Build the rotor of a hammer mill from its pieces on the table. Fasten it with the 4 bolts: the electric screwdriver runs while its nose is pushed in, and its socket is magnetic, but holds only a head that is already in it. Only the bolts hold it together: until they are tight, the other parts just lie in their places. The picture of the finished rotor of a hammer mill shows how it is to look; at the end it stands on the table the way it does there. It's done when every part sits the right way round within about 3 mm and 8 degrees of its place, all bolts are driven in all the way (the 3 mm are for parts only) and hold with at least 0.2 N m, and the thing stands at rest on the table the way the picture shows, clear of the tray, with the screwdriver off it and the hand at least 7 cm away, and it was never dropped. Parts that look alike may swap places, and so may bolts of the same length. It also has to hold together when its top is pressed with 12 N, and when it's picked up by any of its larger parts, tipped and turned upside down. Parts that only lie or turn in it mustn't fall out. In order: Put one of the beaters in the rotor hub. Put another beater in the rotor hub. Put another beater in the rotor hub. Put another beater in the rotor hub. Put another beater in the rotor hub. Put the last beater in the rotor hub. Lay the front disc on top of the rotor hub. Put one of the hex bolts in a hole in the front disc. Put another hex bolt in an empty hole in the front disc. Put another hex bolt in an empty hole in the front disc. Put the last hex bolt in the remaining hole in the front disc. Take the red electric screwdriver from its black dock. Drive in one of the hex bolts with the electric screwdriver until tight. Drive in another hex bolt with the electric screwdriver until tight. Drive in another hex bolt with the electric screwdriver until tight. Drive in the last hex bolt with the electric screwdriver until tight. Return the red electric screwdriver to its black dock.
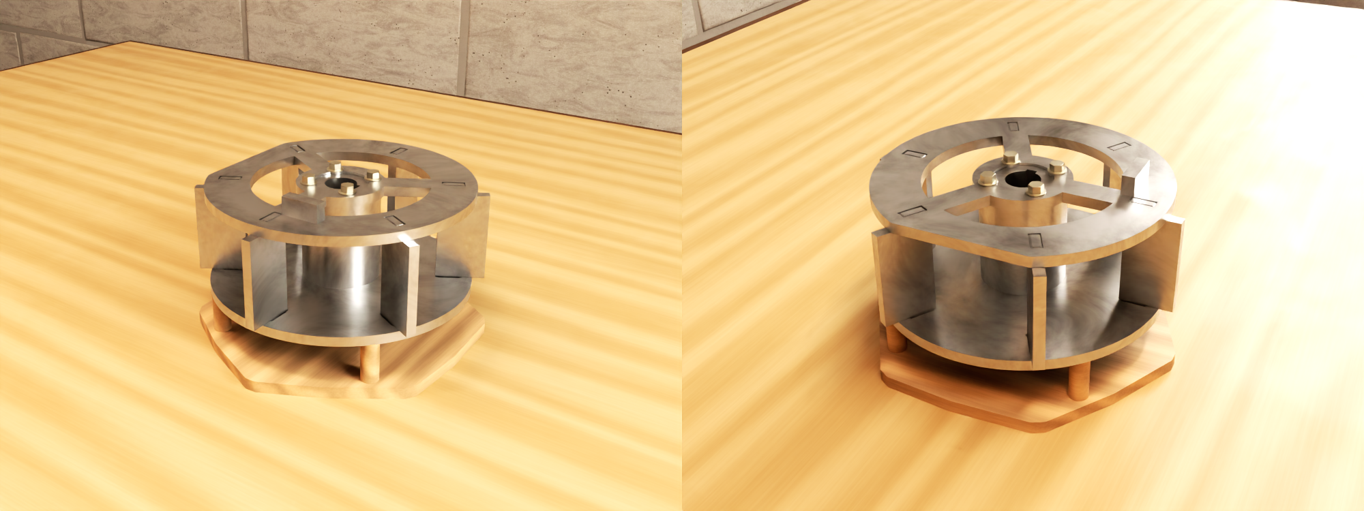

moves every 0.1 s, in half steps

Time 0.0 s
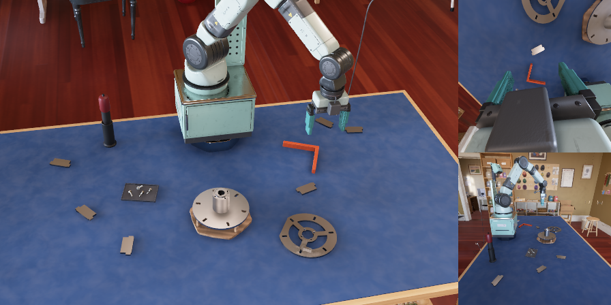C541 R579766591500600500402500480094e525667636

hold
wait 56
R503502503500498500500
R505506509501494502492
R513514521504486502500
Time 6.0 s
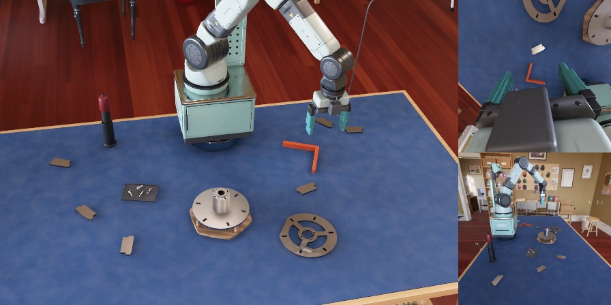C541 R580767592500600500403500477094e525668636

R522524534506478500481
R532536552507470502500
R538544565510462502489
R541550573510458502500
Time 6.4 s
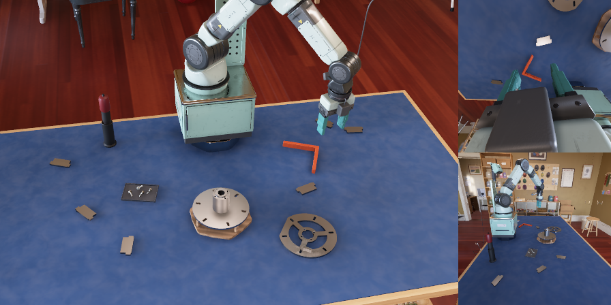C541 R587776604497600507412501453064e530671635

R542552570508458501494
R546554574508456501500
R544552573506460500496
R546550574503462500500
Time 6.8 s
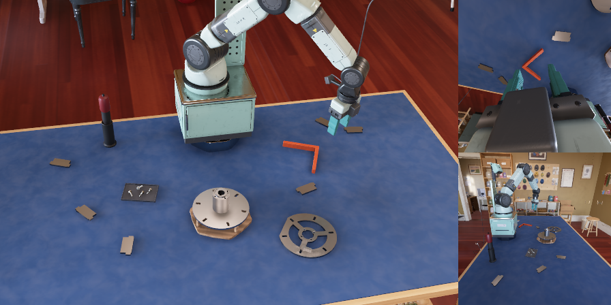C541 R597788621494599510431503428054e539677635

R544546576502464499500
R541546575500466497500
R541550578499466496497
R541550578499468496507
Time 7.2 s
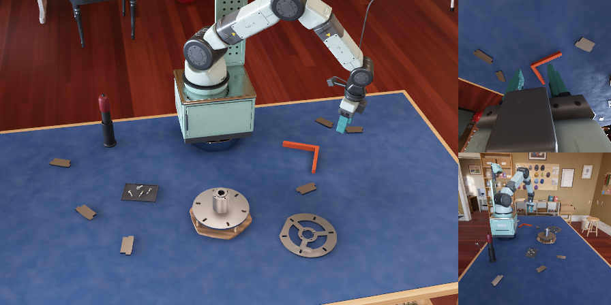C541 R606798637493599508453504412051e549684639

R543548577499470496500
R545548583498468494500
R542548585496470495500
R541546578496472495500
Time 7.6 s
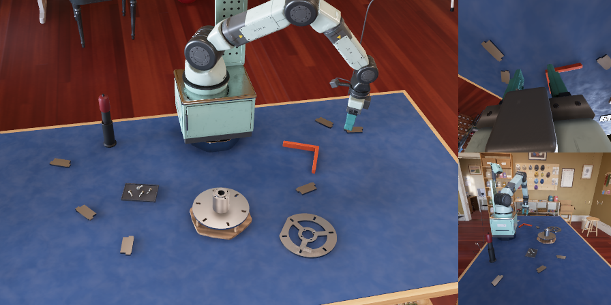C541 R615809655494600504474503403051e559692647

R543546577498472494500
R541544573498472494500
R539546572498474494500
R537550571498474494500
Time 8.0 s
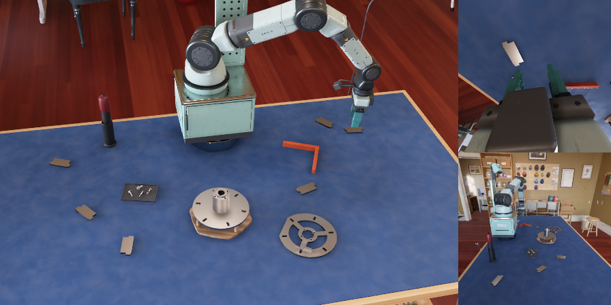C541 R624819672498600502495502400051e568702657

R536550564498476494500
R529546552497484497500
R517542532497490497500
R507532515
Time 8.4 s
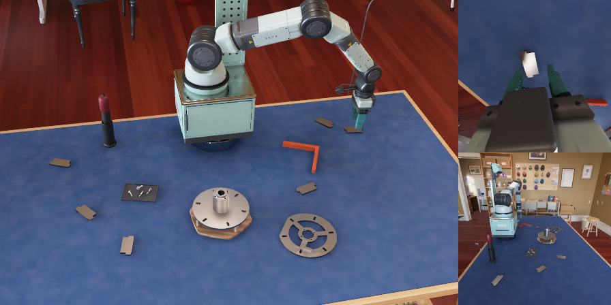C541 R629829681500600500507500400051e573712665

R502522506
R501510502
hold
hold
hold
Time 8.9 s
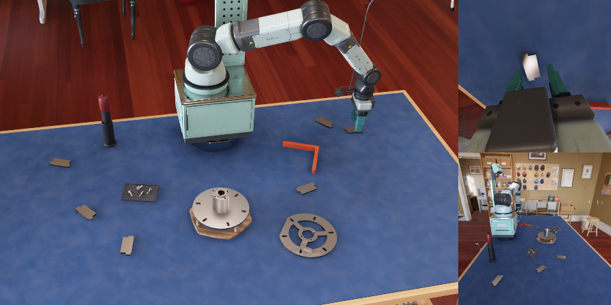C541 R630831682500600500507500400051e574715666

hold
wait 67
R498500501501500502503
R500502503501500507500
R502504506500498513500
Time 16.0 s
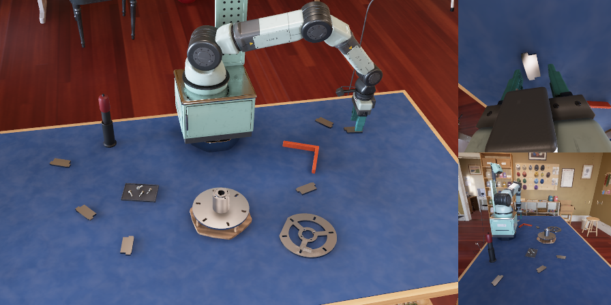C541 R629831682496600500507500400054e574716666

R504504507499498520495
R507506508498498525494
R508514509498498528500
R505524506498498525500
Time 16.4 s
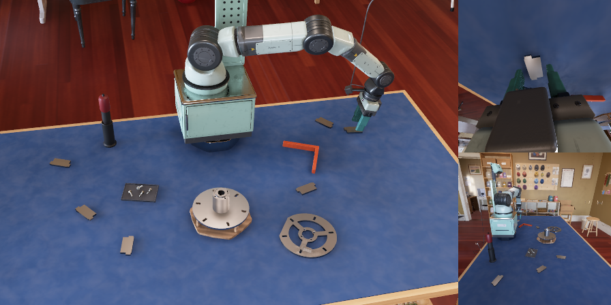C541 R631833684478597499508501400048e577728668

R503528503
R500526500
R502514499500500500500
R500508500500500500460
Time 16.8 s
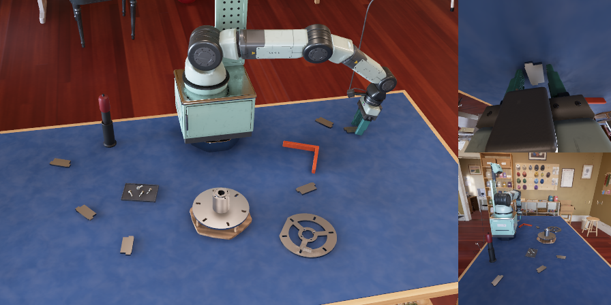C541 R631838684474597498509501400048e579738670

R500504500500500500460
R502500499500500500460
R500500500500500500460
R500500500500500500490
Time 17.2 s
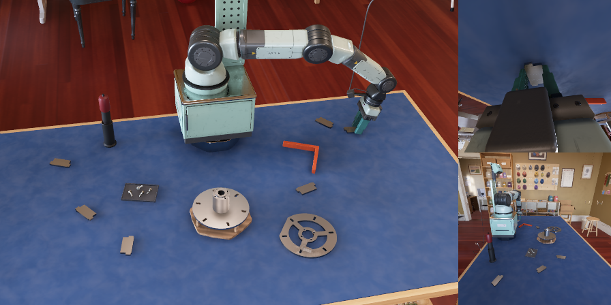C541 R631838684474597498509501400032e579738670

R500500500500500500490
R500500500500500500490
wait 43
R500496500
R500490500
R500478500e498476507
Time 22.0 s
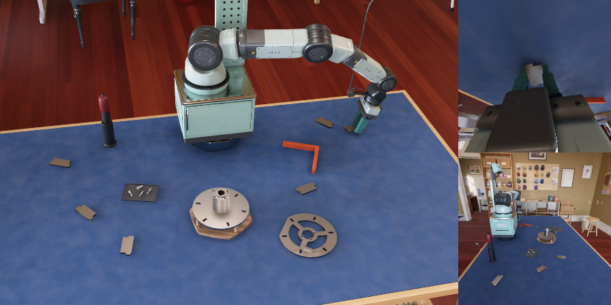C541 R631837684474597498509501400032e579737670

R497460500500502500500
R489452491496506501500
R475456471489512502500
R461462452479522503500
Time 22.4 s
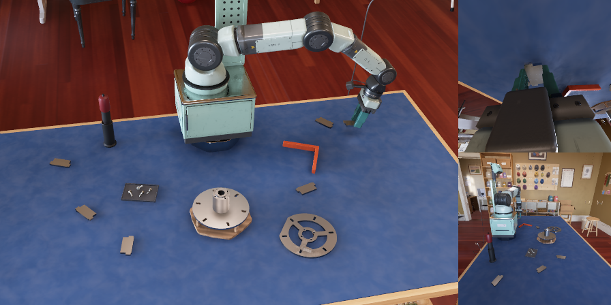C541 R627827680474596494502494400032e577727670

R447468432471530504500
R439476423469536503500
R434482417466540503500
R432486418464540504500
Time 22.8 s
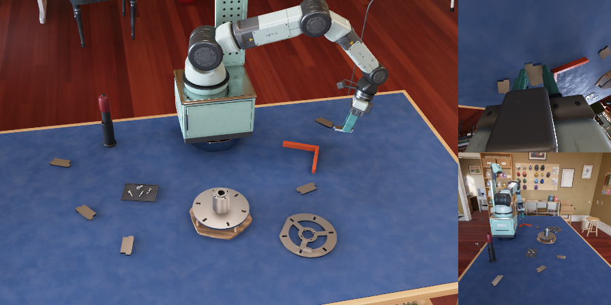C541 R614823663468593480475471408032e574713670

R430486415463542503500
R428484414462542501500
R427484418463542500500
R423484423462540499500
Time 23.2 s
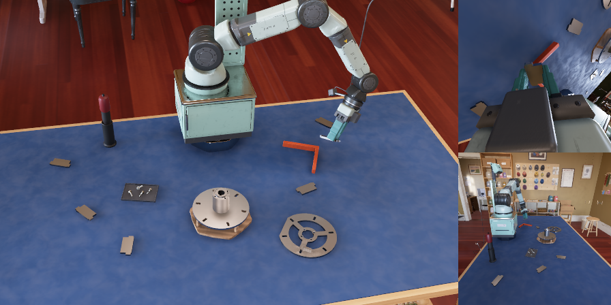C541 R598819645459585466449448432032e571707672

R424484431463540497500
R423484435462540496500
R418482436462540493500
R417484437462538493500
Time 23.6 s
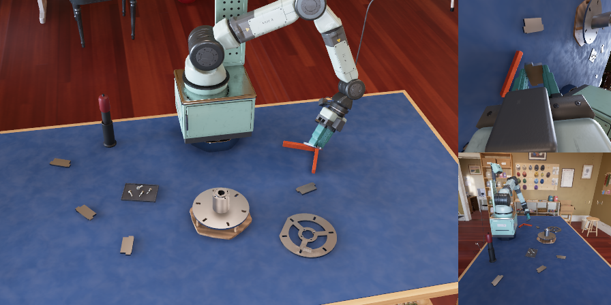C541 R580816630451576457430437467032e569704676

R413488435462538493500
R410492438462538493500
R408490442462538490500
R405484445462538490500
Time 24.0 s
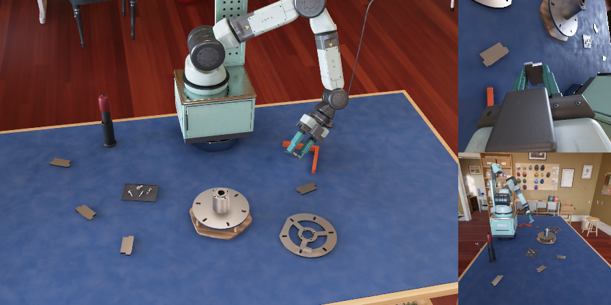C541 R560814616443567452422438508032e569705679

R410482448462538490500
R409484449461538491500
R407486451462540493500
R407488451462540490500
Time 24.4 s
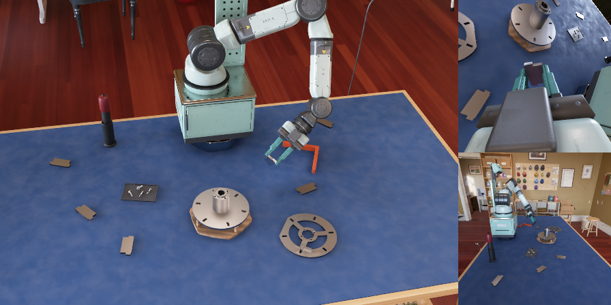C541 R540811605432557454426452548032e572710680

R407488453464540489500
R408488458464540489500
R407490459464540489500
R406492462467538486500
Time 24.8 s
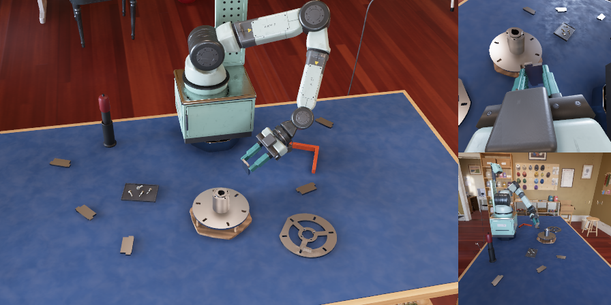C541 R522809596425552460440472575032e575717674

R402490463467538483500
R402490466464538483500
R410494472467534486500
R421506479471528488500
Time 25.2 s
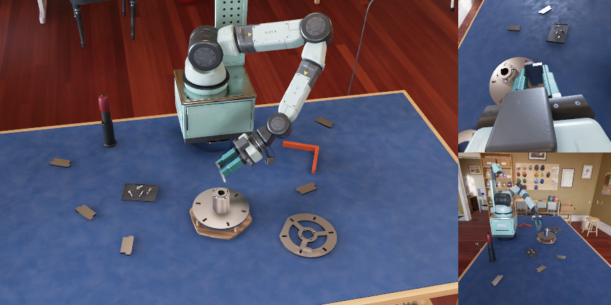C541 R498807588421553469465503594032e576722661

R443520486479520491500
R468530493488512495500
R489536499
R500534503
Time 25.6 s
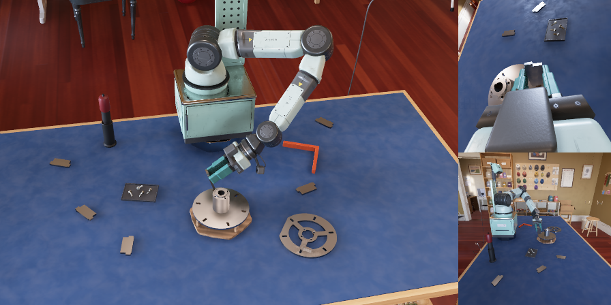C541 R492813587420553471473512596032e576729654

R501522502500500500500
R501512502
hold
hold
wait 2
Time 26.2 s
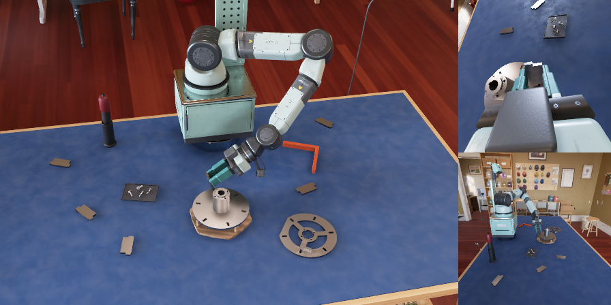C541 R492816587421553471473512596032e577732654

hold
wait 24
R502500499500502500500
R504500502501502502500
R504502505501502502500
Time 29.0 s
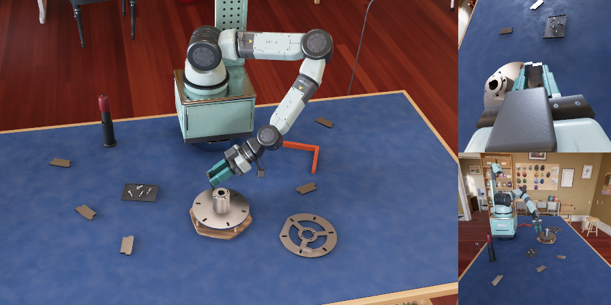C541 R493817587420553472474511596032e576732653

hold
hold
R500500500
R500502500
hold
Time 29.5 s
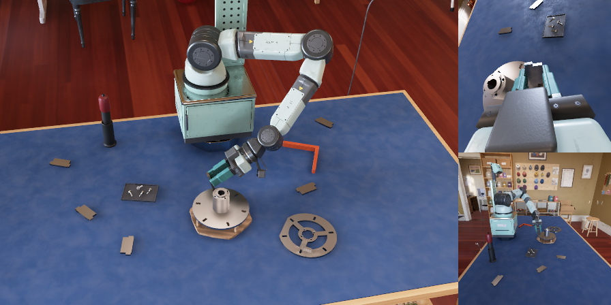C541 R493817588420553472474511596032e577732653

hold
R498498501
hold
R498502501
R497502503500500503500
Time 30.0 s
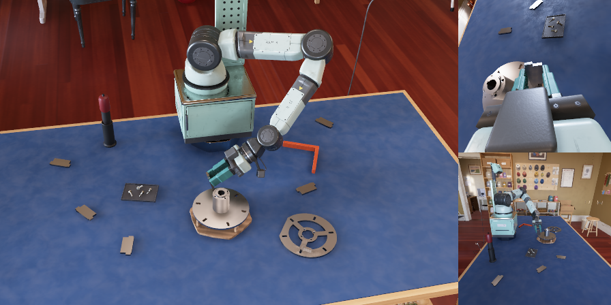C541 R493817588420553472474511596032e577733653

R498500501501500507500
R503500500500498513500
R506500500502498524500
R511500501502498533500
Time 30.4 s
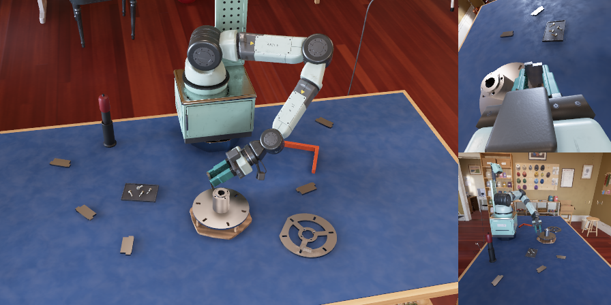C541 R493817588415544472472508596032e578740657

R513500500503500537500
R511500498503500531500
R507502499503500516500
R503502497
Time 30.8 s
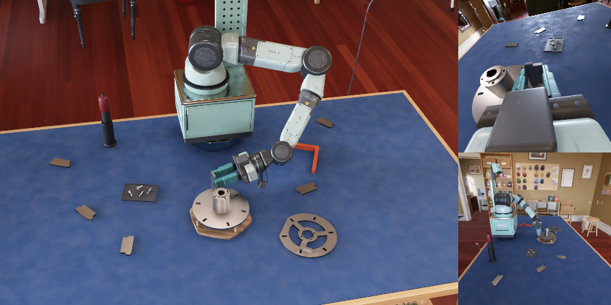C541 R496817588408526472471500596032e578753663

hold
R500502500
hold
hold
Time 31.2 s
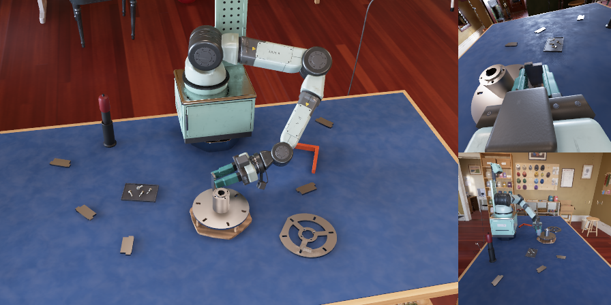C541 R496818588408526472471500596032e578753662

hold
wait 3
Re498542534
hold
R502502499498498501500
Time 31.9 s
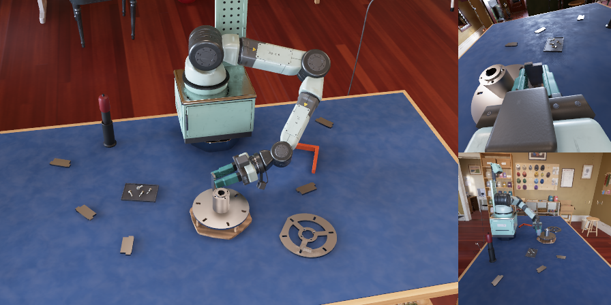C541 R496818588408526472471500596032e578758667

hold
hold
hold
R500500500500500500500
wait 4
R500500500500500500515
R500500500500500500512
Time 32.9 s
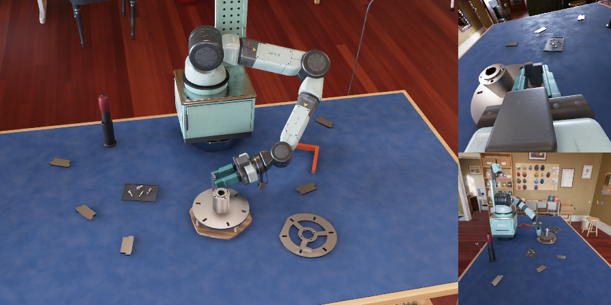C541 R496818588408526472471500596032e578759667

hold
hold
hold
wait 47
R502498499
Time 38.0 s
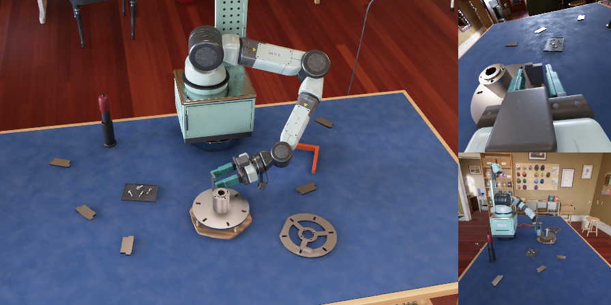C541 R496818588408526472471500596044e578759667

R507494502
R514486504
R524476506502500499500
R521466503506502498500
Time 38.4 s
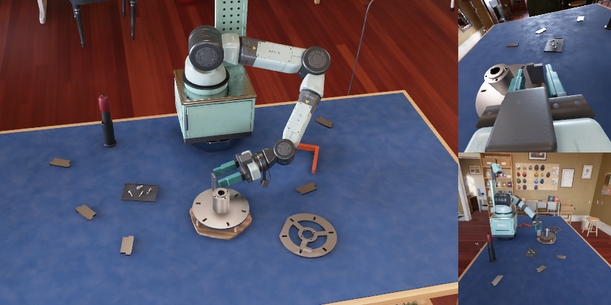C541 R499815588408526472471500596044e578756669

R505458493516506491500
R483450480527508485505
R464444468536508477500
R449444459540508470504
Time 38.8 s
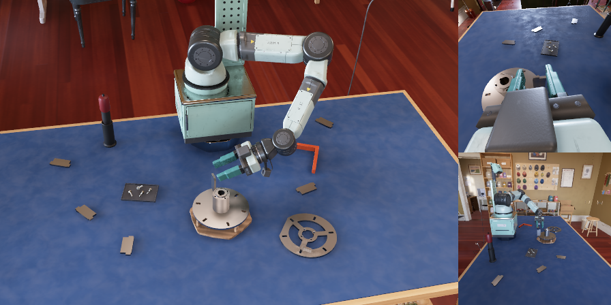C541 R496804584410541483475484595049e577734655

R442452455542504466500
R434464451542500463500
R431486448540494463500
R428500444538488462500
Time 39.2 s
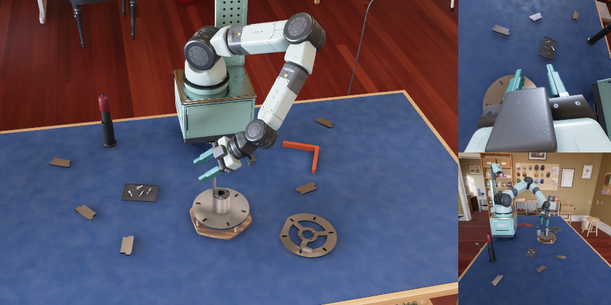C541 R482797574425566500467463587048e558705627

R426508442537482460504
R428516444531478460500
R432526445527474461500
R429536445524470461500
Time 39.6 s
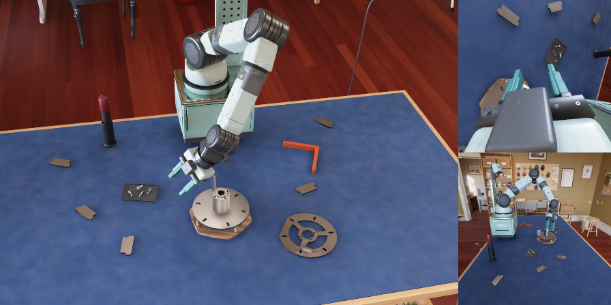C541 R467800561447584509442456569052e526692605

R430542447520468462500
R432546445514466464500
R433550444508464464500
R433552444507462465500
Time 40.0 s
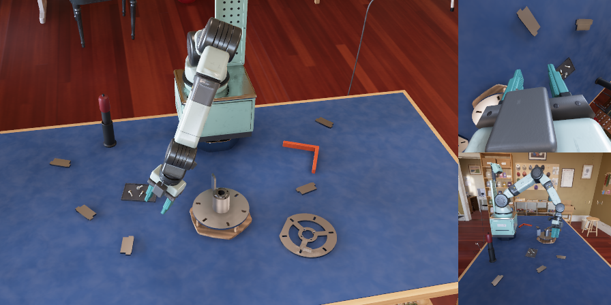C541 R454809550466594509420466549052e495694593

R430554444504460465503
R436554444498460467500
R433554447495460470500
R446550456493464474494
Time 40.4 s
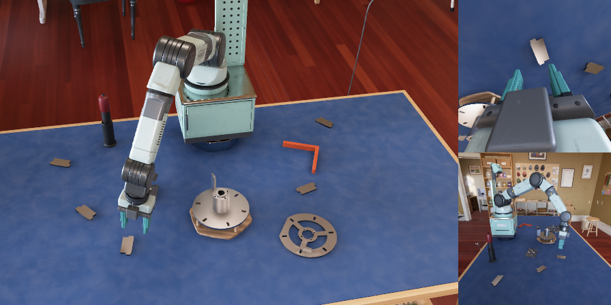C541 R437822536491600503402491517055e465707589

R459546474494474481500
R474540488496484490500
R490532495
R499522498
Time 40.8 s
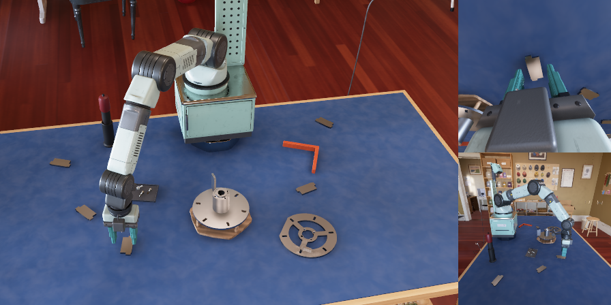C541 R431829532500600500400500504049e453717589

hold
hold
hold
hold
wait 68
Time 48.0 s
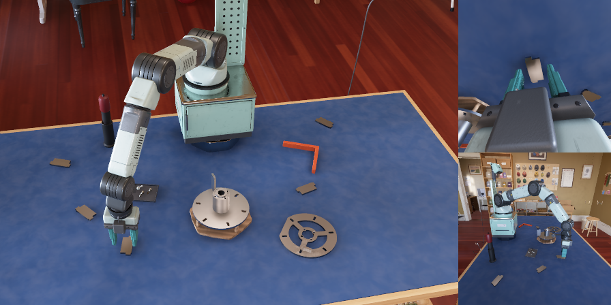C541 R431831532500600500400500504049e453718589

R498500501497500500500
R498502504494498500500
R498502507489498499500
R500500506479498500500
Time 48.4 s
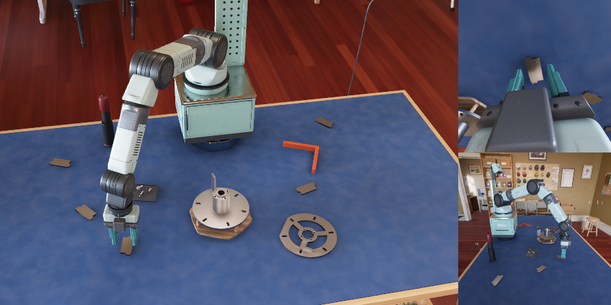C541 R430831533500600493400500503049e452716590

R501500507473500499500
R502500509470498499500
R501500507469498501500
R501500507467498502500
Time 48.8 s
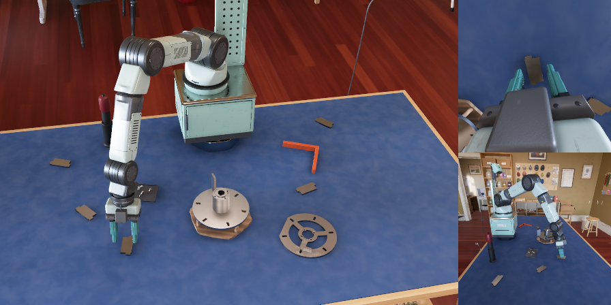C541 R431831535500596471400501502049e445709596

R502500509467498499500
R501500510467498499500
R502506509469498501503
R502514509470500502500
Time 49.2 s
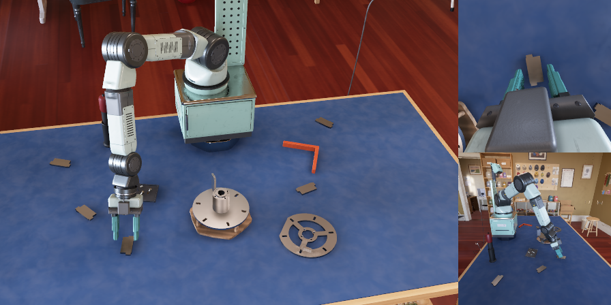C541 R431832537500587451400500500049e432709605

R501518507477500501500
R501520502490500501496
R500520500497500500500
R500514500
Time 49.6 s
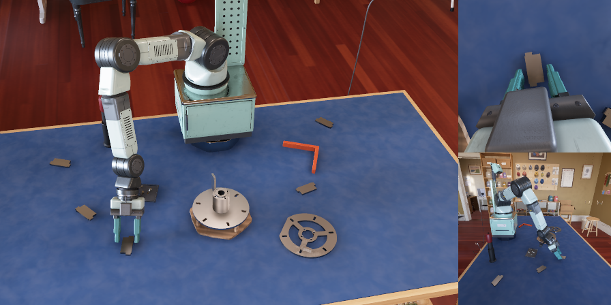C541 R431837538500582443400500501048e425715608

R497506500500500500460
R500502500500500500460
R500500500500500500466
hold
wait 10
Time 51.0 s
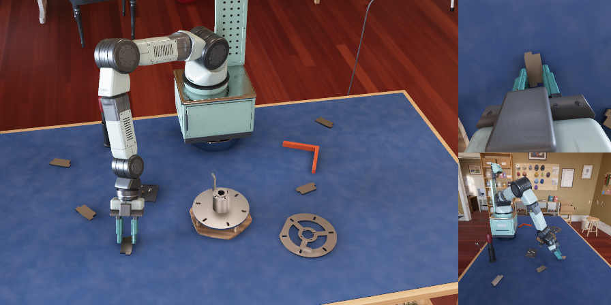C541 R431837537500582443400500500032e425716608

Re512494490
hold
hold
hold
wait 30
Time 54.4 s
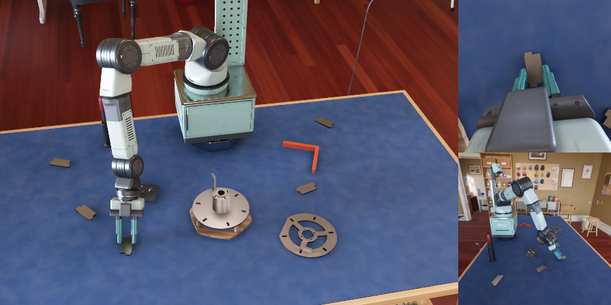C541 R431837537500582443400500500032e427715607

R500496500
R498490501
R498476501
R500458500502500499500
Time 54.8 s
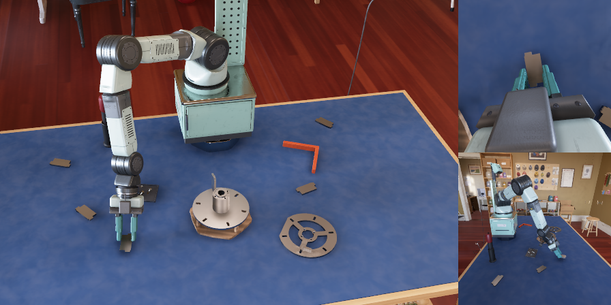C541 R431833538500582443400500500032e427713607

R511448509510500496500
R529450525525502492500
R545456540538502489500
R557464551549502487500
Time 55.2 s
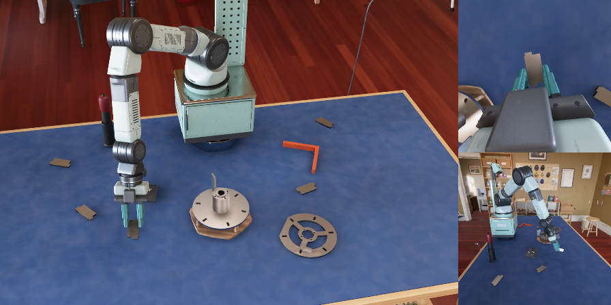C541 R438823544505592461400506502032e436700608

R564472556554504486500
R568472557556506486500
R569472559556504489500
R572470556556502489500
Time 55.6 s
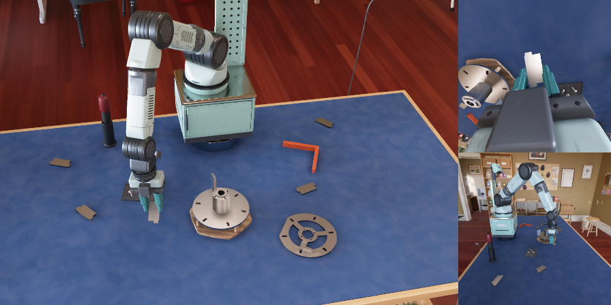C541 R453817557514599501401513509032e451692603

R580464555556502489500
R585462553557502490500
R587464552556500491500
R587470549557500493500
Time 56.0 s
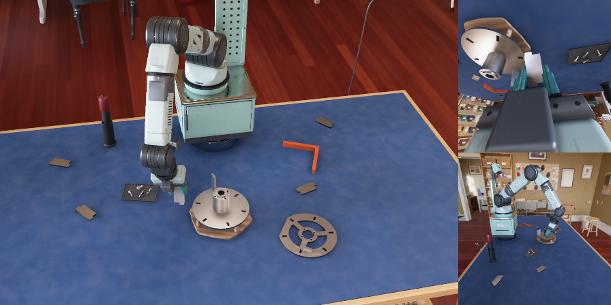C541 R471809568520589540402515516032e463693597

R571486539547500496500
R550506531534498500500
R528522518520498499500
R511534506
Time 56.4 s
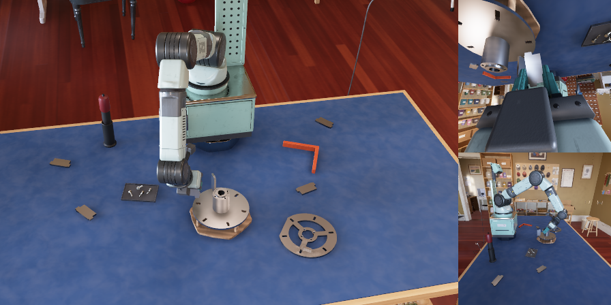C541 R481811573521578559402512518032e469701591

R504532502
R502522499
R500512500
hold
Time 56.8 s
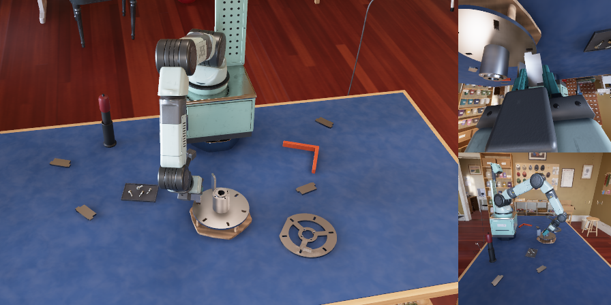C541 R481815574521578559402512518032e469705589

hold
hold
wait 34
R503504500501498502500
R504510502498498501500
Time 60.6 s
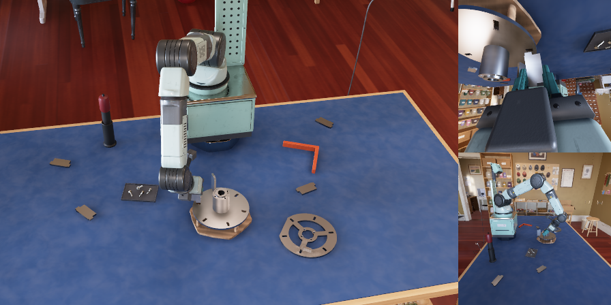C541 R481816574520578559402511518032e470705589

R503512503498498501500
R500508500
R499504498
R500502500
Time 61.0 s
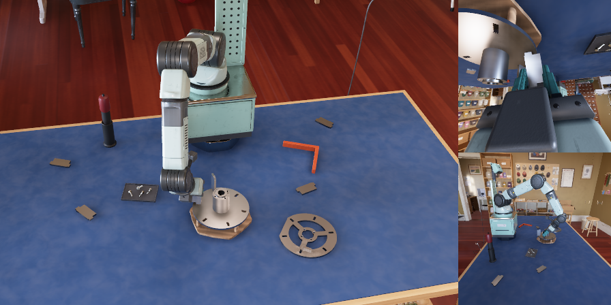C541 R481818574519579559402511517032e470706588

R500504500
hold
R498504501
hold
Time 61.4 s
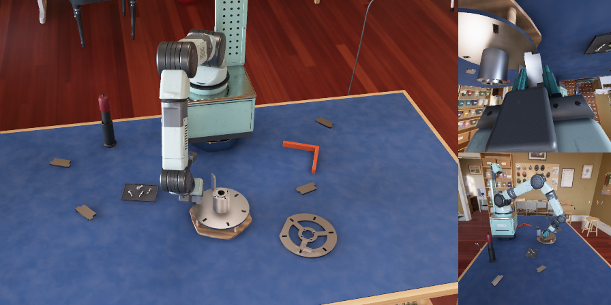C541 R481818574519578559402511517032e470706588

R498502504
R497502505
R497502503504500502500
R497502500510502502500
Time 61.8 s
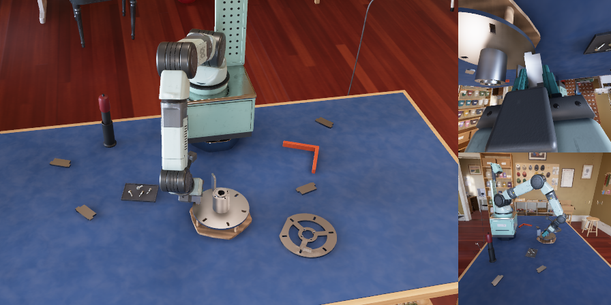C541 R481818574519577560402511517032e470706588

R500502494520502504500
R499502490529502506500
R501504486535502507500
R501502486535502507500
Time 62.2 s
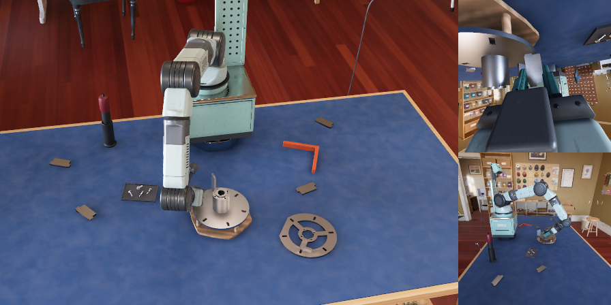C541 R481819572518563575402503521032e472718583

R502502490524500506500
R503502495
R502502499
R502504499
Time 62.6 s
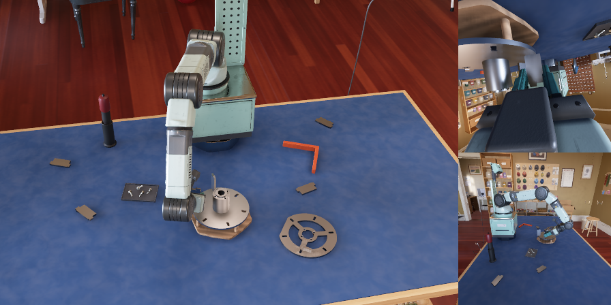C541 R482819571516558580402499521032e474726581

R502504499
R502504499
R502506499499500498500
hold
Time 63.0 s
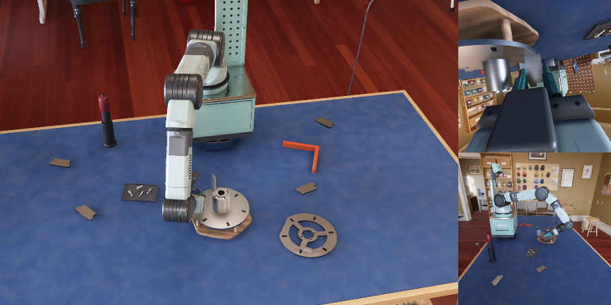C541 R482819571516557580402499521032e474727581

hold
hold
Re514498498
R500506500497500500514
R502506499497500500512
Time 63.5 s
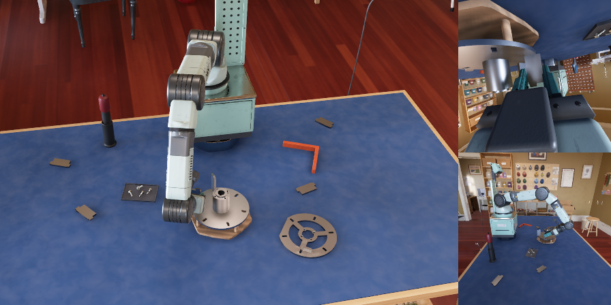C541 R482819571517557580402499521038e476727580

hold
R500500500
hold
hold
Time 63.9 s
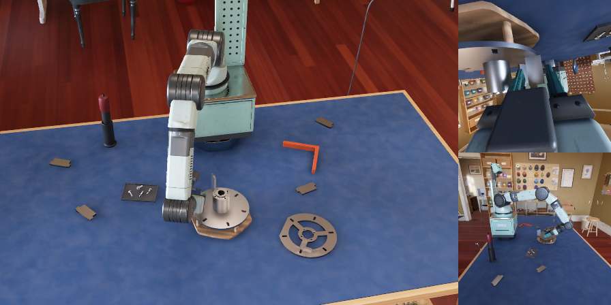C541 R482820571517558580402500521044e476727580

hold
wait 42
R500498497
R500492494
R500482487
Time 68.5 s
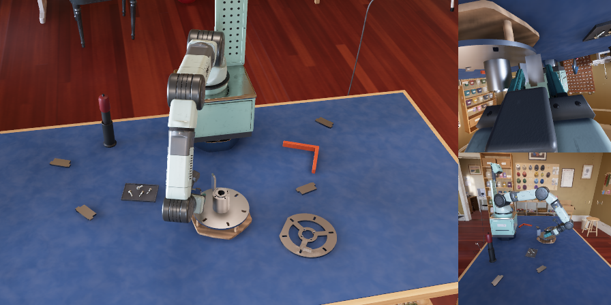C541 R482819570517558580402500521044e476727580

R496470480
R487466482500502500500
R471470491498506504500
R453478504497512505505
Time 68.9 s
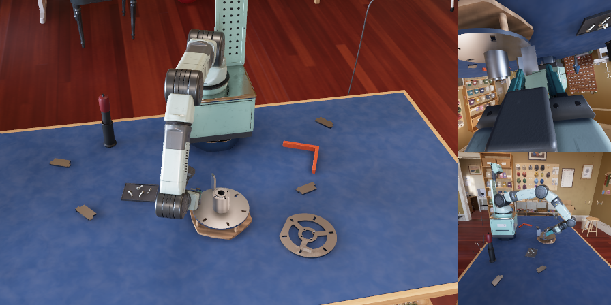C541 R477812567518559579403498524044e475724581

R435490519494518508500
R421500531492522509504
R415504533494522511500
R412508536492524512500
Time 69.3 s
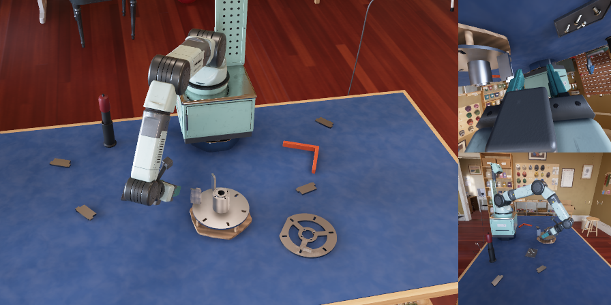C541 R460812573526565572408493539048e464717585

R409510539492526512500
R405510540492526512500
R409510542490524513500
R412510542492524515505
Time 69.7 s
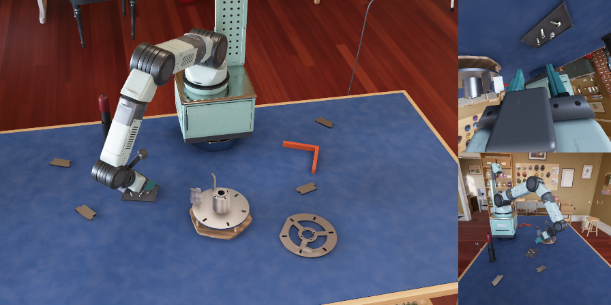C541 R440814582532572561419488557048e452712591

R410510543492526515500
R412512542492526515500
R412512545492524515497
R407512548493526517500
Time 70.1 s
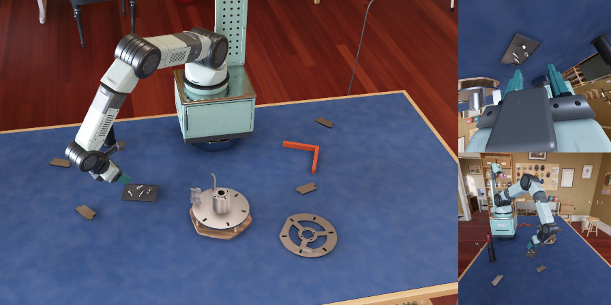C541 R420817592535579550434483573053e442710598

R406510547492528518500
R409510544490528519500
R408512550490530522500
R416514549488532523500
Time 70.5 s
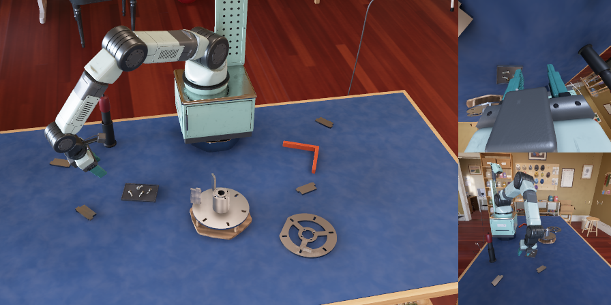C541 R400819602532587536454481587050e432709606

R414512548487536525500
R413512549487538527500
R415512552485538529500
R417512553482538528500
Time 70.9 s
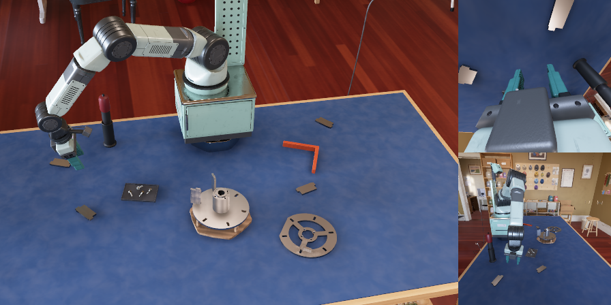C541 R381822613521596518485485598050e423707615

R412510555482540528500
R415510552484540527500
R421514547484536527500
R441520535487528522500
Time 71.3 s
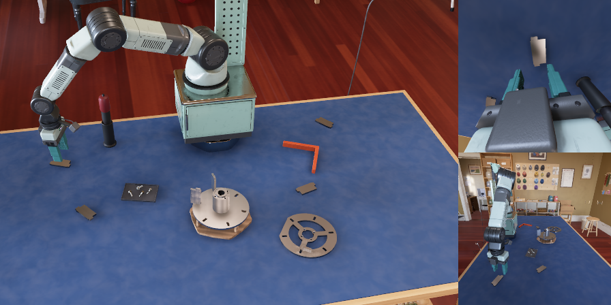C541 R365824623507600503513496599050e416706627

R463528524493518514500
R481528511498508507500
R493522504
R498514501498500501500
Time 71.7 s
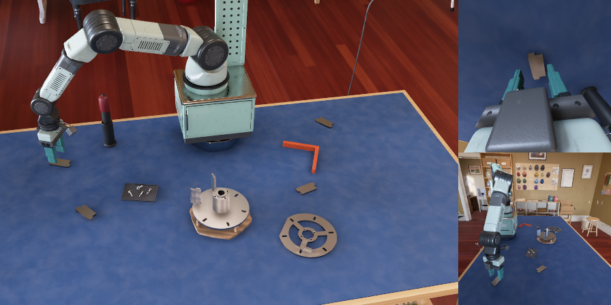C541 R359830627500600500521500598050e412709630

hold
hold
hold
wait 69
R498500501500500497500
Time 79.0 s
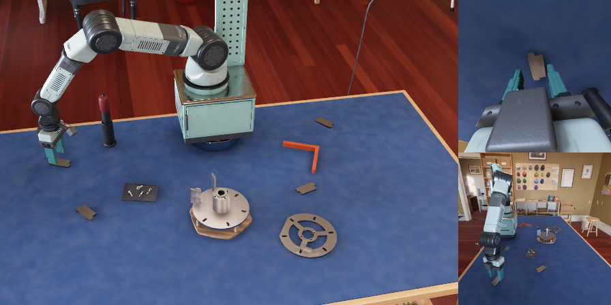C541 R359831627500600500521500598050e412709630

R496502501499500493500
R496504501498500489503
R498504501496500480500
R500502506494500471495
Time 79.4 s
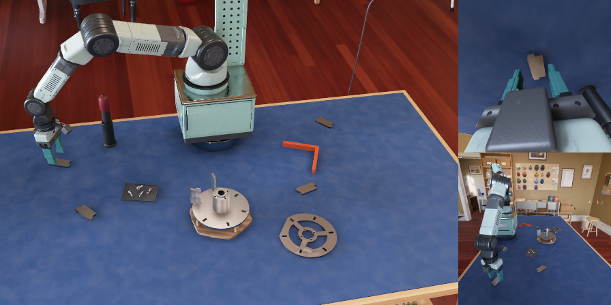C541 R359831627513599497521500598053e409713632

R500502506493498467500
R500506503493498467500
R500512503493498464500
R501518504494500471500
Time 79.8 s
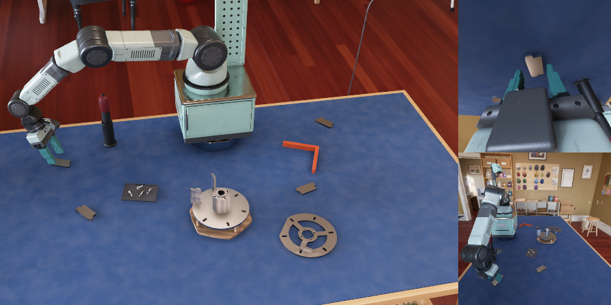C541 R359833628537592493519500598048e402727639

R500524503497500484500
R500524500498500494500
R502518499
R500510500500500500460
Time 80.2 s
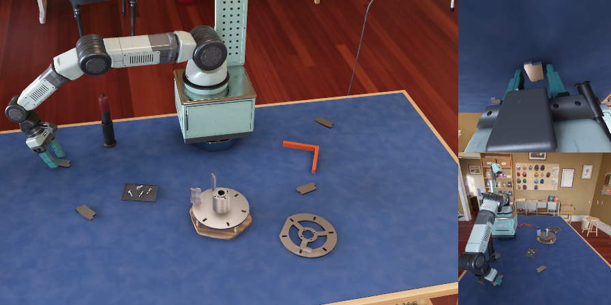C541 R359837628542591492520500598048e400736641

R499502498500500500460
R500500500500500500460
R500500500500500500466
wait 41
R500496500
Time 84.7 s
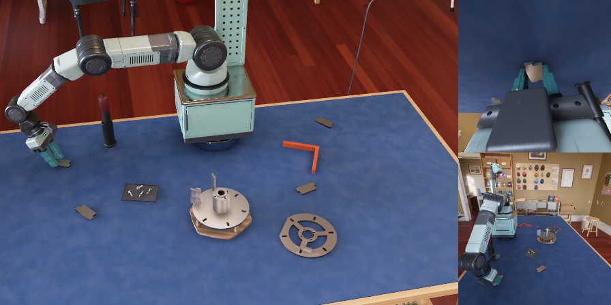C541 R359837628542590492520500598032e400736641

R500490500
R500474500
R502456499
R516448494506500500500
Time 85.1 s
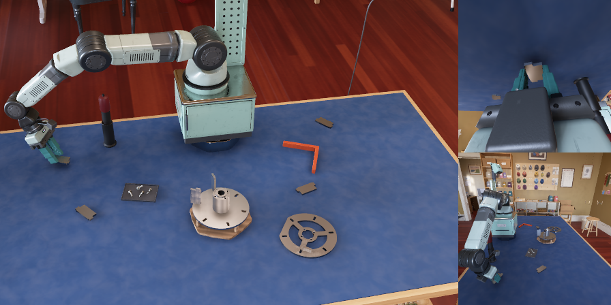C541 R359832628542591492520500598032e401731641

R536452487516500500500
R557458480527500501500
R573460477534502500500
R579462472538500501500
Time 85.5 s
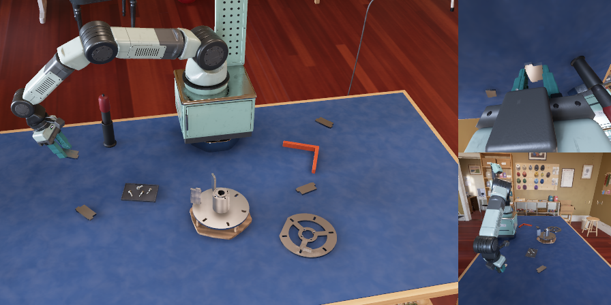C541 R371822624541591508521483596032e409717629

R580466470541500504500
R582466466542498509500
R581466465542496512500
R586466462540496513500
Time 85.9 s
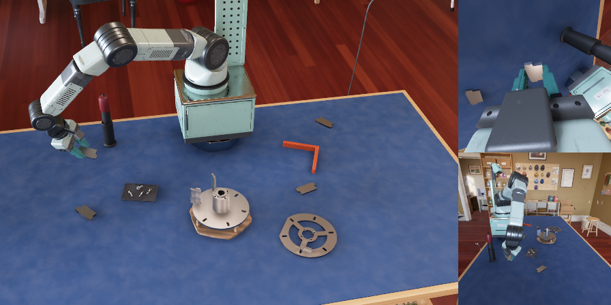C541 R388815617535587535522456587032e427709610

R591466464537496515500e599476431
R589468468534494518500
R589468465531494521500
R588466464528494523500
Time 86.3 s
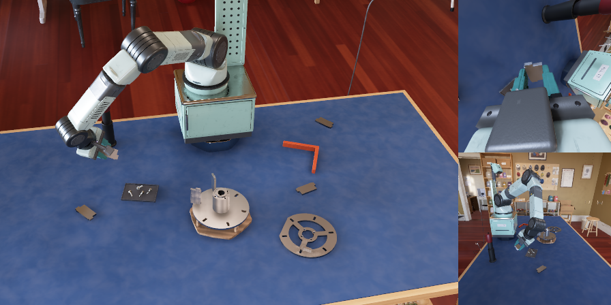C541 R408808610521579558526438574032e450704596

R588464464527494525500
R586466468522492526500
R586468468516490528500
R586468471512492526500
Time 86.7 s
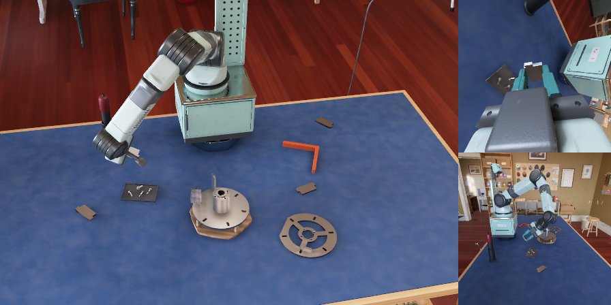C541 R427800602502571571536433566032e476701590

R589468468509492526500
R589468468505490527500
R589468465502490527500
R589470465499490527500
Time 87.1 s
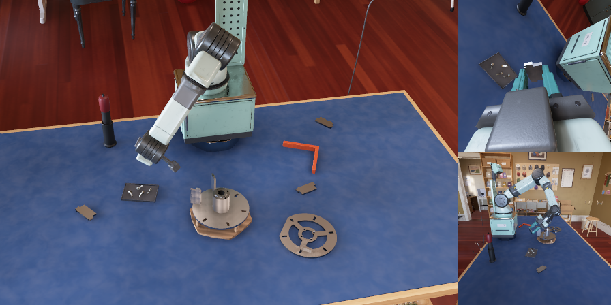C541 R447793595482566573544439566032e500697592

R587474470495490528500
R590478473492492528500
R594484474489494528500
R595492476487494527500
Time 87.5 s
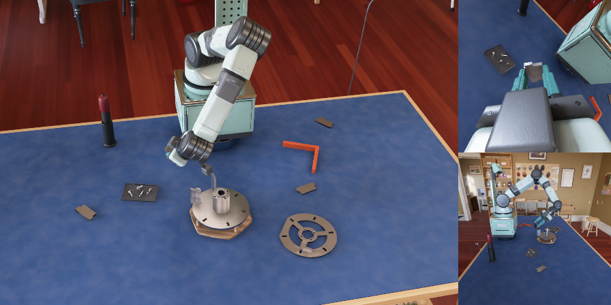C541 R467789589464564568552454572032e520695600

R598500476485496529500
R594510480482500528500
R593520483478502527500
R592530490476504524500
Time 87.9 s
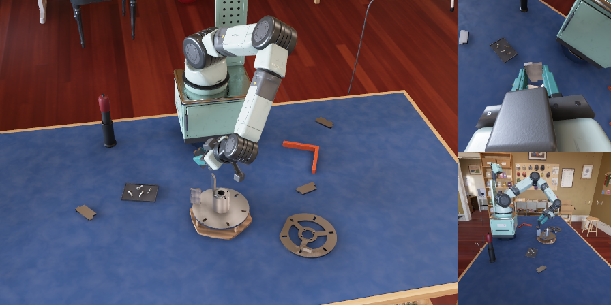C541 R488791585449564558559476577032e538699608

R594542498474508522500
R589552505473512521500
R583558508473514518500
R569560506476512515500
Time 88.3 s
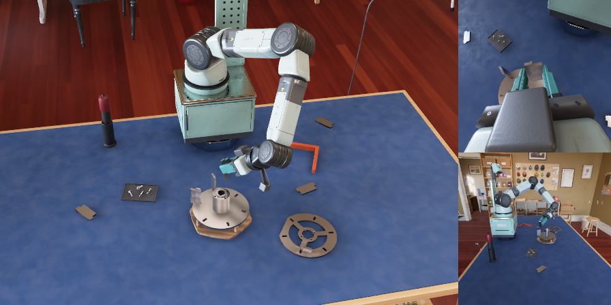C541 R508801585443566549567502575032e552708616

R551556501484508512500
R531552499490506506500
R511546498
R502538499
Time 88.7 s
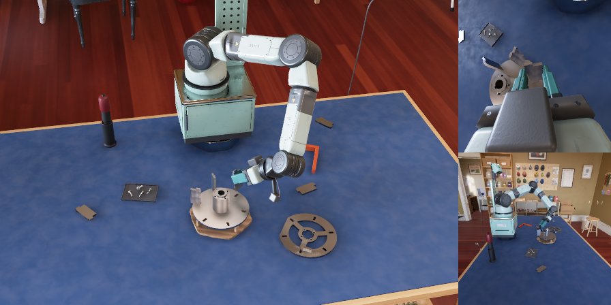C541 R515813585442567546570512571032e558718617

R499522498
R499510498
R499504498
hold
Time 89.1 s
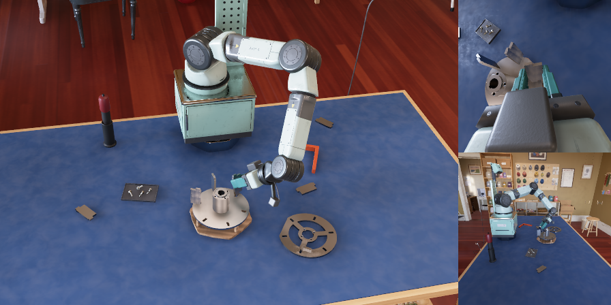C541 R515816585442567546570512571032e558721616

hold
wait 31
R500502500
R500504500
R500504500
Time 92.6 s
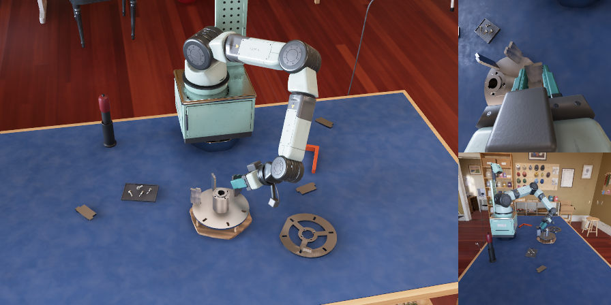C541 R515817585442567546570512571032e558721616

R500504500
hold
R500502500
hold
R500502503
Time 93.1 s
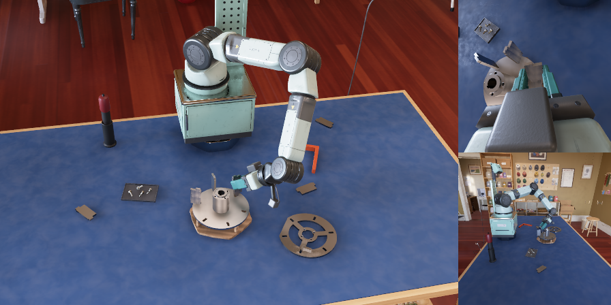C541 R515817585442567546570512571032e558722616

hold
R501502504
R501502504501500502500
R501502504504500502500
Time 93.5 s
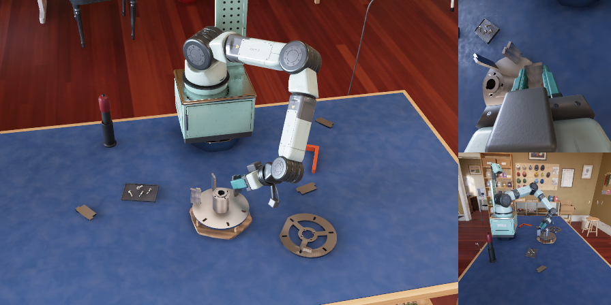C541 R515818586441566546569512571032e558722616

R501500502508500503500
R503500497519500507500
R505502493529498512500
R506502489533498514500
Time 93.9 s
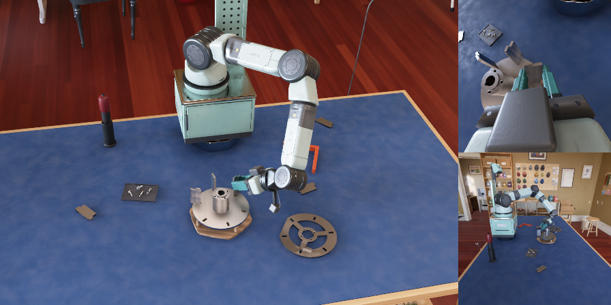C541 R515818585437556553568508573032e557729613

R506500489533500514500
R503500492523502509500
R502502496
hold
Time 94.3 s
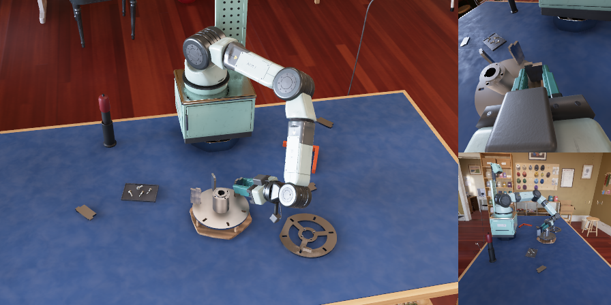C541 R516818583433542561568500574032e554739608

R500502500
R500504500
R500504500
hold
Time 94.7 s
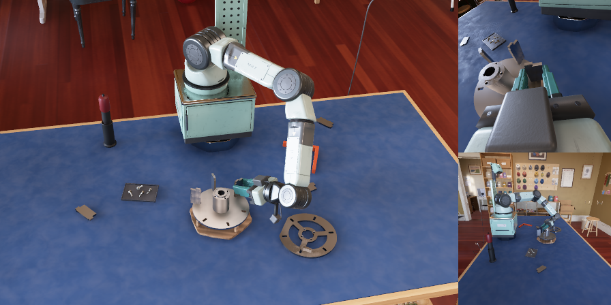C541 R516819583433542561568500574032e554739608

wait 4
R500502500500500500514
R500502500500500500512
hold
hold
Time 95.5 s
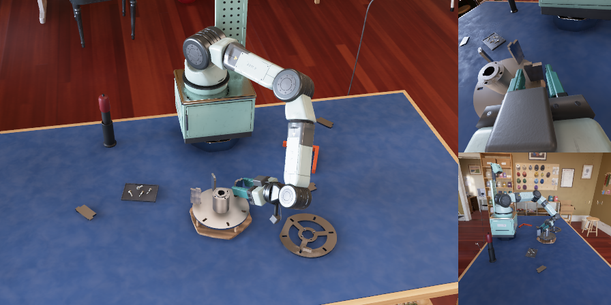C541 R516819583433542561568500573044e554740607

hold
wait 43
R503494497
R509486492
R517476486
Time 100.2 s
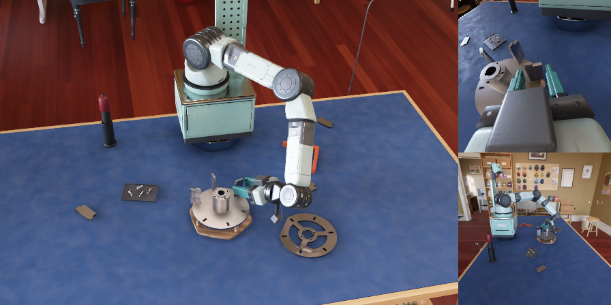C541 R517817582433542561568500574044e554739607

R524468485499496496500
R535474488498488483500
R546486495499480472505
R551500504497474463500
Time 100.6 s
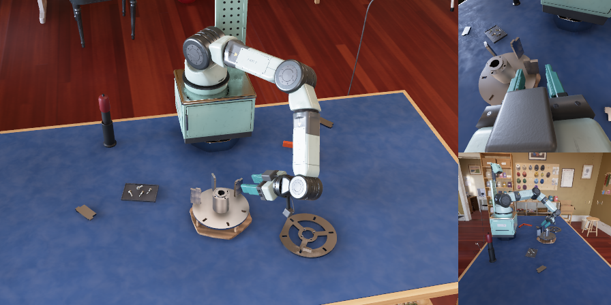C541 R524812580434551555561493579044e555732610

R553510512496468459503
R551516517496466459500
R553518518497464457500
R551516519496464459500
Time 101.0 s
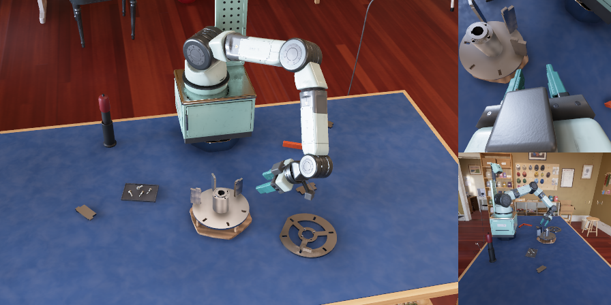C541 R534815582440569540539481590047e558717618

R554516522494462460500
R555514521496460461500
R555514521496460461500
R558514524494462463506
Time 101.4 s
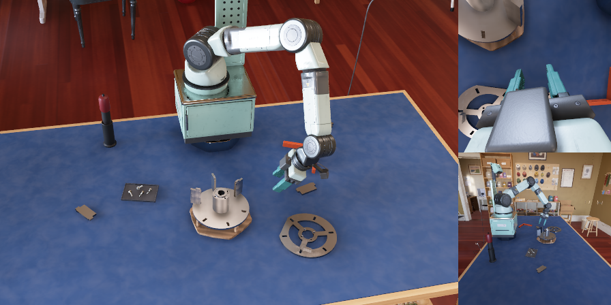C541 R548819588457588520500478597047e557705626

R563516527493462461500
R565518526493462461500
R567518529493462461500
R569520531493464461497
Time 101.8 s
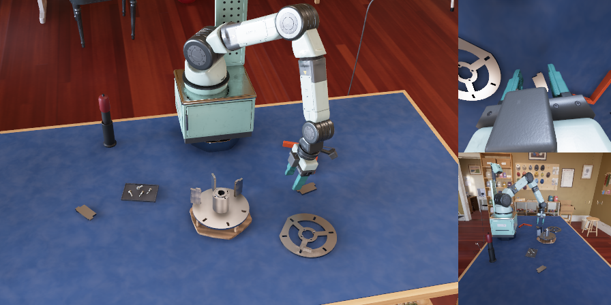C541 R562823594481598505466488593053e554696629

R565524529493468464500
R545528522495478476500
R527530516498486486500
R512526508499494493500
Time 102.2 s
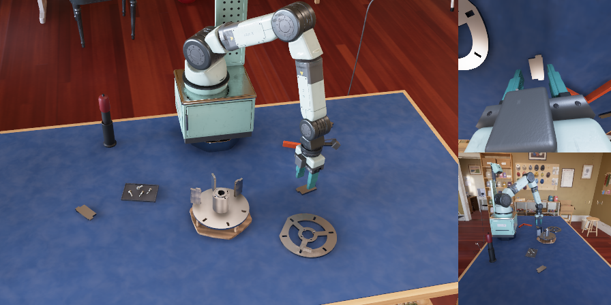C541 R572829599499600500448500585050e551696626

R504518502
R500510500
hold
hold
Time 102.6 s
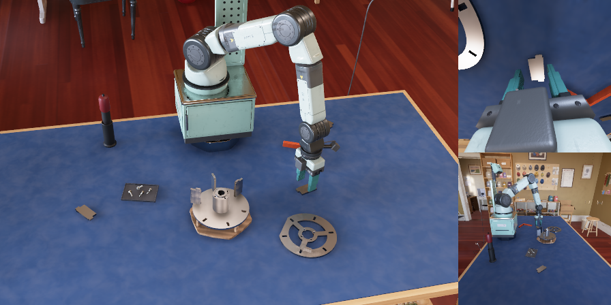C541 R573831599500600500448501585050e552698624

hold
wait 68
R501500502502500499500
R500500503505500496500
R500502503508500488500
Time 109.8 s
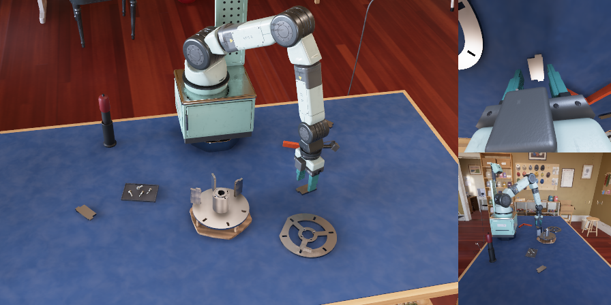C541 R573831599503600502448500585050e550697623

R500502503511502480503
R498500501513504475500
R501500502516502473500
R501500502518502472500
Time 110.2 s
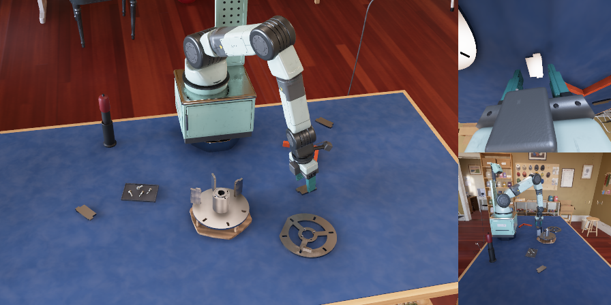C541 R573831600521597512449500586053e535698607

R500500500516504473495
R500502503516504473500
R500502503516504470500
R500506500515502471500
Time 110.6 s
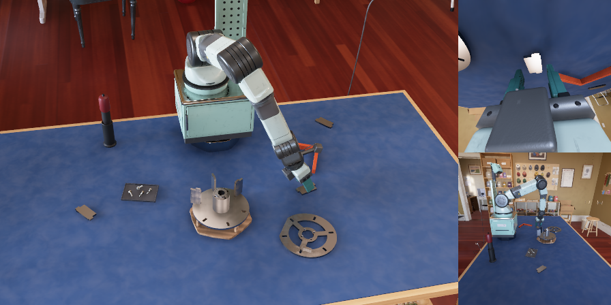C541 R573832600539590521452500588048e512707590

R500514500515502474500
R500520500511502482500
R497522500
R500516500
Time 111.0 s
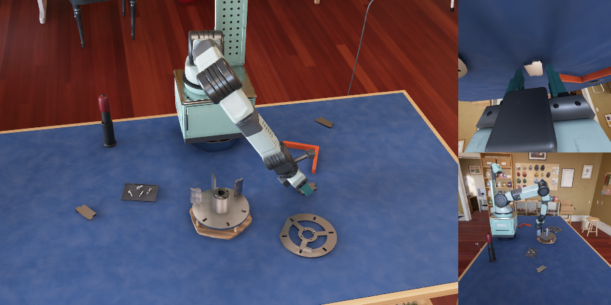C541 R573836600550582527453500588048e499719582

R500512500500500500460
R500506500500500500460
R500502500500500500460
R500500500500500500467
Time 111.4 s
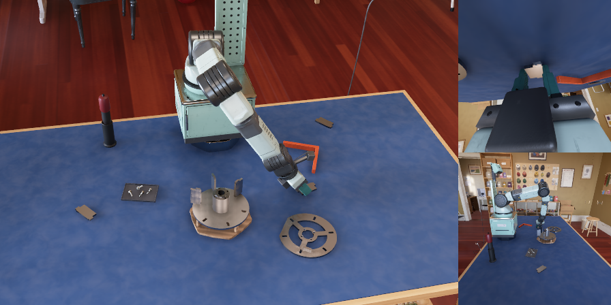C541 R573837600550582527453500588032e499720582

hold
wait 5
Re510494502
hold
hold
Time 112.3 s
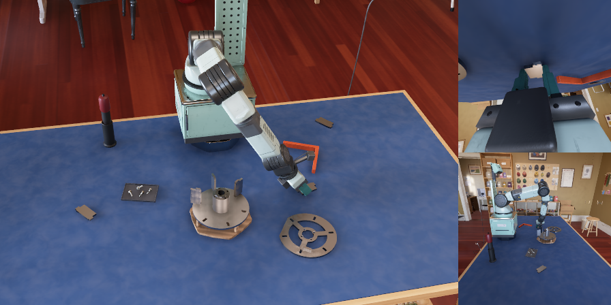C541 R573837600550582527452500588032e500720582

hold
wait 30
R500496500
R499488498
R500472497
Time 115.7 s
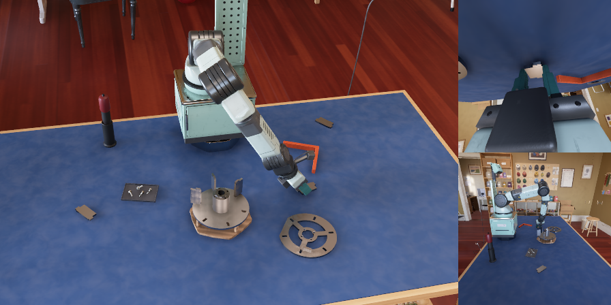C541 R573836600550582527453500588032e500719583

R500456497
R485452486498498510500
R465456472498496523500
R443460459500494537500
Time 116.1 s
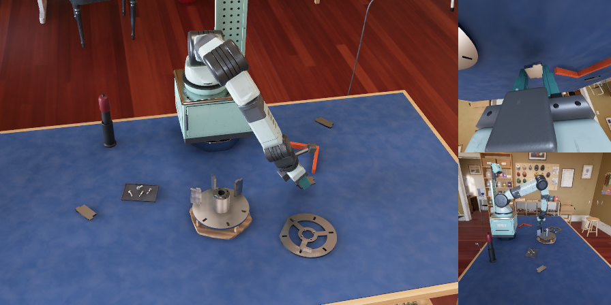C541 R569826597544586527451497587032e505705589

R425466446502492546500
R417468434501494550500
R413470430499494551500
R413472430494496548500
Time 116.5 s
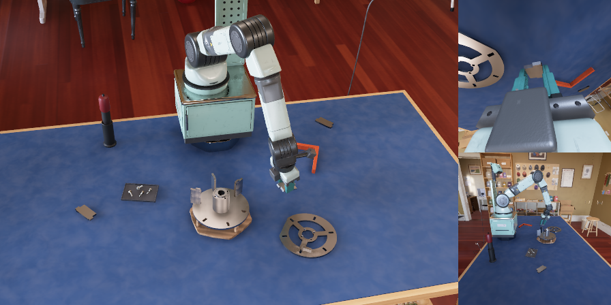C541 R552819584510595529452479585032e522694601

R416474430487500543500
R416474430479500540500
R413476430474500541500
R409474425470500542500
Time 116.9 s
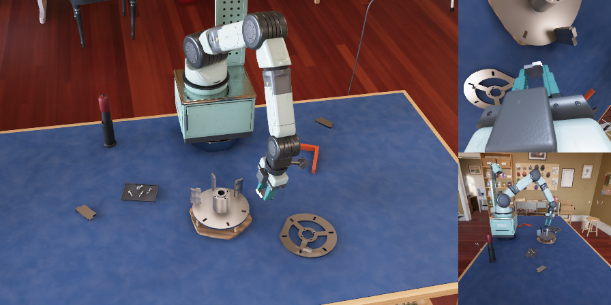C541 R533814569481597516459477588032e530692608

R405472424466500543500
R408474427467500544500e552526521
R414480431470500547500
R433494444476500539500
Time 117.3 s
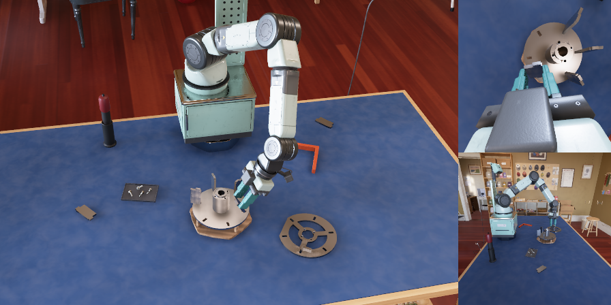C541 R514808553451587494465486593032e541698612

R453510461484498527500
R473526481492498515500
R489536494
R499532498
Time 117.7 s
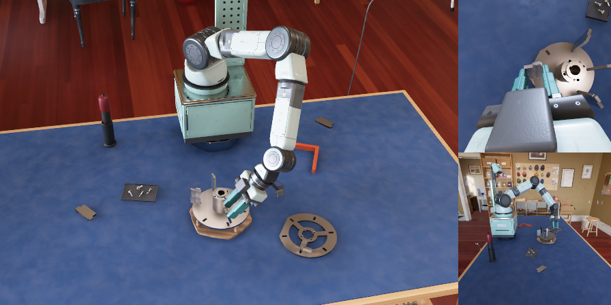C541 R507813548440579488466489594032e547708611

R500520500
R498510501
R500502500
hold
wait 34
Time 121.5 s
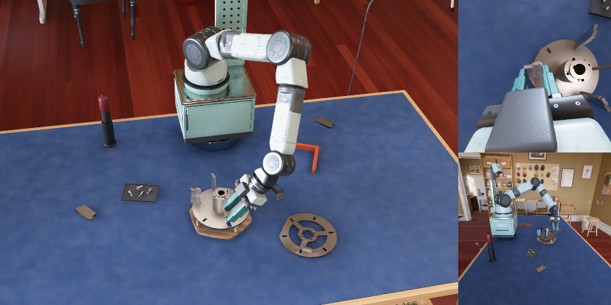C541 R507816548440579488466489594032e548710610

R500500500501500502500
R499504498
R499506496501500504500
R500506497
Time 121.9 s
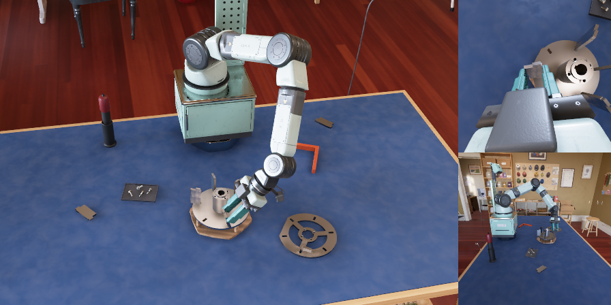C541 R507817547438578488467488593032e548711610

R500504500500500500500
R500502500
R500502500
R500504500
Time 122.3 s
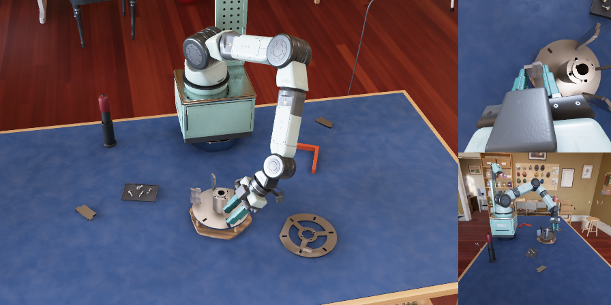C541 R507818547439578488467488593032e548712610

hold
R499502498
R497502497
R497504497
R497502497498500501500
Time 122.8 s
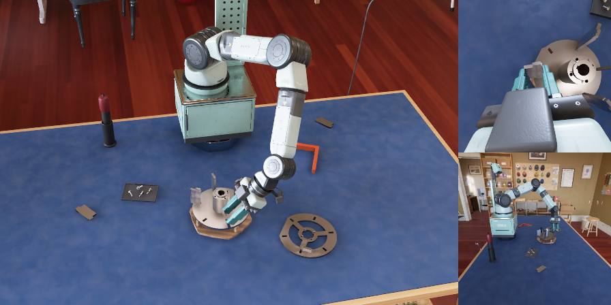C541 R507818547439578488467488593032e548712609

R500502497497500505500
R502502499491502511500
R505502503484502519500
R508500506478502527500
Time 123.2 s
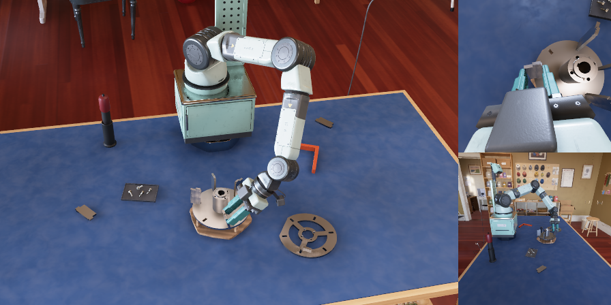C541 R507818547432572485469491595032e554717613

R511500509477500528500
R511500509478500524500
R508502506488500513500
R503502503
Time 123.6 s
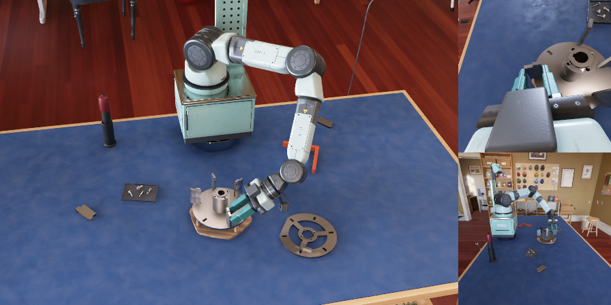C541 R509818549422558476470499595032e564729622

hold
R501502502
R501504502
hold
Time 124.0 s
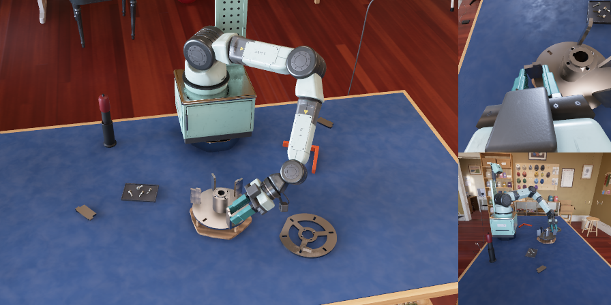C541 R509819549422557475470500595032e564729622

hold
hold
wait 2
Re518528521
R500504500502500499515
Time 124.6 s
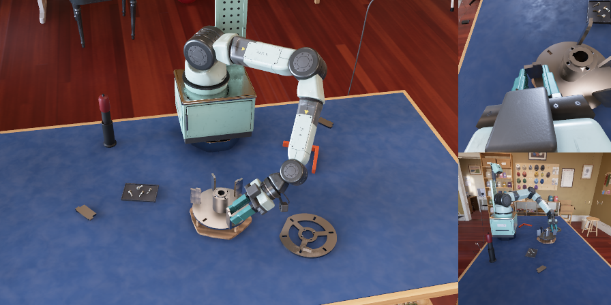C541 R509819549421557475470500595032e566732624

R501504502500500500512
hold
hold
hold
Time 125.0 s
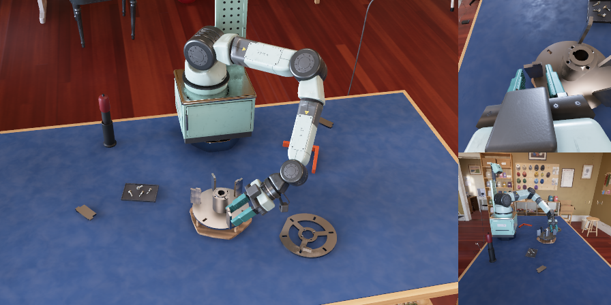C541 R509819549422557475470500595044e566734625

hold
hold
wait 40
R500498500
R504494502
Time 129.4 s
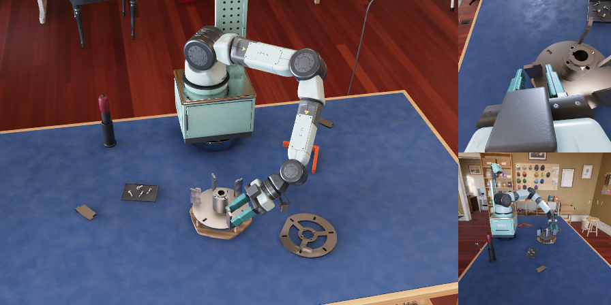C541 R509819549422557476470500595044e566733625

R508486503
R515474505
R519462507500502500504
R505456506500504497500
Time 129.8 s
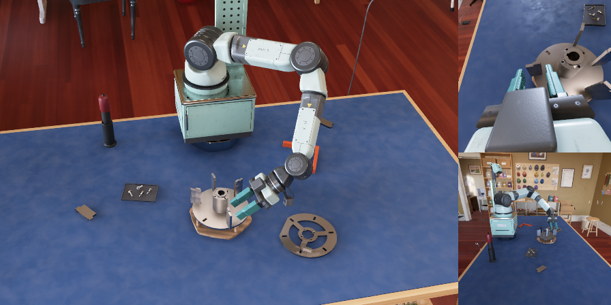C541 R513813551422557476471500596046e567729627

R479454503500508494500
R446458499500514494500
R421464497501520492500
R405480500500524487500
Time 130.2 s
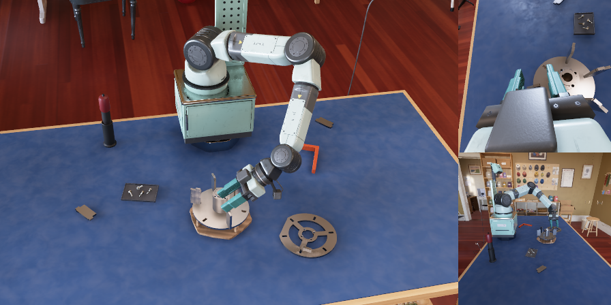C541 R502805550423561484480501598048e562719623

R393494502500526484500
R396508508501528483505
R400516512501528483500
R402522516500528482500
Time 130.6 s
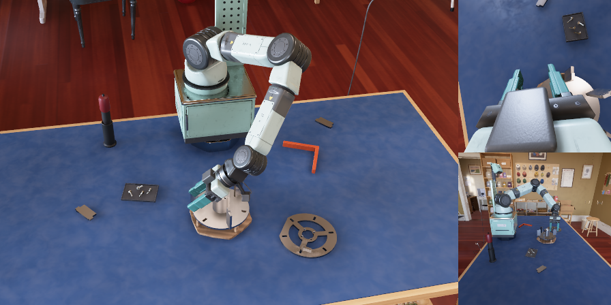C541 R479806552429570499501501600053e548713609

R398524517499528480496
R401526517499528480500
R405526513497528481500
R404528511497526481500
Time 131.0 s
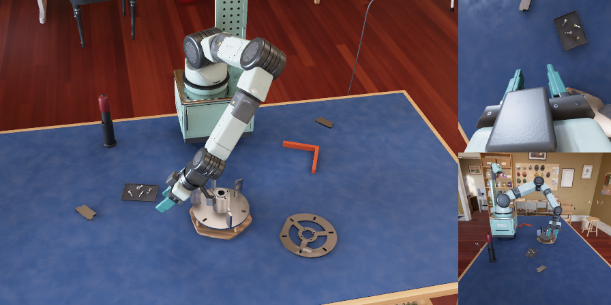C541 R458811555441580513522501597049e529710596

R401530514496526480500
R404526514495526478500e372486462
R407520514493524477500
R401516520493522477500
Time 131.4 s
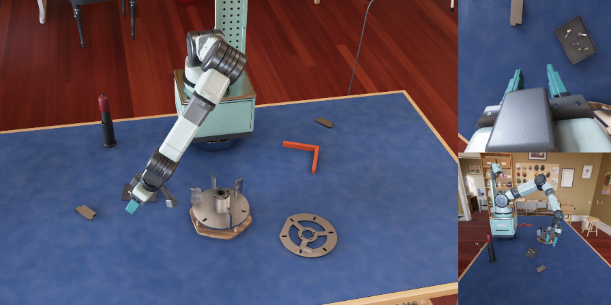C541 R436817558458589520541499591049e502707587

R402516521490520477500
R403518523488518476500
R402520527486516475500
R406520526485514473500
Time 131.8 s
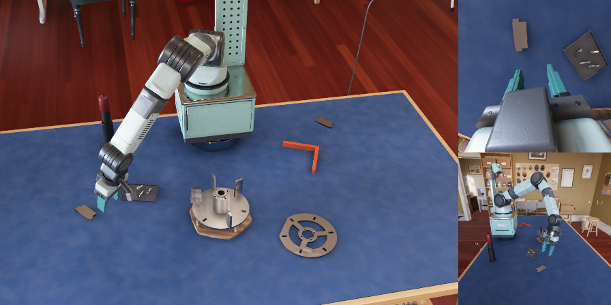C541 R415821563478596517553497585049e472706588

R407520524481510474500
R412522520479508476500
R422522514480506480500
R444526511485504486500
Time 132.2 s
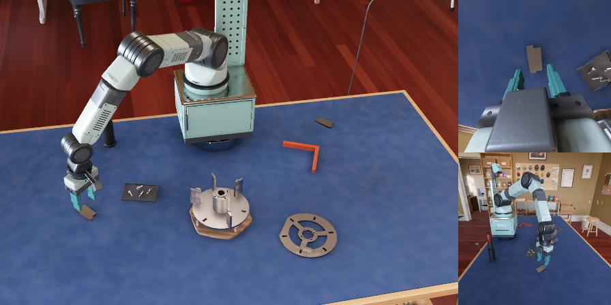C541 R394826568497600502559500581049e444708597

R471528506491502492500
R490526504
R498516501
R502508499
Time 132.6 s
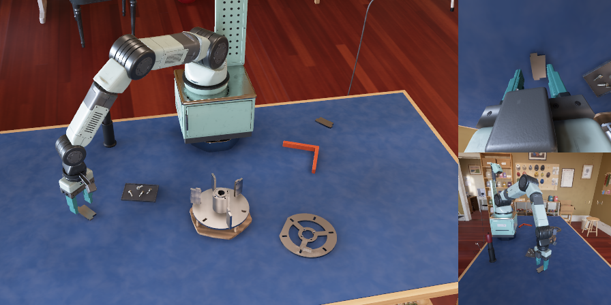C541 R392831568500600500559500581049e437712599

hold
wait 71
R501500502
R501500502505500503500
R504502502511502509500
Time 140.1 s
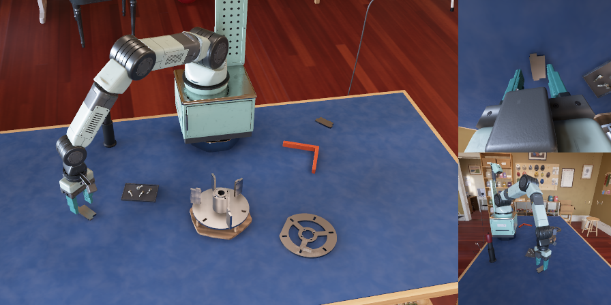C541 R392831568499600501559500581049e439712599

R504502502514502517500
R503500500518502521500
R504500499521504524500
R504500502522504526500
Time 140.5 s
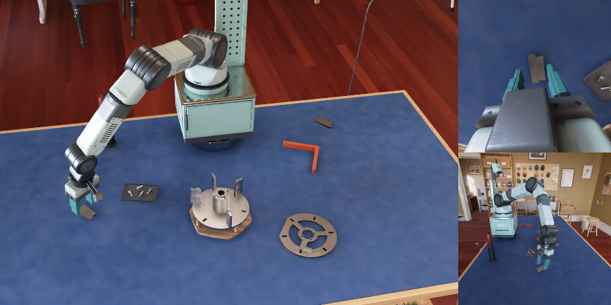C541 R393831569484598515561498579049e451716590

R504500499522502526500
R504500499522502526500
R504500499521502527500
R503500500521502527500
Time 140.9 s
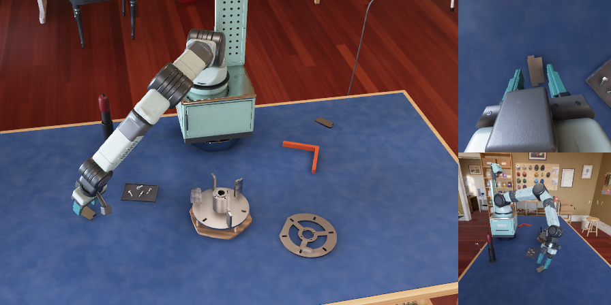C541 R394831569466589530563498578049e467725582

R504500499521502527500
R506504500519502528503
R506510498518502527500
R504516499515502521500
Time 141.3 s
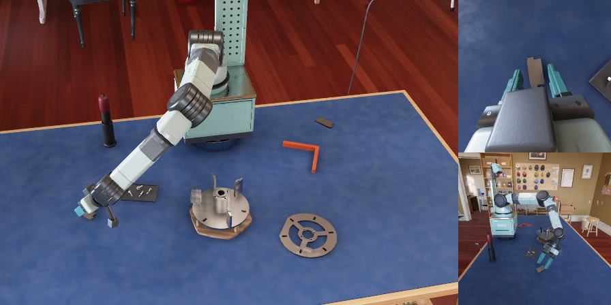C541 R395832568450575543565500576052e479739578

R501520502508500512496
R500520500
R502514499
R500508500500500500460
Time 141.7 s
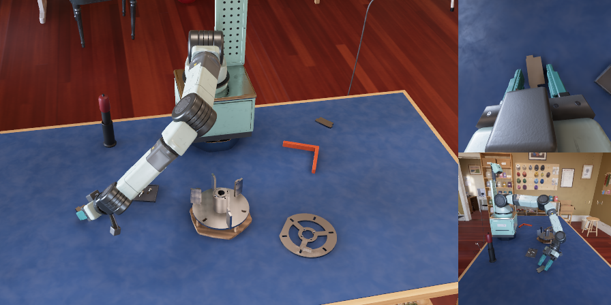C541 R395836568446571545565500576048e481746578

R500504500500500500460
R500500500500500500466
hold
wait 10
Re504506499
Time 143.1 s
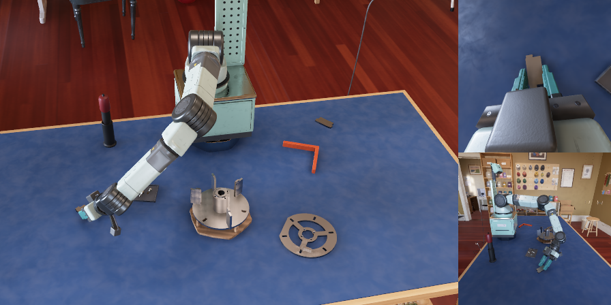C541 R395836568446571545565500576032e481746578

hold
hold
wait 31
R500496500
R500490500
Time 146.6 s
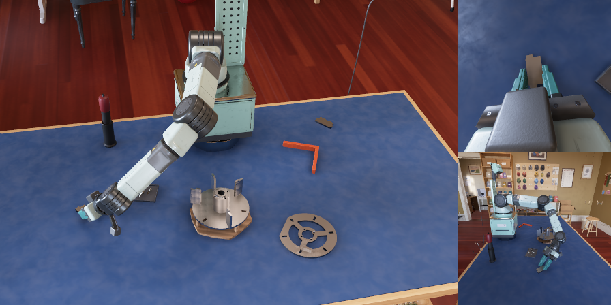C541 R395836568446571545565500576032e482747578

R502476499502500499500
R503456500502498499500
R510450496505490493500
R522460492515480484500
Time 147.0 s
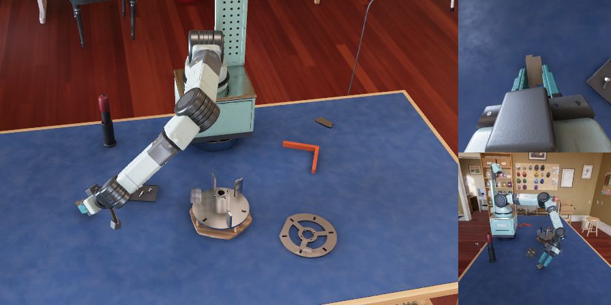C541 R396828568446572545562498578032e484740578

R534470487523470478500
R538476483525464473500
R540480482525462473500
R541482483526460472500
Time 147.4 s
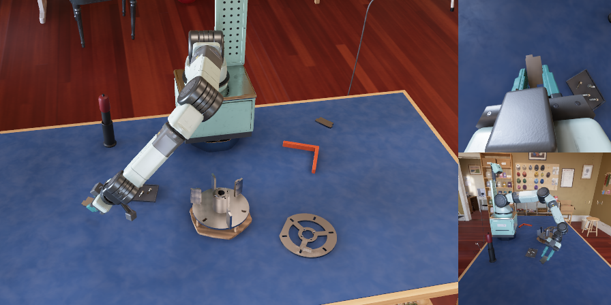C541 R404823565448573544537473589032e486731579

R542486485526462472500
R542488482526460472500
R544490481526460472500
R544490483525460473500
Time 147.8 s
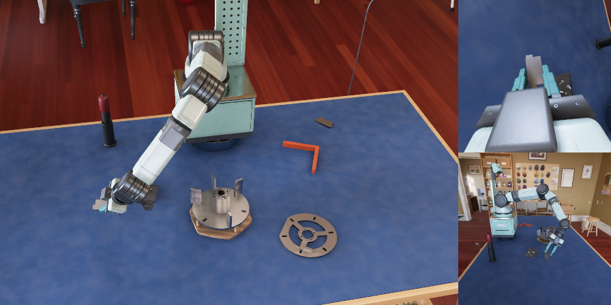C541 R414820561451575543502451587032e487724580

R545490482523460472500
R544490483525460473500
R544490483525460473500
R547490481523458472500
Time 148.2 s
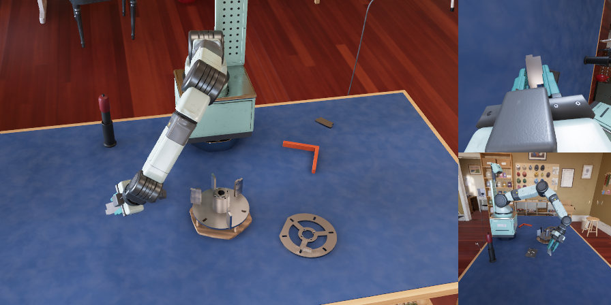C541 R424818557453577542465439571032e488719582

R548490485523458472500
R549490489522458473500
R550490491522458473500
R552488490522458473500
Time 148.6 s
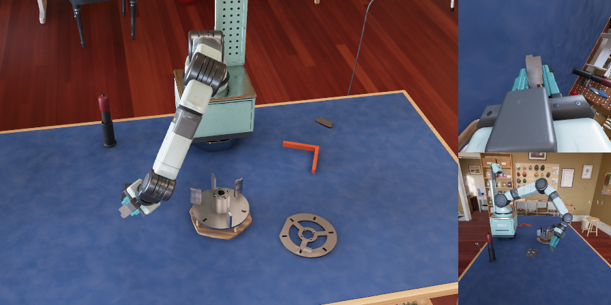C541 R434816554456580541433440544032e489714583

R555486490522458473500
R556486491522458473500
R559486492522458473500
R560486493519458473500
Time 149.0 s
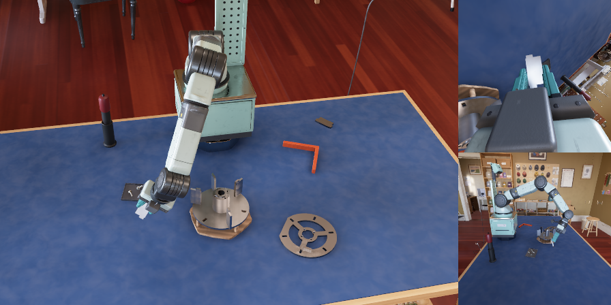C541 R447813552459582540413452509032e490709585

R563488496519456473500
R564488498519456473500
R568486499519456473500
R568484499519458473500
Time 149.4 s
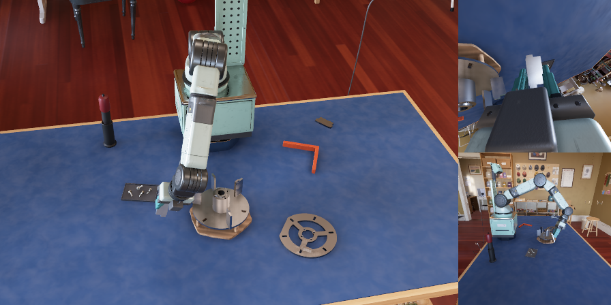C541 R461810552462584539408472473032e491704587

R570486498518456472500
R567490501516456473500
R565494502517458474500
R568498502517458474500
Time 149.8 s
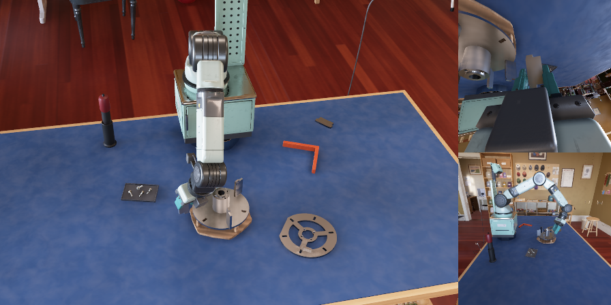C541 R474808552467586538417493444032e492701589

R559506502514462477500
R548518501511470482500
R528530502506482489500
R513536502
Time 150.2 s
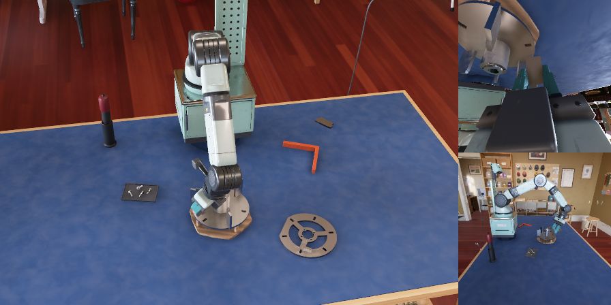C541 R486811552470587539435511424032e493704588

R501530502
R498518501500500500500
R500508500
hold
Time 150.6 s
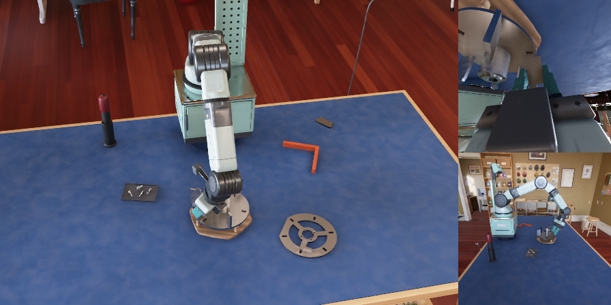C541 R486816553470587539436512424032e493707586

hold
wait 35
R503504500
R504508502499500498500
R504508502
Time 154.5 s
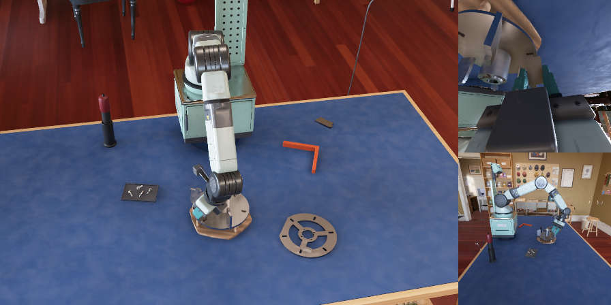C541 R487817553470587538436512424032e494707586

R501506502
R500506500
R500504500
R500504500
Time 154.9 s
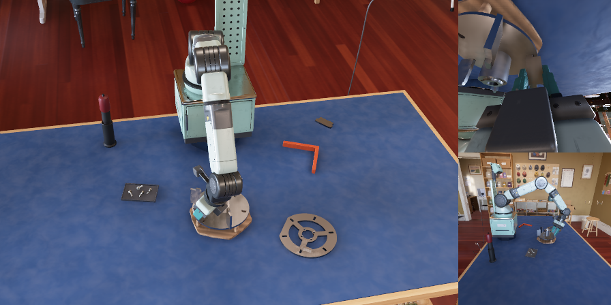C541 R487818553471587539436512424032e493708586

hold
R497502500
hold
R496502501
R494504500
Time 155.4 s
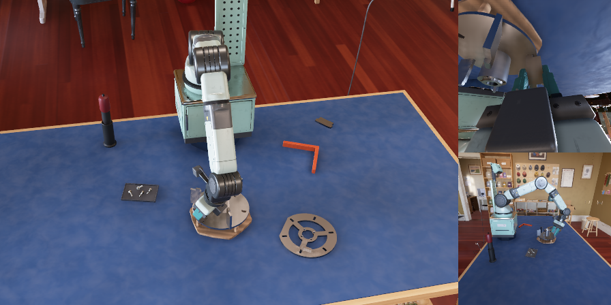C541 R487818553471588538436512424032e493708586

R496504498502502506500
R499504498503502513500
R503500497507502520500
R507502496509502529500
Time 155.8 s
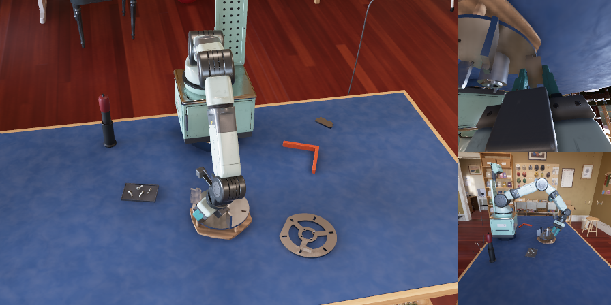C541 R487819553465584542434509425032e497712585

R512504495510502533500
R513504494510500533500
R510502496508500522500
hold
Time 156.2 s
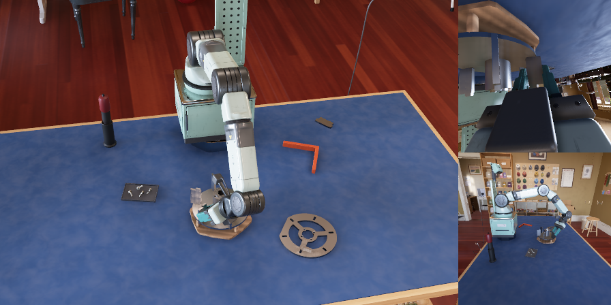C541 R489819552448571548432500426032e507723583

R503504500
R503506500
R503508500
hold
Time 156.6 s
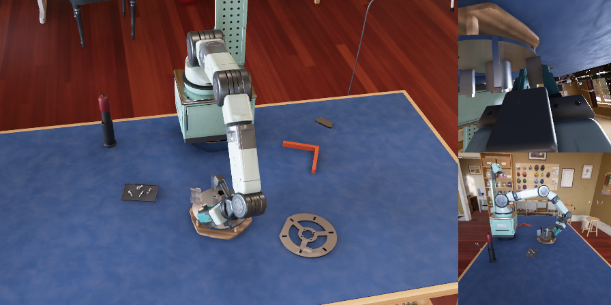C541 R489820552447570549432500426032e508724583

hold
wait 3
Re511498504
R501508502497500497514
R501508502499500498512
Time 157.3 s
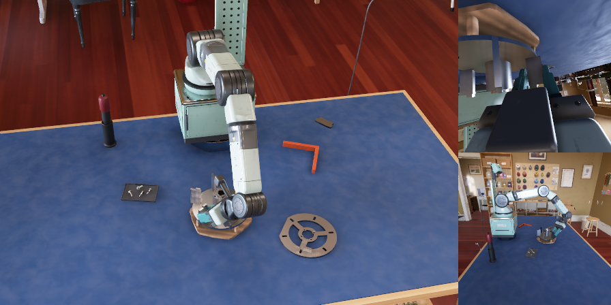C541 R490820552447570548432500426034e509724583

hold
hold
hold
hold
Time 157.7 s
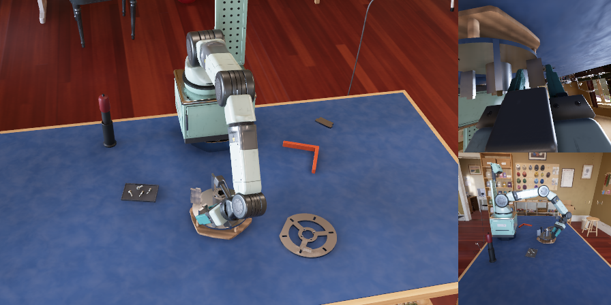C541 R490821552448570548432500426044e509725583

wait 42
R502498499
R505492496
R508482493
R512468490
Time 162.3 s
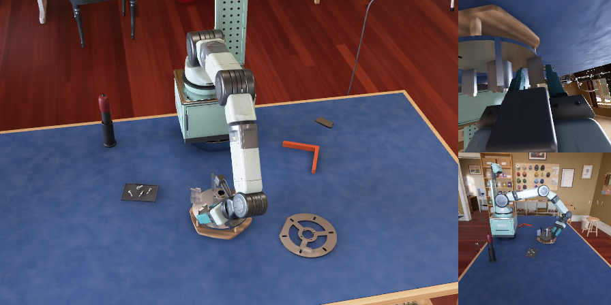C541 R491819551448570548432500426044e510724583

R516456491502500499504
R513446510506500498500
R512438532512502495503
R507442557516504494500
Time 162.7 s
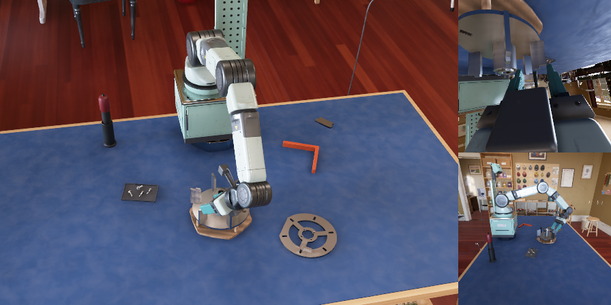C541 R494807553449569551432504427048e510716585

R507444576519506494500
R515454585516506497500
R529464591510504499500
R544480591503504503505
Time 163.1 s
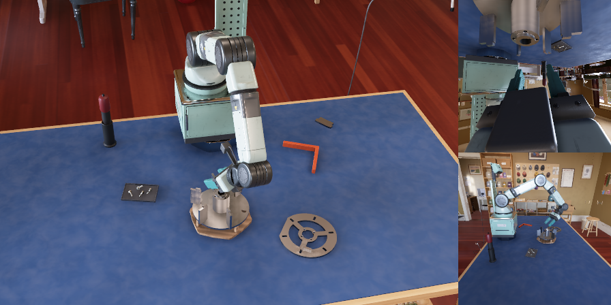C541 R497797571453565560430514430047e510701592

R556492589497504508500
R563500585492500512500
R568506584489498512500
R568512579486498512500
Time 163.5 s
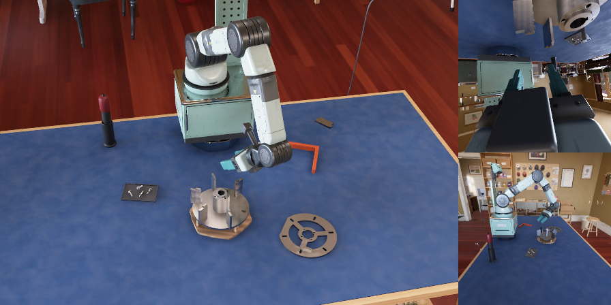C541 R510797591448564556429504430052e520693601

R567516572485496510500
R570518569484494512500
R570518566482494510503
R573520566481492509500
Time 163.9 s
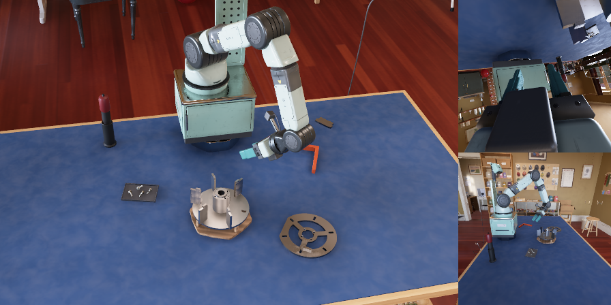C541 R525801606441566546432489427052e533691610

R574520568481492509500
R573522566480492507495
R574524568479490503500
R576526567479490500500
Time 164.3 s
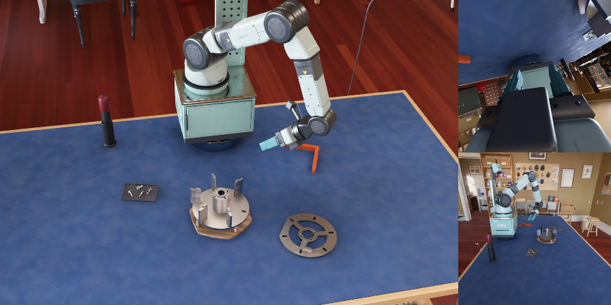C541 R540805619435568533437476426055e547693623

R575526565480492499505
R579526567480492496500
R579524567481492493500
R574520571480492489500
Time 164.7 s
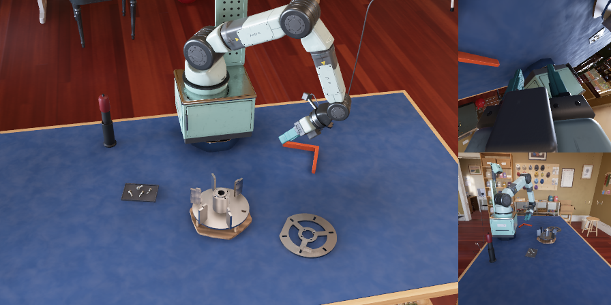C541 R558811635435574516442464427050e558696637

R570520575481494484500
R570520572484494482500
R573522572485494479500
R568522573489494475500
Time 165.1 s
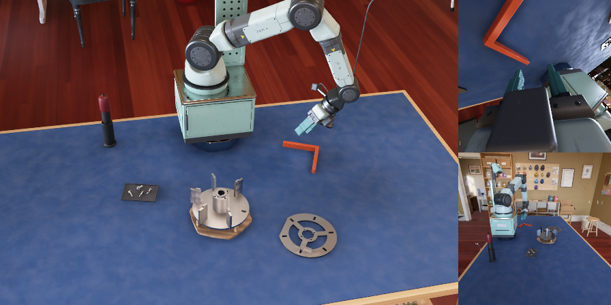C541 R574816652445583502441462429050e564697652

R566522580492492470500
R563520585494492466500
R557518588497492463500
R557520591500492460500
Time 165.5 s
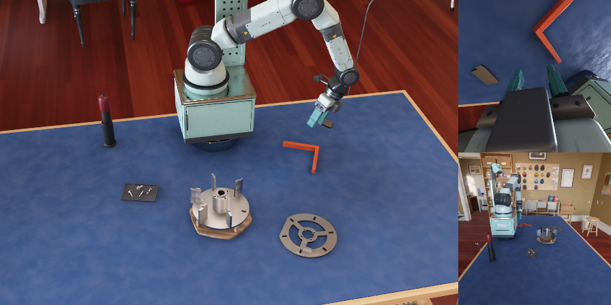C541 R586820668463593495438472427050e565696666

R556522589504494459500
R551524580506496464500
R546526571507498468500
R535528549506498476500
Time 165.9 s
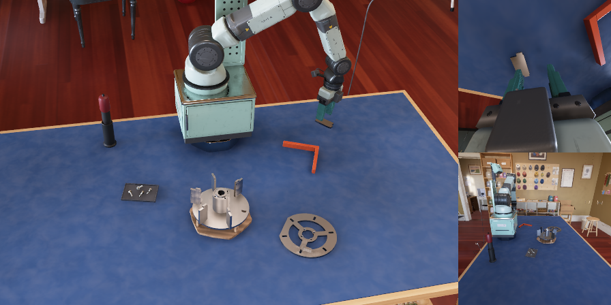C541 R599826688493600498435494424050e565696678

R522528529504498486500
R509524511
R503516500
R500508497502500499500
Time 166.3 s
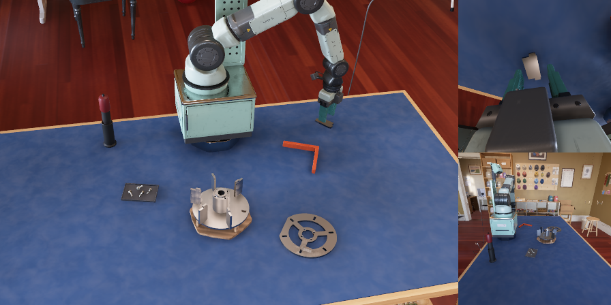C541 R602830692500600499436499423050e566699681

hold
R500500500
hold
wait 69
R500502500503500503500
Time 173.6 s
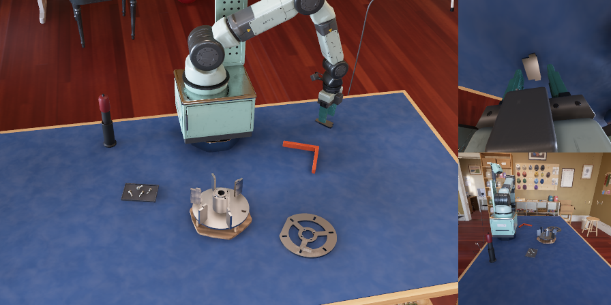C541 R602831692500600500436500423050e567699680

R500502500507500508500
R500502503510500515500
R501502502515500521500
R500502503519500526500
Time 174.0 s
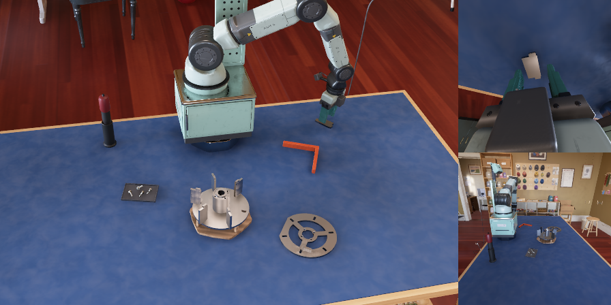C541 R602831692490599507436499423050e569703671

R500500503522500526500
R500500503522500526500
R501500502522500526503
R500500503521500524500
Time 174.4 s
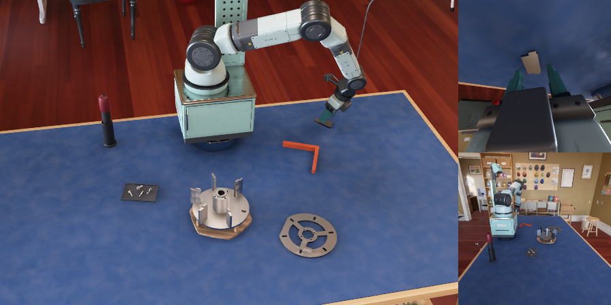C541 R602831693470593523436499423050e573713659

R500500503521500524500
R500500503522500526495
R500500503522498526500
R501502502522498526500
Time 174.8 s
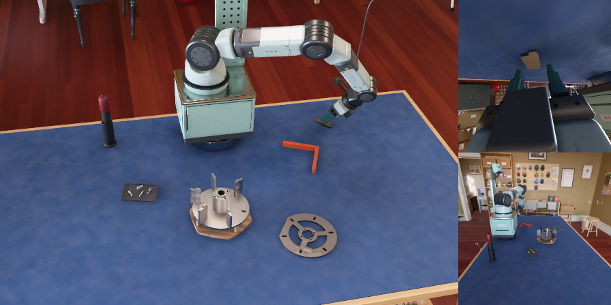C541 R602831694453580537437499423048e575726652

R503502503522500526500
R501508502521500524500
R501512502518500521500
R500520500510500512500
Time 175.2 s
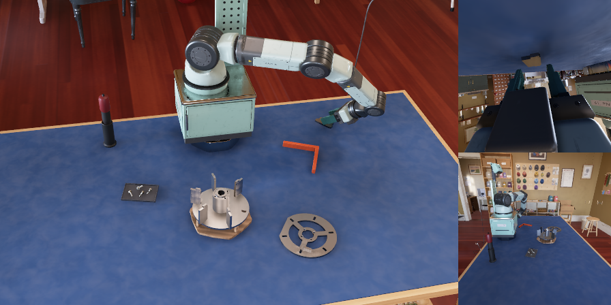C541 R603832694440564548437500422048e577743651

R498522501504500505500
R498516501
R500510500500500500460
R502504499500500500460
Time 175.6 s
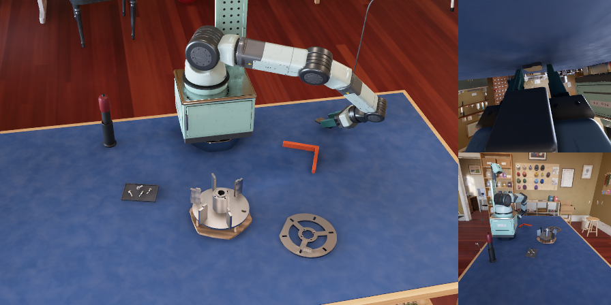C541 R603836694439561550437500422047e577748652

R500502500500500500460
R500500500500500500467
hold
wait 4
Re503490513
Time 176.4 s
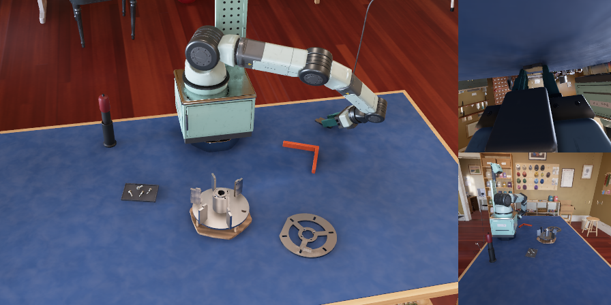C541 R603836694439561550437500422032e577748652

Re503490513
hold
hold
hold
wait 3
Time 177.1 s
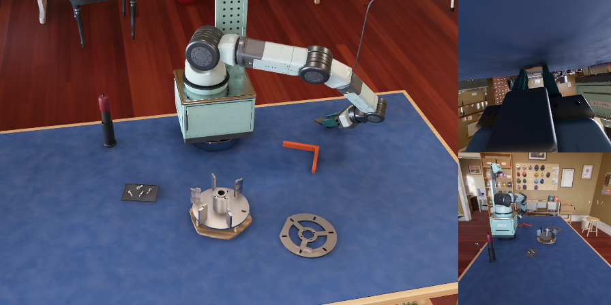C541 R603836694439561550437500422032e577748653

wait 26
R500498500
R500492500
R500480500
R497464497
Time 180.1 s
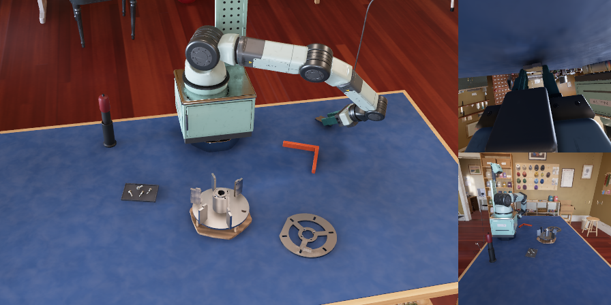C541 R603833694439561550437500422032e577746653

R494454490497502500500
R486456472495504497500
R477462451489506494500
R464470434485510492500
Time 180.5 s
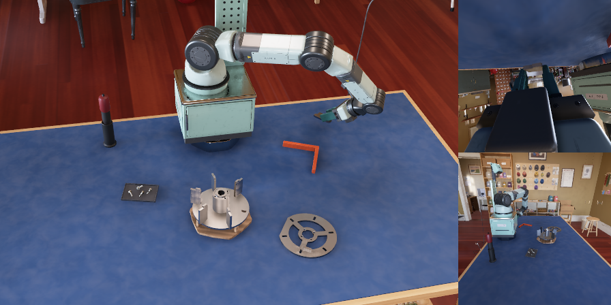C541 R598824686443567548434498425032e575731647

R456476422482512492500
R452482414479514491500
R451486413478516493500
R449488407476516494500
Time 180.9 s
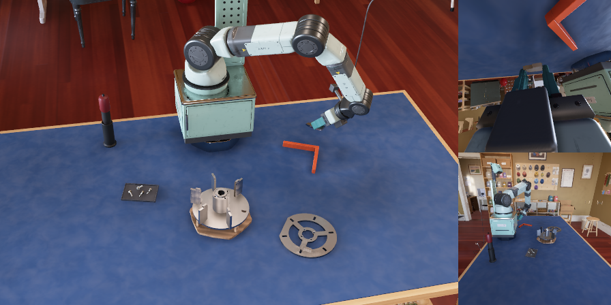C541 R588821667453577543425491434032e567713637

R446488407476516494500
R443484406478518493500
R442482405476520494500
R446484409476520494500
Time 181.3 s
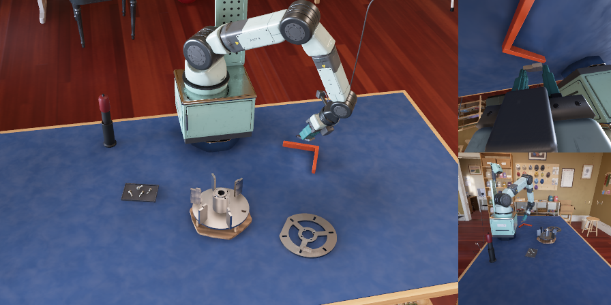C541 R577818649462585535417485446032e557698631

R446486407474520494500
R444486408474520494500
R443488409473520497500
R442490408473520497500
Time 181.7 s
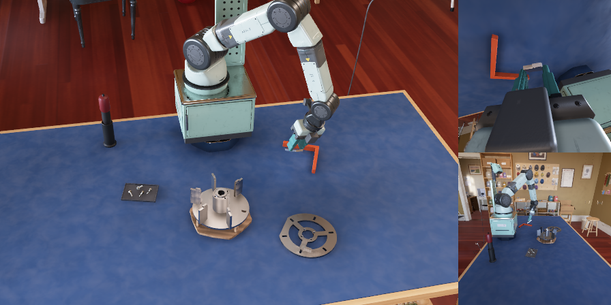C541 R563815626471594521408480466032e547688629

R440492406472520495500
R440490412473520497500
R437488412472520498500
R444486414473520497500
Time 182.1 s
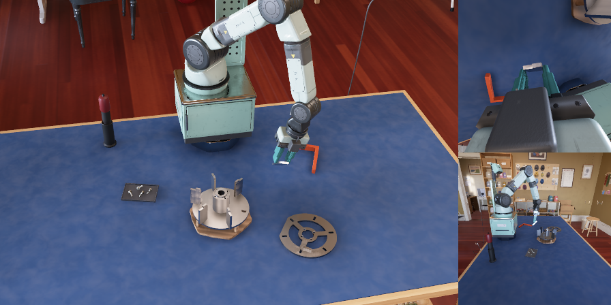C541 R551813608476597507404478482032e541682629

R447484411472520495500
R447484411474518494500
R443484409474518494500
R437484409472518492500
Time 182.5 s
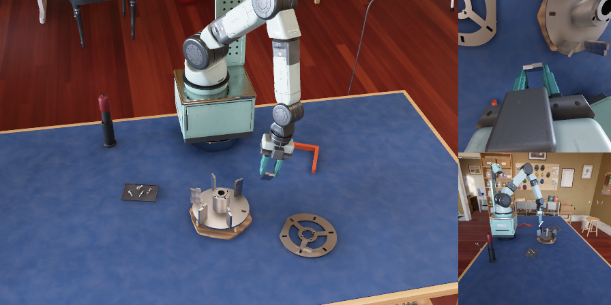C541 R539810589481598491402481501032e536679627

R439486410472516492500
R444492414472514495500
R448498418473512497500
R458510436479508497500
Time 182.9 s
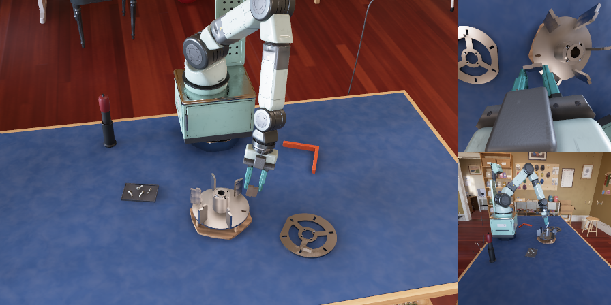C541 R525808568483594472402488516032e535680624

R471524457486504499500
R486534478
R495536494497500500500
R499526498
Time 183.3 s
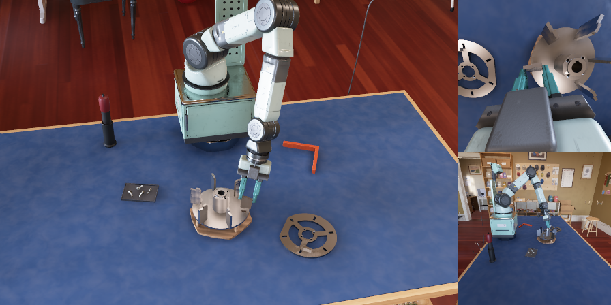C541 R522816564483593467402489518032e538687619

R500514500
R503506500
R501502502
hold
hold
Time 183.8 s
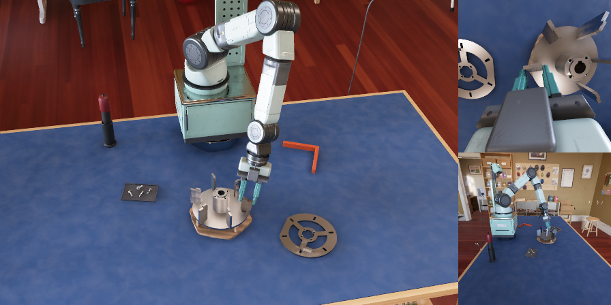C541 R522817564484593467402489518032e539689618

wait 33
R502500499
R503504497501500502500
R503508497
R502508499501500502500
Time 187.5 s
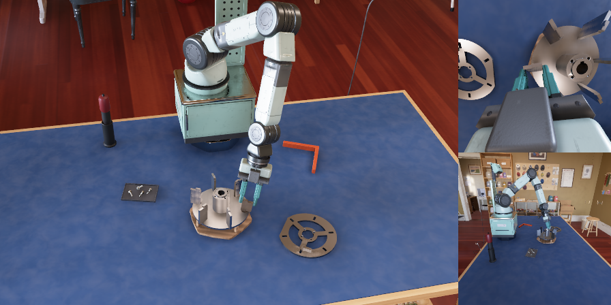C541 R522818563483593468402488518032e539690617

hold
R500502500
R500504500
R500504500
hold
R502502499
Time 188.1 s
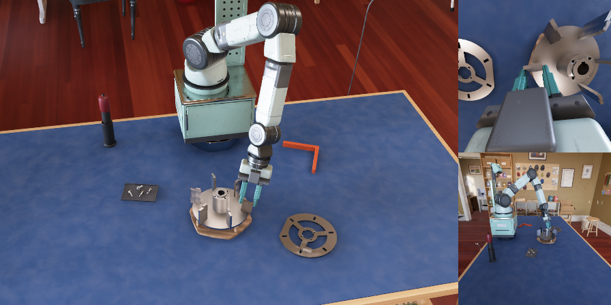C541 R522818563482593468402487518032e540690617

hold
R502502496
R502502496499500498500
R502504499493500498500
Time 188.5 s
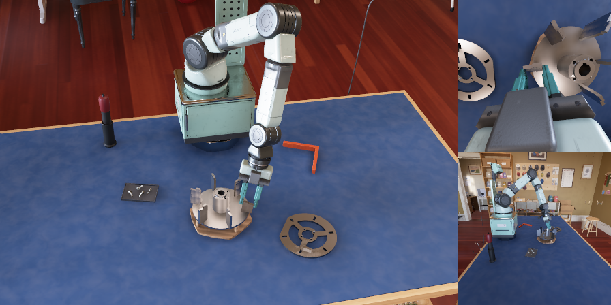C541 R523819563482593468402488518032e540691617

R501502502485502497500
R501502507475502495500
R501502510468502493500
R500504513465502493500
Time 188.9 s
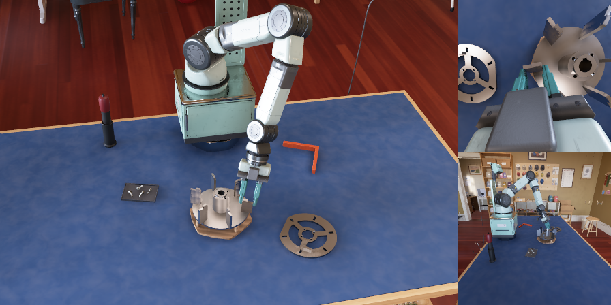C541 R522819564485587453402494521032e550696624

R499502511469500495500
R499500508483500499500
R498502504
R498504501
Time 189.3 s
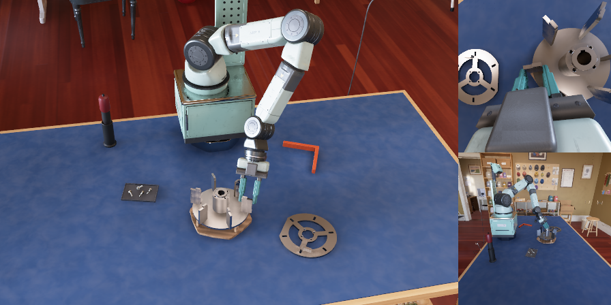C541 R522820566486580441402499521032e559703631

R498504501502500499500
hold
hold
hold
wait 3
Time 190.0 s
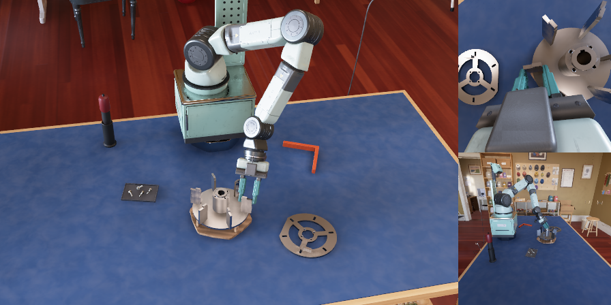C541 R522820566487579441402500521032e559703630

Re456472458
hold
hold
hold
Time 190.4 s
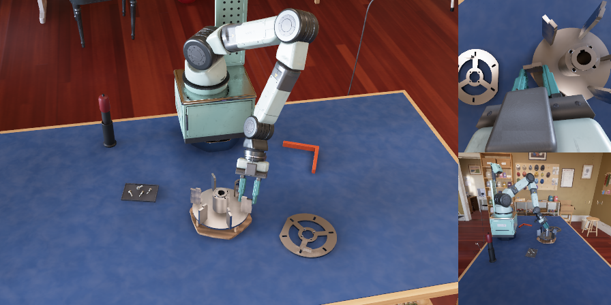C541 R522820566487579441402500521032e554699625

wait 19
R500504500503500500514
R500504500503500500512
hold
hold
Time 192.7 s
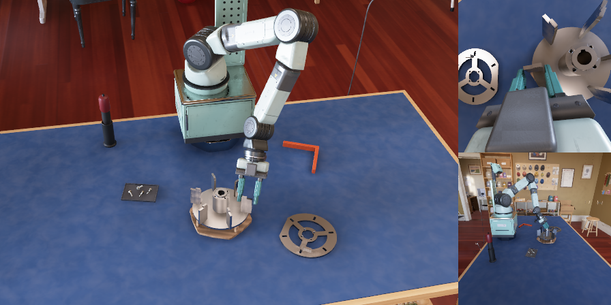C541 R522820566487580441402500521040e553699625

R500502500500500500500
hold
hold
hold
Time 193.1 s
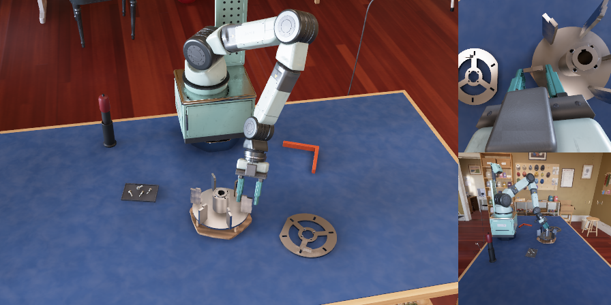C541 R522821566487580441402500521044e553700625

hold
hold
hold
hold
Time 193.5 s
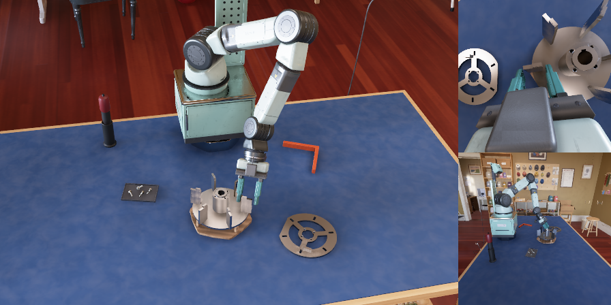C541 R522821566487580441402500521044e553699625

hold
hold
hold
hold
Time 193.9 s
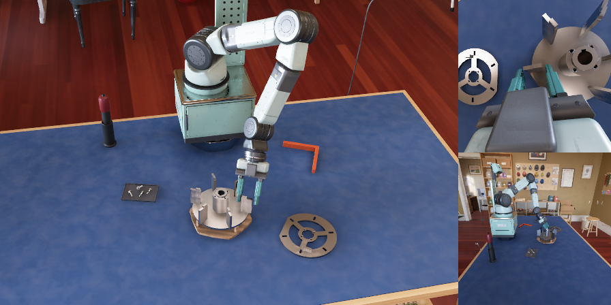C541 R522821566487580441402500521044e553699625

hold
hold
hold
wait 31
R500494503
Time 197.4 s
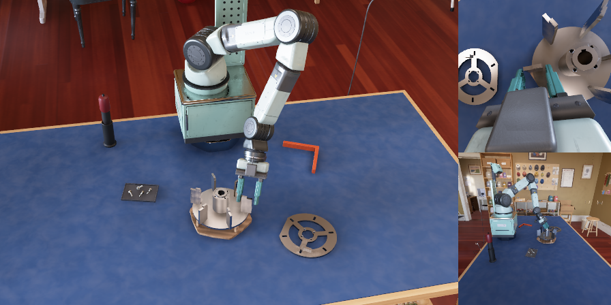C541 R522820566487580441402500521044e553699625

R501486504
R504472510
R506460519500500500504
R518458518505502496500
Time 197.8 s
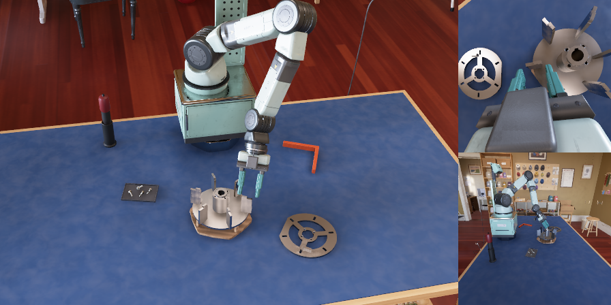C541 R523814569487580442402500521047e552694629

R533464514510504494517
R554482504518506490500
R574500494527510485509
R585510482532512485500
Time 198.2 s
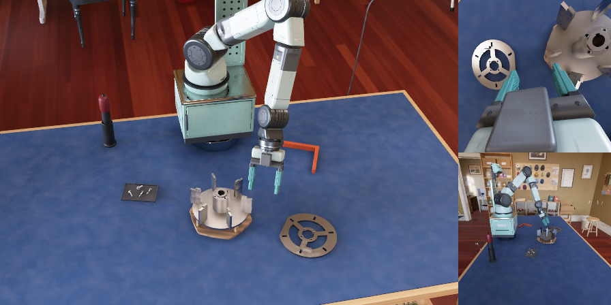C541 R537811569492589456404505528070e546685631

R587514470534512487503
R585518458532510488500
R580522449532508491500
R572522443530504492500
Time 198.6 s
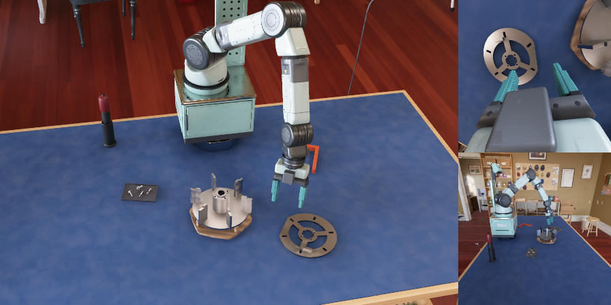C541 R553814561496597476406504535073e543691620

R568520438529504494500
R560520441526504493500
R552524447523502496500
R535528464514500498500
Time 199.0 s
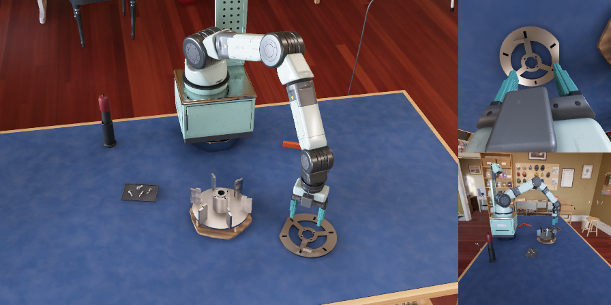C541 R567820547499600498407500538073e542707607

R520530483506500498500
R508526493
R502518499
R500508500
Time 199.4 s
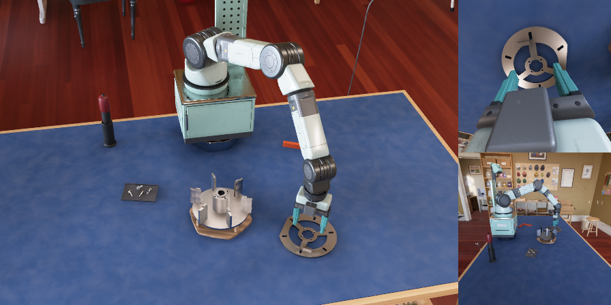C541 R569825546500600499407500538073e543714604

hold
hold
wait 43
R498506501502502499500
R500514503
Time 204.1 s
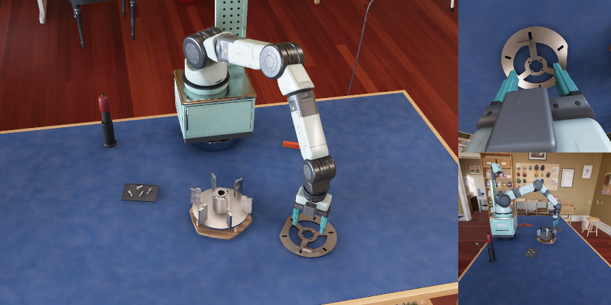C541 R569825546500600500408500538073e543714603

R501530504
R501550504
R498556504
R498546501
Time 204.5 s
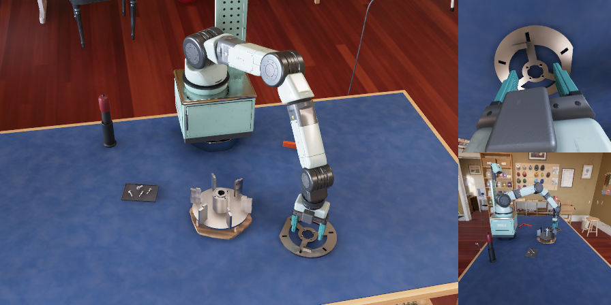C541 R569835547500600500408500539073e544721602

R500530500502502499500
R500516500
R500508500500500500460
R502502499500498500460
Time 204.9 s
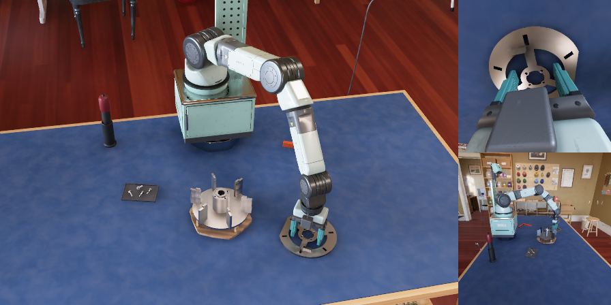C541 R569839547501600501408500539073e544724600

R500500500500500500460
R500500500500500500460
R498500501500500500490
R498500501500500500490
R500500500500500500490
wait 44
R498498501
R500492503
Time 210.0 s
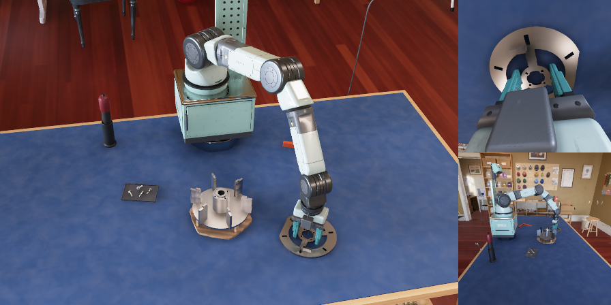C541 R569839547501600501408500539059e544724600

R500482503
R500460500
R496442501500502500500
R484422506500512500500e485434513
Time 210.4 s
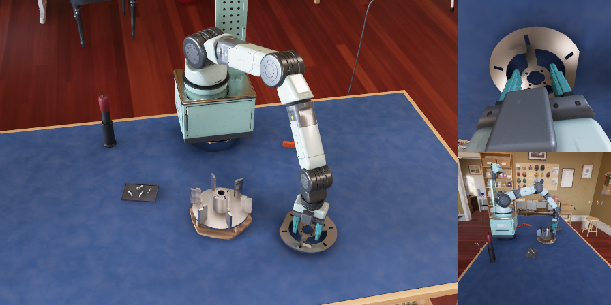C541 R568832548500600500408500540059e543719602

R471416512500522500500
R456422517500530500500
R449436520502536499500
R443444520502538499500
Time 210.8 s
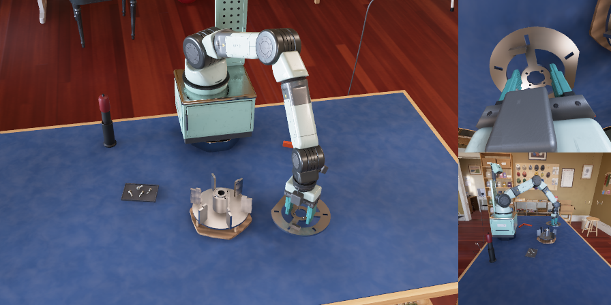C541 R560817551501600500419500558059e539702607

R440450520500538500500
R440458523500538500500
R437462522500538500500
R433468521500538500500
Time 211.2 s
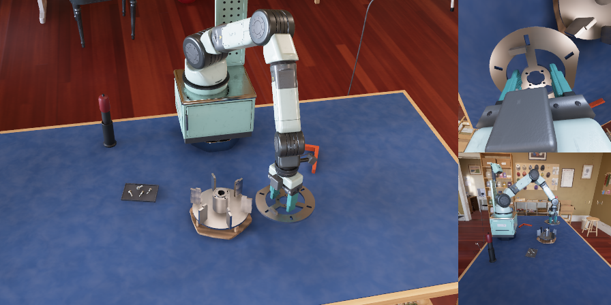C541 R546809556501600499439501579059e534691611

R432470522502538499500
R429474522502538499500
R430480520500536500500
R430486520500536500500
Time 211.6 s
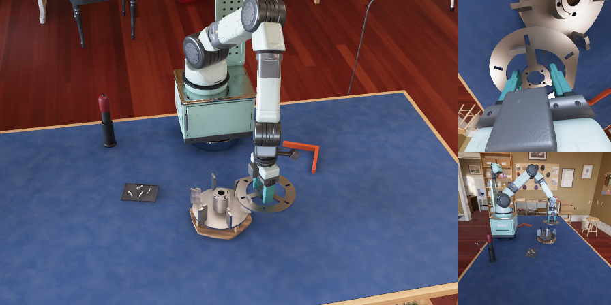C541 R531804560501600499465501594059e528684614

R426490522502538499500
R428492520502536499500
R426496519500536500500
R426498519500538500500
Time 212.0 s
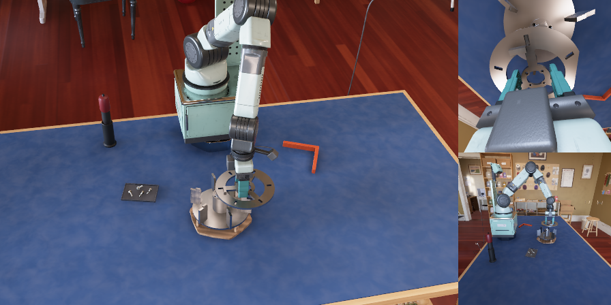C541 R515804565501600499493501600059e521680614

R429504519500536500500
R438508517500532500500
R445512516500528500500
R467518510502518499500
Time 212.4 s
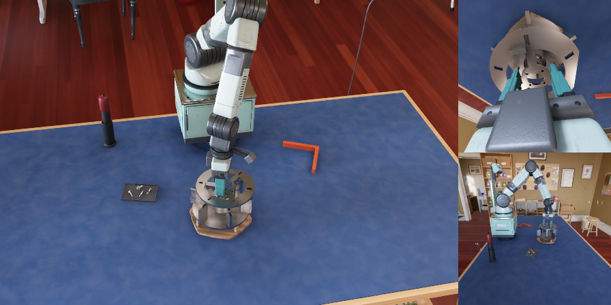C541 R501806568501600499518501598059e515679611

R485522505502508499500
R497518503500502500500
R499508498
hold
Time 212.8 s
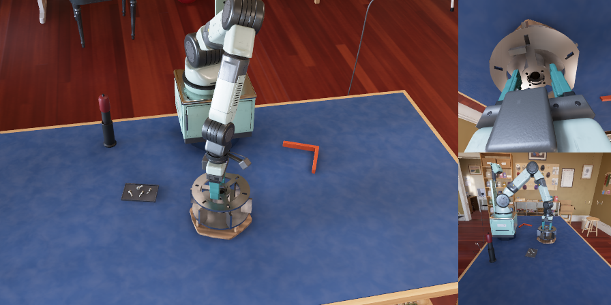C541 R499811569501600499522500598059e514682608

hold
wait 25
R501492502
R503492500
hold
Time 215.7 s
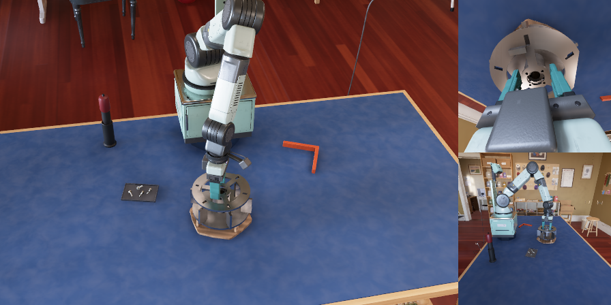C541 R499811569501600499522500598059e514682608

hold
R500494500
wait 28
R499496498499498498500
R499498498
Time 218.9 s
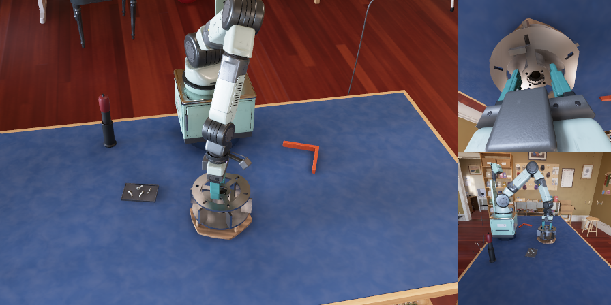C541 R499811569501600499521501598059e514682608

R500498500
R501498502
R500498500
R500498500
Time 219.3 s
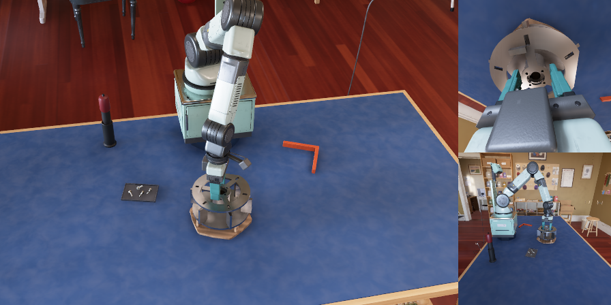C541 R499812569501600499521501598059e513682607

R500498500
R500498500
R500498500
hold
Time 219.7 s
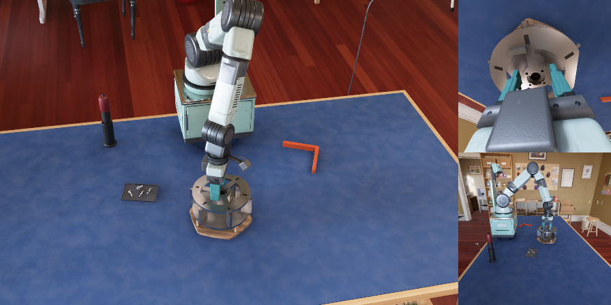C541 R499812569501600499521501598059e513682607

R500498497
R502498499
R503498500500500500500
R501496502
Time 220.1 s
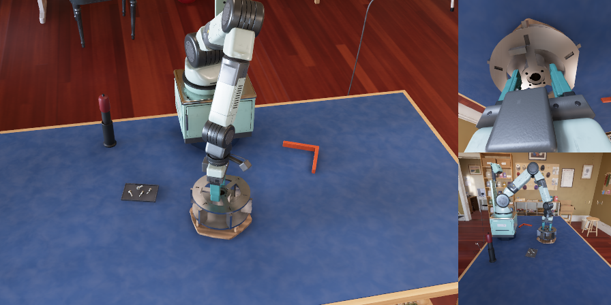C541 R499813569501600499521501598059e513683607

R498496501
R497496500
R497498497
R500498497
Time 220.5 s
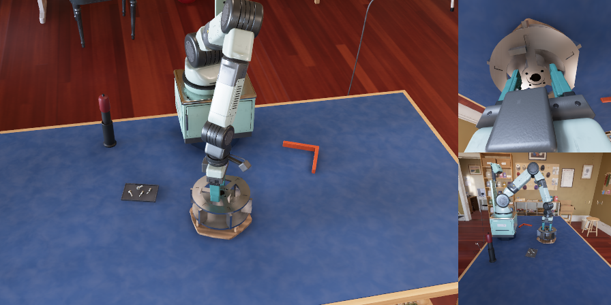C541 R499813569501600500521500598059e513683606

R503498497
R503498500
R500498503
hold
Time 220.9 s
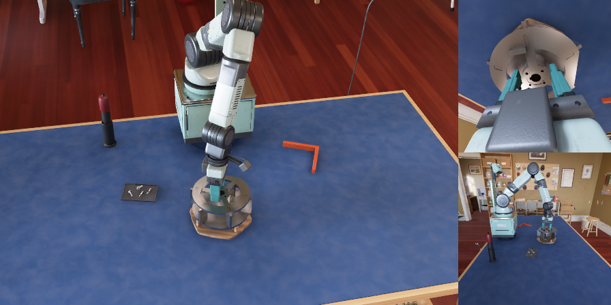C541 R499813569501600499521501598059e513683606

R500498500
hold
hold
hold
R500500500
R500498500
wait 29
R500504500500500500514
R500504500500500500508
hold
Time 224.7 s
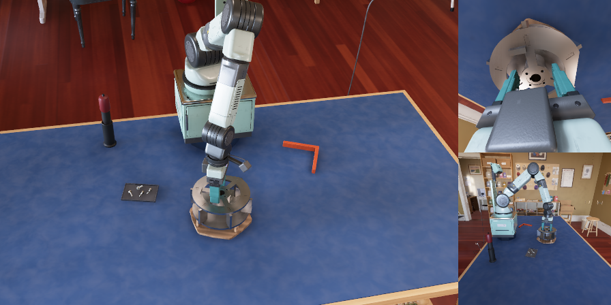C541 R499814569501600499521500598067e513683606

R500502500
hold
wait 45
R500494500
R501488502
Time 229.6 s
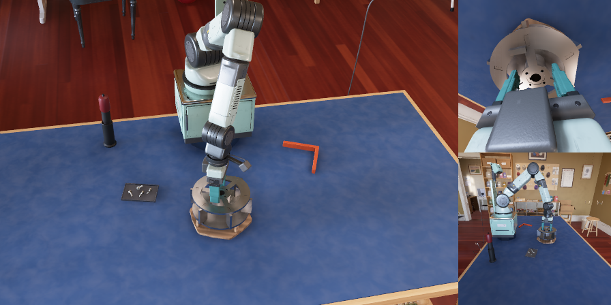C541 R499813569501600499521500598067e513683606

R501476502
R497462500
R481464503
R460474506502498499497
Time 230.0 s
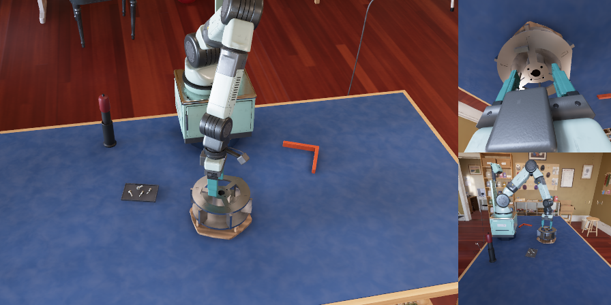C541 R498807569501600499521501598067e513679610

R434488507502498499507
R412500505500496500505
R397510509500496500500
R395514514500496500500
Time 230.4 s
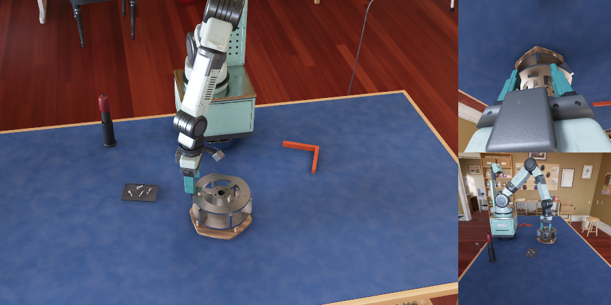C541 R477806571502600500518500598062e501678608

R395516519500492500500
R402520524500488500500
R401522530500486500500
R405524534500482500503
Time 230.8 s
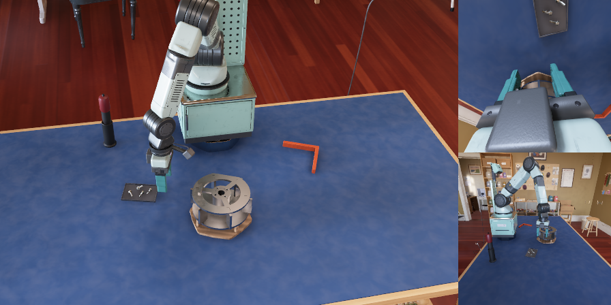C541 R455811577502600500508500600062e483680604

R405528543500478503500
R411530553500476503495
R415534555500474503500
R424536547500476503500
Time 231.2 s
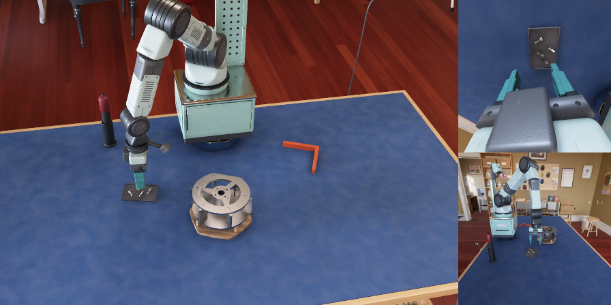C541 R435818588500600500489500599060e463683606

R439536537501480502505
R461532523500488500500
R482526510
R494520502
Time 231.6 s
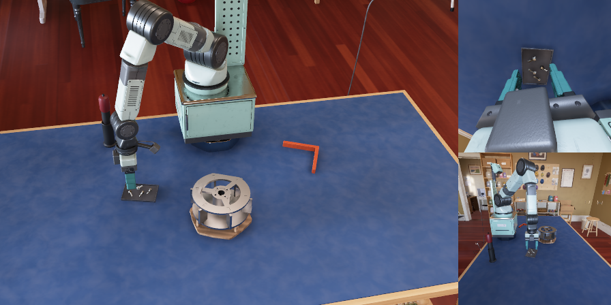C541 R428825592500600500482500598060e451688607

hold
hold
R500500500
hold
R500500500500498500500
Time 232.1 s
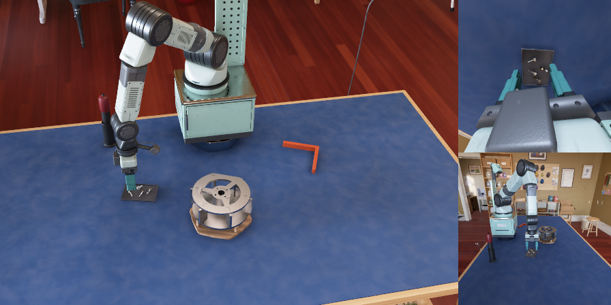C541 R428825592500600500482500598060e450689606

hold
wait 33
R500500500500500500497
R500502500503498497500
R501502502508494493489
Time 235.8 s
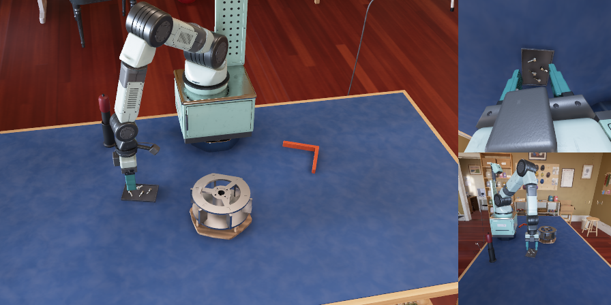C541 R428825592502600502480499598050e450690606

R505502503517484486500
R509500508524476476491
R509500511528472471500
R508500512527470467494
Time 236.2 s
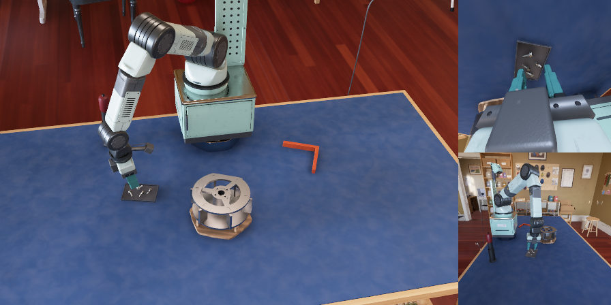C541 R430826593518596521461487591034e452695601

R508498512527470464500
R508498512527472461500
R509498511526472459500
R509496511523474459500
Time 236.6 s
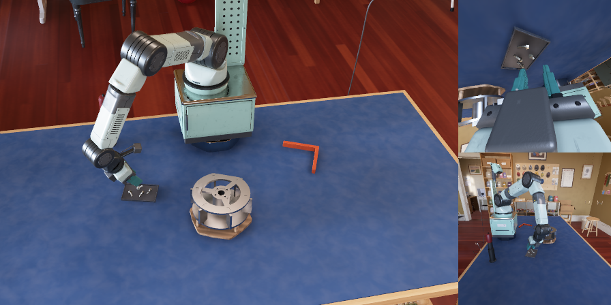C541 R432825596537582545438486577034e446707596

R509496511522476458500
R509500511520478453503
R508508509516482460500
R504518507512488468500
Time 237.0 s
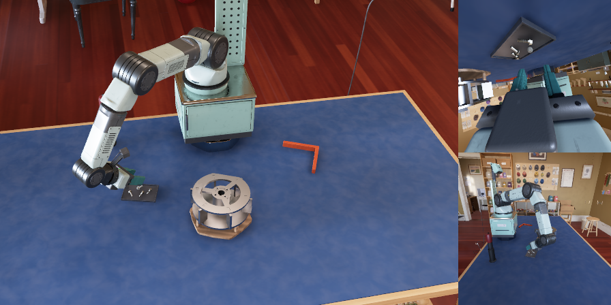C541 R433825598550563560425496566037e439722594

R503522503507492481495
R503518500
R502510499
hold
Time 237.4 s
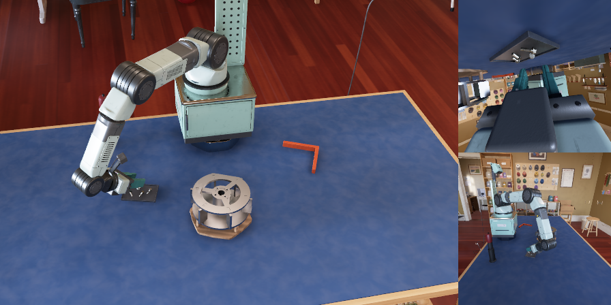C541 R433829598553556564423500563032e437730594

hold
hold
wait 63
R500502500502500499485
R500504500
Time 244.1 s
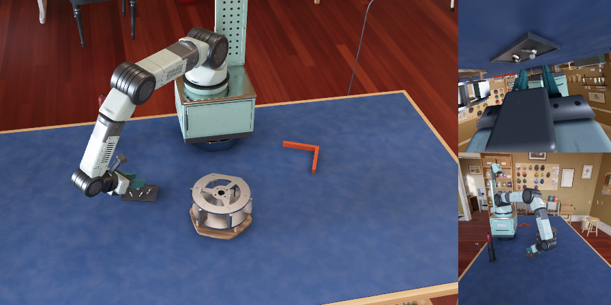C541 R433829598553556564423500564032e437730594

R501508502
R501508502
R501510502500498500500
R501510502
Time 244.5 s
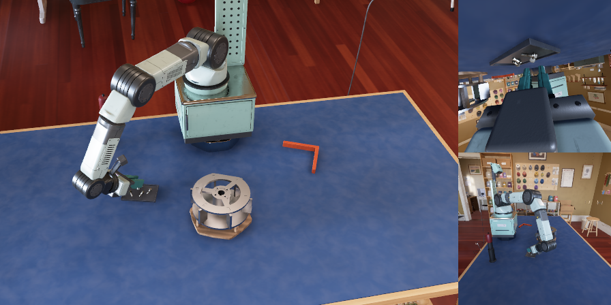C541 R434831598553556564423500563017e437732594

R500510500
R499510498
R500510500
R500510500
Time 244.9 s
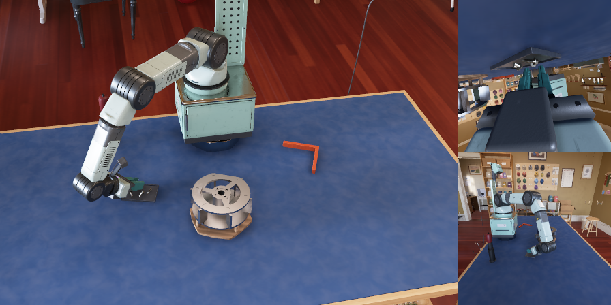C541 R434833598552556564422500563017e437734593

R500510500
R500510500
R500510500500500500483
R500506500
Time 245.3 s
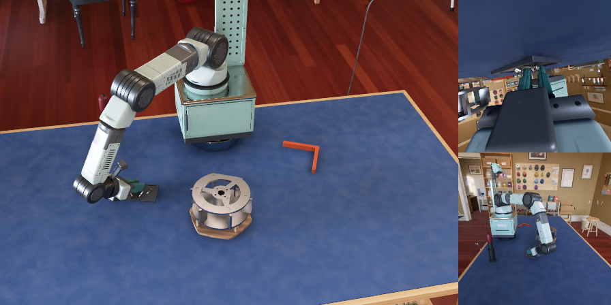C541 R434835598552556565422500563017e437736593

hold
hold
hold
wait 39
R500496500
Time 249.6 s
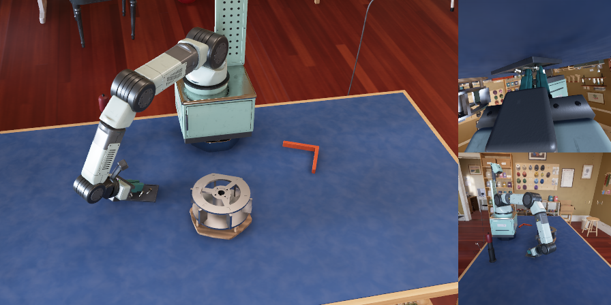C541 R434835598552556564422500563010e437736593

R501490502
R501476502
R500460500
R513450497495496507500
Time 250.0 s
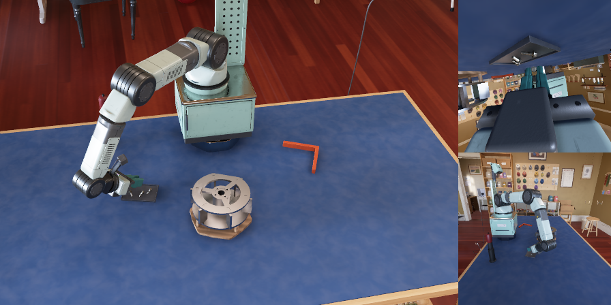C541 R434830598552556564422500563010e437731594

R532448491486492515500
R552446484477488520500
R564448482471484525500
R572450480467482526500
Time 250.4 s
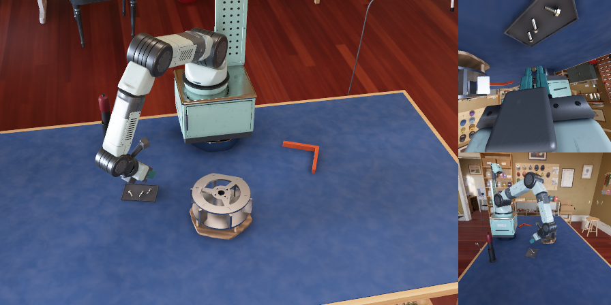C541 R444819595537573558417498556010e451707594

R575452480463482524500
R578456475461482523500
R580460468460480521500
R582464464459480520500
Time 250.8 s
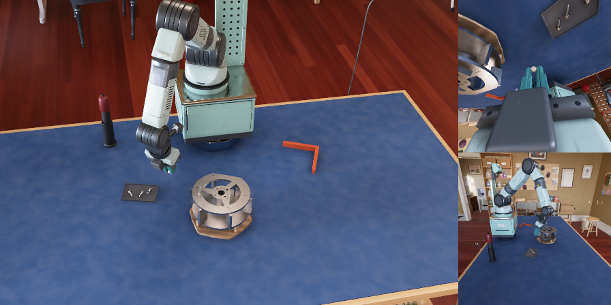C541 R464808589513593534409497542010e470684603

R581466462460482518500
R582470464459482517500
R588476467458482515500
R592482466458482513500
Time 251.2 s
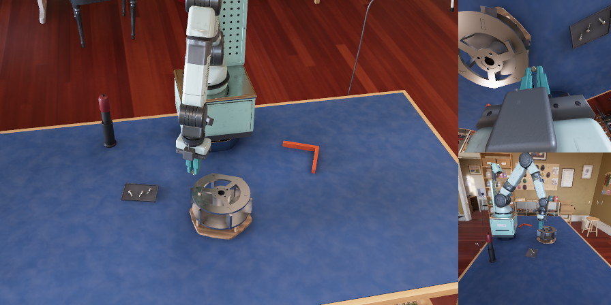C541 R483802581498600504405497530010e487671614

R591488461460484508500
R579496466464488504500
R561506476473490502500
R537518484483494502500
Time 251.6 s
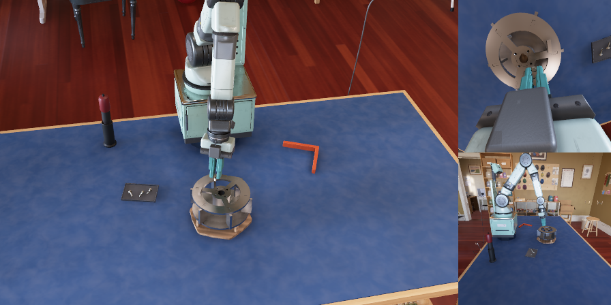C541 R497802575495598481403500523010e501669619

R516528491
R506526498
R500516500
hold
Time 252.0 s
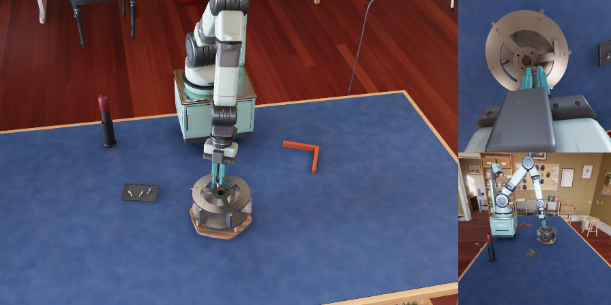C541 R499807574495598478402500522010e504673615

R500502500
hold
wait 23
R498504501500498503500
R498506501499498508500
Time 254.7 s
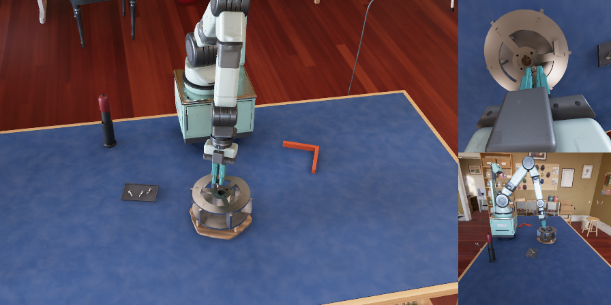C541 R499807574494597478402498521010e505673614

R500506500501498507500
R499504498
R497504500
hold
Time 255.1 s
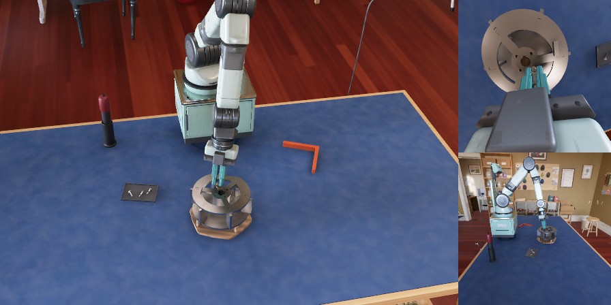C541 R499808574492597479402496520010e508674614

R500502500
R502502499
R500502497
hold
R499500498497500503500
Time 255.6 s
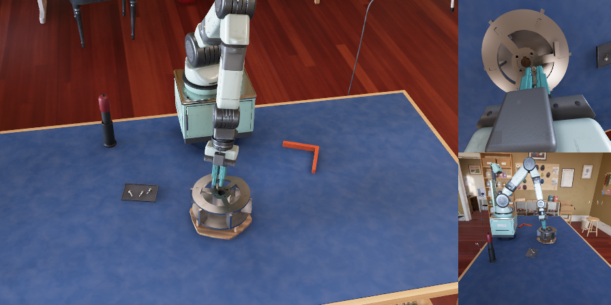C541 R499809574492597479402496520010e508675614

R500502500493500504500
R500502500489500502500
R499502498486500502500
R499502498484502503500
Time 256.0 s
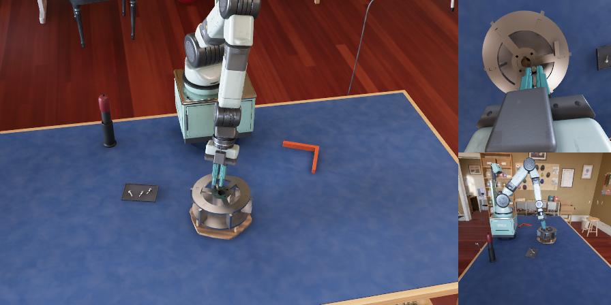C541 R499809574490595471402496520010e512675615

R500502500484502503500
R500500500487500503500
R500500500493500504500
R500502500
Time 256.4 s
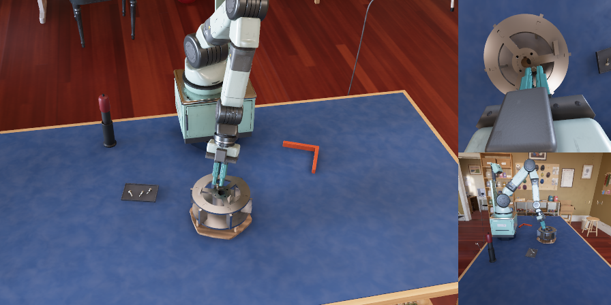C541 R499809574488592463402495521010e517676615

hold
R500502500499500498500
hold
hold
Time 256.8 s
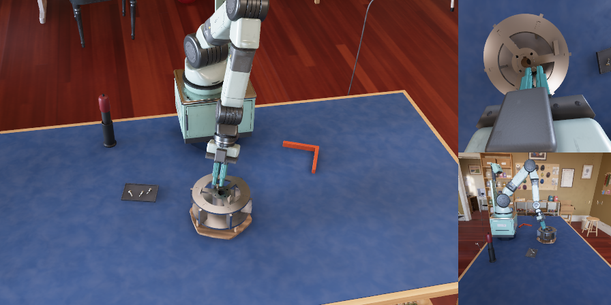C541 R499810574488592462402496521010e517677615

hold
hold
R500500500500500500515
R500500500500500500508
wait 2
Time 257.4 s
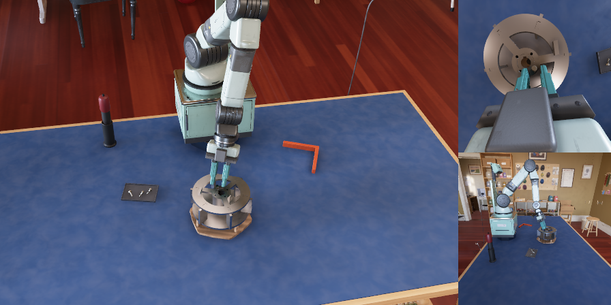C541 R499810574488592462402496521019e517677615

hold
hold
hold
hold
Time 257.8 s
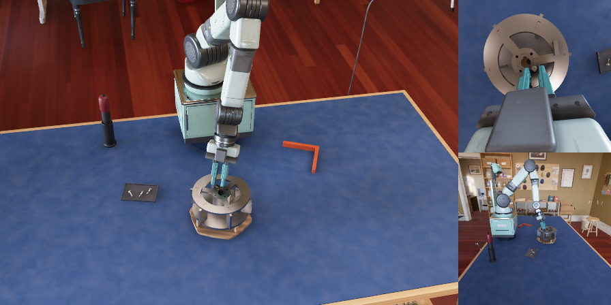C541 R499810574488592462402496521018e517677615

hold
hold
hold
hold
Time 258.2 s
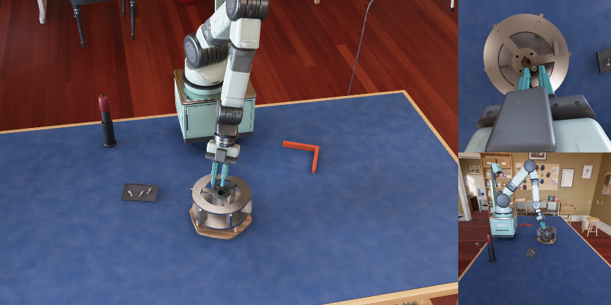C541 R499810574488592462402496521018e517677615

hold
hold
hold
hold
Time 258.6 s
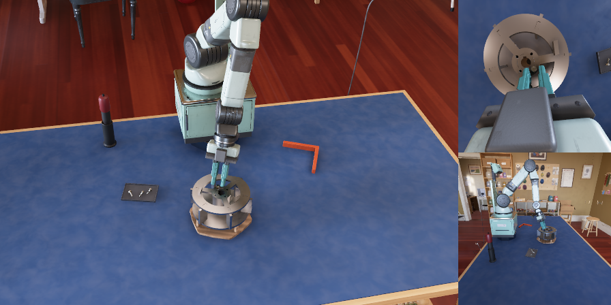C541 R499810574488592462402496521018e517677615

hold
hold
hold
hold
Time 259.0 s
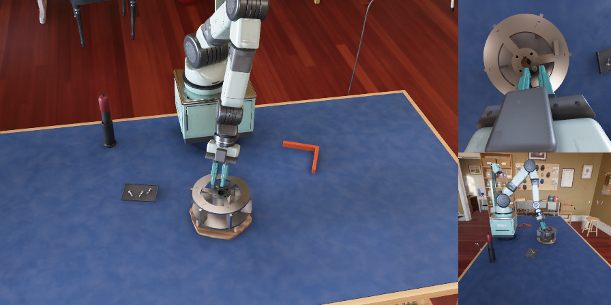C541 R499810574488592462402496521018e517677615

hold
hold
hold
hold
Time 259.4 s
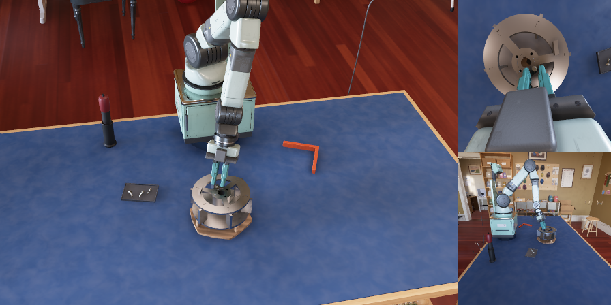C541 R499810574488592462402496521018e517677615

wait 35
R500498500
R502490499
R502480499
R500468500502504499500
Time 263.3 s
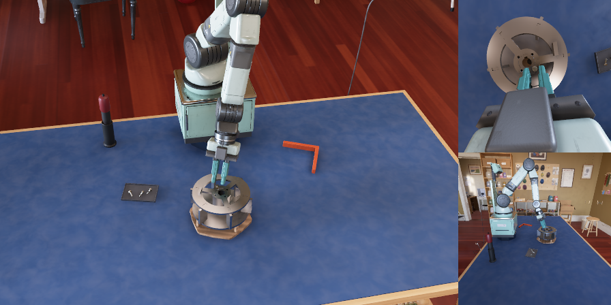C541 R499807574488592462402496521018e516675617

R490466501506510495506
R468476506512522490500
R448486510517534486505
R438496514520542480500
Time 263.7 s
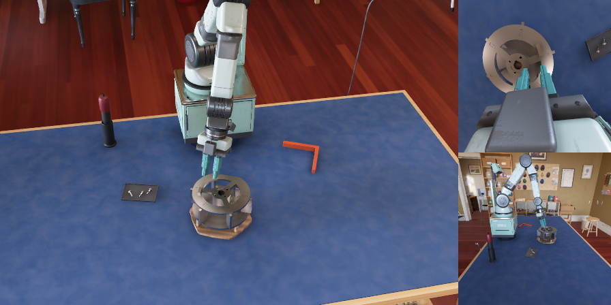C541 R491802576490596474408502540023e506669620

R429504516521546479500
R424508516521548479500
R427508516520546477504
R431508515517548477500
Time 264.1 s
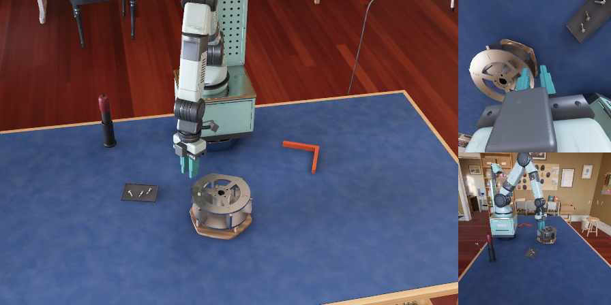C541 R475803579501600491430507571024e485669616

R435510514514550477506
R435512514512552477500
R441516514506550476500
R445518513503550476500
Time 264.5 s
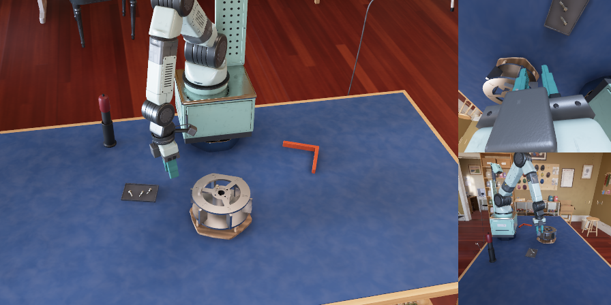C541 R462806582516599495463511592029e466673616

R448520513502552477500
R449520512499552477500e418524518
R452522512496552477505
R454524511493552477500
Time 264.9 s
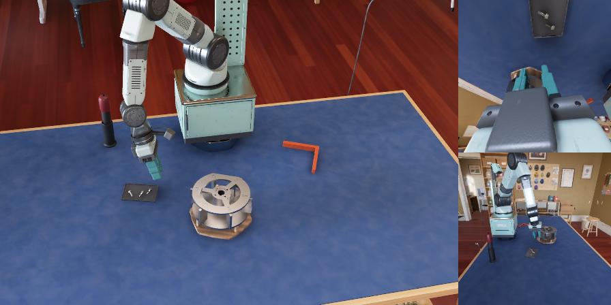C541 R451811585530594485505515599030e447678620

R455522509490550477500
R455522509490550477497
R458522510489550475500
R461520507488550474500
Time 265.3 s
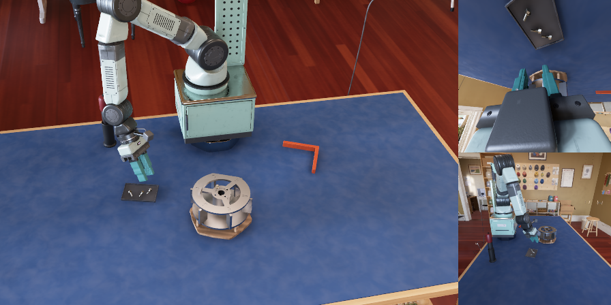C541 R443815587537587468540517590032e426687632

R461520507488548474500
R462522509488546471500
R461526510487548469500
R462526509487544469500
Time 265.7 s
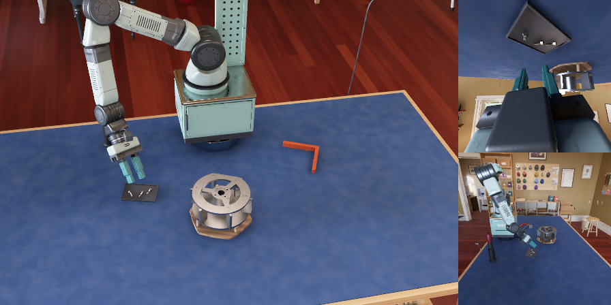C541 R433821589538573443576510565032e408701650

R464528507488538471500
R472532508492530475500
R481530506493522482500
R491524502
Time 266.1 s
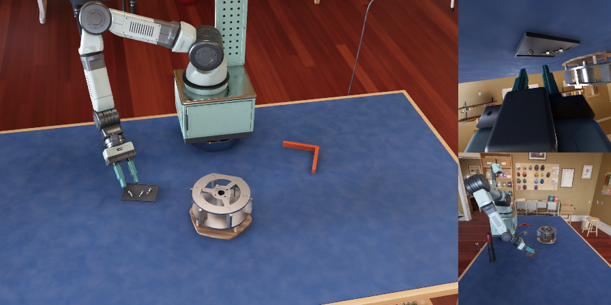C541 R428827590537563432588501548032e400714661

R496516501
hold
R500502500
hold
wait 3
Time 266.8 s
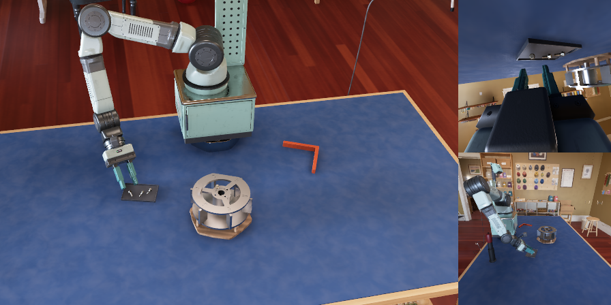C541 R427829590537563432588500548032e399717662

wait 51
R500502500500500500485
R502506499
R502510499502500499500
R502510499
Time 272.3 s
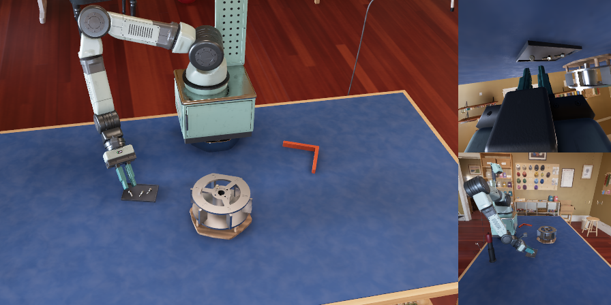C541 R428830590537563432588500548017e399718661

R500510500
R500510500
R500510500
R500510500
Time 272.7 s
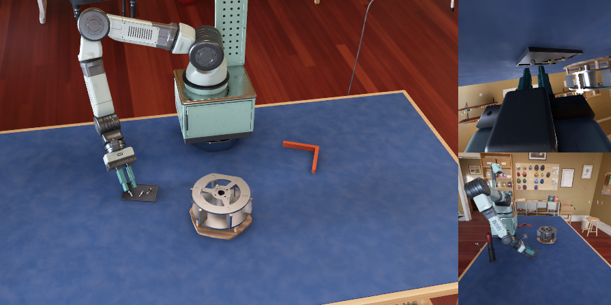C541 R428832590537563432588500548017e399720661

R500510500
R500510500
R500508500
R500508500
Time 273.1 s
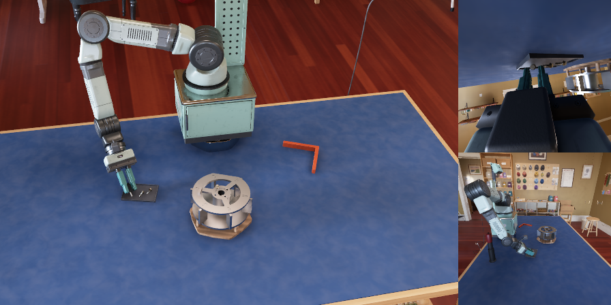C541 R428834590537563432588500548017e398722661

R497508500500500500483
hold
R500502500
hold
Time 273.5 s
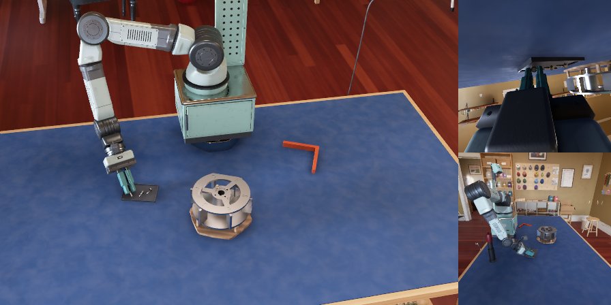C541 R427836590537563432588500548010e398723660

hold
hold
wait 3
Re512482453
hold
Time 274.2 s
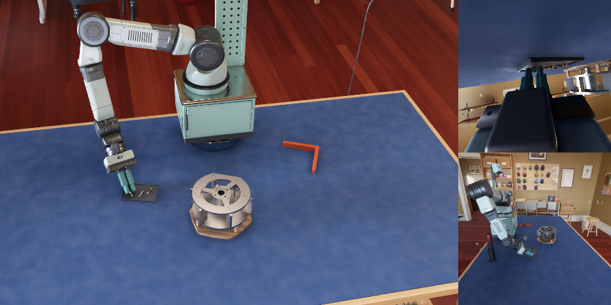C541 R428835590537563432588500548010e399722657

hold
R500500500
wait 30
R500496500
R500490500
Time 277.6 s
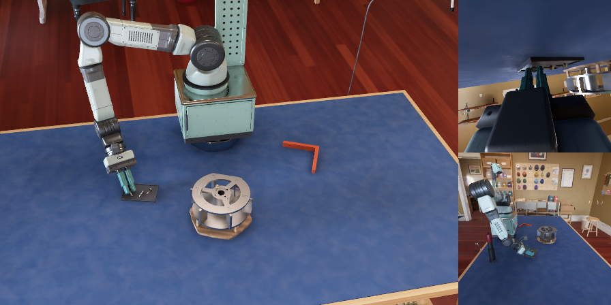C541 R427835590537563432588500548010e399721655

R502478499
R502464499500498500500
R513452497506492500500
R539446493515482503500
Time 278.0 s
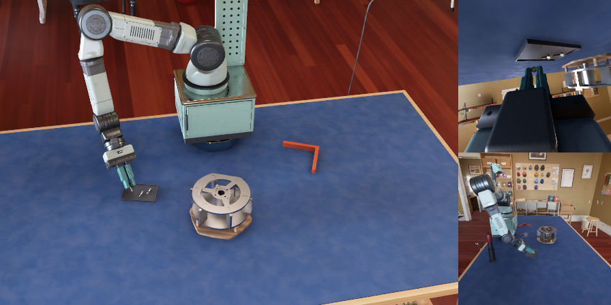C541 R429828589539564434587499550010e402712653

R560444487522472504500
R573446484529466506500
R578452483531462508500
R581454478531458508500
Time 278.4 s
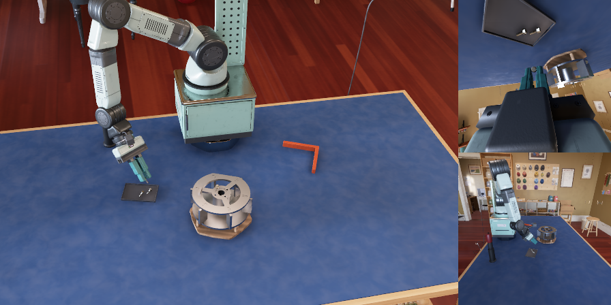C541 R444816586548577459572491568010e421692633

R580458476532458509500
R581458478532458512500
R584460478530458516500
R585462479528458523500
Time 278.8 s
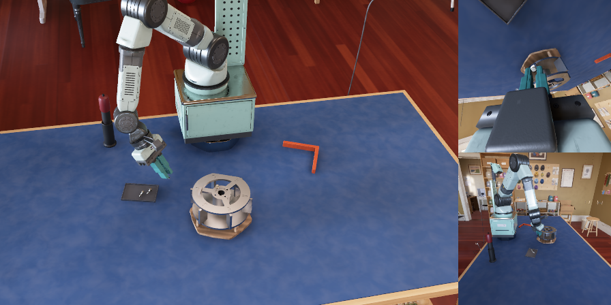C541 R462807581548588494549479585010e450681614

R583466476525462529500
R585472469520464536500
R580480468513470542500
R575490464505476546500
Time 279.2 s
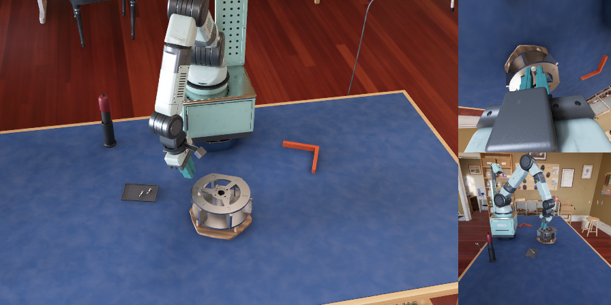C541 R480800575522596517531476592010e481676608

R569498464496480548500
R565504465491484548500
R559508467485486544500
R552512471484488540500
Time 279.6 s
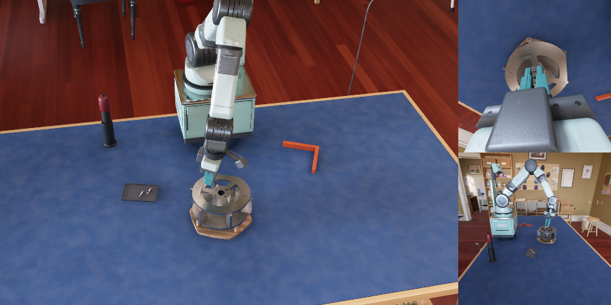C541 R494801568485598513525492596010e510679610

R541518478489490530500
R519528489495494515500
R505530496497498505500
R500520500
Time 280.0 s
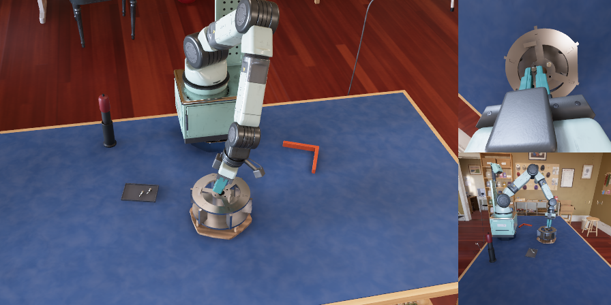C541 R499805565470595506521500598010e524685610

R500510500
hold
hold
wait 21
R500502500
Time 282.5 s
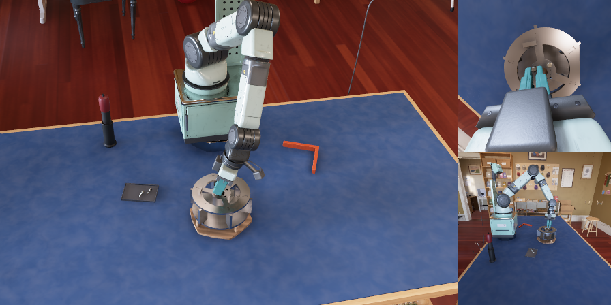C541 R499807565470595506521501598010e524686609

R498504501
R497506503
R498506501501500502500
R498504501
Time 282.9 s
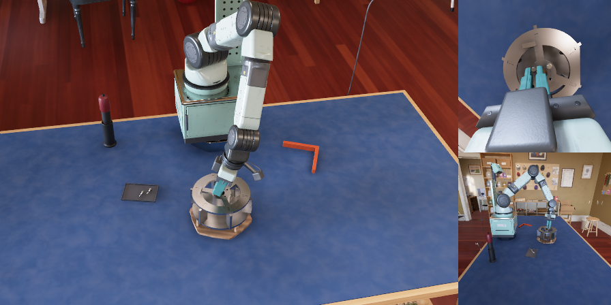C541 R499808565470595506521500598010e524687609

R500502503
hold
R499502498
hold
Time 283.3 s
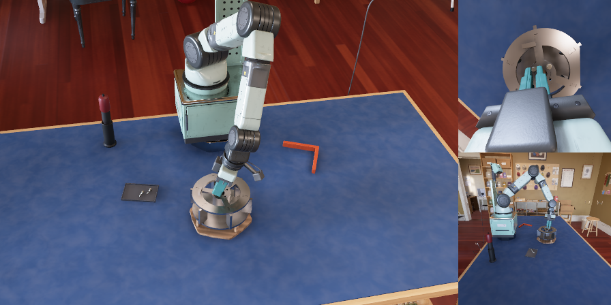C541 R498809565469595506521500598010e524687609

hold
R500500503
R498502501501500504500
R499502498502500509500
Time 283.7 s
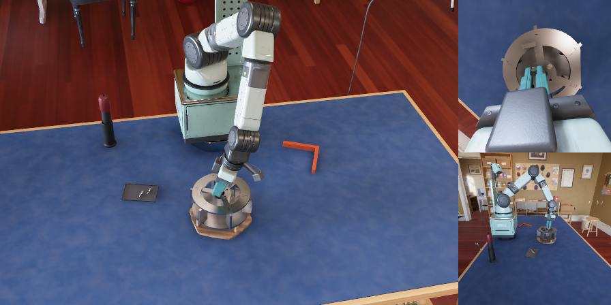C541 R498809565468595506521501598010e525687609

R500502500503500513500
R498502501503502516500
R500502500503500516500
R500502500503500513500
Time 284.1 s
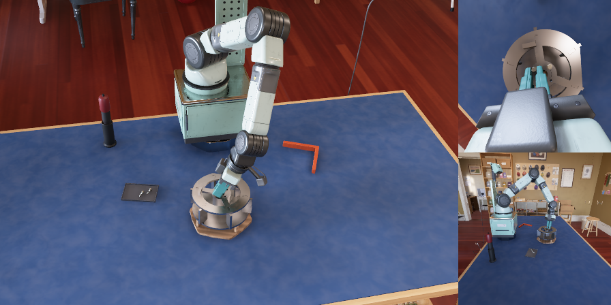C541 R499809565460591508521500598010e532692609

R500502500502500511500
R500500500
hold
hold
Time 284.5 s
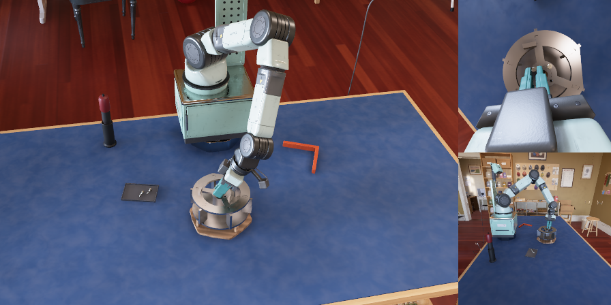C541 R499809565454588509521501598010e535694610

hold
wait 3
Re536520514
hold
hold
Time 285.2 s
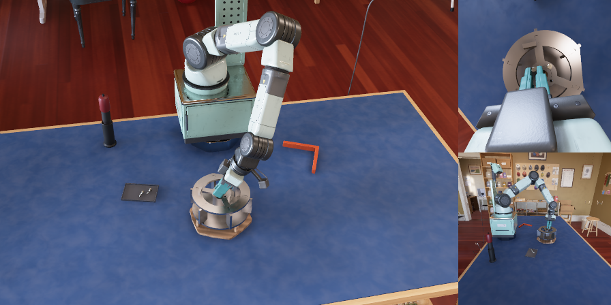C541 R499809565454589509521501598010e539696612

R500502500
hold
R500502500
R500502500
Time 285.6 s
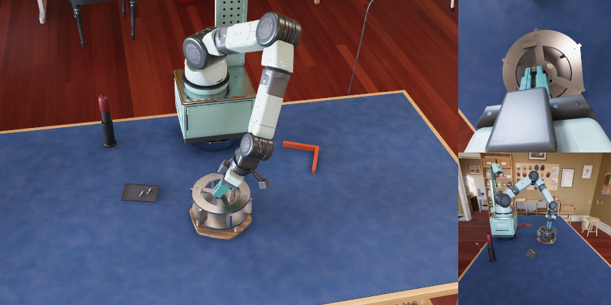C541 R499810565454588509521501598010e539697611

hold
R500502500
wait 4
R500500500500500500515
R500500500500500500508
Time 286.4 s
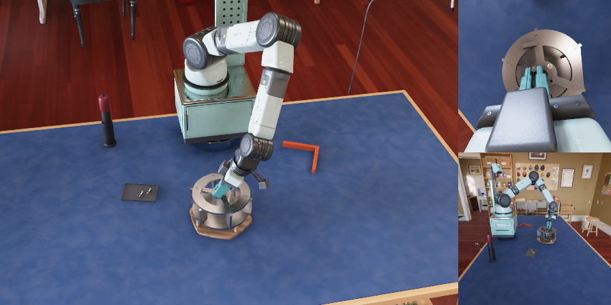C541 R499810565454588509521501598010e540697611

hold
hold
hold
hold
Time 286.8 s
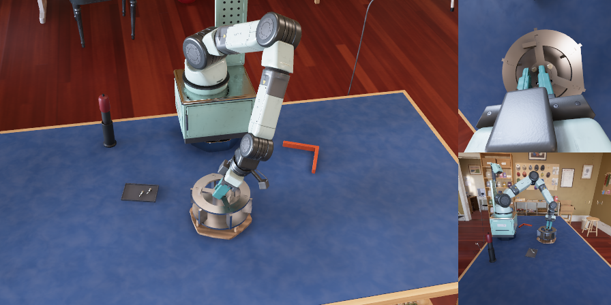C541 R499810565454588509521501598018e540697611

hold
hold
hold
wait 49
R500498500
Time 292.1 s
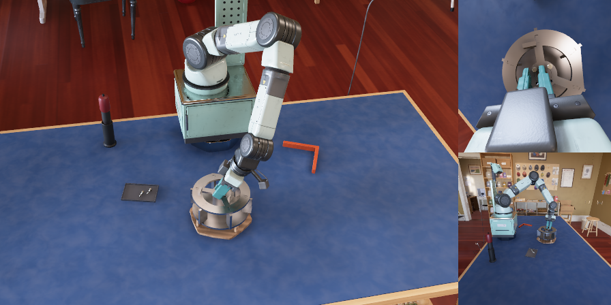C541 R499810565454588509521501598018e540697611

R503494500
R503486500
R503474500500502500500
R501464502500504500503
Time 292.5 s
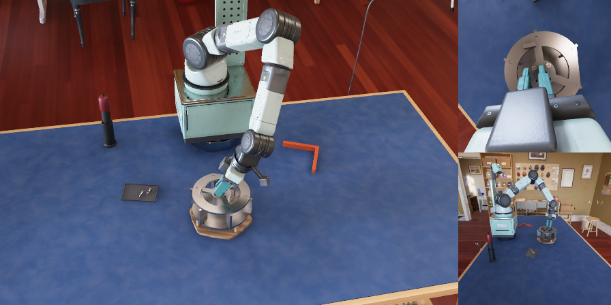C541 R500806565454589510522501598018e539695613

R484468506500514500500
R464478513499528498507
R440488523497542500500
R428496530497550500503
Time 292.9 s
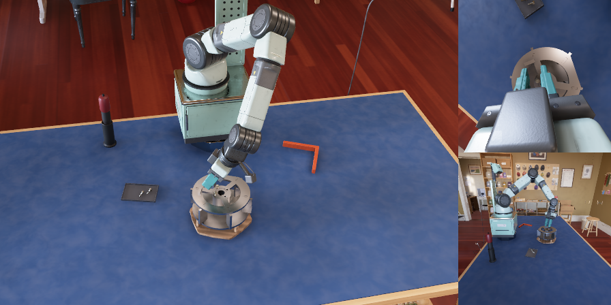C541 R490802569458589519545502590029e535691612

R427506531497552497500
R425512530496556498500
R429516535496554498500
R435516538496552498503
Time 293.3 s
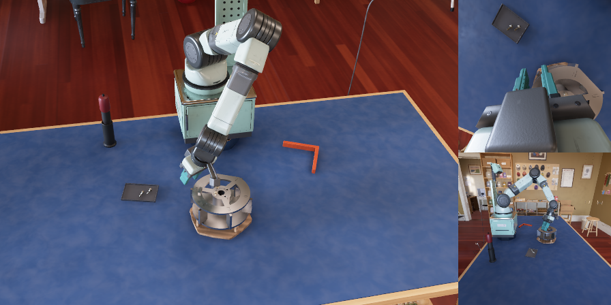C541 R474804576470590531577503564032e525692604

R439520537496554498500
R446526536496554498500
R451532535495554497500
R452534531495554497500
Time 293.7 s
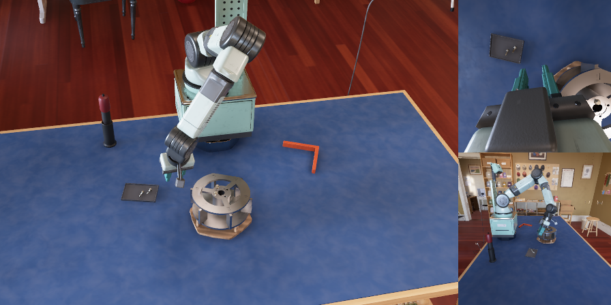C541 R462811583487592537596503527031e514695597

R452536531496556498500
R455534528496552498500
R455534531497554497500
R455534534497554497500
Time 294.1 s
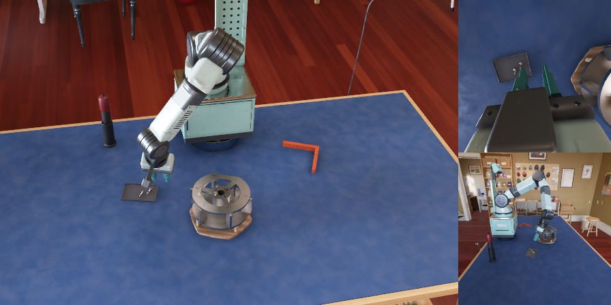C541 R453817589502593537600502491031e499700590

R457538532499554498500
R461538528500550497500
R468538525500538497500
R482536518500524500500
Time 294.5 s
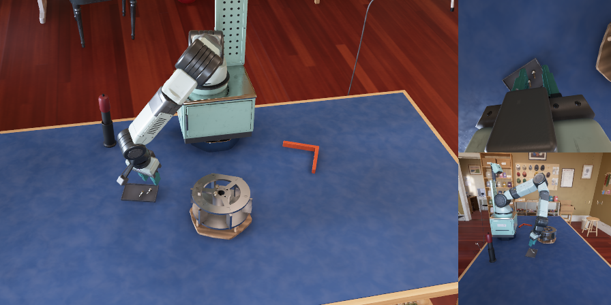C541 R444827596517593533589500454031e484707586

R491526508500512500500
R496516501
R499508498
hold
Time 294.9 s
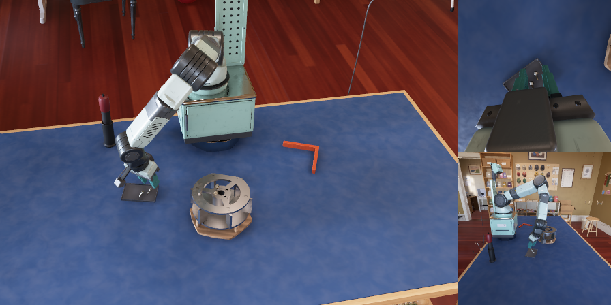C541 R444830597519593533587500451031e481710585

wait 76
R500500500500500500485
R500502500
R502506499
R502508499
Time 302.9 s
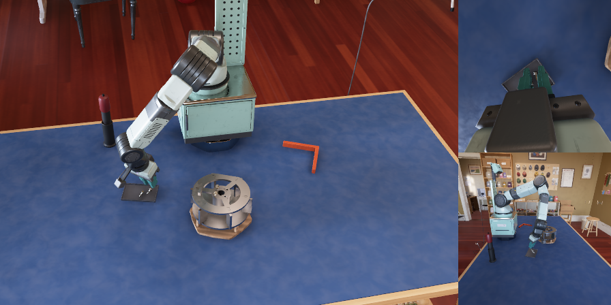C541 R444830596519593533587500451016e481711585

R501508502
R501508502
R501508502
R500510500
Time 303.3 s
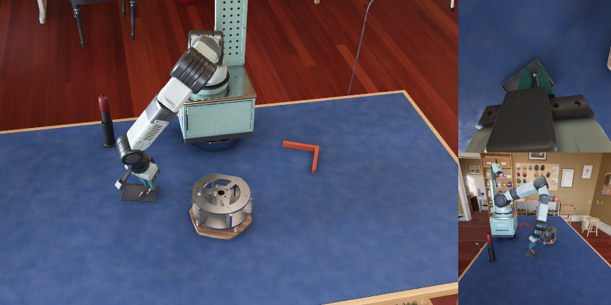C541 R444833597519593533587500451016e481712584

R500510500
R500510500
R500510500
R500510500
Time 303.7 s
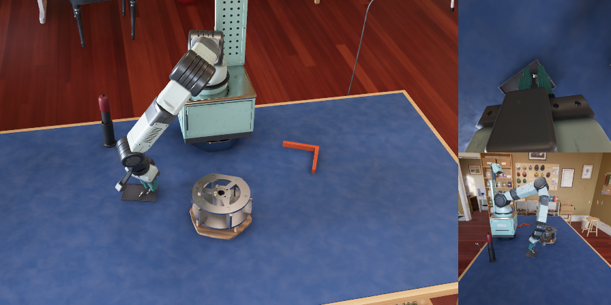C541 R444835597519593533587500451016e480714583

R500510500
R500508500
R500508500498500501483
hold
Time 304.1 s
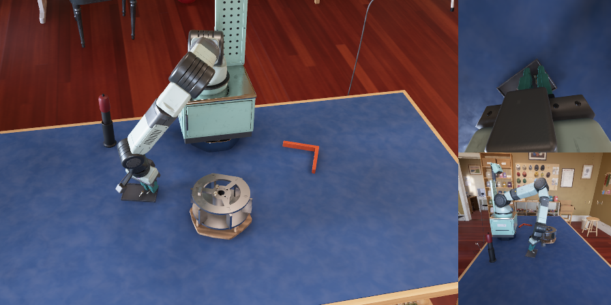C541 R444837597518593532587500451011e480715583

hold
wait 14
R500498500
R500492500
R500478500
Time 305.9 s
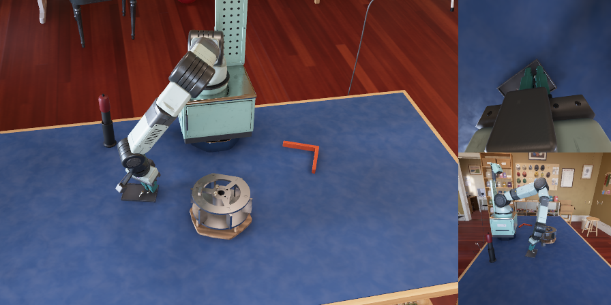C541 R444836597518593532587500451010e480714583

R497468500500496500500
R483470499500486500500
R468478496498472501500
R456490495498460501500
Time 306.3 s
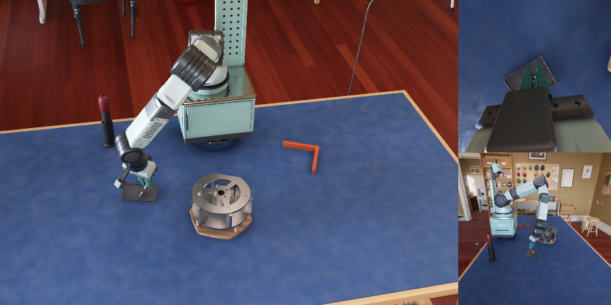C541 R440830596514593533592500461010e481710585

R451498498500452500500
R449506499503450500500
R455510499503456500500
R472520501503472500500
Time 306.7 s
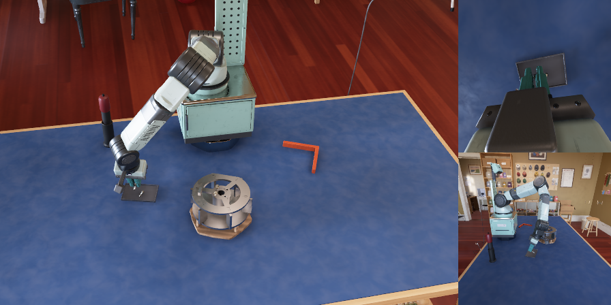C541 R430831596502593537600500495010e479712584

R487526500501486502500
R497526500
R500520500
R501512502
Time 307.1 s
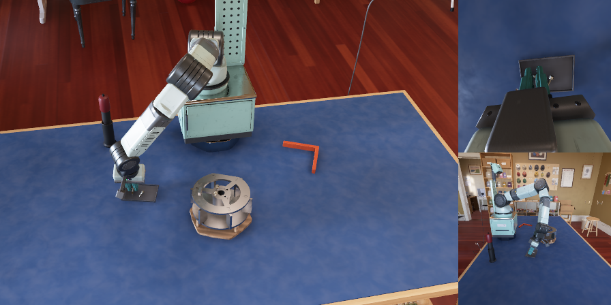C541 R428836596499593538600501502010e478717583

hold
R502502499
hold
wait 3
R500500500499500498514
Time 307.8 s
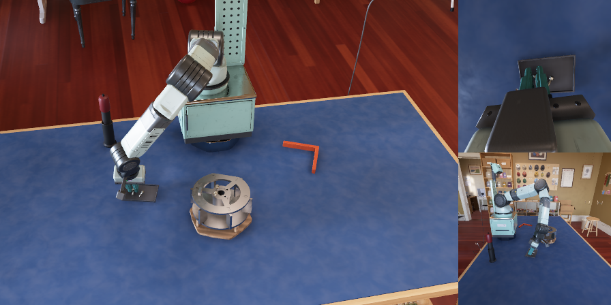C541 R429837596499593538600501502010e478717583

R500500500500500500506
hold
hold
hold
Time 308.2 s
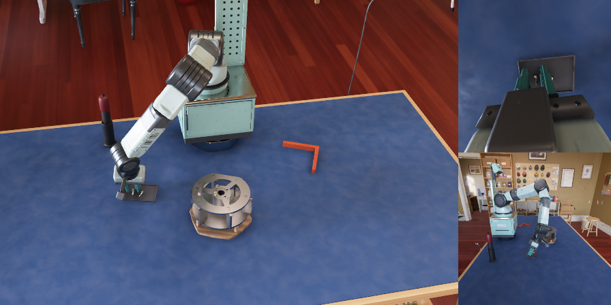C541 R429837596499593538600501502024e478717583

hold
hold
hold
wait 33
R500498500
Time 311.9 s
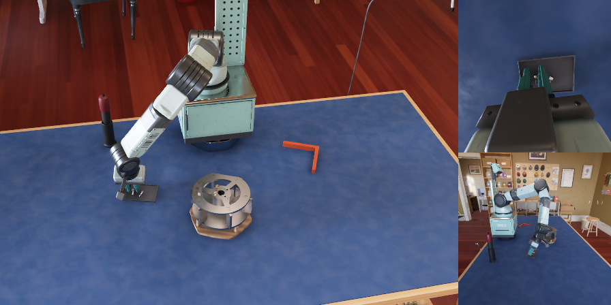C541 R429837596499593538600501502016e478717583

R498492501
R498484501498500501503
R497470503495498507500
R497464503487496516508
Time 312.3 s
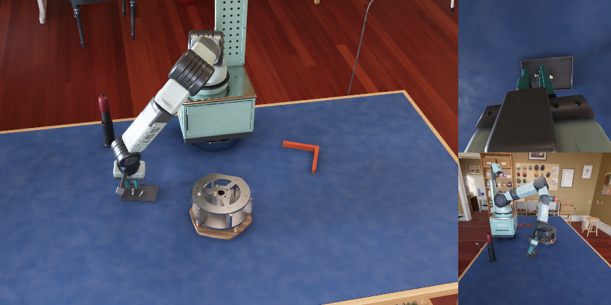C541 R428833596497593536600503502019e479713584

R496472501480494525500
R494484500475494532504
R494490500474494528500
R496494501473496518500
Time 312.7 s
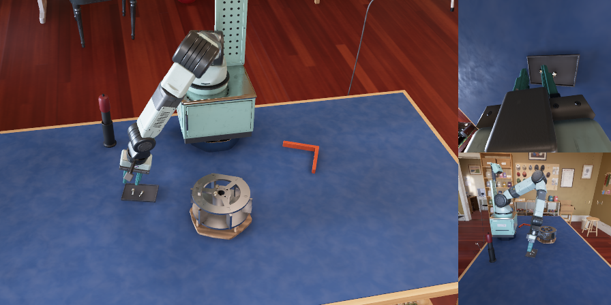C541 R427828596475595516597525504028e482702588

R496496501472496511500
R497498500473496505503
R497496497473496499500
R498496494470494496500
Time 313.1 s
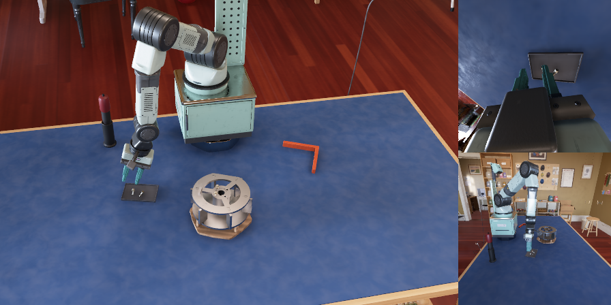C541 R426828597472596496596528501031e455691602

R499496493467494492500
R503496492464494489500
R505496493461494486500
R506496495459494483500
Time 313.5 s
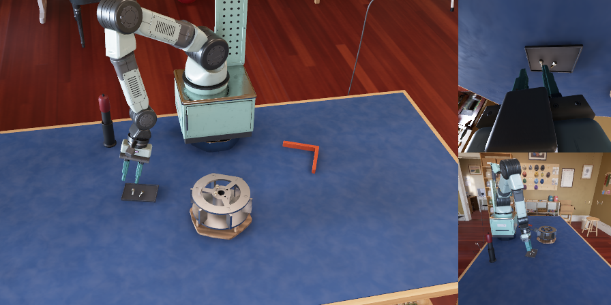C541 R427827595480593469598520499031e427692624

R506496492459494480500
R506498492456492480500
R508498493455492481500
R507502496457492481500
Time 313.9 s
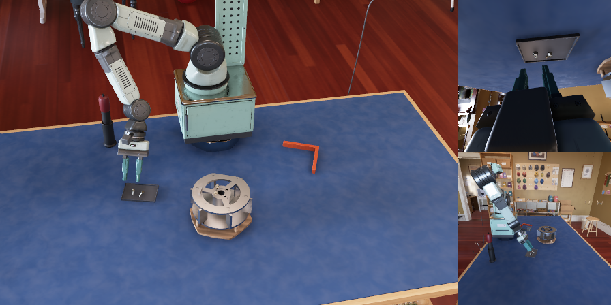C541 R428826593495580440600506499031e405705653

R506510498466492485500
R504518499472494489500
R504520499
R503516500495500497500
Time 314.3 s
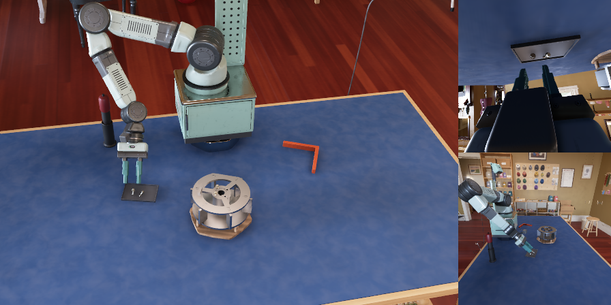C541 R429829593501570428600500502031e398722674

hold
hold
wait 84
R500502500500500500485
R499504498
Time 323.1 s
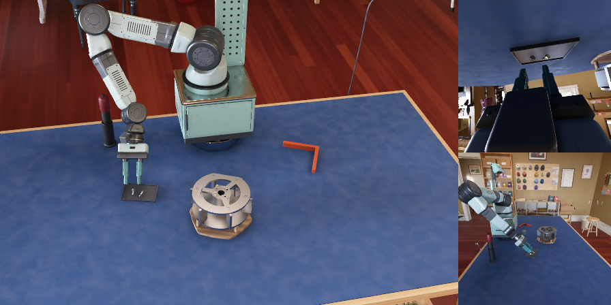C541 R429829593502569428600500502031e397724675

R499506496
R500506494501500502500
R500506494
R499506496
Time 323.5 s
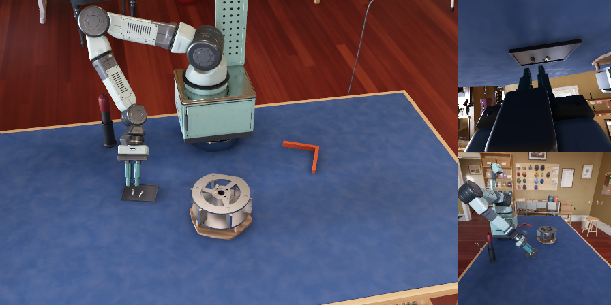C541 R429830592501570428600500502016e397725673

R499508496
R500508497
R500508500
R500510500
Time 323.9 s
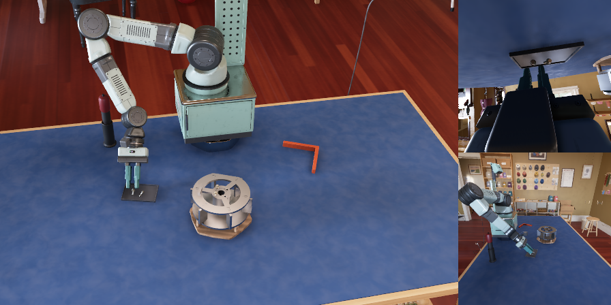C541 R429832591501570428600500502016e397727672

R500510500
R500510500
R500510500
R500510500
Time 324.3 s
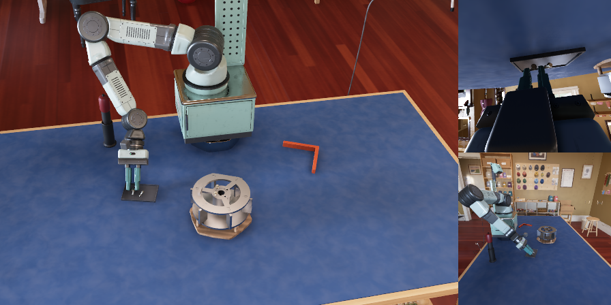C541 R429835591501570428600500502016e396729672

R500508500500500500483
hold
R500502500
hold
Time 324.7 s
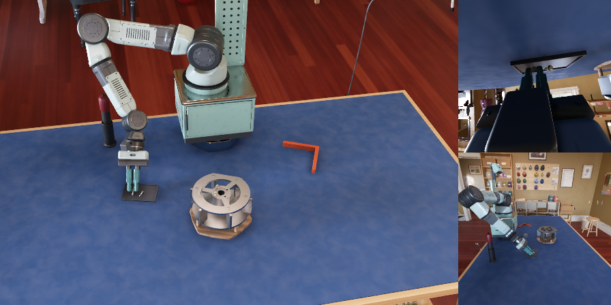C541 R429836591501570428600500502010e396730672

hold
hold
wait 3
Re499536551
hold
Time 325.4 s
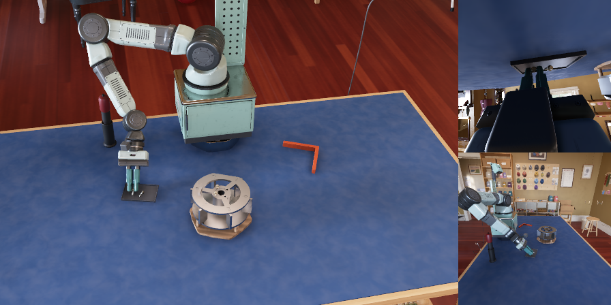C541 R429836591501570428600500502010e396733676

hold
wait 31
R500500500
R500494500
R500484500
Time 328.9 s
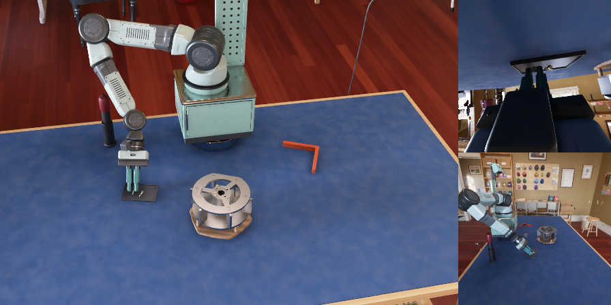C541 R429835591501570428600500502010e396734678

R502468499503498500500
R506452495504494502500
R519448476509484508500
R533452456515474514500
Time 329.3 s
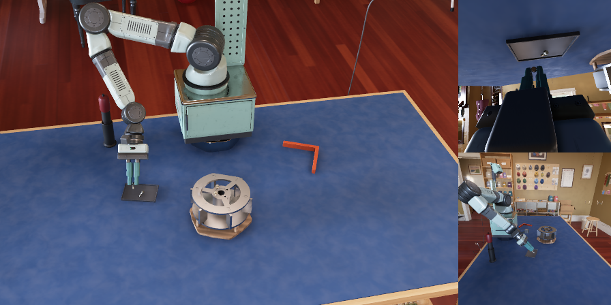C541 R431826589503572431600503508010e398721672

R548452443521464519500
R557452438524456522500
R556456436525456523500
R553458436525456523500
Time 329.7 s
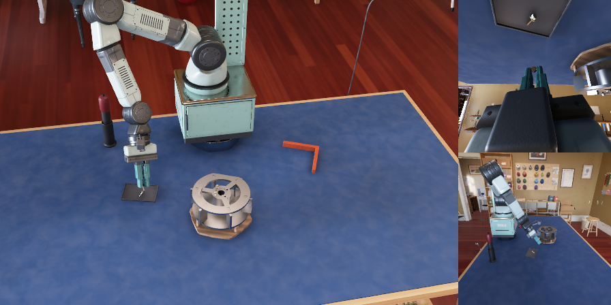C541 R442816576510584446591514539010e414696641

R553462436524456524500
R553466439524456524500
R558468445524458524500
R563472454521458524500
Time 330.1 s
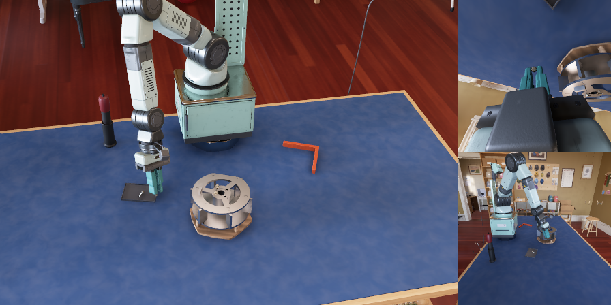C541 R452809564509593464573519566010e447680618

R568474465519458526500
R573474474521458527500
R580478486522460529500
R591484495520458530500e644496487
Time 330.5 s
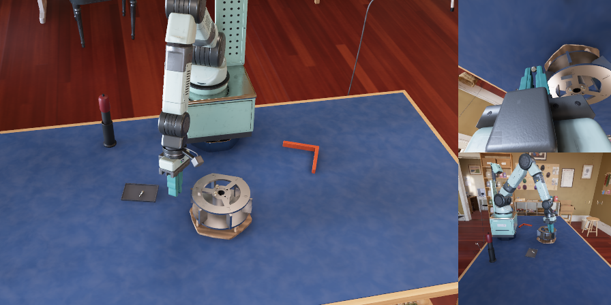C541 R470803557497598482541517590010e479675609

R597488506517458532500
R598494516516458534500
R598500521516458534500
R593504522516458534500e613520521
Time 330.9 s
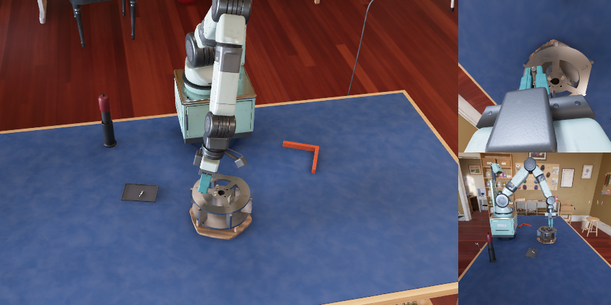C541 R491801560477597491507511599010e509677611

R586508521515462529500
R570514516510470523500
R545524509506482513500
R518530503502492506500
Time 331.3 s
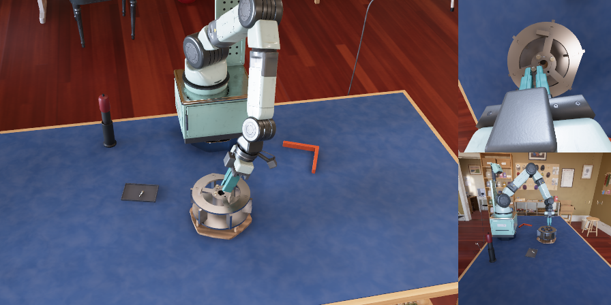C541 R506804564462592491483502599010e527683614

R503524500
R501514502
R500506500
hold
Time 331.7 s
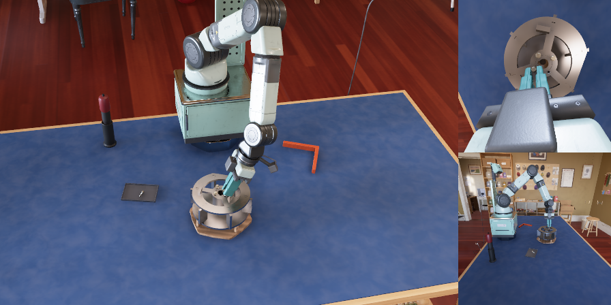C541 R506808564462592491482502598010e528685613

hold
hold
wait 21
R501502502503500500500
R501504502503498500500
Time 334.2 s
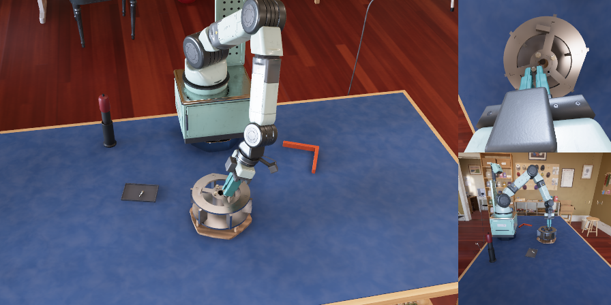C541 R506808564462592492482501598010e528685613

R501506502503498500500
hold
R498502501
R498502501
R499502498
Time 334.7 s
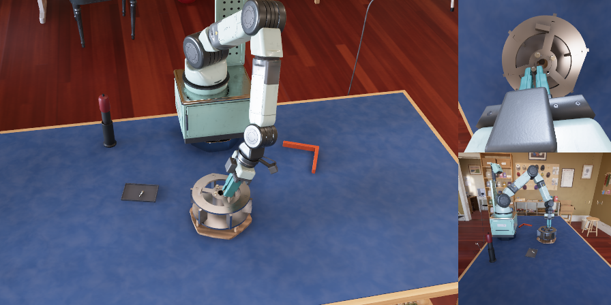C541 R506809564462592493481500598010e528686612

R497502497
R497502500
hold
R500502500498500504500
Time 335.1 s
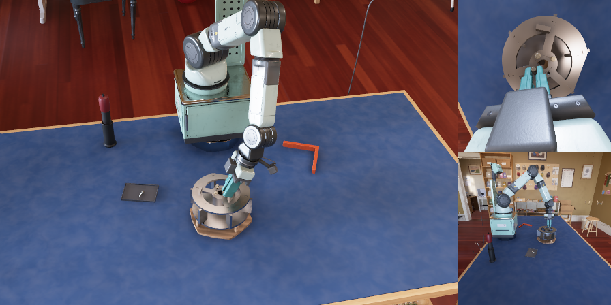C541 R506809564462592493481500598010e528686612

R499502498498500507500
R500502500499500511500
R500502500497500515500
R500502500496500517500
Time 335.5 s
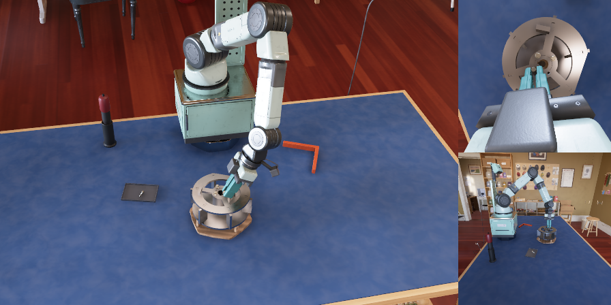C541 R506810564454589491481500598010e534689613

R500502500497500515500
R500502500499500511500
R500502500498500507500
hold
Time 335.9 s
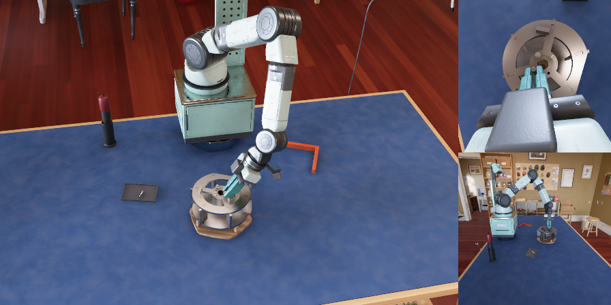C541 R506810564447584490481500598010e540693615

R500502500
hold
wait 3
Re552528529
hold
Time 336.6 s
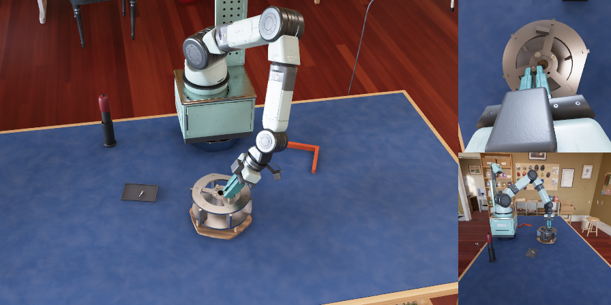C541 R506810564447584490482500598010e544695618

R501500502
R500498500500500500515
R500498500500500500508
hold
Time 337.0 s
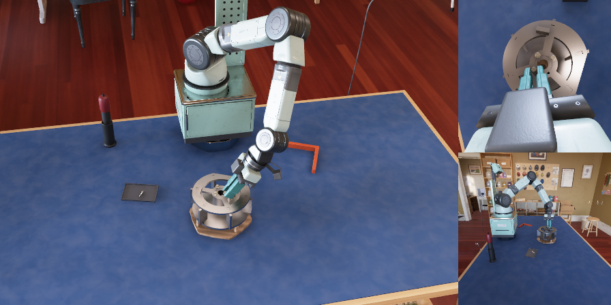C541 R506810564447584490481500598013e547696619

hold
hold
hold
hold
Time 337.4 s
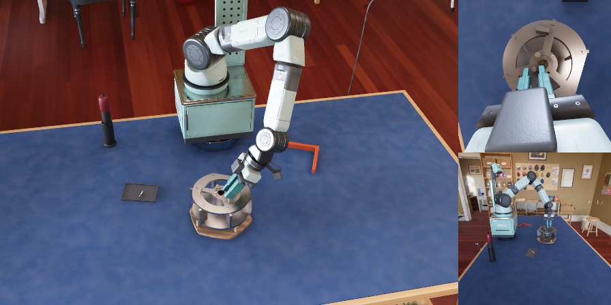C541 R506810564447584490481500598018e547696619

hold
hold
Re511508506
hold
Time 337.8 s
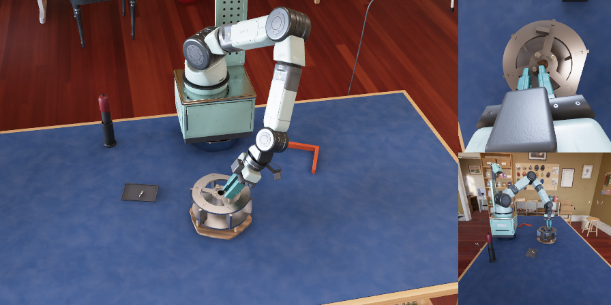C541 R506810564447584490481500598018e547696620

hold
hold
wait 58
R503494500
R506486500
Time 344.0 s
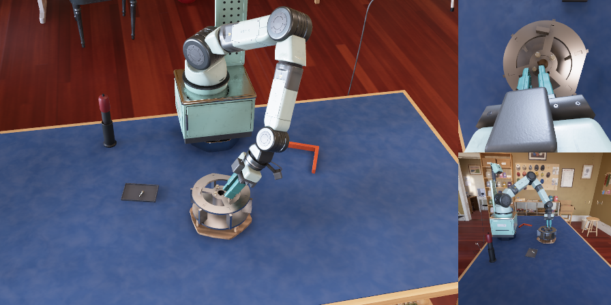C541 R507809564447584490481500598018e548696620

R506476500500502500500
R503468503499504498505
R486470512498514494500
R463478519496526493500
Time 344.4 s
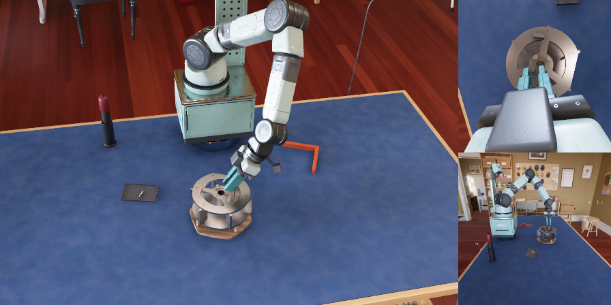C541 R505803566448585493489502599023e546691623

R438488520495538488500
R419494520494548487503
R413502522493552485500
R417508527494550487500
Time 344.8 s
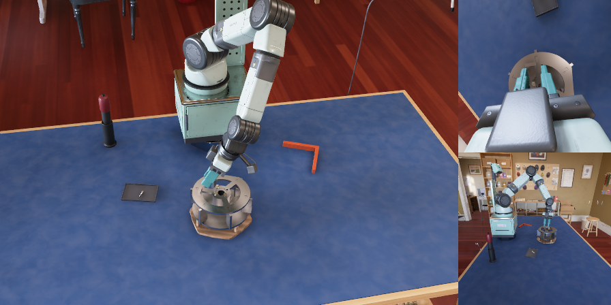C541 R488802570457590505525506597026e535687616

R417508527491552487500
R426510524490552488504
R429516525489552491500
R436520524488550492500
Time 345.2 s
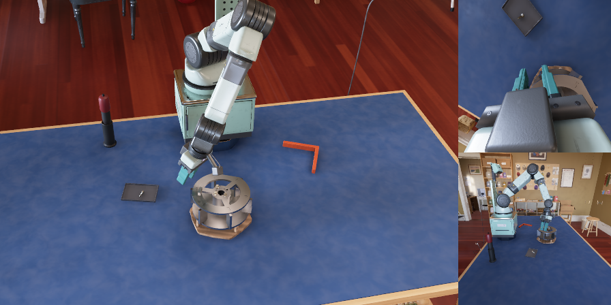C541 R472805576469594513561509579030e521685609

R439522524488552492500
R444524524488552492500
R450526522486550493500
R450528525485552492504
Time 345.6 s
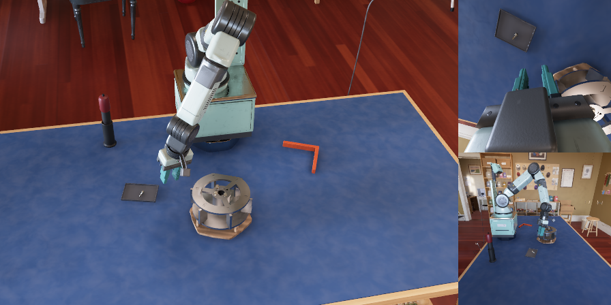C541 R461810580478597514584512552030e507685602

R453530525486552493500
R459532522486552493500
R461532523486552493497e416504488
R463528524488552495500
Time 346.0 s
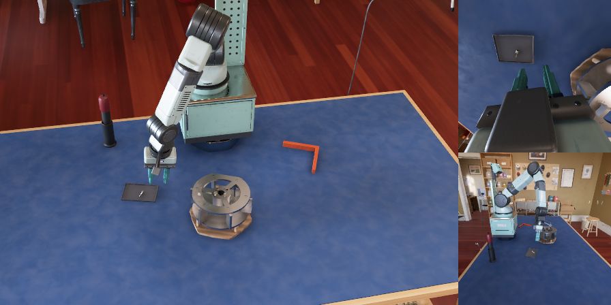C541 R450818586489599510599510509034e491686598

R463530524488552495500
R463534524486552493500
R463534524488550492500
R464534523489550494500
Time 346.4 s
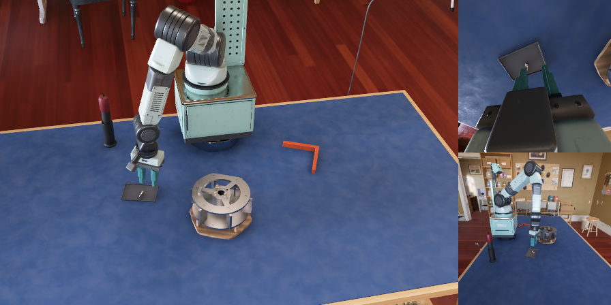C541 R443824591496600504596505474031e470688599

R473534518492538494500
R481532514493526495500
R490524504496512498500
R496516501
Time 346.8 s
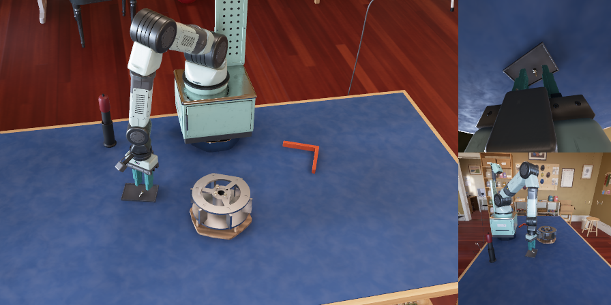C541 R438831594500600500589500454031e453692602

R499508498500500500500
hold
hold
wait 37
R500500500500500500485
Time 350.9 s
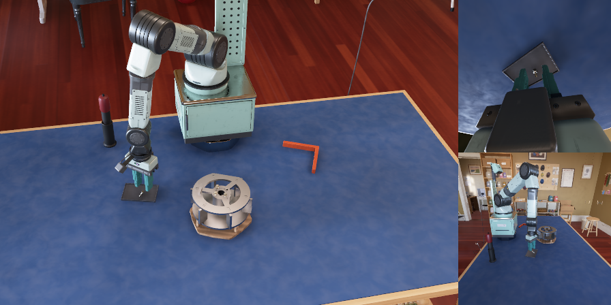C541 R438832593500600500589500454031e452693602

R500504500
R500508500
R501510502
R501510502
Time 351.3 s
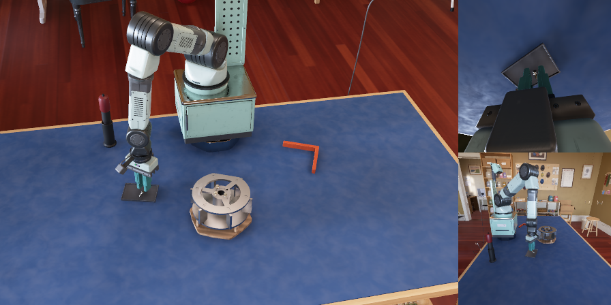C541 R438834594500600500589500454016e451694602

R498510501
R499508498
R500508500
R500510500
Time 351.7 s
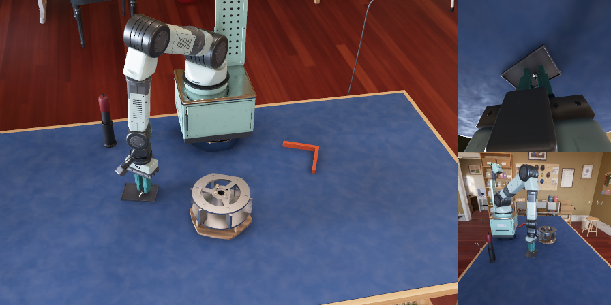C541 R438836594500600500589500454016e448696602

R500510500
R500510500
R500510500
R500508500502500499483
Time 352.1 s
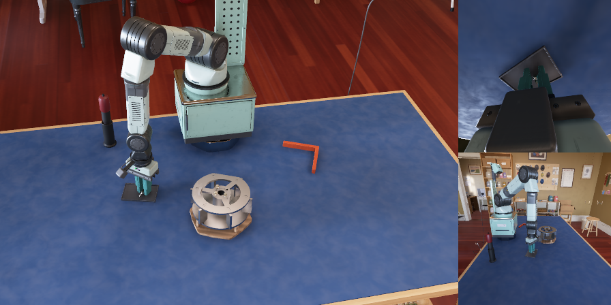C541 R438838594500600500589500454016e446698602

hold
hold
hold
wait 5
Re505500496
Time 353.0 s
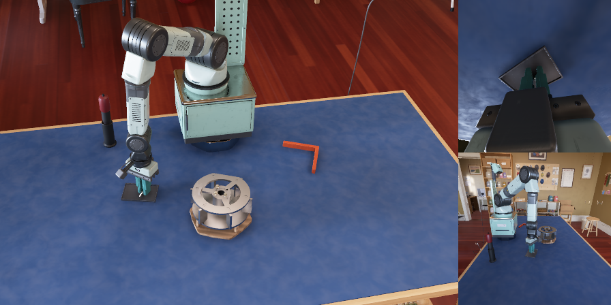C541 R438838594500600500589500453010e447698601

hold
hold
hold
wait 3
R500496500
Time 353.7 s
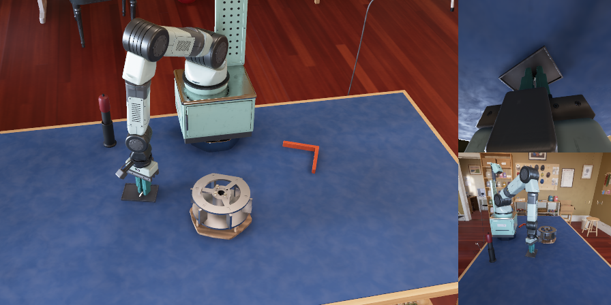C541 R438838594500600500589500453010e448699600

R500488500
R500474500500496500500
R502466499500486500500
R499472498500468500500
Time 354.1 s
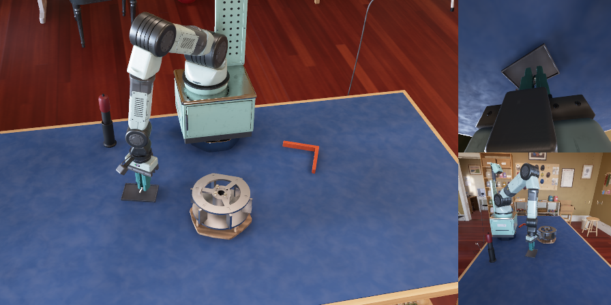C541 R438832594500600500592500461010e453694601

R497484497500452500500
R497492497500446500500
R496498498498446501500
R496500498498444501500
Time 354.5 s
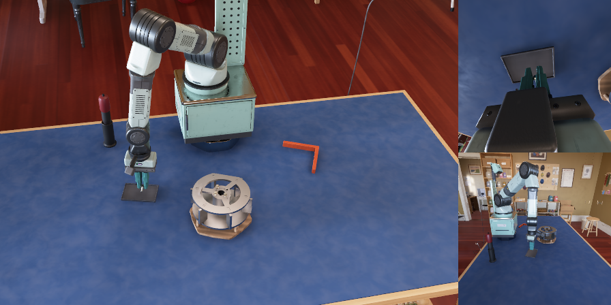C541 R437831593500600500600500501010e453692602

R496500495500444500500
R496500495500446500500
R496500498500446500500
R496500498499444498500
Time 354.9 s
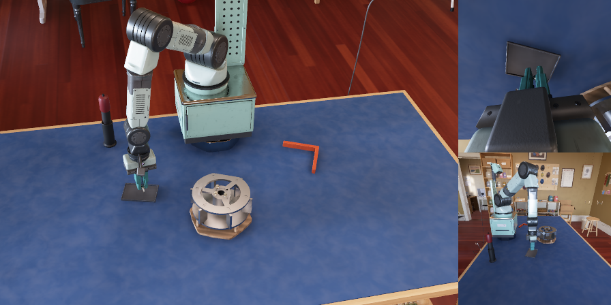C541 R436831593500600500591500542010e451692603

R496500498499444498500
R497500497500446500500
R497502497500444500500
R497506500500444500500
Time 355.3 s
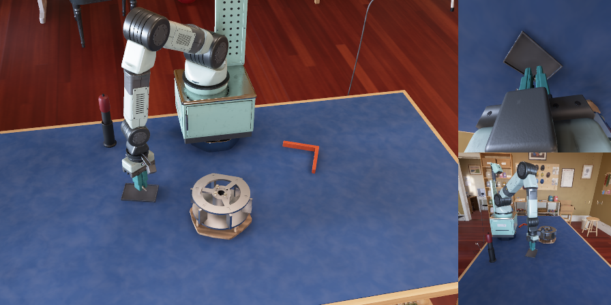C541 R436831592500600499565500576010e448693604

R496512501500450500500
R494522500500466500500
R496528498500482500500
R500524500
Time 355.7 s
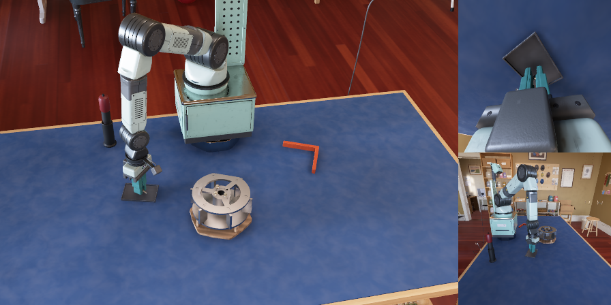C541 R435836592500600500547500589010e445696604

R501518502
R502512499
R502506499
hold
hold
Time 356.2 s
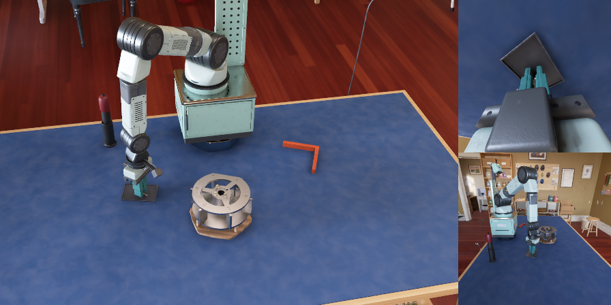C541 R435838592500600499547500588010e444699603

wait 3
R500502500500498500514
R500502500500498500506
hold
hold
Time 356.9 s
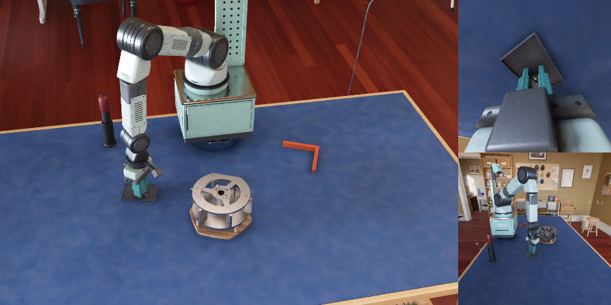C541 R435838592500600500546500589016e443699603

R500500500
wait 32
R500498500
R500492500
R500482500499500498503
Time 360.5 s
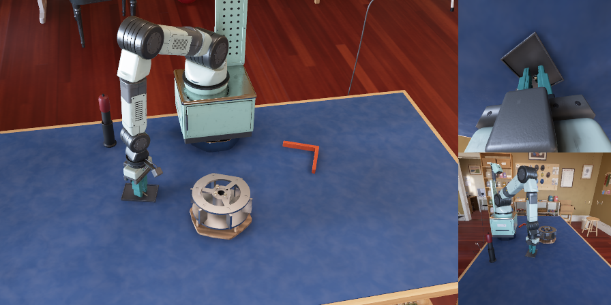C541 R435837592500600499546500589016e444698603

R502466499495500491500
R502460499490500479506
R506472498485502468500
R507482496479502457504
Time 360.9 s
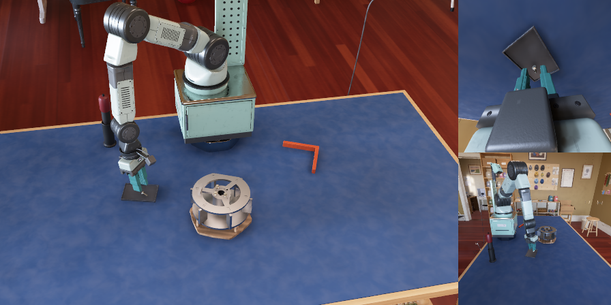C541 R436830591518598491547500588029e433694615

R509486495475500453500
R509486495474500448503
R509486495474500448500
R507486496471500448500
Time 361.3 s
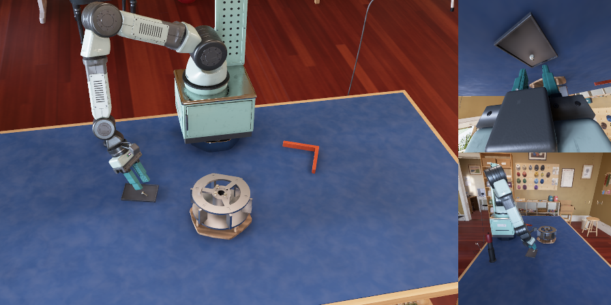C541 R438827591553581474546499589032e410704639

R506486498471500448500
R504490499474502451500
R502502499476502457500
R503512497483500468500
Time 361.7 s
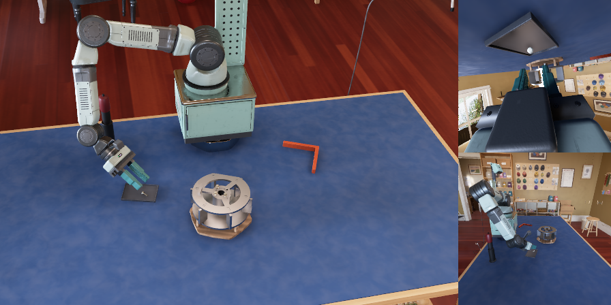C541 R439826590575553461546500589032e399723654

R504516499491500484500
R503514500
R500508500
hold
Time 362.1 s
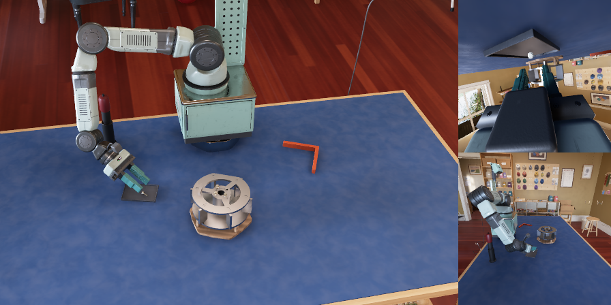C541 R439828590577549459546500589032e397730656

hold
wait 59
R500500500500500500485
R500504500
R499508498500502500500
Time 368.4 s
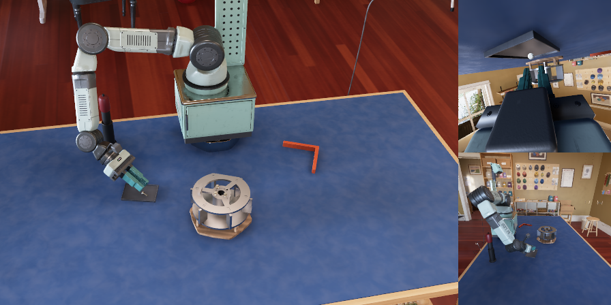C541 R439829590577549459547500588017e397730656

R499512498
R499512498499502498500
R500510500
R500508500
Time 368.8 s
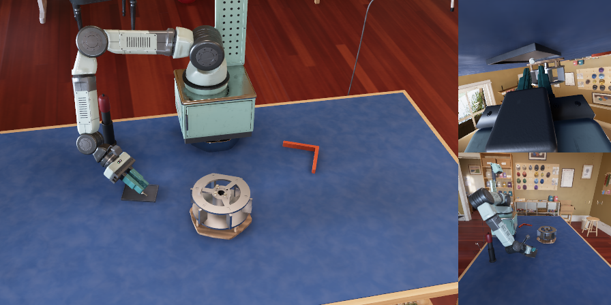C541 R439831590577548458548500588017e397733656

R500510500
R500510500
R500510500
R500510500
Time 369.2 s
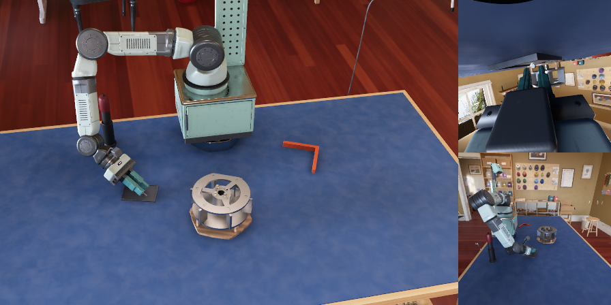C541 R439834590577548458548500588017e397735656

R500510500
R500508500500500500483
R500506500
hold
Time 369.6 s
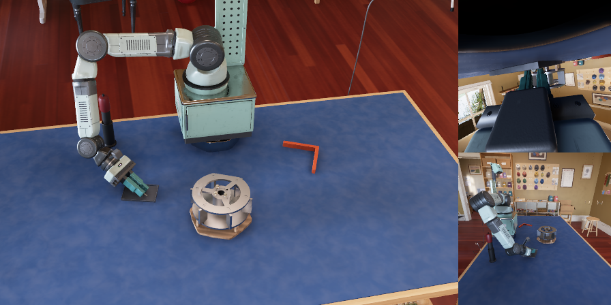C541 R439835590577548458548500588011e396736655

hold
hold
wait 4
Re515470444
hold
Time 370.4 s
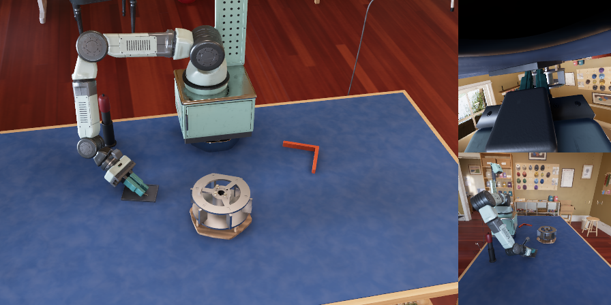C541 R439835590577548458548500588010e398734651

R499500498501500502500
hold
hold
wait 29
R500498500
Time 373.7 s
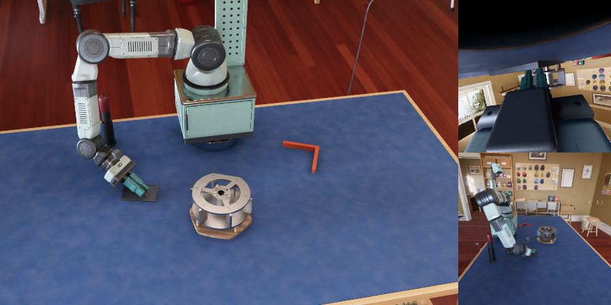C541 R439835590577548458548500588010e398733648

R500492500
R500482500
R500468500501500502500
R509454498504496505500
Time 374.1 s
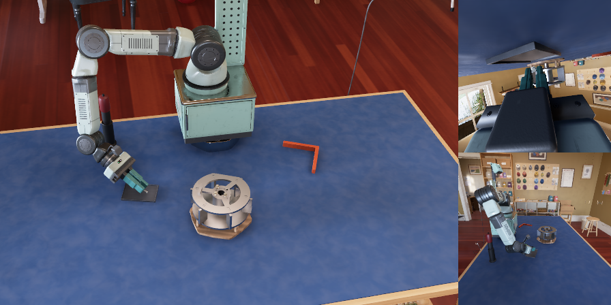C541 R439830590577550459548499588010e399728648

R529446491513490512500
R551444485524482519500
R567444479529478528500
R576446474532474534500
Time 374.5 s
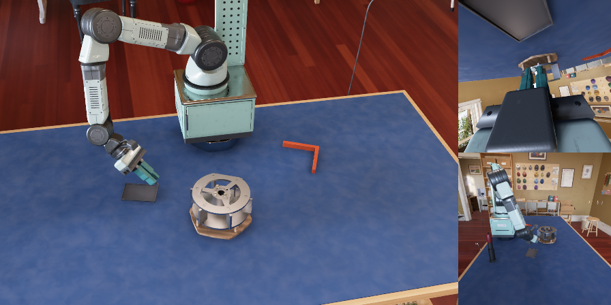C541 R451817586571568480536490593010e410707635

R578450477533474538500
R577456482530474540500
R578454477525474542500
R578454475519472544500
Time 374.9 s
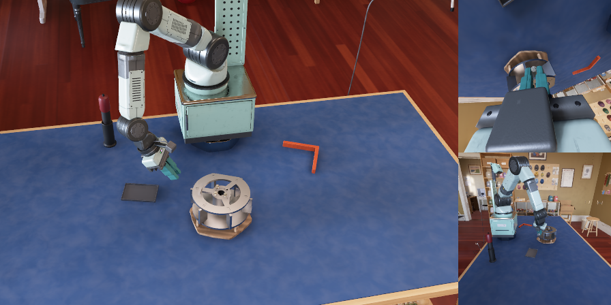C541 R466808582551586505524480595010e442685615

R577460476512472545500e651444467
R581468478505472543500
R588474477497470542500
R591480477490468540500
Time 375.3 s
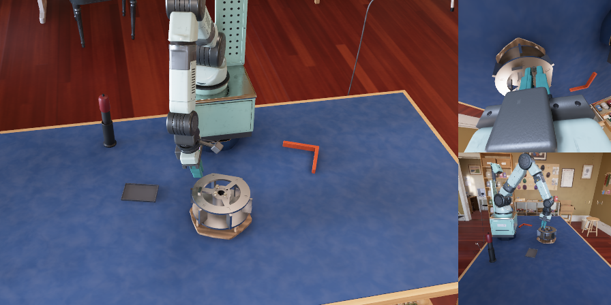C541 R486800576514598516507483598010e475675611

R588488477483466536500
R588498477479466531500
R578506483480470525500
R563514488483476520500
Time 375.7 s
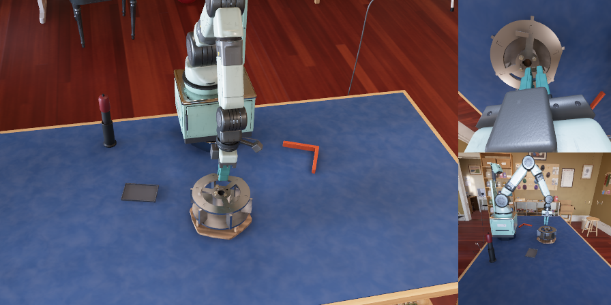C541 R504800572490599502485497599010e501673614

R534526494489486512500
R516534497
R504526499
R500516500
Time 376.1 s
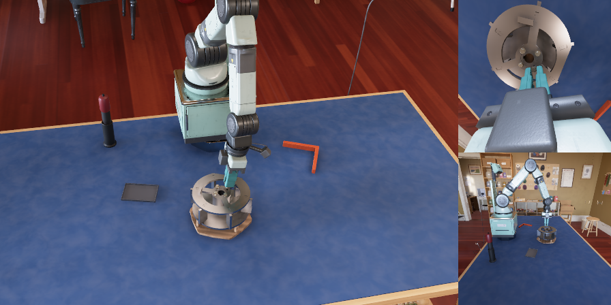C541 R507806571486599498482499598010e510676612

hold
hold
hold
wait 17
R503502500501500502500
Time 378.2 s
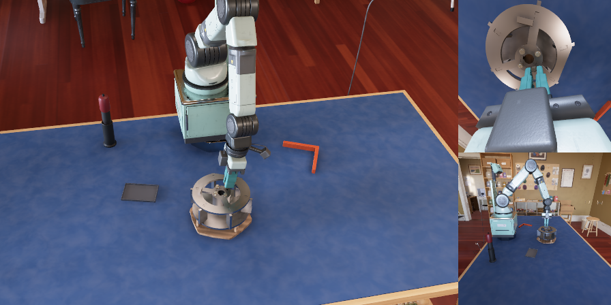C541 R507807571486599498482499598010e510677611

R504504502506498500500
R504506502506498500500
R502506499
R502506499
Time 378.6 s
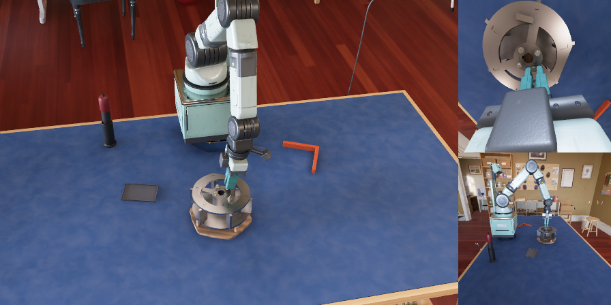C541 R508808571486599501481496598010e510678610

R500504500
R500504503
hold
R498504501
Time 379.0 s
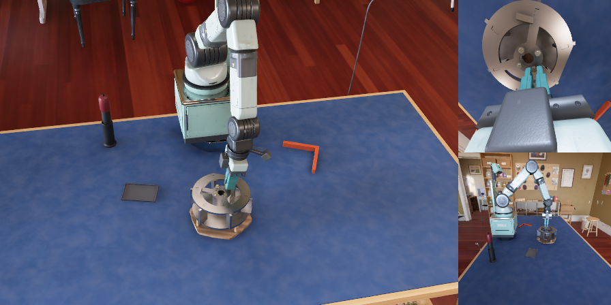C541 R508808572486599500481497598010e511679610

R499502498
R497502500
hold
R498502501500500503500
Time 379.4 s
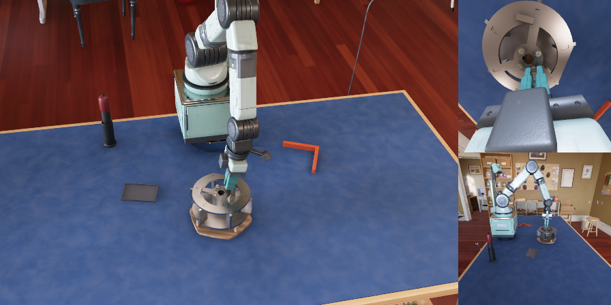C541 R508809571486599501481497598010e510679610

R500502500500500506500
R500502500499500511500
R498500501497500515500
R498502501496500517500
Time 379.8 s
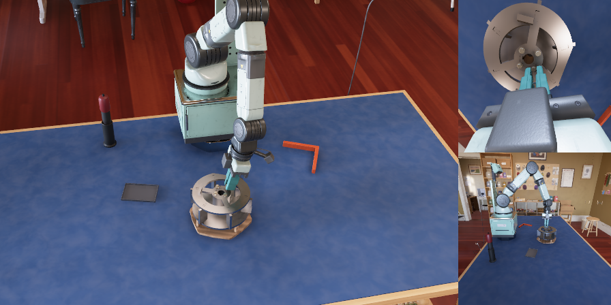C541 R508809571477597499481497598010e517680611

R500502503497500515500
R501504502498500513500
R500502500499500508500
R500502500
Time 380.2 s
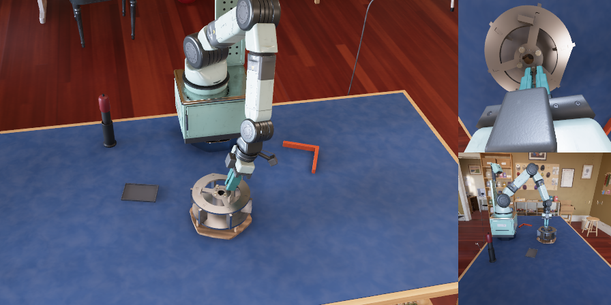C541 R508809571470595498481496598010e524682613

hold
hold
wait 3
Re551514522
R500500500500500500515
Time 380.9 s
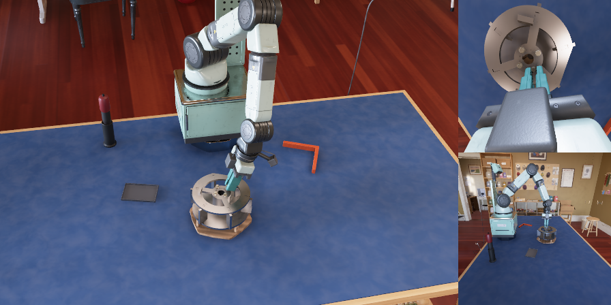C541 R508810571470595498481496598010e528684615

R500500500500500503508
hold
hold
hold
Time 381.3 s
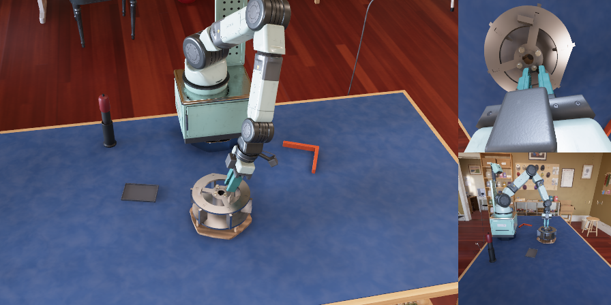C541 R508810572469595498481496598018e531685616

hold
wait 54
R501496502
R503488500500500500504
R501476502
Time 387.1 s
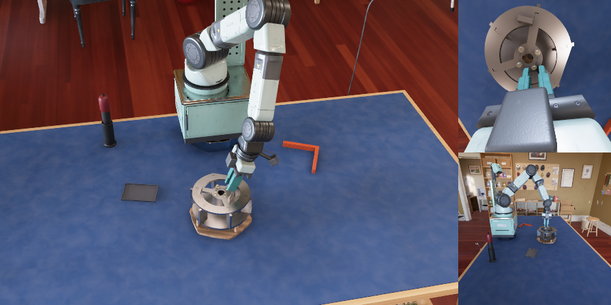C541 R509808572469595498481496598018e531684617

R498464501502500499507
R482462507503500497500
R459466514505498496509
R439472524506498492500
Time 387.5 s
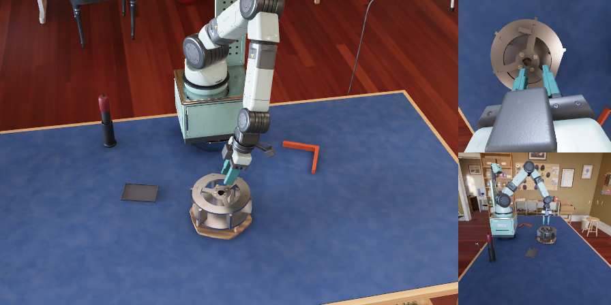C541 R504801573470596499481495598034e525677620

R425474533509500489509
R418478534509500489500
R414482532506500489507
R409484536506502489500
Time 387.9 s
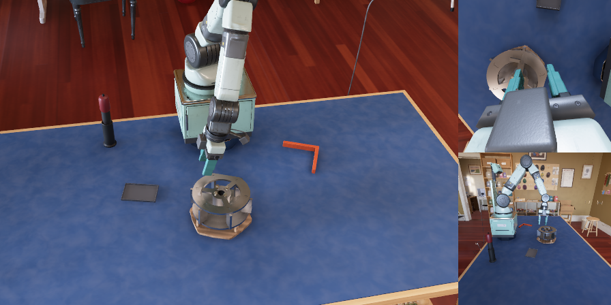C541 R486796580479598505480491597050e508670620

R409486539506502489507
R409484544505502488500
R411480547504500489504
R413480549502500490500
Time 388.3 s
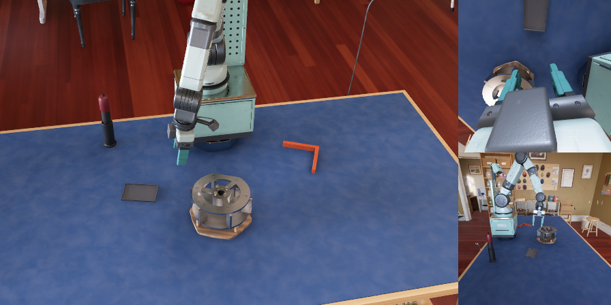C541 R467792590487599509479489597061e491665624

R414484550501502492500
R414482553501502492500
R415480558502500493500
R419478562500498494500
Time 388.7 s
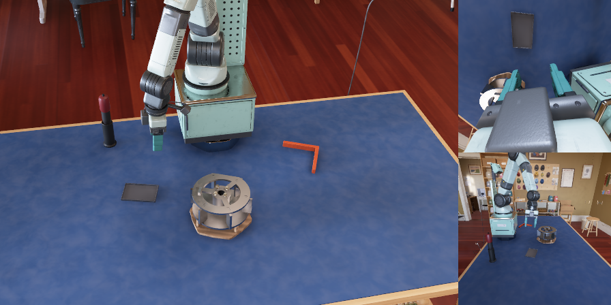C541 R448788601494599509479490597061e478661631

R424478563500498494505
R424476563500500494500
R420476564499500496500
R421476568499500496500
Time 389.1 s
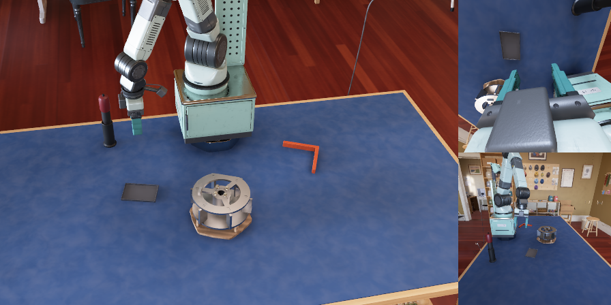C541 R431783615498600508478492597066e470659640

R425478572499500496500
R426480574497502497500
R432482574496502498500
R438482578494502500503
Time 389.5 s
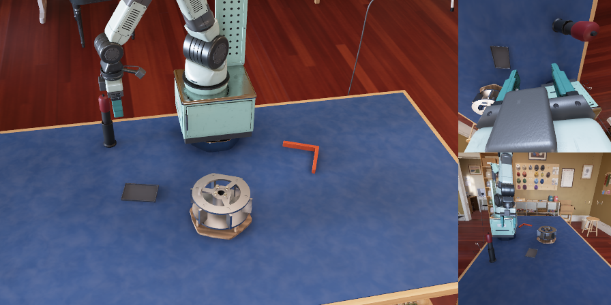C541 R415778631501600506479495598066e464658647

R439482582494504500500
R447488580496506501497
R453492580496506501500
R466500564496504501500
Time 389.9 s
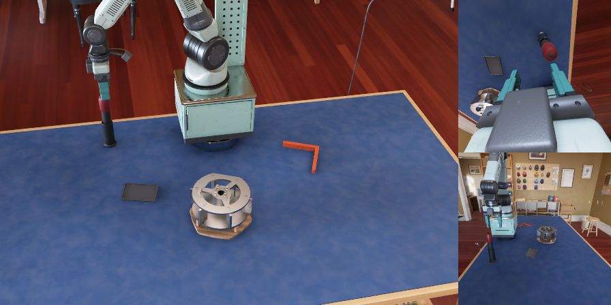C541 R404775647501600502482499598064e459658653

R477508546497502503500
R485514526
R495518510
R500514500
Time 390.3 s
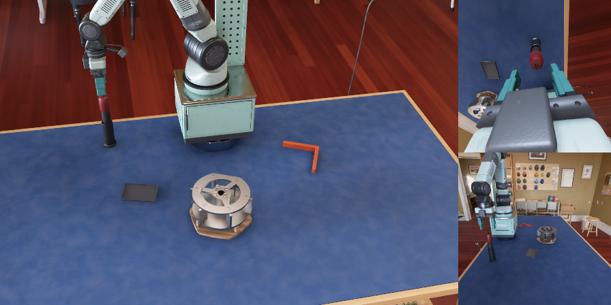C541 R399778656501600500483501599064e455660654

hold
hold
R500500500
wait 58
R500500500500502500503
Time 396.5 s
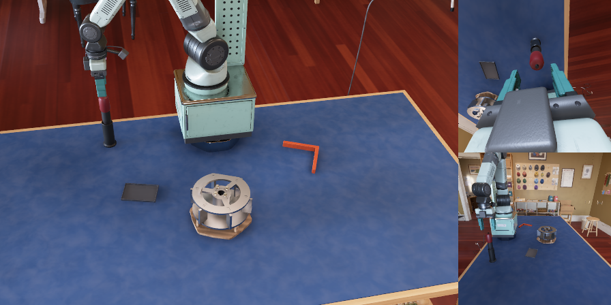C541 R399779656500600500483500599064e454660654

R500506500
R501516502500500500491
R501534504
R498552507501500502487
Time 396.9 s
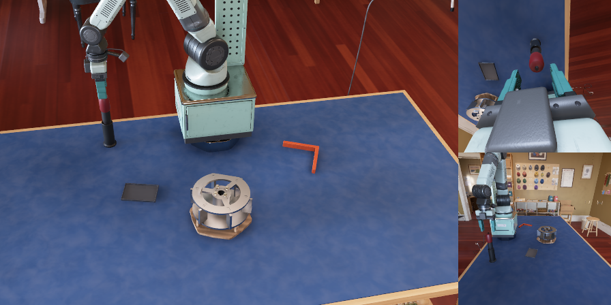C541 R399781656500600500484500599062e451661653

R497566505
R498576504
R500568503
R500548500
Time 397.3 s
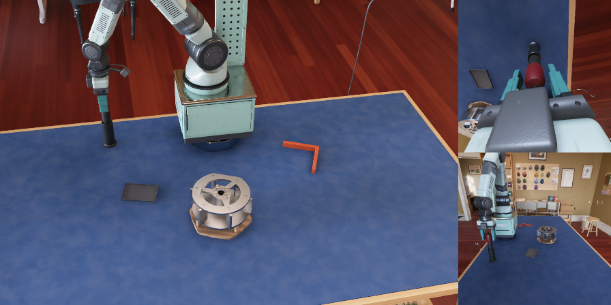C541 R399798657500600500484500599054e439668650

R500528500
R500514500498500501460
R500506500498500501460
R500502500500500500460
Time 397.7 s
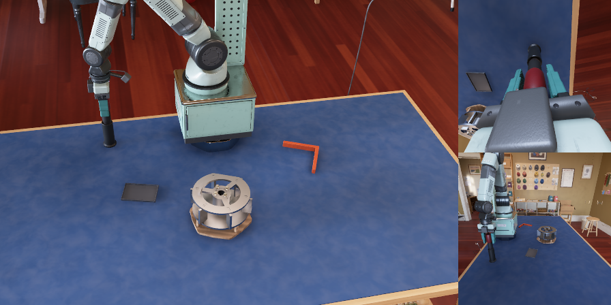C541 R399802657499600500484500599040e435670651

R500500500500500500460
hold
hold
hold
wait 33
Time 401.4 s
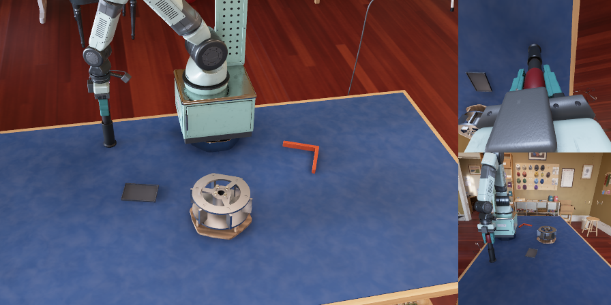C541 R399802657499600500484500599037e435670651

R500494500
R501488502
R502470499
R500448494
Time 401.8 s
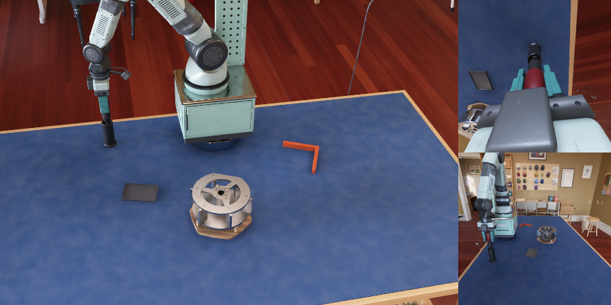C541 R399798657499600500484500599037e438669651

R500426494
R499408498
R497406503
R498412504
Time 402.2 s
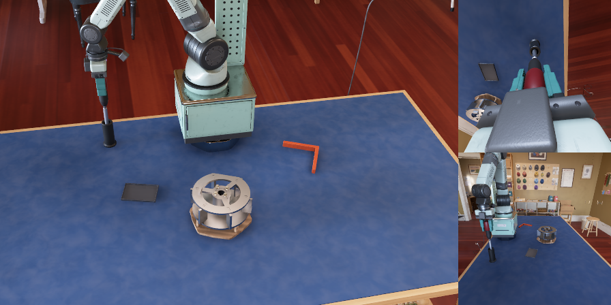C541 R399781656499600500484500599037e453660653

R511432491502496499500
R525456471502488499500
R542474451500478500500
R556484436500470500500
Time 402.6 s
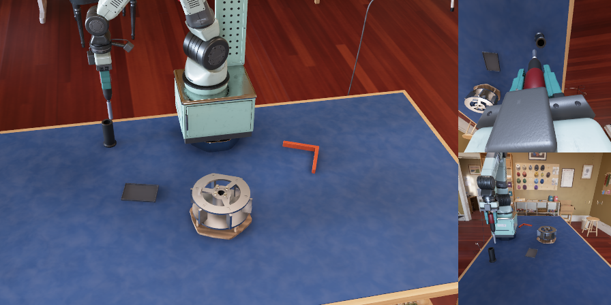C541 R406770649499600500472500596037e464656657

R562490428500464500500
R564496424499460498500
R565498420499458498500
R564496418500458500500
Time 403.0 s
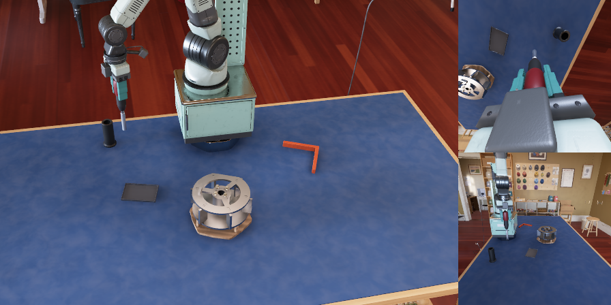C541 R420769632500600500444500583037e472654659

R563498420500460500500
R567502421499458498500
R572502424499456498500
R575498430499458498500
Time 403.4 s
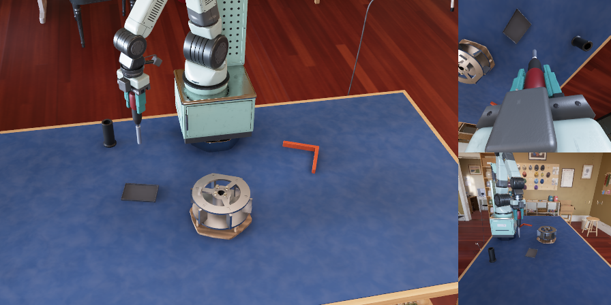C541 R435769615500600500421500561037e476654657

R579496432500460500500
R587498433500460500500
R588500440499462498500
R589500444499462498500
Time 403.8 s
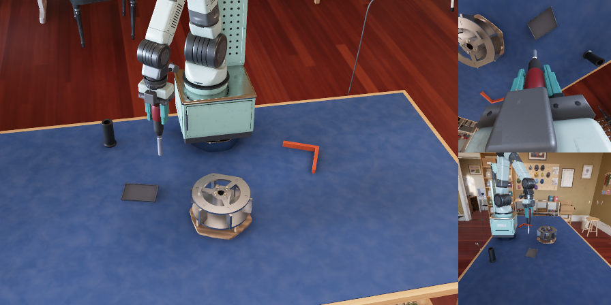C541 R452769603500600500408500538037e480654654

R589500447500462500500
R590498449500464500500
R592492447500466500500
R590486449500470497500
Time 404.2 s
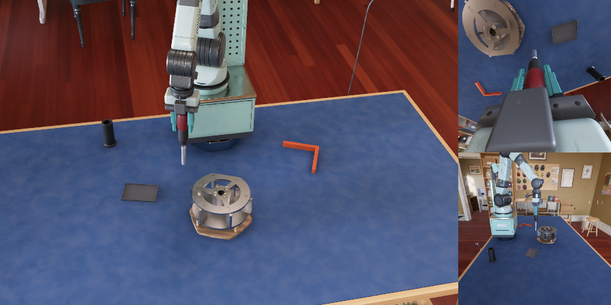C541 R475768590499600500400499508037e483654650

R592486450500472497500
R590488451500474500500
R586490450500476500500e508510464
R581490446499478498500
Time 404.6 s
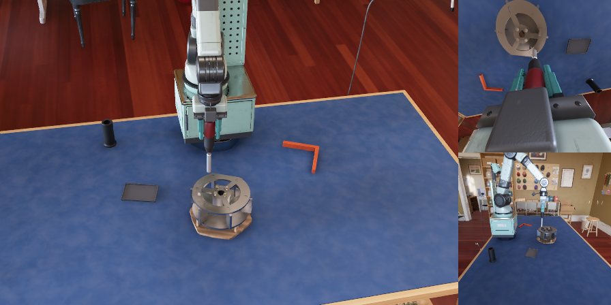C541 R494766579500600501401500489037e486656643

R569496451499482498500
R560502462500486500500
R539514474500492500500
R518524487
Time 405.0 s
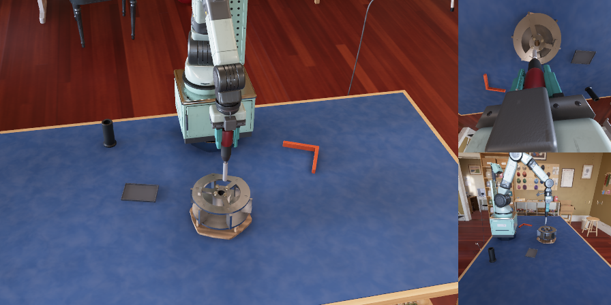C541 R505768572500600500402500480037e488659634

R506524495
R504516499
R501508502
hold
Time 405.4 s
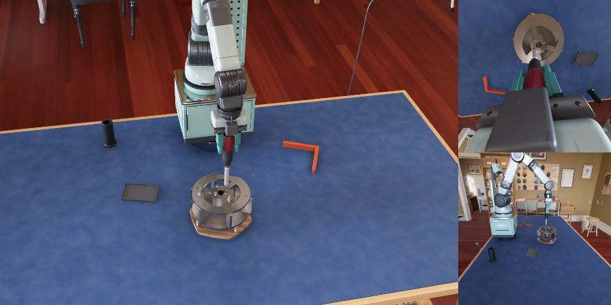C541 R506772571500600500402500480037e489661631

hold
R499498498
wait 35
R503504497
R505510496
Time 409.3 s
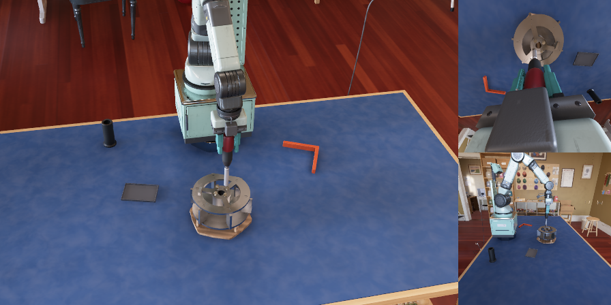C541 R506772571500600500402500480037e489661631

R505510496
R502508499
R500510500
R501510502
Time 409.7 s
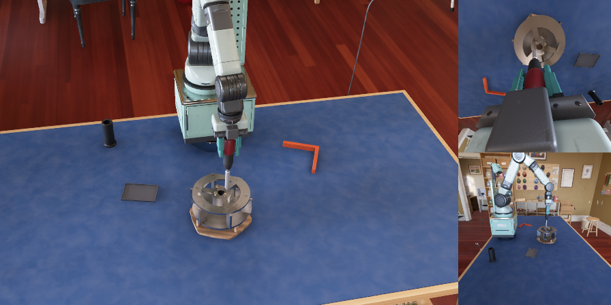C541 R506775570500600500402500480037e489662629

R498510501
R498510501
hold
R501506502
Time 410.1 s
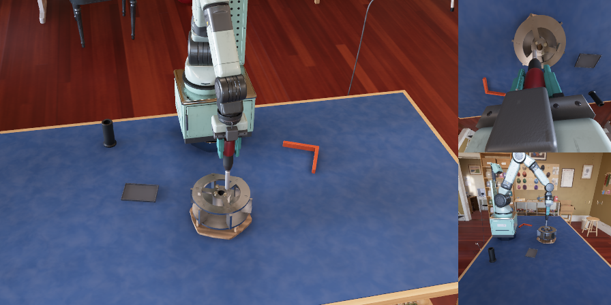C541 R506775571500600500402500480037e489662629

R500508500
hold
hold
R500508503
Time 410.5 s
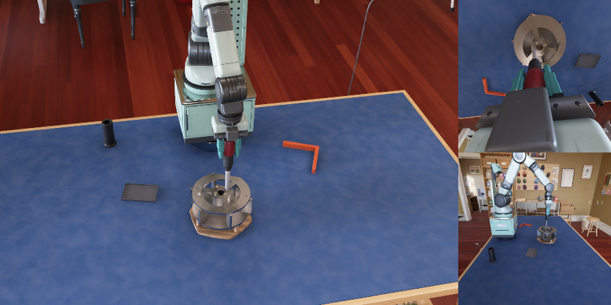C541 R506776570500600500402500480037e489662628

hold
hold
R500508500
hold
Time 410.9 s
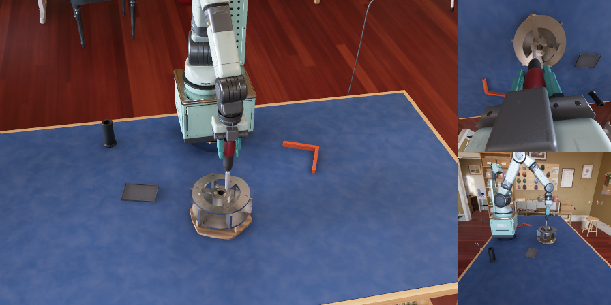C541 R507776571500600500402500480037e489662628

hold
R498508501
hold
hold
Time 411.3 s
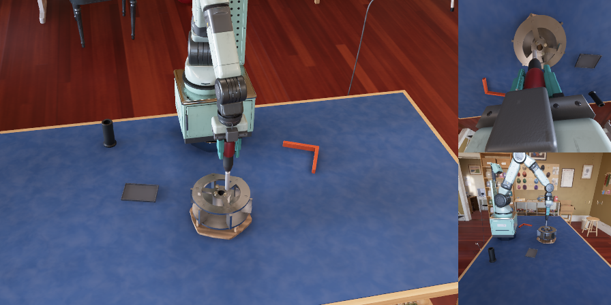C541 R506776570500600500402500480037e489662628

R501508502
hold
R498508501
R498508501
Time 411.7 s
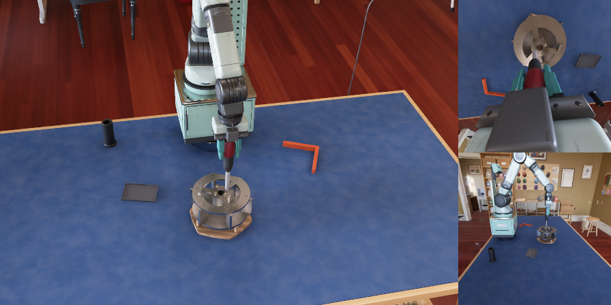C541 R507776570500600500402500480037e489662628

hold
hold
hold
R498508501
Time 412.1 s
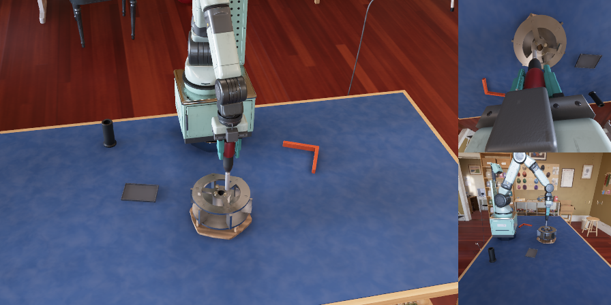C541 R507777570500600500402500480037e489662628

hold
R500508500
hold
hold
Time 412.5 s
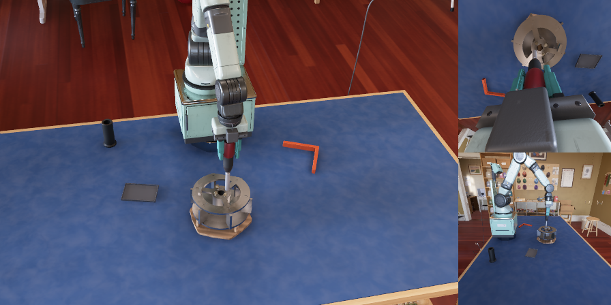C541 R507777570500600500402500480037e489663627

R498508501
hold
hold
R500508500
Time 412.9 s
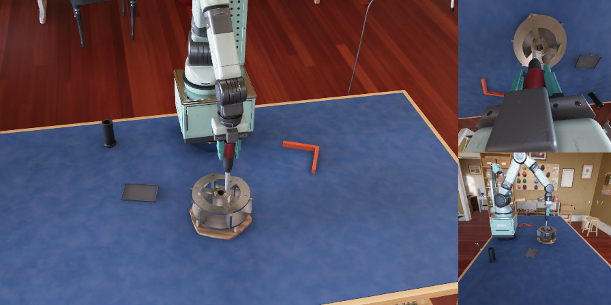C541 R506777571500600500402500480037e489663627

R500508500500500500500
hold
hold
hold
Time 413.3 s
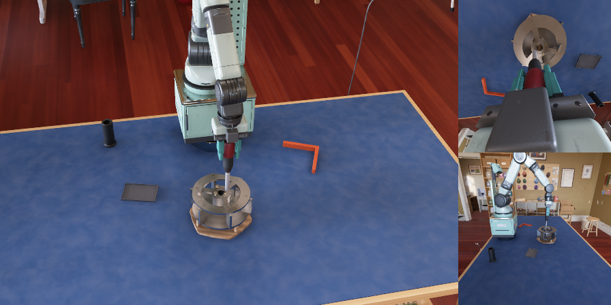C541 R506777570500600501402500480037e489663627

Re524500500
hold
hold
hold
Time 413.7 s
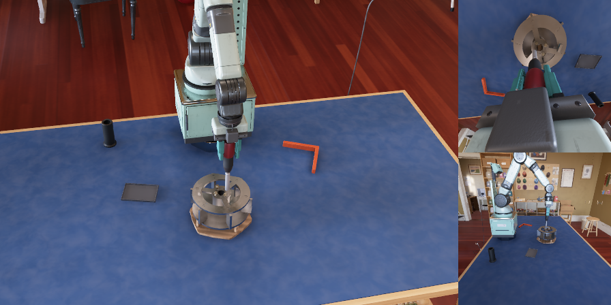C541 R506777570500600501402500480037e492663628

hold
R501506502
R501504502
R501492502
R503476503
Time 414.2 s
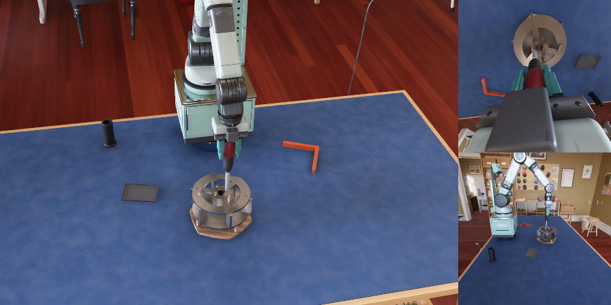C541 R507777571500600500402500480037e492662629

R496470501
R485472492
R470482481
R457494474
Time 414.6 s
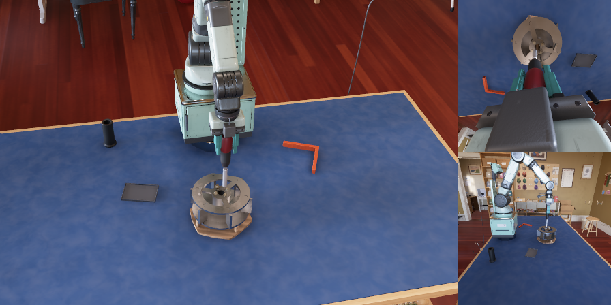C541 R503771569500600500402500480037e491661631

R461500476
R476500484
R491500492
hold
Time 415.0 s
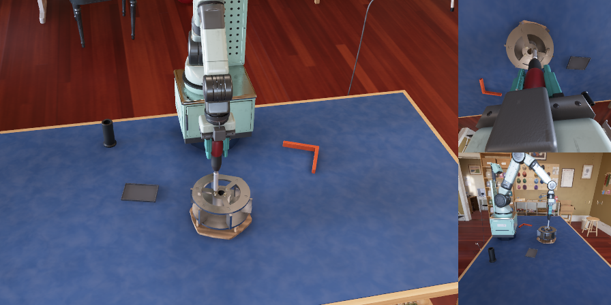C541 R498771565500600500402500480037e489662628

hold
hold
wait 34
R500502497
R500508494
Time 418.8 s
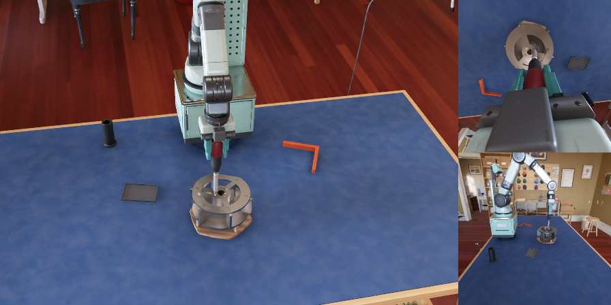C541 R498772565500600500402500480037e489662628

R500510497
R500510500
R500510500
R500512500
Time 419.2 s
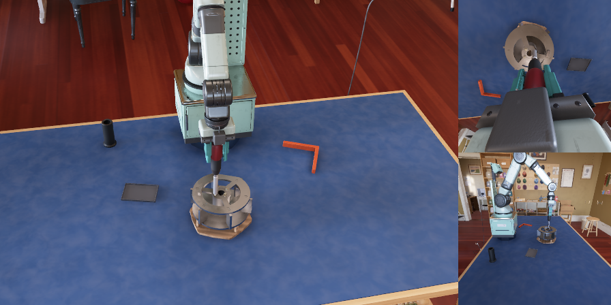C541 R498775564500600501402500480037e489663626

R500510500
R500510500
hold
R500506500499500498500
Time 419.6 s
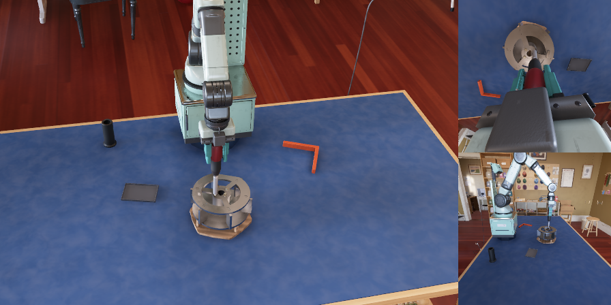C541 R498775564500600501402500480037e489664625

R500508500
hold
hold
R500508500
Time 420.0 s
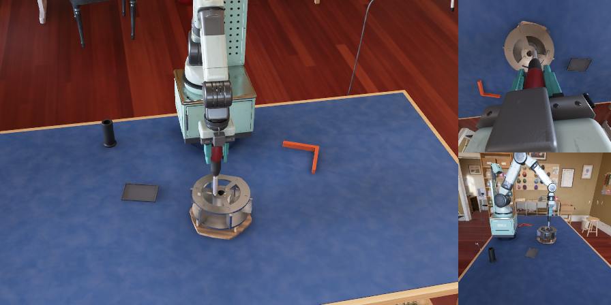C541 R497776564500600501402500480037e489664625

hold
hold
R502508499
hold
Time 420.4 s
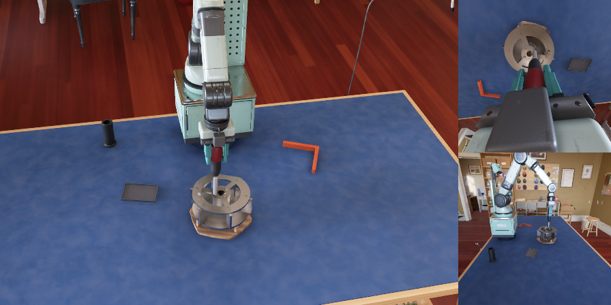C541 R497776564500600501402500480037e489664625

R500508500
hold
hold
R502508499
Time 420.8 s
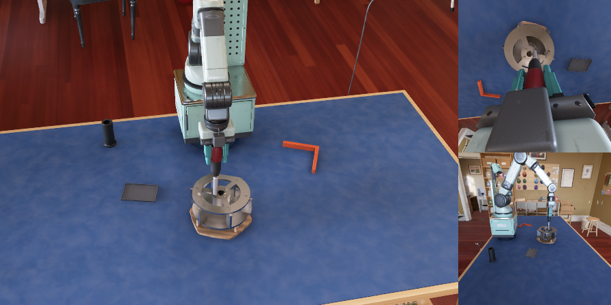C541 R497776564500600501402500480037e489664625

hold
R500508500
hold
hold
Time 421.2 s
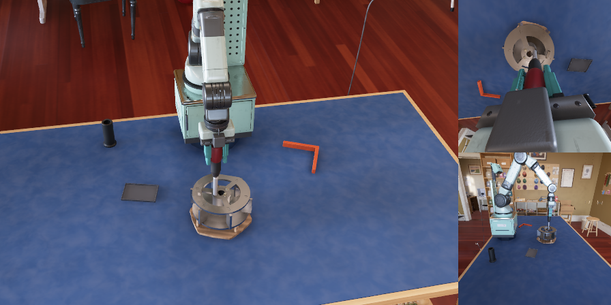C541 R497776564500600501402500480037e489664625

R502508499
hold
hold
R500508500
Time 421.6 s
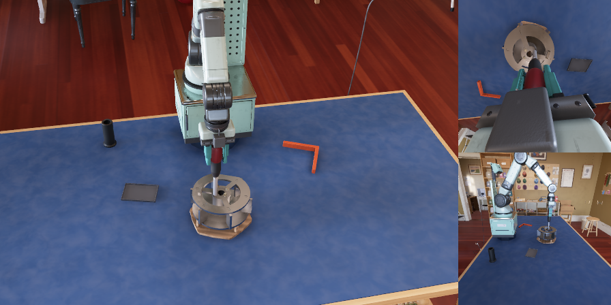C541 R497777564500600501402500480037e489664625

hold
R500508500
hold
R502508499
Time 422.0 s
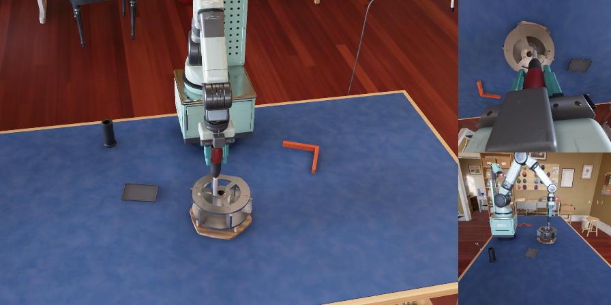C541 R497777564500600501402500480037e489664625

hold
R500508500
R500508500
hold
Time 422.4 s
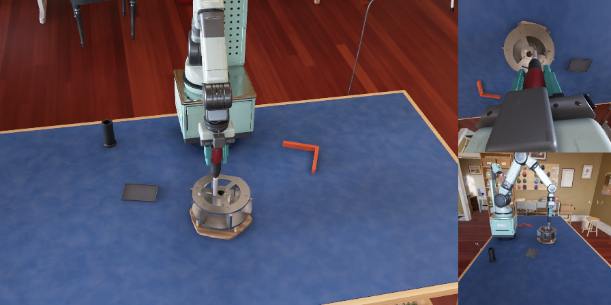C541 R497777564500600501402500480037e489664624

hold
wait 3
Re510502496
hold
hold
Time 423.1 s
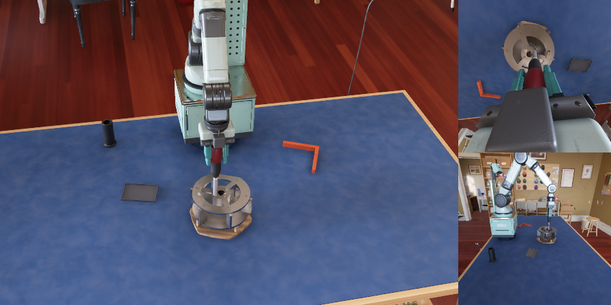C541 R497777564500600501402500480037e490664625

hold
R502506499
R502498499
R502484499
R501474502
R502468506
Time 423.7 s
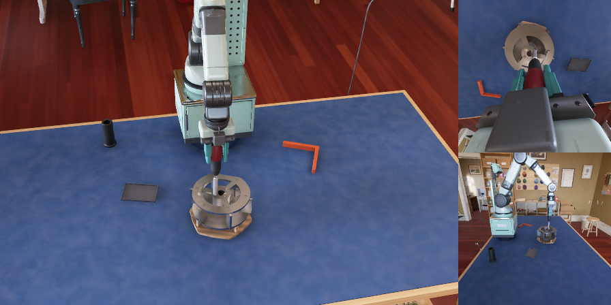C541 R498774565500600500402500480037e490663626

R503474516
R506488532
R509498538502500499500
R505502527
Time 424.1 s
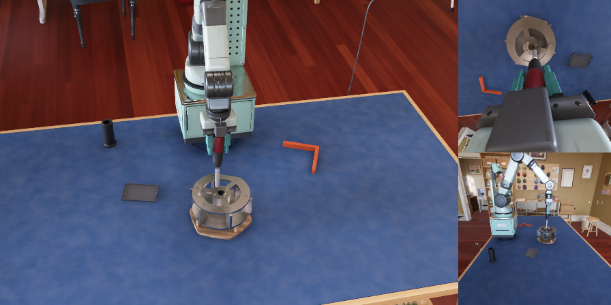C541 R499771570501600500402501480037e490660632

R503502513
hold
hold
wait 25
R498500501
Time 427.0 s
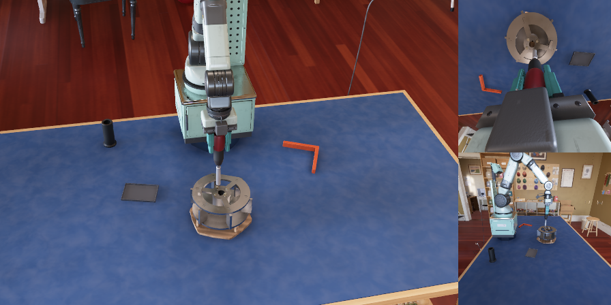C541 R499772572501600501402501480037e490660633

R496504501
R496508501
R497510500
R500510500
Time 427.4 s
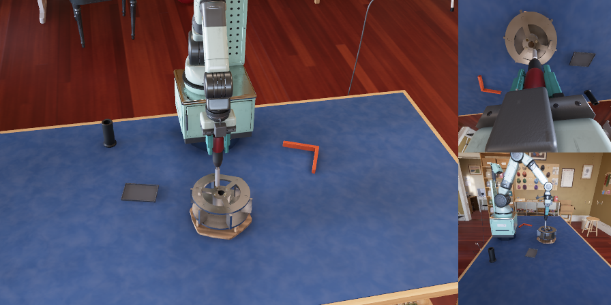C541 R499774572501600500402501480037e490660632

R500510500
R500510500500500500500
hold
R500504500
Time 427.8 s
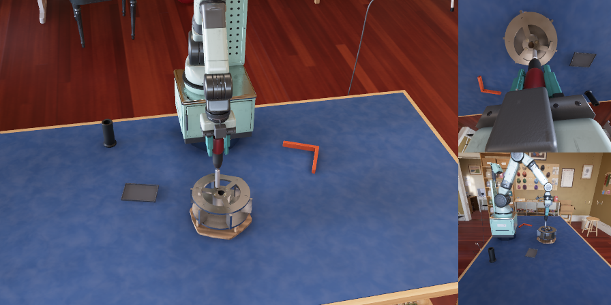C541 R499775572501600500402501480037e490661631

R500506500
hold
R498506501
R498508501
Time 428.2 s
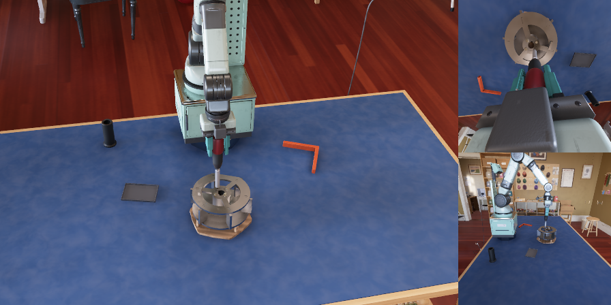C541 R498775572501600500402501480037e490661631

hold
hold
R500508500
hold
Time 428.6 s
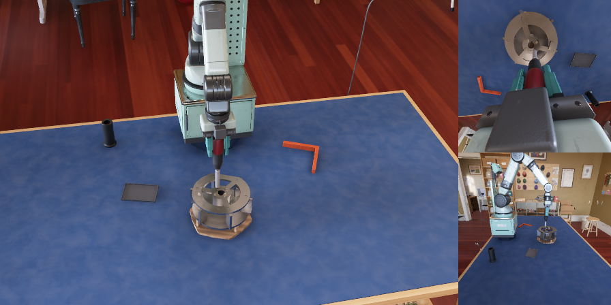C541 R499776572501600500402501480037e490661631

hold
hold
R500508500
hold
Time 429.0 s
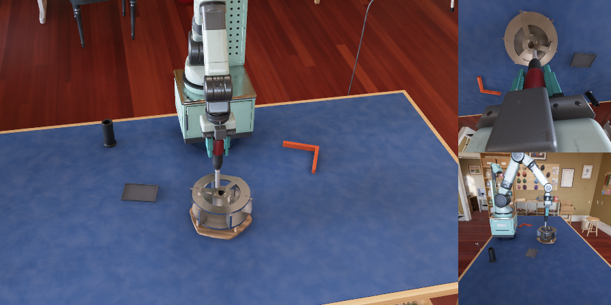C541 R499776572501600501402501480037e490661630

R498508501
hold
hold
R500508500
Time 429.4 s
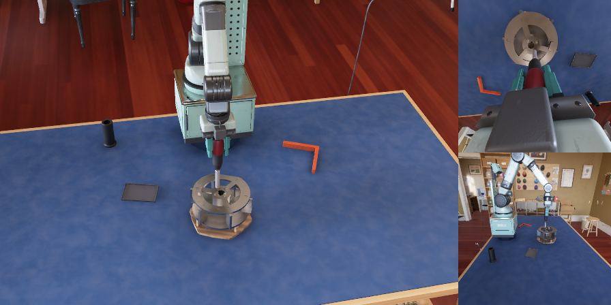C541 R498776572501600500402501480037e490661630

hold
hold
hold
R498508501
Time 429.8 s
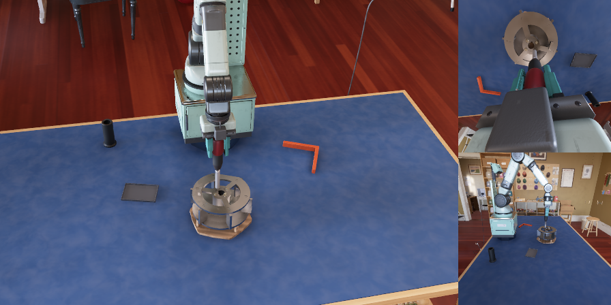C541 R499776572501600500402501480037e490661630

hold
hold
R500508500
hold
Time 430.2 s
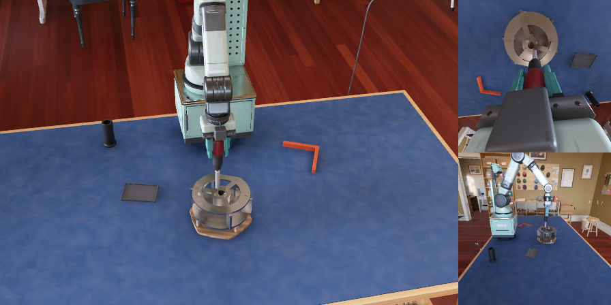C541 R499777572501600500402501480037e490661630

hold
R498508501
hold
hold
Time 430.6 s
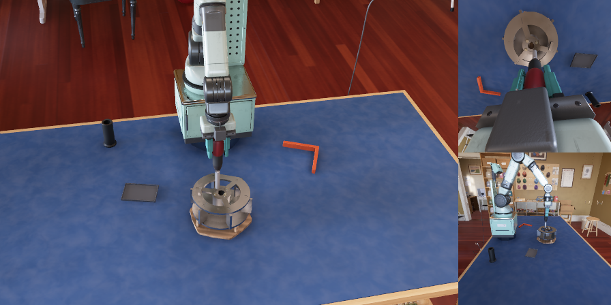C541 R499777572501600500402501480037e490661630

R500508500
hold
hold
hold
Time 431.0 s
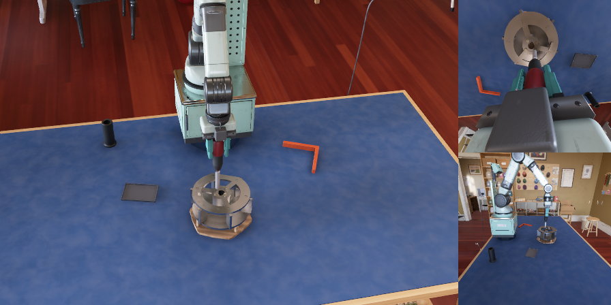C541 R499777572501600500402501479037e490661630

hold
hold
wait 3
R498502501
R500494500
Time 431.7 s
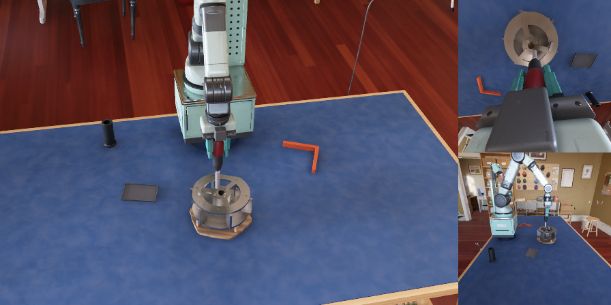C541 R499777572501600500402501480037e490661630

R500480500
R503470497
R511470488
R519480476
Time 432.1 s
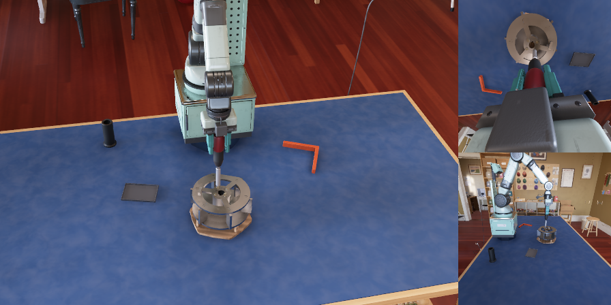C541 R500772571501600500402501480037e490660632

R525492462
R526500457498500501500
R519502470
R510498487
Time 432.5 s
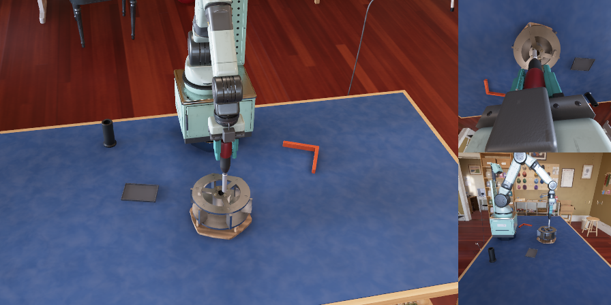C541 R505771563500600500402500480037e493663627

hold
hold
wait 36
R500500500
R498508501
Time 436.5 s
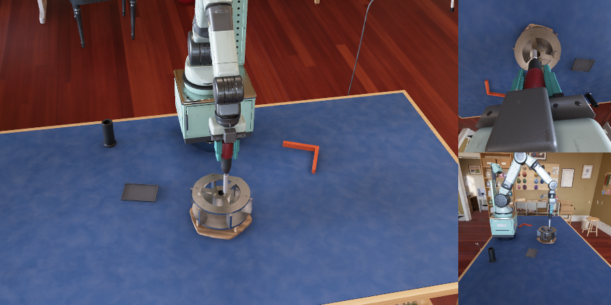C541 R505771563501600500402500480037e493663627

R498514504
R498514504
R498510501
R500510500
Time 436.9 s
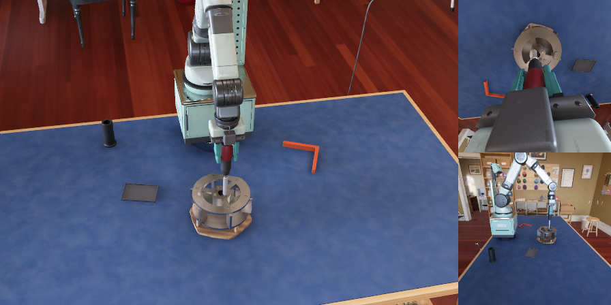C541 R505774563501600500402501480037e493664626

R500510500
hold
hold
hold
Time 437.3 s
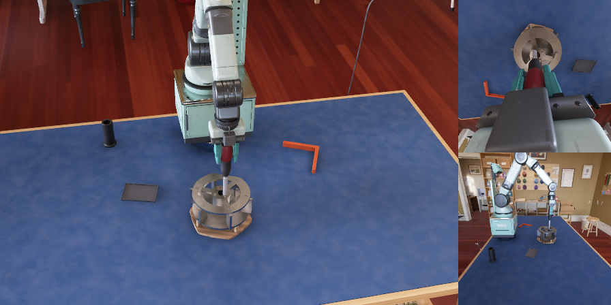C541 R505774563501600499402501480037e493664625

R501508502
R501510502
hold
hold
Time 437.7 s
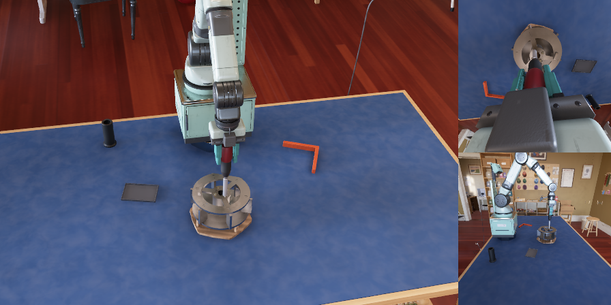C541 R505775563500600499402500480037e493664625

R500506500
R500508500
hold
R498508501
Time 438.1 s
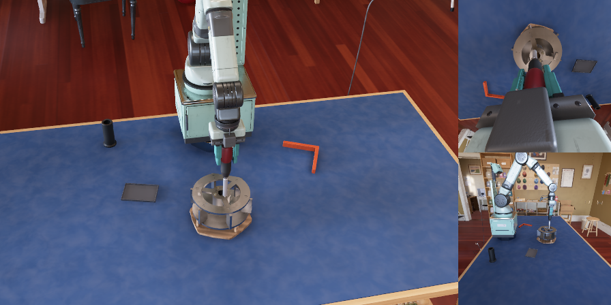C541 R505775563500600500402500480037e493664625

hold
hold
R501508502
hold
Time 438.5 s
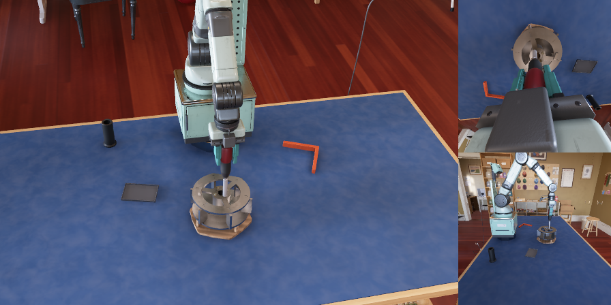C541 R505776563501600500402501480037e493664625

hold
R498508501
hold
R500508500
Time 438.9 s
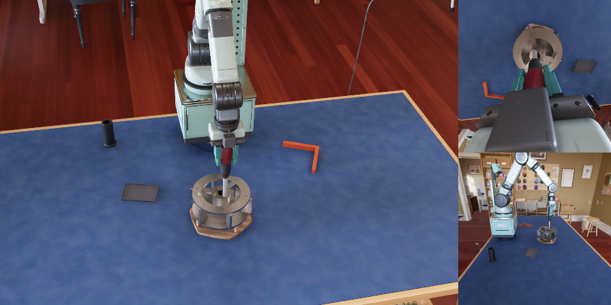C541 R505776563501600500402501480037e493664624

R501508502
R501508502
hold
R498508501
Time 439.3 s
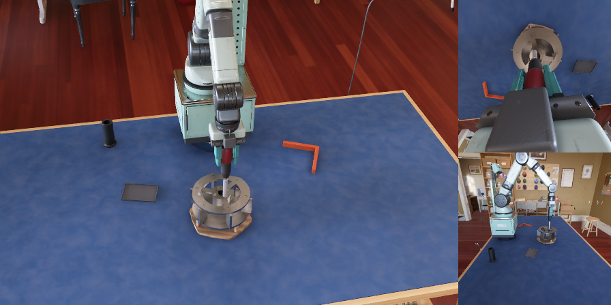C541 R505776563500600500402500480037e493665624

hold
R500508500
R501510502
hold
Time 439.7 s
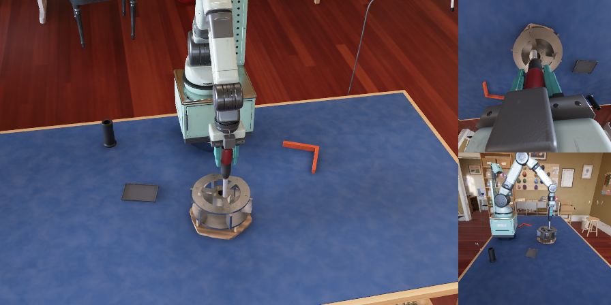C541 R505777563500600500402500480037e493665624

hold
hold
hold
R498508501
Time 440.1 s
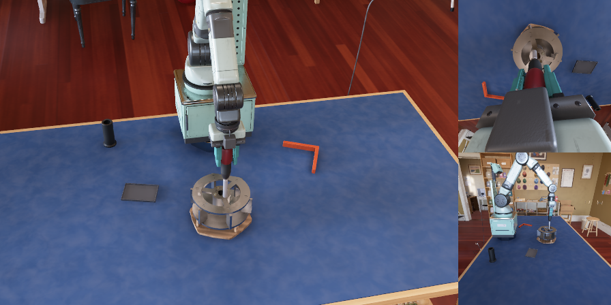C541 R505777563500600499402500479037e493665624

hold
hold
hold
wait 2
Re512504495
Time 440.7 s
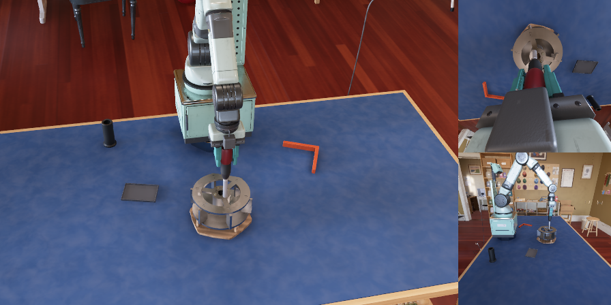C541 R505777563501600500402501480037e493665624

hold
R501508502
hold
hold
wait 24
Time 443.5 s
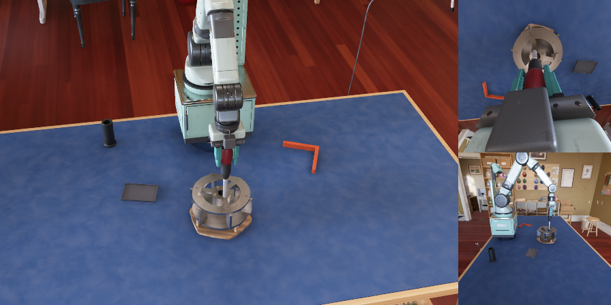C541 R505777563501600500402500480037e494665624

R498504501
R500500503
R501490502
R500476500
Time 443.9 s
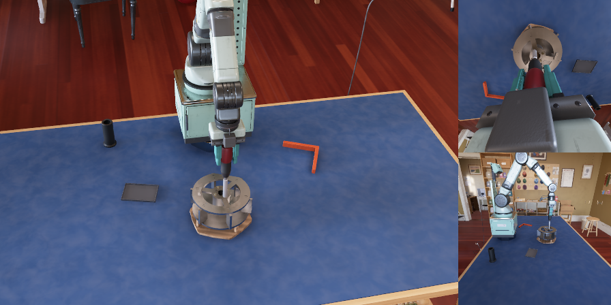C541 R505776563500600499402500480037e494664625

R498462501
R497452503502502499500
R479466510500508500500
R458482518500514500500
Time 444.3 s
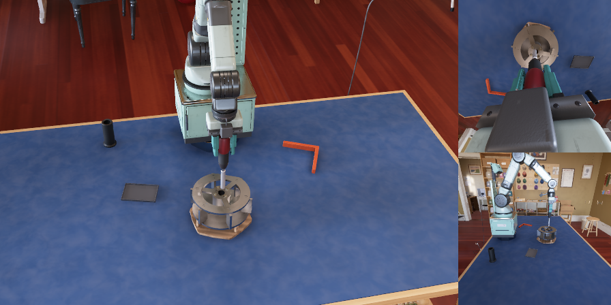C541 R501768565501600500401501484037e493662630

R434494528500524500500
R417500535500530500500
R408504540500534500500
R409504539501536502500
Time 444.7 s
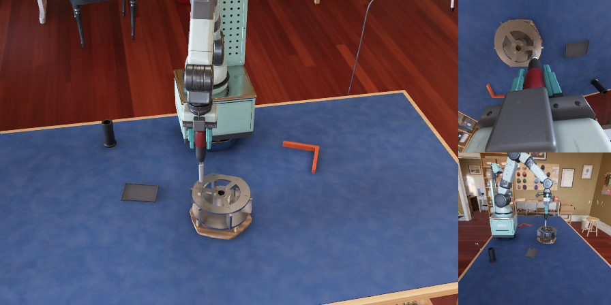C541 R483768572501600499400501507037e488659636

R408506543501538502500
R409508547500538500500
R410510549500536500500
R411510550501534502500
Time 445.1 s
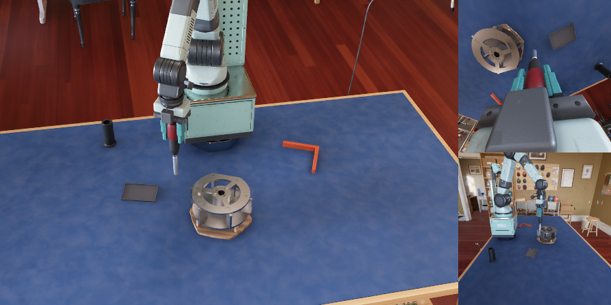C541 R463771583501600499406501535037e483657640

R410510549501530502500
R406510550500526500500
R405510553500524500500
R414506553500518500500
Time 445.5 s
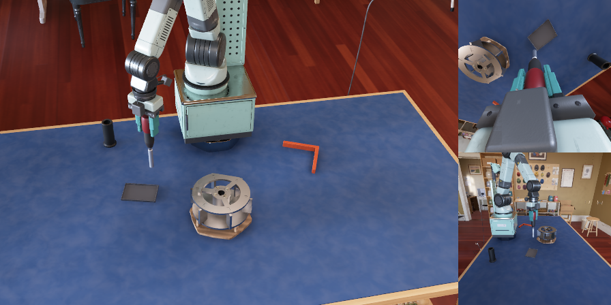C541 R443773594501600499415501552037e477657641

R419506559501512502500
R423508564501506502500
R423506567
R423502569
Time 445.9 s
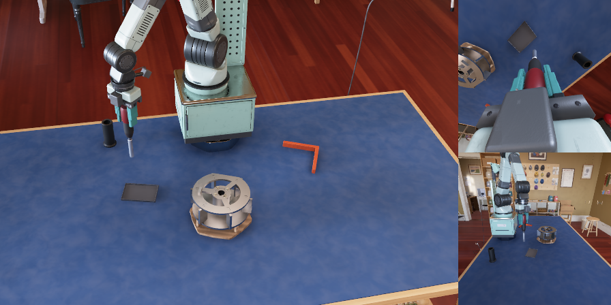C541 R426775608500600500417501556037e471658643

R429496577
R438490585
R446486591
R451486590
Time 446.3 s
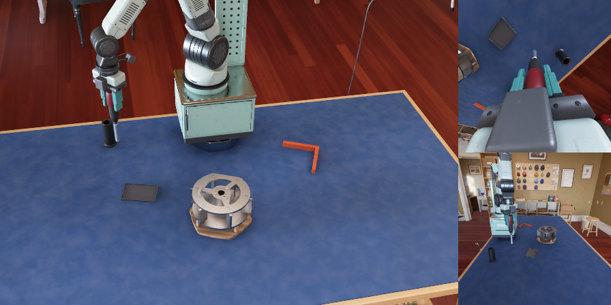C541 R412773627500600499417500555037e466657649

R454484590502502499500
R458484592
R462486588
R467490584
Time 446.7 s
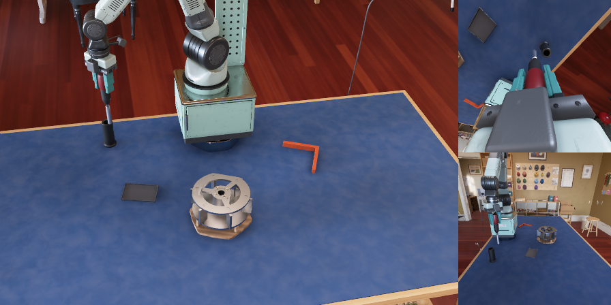C541 R403770647501600500417501556037e463657654

R474500570
R478508554
R486522530
R495532512
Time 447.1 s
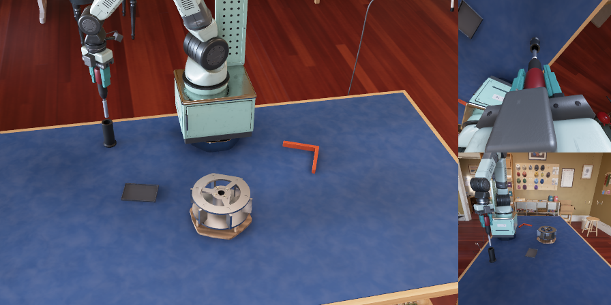C541 R399774657501600500417501556037e458658655

R500526503
R499512498
R499504498
R500500500
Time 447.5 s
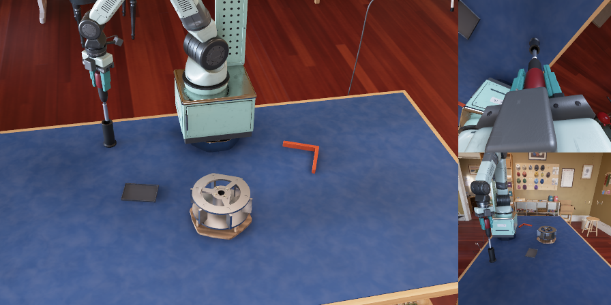C541 R399777657501600500417500556037e455659654

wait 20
R500500500
R500502500498502501500
R500510500
R499524498
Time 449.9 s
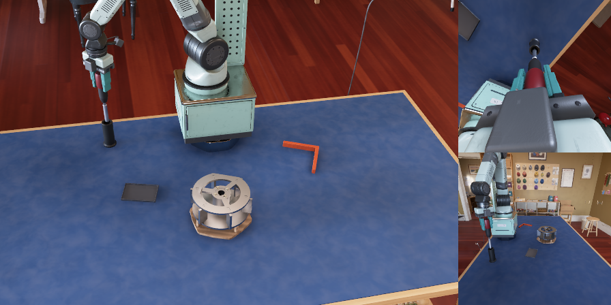C541 R399778657500600500418500557037e455659654

R499538498
R500548500
R500552500
R500554500
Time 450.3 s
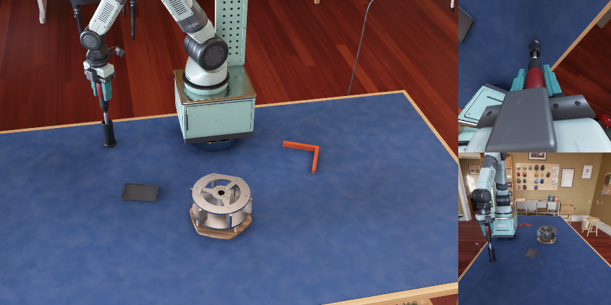C541 R399788656500600500418500557037e447664651

R501554502
R500548500
R500542500
R500528500
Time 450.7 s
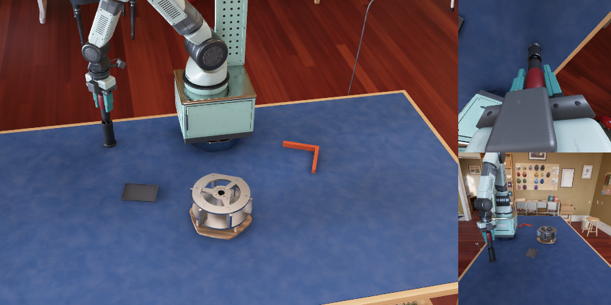C541 R399800657500600500418500557037e437669650

R502516499
R500508500
R500504500
hold
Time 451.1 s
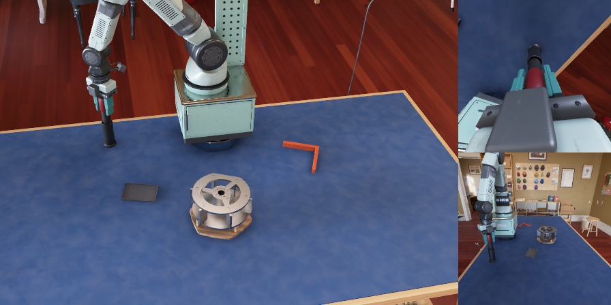C541 R399802657500600500418500557037e435671650

hold
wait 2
Re496498514
hold
hold
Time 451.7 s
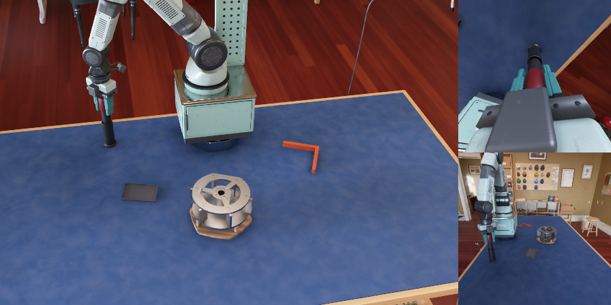C541 R399802657500600500418500557037e435670652

R500502500498500501525
hold
R500502500500500500500
hold
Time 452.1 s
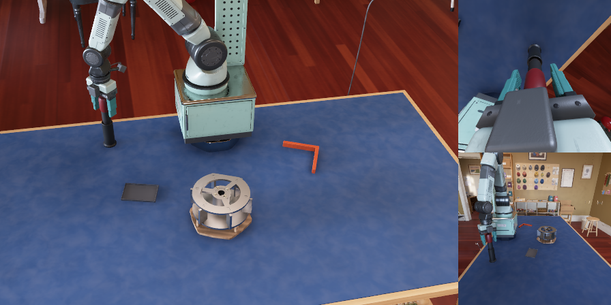C541 R399802657500600499418500557062e435670652

hold
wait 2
R500496500
R498488501
R498472501
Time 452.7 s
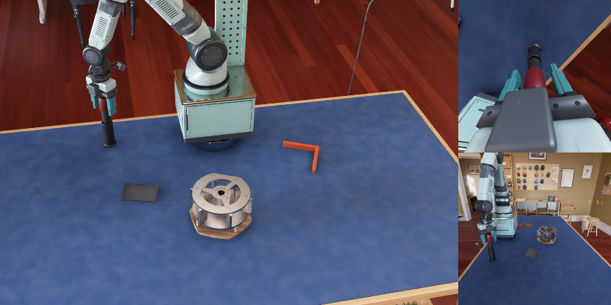C541 R399801657500600499418500557062e436670652

R499454498
R500434497
R502422499
R503424500
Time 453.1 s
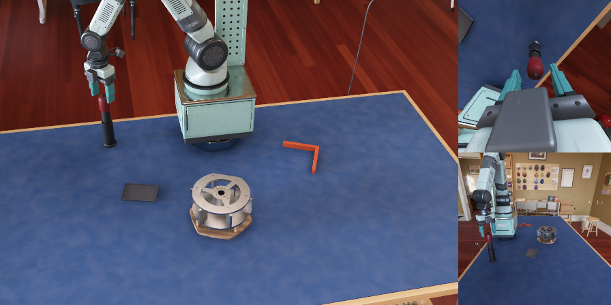C541 R399786656500600499418500557062e447663653

R503436500
R502458499
R499478498
hold
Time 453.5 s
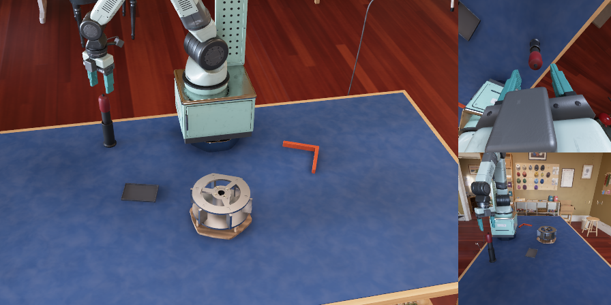C541 R399777656500600499418500557062e455659656

hold
hold
hold
hold
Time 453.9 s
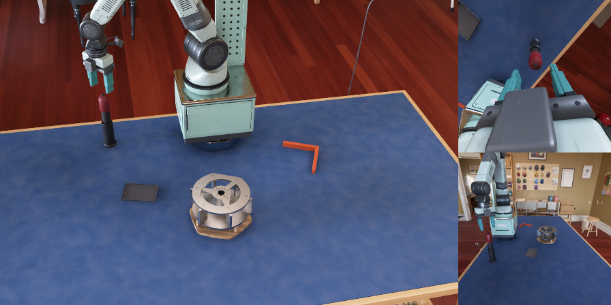C541 R399777656500600499418500557062e455659656

hold
hold
hold
hold
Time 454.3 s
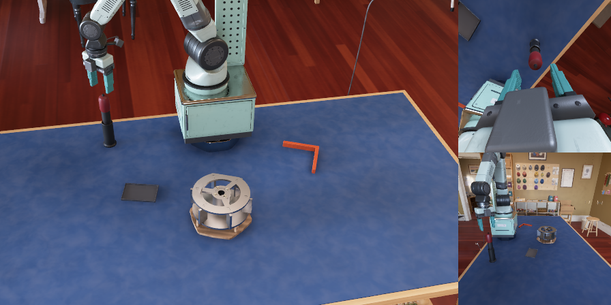C541 R399777656500600499418500557062e455659656

done
